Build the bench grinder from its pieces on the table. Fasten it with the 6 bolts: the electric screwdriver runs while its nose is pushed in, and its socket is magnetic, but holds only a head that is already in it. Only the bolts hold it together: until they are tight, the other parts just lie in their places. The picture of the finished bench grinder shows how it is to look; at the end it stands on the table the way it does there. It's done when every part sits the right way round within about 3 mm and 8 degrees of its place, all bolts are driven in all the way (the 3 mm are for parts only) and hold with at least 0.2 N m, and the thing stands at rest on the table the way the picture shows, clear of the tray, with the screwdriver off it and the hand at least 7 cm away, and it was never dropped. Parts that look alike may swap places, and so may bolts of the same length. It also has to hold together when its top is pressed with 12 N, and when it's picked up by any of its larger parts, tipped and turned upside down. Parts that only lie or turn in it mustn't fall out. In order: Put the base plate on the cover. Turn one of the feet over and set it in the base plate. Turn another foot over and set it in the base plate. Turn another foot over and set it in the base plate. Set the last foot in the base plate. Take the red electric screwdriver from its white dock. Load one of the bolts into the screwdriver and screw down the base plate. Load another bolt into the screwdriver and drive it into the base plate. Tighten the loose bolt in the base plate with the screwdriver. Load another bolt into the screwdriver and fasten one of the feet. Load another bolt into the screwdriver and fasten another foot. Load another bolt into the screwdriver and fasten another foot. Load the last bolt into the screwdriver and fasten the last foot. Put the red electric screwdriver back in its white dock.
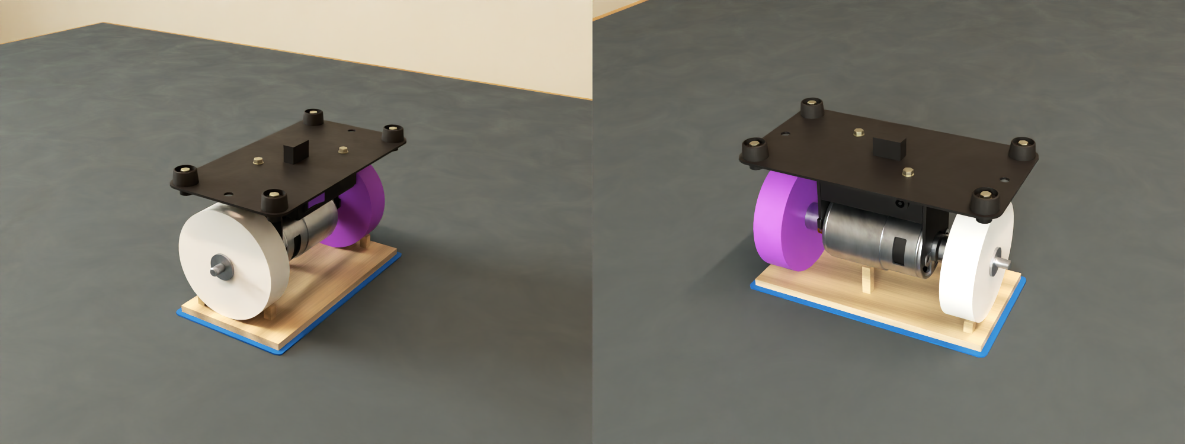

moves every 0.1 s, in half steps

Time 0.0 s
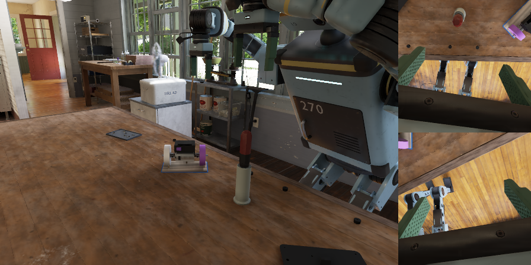C518 R500530523500600500453500588110e542483587 L531513419500600500453500588110e580492370

hold
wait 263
B500498501
B501495502
B501491503
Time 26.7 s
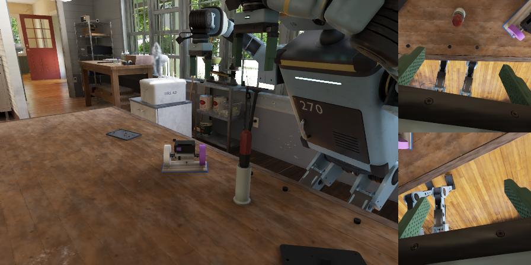C518 R500530523500600500453500588110e541483588 L531513420500600500453500588110e580492371

B501487504
B502483506
B502480507
B503477508
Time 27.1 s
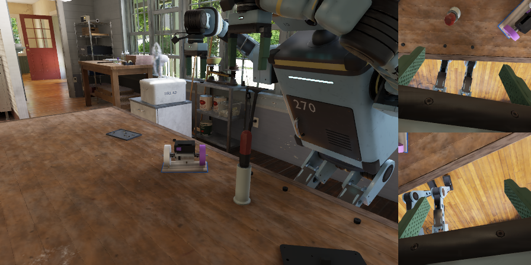C518 R494530527500600500451500587110e535483592 L527513424500600500451500587110e578492376

B503474509
B503471510
B503468511
B504466512
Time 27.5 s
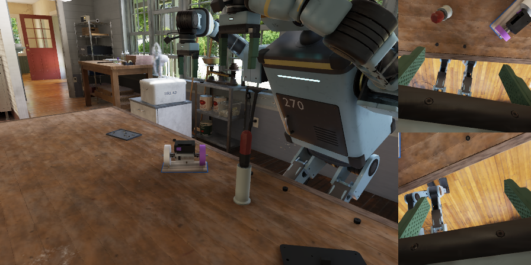C518 R486530534500600500449500586110e525483599 L522513432500600500448500586110e574492385

B505465513
B505464513
B504462513
B504461513
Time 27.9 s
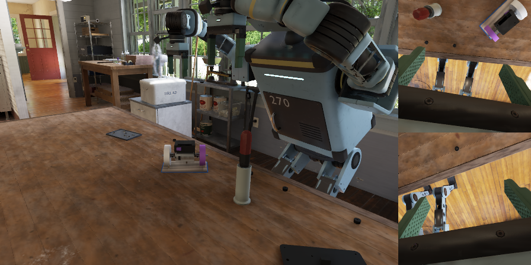C518 R474530541500600501445500584110e511483608 L515513440500600500445500583110e568492395

B504461514
B505461514
B505461514
B505462513
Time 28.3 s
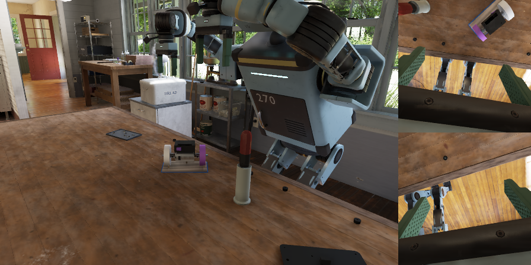C518 R462530548500600501442500581110e496483617 L506513450500600500442500581110e562492407

B504463513
B504465512
B504467512
B504469511
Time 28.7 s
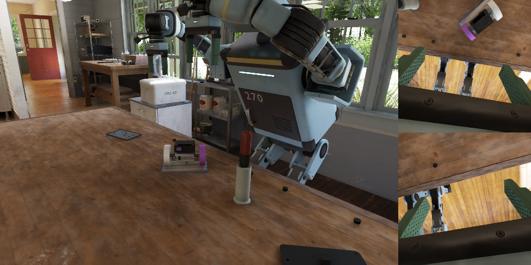C518 R453530554500600500439500579110e483483624 L500513457500600500439500579110e556492417

B503471510
B503474509
B502477508
B502480507
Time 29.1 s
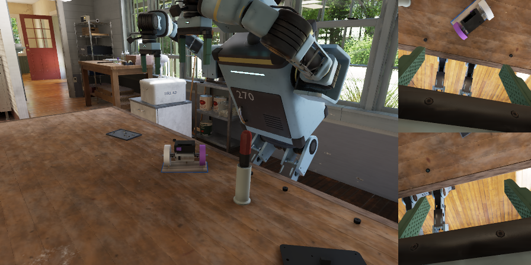C518 R443530559500600500437500578110e472483630 L494513463500600500437500577110e552492424

B502483506
B502487505
B501491503
B500494502
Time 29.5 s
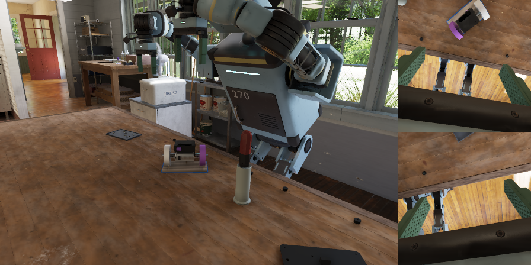C518 R439530561500600500436500577110e467483632 L491513466500600500436500577110e549492428

hold
hold
hold
hold
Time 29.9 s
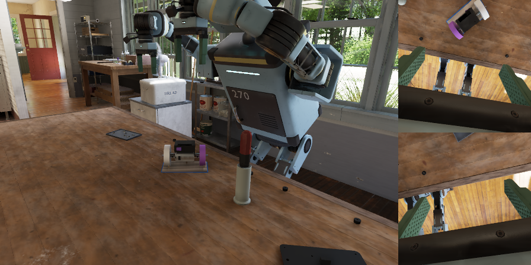C518 R439530561500600500436500577110e466483633 L491513466500600500436500576110e549492428

hold
hold
hold
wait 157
R499504504500502500500
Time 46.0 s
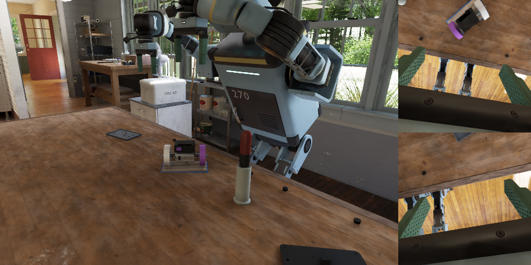C518 R439530561500600500436500577110e466483633 L491513466500600500436500576110e549492428

R496510512500508500500
R493520520500512497500
R491528526500516497500
R490538530500520497500
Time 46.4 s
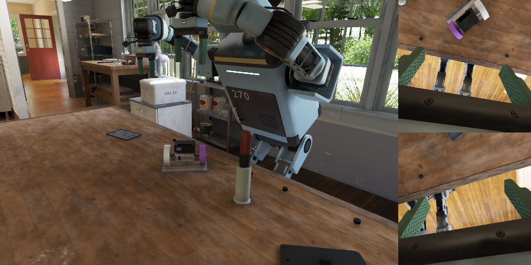C518 R438535566502600500444501583110e466488636 L491513466500600500436500576110e549492428

R492548531501524496500
R495558531499528494500e498556526
R497566528500528493500
R503572520500526493500
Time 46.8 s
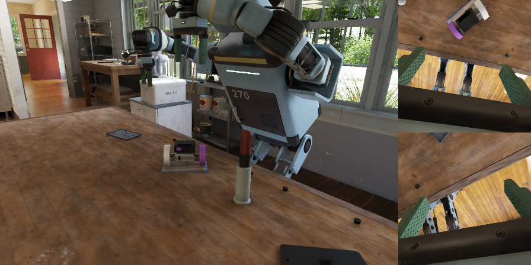C518 R437546571505600499459503591110e465500641 L491513466500600500436500576110e549492428

R507582510502526491500e487588511
R514586495502526491500e484592501
R520586483503522492500
R527582470503518492500e477594481
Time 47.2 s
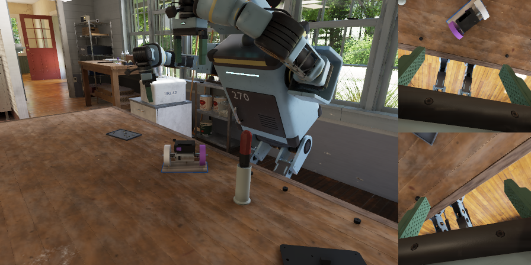C518 R439564571512599499477504597110e462520642 L491513466500600500436500576110e549493429

R532578457504514495500e475594469
R538576438502510497500e470592453
R541568431504508498500e471584444
R542554429503506502500e472570437
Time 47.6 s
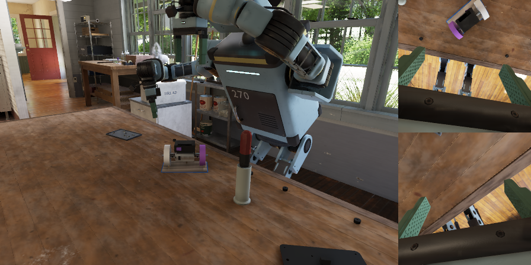C518 R448581557514599501486501599110e456539633 L491512466500600500436500576110e549492428

R545544426502502504500e473560433
R545534429501500506500e474552431
R542524429500498507500e477540431
R540520435500496510500e478532432
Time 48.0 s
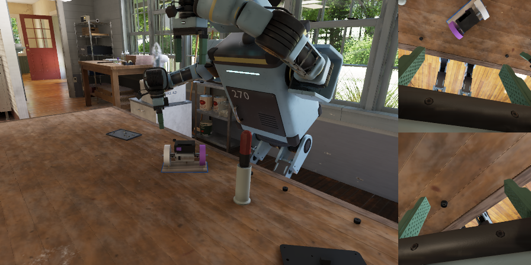C518 R456588544510599502486500599110e451550618 L491513466500600500436500576110e549492428

R537514443499496512500e482522437
R533510452498498509500
R527504460497498508500e487512453
R523502469498496506500
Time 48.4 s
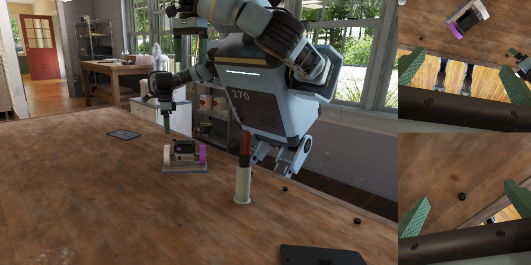C518 R464590532502600501484499599110e447555606 L491513466500600500436500576110e549493428

R515500479498498506500e493500472
R509500487
hold
hold
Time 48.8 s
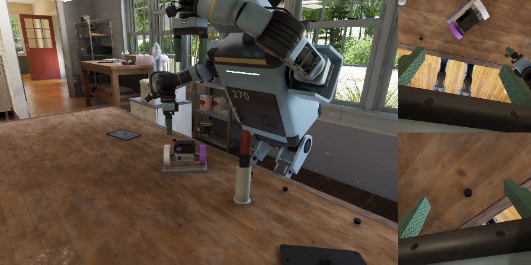C518 R466590530500600501483499599110e446555602 L491513466500600500436500576110e549493429

R498500499500498500500
hold
R500500500
hold
L499512502500492500500e505496496
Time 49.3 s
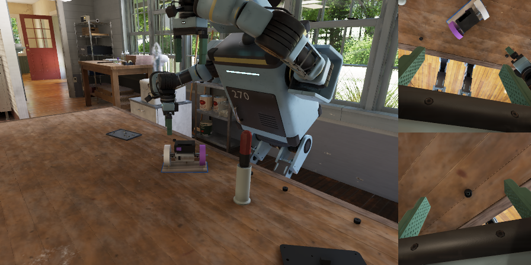C518 R465590530500600501482499598110e446555602 L491513466500600500436500576110e549493428

L496528502500484500500e512490494
L494548505500472500500e516488492
L492564507500460500500e516488492
L491572508500454500500e514490495
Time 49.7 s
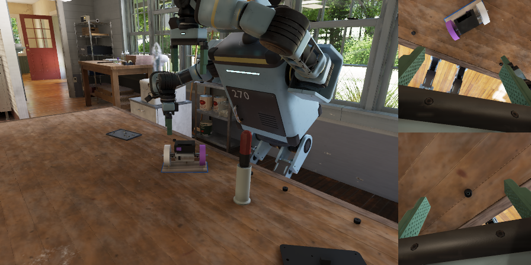C518 R465590530500600500482500598110e447554602 L490522467500600500421500562110e552490427

L491572508502454501500
L491564508502460501500
L494552505500468500500e495512496
L496538505500478500500
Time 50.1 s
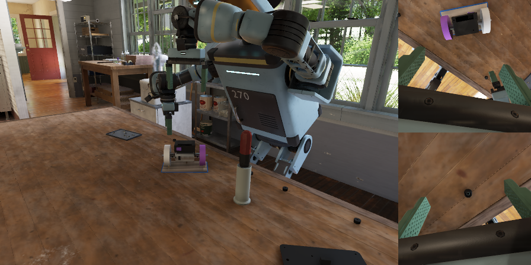C518 R465590530500600501483499598110e446555602 L488536468500600500407500536110e552492426

L498524503500484500500
L499514502
hold
hold
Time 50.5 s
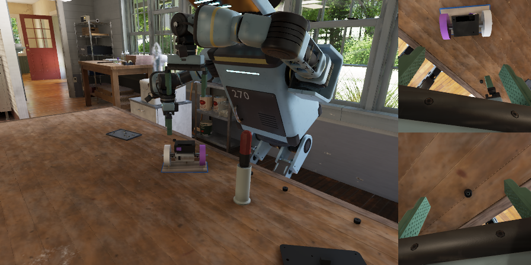C518 R465590530500600501483499598110e447555602 L487539469500600500404500529110e551493426

hold
L500500500
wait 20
L504498495500498500460
L513496479500492500460
L522494459500484500460
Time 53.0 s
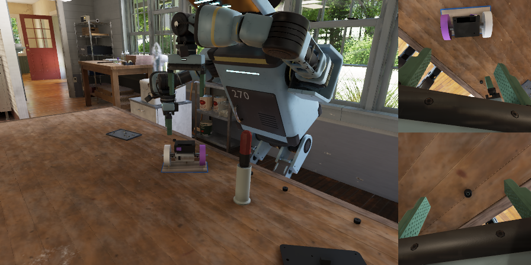C518 R465590530500600501483499598110e447554602 L488539468500600500404500528093e553493425

L536488437502476501500
L545486422500472500500
L550484415500468500500e574494460
L554486410500464500500
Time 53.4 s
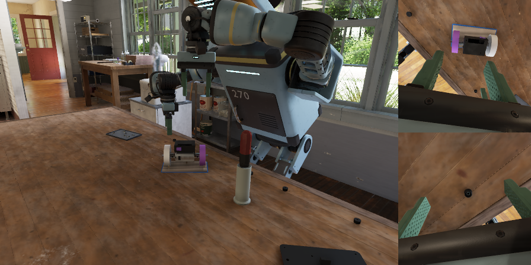C518 R465590530500600501483500598110e447555602 L497536452499600500400499507060e565493416

L555488409500464500500
L556496407500464500500
L555500409500464500500
L556506407500464497500e573510479
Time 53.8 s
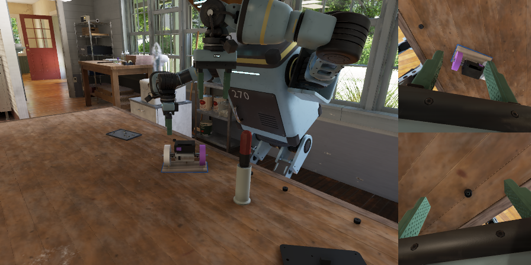C518 R465590530500600500483500598110e446555602 L509535432499600500402499480060e582495409

L555512409498462499500
L553518408500462500500
L554524410500462500500
L552530412500462500500e559520491
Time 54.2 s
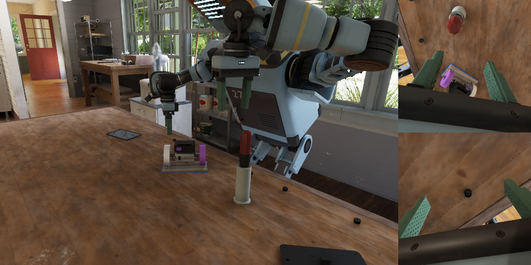C518 R465590530500600500483500598110e446555602 L521539412499600501411499454060e597500406

L551532414498462499500
L550538415498464499500
L548544418500464500500
L548550418500464500500
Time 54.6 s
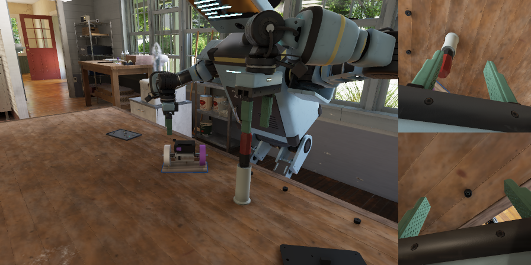C518 R465590530500600500483500598110e446555602 L531546396499600500425500434060e607505405

L549554420500464500500
L549558424500464500500e533522499
Re500500500 L546562424498464499500
L543566425497464500500e519520501
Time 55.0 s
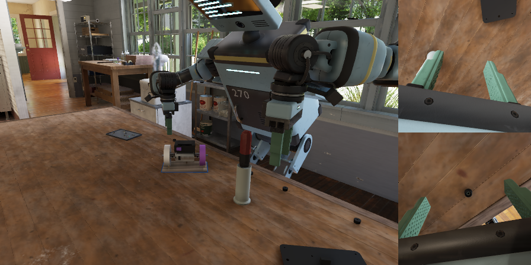C518 R465590530500600500483500598110e447554602 L542559377499600500449500414060e614510404

Re498506499 L543570428500466500500
L541562428499466502500
L538564431499468502500
L536564437498470499500
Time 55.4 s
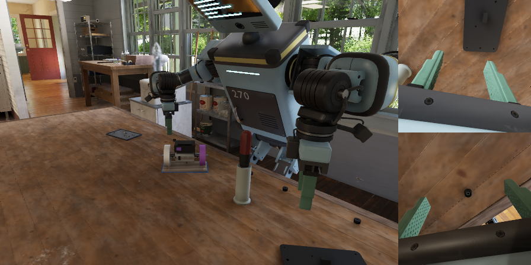C518 R465590530500600501482499598110e446555602 L551574362499600500472500404060e616514404

L529548447498476499500
L523536462500482500500
L516524475500488500500
L509514484497492500500
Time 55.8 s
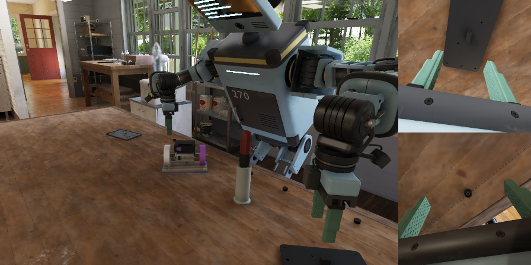C518 R465590530500600501483499598110e446555602 L557582353500600500486500401060e614518404

hold
L501502498500498500500
hold
hold
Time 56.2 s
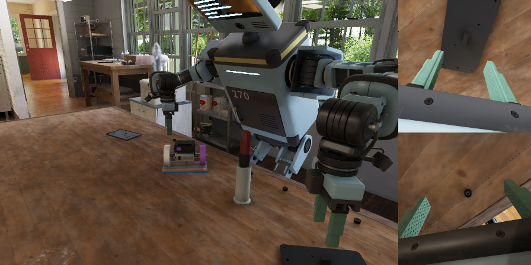C518 R465590530500600501483499598110e446555602 L557583352499600499488499401060e614518404

hold
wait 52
L502504501500500500463
L504516501
L508530499500502500500
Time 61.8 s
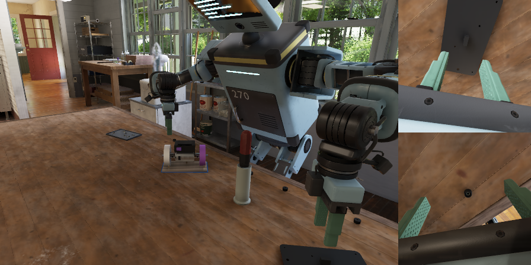C518 R465590530500600501483499598110e446555602 L557584352499600500488499401047e614519404

L511544498
L513550499
L511546498
L507536498501502498500
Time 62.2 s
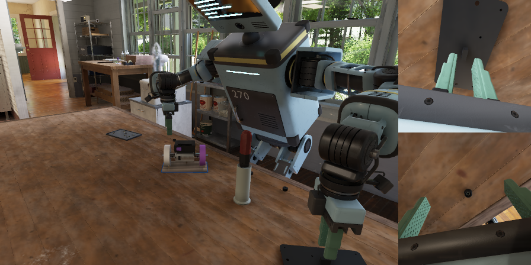C518 R465590530500600501483499598110e446555602 L560595352500600500487500401023e615522404

L503528500
L500526500500500500500
L500522500
L500516500
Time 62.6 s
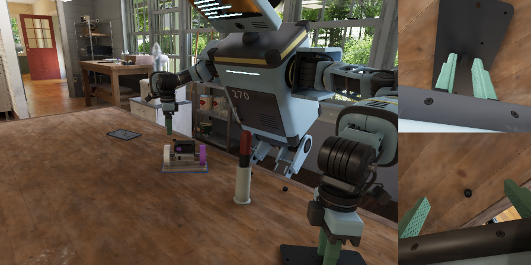C518 R465590530500600501483499598110e446555602 L560600352500600500487500401023e613525403

L500508500
hold
hold
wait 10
L499500502500500500476
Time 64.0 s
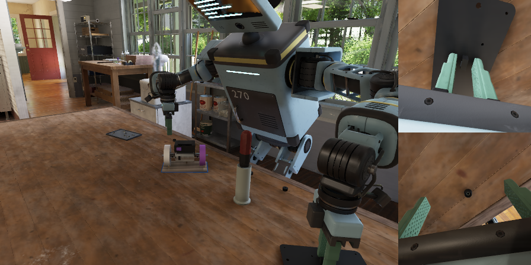C518 R465590530500600501483499598110e446555602 L560601352500600500487500401023e613525403

hold
L500500500
hold
hold
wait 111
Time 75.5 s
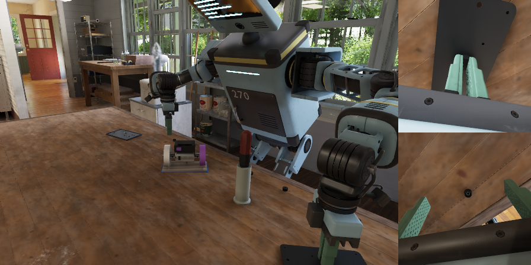C518 R465590530500600501483499598110e446555602 L560601352500600500487500401007e613525403

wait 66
L500496500
L502480501500502500500
L501460506500508500500
L502440524500526500500
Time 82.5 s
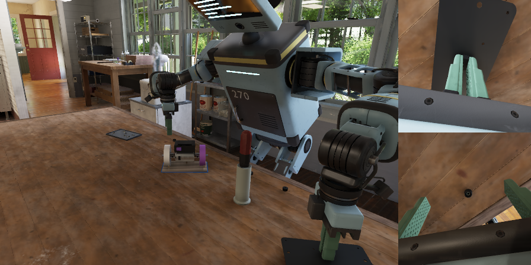C518 R465590530500600501483499598110e446555602 L560597352500600500484500401007e615524404

L504434545500546500500
L505448561500562500500e549478511
L503466570503572500500
L504478572503576500500
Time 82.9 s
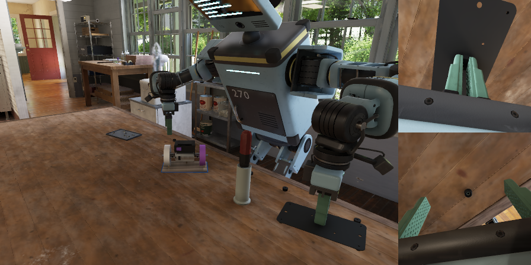C518 R465590530500600500483500598110e447554602 L561585366500600500439500421007e625520406

L504482575501578498500
L506480576500578500500
L504480575502576501500
L505480574503576500500
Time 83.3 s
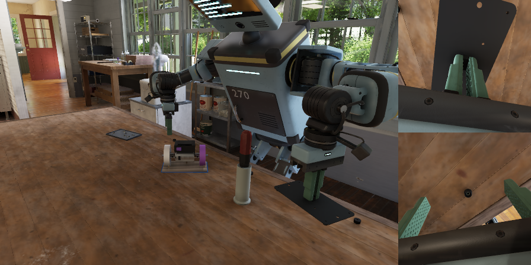C518 R465590530500600501483499598110e447554602 L562581382500600500406500467007e633520409

L504480572501576498500
L504480572501576498500
L504480572502578501500
L504482572503578500500
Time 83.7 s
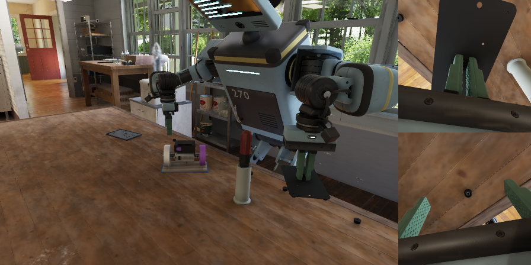C518 R465590530500600501483499598110e447554602 L563578396500600500401500517007e638520411

L501482573501576498500
L498482570501576498500
L495482568500576500500e498490499
Re498504499 L491484566502576501500
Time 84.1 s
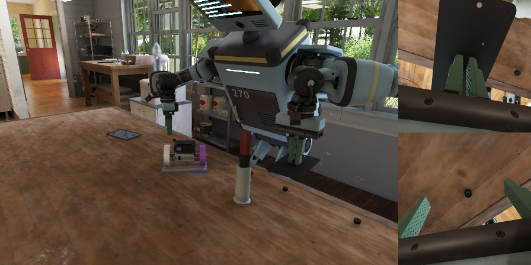C518 R465590530500600501483499598110e447554602 L563574411501600500426501568007e639519412

L487484562502576501500e485488494
Re498504499 L483486560501576498500
L479484556500576500500e468482486
Re497508498 L477490555501578498500
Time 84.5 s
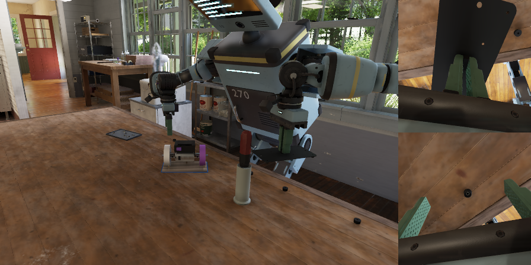C518 R465590530500600500483500598110e447554602 L559570425501600499482501598007e634518409

L472484551500578500500e459478485
Re498508499 L472492551501576498500
L464488546500576503500e446474485
Re500510497 L464494546500576500500
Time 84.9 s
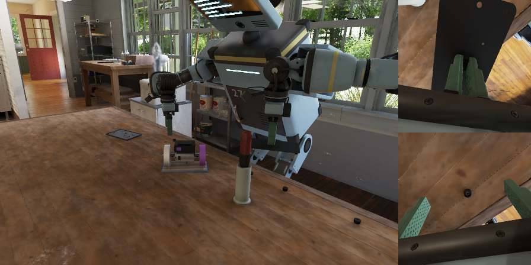C518 R465590530500600500483500598110e447554602 L552568436500600499538501592007e624515406

L458488541499576502500e437476488
L458496541501576498500
L451490536502576501500
L450496538500576500500e426488495
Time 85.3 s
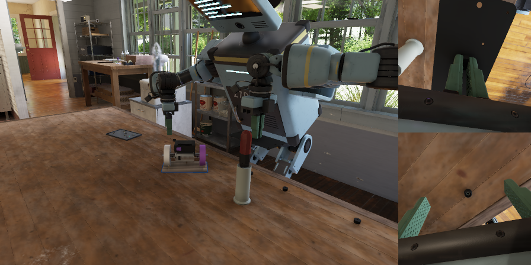C518 R465590530500600501483499598110e447555602 L543567443500600499578500563007e609511404

L447496535500576500500
L442496532500576500500
L440496531502578501500e425492507
L437498528502576501500
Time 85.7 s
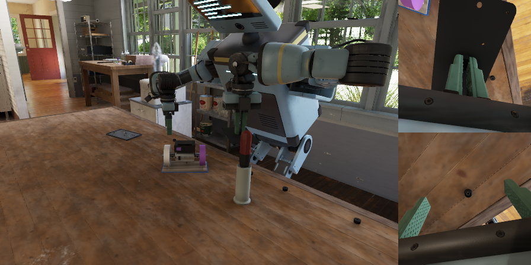C518 R465590530500600501483499598110e446555602 L531567450500600499600500510007e593509404

L434500526500576500500
L431502523500576500500
L427500521499576502500e429500519
L427500521500576503500
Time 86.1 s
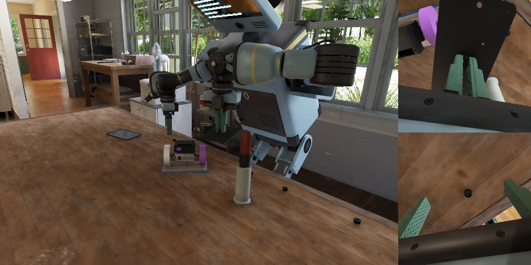C518 R465590530500600501483499598110e447555602 L516567455500600499589500455007e576510407

L426500523502578501500
L427502521500576500500e435506527
L429502519499576502500
L431500519499574502500
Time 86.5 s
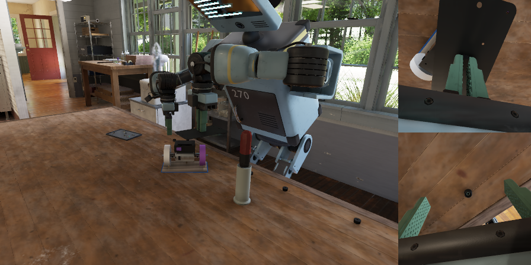C518 R465590530500600501483499598110e447554602 L499568461500600500544500410007e562511413

L437500518500568500500
L447500515502556501500e458502526
L459500512502544501500
L471498509499532502500
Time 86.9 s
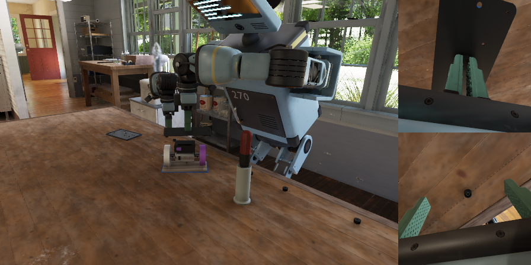C518 R465590530500600501483499598110e446556602 L489568463500600501510501400007e553513419

L481496506499520502500
L490500503500510500500
hold
hold
hold
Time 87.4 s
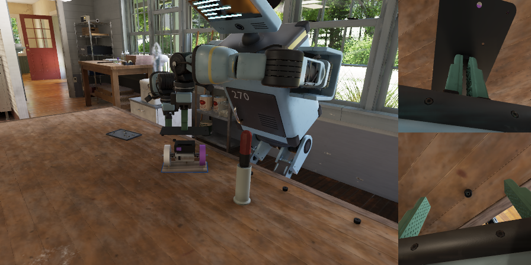C518 R465590530500600501483499598110e446555602 L486568464499600500500500400007e550513421

hold
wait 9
L500510500
L501528498
L501540498
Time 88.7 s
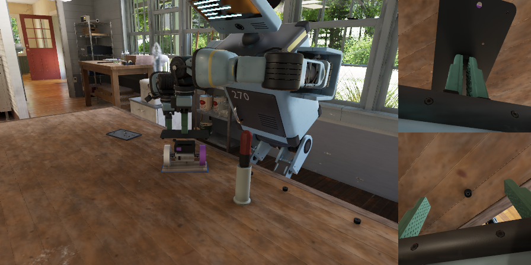C518 R465590530500600501483499598110e446555602 L486571464499600500500500400007e550514421

L500540500
L499532502
L500518500
L500510500e499498502
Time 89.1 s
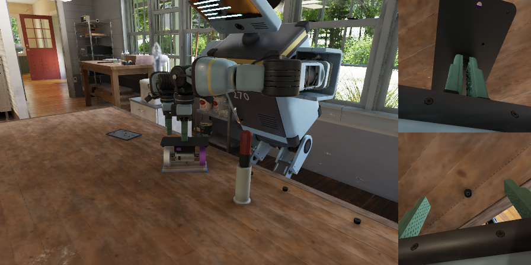C518 R465590530500600501483499598110e446555602 L486578464499600500500500400007e550518420

L500508500
hold
L500502500
hold
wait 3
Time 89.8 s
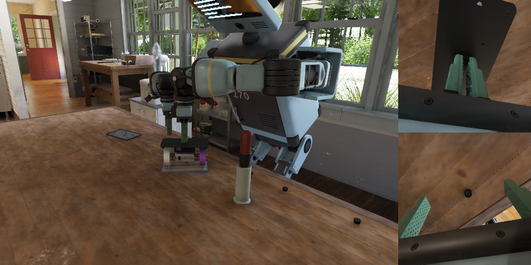C518 R465590530500600501483499598110e447555602 L486579464499600500500500400007e550518421

L500500500500500500517
hold
hold
hold
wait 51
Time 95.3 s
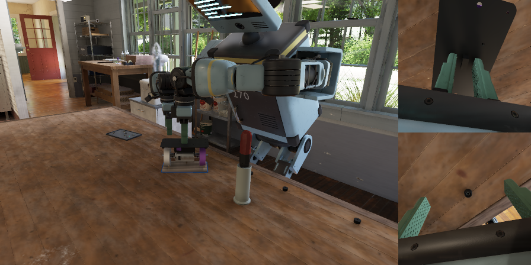C518 R465590530500600501483499598110e447555602 L486579464499600500500500400024e550518421

L503488500500498500500
L506470499500496500506
L518452496500480500500
L536444494500460500500
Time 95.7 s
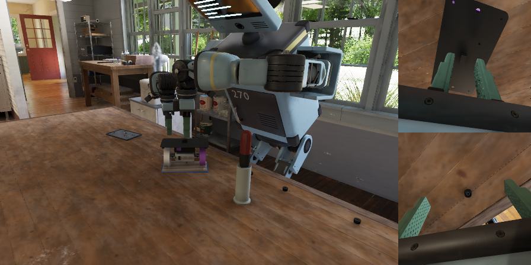C518 R465590530500600501483500598110e447555602 L489571463499600500511500401030e552515419

L554448490500442500500e542464476
Re500498500 L564460487500430500500
L567472487500426500500e552474474
Re497510498 L568484488500424497500
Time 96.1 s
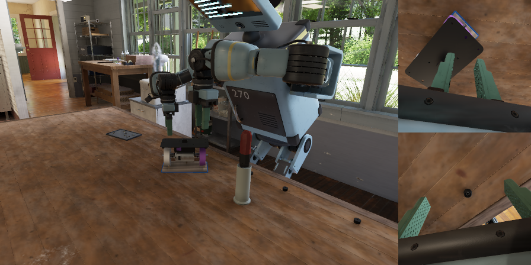C518 R465590530500600500483500598110e447555602 L502563461498600500558501419030e562510414

L563482489500424500500e551478478
Re498506499 L564502490501424498500
L561508488501424498500e551492481
L563528489501426496500
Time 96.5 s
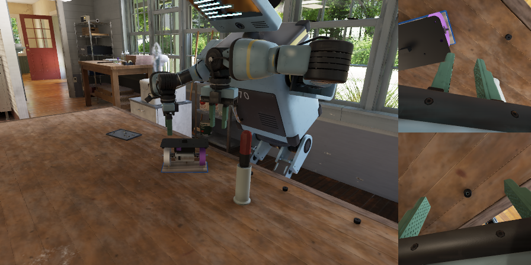C518 R466591530500600501482499598110e447555602 L514564459499600500590500456030e573508409

L555530489500426500500
L557546490501424498500e549516484
Re498504499 L555548489500424500500
L554550490500426500500
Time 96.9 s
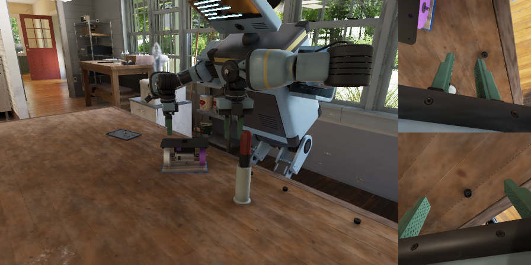C518 R465590530500600500483500598110e446555602 L528573456499600499599501517030e584510405

L550548490500428500500
L549554491501430498500
L539550491500444500500
L528550496500462500500
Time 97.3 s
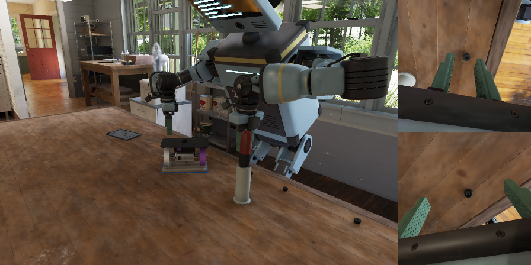C518 R465590530500600501483499598110e447555602 L537584454500600500581501559030e593516403

L517542497500478500500
L506532499500490500500
L500518500
hold
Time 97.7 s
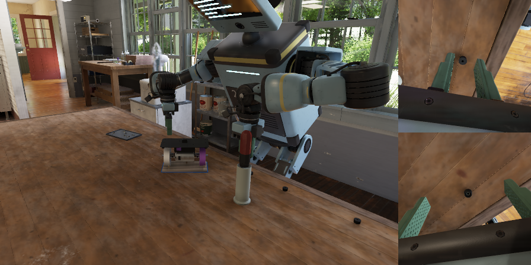C518 R465590530500600501483499598110e447555602 L539590454500600500577500564030e594520403

L500500500
hold
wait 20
L501502498498500499500
L501504496490506497500
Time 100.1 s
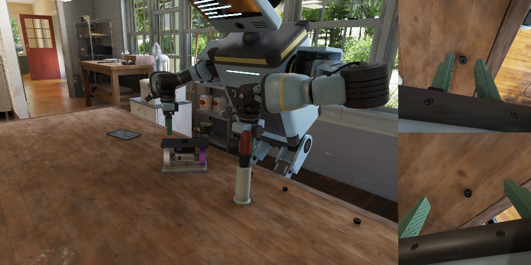C518 R465590530500600501483499598110e447555602 L539591454500600498577501564030e594520403

L503506492479514495500
L507510490466524490500
L509514487455530487500
L509514487449534482500e391492529
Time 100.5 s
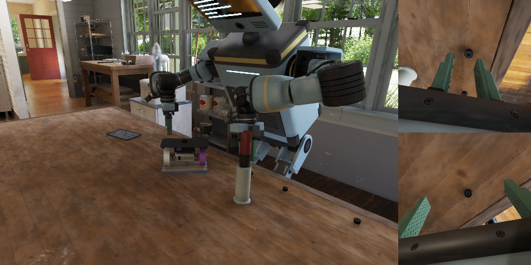C518 R465590530500600501483499598110e447555602 L540593452505596471588509547030e582520405

L512512487448534476500
L509510487452530477500
L507512490461524479500e407494548
L508512493470518483500e421484546
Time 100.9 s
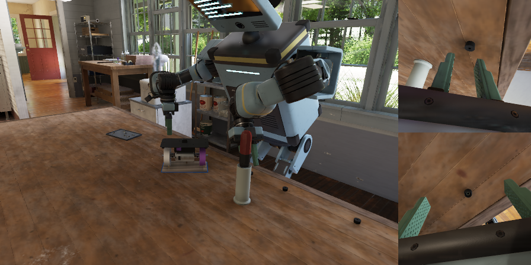C518 R465590530500600501483499598110e447554602 L542595449510580441597506525030e559519414

L506510495478512486500
L505514496482510487500
L502516497487508491500e460502530
Re500498500 L502520497492504494500e467494528
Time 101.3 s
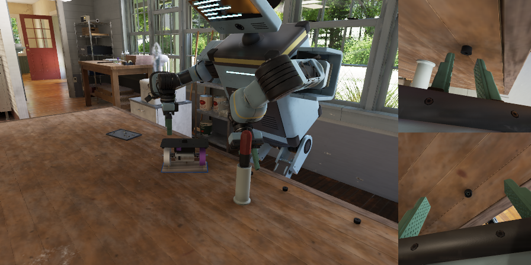C518 R465590530500600501483499598110e446555602 L543599448512571431598501518030e549519421

L501516498
L500510500e491498508
hold
hold
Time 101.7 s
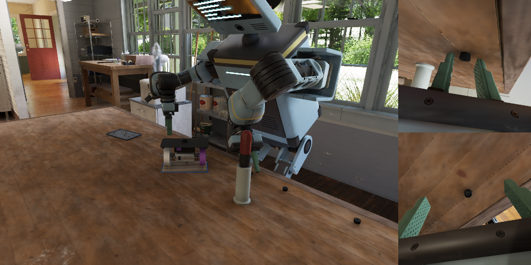C518 R465590530500600500483500598110e446556601 L543601448512570430598500518030e546519424

hold
hold
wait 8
L500500500500500500494
hold
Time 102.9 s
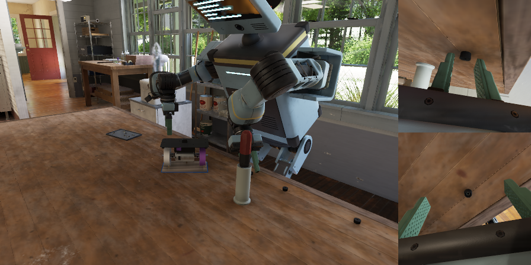C518 R465590530500600501483499598110e446555601 L543601448512571430598500518027e546518424

L500500500500500500494
L500500500500500500494
L500500500500500500494
L500500500500500500494
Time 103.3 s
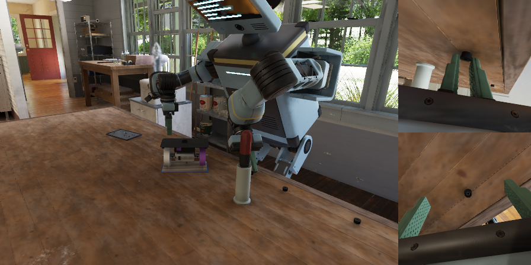C518 R465590530500600501483499598110e446555601 L543601448512571430598500518015e546518424

L500502500500500500495
hold
L500502500500500500495
L500502500500500500504
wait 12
R500498500 L500500500
R500484497e494484498 L500486500
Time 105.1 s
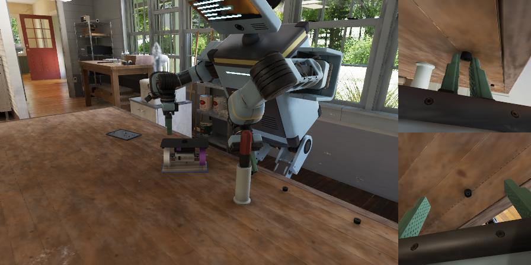C518 R465590530500600501483499598110e446555601 L543600448512570430598500518015e546518424

R500466493497498498460e485466497 L497468500503500502500
R507450470486492489460e481452496 L480448503514498511500
R515442446474486478460 L464436508530496520500
R518440421463482473460 L447440511543494529500
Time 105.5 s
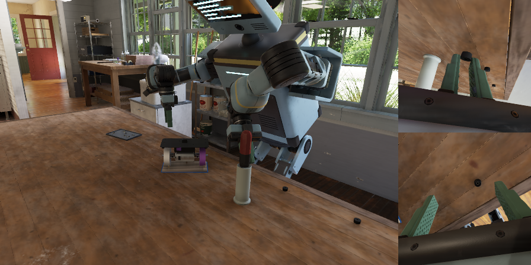C518 R466582526505600494479508597085e443548600 L540592449509576436598504519015e554509419

R523444405454478468460 L435452514553492536500
R523444401448476469463 L428456517560492539500
R523440401444476469500 L424454519563490539500
R523440401441478472500 L426454520564490537500e601516467
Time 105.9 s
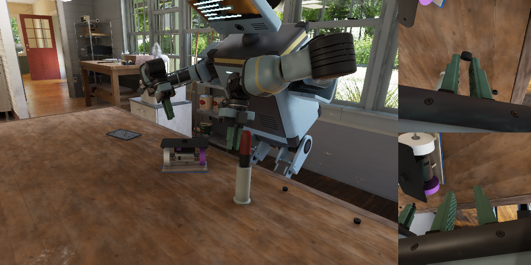C518 R471570506531588464469545584027e443552595 L527581452489595471593520530015e578505408

R522440402442480475500 L425452521565490533500
R522442407443482476500 L426450520566490531500
R520446413447486478500 L427450518566490531500
R516452425453490483500 L427448521569490531500
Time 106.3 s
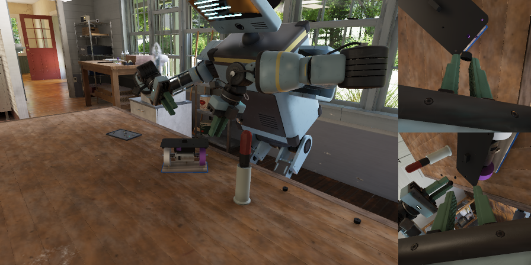C518 R476555483554555436472583548026e447561586 L509569457463591520584523549015e593512404

R513460442462494487500 L429446525570492527500
R510472460472496491500 L436450530568494525500e511548496
R506482475482498494500 L444456536563494522500
R502490487491500496500 L456466537554494518500
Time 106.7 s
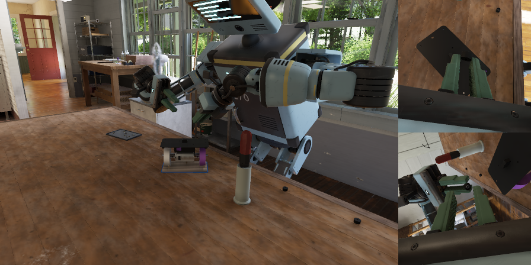C518 R479550474560537429477593529026e450568579 L497559462448568553578513561015e596522403

L465472534544496515500
R500502500500500500500 L475484527532498511500
L483490520521500505500
L492494511510500503500
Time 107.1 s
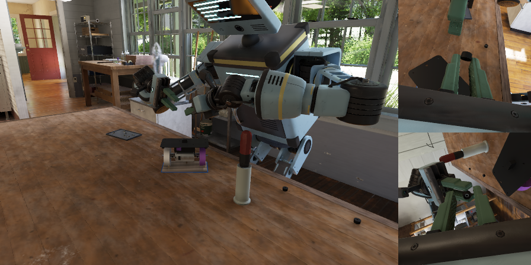C518 R479548473560535428478594527026e450568579 L490554469442544568576501565015e593531403

L498498503
hold
hold
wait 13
R503500500
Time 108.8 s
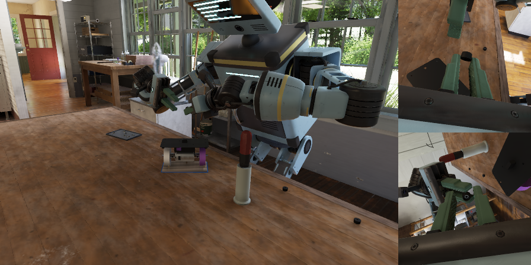C518 R479549473560535428478594527026e450568579 L489553469441543569576500565015e593531403

R513502499
R524504498
R532506497
R536508494
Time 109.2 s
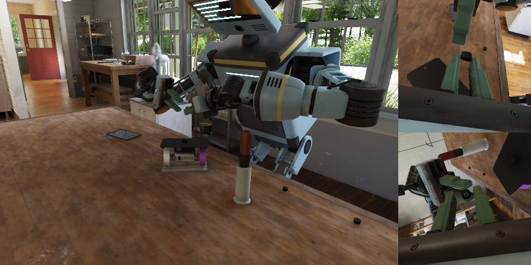C518 R483549472560535428478594527026e451569578 L489553469441543569576500565015e593531403

R532508494500498500500
R522508491
R516506489
R513506489
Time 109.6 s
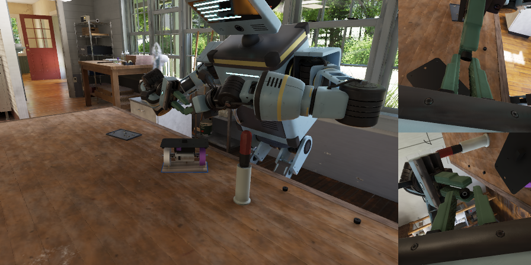C518 R488551470561535429477594527026e452570576 L489553469441543569576500565015e593531403

hold
hold
R500500500
hold
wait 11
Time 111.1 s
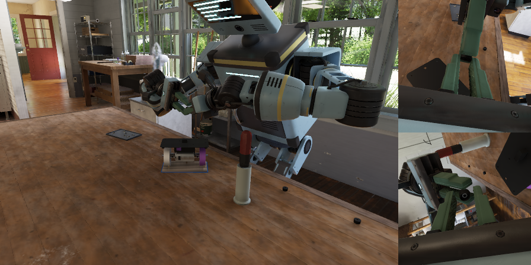C518 R489551470561535429477594527026e452571576 L489553469441543569576500565015e593531403

R500500500500500500494
hold
hold
R500500500500500500494
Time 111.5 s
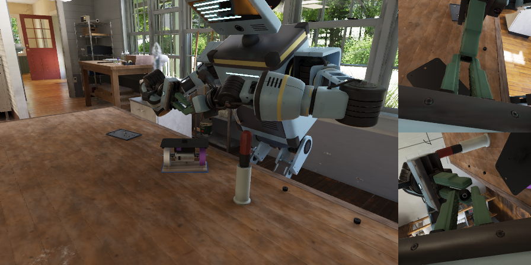C518 R489551470561535429477594527015e452571576 L489553469441543569576500565015e593531403

hold
R500500500500500500495
hold
R500500500500500500495
R500500500500500500504
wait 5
L500500500500500500514
L500500500500500500511
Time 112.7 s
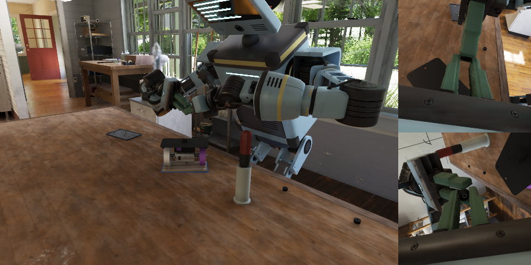C518 R489551470561535429477594527015e452571576 L489553469441543569576500565015e593531403

hold
hold
hold
hold
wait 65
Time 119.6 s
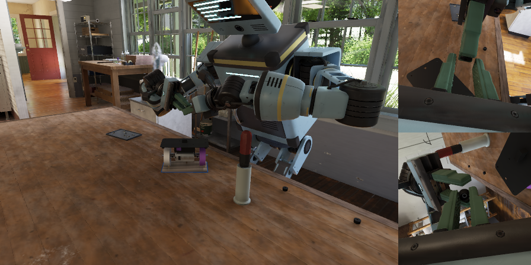C518 R489551470561535429477594527015e452571576 L489553469441543569576500565026e593531403

R496498505 L502502497
R488492516 L513504485
R477494525505500504500 L529508471498500499504
R466508522520500517500 L549516457492500494500e554492498
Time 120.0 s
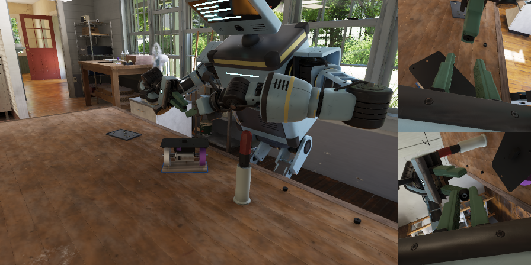C518 R486551473560539430475592530015e451569578 L493555465441544568576501565030e597532403

R463524513536500532500 L567524450485500487500
R464540501551500542500 L582528449475502479500
R466548495557500547500 L593532452469502472500e566462504
R466548495558500550500 L597534450465500470500
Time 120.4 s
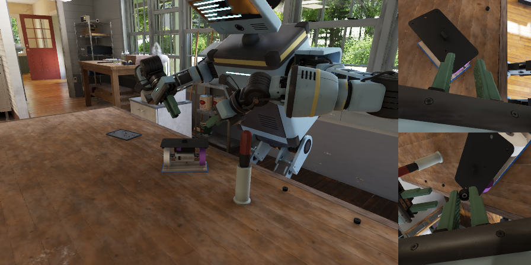C518 R479558474545573448453569556015e444554570 L509560456449562560576500564030e612527403

R466546495556500549500 L597534450465500470500
R466544495554500548500 L600538449464500468500
R468534496548500543500 L598534448463500470500
R474528498541500535500e512448437 L598532448463500470500
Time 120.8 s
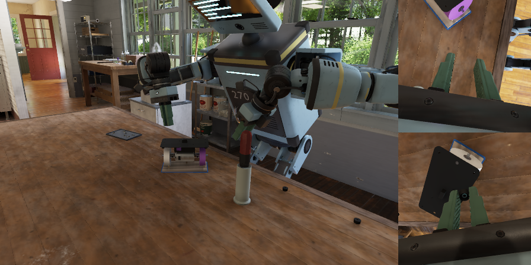C518 R472567473516597482437524574015e445541553 L530567445465584541576501565030e625522406

R480522500533500527500e510446453 L597530450464500468500e542486514
R486514499521500518500e505454469 L597530450462500467500
R490506500513500512500 L591536450464500468500
L578552458467500471500
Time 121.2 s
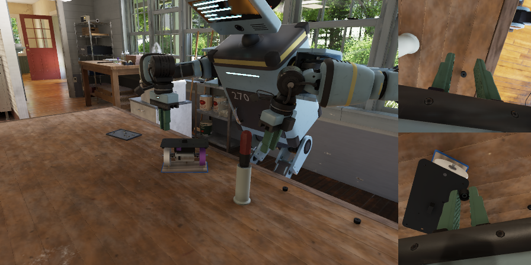C518 R468570473500600500435500576015e447532545 L550574434485598516576501565030e634522409

L560562465470500473500
L539562477479502482500
L521554488487502491500
L509540494494500495500
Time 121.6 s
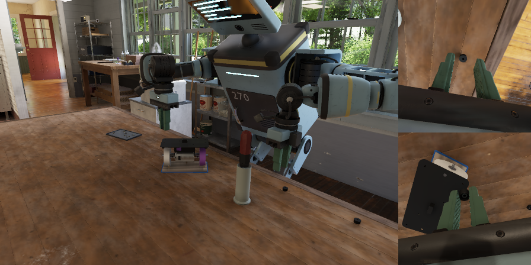C518 R468570473500600501435499576015e447532545 L560588429499600500577501564030e635524409

L503524500
L500510500
hold
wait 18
R501506498
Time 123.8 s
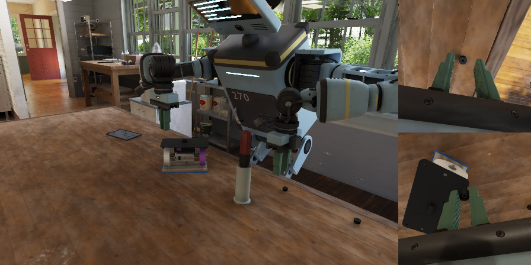C518 R468570473500600501435499576015e447532545 L560590429500600500577501564030e634525409

R501518498
R501528498
R501528498
R501522498
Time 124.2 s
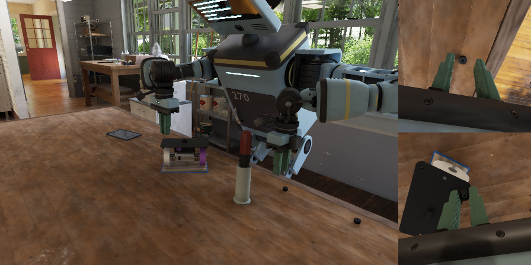C518 R469575473500600501435499576015e447534545 L560590429500600500577501564030e634525409

R501518498
R500516500
R500514500
R500510500
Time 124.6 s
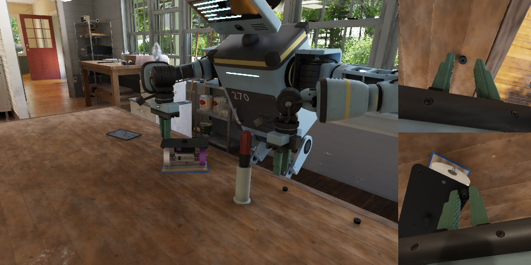C518 R469579472500600501435499576015e447536545 L560590429500600500577501564030e634525409

hold
hold
hold
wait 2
R500500500500500500514
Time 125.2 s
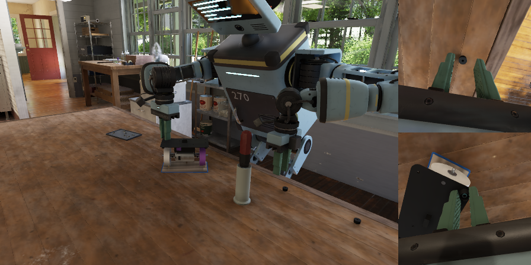C518 R469579472500600501435499576015e447537545 L560590429500600500577501564030e634525409

R500500500500500500510
hold
hold
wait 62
R500490500e500486500 L501504498494500495500e485492494
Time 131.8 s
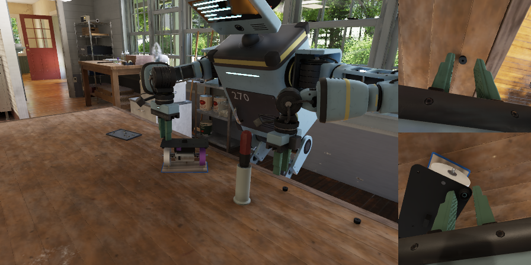C518 R469579472500600501435499576025e447537545 L560590429500600500577501564030e634525409

R498474499 L505506494485500487500
R498462499 L508512489472500474500
R500458500e498472496 L512518487459500465500
R498460499e496464499 L513516485451500462500
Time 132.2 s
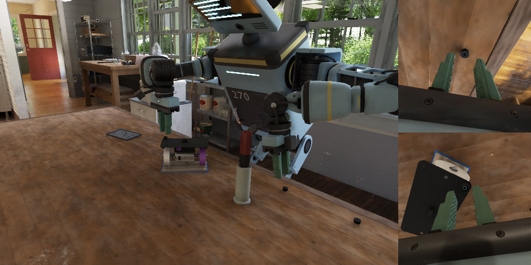C518 R469572472500600501435499576025e447531545 L562593427516597480577500564030e621525405

R499470502 L515514486452500460500e381512482
R499484502e497480500 L512514487459500465500e388500490
L506512489467500473500e405492497
L506514492475500479500e423494503
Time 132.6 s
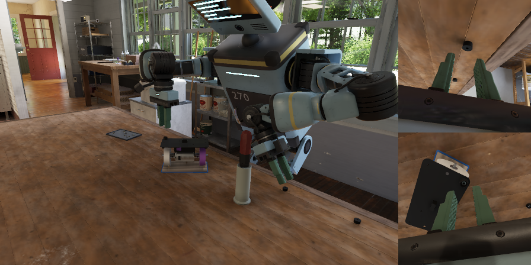C518 R468568472500600501435499576025e446527545 L564596424539579453577500564030e599526403

L506516495480500483500e436492505
L505520496488500489500e451494506
L501520498494500495500
L500516500e484500501
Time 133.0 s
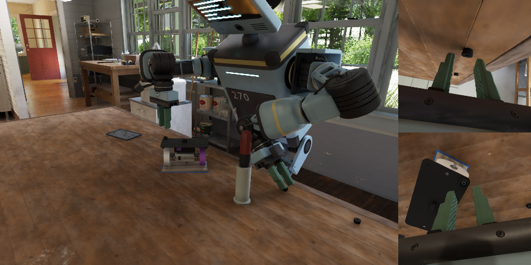C518 R468568472500600501435499576025e446527545 L565600423545571446577500564030e588526404

hold
hold
hold
hold
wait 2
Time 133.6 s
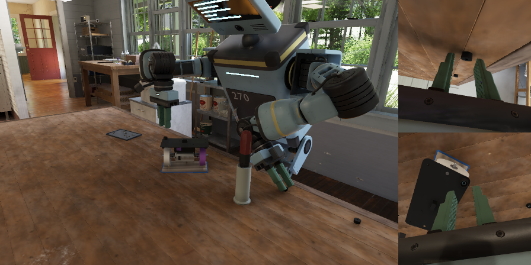C518 R468568472500600501435499576025e446527545 L565601423545571445577501564030e587525404

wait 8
L500500500500500500494
hold
hold
L500500500500500500494
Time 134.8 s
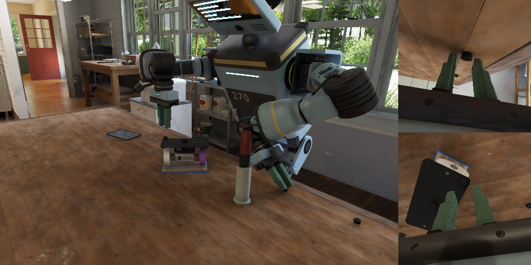C518 R468568472500600501435499576025e446527545 L565601423545571446577501564024e587525404

hold
L500500500500500500494
hold
L500500500500500500495
hold
L500500500500500500495
L500500500500500500504
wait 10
R502498501498500499500 L500496500
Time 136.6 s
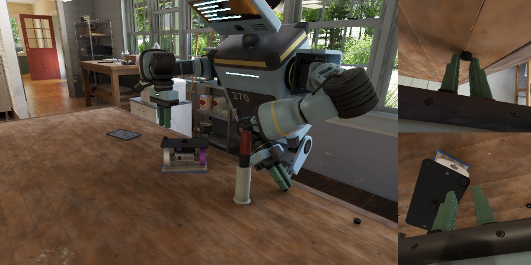C518 R468568472500600501435499576025e446527545 L565601423545571446577501564015e587525404

R504494501490500493500 L499480502502500501500
R508490499482500484500 L491460506505500504500
R513484499469500475500 L471444516516500512500
R517476500460500466500 L447440528528500523500
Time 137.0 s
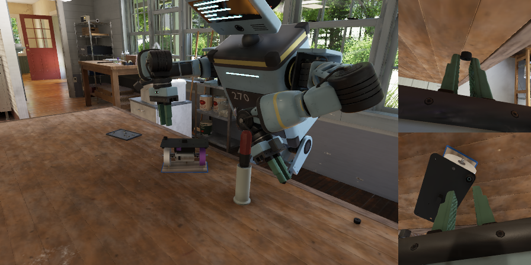C518 R470566472511599487436517575025e444530551 L562593424542575450577500564015e590521403

R519470501452502460500 L425448541540500534500
R520466500448502456500e485554588 L410458551549500541500e533472499
R522462501447500454500 L402460555554500545500
R522460501449498455500 L397458556556500546500
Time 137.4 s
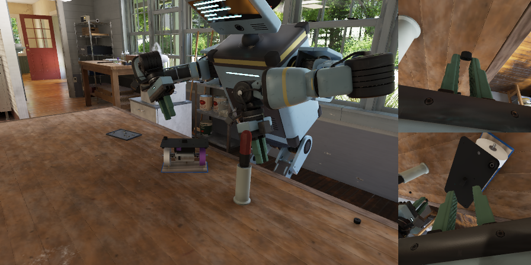C518 R474560472535584458446555564025e440541569 L547584433522594474577500564015e597515403

R519464501451500459500 L397458556556500546500
R514466501456500462500 L399456557556500546500e518510499
R512470501464500468500e516548542 L399454557556500546500
R509476502472500474500 L399452557556500546500
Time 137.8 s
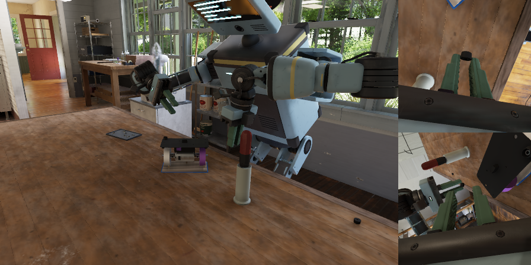C518 R478552472555551434467586539025e443554581 L526574445489598513577500564015e600516403

R506482502480500483500 L397450556556500546500
R504494501488500489500 L400450555556498546500
R503496500494500495500 L404446556554498545500
L417450556551500542500
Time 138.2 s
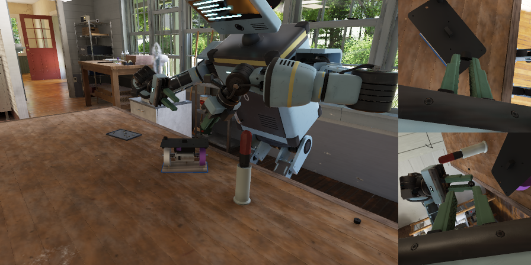C518 R479549473560535428478594527025e445558584 L502562459456573552577500564015e598524403

L434458553544500538500e480548503
L450470545536498529500
L466480532525498521500
L479488522515500513500
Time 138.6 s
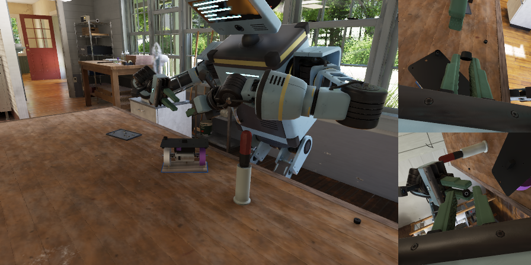C518 R479549473560535428478594527025e445559584 L490554468443546568577500564015e594533403

L490494510
hold
hold
hold
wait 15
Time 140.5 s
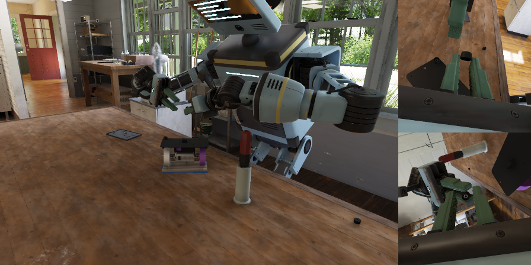C518 R479549473560535428478594527025e445559584 L489553469442543569577500564015e593535404

R504500501
R516502499
R528506496
R535506493
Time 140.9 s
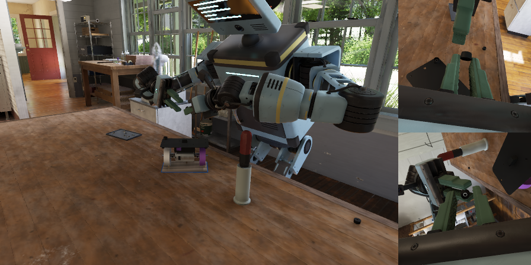C518 R482549472560535428478594527025e445559583 L489553469442543569577500564015e593535404

R533506492498500499500
R529508491
R520508490
R513504489
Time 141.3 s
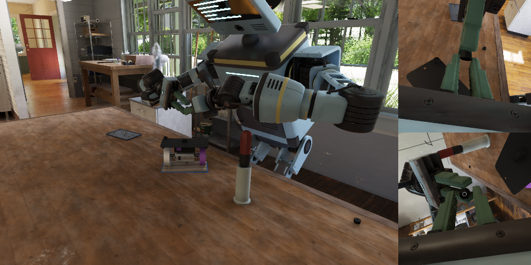C518 R488551470560535428478594527025e446561581 L489553469442543569577500564015e593535404

R509504492
hold
hold
R500500500
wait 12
R500500500500498500494
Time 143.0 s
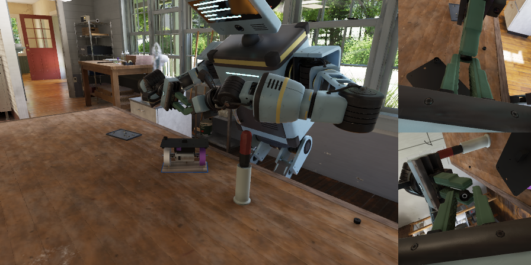C518 R489551469560535428478594527025e446561580 L489553469442543569577500564015e593535404

hold
R500500500500500500494
hold
R500500500500500500495
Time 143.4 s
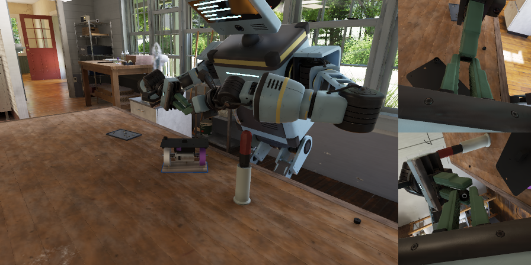C518 R489551469561535429478594527015e446561580 L489553469442543569577500564015e593535404

hold
R500500500500500500495
R500500500500500500504
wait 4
L500500500500500500514
L500500500500500500511
hold
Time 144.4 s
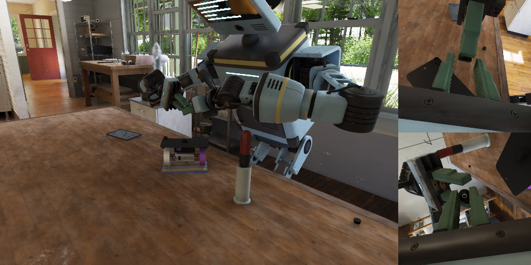C518 R489551469561535429478594527015e446561580 L489553469442543569577500564026e593535404

hold
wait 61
R499500502 L503502500
R490494510 L511504488
R479490522502500501500 L523506475500500500504
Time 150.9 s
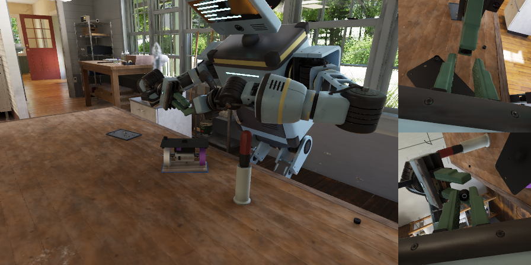C518 R488551471561535428478594527015e446561580 L491554468442543569577500564026e594535404

R472502514515500513500 L544504458496500499500
R465520497533500529500 L561502443490502497500e571484498
R463536476548500540500 L576492437482504494500
R464546464556500546500 L586486437474506491500
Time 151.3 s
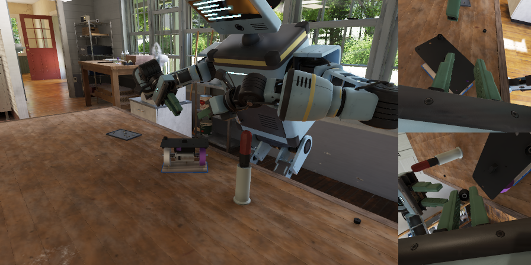C518 R480556469550564442459577549015e442551575 L505553456444551566578504563030e608532403

R465552460559500548500 L591482438471508489500
R464548458558502550500e512416382 L591482438471508489500
R466542462554502548500 L591484438473510490500
R468536466551500545500 L593488437471510489500
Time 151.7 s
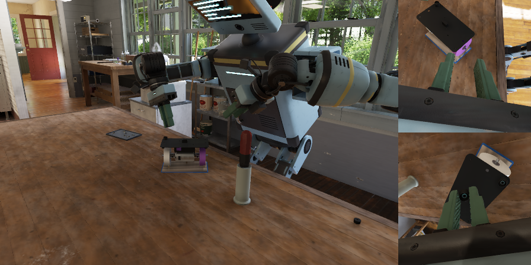C518 R473566461522594475440533573015e444534550 L524550443452567556582511556030e624526406

R473532473544500538500 L596496437472510487500
R478524476535500530500 L596504434471510486500
R486518482525500521500 L593514434471512486500
R491512488517500515500 L593524434471512486500
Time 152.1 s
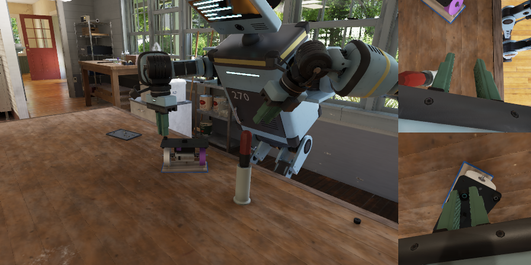C518 R469570457504600498436504577015e454526533 L542551431462581545586514548030e638523411

R495506494 L589534436472512487500
L586542437473512485500
R500500500500500500500 L583550437475512484500
L582556439475512484500
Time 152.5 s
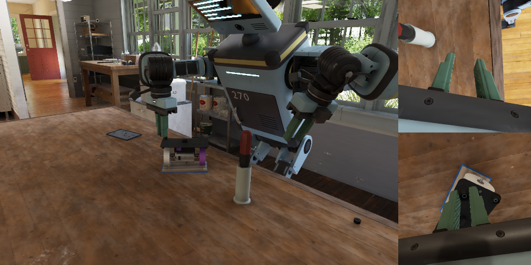C518 R468571456500600501436499577015e455526531 L563561415476592530592513537030e649522417

R500500500 L580558442475512484500
L580558442475512484500e536500529
Re500494500 L580558442475512484500
L581558440476512485500e531498528
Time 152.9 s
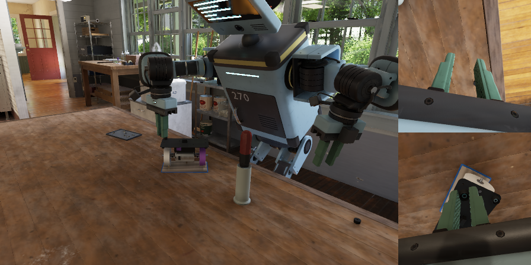C518 R468570456500600501436499577015e455526531 L581573403489598514596508526030e657520424

L577554442476512485500
L572556446479512485500
L554550458485508487500
L535552473492506491500
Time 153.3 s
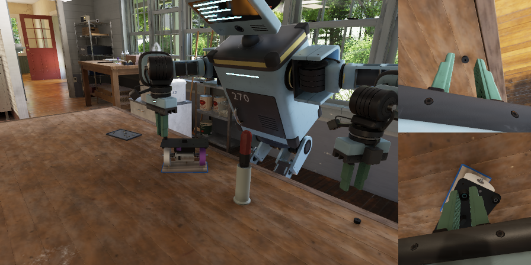C518 R468570456500600501436499577015e455526531 L594585393499600502598500518030e661520428

L518542486494502495500
L506530495
L502514501
L500504500
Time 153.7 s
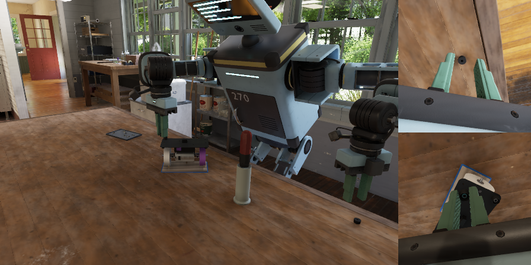C518 R468571456500600501436499577015e455526531 L596590392500600500598500518030e661519428

L500500500
hold
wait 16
R500510500
R501522498
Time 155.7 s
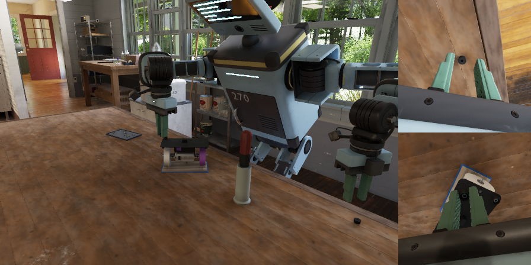C518 R468571456500600501436499577015e455526531 L596590392500600500598500518030e661519428

R501530498
R501528498
R501522498
R500518500
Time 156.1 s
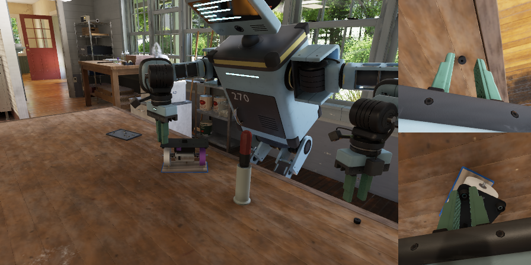C518 R468577455500600501436499577015e455529531 L596590392500600500598500518030e661519428

R500514500
R500512500
R500508500
hold
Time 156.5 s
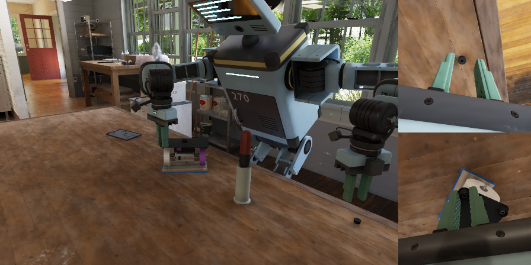C518 R468580456500600501436499577015e455531531 L596590392500600500598500518030e661519428

hold
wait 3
R500500500500500500514
R500500500500500500510
hold
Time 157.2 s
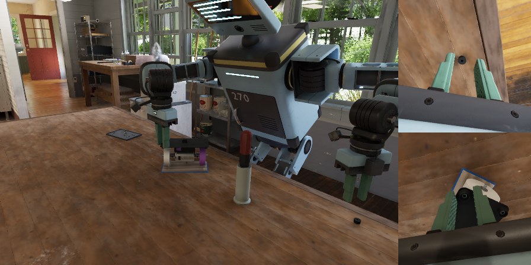C518 R468580456500600501436499577025e455531531 L596590392500600500598500518030e661519428

hold
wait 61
R500494500 L501502498496502499500
R501480498 L502506494484502498500
R501466498 L503510490469500495500
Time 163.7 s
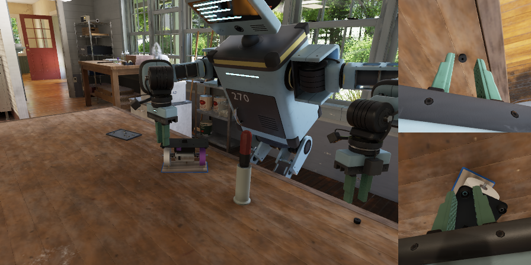C518 R469577455500600501436499577025e455530531 L596591391502600492599500517030e662519428

R500456500 L503514482452500492500
R499458502 L503518480441500489500
R500468500 L503516480438500489500
R500480500 L501514481444500491500
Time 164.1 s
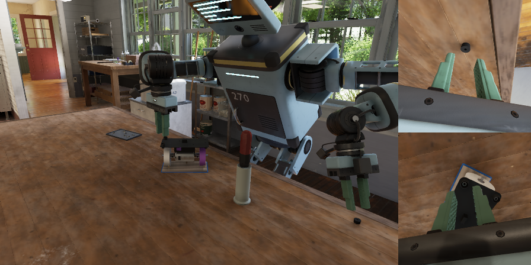C518 R468569455500600501436499577025e456526530 L597594387509587452598499517030e662518429

L501512486455500494500
R500498500 L501512488465500494500
L500514493474502495500
L499518494480502497500
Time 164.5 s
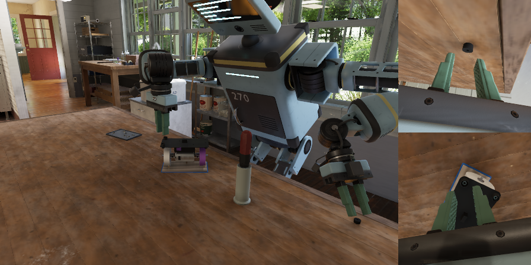C518 R468568455500600501436499577025e456525530 L597597385511574434599500517030e659521425

L501520496488500499500
L501518498
L502510501
hold
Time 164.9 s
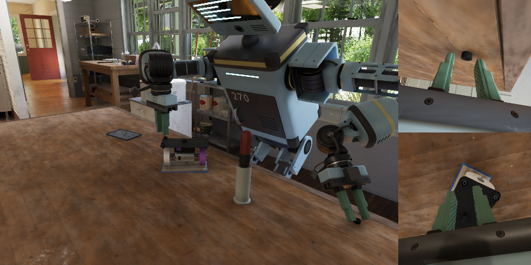C518 R468568455500600501436499577025e456525530 L597600384512571430599500517030e657523423

L500500500
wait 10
L500500500500500500494
hold
hold
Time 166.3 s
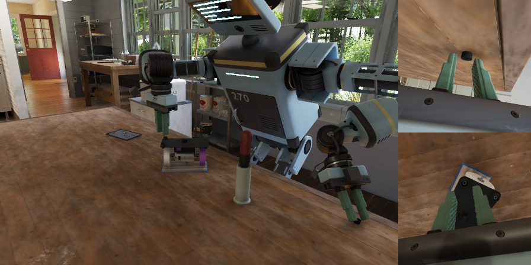C518 R468568455500600501436499577025e456525530 L597600384512571430599500517024e657523423

L500500500500500500494
hold
L500500500500500500494
hold
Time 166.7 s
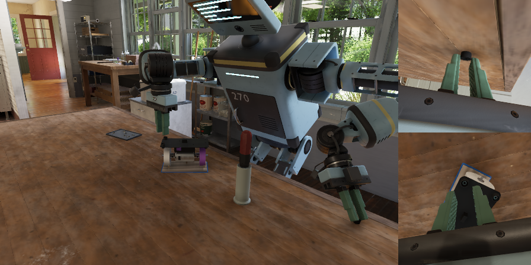C518 R468568455500600501436499577025e456525530 L597600384512571430599500517015e657523423

L500500500500500500495
hold
L500500500500500500495
L500500500500500500504
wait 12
R500498500
R503488502494500495500 L500486500
R506476505485500487500e477498531 L499468502
R509458512472500477500 L487446508505500504500
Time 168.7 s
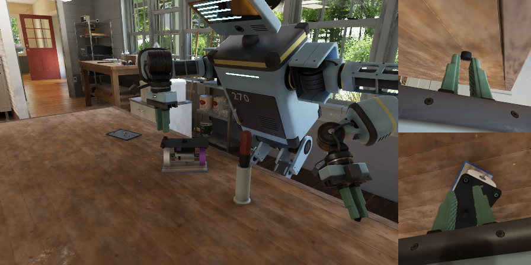C518 R469567456503600498436503577025e453525533 L597598384512571430599500517015e658522424

R513442517464500468500 L471430516511498508500e515492516
R516432522454500461500e453530584 L453426527521498513500
R519428524449500458500 L439430539527496517500e495506494
R521434528446500455500 L428432544529496521500
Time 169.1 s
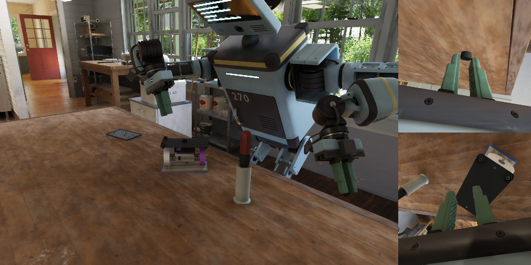C518 R473551460529589464443546568025e444531550 L587582390506580441598507519015e659520426

R521460533449498455500 L427438545532496521500
R520474534449498458500 L426434543532496521500
R517494537452500460500e503586597 L428434544533494519500
R514508535460500466500 L427434545535494520500
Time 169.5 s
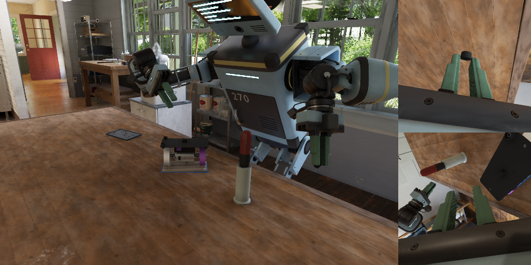C518 R476546466551562440460579547025e441548571 L574570399495591458596516524015e652523419

R510514530469500472500 L426432547535494520500
R509516522477500481500 L426434547533494519500
R507512515485500487500 L426436547534494518500e439494465
L423440550536494519500
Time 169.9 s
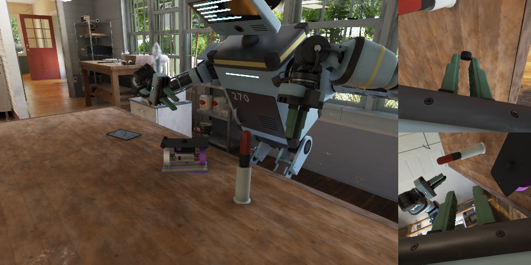C518 R479548473560537429476593528025e445559582 L556554410482597484591523535015e639523412

R500502503497500498500 L421446554537494520500
L419458560540494520500
L414468566540494520500e443500480
Re496504495 L413482570540494520500
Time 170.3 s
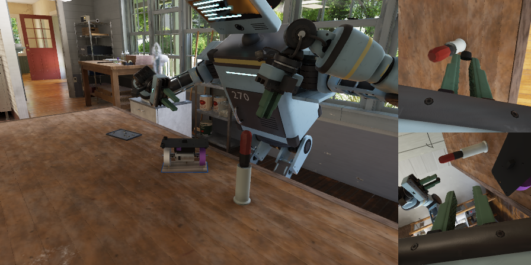C518 R479549473560535428477594527025e446560584 L538544423468594511586524546015e626523406

L414496573541494518500e451510486
L417512573541494518500
L418518571539494518500
L422536572538496516500
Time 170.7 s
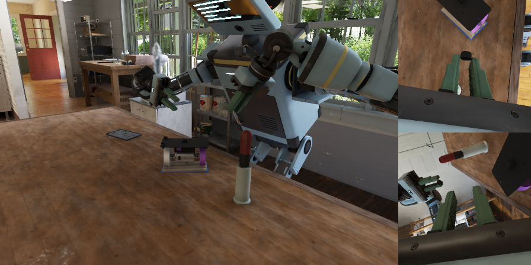C518 R479548473560535428477594527025e445560583 L522544436457584533581520555015e615527404

L423538570537496514500
L426542570537496514500e458542499
L429542569537498514500
L432532569535498513500
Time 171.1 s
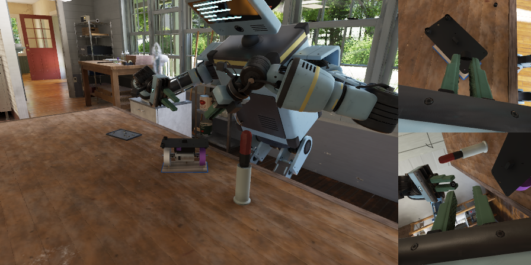C518 R479549473560535428477594527025e445561583 L504553454448565555578511562015e605536403

L434518566534498510500
L443506560530498510500
L455494551526498509500e461528509
L470490537517498507500
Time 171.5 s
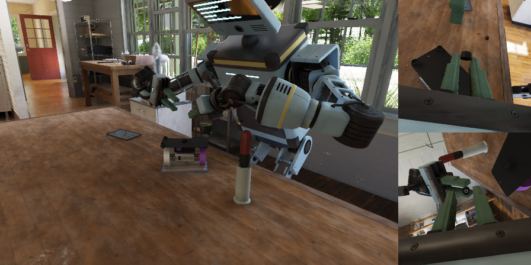C518 R479549473560535428477594527025e445561583 L492555467443547567577502564015e595545405

L481490523509500504500
L492494511506500502500
L498498503
hold
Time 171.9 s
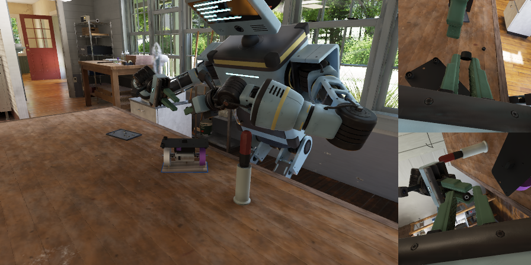C518 R479549473560535428477594527025e445561583 L489553470442542569577500564015e592547406

hold
hold
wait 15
R507502498
R518504499500498500500
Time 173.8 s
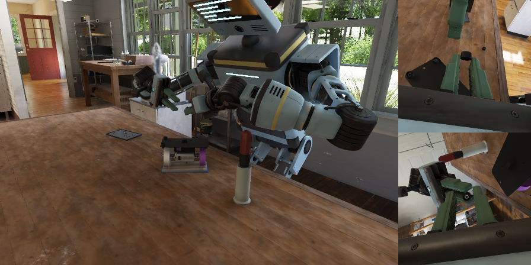C518 R480549473560535428477594527025e445561583 L489554470442542569577500564015e592547406

R530506497
R535508496
R532508494
R526508492
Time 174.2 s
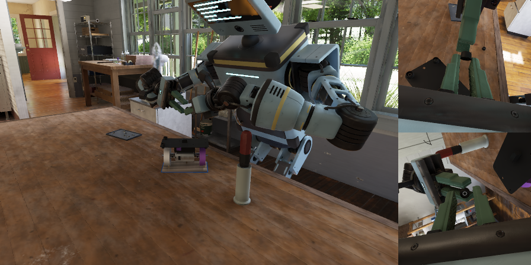C518 R487551472561535429477594527025e446562582 L489554470442542569577500564015e592547406

R518506489
R514506491
R508504493
hold
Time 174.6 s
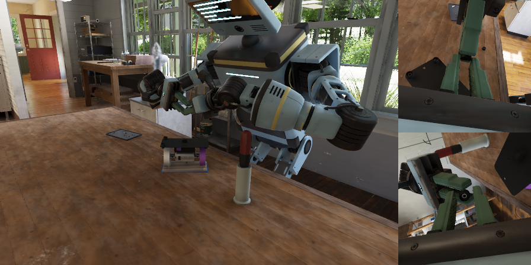C518 R489552470561535429477594527025e447563579 L489554470442542569577500564015e592547406

R501500498
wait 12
R500500500500500500494
hold
hold
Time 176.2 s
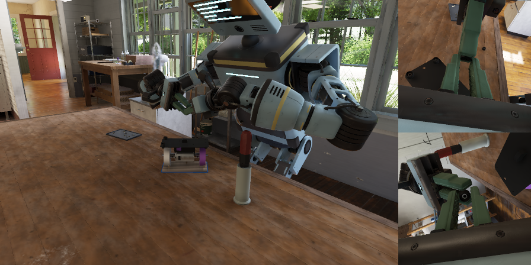C518 R489552470561535429477594527019e447563579 L489554470442542569577500564015e592547406

R500500500500500500494
hold
R500500500500500500495
hold
R500500500500500500495
R500500500501500498504
hold
R500500500500500500500
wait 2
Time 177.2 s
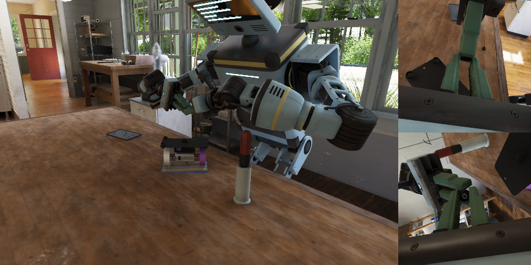C518 R489552470561535429477594527015e447563579 L489554470442542569577500564015e592547406

hold
L500500500500500500515
L500500500500500500511
hold
hold
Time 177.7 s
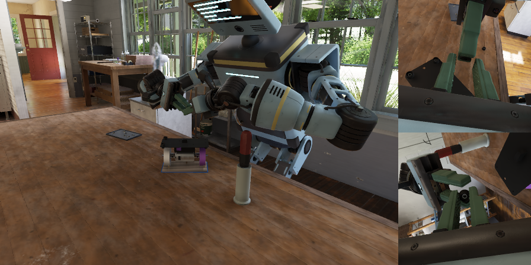C518 R489552470561535429477594527015e447563579 L489554470442542569577500564026e592547406

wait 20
R499500502 L501500498
R489494512 L511504488
R482492524502500501500 L523506472498500499504
R492504524516500512500 L538492458490500493500
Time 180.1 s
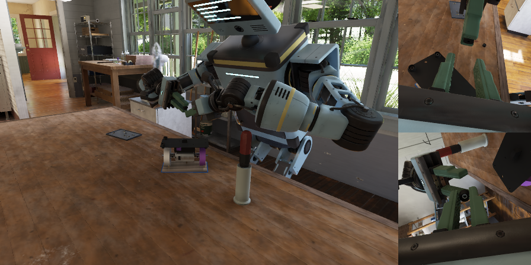C518 R487551473560537429476593529015e446562582 L493554466442544569577500564030e595547406

R511520516534498528500 L551470451482500484500
R526534505548498540500 L557446450471500476500
R538546496553500546500 L557430453463500470500e501408486
R542550494556500549500e496420388 L560428449457500464500
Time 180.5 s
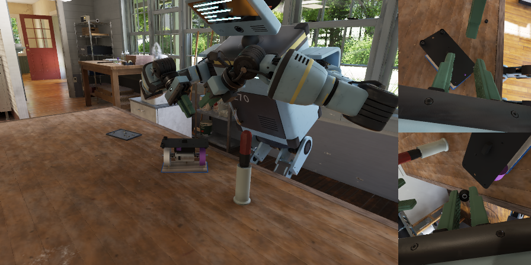C518 R493559474544574450452567557015e442550570 L505542455452568556576500565030e600533403

R541548495558502550500 L569434444454500461500
R536540494554502548500 L579454434451500459500
R534540498552500544500 L587480425450500456500
R530530500543500536500 L589504424454500458500
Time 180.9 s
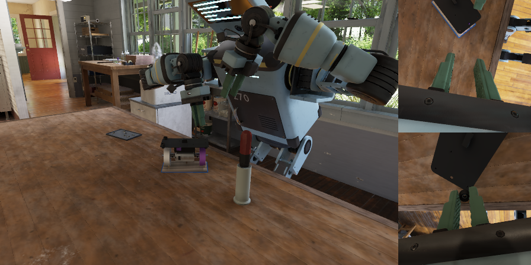C518 R501568473514598484437521575015e447534544 L522534441477593527576500565030e600517403

R526522499535500530500 L585522426457500464500
R517516500525500521500 L572528436465502470500
R512510501515500513500 L558526448471502476500e526484502
R504504501508500506500 L540520465479500482500
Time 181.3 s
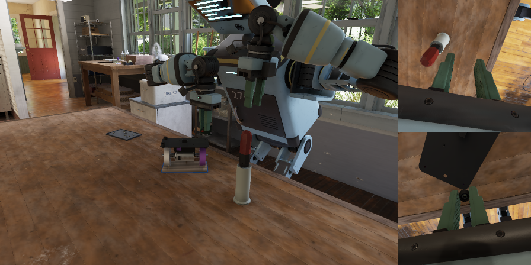C518 R504570473500600500436500577015e455529532 L536539428496600504577501564030e605514403

R503500500 L527512477487500488500e518484503
L514510488
hold
hold
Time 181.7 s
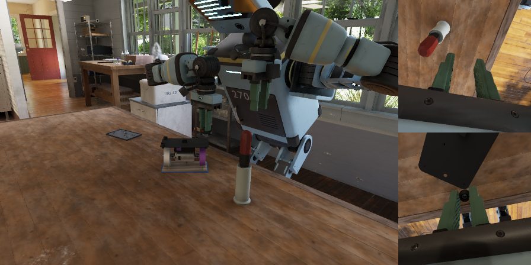C518 R504571473500600501436499577015e456528531 L539541426500600500577500564030e608512403

hold
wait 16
R500504500
R501516498
R500526497
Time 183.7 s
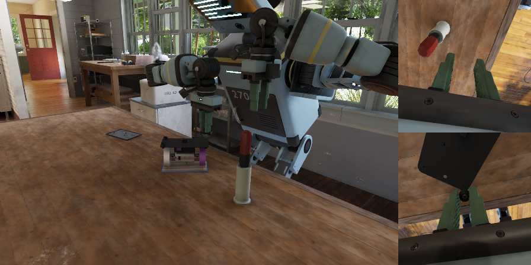C518 R504572473500600501436499577015e456529531 L539541426500600500577500564030e608512403

R500526497
R500524500
R500518500
R500516500
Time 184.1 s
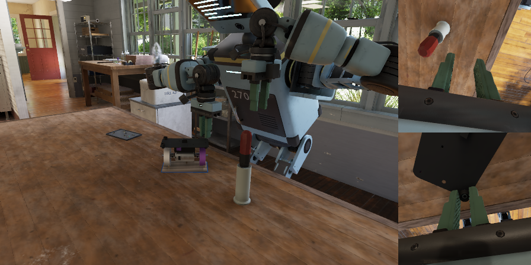C518 R504577472500600501436499577015e456532531 L539541426500600500577500564030e608512403

R500514500
R500512500
hold
hold
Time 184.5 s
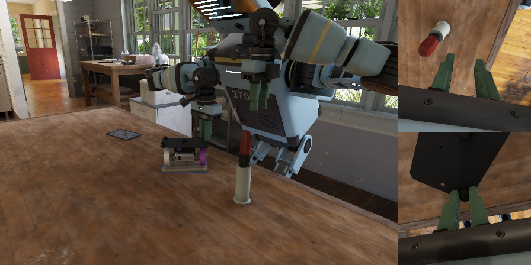C518 R504579472500600501436499577015e456533531 L539541426500600500577500564030e608512403

hold
hold
hold
R500500500500500500514
R500500500500500500510
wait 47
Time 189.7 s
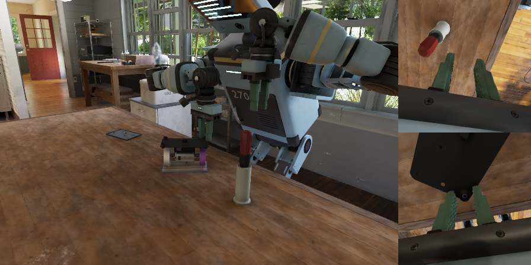C518 R504579472500600501436499577025e456533531 L539541426500600500577500564030e608512403

R499488502
R498472503500500500505
R487466521500506500500
R470472547500512500500
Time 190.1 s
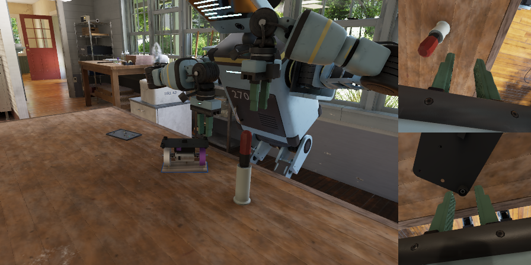C518 R503575474500600501437499578030e455531533 L539541426500600500577500564030e608512403

R451488570500518500500
R444506583500522500500e450502585
R440518588502522501500 L500500500
R440520588502522501500
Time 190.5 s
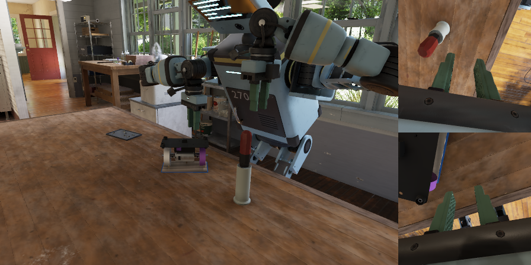C518 R492575491500600500449499586030e444531550 L539541426500600500577500564030e608512403

R440520588501524498500
R440520588501524498500
R440522588502522501500
R442522586502522501500e490500614
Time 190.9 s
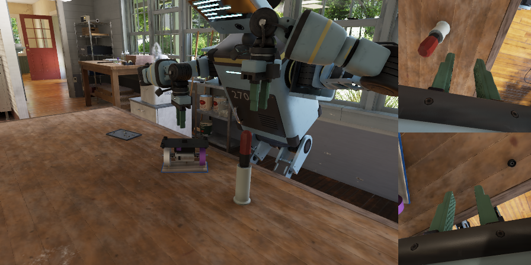C518 R479579510500600501465499594030e439534574 L539541426500600500577500564030e608512403

R442520582502522501500
R446518580500522500500
R457526565500518500500
R468536546502512501500
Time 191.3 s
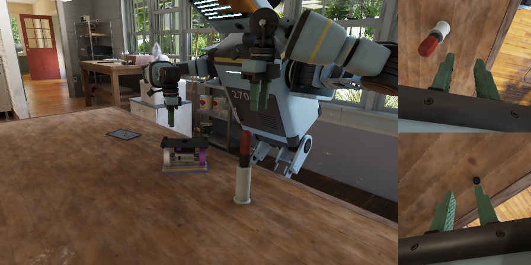C518 R468584526500600500480500598030e439534597 L539541426500600500577500564030e608512403

R481536526502506501500
R490530510
R498518503
R500508500
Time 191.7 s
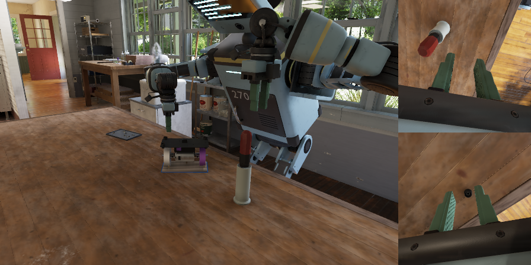C518 R465590530500600501482499598030e441537602 L539541426500600500577500564030e608512403

hold
R500500500
hold
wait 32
R509504502500496500494
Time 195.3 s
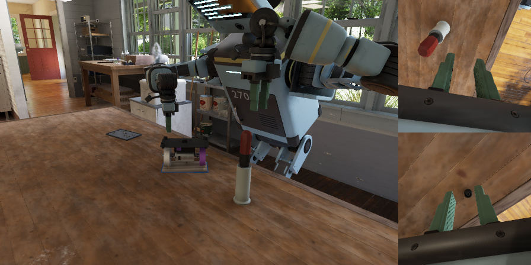C518 R465590530499600501482499598030e441537602 L539541426500600500577500564030e608512403

R524508505500488500500
R538514508501480498494
R547520510501476498500
R544524510500476500494e500508493
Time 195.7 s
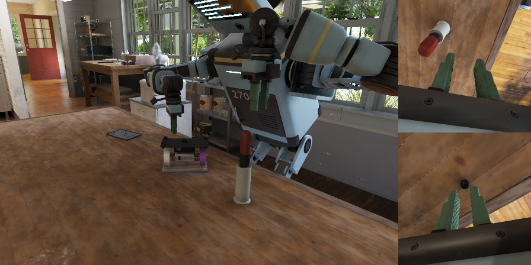C518 R471593531500600502472499596018e441539601 L539541426500600500577500564030e608512403

R528524509498484499500
R515524503498492499497
R504526501
R497520498500500500497
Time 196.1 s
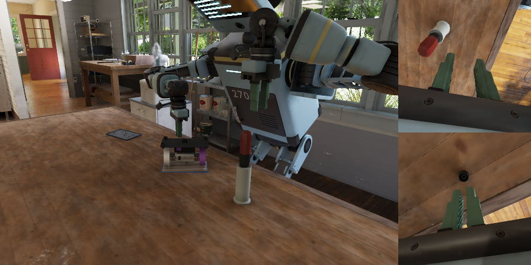C518 R477599532500600501462499593007e442541601 L539541426500600500577500564030e608512403

R494512498
R491506496
R491502496
R490500497
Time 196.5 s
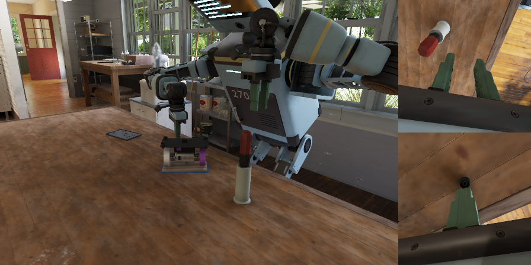C518 R475600532500600501463499593000e442541601 L539541426500600500577500564030e608512403

R488500496
R491494496
R498484499
R496476499500500500530
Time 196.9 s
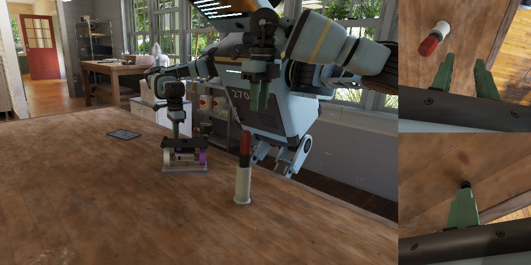C518 R473600531500600501463499593000e442541601 L539541426500600500577500564030e608512403

R485474494
R469474487
R460472483
R462474484
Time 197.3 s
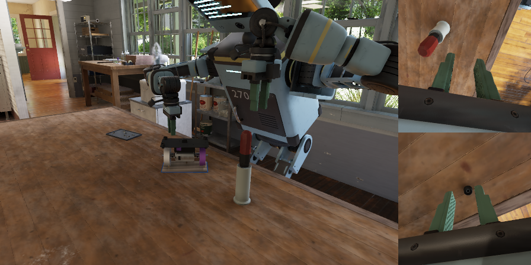C518 R469594529500600501463499593030e441538601 L539541426500600500577500564030e608512403

R471480489
R483488493
hold
hold
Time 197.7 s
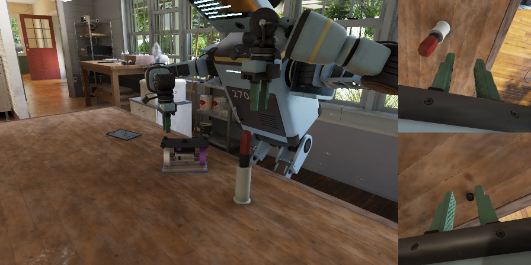C518 R464590527500600501463499593030e440536600 L539541426500600500577500564030e608512403

hold
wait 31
R502502501
R511512506
R523522512
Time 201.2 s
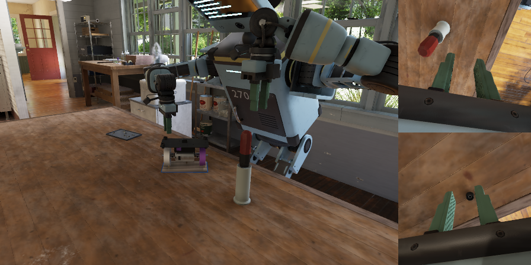C518 R466592528501600501463499593030e441537600 L539541426500600500577500564030e608512403

R530530517
R531534518
R525534513499500502500e502512501
R515532506
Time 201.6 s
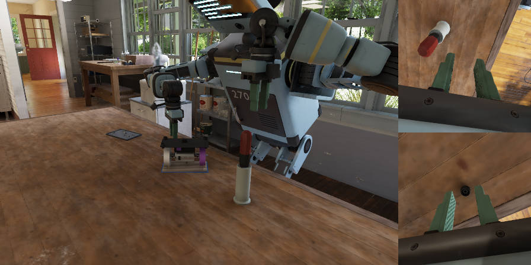C518 R471599531500600501463499593030e441540602 L539541426500600500577500564030e608512403

R505526504
R502520501
R500512500
hold
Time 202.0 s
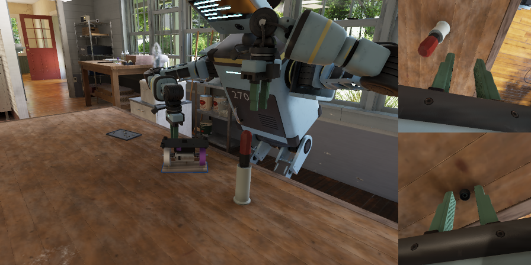C518 R472603531500600501463499593030e442542602 L539541426500600500577500564030e608512403

hold
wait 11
R500500500502500501494
hold
R500500500500500500494
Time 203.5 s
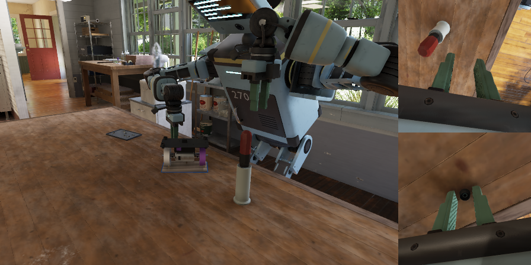C518 R472603531499600501463498593024e442542601 L539541426500600500577500564030e608512403

hold
R500500500500500500494
hold
R500502500500500500495
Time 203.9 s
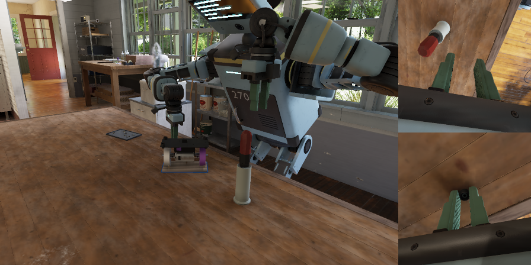C518 R472603531499600501463499593015e442542601 L539541426500600500577500564030e608512403

hold
R500502500500500500495
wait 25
R500494500 L500498500500504500500
R501476498500498500500 L500490500500516500500e503482502
R507458488500492500500 L500480500500530500500
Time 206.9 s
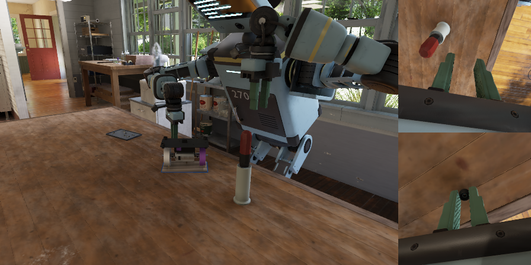C518 R472599531499600501462499592014e442541601 L539539426500600500582500558030e608511404

R515444466500480500500 L498472499499544502500e502466507
R524442443501466498500 L497474498500558500500
R532450422500454500500 L496474492500566500500e499472504
R536462407500446500500 L492486487500572500500
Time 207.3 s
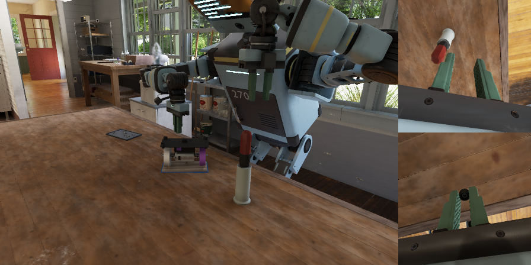C518 R477588517499600501438499578014e439537587 L538533425500600500598500518030e608505404

R540474402500442500500 L489508482500572500500e497496500
R541476404500442500500 L484524478500574500500
R543472405500444500500 L481524471499572502500
R543472405500444500500 L483524470500570500526
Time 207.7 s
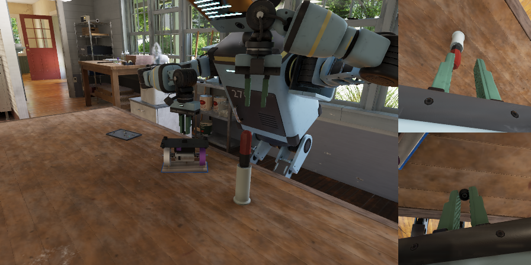C518 R486582497499600502411499545014e441535561 L535538420500600500594500465030e606507404

R542474402500442500500 L481520469500566500500
R541472401498442499500e537474403 L483514470499560502500
R540472402497442500500 L485510474499550502500e493502500
R540472408497444500500 L488504479500538500500
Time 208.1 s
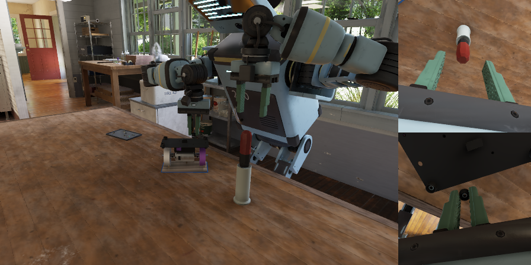C518 R495576476499600501400499504014e450530540 L531541414500600500572500430056e604510404

R539472410497446500500 L491500486500526500500
R535478419500452500500 L493504492500516500500
R528480431500458500500
R524484448497468500500
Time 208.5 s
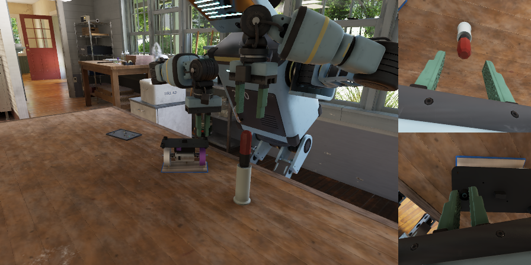C518 R502572459499600501405500470014e461526525 L530541412500600500564500424056e603510403

R516490465497478500500
R509494477500488500500
R503498490500494500500
hold
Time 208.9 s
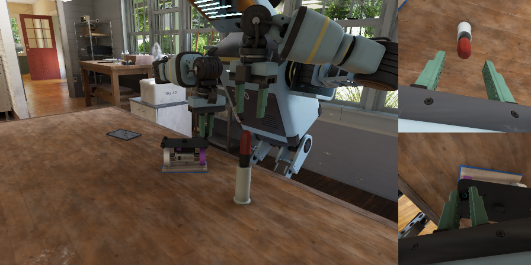C518 R504570455499600500408499462014e465525521 L530541412500600500565500424056e603510403

hold
R500500500
hold
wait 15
R500504500
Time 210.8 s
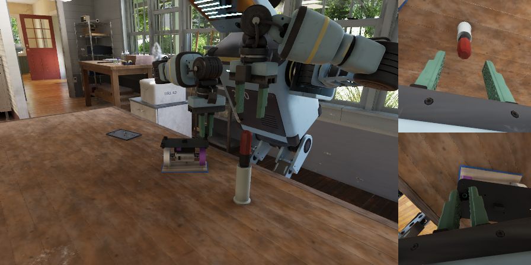C518 R504570455499600500407499462014e465525521 L530541412500600500565500424056e603510403

R502516501
R503524500
R503526500
R500522500
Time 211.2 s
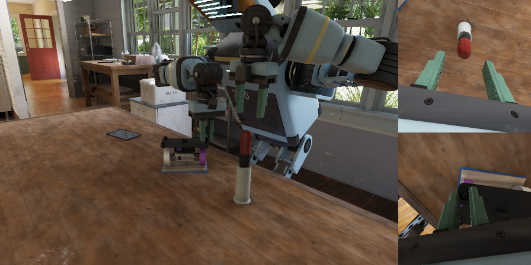C518 R504575455499600500407499462014e465527521 L530541412500600500565500424056e603510403

R500518500
R500514500
R500512500
R500510500
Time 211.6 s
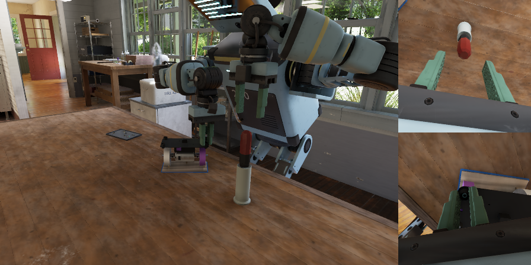C518 R504578455499600500407499462014e465529521 L530541412500600500565500424056e603510403

hold
hold
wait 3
R500500500500500500514
R500500500500500500510
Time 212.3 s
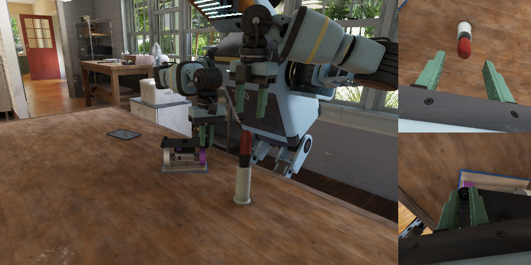C518 R504579455499600500407499462016e465529521 L530541412500600500565500424056e603510403

hold
hold
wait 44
R500498500
R499484502
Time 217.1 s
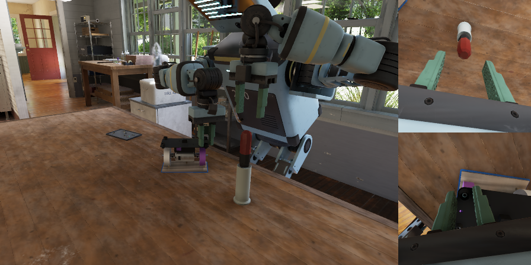C518 R504579455499600500407499462024e465529521 L530541412500600500565500424056e603510403

R496468505500502500540
R478462523500508500540
R454466548500514500540e452480544
R437480568500518500540 L500500500
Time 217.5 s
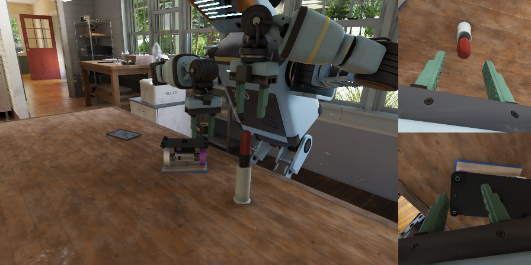C518 R501572459499600500406499466048e460526526 L530541412500600500565500424056e603510403

R430496578500520500540
R428504581501522498530
R428506581501524498500
R427506583501524498500e453502594
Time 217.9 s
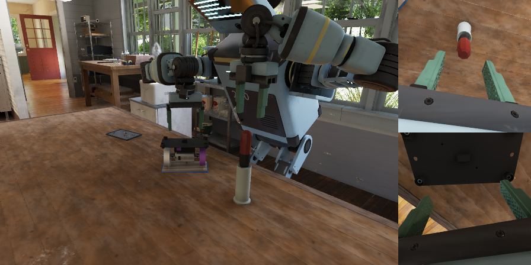C518 R486571475499600500402499481100e447528544 L530541412500600500565500424056e603510403

R427506583502522501500
R425506581502522501500
R426506580501522498500
R426506580501524498500
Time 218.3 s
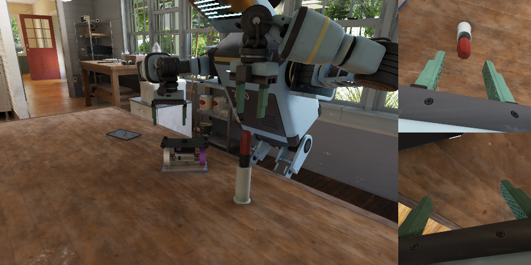C518 R469573495500600500400500500100e439528566 L530541412500600500565500424056e603510403

R427506583500524500500
R427506583502522501500e493496601
R426506580502522501500
R425506579500522500500
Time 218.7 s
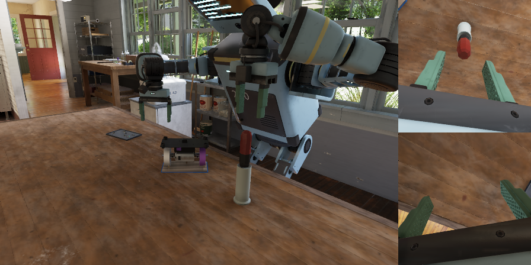C518 R453574513499600501401499517100e438528588 L530541412500600500565500424056e603510403

R425508579501522498500
R425508581501524498500
R427506583502524501500e520490581
R425506581502522501500
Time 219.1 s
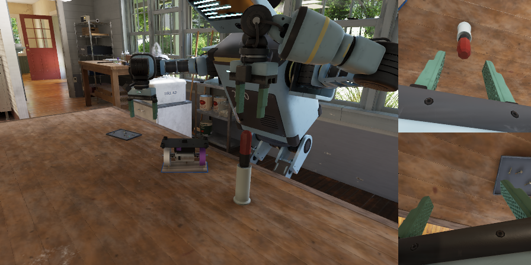C518 R439575528501600501405500532100e441528606 L530541412500600500565500424056e603510403

R424506580500522500500
R428508578500522500500
R431504576500522500500
R443504565502518501500
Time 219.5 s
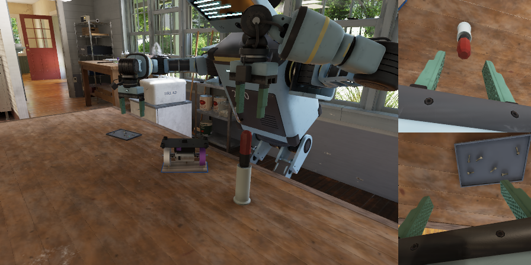C518 R421577547501600501413501549100e446527620 L530541412500600500565500424056e603510403

R452504552502514501500
R466502537500510500500
R477500525500508500500
R488500513
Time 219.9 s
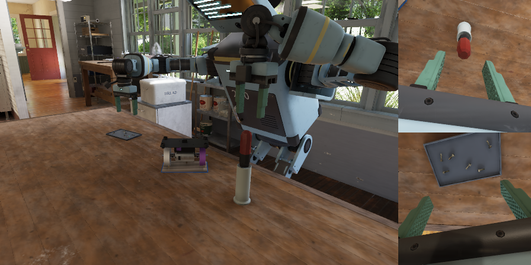C518 R413577556501600501417501556100e448526624 L530541412500600500565500424056e603510403

hold
hold
hold
hold
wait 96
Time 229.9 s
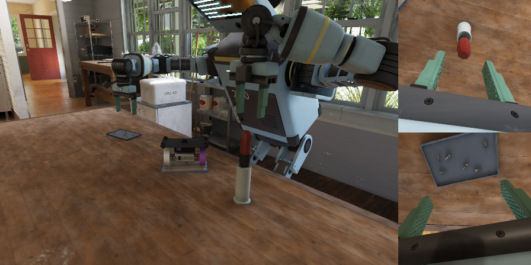C518 R413577556501600501417500556100e448526624 L530541412500600500565500424056e603510403

R500502497500500500494 L500502500500498500494
R502510487 L497510498500486500500
R503518472499502502500 L495520496500472500500
R505530456499502502494 L493532492500460500496
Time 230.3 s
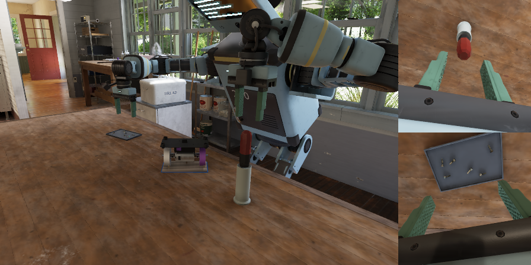C518 R413580552500600500418500557088e447527622 L529544412500600500575500434046e603511403

R505538446500502500500e481510459 L494542491499456502500
R507542443500502500494 L496550492499466502500
R506542448 L498556496500480500500
R506544462500502500494 L498558499500490500500
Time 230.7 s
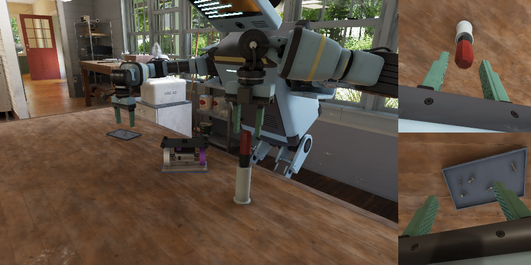C518 R415589541500600501418500558076e444530613 L529555410500600499587500451046e604514403

R502540477 L500556500
R503530490499500502494 L500556500e508516499
R501520498e498504499 L500552500
R500508500500500500494 L500538500
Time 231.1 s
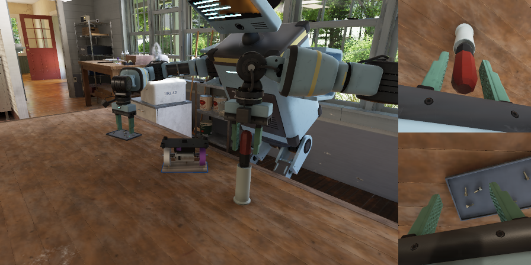C518 R415595539500600501419499558064e443533610 L529566410500600499588500452046e605518403

L499526502
R500502500500500500494
hold
R500500500500500500494 L500500500
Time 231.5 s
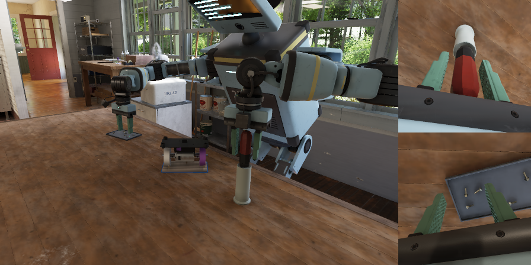C518 R415595539500600501419499558052e443533610 L529569410500600499588500452046e605520403

hold
R500500500500500500494
hold
R500500500500500500494
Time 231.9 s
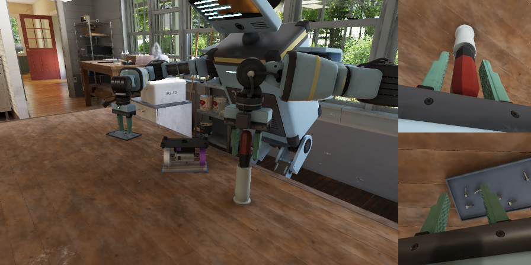C518 R415595539500600501419500558040e443533610 L529569410500600499588500452046e605520403

hold
R500500500500500500494
hold
R500500500500500500494
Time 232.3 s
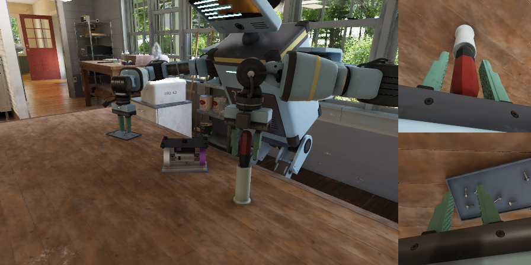C518 R415595539500600501419500558028e443533610 L529569410500600499588500452046e605520403

hold
R500500500500500500494
hold
R500500500500500500494
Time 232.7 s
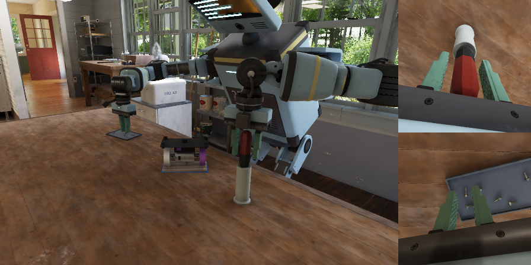C518 R415595539500600501419500558016e443533610 L529569410500600499588500452046e605520403

hold
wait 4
R500500500500500500503
hold
R500500500500500500496
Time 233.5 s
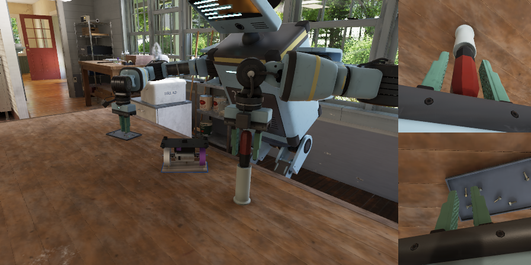C518 R415595539500600501419500558019e443533610 L529569410500600499588500452046e605520403

L500500500500500500460
L500500500500500500460
L500500500500500500460
L500500500500500500469
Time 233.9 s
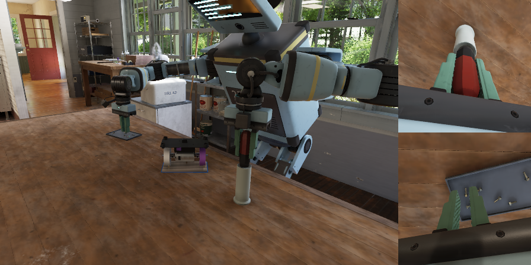C518 R415595539500600501419500558015e443533610 L529569410499600499588500452027e605520403

hold
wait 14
R500504500500500500495
R500518503500502500500
R502530504500504500496
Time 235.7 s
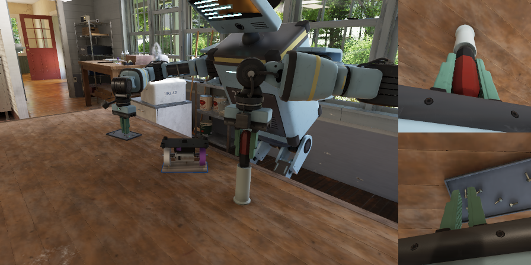C518 R415596539500600501419500559010e443533610 L529569410499600499588500452027e605520403

R502530504
R502522501
hold
hold
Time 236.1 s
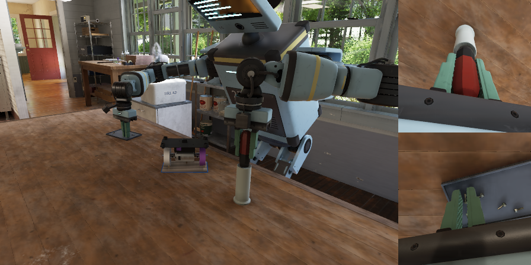C518 R415601539500600501420500560009e443535610 L529569410499600499588500452027e605520403

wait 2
R500500500
hold
R500504500
R500506500
R500508500
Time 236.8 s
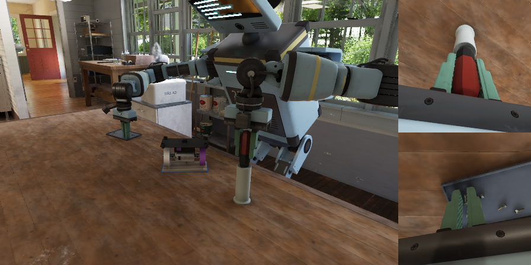C518 R415602540500600501420500560009e443535610 L529569410499600499588500452027e605520403

R500508500
R500508500
R500508500
R500500500 L500500500
hold
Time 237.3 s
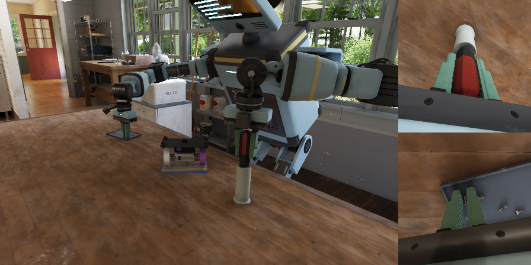C518 R415602540500600501420500560009e443536610 L529569410499600499588500452027e605520403

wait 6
R501500498
R501500498500500500503
R501500498500500500503
R500500500500500500503
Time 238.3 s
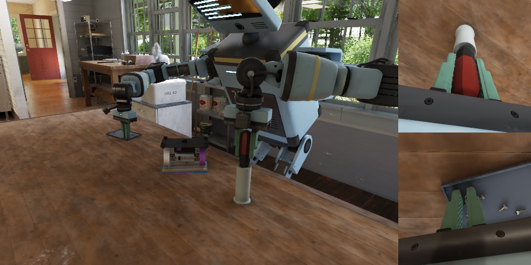C518 R415603539500600501420500560009e443536610 L529569410499600499588500452027e605520403

R500500500500500500503
R500500500500500500495
hold
hold
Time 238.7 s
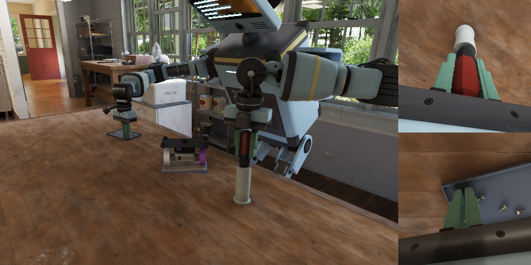C518 R415603539500600501420500560004e443536610 L529569410499600499588500452027e605520403

hold
hold
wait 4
R500500503
R504500505
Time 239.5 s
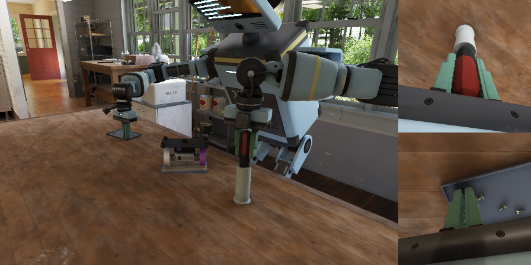C518 R415602540500600501420500560004e443536610 L529569410499600499588500452027e605520403

R504500505
R504500505
hold
hold
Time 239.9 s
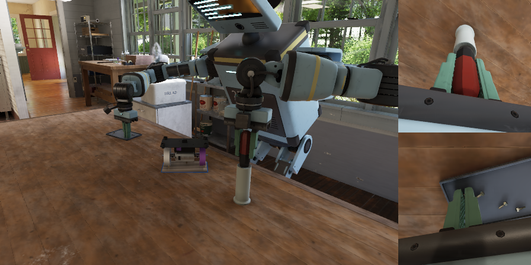C518 R416602541500600501420499560004e443535611 L529569410499600499588500452027e605520403

R500500500500500500495
hold
hold
hold
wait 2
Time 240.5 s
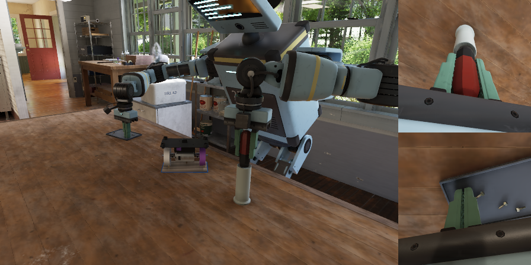C518 R416603541500600501420499560002e443535611 L529569410499600499588500452027e605520403

hold
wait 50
R501492498 L500492500
R501476498 L500474500
R509456492496508495500 L500446500
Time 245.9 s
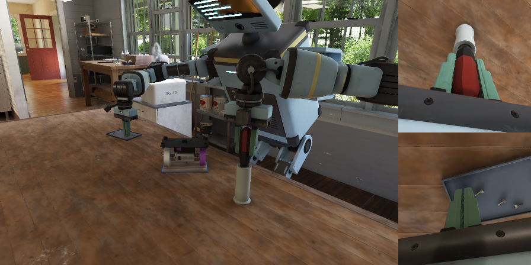C518 R416599540500600500420500560002e443535612 L529565410500600499588500452027e605519403

R525438476490520490500 L500416500
R545434459484532481500 L499398502
R564446440477544471500 L500392500e486454505
R577458430474554464500 L501402516500492500500
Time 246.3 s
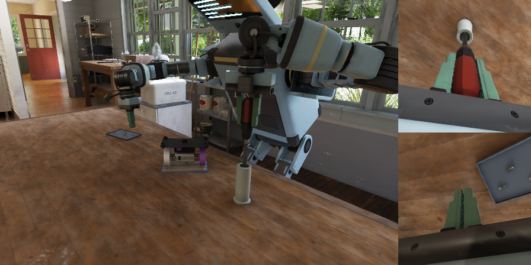C518 R427587530514598485441521578002e443533612 L529544410499600499588500452027e603512403

R579462424475556459500 L507426548500476500500
R581464423477556453500 L515452578500460500500e501458508
R580462425480554450500e498508496 L517472595500448500500
R580462425482552447500 L520482604500442500500e497464508
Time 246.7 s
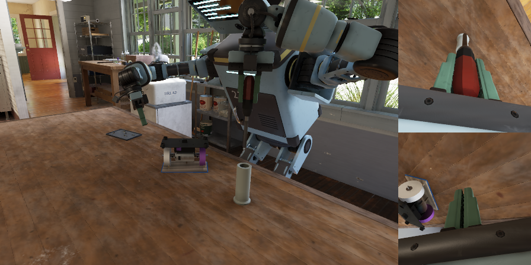C518 R444579514534585461487545588002e443535611 L531535427499600499598500482027e602503405

R580460425486548445500 L519486609502442501500
R579462426489546440500 L518488610503442500500
R579462426492542437500 L517488609503440500500e472458514
R576458427493538435500 L508486608502436501500
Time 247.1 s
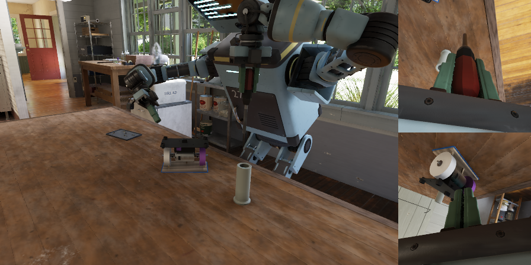C518 R461570498551563442536545581002e443538607 L535532450499600499597501525027e598496407

R578458428494534434500 L495486605502430501500
R574462430497532433500 L472484596503426500500
R568472431499526434500e500538466 L444482580503424500500
R560484435498520439500 L419484560503426500500
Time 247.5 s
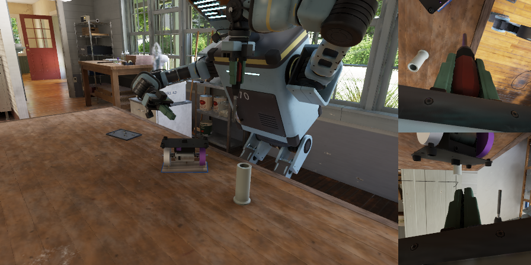C518 R475563485560538430567524571002e442545600 L529529468500600499575501567027e584484414

R549496444500514450500 L401486534500432500500
R535500456500510463500 L391488517500436500500
R523502472499506474500 L388488510500438503500e429476552
R515500483500504483500 L390488508500442503500
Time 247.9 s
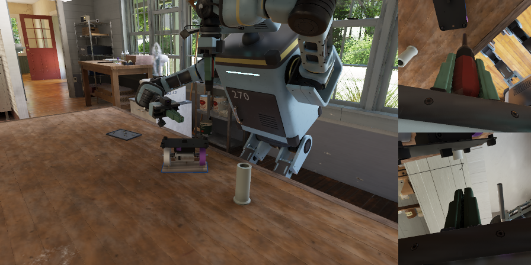C518 R484563475564518425576501565002e444554593 L505526473500600499530500595027e567478425

L394486506499446502500
L403488503499450502500
L419492502500458503500
L437494501500468503500e463496537
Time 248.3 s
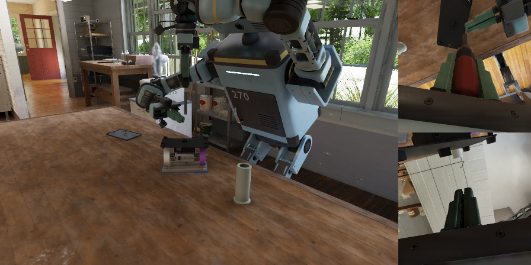C518 R484562474563517425577499564002e444554593 L487524474501600499499501600027e553476436

L457496501499478502500
L474496501499486502500
R500502500
L497498498
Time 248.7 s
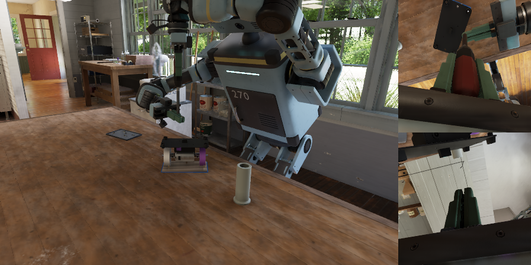C518 R484563474563518425576500564002e444554593 L481523474500600499487501599027e549476440

hold
hold
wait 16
L506502502
L515508503
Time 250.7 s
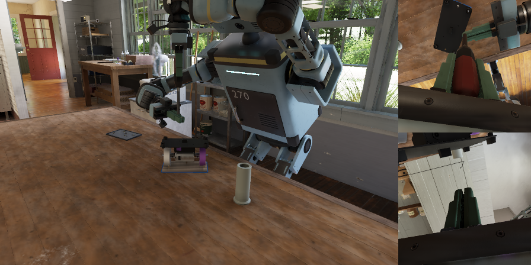C518 R484563474563518425576500564002e444554593 L482524474500600499488501599027e550476440

L518512503
L514512501
L507510500
L500506497
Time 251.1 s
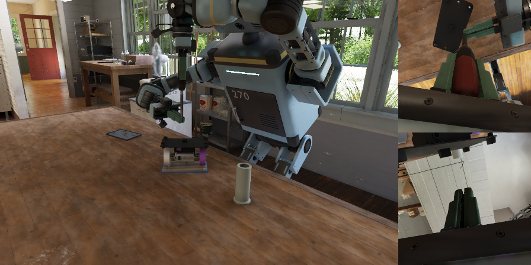C518 R484563474564518425576500564002e444554593 L484526475500600499488501599027e551476437

L500502497
L504502498
L506502502
L505500506
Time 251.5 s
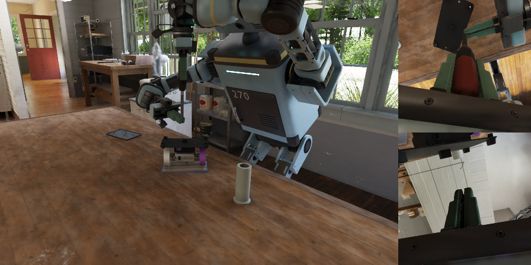C518 R484563474563518425576499564002e444554593 L485527474499600499488501599027e552477437

L500500507
L495502506
R500498500 L494502501
L496502495
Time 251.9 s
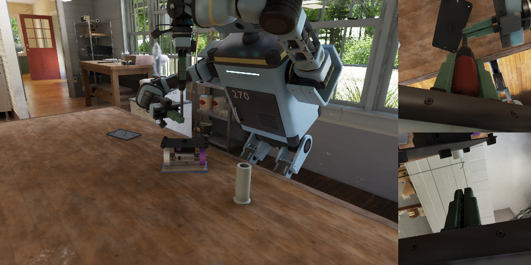C518 R484563474563518425577499564002e444554593 L484527475500600499488501599027e551477438

L502500494
L505502496
hold
L502502501
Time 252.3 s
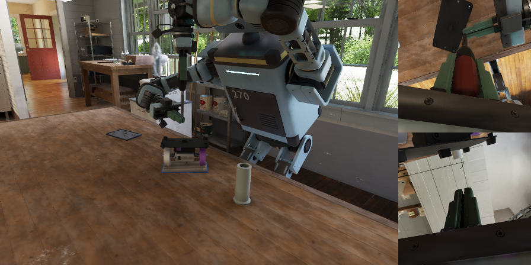C518 R484563474563518425576500564002e444554593 L485527475499600500488500599027e552477437

L500500503
L498500503
L497500500501488498500
L498502499503470500500e498504499
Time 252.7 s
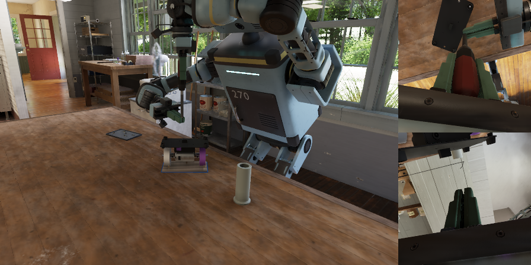C518 R484563474564518425576500564002e444554593 L484527475500600499481501598027e551477437

L501502498502442501500
L500500500502416501500
L500498500502400501500e503498500
L499500502500398500500
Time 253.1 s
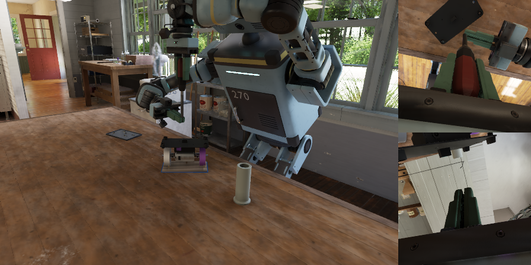C518 R484563474563518425576500564002e444554593 L484527475500600501427499569027e552476437

L500500500502400501500e501504496
L500500500500402503500e497512490
L500500500502418501500e496514489
L498502499500442500500
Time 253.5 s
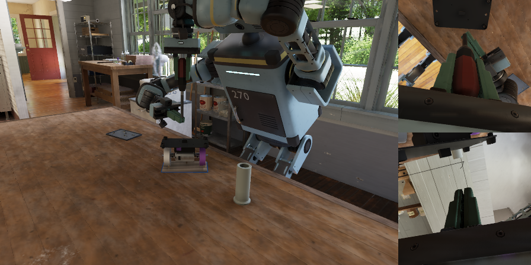C518 R484563474563518425576500564002e444554593 L484527475499600501401499516027e552478436

L500502500500468500500
hold
L500500500
R500498500498500499500 L500500500500500500500
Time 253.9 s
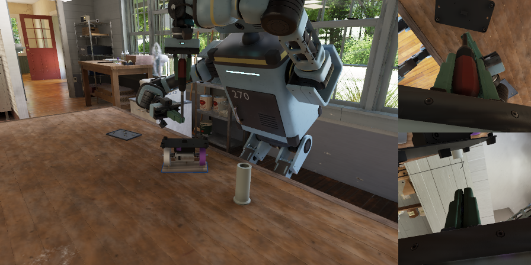C518 R484563474563518425576500564001e444554593 L484527475499600501400499502027e552477436

hold
hold
hold
hold
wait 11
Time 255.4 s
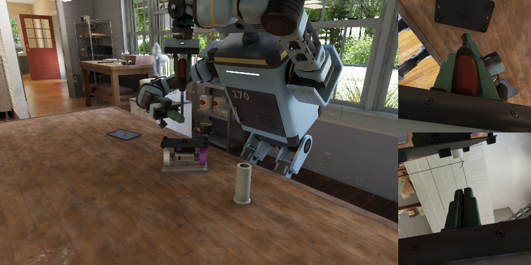C518 R484563474564517425576500564001e445555593 L484527475499600501400499502027e552477436

hold
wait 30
R500498500500500500515
R500498500500500500514
hold
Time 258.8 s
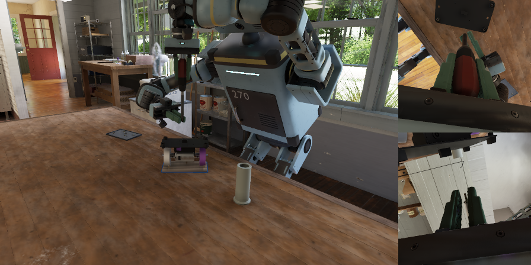C518 R484562474564517425576500564015e444555593 L484527475499600501400499502027e552477436

hold
hold
hold
hold
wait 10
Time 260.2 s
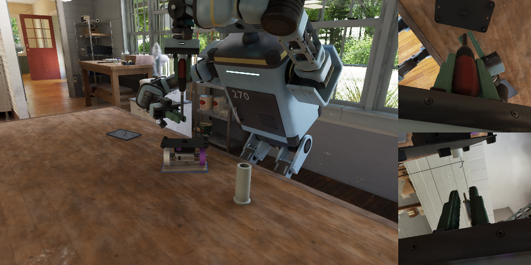C518 R484563474564517425576500564015e445555593 L484527475499600501400499502027e552477436

hold
hold
hold
hold
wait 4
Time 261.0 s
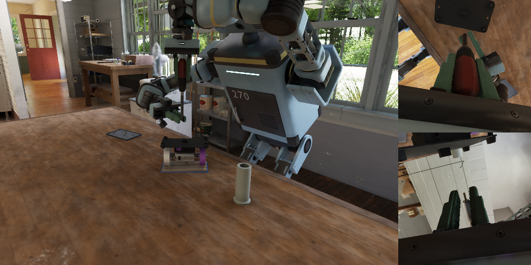C518 R484563474564517425576500564015e445555593 L484527475499600501400499502027e552477436

hold
hold
hold
hold
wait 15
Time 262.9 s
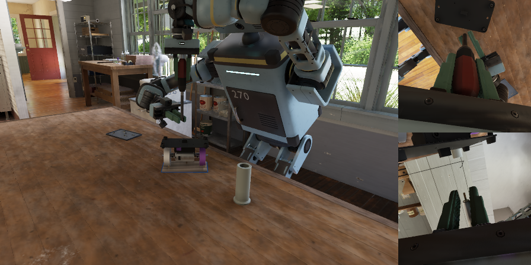C518 R484563474564517425576500564015e445555593 L484527475499600501400499502027e552477436

hold
hold
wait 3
R496500505 L502496497
R487496518 L504494491500504500500
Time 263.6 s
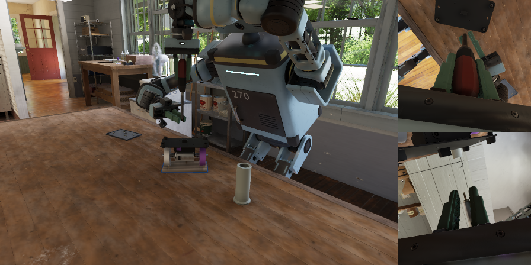C518 R484563474564517425576500565015e445555593 L484527475499600501400499502027e552477436

R472494534502500501500 L513498479500510500500
R458496551505498506500 L522514464500518500500
R445506564511498513500 L527530453500524500500
R438522571521498525500e496444556 L529538447501526498500
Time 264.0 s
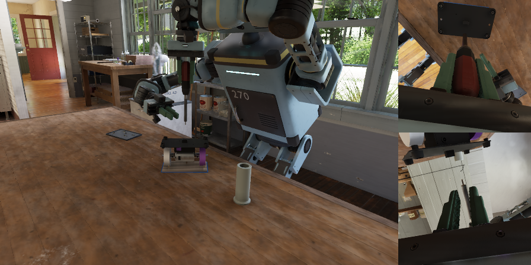C518 R477562483563521426576500565015e445551603 L487529469498600501401498512027e556480430

R434536576528496536500 L527536453500524497500
R432538579533496539500 L523534462500518497500
R431540581533496539500 L516530475500512500500
R429538579533494539500 L507522488500506500500
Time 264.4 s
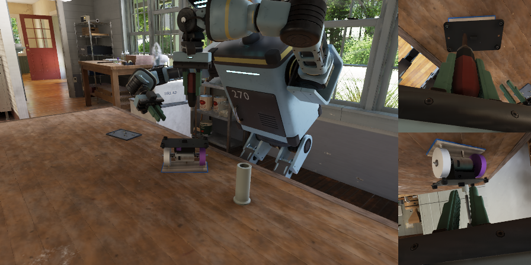C518 R463569499556551434574506567015e445539613 L493537460500600501404500527027e561486423

R428538581534492538500 L504514495
R428538581536492536500 L500506500
R428538581536492536500e501472516
R428536581534492538500 Le500494503
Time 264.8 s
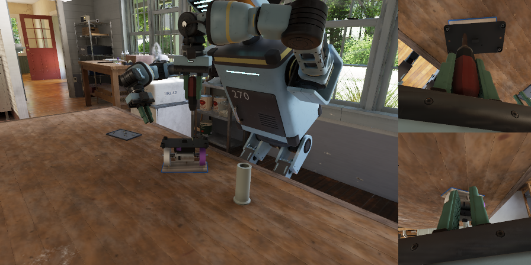C518 R445578519538581456568508573015e445532617 L493540459500600501404500529027e561487422

R428534581537492537500
R427530583537492537500
R430534582537490534500
R431530576535490530500
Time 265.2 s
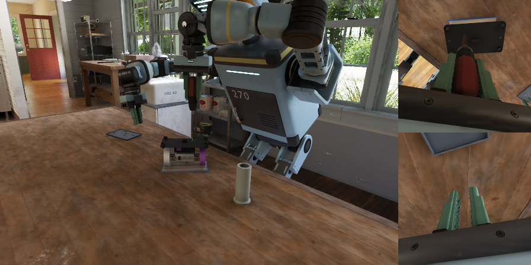C518 R430585537516597482561505579015e446529620 L493540459500600501404500529027e562486422

R440530565531492528500
R456534550525494521500
R475536531516496512500
R487534515508498506500
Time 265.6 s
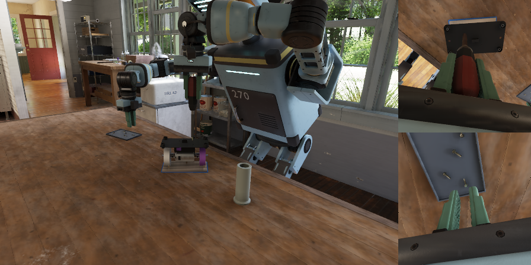C518 R420592548502600500557499582015e446530620 L493540459500600501404500528027e562486422

R495522504
R500510500
hold
hold
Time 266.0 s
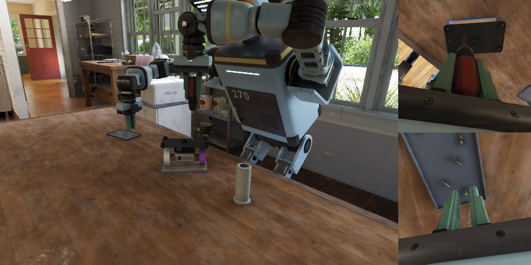C518 R419595549501600501557499582015e446531620 L493540459500600501404500528027e562486422

hold
hold
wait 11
L500502500
L502506501
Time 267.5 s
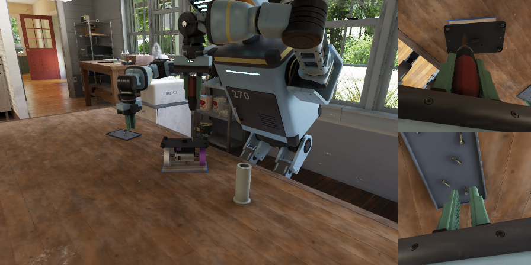C518 R419595549501600501557499582015e446531620 L493540459500600501404500528027e562486422

L502512501
L502516501
L502512501
hold
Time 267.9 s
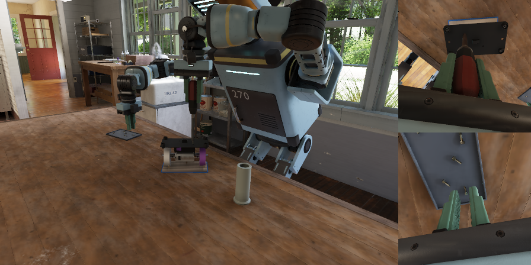C518 R419595549501600501557499582015e446531620 L494543459500600501404500528027e561488421

hold
hold
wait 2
L500500500
L500502500
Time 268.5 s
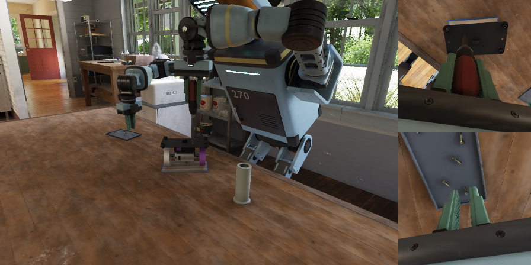C518 R419595549501600501557499582015e446531620 L494543459500600501404500528027e561488421

L500504500
L500504500
L500504500
L500498500
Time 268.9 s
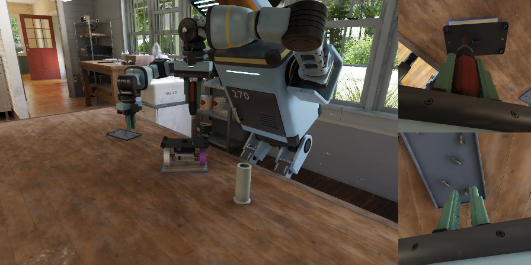C518 R419595549501600501557499582015e446531620 L494544459500600501404500528027e561488421

hold
hold
hold
hold
hold
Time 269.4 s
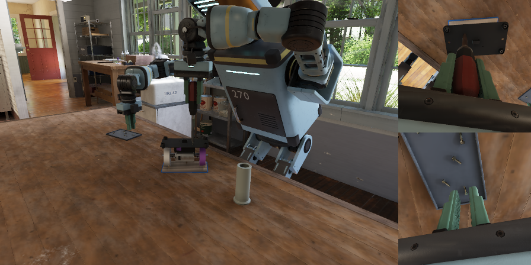C518 R419595549501600501557499582015e446531620 L494544459500600501404500528027e561488421

hold
hold
hold
hold
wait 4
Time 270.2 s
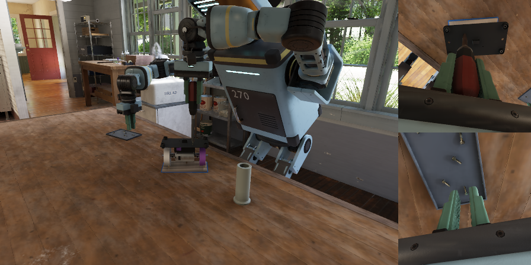C518 R419595549501600501557499582015e446531620 L494544459500600501404500528027e561488421

hold
hold
L500500500
hold
L500500500
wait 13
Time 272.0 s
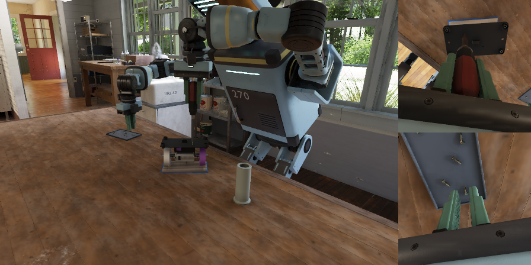C518 R419595549501600501557499582015e446531620 L494544459500600501404500528027e561488421

hold
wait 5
L502502501
L505502506
hold
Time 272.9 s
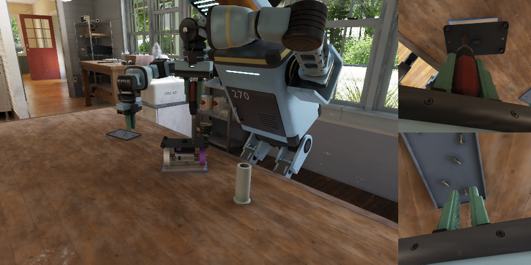C518 R419595549501600501557499582015e446531620 L494544460500600501404499529027e562488421

L499502502
L494498495
L499498494
L505498496
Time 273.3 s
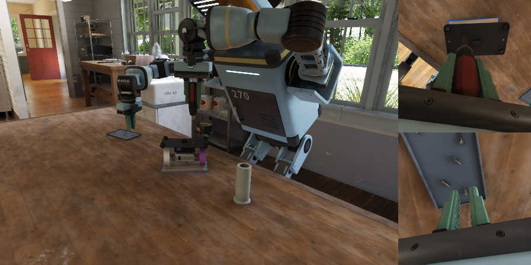C518 R419595549501600501557499582015e446531620 L494544459500600501404500529027e561488421

L509498502
L504498505
L495500504
L492500501
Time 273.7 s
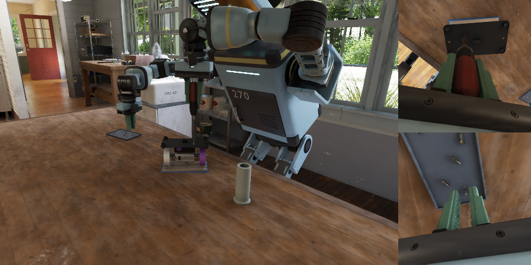C518 R419595549501600501557499582015e446531620 L494544460500600501404500528027e561488421

L497500500
hold
L503498500
hold
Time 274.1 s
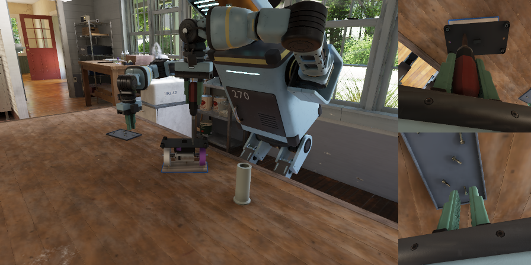C518 R419595549501600501557499582015e446531620 L494544460500600501404499528027e561488421

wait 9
L500500500
L499504502
L499506502
L502506501
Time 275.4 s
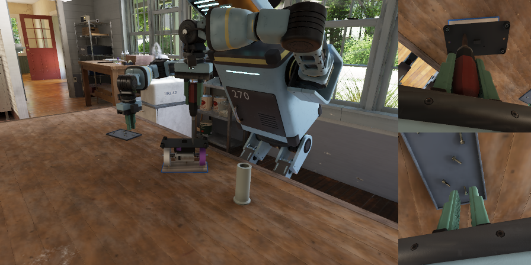C518 R419595549501600501557499582015e446531620 L494545460500600501404500528027e561489421

L502504501
hold
hold
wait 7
L500502503
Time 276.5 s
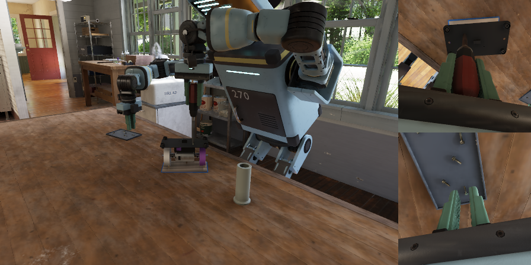C518 R419595549501600501557499582015e446531620 L494545460500600501404500528027e561489421

L502502504
L500502503
L495500496
L496500495
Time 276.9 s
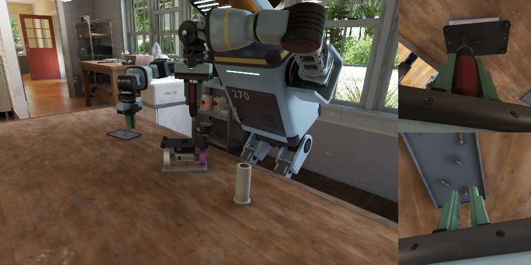C518 R419595549501600501557499582015e446531620 L494545460501600501404500529027e561489421

L502500494
L506500499
L505500504
L499500504
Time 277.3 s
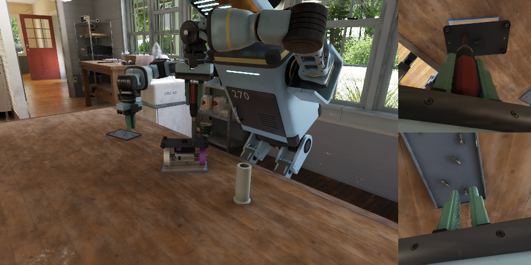C518 R419595549501600501557499582015e446531620 L494545460499600501404499528027e562489421

L492500501
hold
L500500500
L503500500
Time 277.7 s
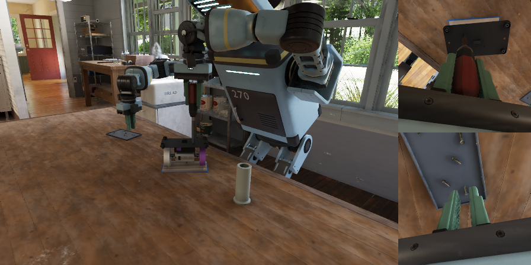C518 R419595549501600501557499582015e446531620 L494545460500600501404500528027e560489421

hold
hold
L500500500
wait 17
L500504500
L500506500
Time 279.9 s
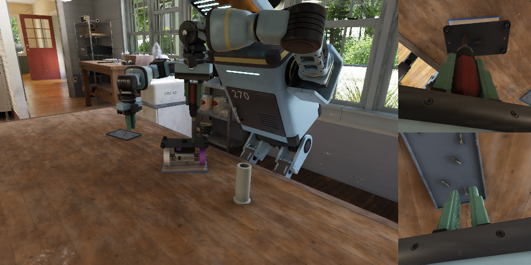C518 R419595549501600501557499582015e446531620 L494546460500600501404500528027e561489421

L500510500
L500512500
hold
hold
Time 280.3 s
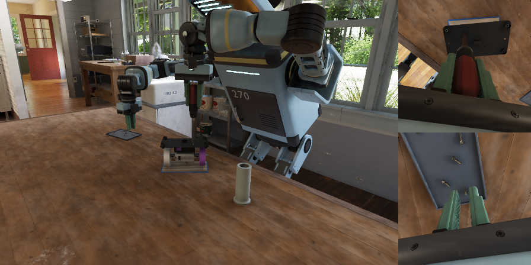C518 R419595549501600501557499582015e446531620 L494546460500600501404500528027e561489421

L500508500
hold
hold
hold
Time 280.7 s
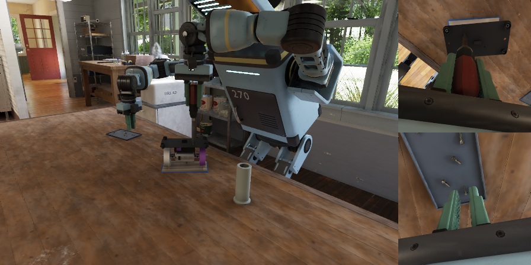C518 R419595549501600501557499582015e446531620 L494546460500600501404500528027e561490421

hold
hold
hold
hold
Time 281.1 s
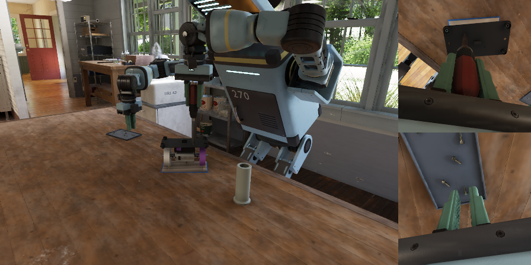C518 R419595549501600501557499582015e446531620 L494546460500600501404500528027e561490421

hold
hold
hold
hold
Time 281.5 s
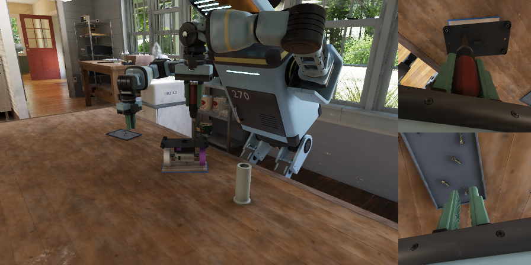C518 R419595549501600501557499582015e446531620 L494546460500600501404500528027e561490421

R500502500500500500495
R500514500500498500500
R499528502500494500500
R498530499
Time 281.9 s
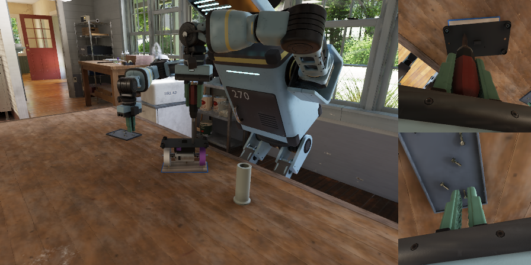C518 R419599549501600501555499584010e446532619 L494547460500600501404500528027e561490421

R498524499499496502500
R500518500
R500514500
R500510500
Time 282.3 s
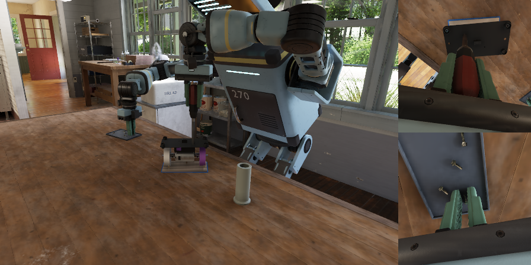C518 R419602549500600500554500584010e446533619 L494547460500600501404500528027e561490421

hold
hold
R500500500500500500497
hold
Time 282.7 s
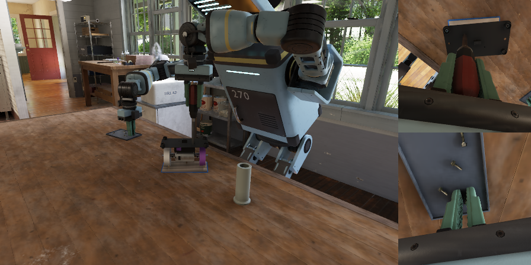C518 R419602549500600500554500584004e447533619 L494547460500600501404500528027e561490421

hold
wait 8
R501500498
R502500497
R505500496
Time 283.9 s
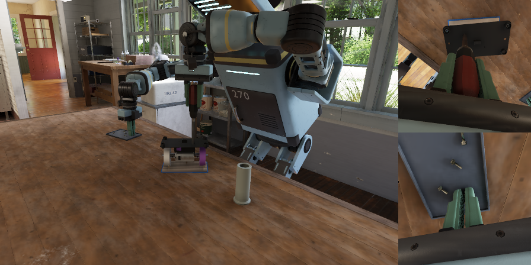C518 R420602548500600500554500584004e446533619 L494547460500600501404500528027e561490421

R505502496
hold
hold
R500500500500500500495
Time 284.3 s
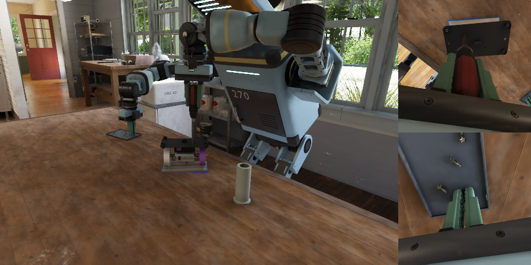C518 R420603548500600500554500584004e446533619 L494547460500600501404500528027e561490421

hold
hold
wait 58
L500504500
R501484498 L500490500
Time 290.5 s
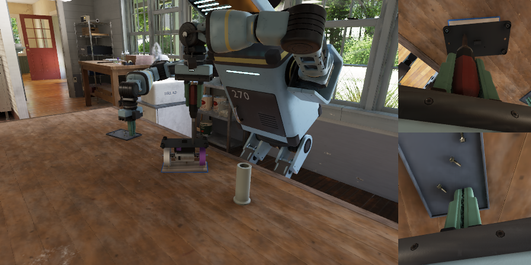C518 R420602548500600500554500584002e446533619 L494546460500600501404500528027e561490421

R504466495500500497500 L497474500500504500500
R515446483493502492500 L491456508500520500500e495480514
R530434465485504487500 L484448518500540500500
R550440442477508481500 L478452526500558500500
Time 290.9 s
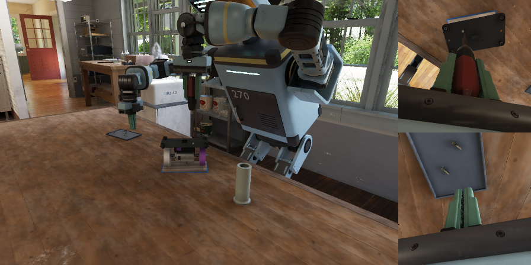C518 R423592544505600495555501583002e446531620 L492539462500600501410500543027e559487423

R565454426470508473500 L474460528500566500500
R570462418468508469500e496500489 L471464529500570500500e466494530
R574462416467510468500 L472464531500572500500
R574462416467510468500 L473464533500568500500
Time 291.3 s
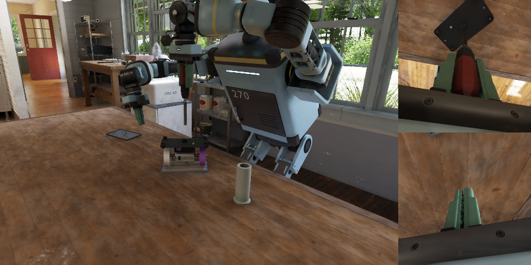C518 R438583528524593472562507578002e445531617 L486530468501600501442500582027e552486429

R574464416466508465500 L477470528500562500500
R574462416466508465500 L479474522500554500500
R573462417469508465500e493516480 L483478517500542500500
R573460417469508465500 L488484513500530500500e490492517
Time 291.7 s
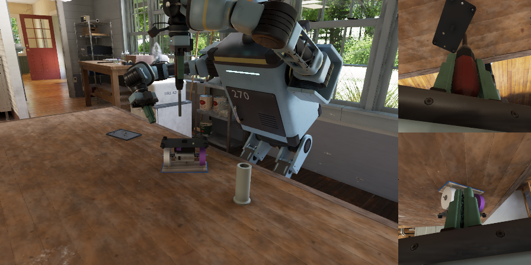C518 R454575510543575450568509573002e444535613 L482525473502600501479500598027e546487435

R573460417469508465500 L494488508500520500500
R573458415469508465500 L496492505
R573464417469506465500 L499500502500502500500
R569468419469504465500
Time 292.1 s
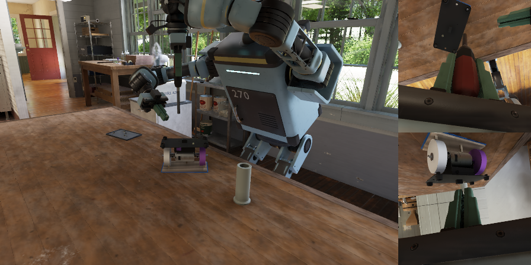C518 R469566492556550434574506567002e443541605 L481524474502600500488500599027e545485436

R565478426470504466500
R555488439477504471500
R544494450482504477500
R530498463487502483500
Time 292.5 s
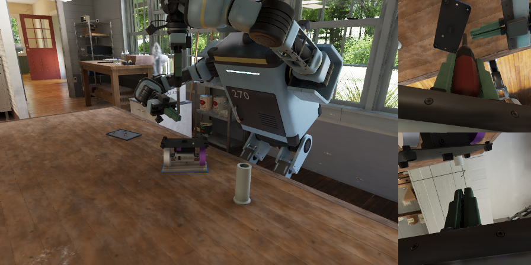C518 R482563478563524426576501565002e445553596 L481524474502600500488500599027e545485436

R518500476491502488500
R511502488
R505500496498500499500
R502500501
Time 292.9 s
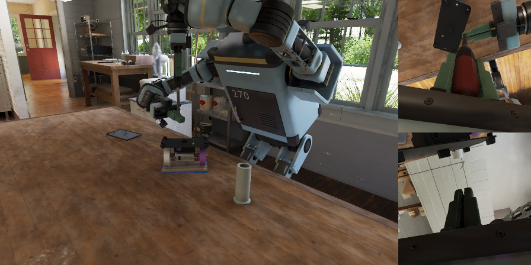C518 R484563475563518425577500564002e446557593 L481524474502600500488500599027e545485436

hold
hold
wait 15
L506502502
L515508503
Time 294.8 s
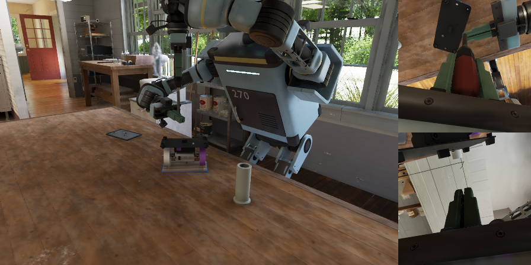C518 R484563475563518425576500564002e446557593 L481524475502600500488500599027e545485436

L518512503
L513512502
L504508501
L500504497
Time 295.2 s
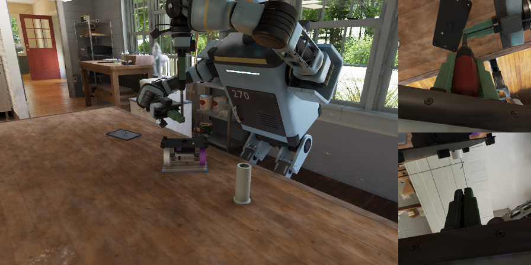C518 R484563475563518425576500564002e446557593 L484526475501600500488500599027e547486434

L500502497
L505502496
L507502500
L504500505
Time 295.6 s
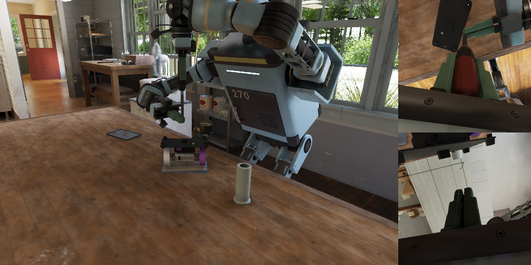C518 R484563475563518425576500564002e446557593 L484527475501600501487499599027e548487433

L500500507498502499500
L495500504
L494498501
L498498496
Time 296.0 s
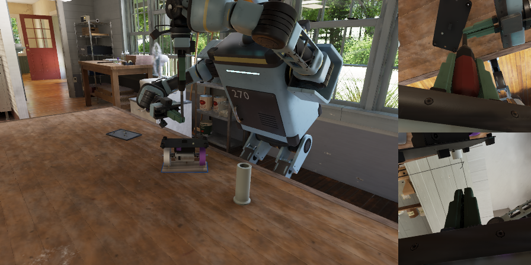C518 R484563475563518425576500564002e446557593 L484527475502600500488500599027e546487434

L501498496
L505500496
L504500501
L502498504
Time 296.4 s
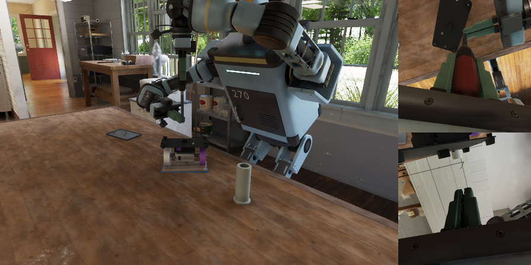C518 R484563475563518425576500564002e446557593 L484527475501600501488499599027e547487433

L499498504
L498498503
L498500499501488498500
L501500498502468501500
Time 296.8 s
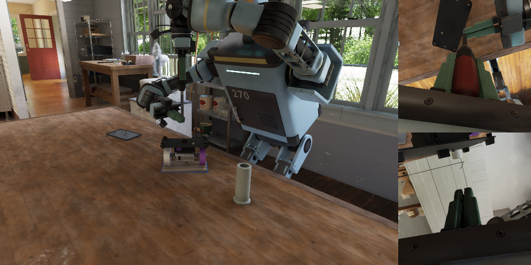C518 R484563475564518425576500565002e446557593 L484527475502600500485500599027e547487434

L501498498500442500500e509484502
L500498500500416500500
L500500500498402499500
L500500500498398499500e511476508
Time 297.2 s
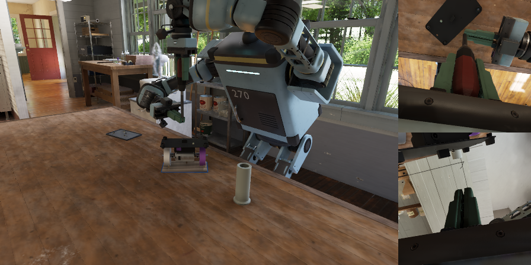C518 R484563475563518425576500564001e446557593 L484527475501600501435500576027e548484434

L500500500498398499500
R500498500 L500500500497402500500
L500500500497420500500e510478510
L500502500500444500500
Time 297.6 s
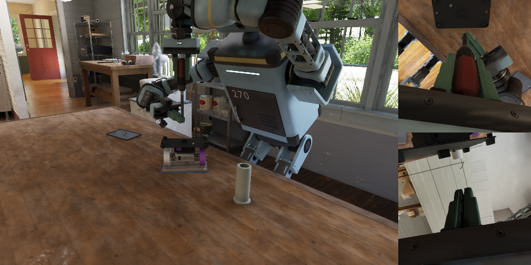C518 R484563475563518425576500564002e446557593 L484527475500600501401500517027e551479436

L500502500500468500500
L500500500500486500500
R500498500498500499500
hold
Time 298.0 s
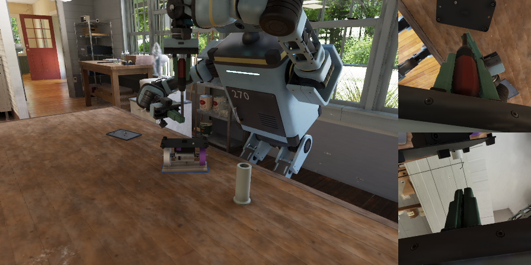C518 R484563475563518425576500564001e446557593 L484527475500600502400500502027e551478437

hold
hold
hold
hold
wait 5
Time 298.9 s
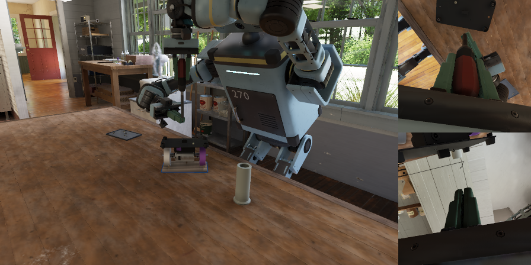C518 R484563475563518425576500564001e446557593 L484527475500600502400500502027e551478437

hold
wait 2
R500500500500500500514
hold
hold
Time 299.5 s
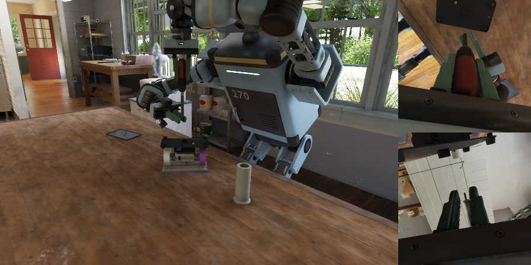C518 R484563475563518425576500564015e446557593 L484527475500600501400500502027e551478436

hold
hold
hold
hold
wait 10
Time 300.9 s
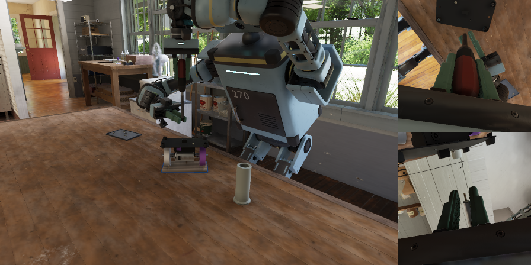C518 R484563475563518425576500564015e446557593 L484527475500600501400500502027e551478436

hold
hold
hold
hold
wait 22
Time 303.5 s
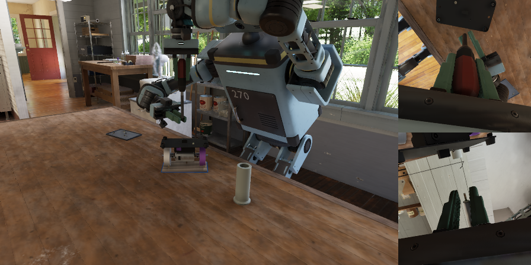C518 R484563475563518425576500564015e446557593 L484527475500600502400500502027e551478436

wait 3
R496498505 L501500498500502500500
R487494518 L498500493500508500500
R472494534502500501500e498482533 L493504485500516500500
R452498554505500506500 L491524476500526500500
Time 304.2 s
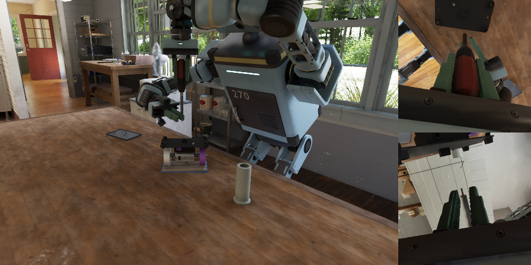C518 R482562477563518425577500564015e446556597 L484528474500600502400500506027e551479436

R439504567511498513500 L487544471499530502500
R430518575519498521500 L489548472499528502500
R428528578525498531500 L493538480500520500500e498520489
R426534580528496533500 L497528490500510500500
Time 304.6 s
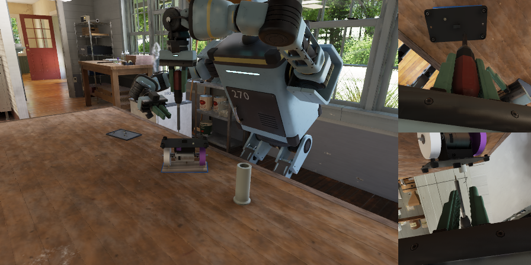C518 R467565494560537429576503565015e446546610 L481537468500600501404500527027e550485432

R425534581531496533500 L500518497500504500500
R421534584531496533500e504454535
R421534584529494531500
R421534584531494533500
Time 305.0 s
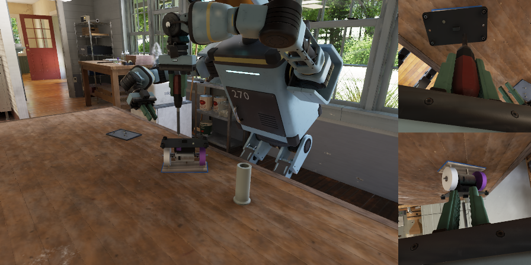C518 R450572512550564441572507569015e447537618 L481540468500600501404500529027e550486432

R424534583531494533500
R426532584531494533500
R424530586531494533500
R423530585532494531500
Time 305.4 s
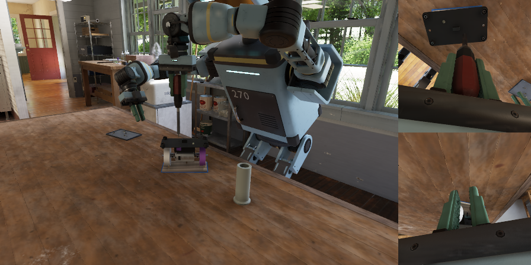C518 R434579530534585460568507573015e448533622 L481540468500600501404500529027e550486432

R423528585532492531500
R423530585532492531500e501486508
R422530586532492531500
R425526581531492528500
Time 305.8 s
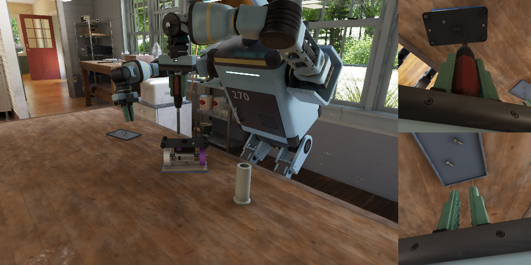C518 R419585546518596480563505577015e449531624 L481540467500600501404500529027e550487432

R432526572529494524500
R448534554523496519500
R466538537515496513500
R481532519
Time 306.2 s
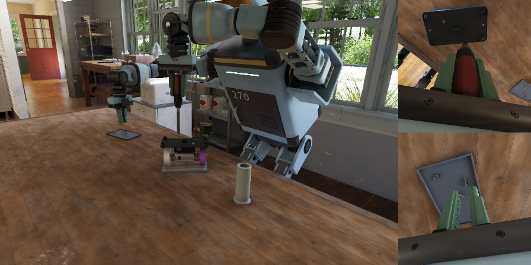C518 R406591561503600499560500580015e449531625 L481540468500600501404500529027e550486432

R494522505502498504500
R500514500
hold
hold
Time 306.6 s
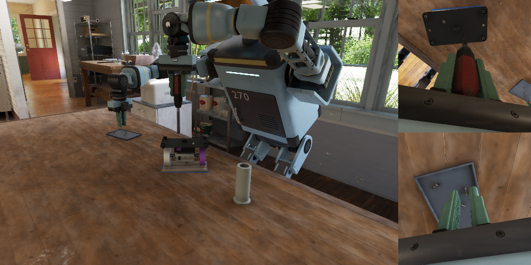C518 R405595562500600500559499581015e449532624 L481540468500600501404500529027e550486432

hold
hold
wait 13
L502502501
L504504505
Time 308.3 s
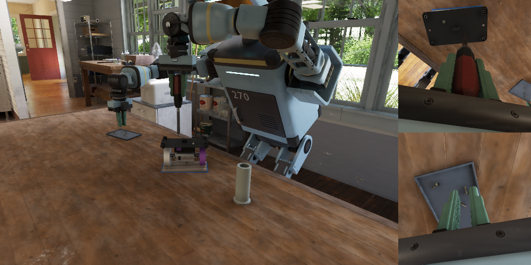C518 R405595562500600500558500581015e449532624 L481540468500600501404500529027e550486432

L504508505
L502512501
L500514500
L500510500
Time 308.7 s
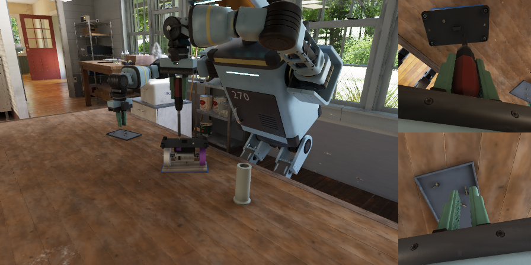C518 R405595562500600500558500581015e449532624 L482542468500600501404500529027e550488431

L502508501
L502506501
L500504500
hold
hold
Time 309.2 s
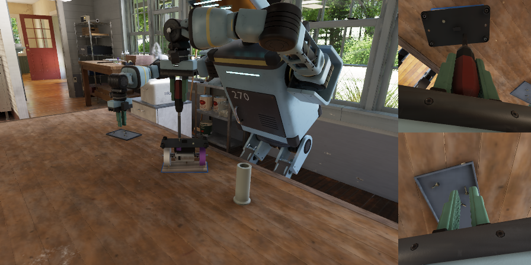C518 R405595562500600500558500581015e449532624 L482544468500600501404500529027e549488431

hold
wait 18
L496502499
L494502498
L500502497
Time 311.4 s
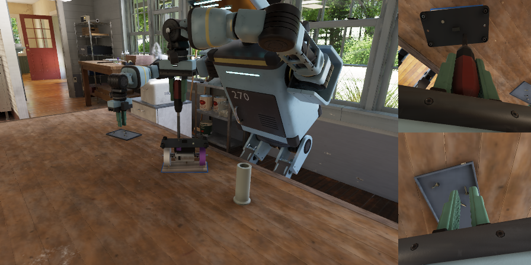C518 R405595562500600500558500581015e449532624 L481544468500600501404500529027e549488431

L507502498e505492496
L506502502
L501502508
L495502506
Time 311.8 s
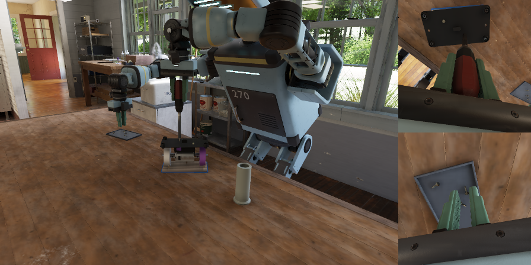C518 R405595562500600500558500581015e449531624 L482544469500600501404500529027e549487431

L493502502
L498502496
L503502492
L504502495
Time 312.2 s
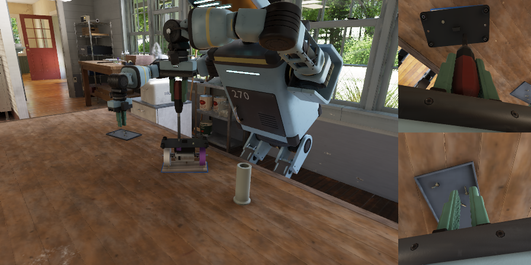C518 R405595562500600500558500581015e449531624 L481544468500600501404500529027e549488431

L500498500
L499498504
hold
L500498500
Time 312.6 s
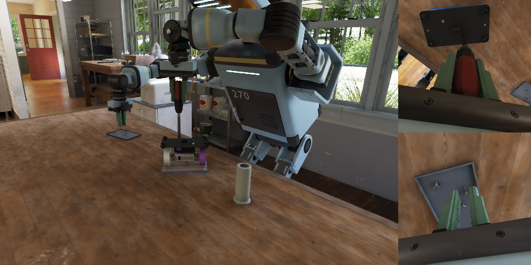C518 R405595562500600500558500581015e449531624 L481544469500600501404500529027e549488431

hold
hold
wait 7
L500502503
hold
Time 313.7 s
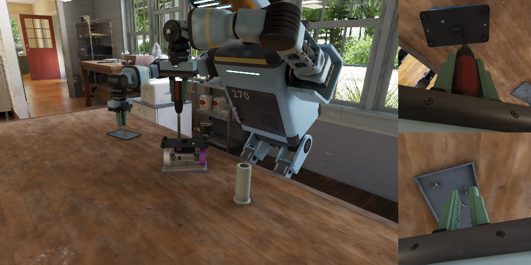C518 R405595562500600500558500581015e449531624 L481545469500600501404500529027e549488431

L500502503
L502502501
L502504501
L501504498
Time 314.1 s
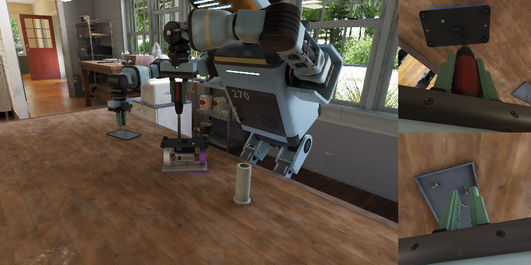C518 R405595562500600500558500581015e449531624 L482545469500600501404500529027e549488431

hold
hold
hold
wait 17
L500504500
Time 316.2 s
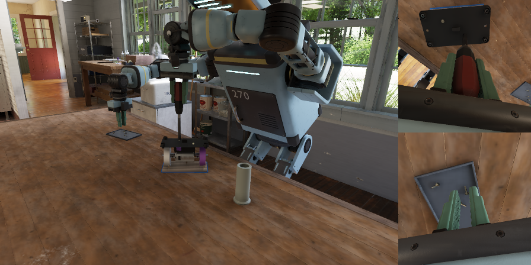C518 R405595562500600500558500581015e449531624 L482545469500600501404499529027e549488430

L500508500
L500512500
L500512500
hold
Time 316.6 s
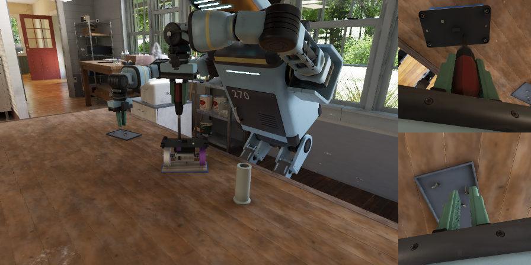C518 R405595562500600500558500581015e449531624 L482546469500600501404499529027e549489430

hold
hold
hold
hold
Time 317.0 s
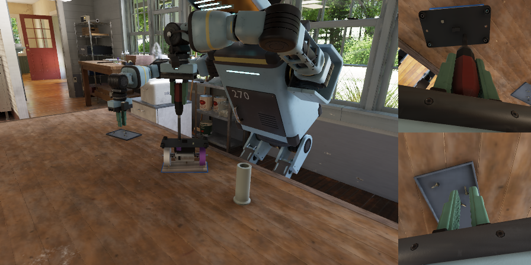C518 R405595562500600500558500581015e449531624 L482546469500600501404499529027e549489430

Le493530490
L500510500
hold
hold
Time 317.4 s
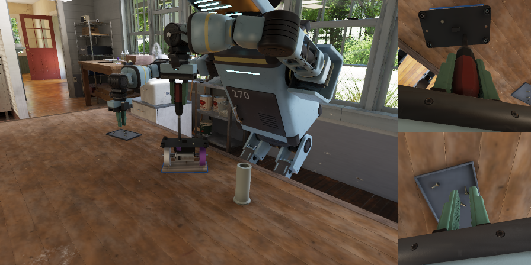C518 R405595562500600500558500581015e449531624 L482547469500600501404499529027e548492429

hold
hold
hold
L501510498
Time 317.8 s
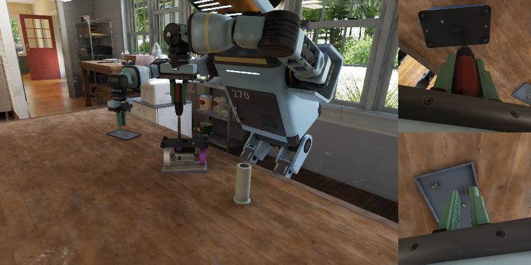C518 R405595562500600500558500581015e449531624 L482547469500600501404499529027e548492429

hold
hold
R500508500500500500494
R499522502
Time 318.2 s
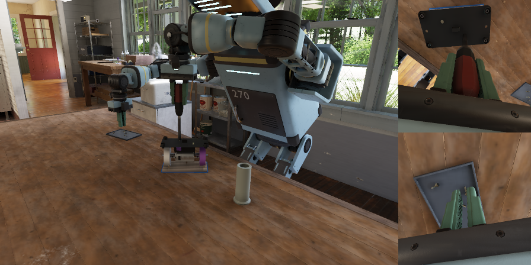C518 R405596562500600500558500581009e449531624 L482547469499600501404499529027e548492429

R499528502501500498500
R500526500 L500510500
R500520500
R500516500
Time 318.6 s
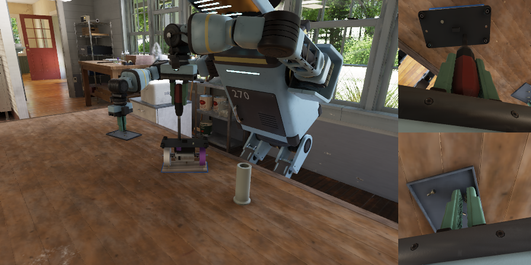C518 R405601562501600501558499581008e449533624 L482547469500600501404499529027e548492429

R500512500
hold
hold
R498500499500500500503 L500510500
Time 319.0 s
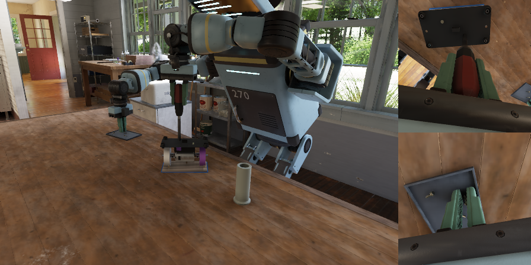C518 R405602562501600501558499581008e449534623 L482547469500600501404499529027e548492429

R498500499500500500503
R500500500500500500496
R500500500
hold
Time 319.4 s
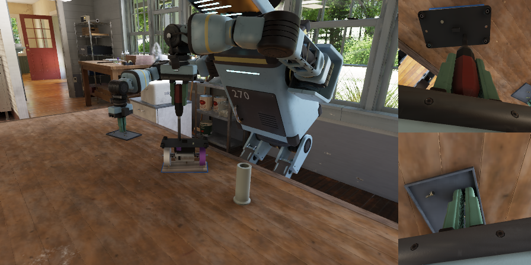C518 R405602562501600501558499581005e449534623 L482547469500600501404499529027e548492429

hold
L501510498
hold
hold
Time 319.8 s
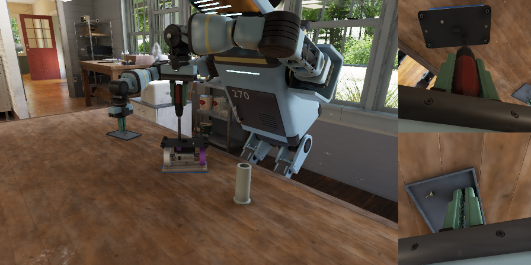C518 R405602562501600501559499581005e449534623 L482547469499600501404499529027e548493429

hold
hold
R501500498
R502500497 L500510500
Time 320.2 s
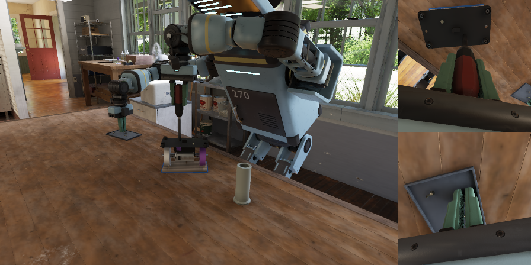C518 R405602562501600501559499581005e449534623 L482547469499600501404499529027e548493429

R504500498
R505502496
hold
hold
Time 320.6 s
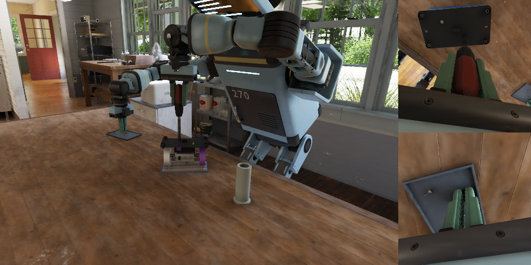C518 R406602562501600501559499581005e449534623 L482548469500600501404499529027e548493429

R498500499500500500495
hold
hold
hold
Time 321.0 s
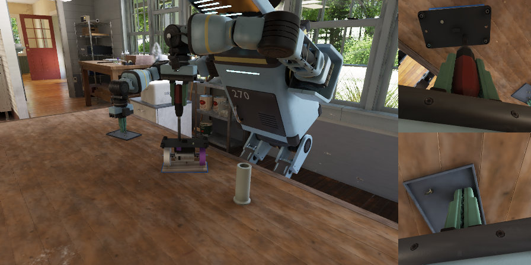C518 R406602562501600501558499581002e449534623 L482548469500600501404499529027e548493429

hold
hold
hold
hold
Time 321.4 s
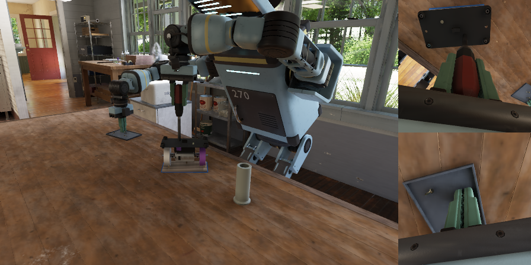C518 R406602562501600501559499581002e449534623 L482548469500600501404499529027e548493429

hold
hold
hold
hold
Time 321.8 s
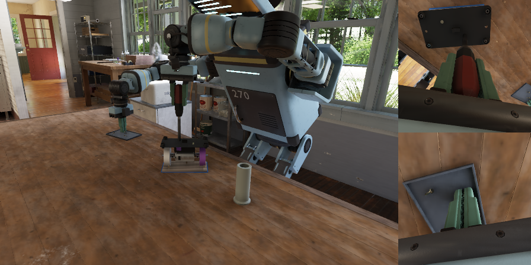C518 R406602562501600501558499581002e449534623 L482548469500600501404499529027e548493429

hold
hold
hold
hold
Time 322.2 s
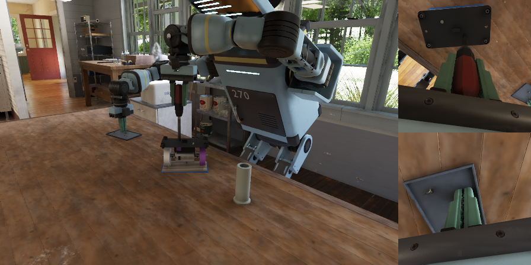C518 R406602562501600501559499581002e449534623 L482548469500600501404499529027e548493429

hold
hold
hold
hold
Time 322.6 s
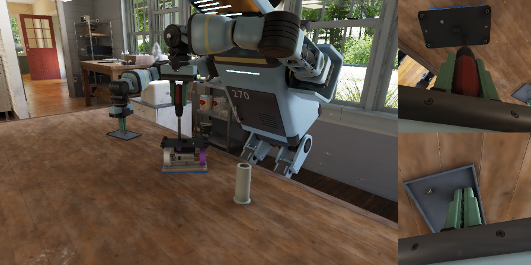C518 R406602562501600501559499581002e449534623 L482548469500600501404499529027e548493429

hold
L501500498
L501486498
L510474493
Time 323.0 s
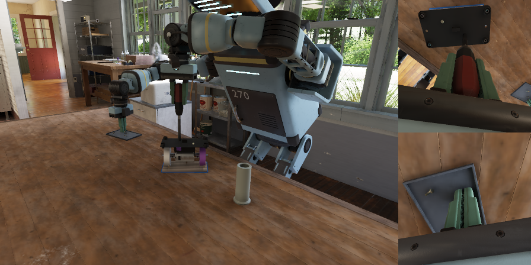C518 R406602562501600501559499581002e449534623 L482546469500600501404499529027e548492429

L526464482
L539468474
L547486467e546490472
L544498468
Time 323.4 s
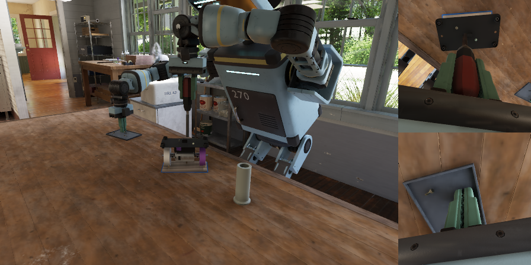C518 R406602562501600501558499581002e449534623 L489541464500600501404499529027e556490424

L533506475
L519508487
L509514494
L501514498
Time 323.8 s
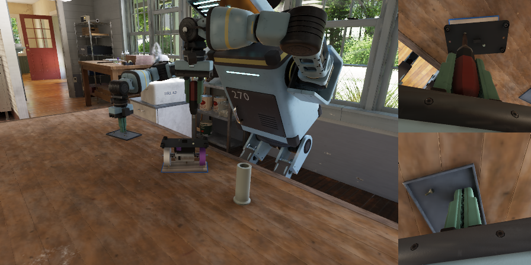C518 R406602562501600501559499581002e449534624 L494544460500600501404500529027e561491420

L498510499
L500506500
hold
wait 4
L500500500
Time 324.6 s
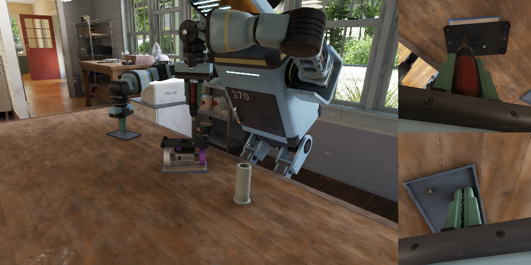C518 R406602562501600501558499581002e449534624 L494545460500600501404500529027e561492420

L500506500
L500512500
L500516500
L500516500
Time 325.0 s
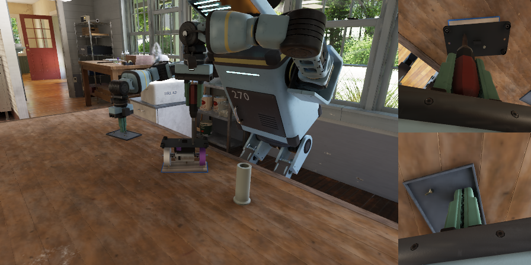C518 R406602562501600501559499581002e449534623 L494546460500600501404499529027e561492420

hold
L500506500
L498508499
hold
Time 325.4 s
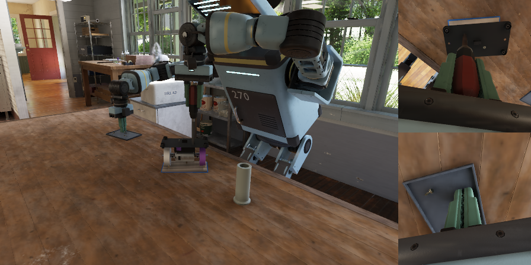C518 R406602562501600501558499581002e449534623 L494547460500600501404500529027e560493420

L500510500
hold
hold
hold
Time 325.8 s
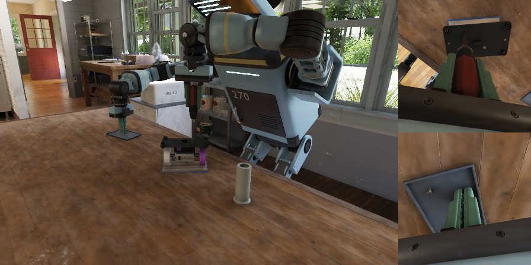C518 R406602562501600501558499581002e449534623 L494547460500600501404500529027e560493420

hold
L500510500
hold
hold
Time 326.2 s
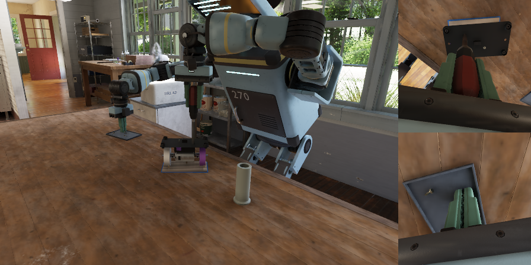C518 R406602562501600501558499581002e449534623 L494547460500600501404500529027e560493420

hold
L500510500
hold
hold
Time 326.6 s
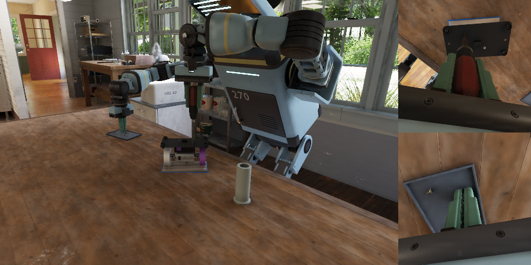C518 R406602562501600501559499581002e449534623 L494547460500600501404500529027e560493420

hold
hold
L500510500
hold
hold
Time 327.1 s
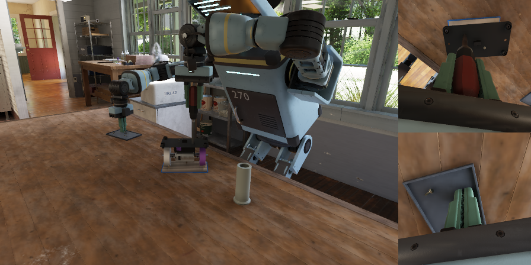C518 R406602562501600501559499581002e449534623 L494548460500600501404500529027e560493420

hold
hold
L500510500
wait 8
Le457680481
hold
R500502500 L500508493503498500500
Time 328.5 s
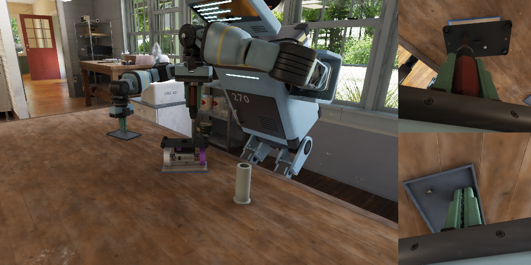C518 R406602562501600501559499581002e449536624 L494547461500600500404500530027e555510418

L500510493
hold
hold
L500510497
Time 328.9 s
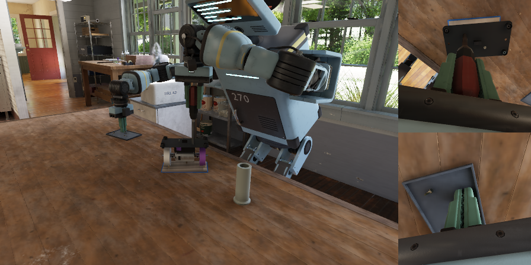C518 R406602562501600501559499581002e449536624 L494548460500600501404500529027e555515417

hold
hold
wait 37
R501492498 L500502497
R501476498 L500486497e504474501
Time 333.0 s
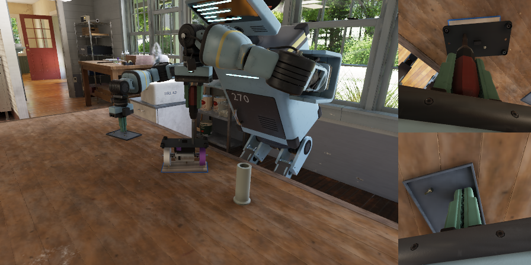C518 R406601562501600501559499581002e449536624 L494547460500600501404500529027e555515417

R507458490497500498500 L496468502500510500500e505448506
R521442475490502493500e499490502 L490452510499528502500e500432517
R539442457485504487500 L482446521499546502500e490430527
R559456439480504480500 L479452529498560499500e480450535
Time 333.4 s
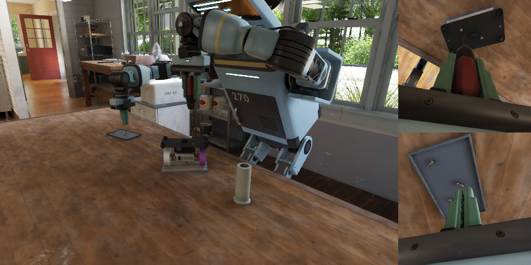C518 R412590555507599493560502580002e449534624 L491538463500600501414500552027e554503420

R567458423474506478500e495496494 L472450531500570500500e476450539
R575470419473506475500 L472462531500572500500
R573470417472506474500 L472460531499570502500e474466538
R575472419473506473500 L475464531500566500500e480464537
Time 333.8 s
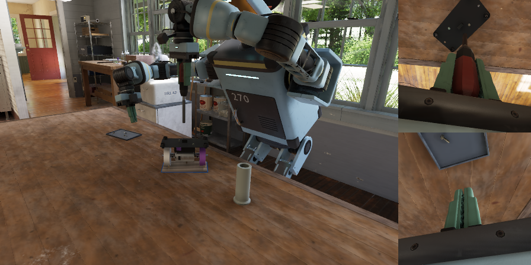C518 R428583538524593473564506576002e448534622 L485529470501600500452500588027e549495429

R575470419471508471500 L478466526500560500500
R573468417473506473500 L482476521500548500500
R573468417473506473500 L487480515500538500500
R573468417473506473500 L490486510500526500500
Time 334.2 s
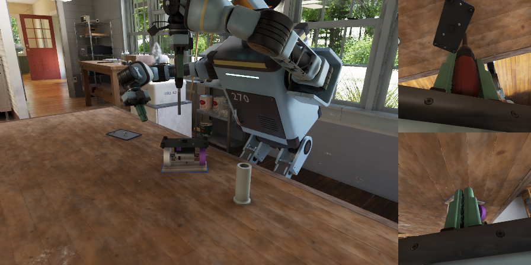C518 R443576520539580455569507572002e446537619 L482524474501600500484500599027e544491435

R572470422473506473500 L494492505500514500500
R572468422473504473500 L498496503500506500500
R570468422474504471500e491522471
R571466421474504471500 Le504494501
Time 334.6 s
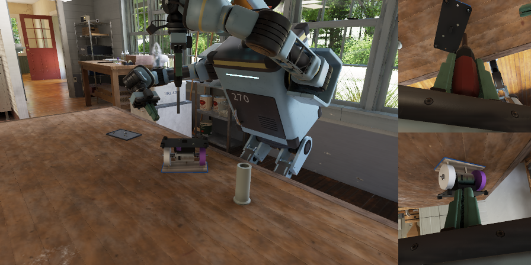C518 R457570505551563441572506569002e444542613 L481523474501600500488500599027e543491436

R571464421474504471500
R571466423474504471500
R567472425476504472500
R563478427476504475500
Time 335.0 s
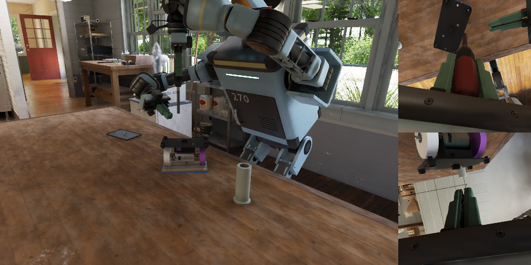C518 R473563487561537429575502566002e443549603 L481523474501600500488500599027e544491436

R557488435479502477500
R548496446483502480500
R534500460486502485500
R523502472490502490500
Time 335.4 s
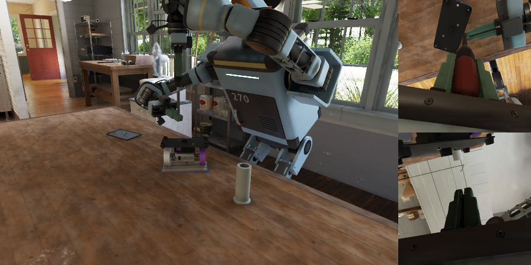C518 R483562476564520425576500565002e445559594 L481524474501600500488500599027e544491436

R513502485495500494500
R505502494
hold
R500500500
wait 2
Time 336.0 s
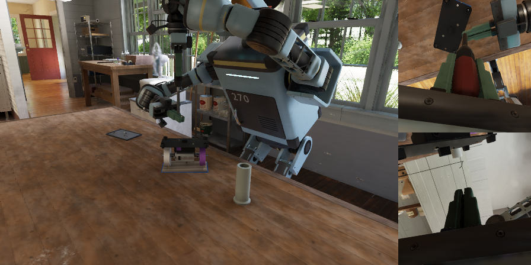C518 R484562474564518425576499565002e446562592 L481524474501600500488500599027e544491436

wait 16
L507504500
L516508502
L516512502
L510510500
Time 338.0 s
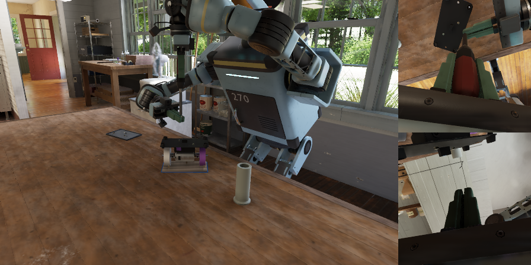C518 R484562474564518425576499565002e446562592 L484525475501600500488500599027e545491434

L503508500
L498504496
L501502496
L506502499
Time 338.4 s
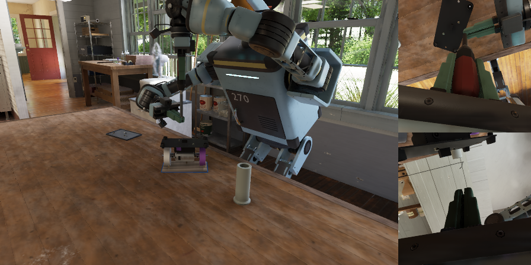C518 R484563474564518425576499565002e446561592 L484526474501600500488500599027e545492433

L506502505
L504502508
L498502506
L493502502
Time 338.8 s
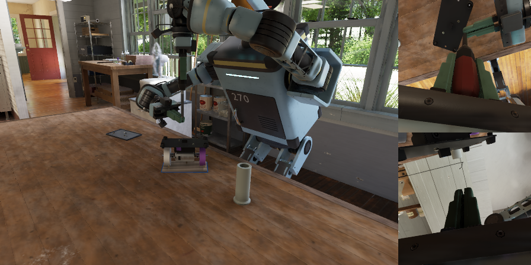C518 R484563475564518425576499565002e446561592 L485526475501600499488501599027e545492433

L494502498
L498502496
L501502496
L504502498
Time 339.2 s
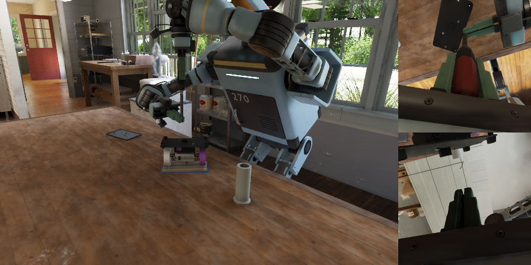C518 R484562474564518425576499565002e446561592 L484526475501600500488500599027e545492433

L504502501
L502500504
L499500502
L497502500500496500500
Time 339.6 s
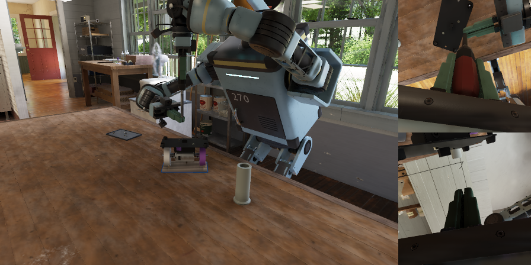C518 R484562474564518425576500565002e446561592 L484526475501600499488501599027e545492433

L498502499502480501500
L500502500502460501500
L500502500500432500500e510484500
L500502500500410500500
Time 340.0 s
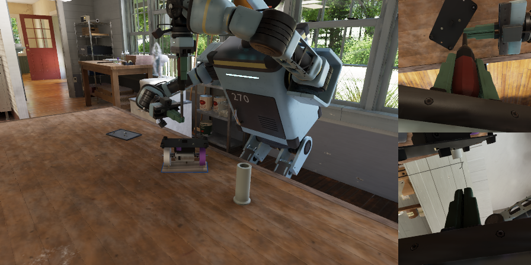C518 R484562474564518425576499565001e446561592 L484526475501600500460500592027e546491433

L500502500502398501500
L500502500502398501500e513480502
Re496496502 L500500500500400500500
L499500502500408500500
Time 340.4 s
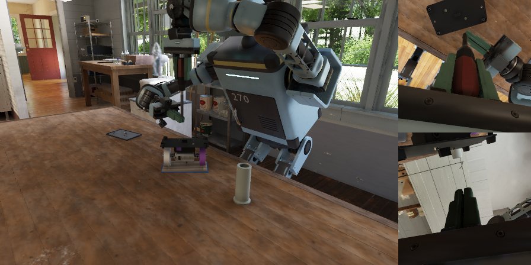C518 R484562474564518425576499565001e446561592 L484527475500600502412499548027e549486434

L500500500499428502500
L500502500500452500500
L500502500500476500500
hold
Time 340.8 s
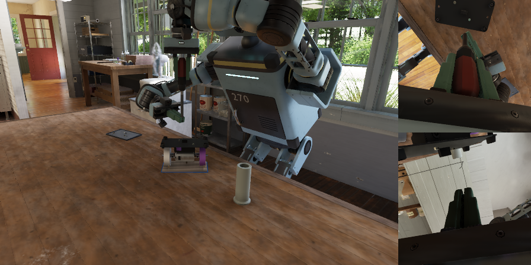C518 R484562474564518425576499565002e446561592 L484527475499600502400499502027e550484434

L500500500
hold
hold
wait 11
R500498500500500500514
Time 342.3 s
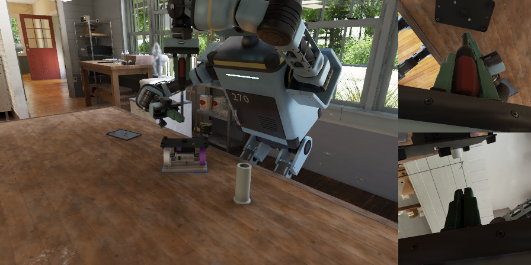C518 R484562474564518425576499565002e446561592 L484527475499600502400499502027e550484434

R500498500500500500513
R502500501
hold
hold
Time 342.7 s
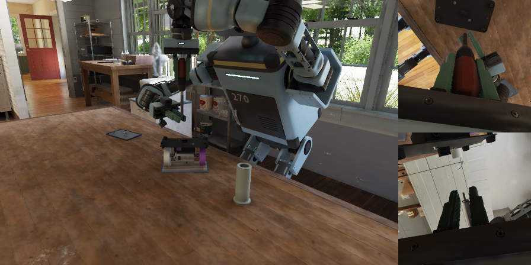C518 R484562475564518425576500565015e446561592 L484527475499600502400499502027e550484434

hold
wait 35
R499500502
R488496513 L490498497500504500500
R474494528 L475500494500512500500
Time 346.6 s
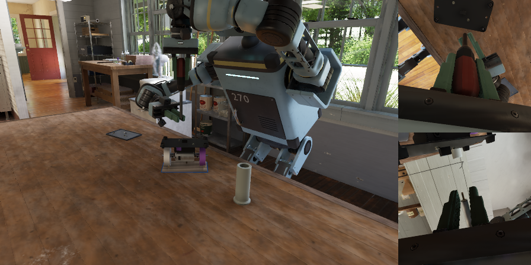C518 R482562476564518425576500565015e446560593 L483527475499600502400499504027e549485435

R456496547498498509500 L454518488498522499500
R441504561498496523500 L440538483498530499500e461528523
R425514569498492543500 L440548483500530500500
R419526570496486559500 L451544486500524500500
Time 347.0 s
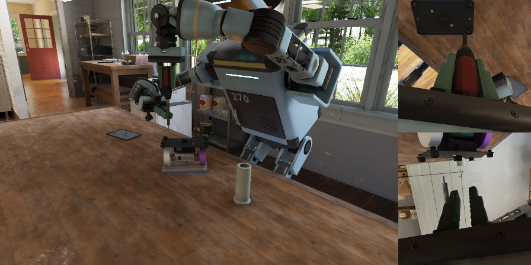C518 R468564490561531427571518568015e446556604 L471535471500600502403500524027e542490439

R416532570499478566500 L472536491500514500500
R415534572500474567500 L488526496500506500500
R415534572500470567500e495462524 L496514499
R413534570503466564500
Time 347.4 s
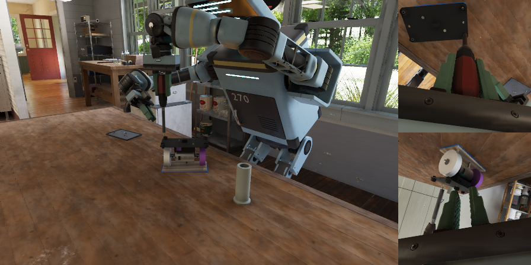C518 R450571505552559439540547579015e445548611 L468540470501600502404500529027e538495440

R411532571504462562500
R411532574506460559500
R411532574509458556500
R411532574511454555500
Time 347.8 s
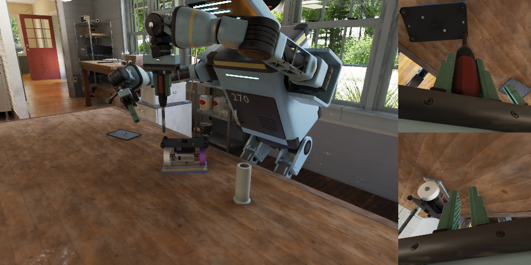C518 R431577521539581456493551586015e445544613 L468540471500600502404500529027e538495440

R413532575514450552500e496480499
R413532575516448549500
R410530575518448546500
R411530574521446543500
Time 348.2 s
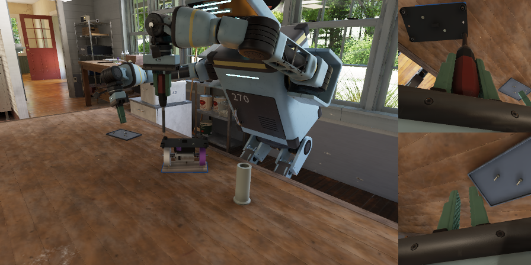C518 R412584537520595477446530579015e444540613 L468540470500600502404500528027e538495440

R412528572523444539500
R419528567525446533500
R435532554521458525500
R453536537516470519500
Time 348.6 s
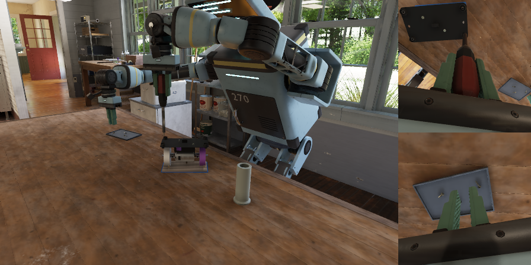C518 R397590550504600497418505557015e444540611 L468540470501600502404500528027e538495440

R472534521509482512500
R490528507504492505500
R499518502
R500508500502500501500
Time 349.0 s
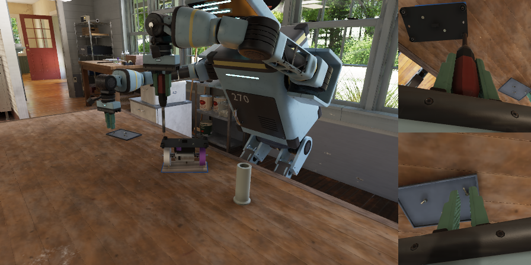C518 R394595552501600500415501552015e444541611 L468540470501600502404500528027e538495440

hold
hold
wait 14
L502500504
L504500511
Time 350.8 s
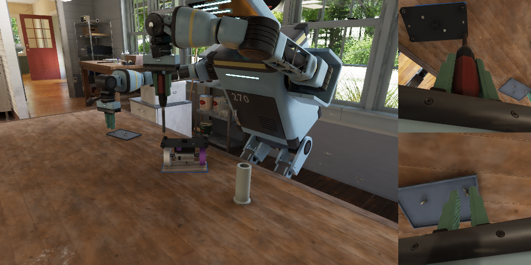C518 R394595552500600500415500552015e444541611 L468540471501600502404500528027e538495440

L503500512
L504502511
L502504507
L502506501
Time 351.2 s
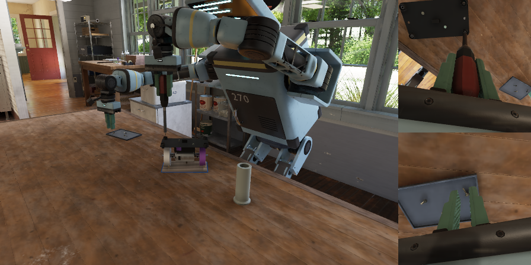C518 R394595552500600500415500552015e444541611 L469540473500600502404500528027e538495440

L500508500
L500508500
L500508500
L500506500
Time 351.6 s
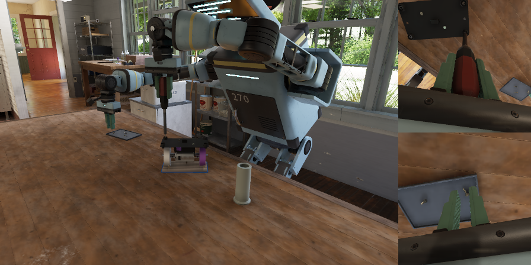C518 R394595552500600500415500552015e444541611 L469542473501600502404500529027e538496440

L500504500
hold
hold
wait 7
L498500499
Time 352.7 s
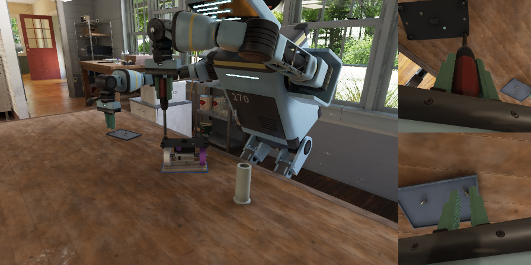C518 R394595552500600500415500552015e444541611 L469543473501600502404500528027e538496439

L497502500
hold
L500502500
L500504500
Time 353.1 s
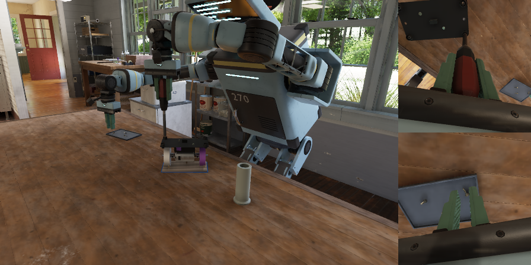C518 R394595552500600500415500552015e444541611 L468544473501600502404500529027e538496440

L500504500
hold
L500500500
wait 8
L500496500
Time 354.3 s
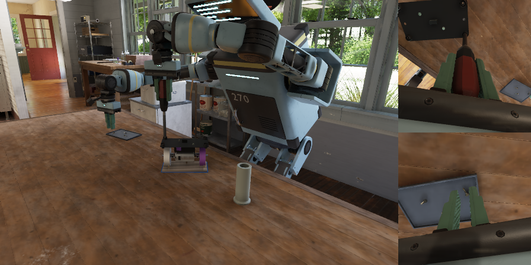C518 R394595552500600500415500552015e444541611 L468544473501600502404500528027e538497440

L500494500
L498494499
L497498498
hold
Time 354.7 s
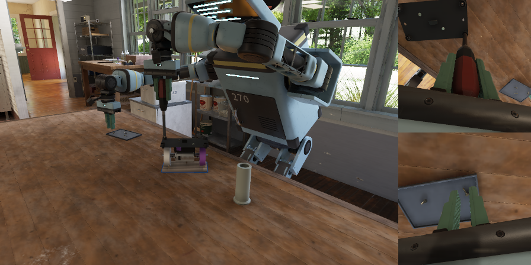C518 R394595552500600500415500552015e444541611 L468544473501600502404500528027e538497440

hold
L500502500e503494500
hold
L500502500
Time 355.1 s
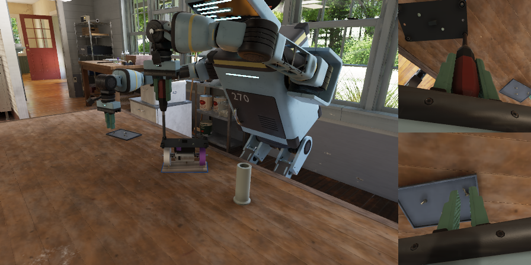C518 R394595552500600500415500552015e444541611 L468544473500600502404500528027e538496440

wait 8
L500500500
L500498500
L502496501
L503496502
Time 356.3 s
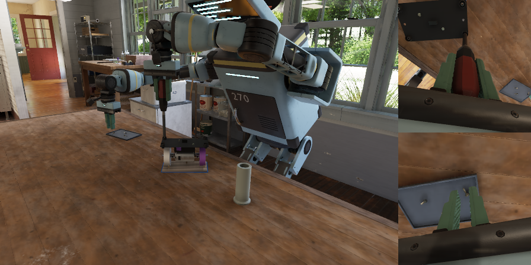C518 R394595552500600500415500552015e444541611 L468544473501600502404500529027e538496440

hold
hold
L500500500
L500502500
L500504500
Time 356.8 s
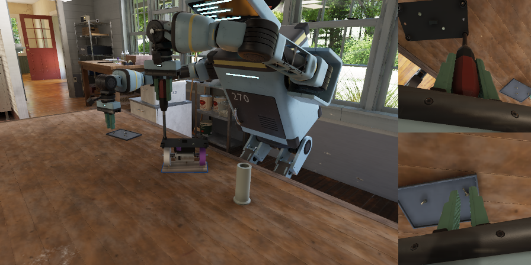C518 R394595552500600500415500552015e444541611 L468544473501600502404500529027e538496440

hold
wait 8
L500506500
L500510500
L500512500
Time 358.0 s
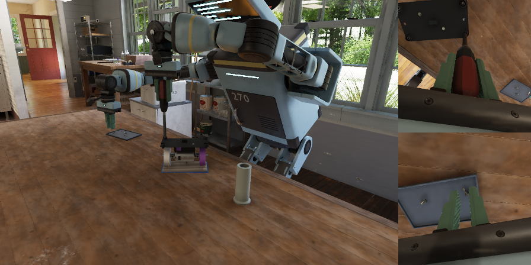C518 R394595552500600500415500552015e444541611 L468545473500600502404500528027e538496440

hold
hold
hold
hold
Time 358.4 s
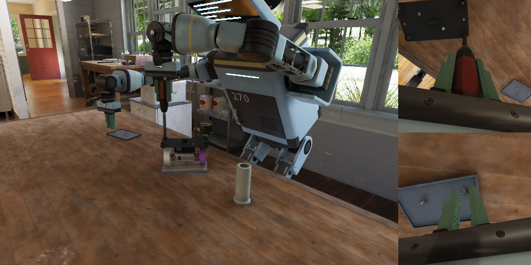C518 R394595552500600500415500552015e444541611 L468545473500600502404500528027e538496439

hold
L500508500e494530491
L500510500
L498510499
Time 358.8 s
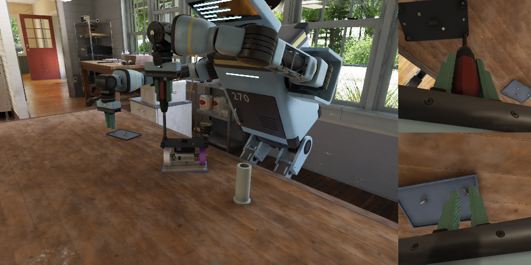C518 R394595552500600500415500552015e444541611 L468545473500600501404500528027e537500439

hold
hold
L500510500
hold
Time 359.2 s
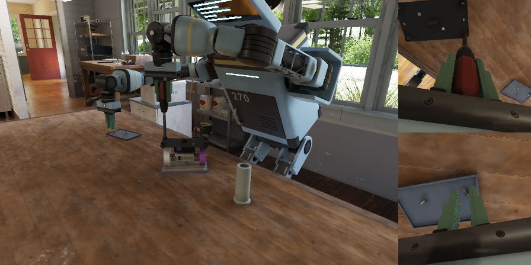C518 R394595552500600500415500552015e444541611 L468545473500600502404500528027e537500439

hold
hold
R500500500500498500495
R501510498500490500500 L500510500
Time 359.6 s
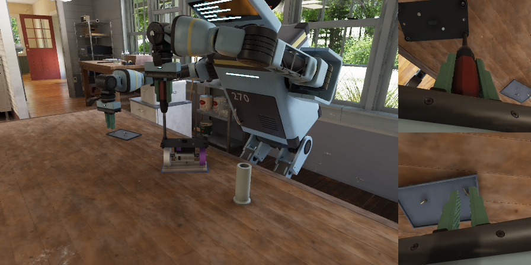C518 R394595552500600500414500552013e444541611 L468546473500600502404500528027e537500438

R503522500500480500500
R503528500500480500500
R502526501500484500500
R500522500500490500500
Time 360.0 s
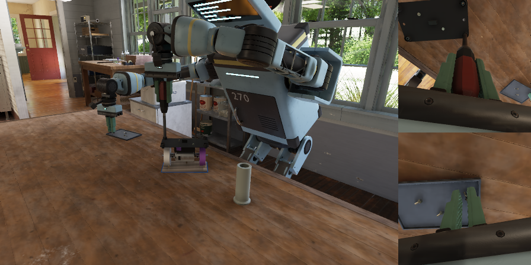C518 R395600552500600500408500540010e444542611 L468546473500600502404500528027e537500438

R500518500 L498510499
hold
R500504500
R498502499500500500503
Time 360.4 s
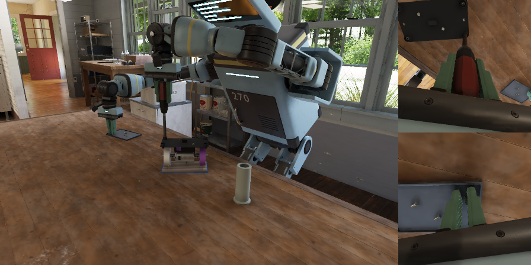C518 R395602552500600500408500539010e444543611 L468546473501600502404500528027e537500438

R498502499501500498503
R500500500501500498494 L500510500
R500500500
hold
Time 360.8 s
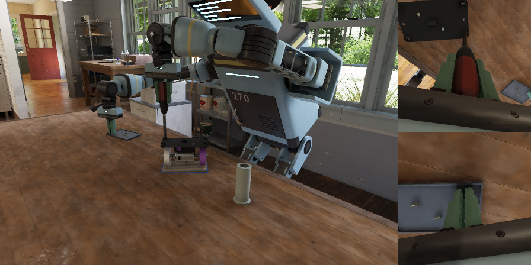C518 R395602552501600501408501538004e444543611 L468546473500600502404500528027e537500438

hold
hold
L500510500
hold
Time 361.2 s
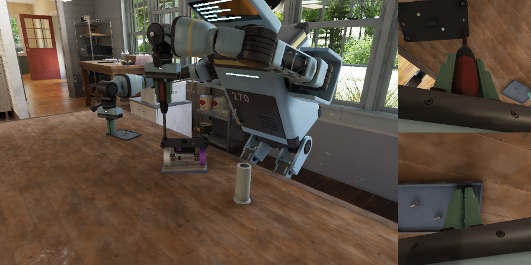C518 R395602552501600501408501539004e444543611 L468546473500600502404500528027e537500438

hold
hold
R499500502
R500500503
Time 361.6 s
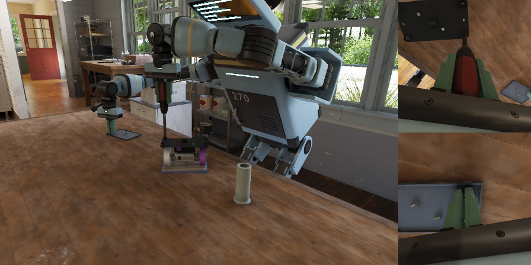C518 R395602552501600501408501539004e444543611 L468546473500600502404500528027e537500438

R502500504 L500510500500502500500
R504502505
hold
hold
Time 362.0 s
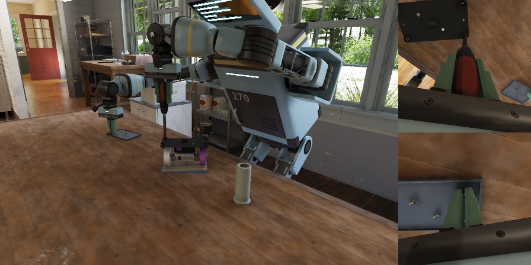C518 R395602553501600501408501539004e445543612 L468546473500600502404500529027e537500438

R500500500500500500495
hold
hold
hold
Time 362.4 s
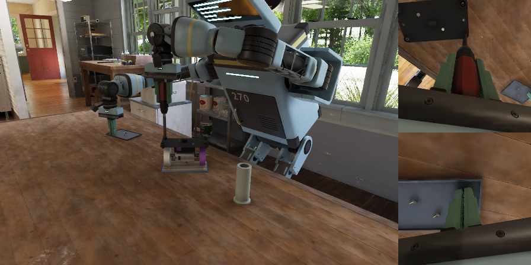C518 R396602553501600501408501539002e445543612 L468546473500600502404500529027e537500438

hold
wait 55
L498508499
R500486500 L498494499
R502468497500502500500 L500478500500502500500
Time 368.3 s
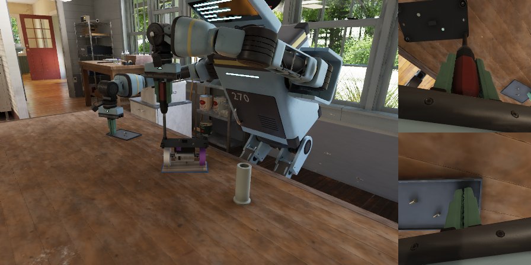C518 R396601553501600501408501539002e445543612 L468546473501600502404500529027e537500438

R515448486495510496500 L507462500500516500500
R533436472488522489500e497478508 L514446501500536500500
R555442456483536483500 L520448503500554500500e513476499
R572458439479546475500 L525456503500566500500
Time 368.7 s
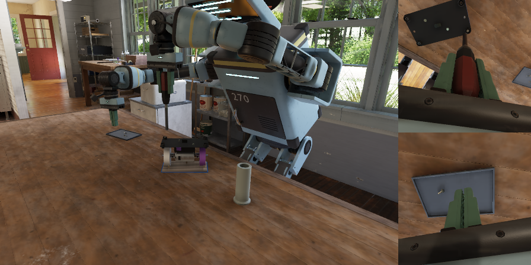C518 R402590548507599493415510552002e444539614 L471537473501600502414500551027e538497439

R581468430478550469500 L526460505500572500500
R585472426480552466500 L528466503500572500500
R585472426483552463500 L526466502500568500500e512488494
R586472424484550458500 L525468503500564500500e517472497
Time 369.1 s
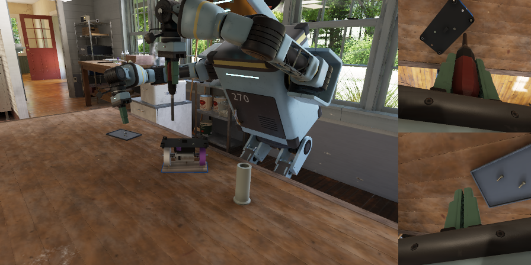C518 R420583532523594473445535576002e445541614 L477529474501600501451500587027e541494437

R586472427485548457500 L520472503500556500500
R585472428488546456500 L516476502500544500500e511482498
R585474428491544451500 L514486501501532498500
R583470427492544450500e499512492 L509488502501520498500
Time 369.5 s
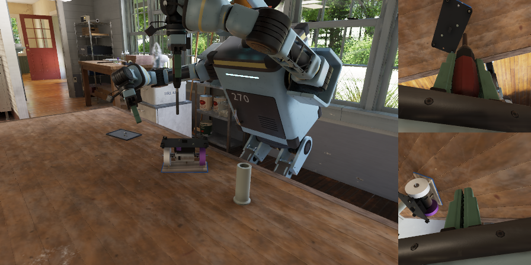C518 R438577517539580455488553584002e445544613 L481524474502600501483500599027e544490436

R582468429494542448500 L504494501500510500500
R582466429495538446500
R582466429497536443500
R581466430499532444500
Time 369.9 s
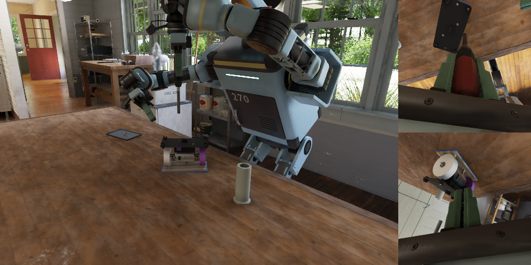C518 R453571504550564442528552581002e445547609 L481524474502600501488500599027e544490436

R581468430500530443500
R578468431501526441500e499528467
R574474433502522440500
R569480434503520442500
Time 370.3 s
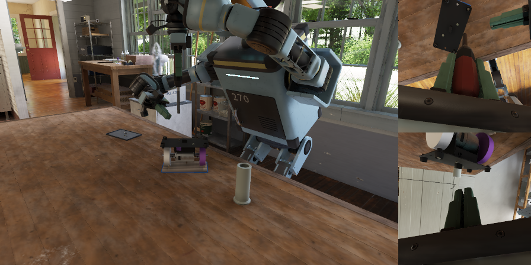C518 R472563487560538430565527571002e444554602 L481524474502600501488500599027e544490436

R557490443502514450500
R546498452502510460500
R530502465501506471500
R521502475501504481500
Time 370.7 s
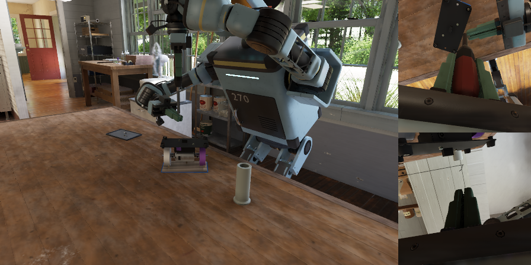C518 R482562477563521425575505565002e446562594 L481524474502600501488500599027e544490436

R509502487502502491500
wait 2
R500500500500500500500
R500500500
hold
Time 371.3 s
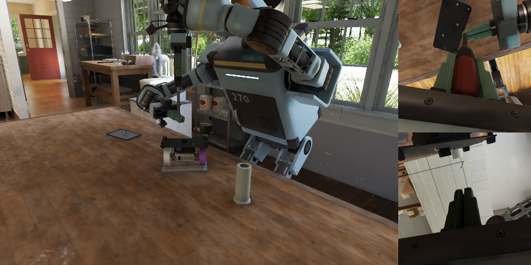C518 R484562475564518425576500565002e447563592 L481524474502600501488500599027e544490436

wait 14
L503500500
L512506501
L516510502
L513512502
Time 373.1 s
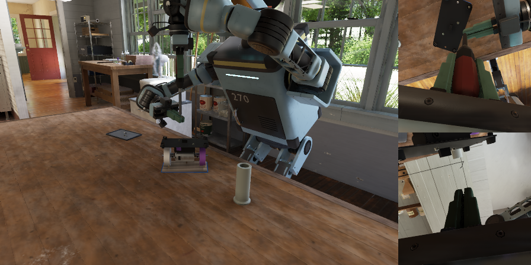C518 R484562475564518425576500565002e447563593 L483525474502600500488500599027e545491434

L507510500
L500508497
hold
R500498500 L502502497
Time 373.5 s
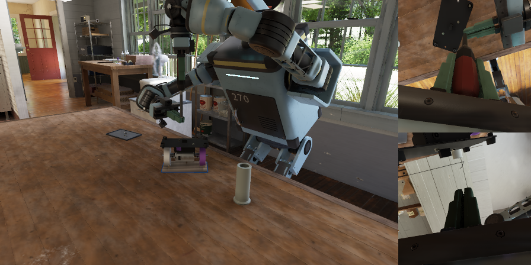C518 R484563475564518425576500565002e447563593 L484527474502600501488499599027e545492433

L507500500
R500496500498500499500 L506500505
L501500508
L495502506
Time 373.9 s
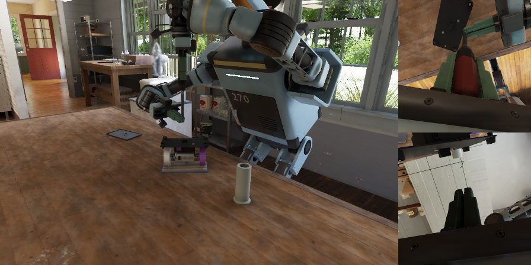C518 R484563475564517425576500565002e447563593 L484526475502600500488500599027e545492433

R500498500 L494502501
L495502496
L499502494
L502500497
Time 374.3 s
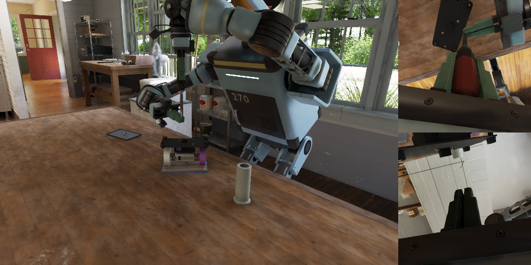C518 R484563475564518425576500564002e447563593 L484527475502600501488499599027e545492434

L504500498
L503500502
L500500503498500499500
hold
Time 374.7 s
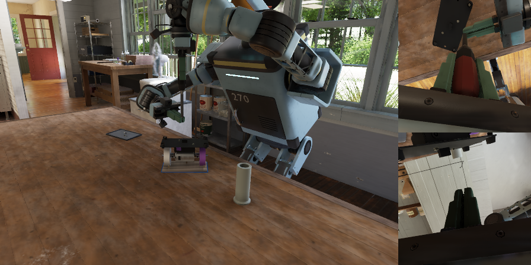C518 R484562475564517425576500565002e447563592 L484526475502600501488500599027e545492433

L497500500501494498500
L498500499500476500500
L501502498500452500500e507486500
L502500501500424500500
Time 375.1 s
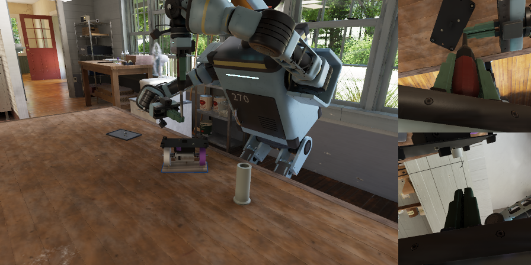C518 R484562475564517425576500565002e447563593 L484527475502600501476500597027e546491434

L500498500500404500500
L500500500498398499500e509478504
L500500500498398499500
L500500500498402499500
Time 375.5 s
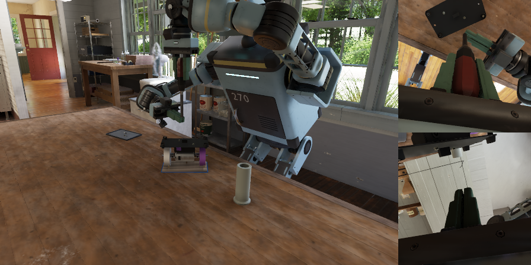C518 R484562475564517425576500565001e447563593 L484527475501600502414500551027e548487434

L500500500500414500500e511480506
L500500500500436500500
L502500501498460499500
L500500500498482499500
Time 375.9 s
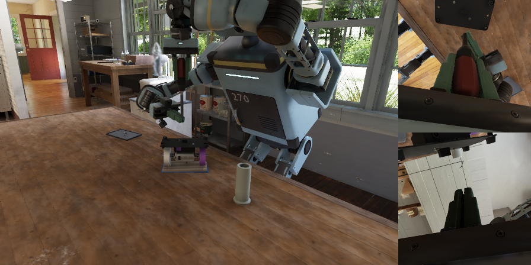C518 R484562475564517425576500565002e447563593 L484527475500600503400500505027e550484435

L500500500500494500500
hold
hold
hold
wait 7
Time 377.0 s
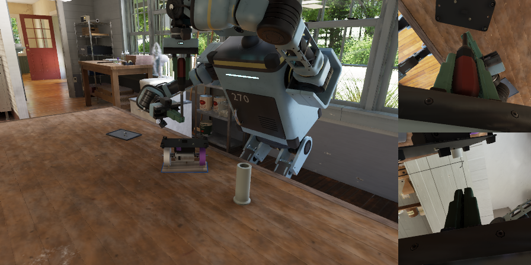C518 R484562475564517425576500565002e447563593 L484527475500600503400500502027e550483435

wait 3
R500500500500500500514
R500500500500500500513
hold
hold
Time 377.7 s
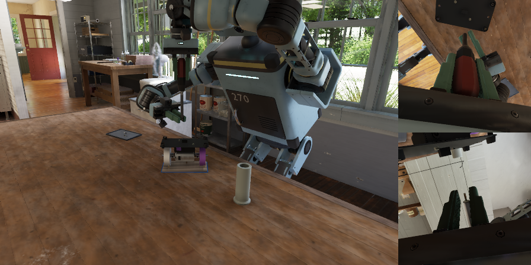C518 R484562475564517425576500565015e447563593 L484527475500600503400500502027e550484435

hold
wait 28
R493498510 L495496494500502500500
R479494525 L487492483500506500500
R465496541496498509500 L473502465500514500500
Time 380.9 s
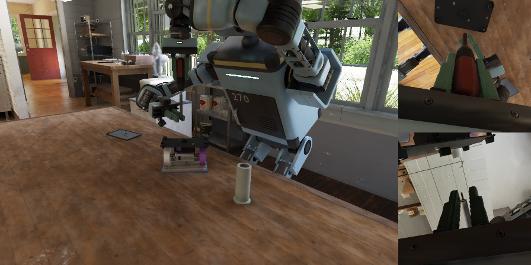C518 R482562477564517425576500565015e447562595 L483526473500600503400500504027e549484435

R454498553491496523500e499478549 L459522448499520502500
R452506552485490541500 L451536434500524500500e478530499
R458512541480486557500 L451538432500524500500
R464520536477480565500 L457534441499522502500
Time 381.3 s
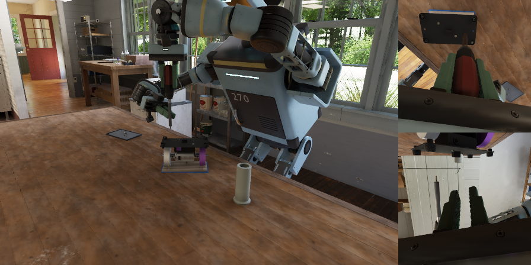C518 R472563487562527426568528568015e447558604 L473533461501600503402500520027e545490435

R464522536475476568500 L466532452497518500500
R463520537476472567500 L477524471497510500500
R463520537479470566500 L488522486499504502500
R464520536479468566500 L496514495
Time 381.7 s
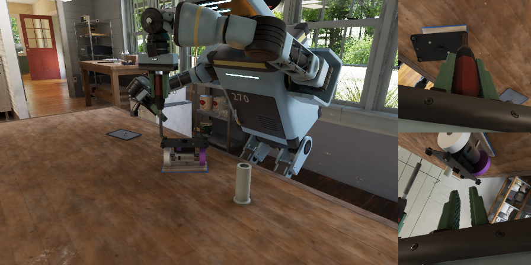C518 R464567495558545432531565569015e447555607 L468539454500600502404500529027e542495435

R464520536480464565500 L501506498
R463520537481462563500
R461520536481458560500
R461520536482456559500e496482509
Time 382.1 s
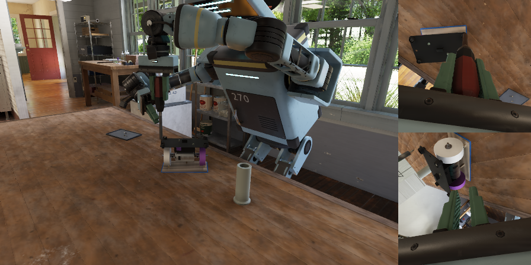C518 R456572503552561440478578559015e447553610 L468540453500600502404500529027e542496435

R463518537485454558500
R462518539486450557500
R460518538487448555500
R460518538488446553500
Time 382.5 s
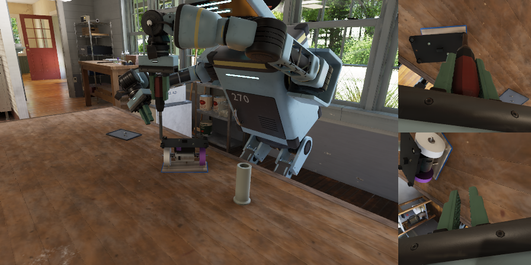C518 R448576511544574449430564533015e446550611 L468540453500600502404500529027e542496435

R462518539490444550500
R462518539492442548500
R462518539494440548500
R462516539497438545500
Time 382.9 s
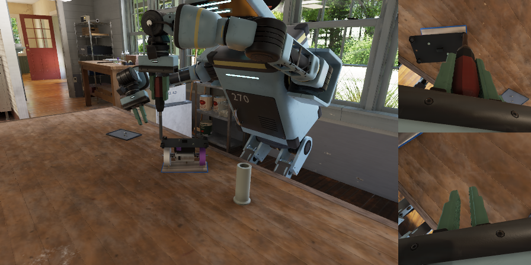C518 R439580519534586461406534494015e446548612 L468540453500600502404500529027e542496435

R460516540498436543500
R460518540500436540500
R460518540503434537500e498486503
R460518540504432535500
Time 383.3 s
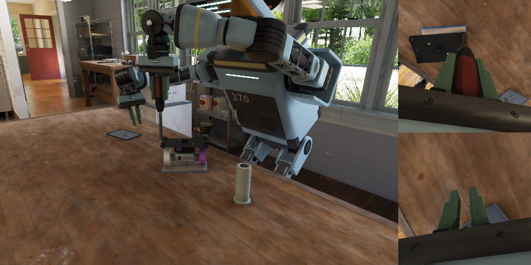C518 R431583528523594474414507449015e446546613 L468540453500600502404500529027e542496435

R460516538505432534500
R462516539507430530500
R460516540510430527500
R462516539512432524500
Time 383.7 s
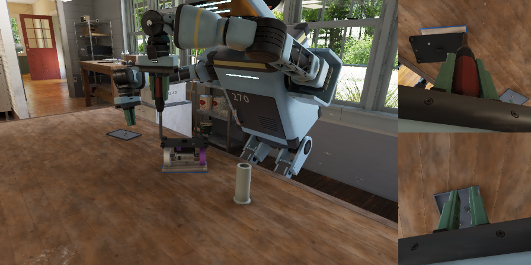C518 R422587537511599488451495413015e446545614 L468540453500600502404500529027e542496435

R464516536512434521500
R470520530513442517500
R477528525511456513500
R484530515507472508500
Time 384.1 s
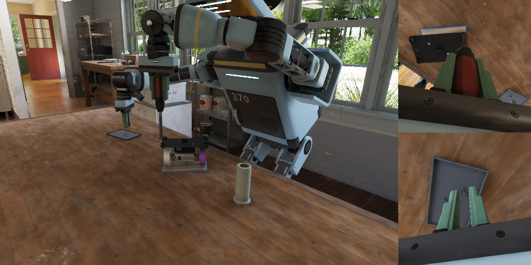C518 R416591543502600499491499400015e446545614 L468540453500600502404500529027e542496435

R491526508503486502500
R499516502502496501500
hold
hold
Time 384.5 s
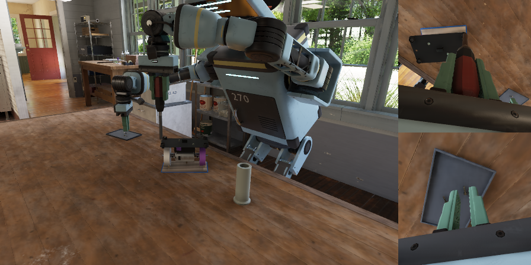C518 R415595544500600501497501400015e446545614 L468540453500600502404500529027e542496435

hold
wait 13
L500498503
L503500510
L505500514
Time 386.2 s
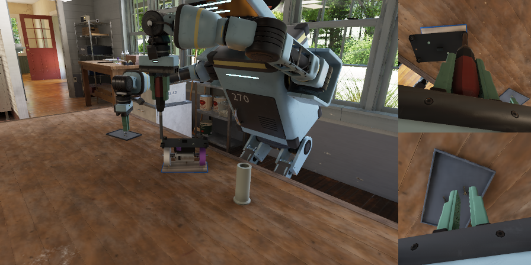C518 R415595544500600501497501400015e446545614 L468540454500600502404500529027e542496435

L505502514
L503502510
L501506506
L499506502
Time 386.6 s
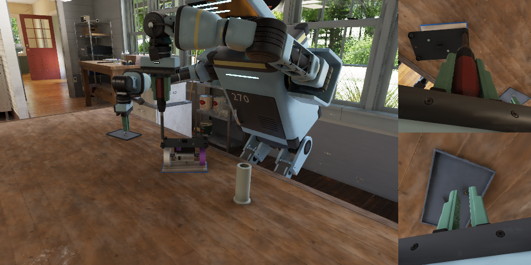C518 R415595544500600501497501400015e446545614 L469541456500600502404500529027e542496434

L500508500
L501506498
L501506498
L500504500
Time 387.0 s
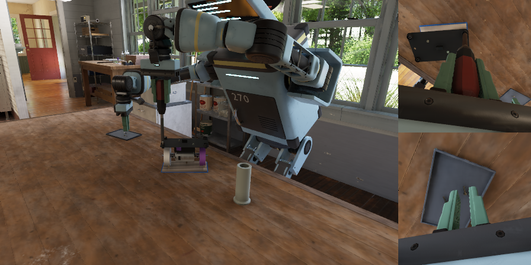C518 R415595544500600501497501400015e446545614 L469543456500600502404500529027e542497434

L500502500
L500500500
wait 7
L501500498
L501502498
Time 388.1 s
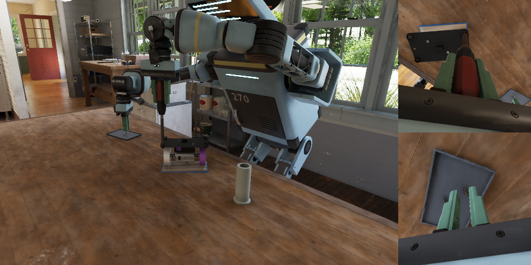C518 R415595544500600501497501400015e446545614 L469543456500600502404500529027e542497434

L501504498e502496501
Re499494502
R500500500 L500502500
L499504502
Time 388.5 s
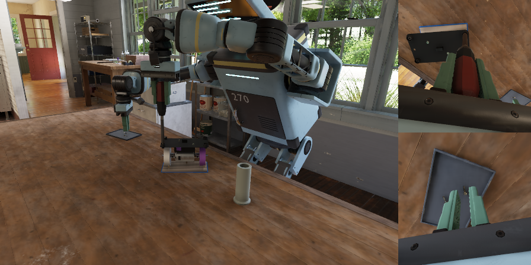C518 R415595544500600501497501400015e446545614 L469544456500600502404500529027e542496434

hold
L500500500
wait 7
L500502500
L500506500
L500510500
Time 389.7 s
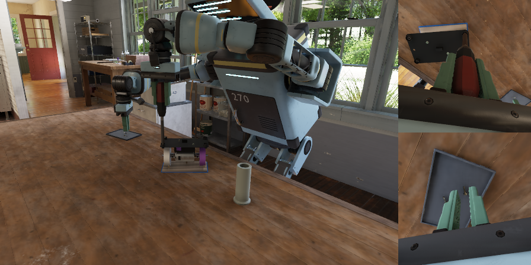C518 R415595544500600501497501400015e446545614 L469544456500600502404500529027e542497434

L500512500
L500512500
hold
hold
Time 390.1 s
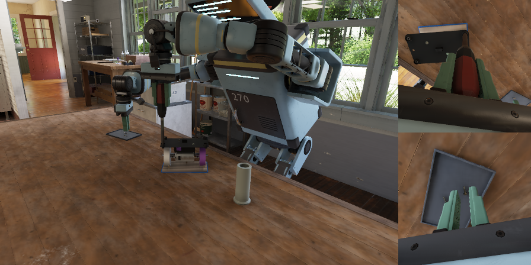C518 R415595544500600501497501400015e446545614 L469545456500600502404499529027e542497433

hold
hold
Le493532492
hold
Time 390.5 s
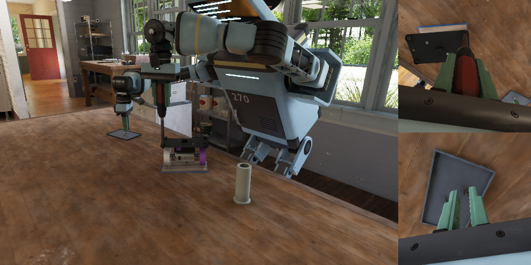C518 R415595544500600501497501400015e446545614 L469545456500600502404499529026e542499433

L498512499501500498500
hold
hold
R500502500 L500508500
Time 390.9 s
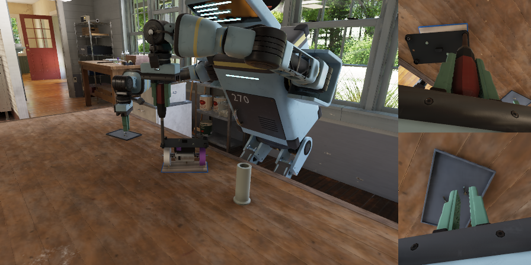C518 R415595544500600501497501400015e446545614 L469545456500600502404500529027e542501433

hold
L500510500
hold
hold
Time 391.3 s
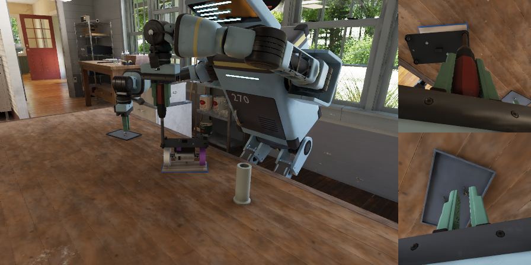C518 R415595544500600501497501400015e446545614 L469546456500600502404500529027e542501433

hold
L500510500
hold
hold
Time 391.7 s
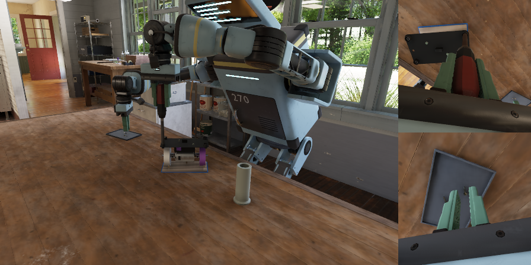C518 R415595544500600501497501400015e446545614 L469546456500600502404500529027e542501433

L500510500
R500506500500502500495
R500518500500506500500
R500528500500510500500 L500510500
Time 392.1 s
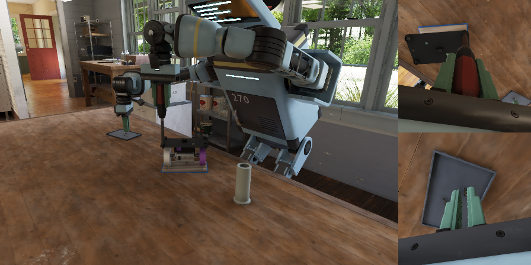C518 R415597544500600501495501400010e446546614 L469546456500600502404500529027e542501433

R500528500500508500500
R500522500500506500500
R500518500 L500510500
R498514499
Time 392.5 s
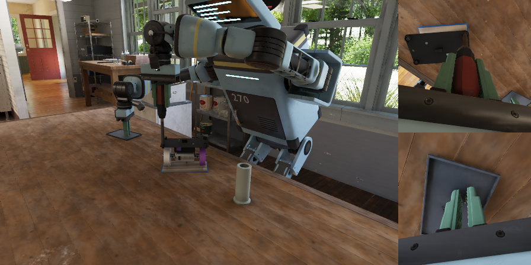C518 R415601544500600501491501400010e446547614 L469546456500600502404500529027e542501433

hold
R500502500 L500510500
R500500500500500500503
R500500500500500500503 L500510500
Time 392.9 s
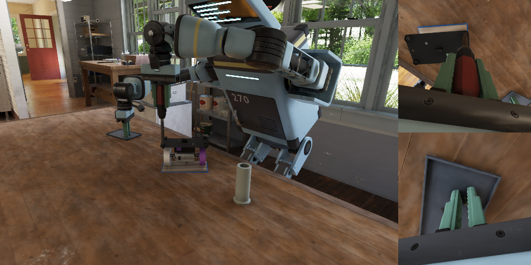C518 R415602544500600501491501400013e446548614 L469546456500600502404500529027e542501432

R500500500500500500494
L500510500
hold
hold
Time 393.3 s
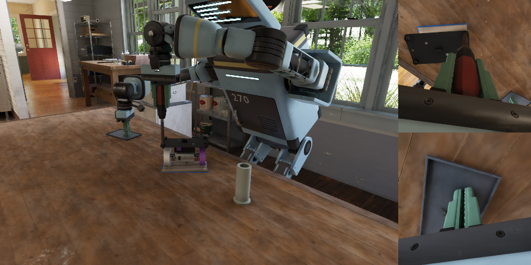C518 R415602544500600501491501400003e446548614 L469546456500600502404500528027e542501432

L500510500
hold
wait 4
L500512500
R497502498
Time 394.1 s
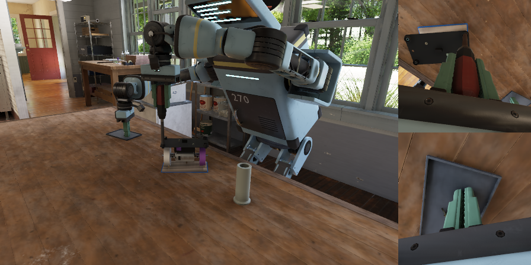C518 R415602544500600501490501400003e446548614 L469547456500600502404500529027e542501432

R496500499 L500510500
R493500500
R493502500
R496502499
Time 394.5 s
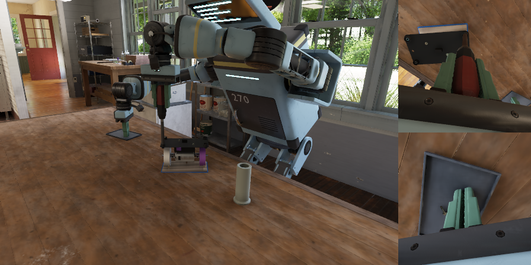C518 R414603544500600501490501400003e446548614 L469546456500600502404500529027e542502432

hold
hold
R498500499500500500495
hold
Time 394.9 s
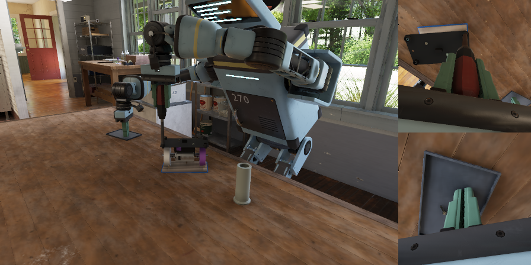C518 R414602544500600501490501400003e446548614 L469546456500600502404500529027e542502432

hold
R500502500
hold
hold
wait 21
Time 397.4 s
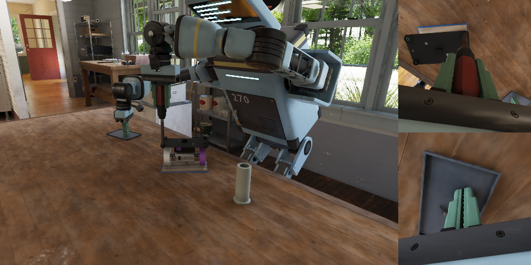C518 R414602544500600501491501400002e446548614 L469546456500600502404500529027e542502432

hold
hold
hold
hold
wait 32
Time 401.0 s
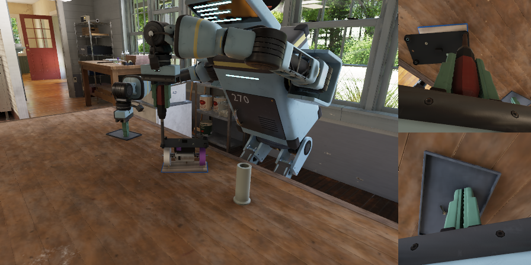C518 R414602544500600501491501400002e446548614 L469546456500600502404500529027e542502432

hold
hold
R498494499 L499504502
R501476498498502499500 L499490502
R507458490497512498500 L502472504500508500500
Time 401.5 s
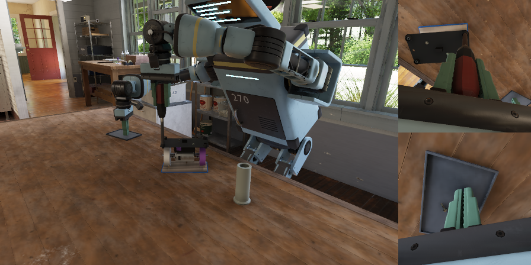C518 R414599544501600500489500401002e446547614 L468545456501600501404500529027e541501433

R520442480492532491500 L509456514500526500500
R534442468488550486500e496486495 L518444526500546500500
R542454459487562481500 L524452535500562500500
R546468454487570478500 L526460539500570500500
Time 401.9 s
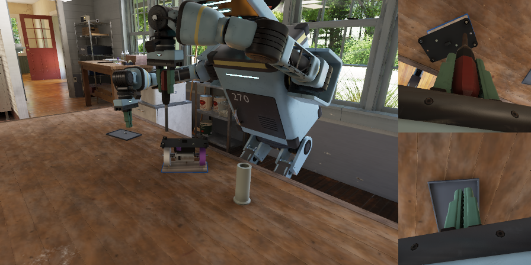C518 R421588537509599490452495413002e445545613 L473535462501600501422500562027e542497434

R548478456487572473500 L527466537501572498500e505486504
R548478456490570470500 L527464537501570498500
R548480456494570468500 L526464539500566500500
R546480454496568465500 L522468534500558500500e501482508
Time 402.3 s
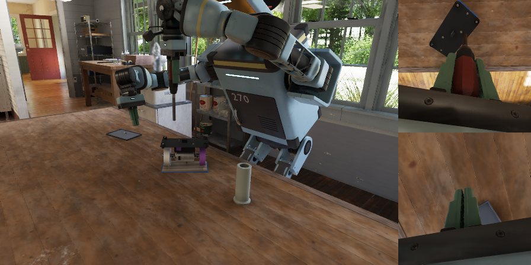C518 R432584527521595476414506449002e445547612 L478528470501600501462500592027e543494435

R546480454497568463500 L517474527501548498500e506470512
R545480456498566462500 L513482522501538498500
R546480457501564458500 L511488516500526500500
R546478454503564455500e499506494 L506490509500516500500
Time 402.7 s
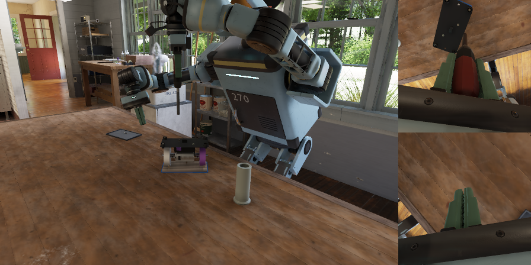C518 R441579517532587462406533494002e446549610 L481524474502600500486500599027e544490436

R546478454504562454500
R546478454507560450500
R546478457508558449500
R545476456509556447500
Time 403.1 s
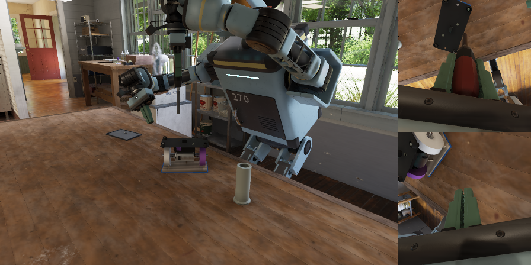C518 R451575508543576450430562535002e445551608 L481524474502600500488500599027e544490437

R545476456511554444500
R545476456514550443500
R545476456515546442500
R546478457517546440500e501510488
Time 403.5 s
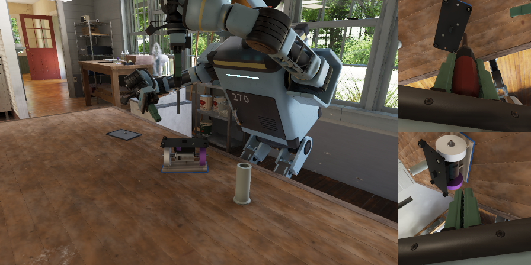C518 R461569498552561440478577560002e446555605 L481524474502600500488500599027e544490437

R546478457518544439500
R545476459519540437500
R546478457520536435500
R545480456521534434500
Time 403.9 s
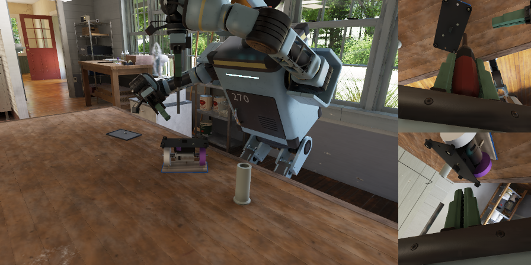C518 R471565489558545432532564570002e446558601 L481524474502600500487500599027e544490437

R542482456523530432500
R541486458521526434500e504520478
R539492457523524435500
R537496460522520439500
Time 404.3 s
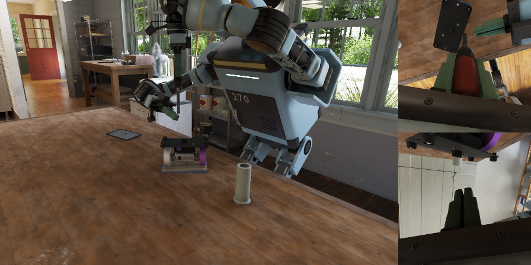C518 R479562480562528427568527568002e447562596 L481524474502600500487500599027e544490437

R529500467517514450500
R521502475513510462500
R515502483510506473500
R510500490506504482500
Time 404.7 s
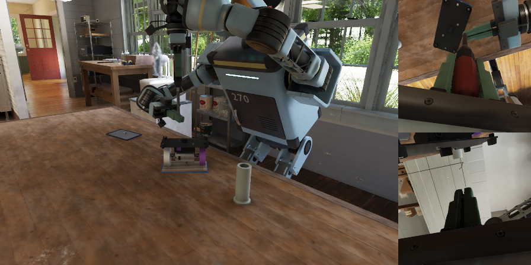C518 R484562475564518425576501565002e449566592 L481524474502600500487500599027e544490437

R504500495
hold
hold
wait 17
L504502501
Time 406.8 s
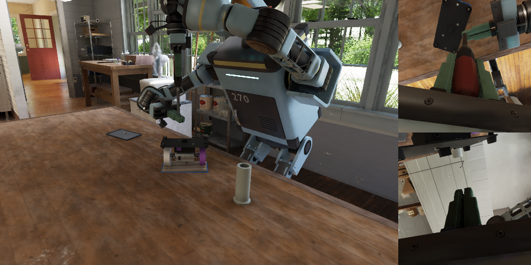C518 R484562474563517425576500564002e449567592 L481524474502600500487500599027e544490437

L513506499
L517510500
L514512501e510498490
L504510501
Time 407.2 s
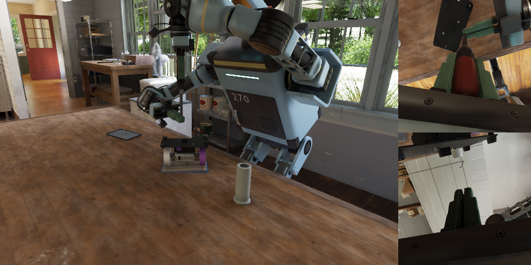C518 R484562474563517425576500564002e449567592 L484526474502600500487500599027e545491434

L498504499
L498502496
L505502496
L507502500
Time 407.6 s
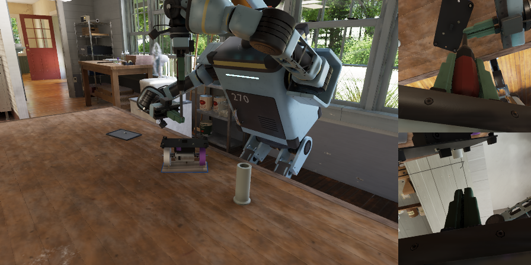C518 R484563474563518425576500564002e449567592 L484527474502600501487500599027e546491434

L505502506
L500502507
L496502505
L494502501
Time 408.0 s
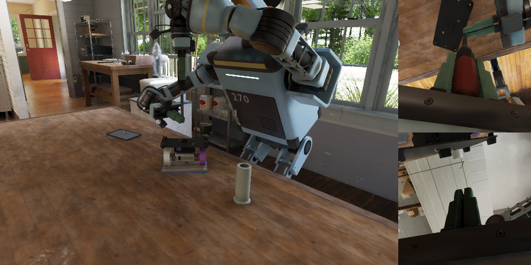C518 R484563474563518425576500564002e449567592 L484527475502600500487500599027e546490434

L495502496
L499502494
L505502496
L504502501
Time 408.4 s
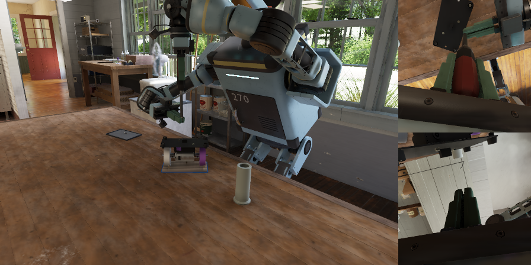C518 R484563474563518425577500564002e449567592 L484527474502600501487500599027e546491434

L502502504
hold
L499502502
L497502500500490500500
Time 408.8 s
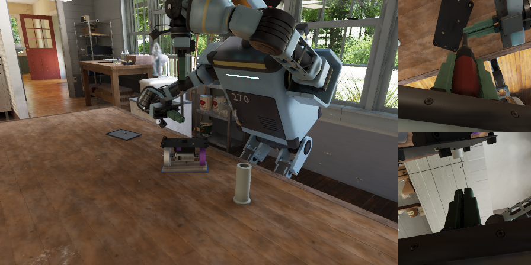C518 R484563474563518425576500564002e449567592 L484527475502600500487500599027e546491434

L498502499500472500500
L500502500500446500500
L500502500500418500500e510482500
L500502500500402500500
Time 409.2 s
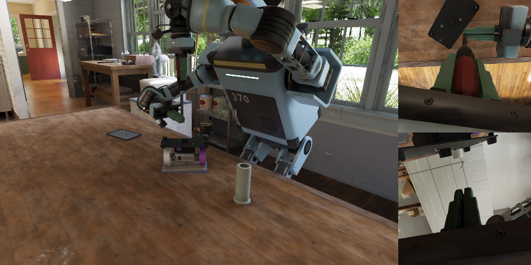C518 R484563474563518425576500564002e449567592 L484527475502600501460500592027e546489434

L500502500498396499500
L500502500498398499500e511478506
L500500500497402500500
L500500500499418502500
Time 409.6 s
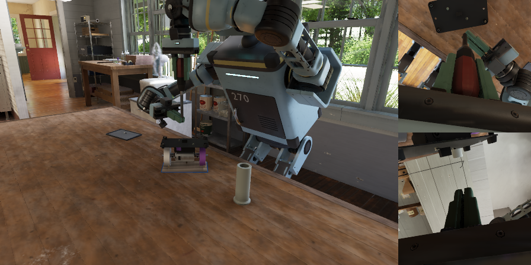C518 R484563474563517425577500564002e449567592 L484527475501600502408500539027e549484435

L500502500500440500500
L500502500500464500500e506488505
L500500500
hold
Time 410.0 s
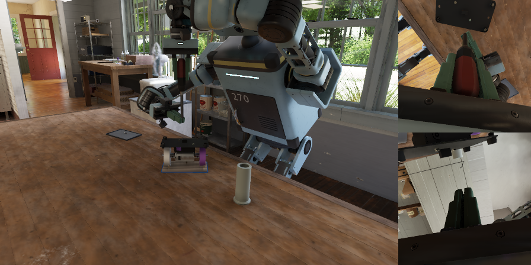C518 R484563474563518425576500564002e449567592 L484527475500600503400500502027e550482436

hold
hold
hold
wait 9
R500498500500500500515
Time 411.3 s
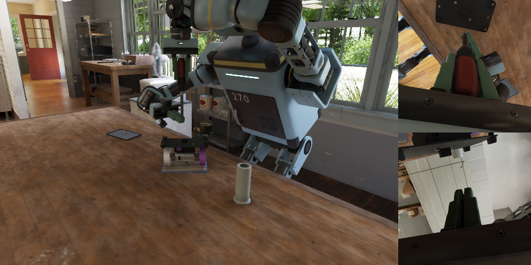C518 R484563474563518425577500564002e449567592 L484527475500600503400500502027e550482436

R500500500500500500513
hold
hold
hold
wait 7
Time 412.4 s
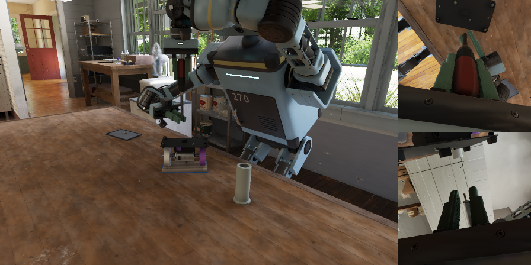C518 R484563474563518425577500564015e449567592 L484527475500600502400500502027e550482436

hold
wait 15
R494498508 L506496499
R482494521 L514494498500504500500
R466492540497498508500 L529500494500512500500
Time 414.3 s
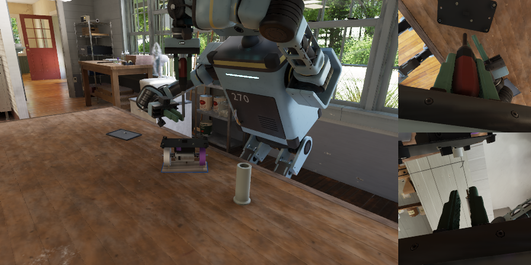C518 R481562477563518425576501564015e449566594 L486527474500600502400500505027e551482435

R455496554492496521500 L550518490500520500500
R451504556484490538500 L564534487500524500500
R456514550479484556500 L567538487500524500500
R460520545476480567500e496476529 L557534490500522500500
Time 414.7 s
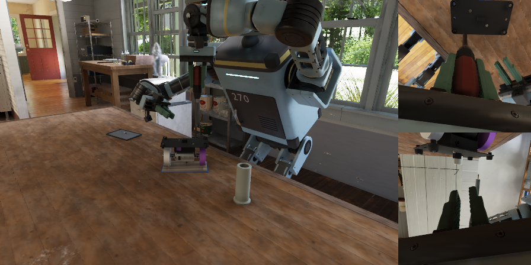C518 R471563489562529427565533568015e449563603 L499534472500600502402500521027e559485426

R461522543475478571500 L543532492500518500500
R461522543475474571500 L529526494500512500500
R464522543476470567500 L515520496
R462520542477466565500 L504514498
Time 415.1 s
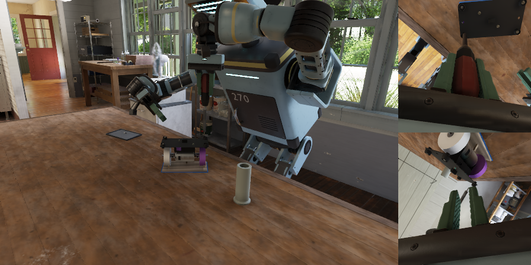C518 R463568498557546432524570568015e449559608 L504539471500600502404499529027e564488421

R461520543479462566500 L500506500500500497500
R461520543479460566500
R461520543480458565500 L500498500500500500500
R461520543482456561500 L500498500
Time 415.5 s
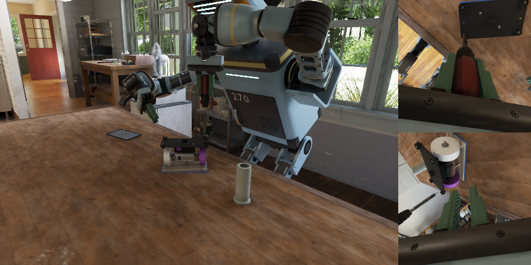C518 R455572507550562440469578554015e449556612 L504540471501600502404500529027e563488421

R460518545483452560500e497480515
R460518545485450558500 Le502492504
R460518545486446557500
R458518544487444555500
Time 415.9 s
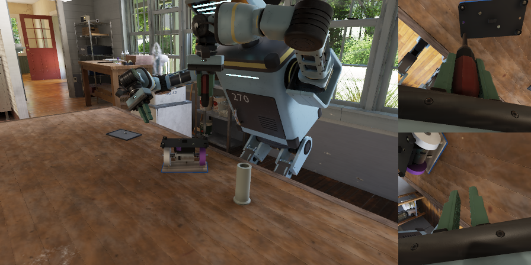C518 R446576517542575450423559525015e449552615 L504540471500600502404500529027e564487421

R460520545489442552500
R461518543490440550500
R461518543493438547500
R460518545496436546500
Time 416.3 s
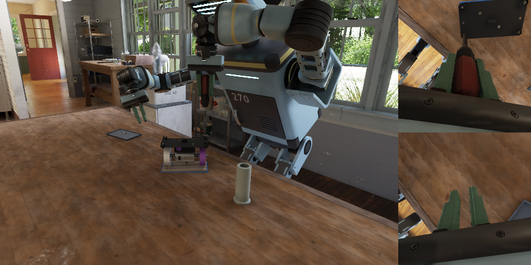C518 R437580526533586461406528482015e449550617 L504540471501600502404500529027e564488421

R460516545497436545500
R460516545499434542500
R458516546502432538500
R458516546503430537500
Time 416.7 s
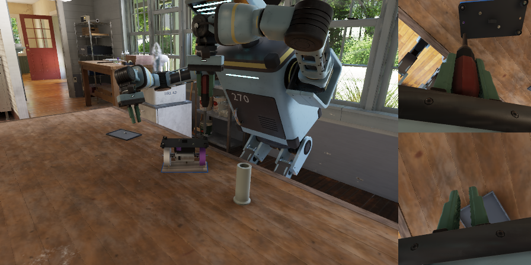C518 R430583535524593473418504443015e449548618 L504540471501600502404500529027e564488421

R460516545504430535500
R461516546506428532500e500484510
R460516548509426529500
R460514545511428525500
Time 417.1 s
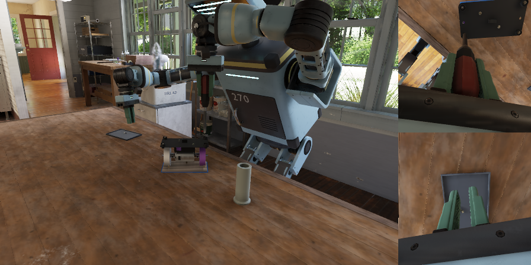C518 R420587546511599488466492406015e449545620 L504540471501600502404500529027e564488421

R461516543512432521500
R466520540513440517500
R472526531512450514500
R482530521508466509500
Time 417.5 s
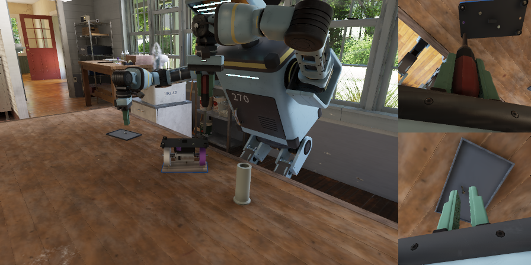C518 R413591554502600499507499400015e449545621 L504540471501600502404500529027e564488421

R490528510504482505500
R498520503
R500510500
R500502500500500500500
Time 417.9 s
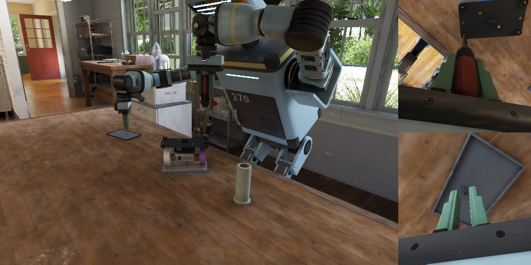C518 R412595555501600500512500401015e450545622 L504540471501600502404500529027e564488421

hold
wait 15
L501500506
L503500510
L503500512
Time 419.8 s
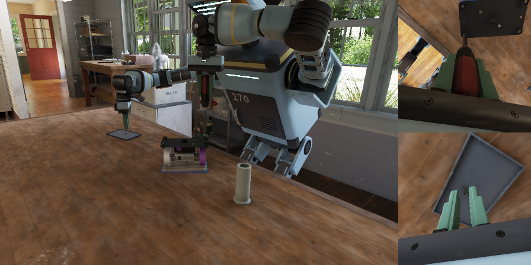C518 R412595554501600500512500401015e450546622 L504540472501600502404500529027e563487421

L503502512
L502506507
L500508503
L500508500
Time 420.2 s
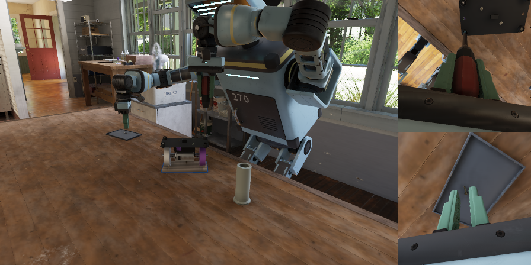C518 R412595555501600500512500401015e450546622 L505541473500600502404500529027e563488422

L500506500
L500506500
L500506500
hold
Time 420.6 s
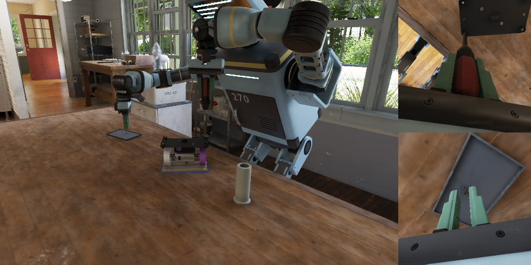C518 R412595555501600500512500401015e450545622 L504543473500600502404500529027e562488422

hold
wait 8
L500500500
L501502498
hold
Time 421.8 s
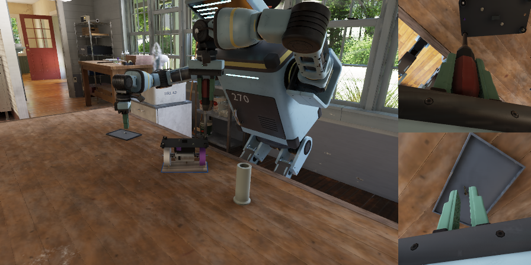C518 R412595555501600500512500401015e450545622 L505544473501600502404500529027e563489421

L500502500
L500504500
L502504501
L500502500
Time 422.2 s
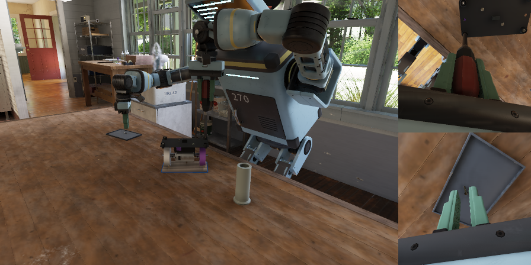C518 R412595555501600500512500401015e450545622 L505544473500600502404500529027e563489421

hold
L500502500
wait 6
L498502499
L497502498
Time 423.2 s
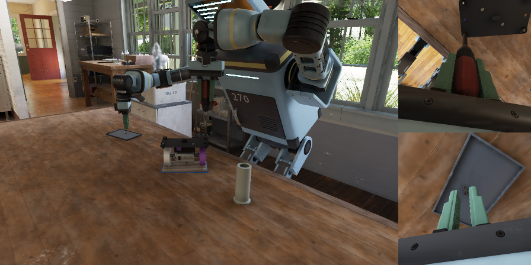C518 R412595555501600500512500401015e450546622 L505544473501600502404500529027e562489421

L497500498
L504500501
L506500505
L501500506
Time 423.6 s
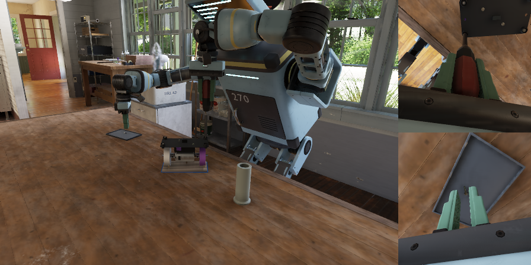C518 R412595554501600500512500401015e450546622 L505544473500600502404500529027e563489421

L494500505
L493500500
L498500496
L505502494
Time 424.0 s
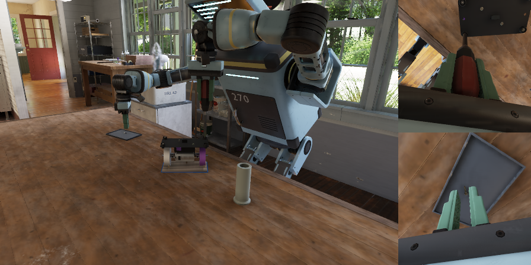C518 R412595555501600500512500401015e450546622 L504544473501600502404500529027e562489421

L508502496
L503500500
L499500502
hold
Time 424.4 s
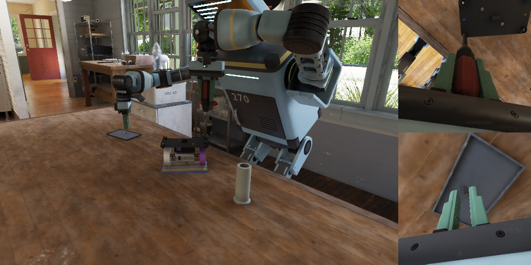C518 R412595555501600500512500401015e450546622 L505544473500600502404499529027e563489421

hold
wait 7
L500502500
L500508500
L500512500
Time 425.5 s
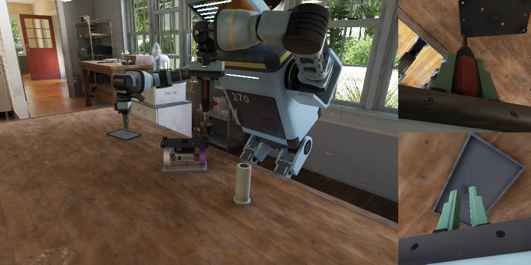C518 R412595555501600500512500401015e450545622 L505545473500600502404500529027e562490421

hold
L500508500
hold
hold
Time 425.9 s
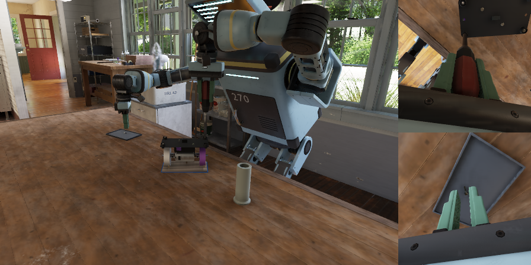C518 R412595555501600500512500401015e450545622 L504545473500600502404500529027e562490421

hold
L500508500
Le493524492
hold
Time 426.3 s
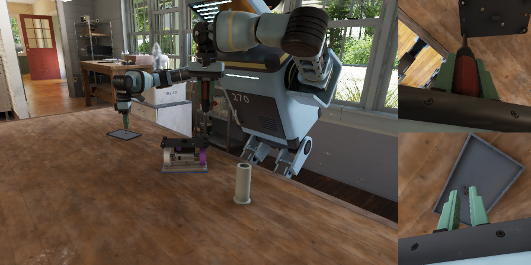C518 R412595555501600500512500401015e449546621 L504545473500600502404500529027e562491421

L500510500
L500508500
hold
hold
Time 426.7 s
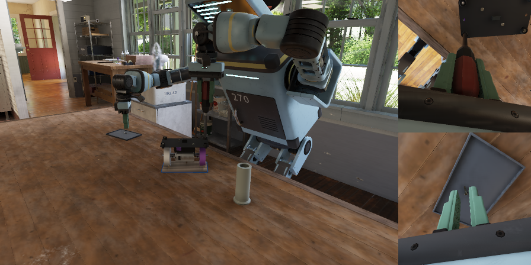C518 R412595555501600500512500401015e449546622 L504545473500600502404500529027e561492420

L500508500
hold
hold
L500510500
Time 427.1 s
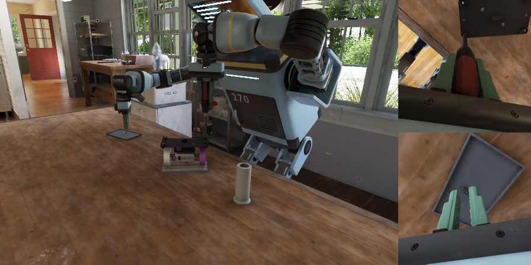C518 R412595555501600500512500401015e449546622 L504546473500600502404500529027e561493420

hold
hold
hold
hold
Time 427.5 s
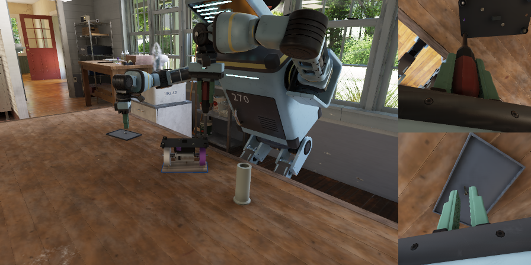C518 R412595555501600500512500401015e449546622 L504546473500600502404500529027e561493420

hold
R500502500500500500495
R500514500 L500510500
R500526500502502501500
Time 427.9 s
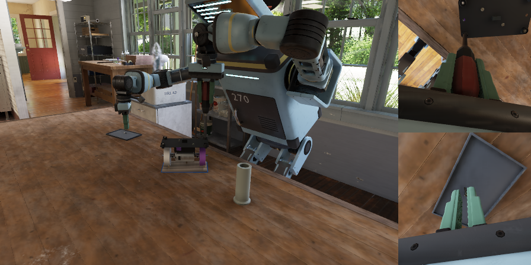C518 R412597555501600500512500401010e450546622 L504546473500600502404500529027e561493420

R501528498
R501524498500502500500
R500520500
R500516500
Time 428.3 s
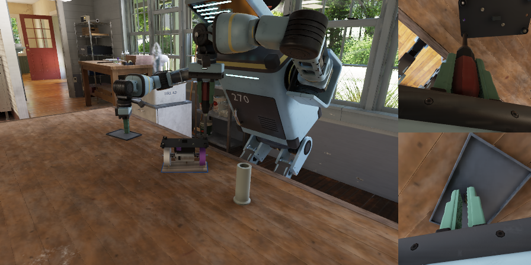C518 R413602555500600501511501401010e450548621 L504546473500600502404500529027e561493420

R500510500
hold
hold
R500500500500500500503 L500510500
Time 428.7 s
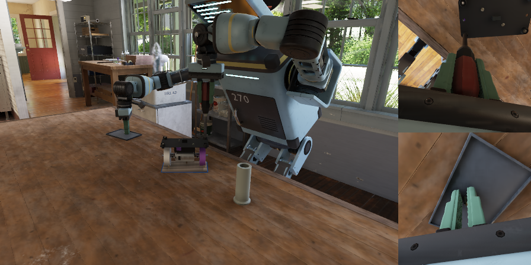C518 R413602554500600501511501401010e450548621 L504546473500600502404500529027e561493420

R500500500500500500503
R498500499500500500494
hold
hold
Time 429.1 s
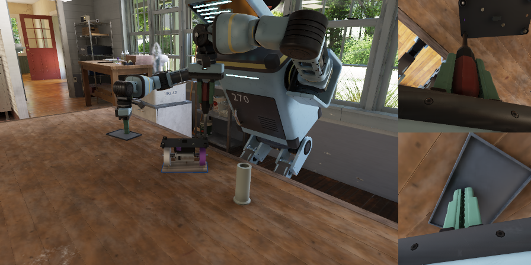C518 R412602554500600501511501401003e450548621 L504546473500600502404500528027e561493420

hold
hold
hold
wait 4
R496502499
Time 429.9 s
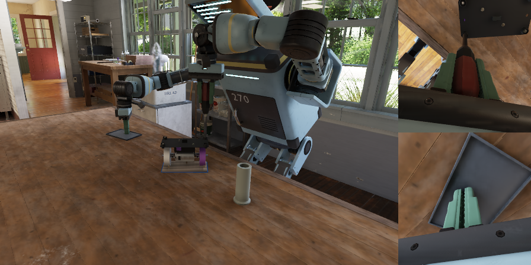C518 R412602554500600501511501401003e450548621 L504546473500600502404500529027e561493420

R493502500
R493502500
hold
hold
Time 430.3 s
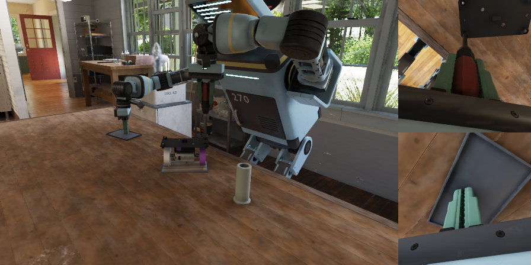C518 R411603554500600501511501401003e450548621 L504546473500600502404500529027e561493420

R498502499500500500495
hold
hold
hold
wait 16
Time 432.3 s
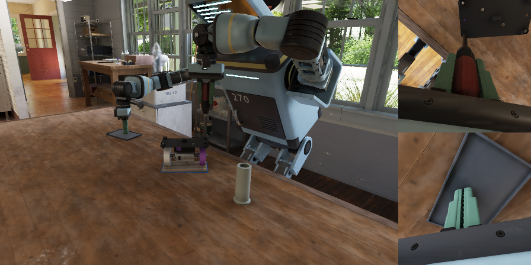C518 R411603554500600501511500401002e450548621 L504546473500600502404500529027e561493420

hold
hold
hold
hold
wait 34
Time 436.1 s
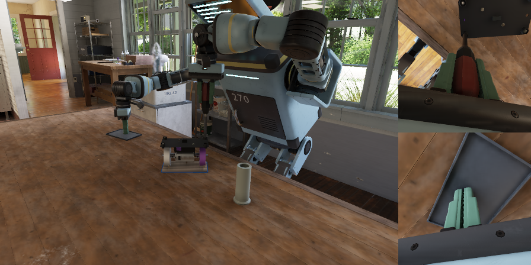C518 R411603554500600501511500401002e450548621 L504546473500600502404500529027e561493420

hold
hold
hold
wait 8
R500496500 L500502500
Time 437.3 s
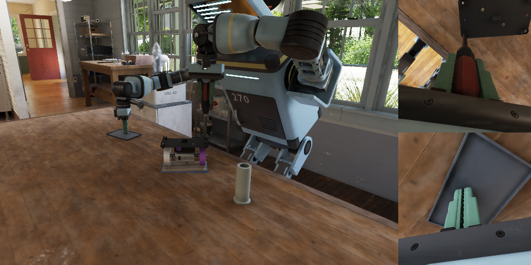C518 R411603554500600501511500401002e450548621 L504546473500600502404500529027e561493420

R500480500500502500500 L503488500
R505460494498510499500 L497470500500506500500
R517444480494528495500 L484454501500524500500
R529440467488546489500e494486495 L468446504500544500500
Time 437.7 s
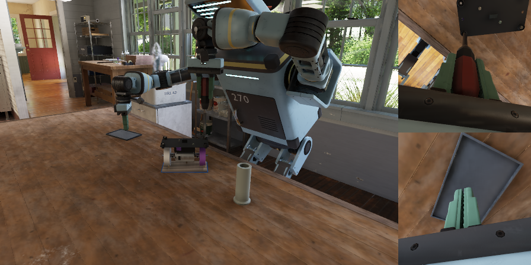C518 R412597553501600499505499400002e449547621 L504542473500600502405500532027e561491421

R541454458486560482500 L458454504500560500500
R544470453487568478500 L450462503500568500500
R546480452489570474500 L449464502500572500500e460500530
R544482450491570471500 L450464503500572500500
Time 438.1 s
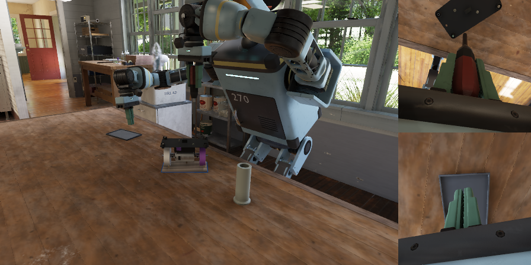C518 R422587543512598486454493412002e448547619 L493532474502600502434500575027e552492427

R544482450493568470500 L453466503499568502500
R546482452495568469500 L458470504499560502500
R546480452498568466500 L466474502500550500500
R547480453499568464500 L473480500500540500500
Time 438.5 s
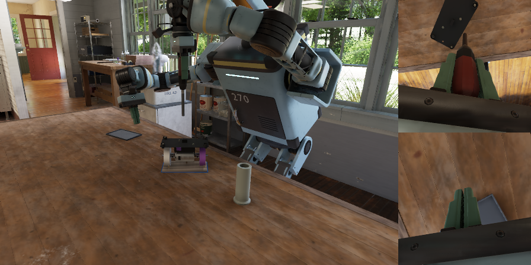C518 R432583532524593473416506446002e448549616 L484525475502600501473500596027e545492434

R546480454501566461500 L481486499500528500500e489494514
R546480452501564458500 L489492502500518500500
R544480450502562457500 L494494501
R544480450506560455500
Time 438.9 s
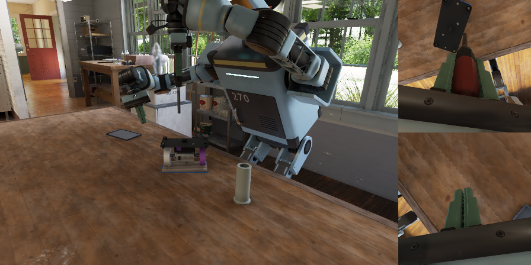C518 R441579522534585460406533490002e448552614 L481523474502600500488500599027e543491436

R544478450508558452500 L500498500
R544478453510556450500
R544480453511556448500e498510489
R544480453514554448500
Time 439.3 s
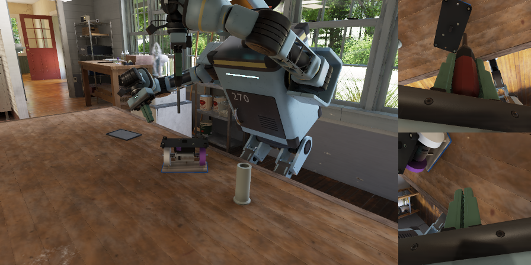C518 R451575511544574449428563530002e448555611 L481523474502600500488500599027e543491436

R546478452515550446500
R543478452514548443500
R542478454515546442500
R543478455518542441500
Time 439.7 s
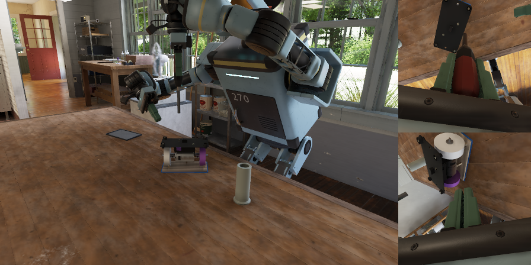C518 R460570501552561440474578557002e448558607 L481523474502600500488500599027e543491436

R543476455519540440500
R543478452521538438500
R543478452522536437500
R543480452523532435500e502514477
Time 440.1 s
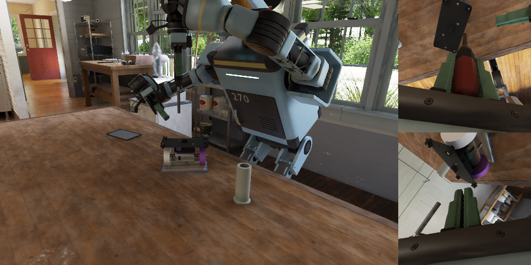C518 R469565491558546432527568569002e448562601 L481523474502600500488500599027e543491436

R542482454521530434500
R542486454523526435500
R540492455525522436500
R534494460521518441500
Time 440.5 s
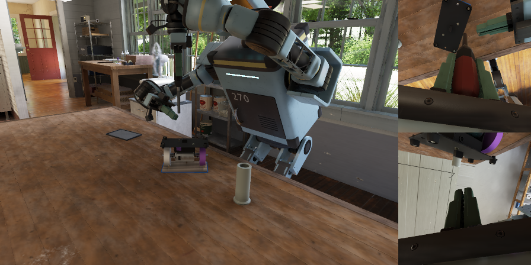C518 R477562482562531428562538569002e449566595 L481523474502600500488500599027e543491436

R529500467518514449500
R522502474514510461500
R516502482510506473500
R510502490506504485500
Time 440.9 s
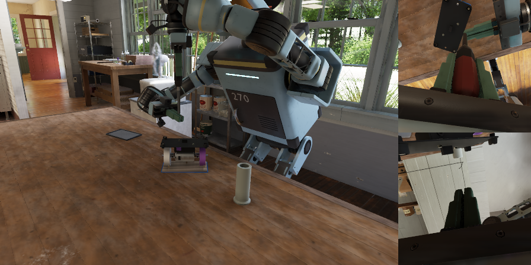C518 R483562475563519425576505565002e451571591 L481523474502600500488500599027e543491436

hold
R501500498501500498500
hold
hold
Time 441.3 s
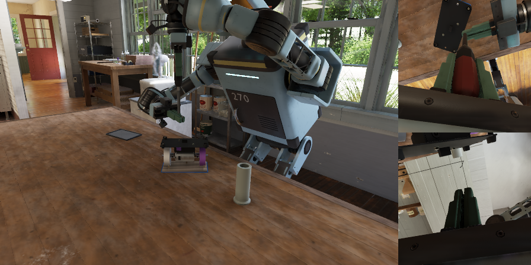C518 R484562474564517425576500565002e452571591 L481523474502600500488500599027e543491436

hold
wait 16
L504502501
L512508501e513494492
L514510501
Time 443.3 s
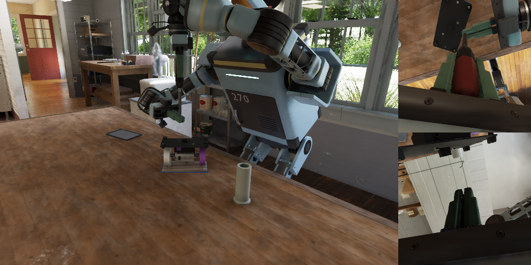C518 R484563474564517425576500565002e451571591 L483525475502600500488500599027e544491435

L511510498e514490491
L506508499
L500506497
L498504496
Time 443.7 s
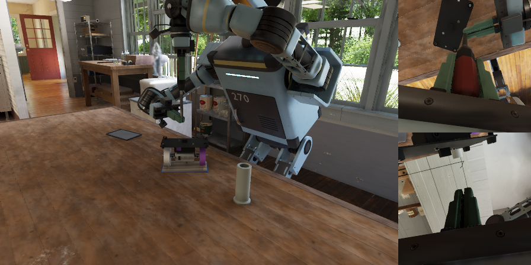C518 R484563474564518425576500565002e452571591 L484526474502600501488500599027e546490434

L504500498
L507500500
L505500506
L500500507
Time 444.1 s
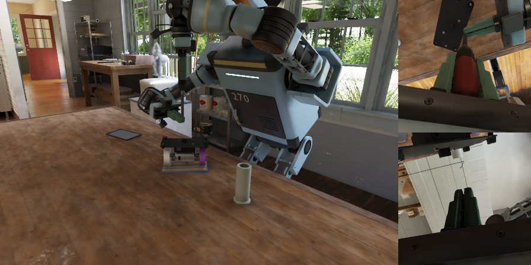C518 R484563474564518425576500565002e452571591 L485526475502600500488500599027e546490433

L494500505
L493500500
L496500495
L501500496
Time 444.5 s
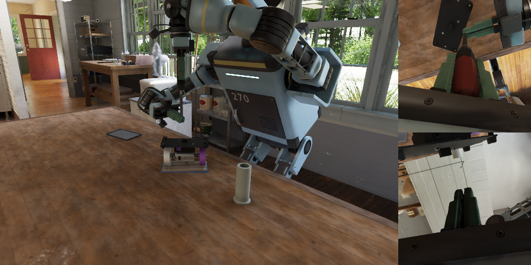C518 R484562474563518425576500565002e452571591 L483526475502600500488500599027e546490434

L505500496
L504500501
L502500504
hold
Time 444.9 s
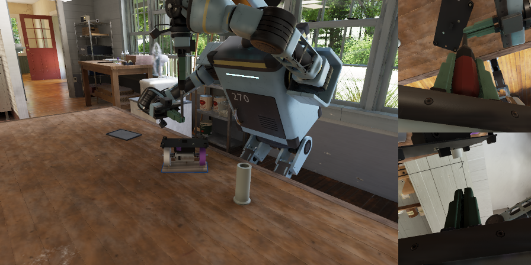C518 R484562474564518425576500565002e452571591 L484526475502600500488500599027e546490434

L498502503
L497500500500488500500
L498500499502470501500e506490502
L500500500502442501500
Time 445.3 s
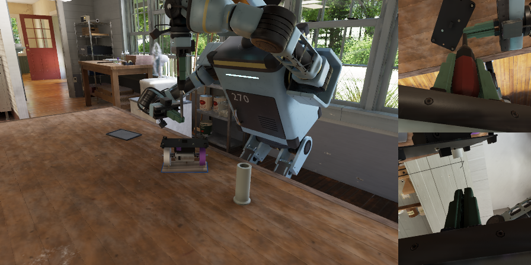C518 R484563474563517425576500564002e451571591 L484527475502600501472500596027e546489434

L500500500499416502500
L500500500499402502500e512478504
L500502500499398502500
L500500500499398502500
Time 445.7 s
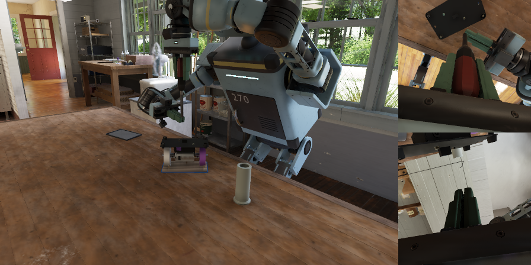C518 R484562474563517425576500564002e451572591 L484527475501600502416500554027e548485435

L498498499500402500500
L498500499500420500500
L498500499497442500500
L500500500497468500500
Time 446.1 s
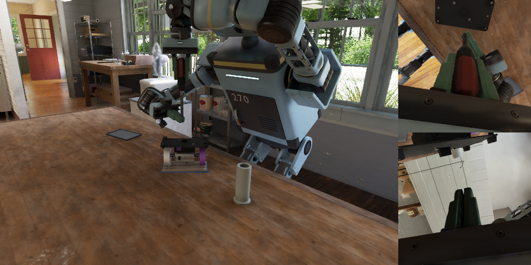C518 R484562474564517425576500565001e451572591 L484527475500600502400500504027e550483436

L500500500499488502500
hold
hold
hold
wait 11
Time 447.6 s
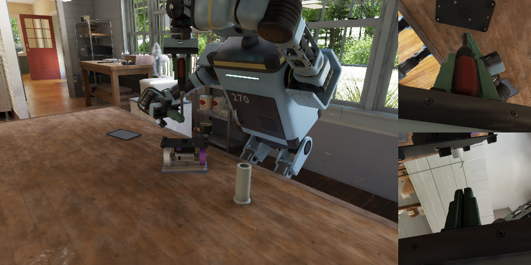C518 R484562474563517425576500564001e451572591 L484527475500600502400500502027e550482436

hold
R500500500500500500514
hold
hold
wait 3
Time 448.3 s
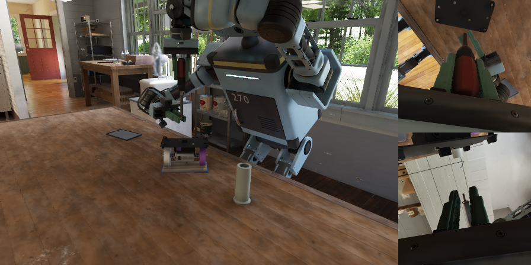C518 R484562474563517425576500564015e451572591 L484527475500600502400500502027e550482436

hold
hold
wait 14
R498498503 L501498498
R491496513 L510494490500502500500
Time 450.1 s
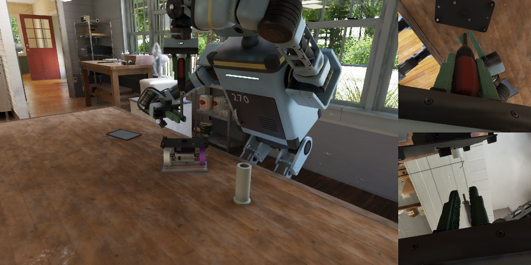C518 R484562474563517425576500564015e451571591 L484527475500600502400500502027e550482436

R479494525500500500540e500488527 L521492478500506500500
R465492541500500500540 L538506461500514500500
R453486557500500500540 L553526445500522500500
R445482564500500500531 L561538433501524498500
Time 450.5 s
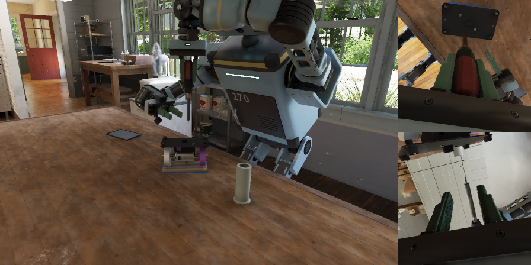C518 R477560483563517425577500564043e451568599 L491529467500600502401499512027e558484427

R442476569 L561536433501524498500
R438476574 L554532443500520500500
R440474575 L542528459498516499500e547518467
R445474569 L524526478
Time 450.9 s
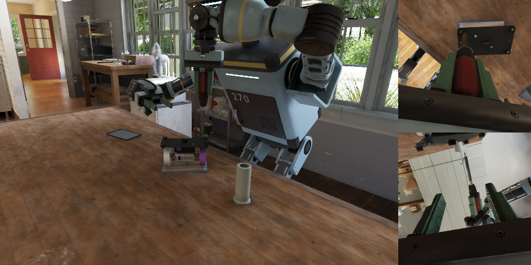C518 R465556496563517424577500564060e452563612 L502536456500600502403499526027e570490417

R449478562 L510522490500504500500
R456482552 L502512497
R465486541
R477490528
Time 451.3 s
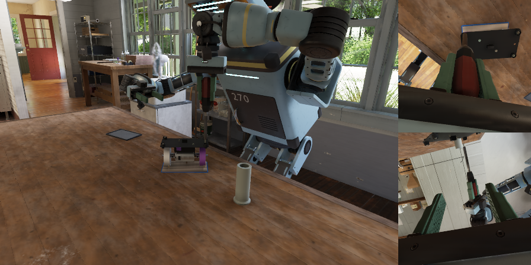C518 R454551510563517424577500564060e453558619 L504540453500600502404499529027e571492415

R485494517
R491498508 L500500500
R498500503
hold
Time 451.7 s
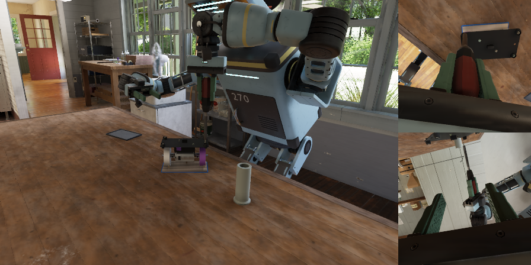C518 R452550512563517425576500564060e453557620 L504540453500600502404500529027e571492415

hold
hold
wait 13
L500498503
L502498507
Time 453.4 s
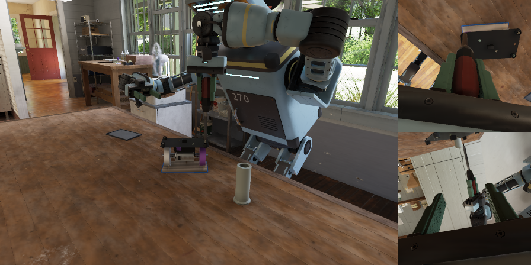C518 R452550512563517425577500564060e453557620 L504540453500600502404499529027e571492415

L502500511
L502502514
L503502512
L502504507
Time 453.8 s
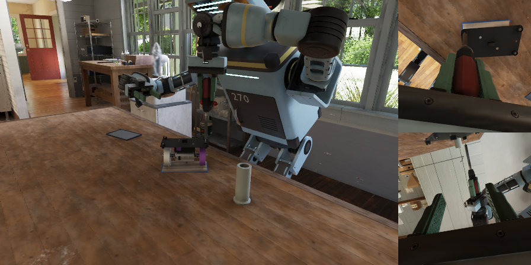C518 R452550512563517425577500564060e453557620 L505540456500600502404499529027e571492415

L500506503
L500508500
L500506500
L500506500
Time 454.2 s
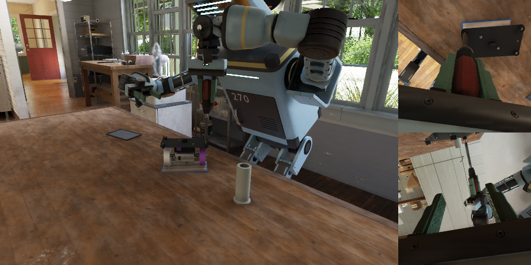C518 R452550512563517425577500564060e453557620 L505542456500600502404499529027e570493415

L500506500
hold
hold
hold
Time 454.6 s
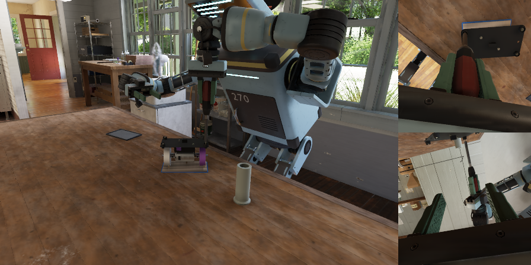C518 R452550512563517425577500564060e453557620 L505543456500600502404499529027e570493415

hold
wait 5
L500500500
L503502500
hold
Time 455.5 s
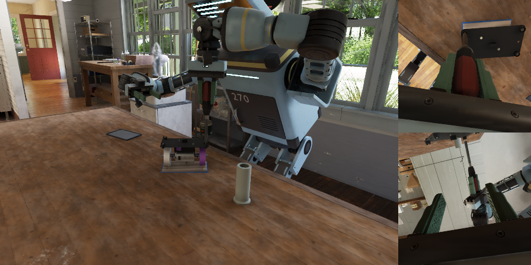C518 R452550512563517425577500564060e453557620 L505543456500600502404499529027e570493415

L503502500
L500502500
L500504500
L500504500
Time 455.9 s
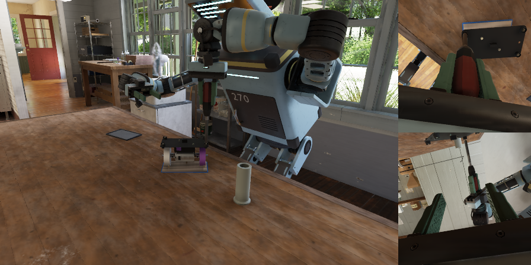C518 R452550512563517425577500564060e453557620 L505544456500600502404499529027e571494415

hold
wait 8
L499500502
L495500504
L497500500
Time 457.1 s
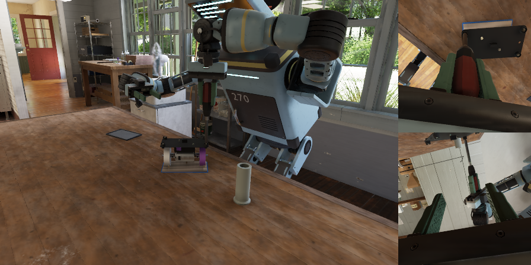C518 R452550512563517425577500564060e453557620 L505544456500600502404500529027e570494415

L502500494
L506500495
L506500502
L502500507
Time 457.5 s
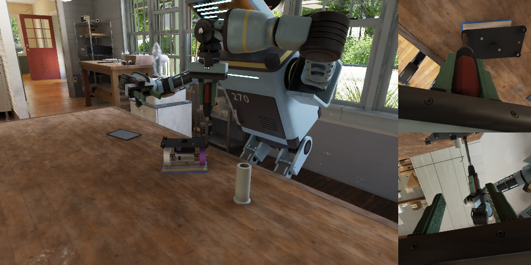C518 R452550512563517425577500564060e453557620 L505544456499600502404498529027e571494414

L498500506
L497500500
L498500493
L500500493501500498500
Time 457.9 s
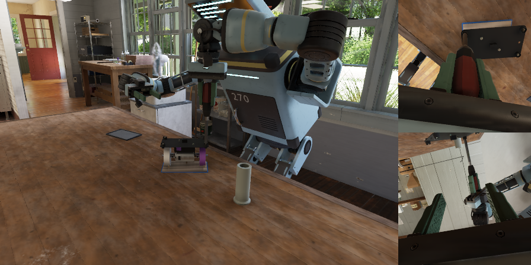C518 R452550512563517425577500564060e453557620 L505544456500600502404499529027e570494415

L501500498
hold
hold
L502500501
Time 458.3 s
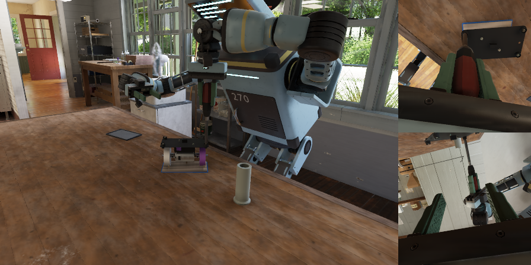C518 R452550512563517425577500564060e453557620 L505544456500600502404499529027e570494415

hold
hold
hold
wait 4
L502504501
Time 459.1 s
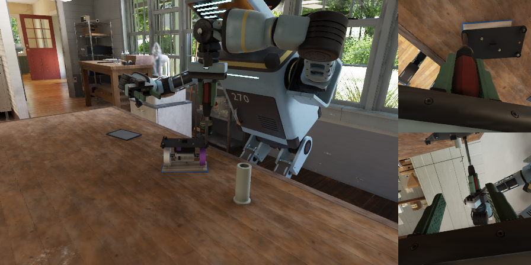C518 R452550512563517425577500564060e453557620 L505544456500600502404499529027e571494415

L502508501
L501512498
hold
L501508498
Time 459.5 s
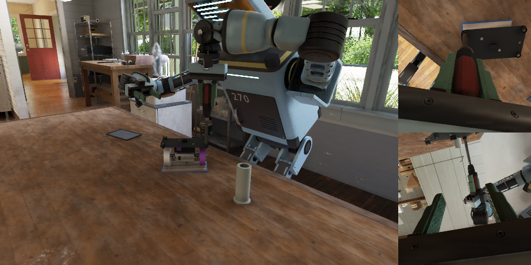C518 R452550512563517425577500564060e453557620 L505545456500600502404499529027e571494414

hold
L501510498
hold
L501508498
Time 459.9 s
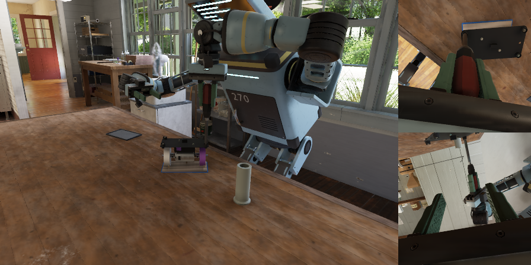C518 R452550512563517425577500564060e453557620 L505545456500600502404499529027e571495414

hold
hold
L502508501
hold
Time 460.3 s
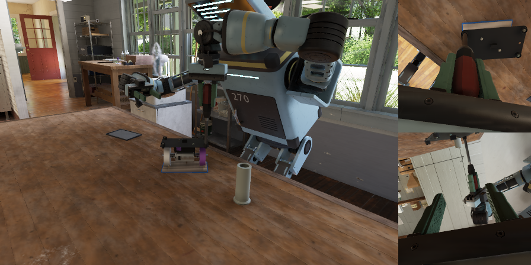C518 R452550512563517425577500564060e453557620 L505545456499600502404499529027e571495414

L501508498
L501510498
hold
hold
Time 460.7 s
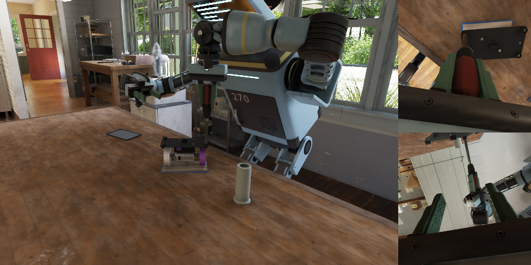C518 R452550512563517425577500564060e453557620 L505546456499600502404499529027e571495414

hold
hold
hold
hold
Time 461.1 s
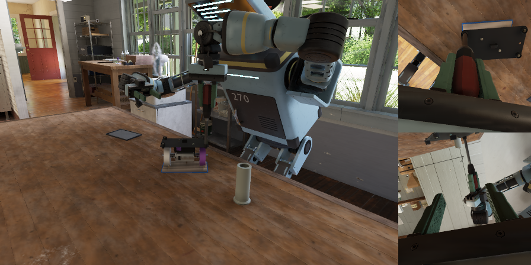C518 R452550512563517425577500564060e453557620 L505546456499600502404499529027e571495414

hold
hold
L501510498
hold
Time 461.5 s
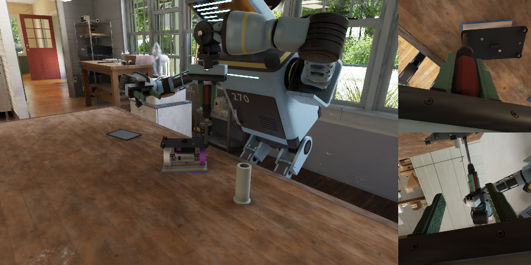C518 R452550512563517425577500564060e453557620 L505546456499600502404499529027e571495414

hold
hold
hold
hold
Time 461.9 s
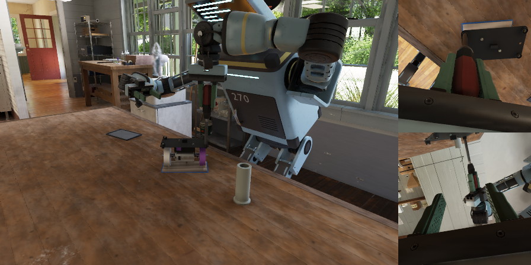C518 R452550512563517425577500564060e453557620 L505546456499600502404499529027e571495414

hold
L502510501
hold
hold
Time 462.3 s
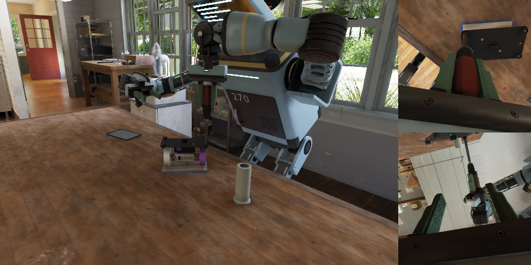C518 R452550512563517425577500564060e453557620 L505546456499600502404499529027e570495414

L501508498
hold
hold
hold
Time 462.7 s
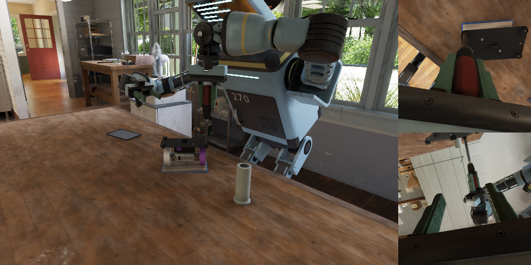C518 R452550512563517425577500564060e453557620 L505546456500600502404499529027e570495414

hold
hold
hold
hold
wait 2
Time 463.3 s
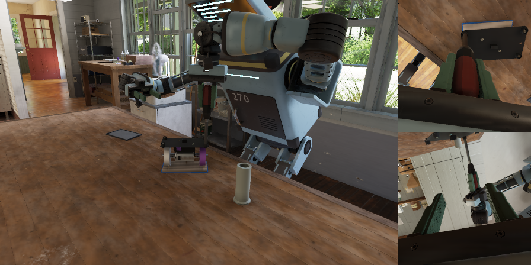C518 R452550512563517425577500564060e453557620 L505546456500600502404499529027e570495414

Le443686480
hold
hold
L502506491
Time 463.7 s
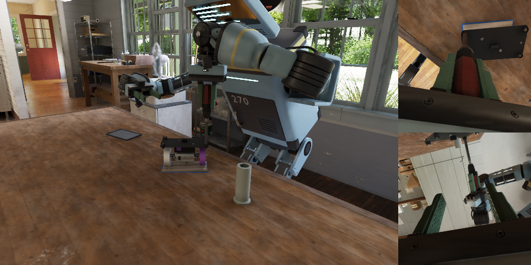C518 R452550512563517425577500564060e453558620 L505546457500600501404500529027e563517412

L502508497
hold
hold
hold
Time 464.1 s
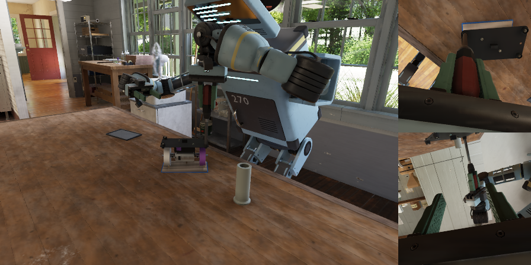C518 R452550512563517425577500564060e453558620 L505547456499600502404499529027e563518412

hold
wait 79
L501506498
L501496498
L501484498e503476502
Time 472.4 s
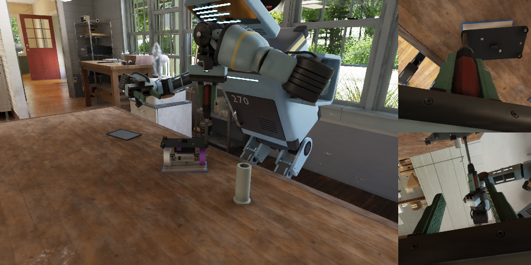C518 R452550512563517425577500564060e453558620 L505546456500600502404499529027e563518412

Re500500500 L503476500e508460503
L503466500e508450506
L502476501e506466505
L499476502
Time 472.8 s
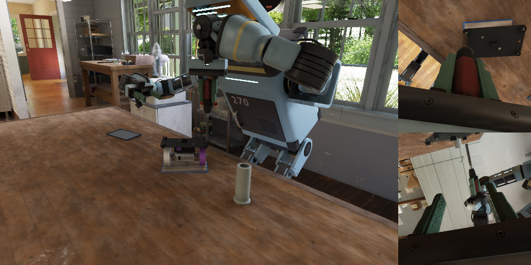C518 R452550512563517425576500564060e452559620 L505541456501600502404500529027e565510412

L500490500e504484501
hold
hold
hold
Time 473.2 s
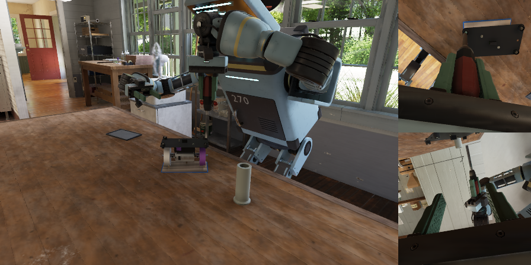C518 R452550512563517425577500564060e453558620 L505540456501600502404500529027e565508413

hold
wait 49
L501498498
L506488489e514484498
L512478477e530468497
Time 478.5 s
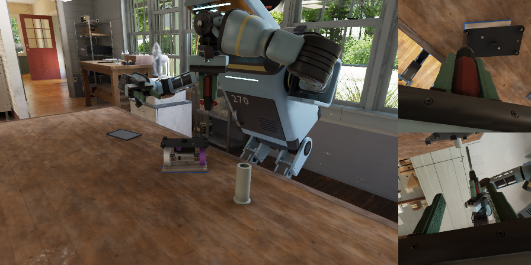C518 R452550512563517425577500564060e453558620 L506539455501600502404500529027e566507412

L524472453e552458491
L535472432e567472483
L544474413
L547484406e574500480
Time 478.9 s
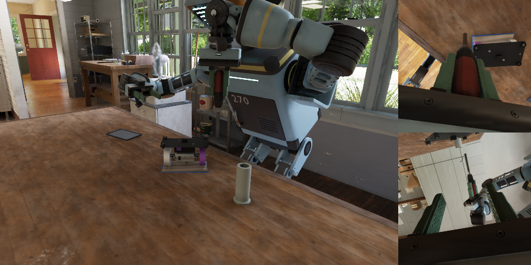C518 R452550512563517425577500564060e453558620 L514534439500600502404500529027e579502409

L550488402e578494485
L551494404
L550502405
L546512410500500500500e557520490
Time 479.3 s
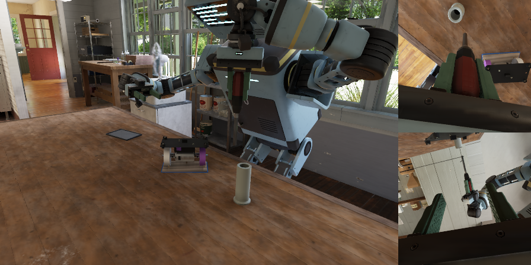C518 R452550512563517425577500564060e453558620 L525533419500600502404500529027e595503406

L534532433
L521550458
L510564480
L503572492
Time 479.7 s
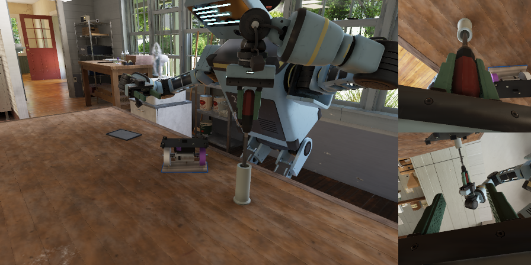C518 R452550512563517425577500564060e453559620 L529545410500600502404500529027e602509404

L500576500
L499574502e508524496
L499568502
L499560502
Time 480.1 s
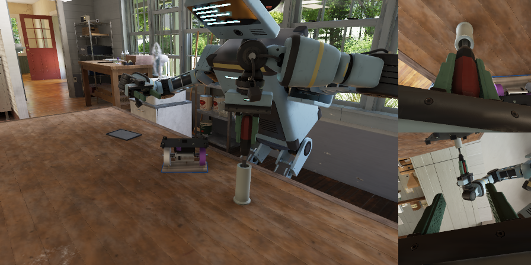C518 R452550512563517425577500564060e453559620 L529561411501600502404500529027e604515403

L500546500
L500530500
L500514500
L502504501
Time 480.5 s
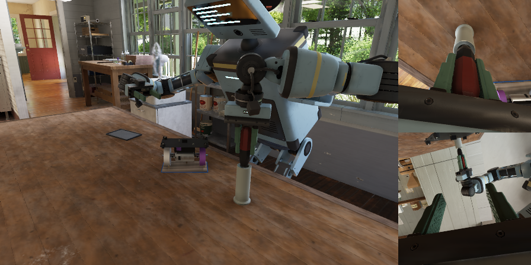C518 R452550512563517425577500564060e453559620 L529567411500600502404500529027e605518403

hold
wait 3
L500502500
L500506500
L500510500
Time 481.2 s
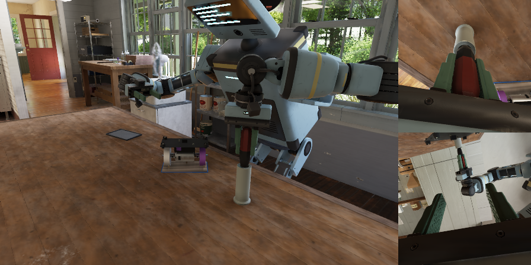C518 R452550512563517425577500564060e453559620 L529567411500600502404500529027e605519403

L500510500
L500510500
L500498500
hold
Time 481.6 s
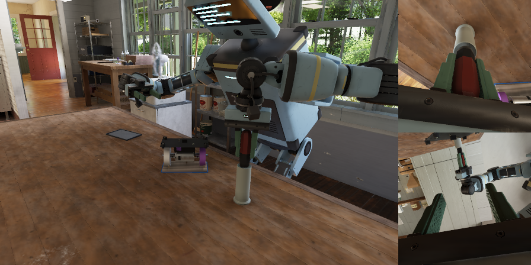C518 R452550512563517425577500564060e453559620 L529569411501600502404500529027e605519403

hold
hold
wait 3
L500500500500500500523
hold
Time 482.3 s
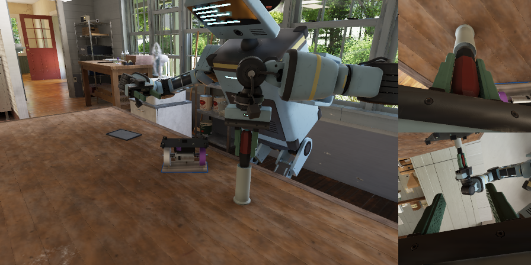C518 R452550512563517425577500564060e453559620 L529568411500600502404500529036e605519403

hold
hold
hold
L498490499
L498474499
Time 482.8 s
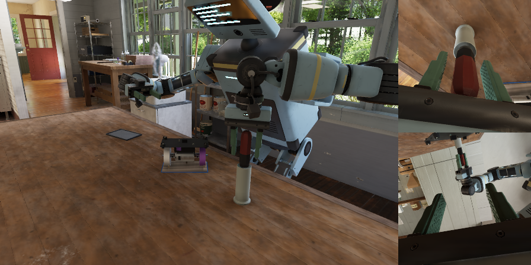C518 R452550512563517425577500564060e453559620 L529568411500600502404500529050e605519403

L500454500
L500436500
L499420502
L500412503
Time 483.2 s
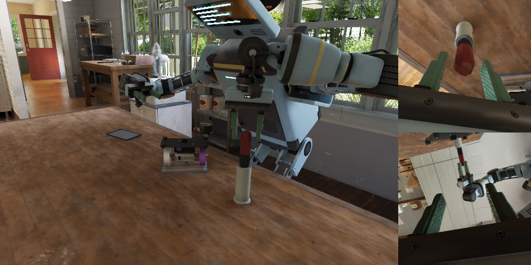C518 R452550512563517425577500564060e453559620 L529555411500600502404500529050e604515403

L510420507e498464506
L524436518
L534456525
L534476528
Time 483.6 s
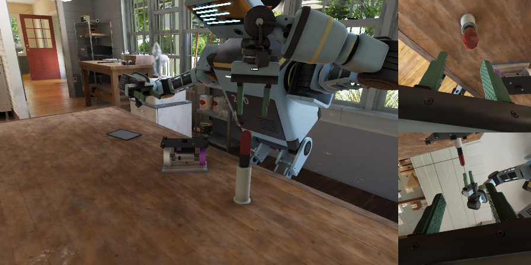C518 R452550512563517425577500564060e453558620 L533541414500600502404500529050e606509404

L527488525
L519492519
L510496510
hold
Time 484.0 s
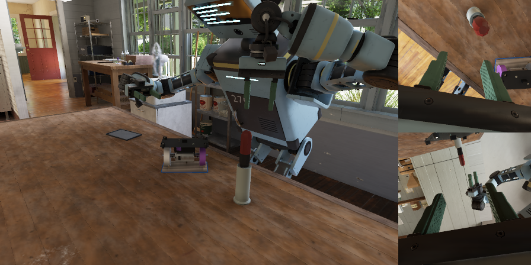C518 R452550512563517425576500564060e453558620 L537539418500600502404500529050e609509404

hold
hold
L500500500
hold
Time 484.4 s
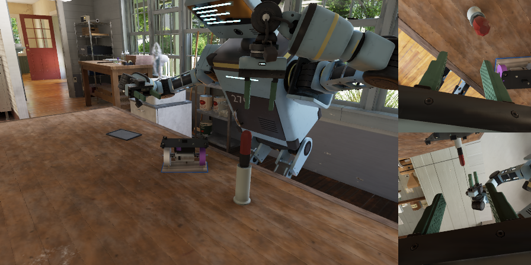C518 R452550512563517425577500564060e453558620 L537539418500600502404500529050e609509404

hold
hold
hold
hold
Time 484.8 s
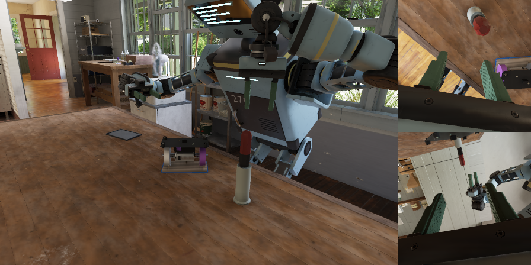C518 R452550512563517425577500564060e453558620 L537539418500600502404500529050e609509404

done
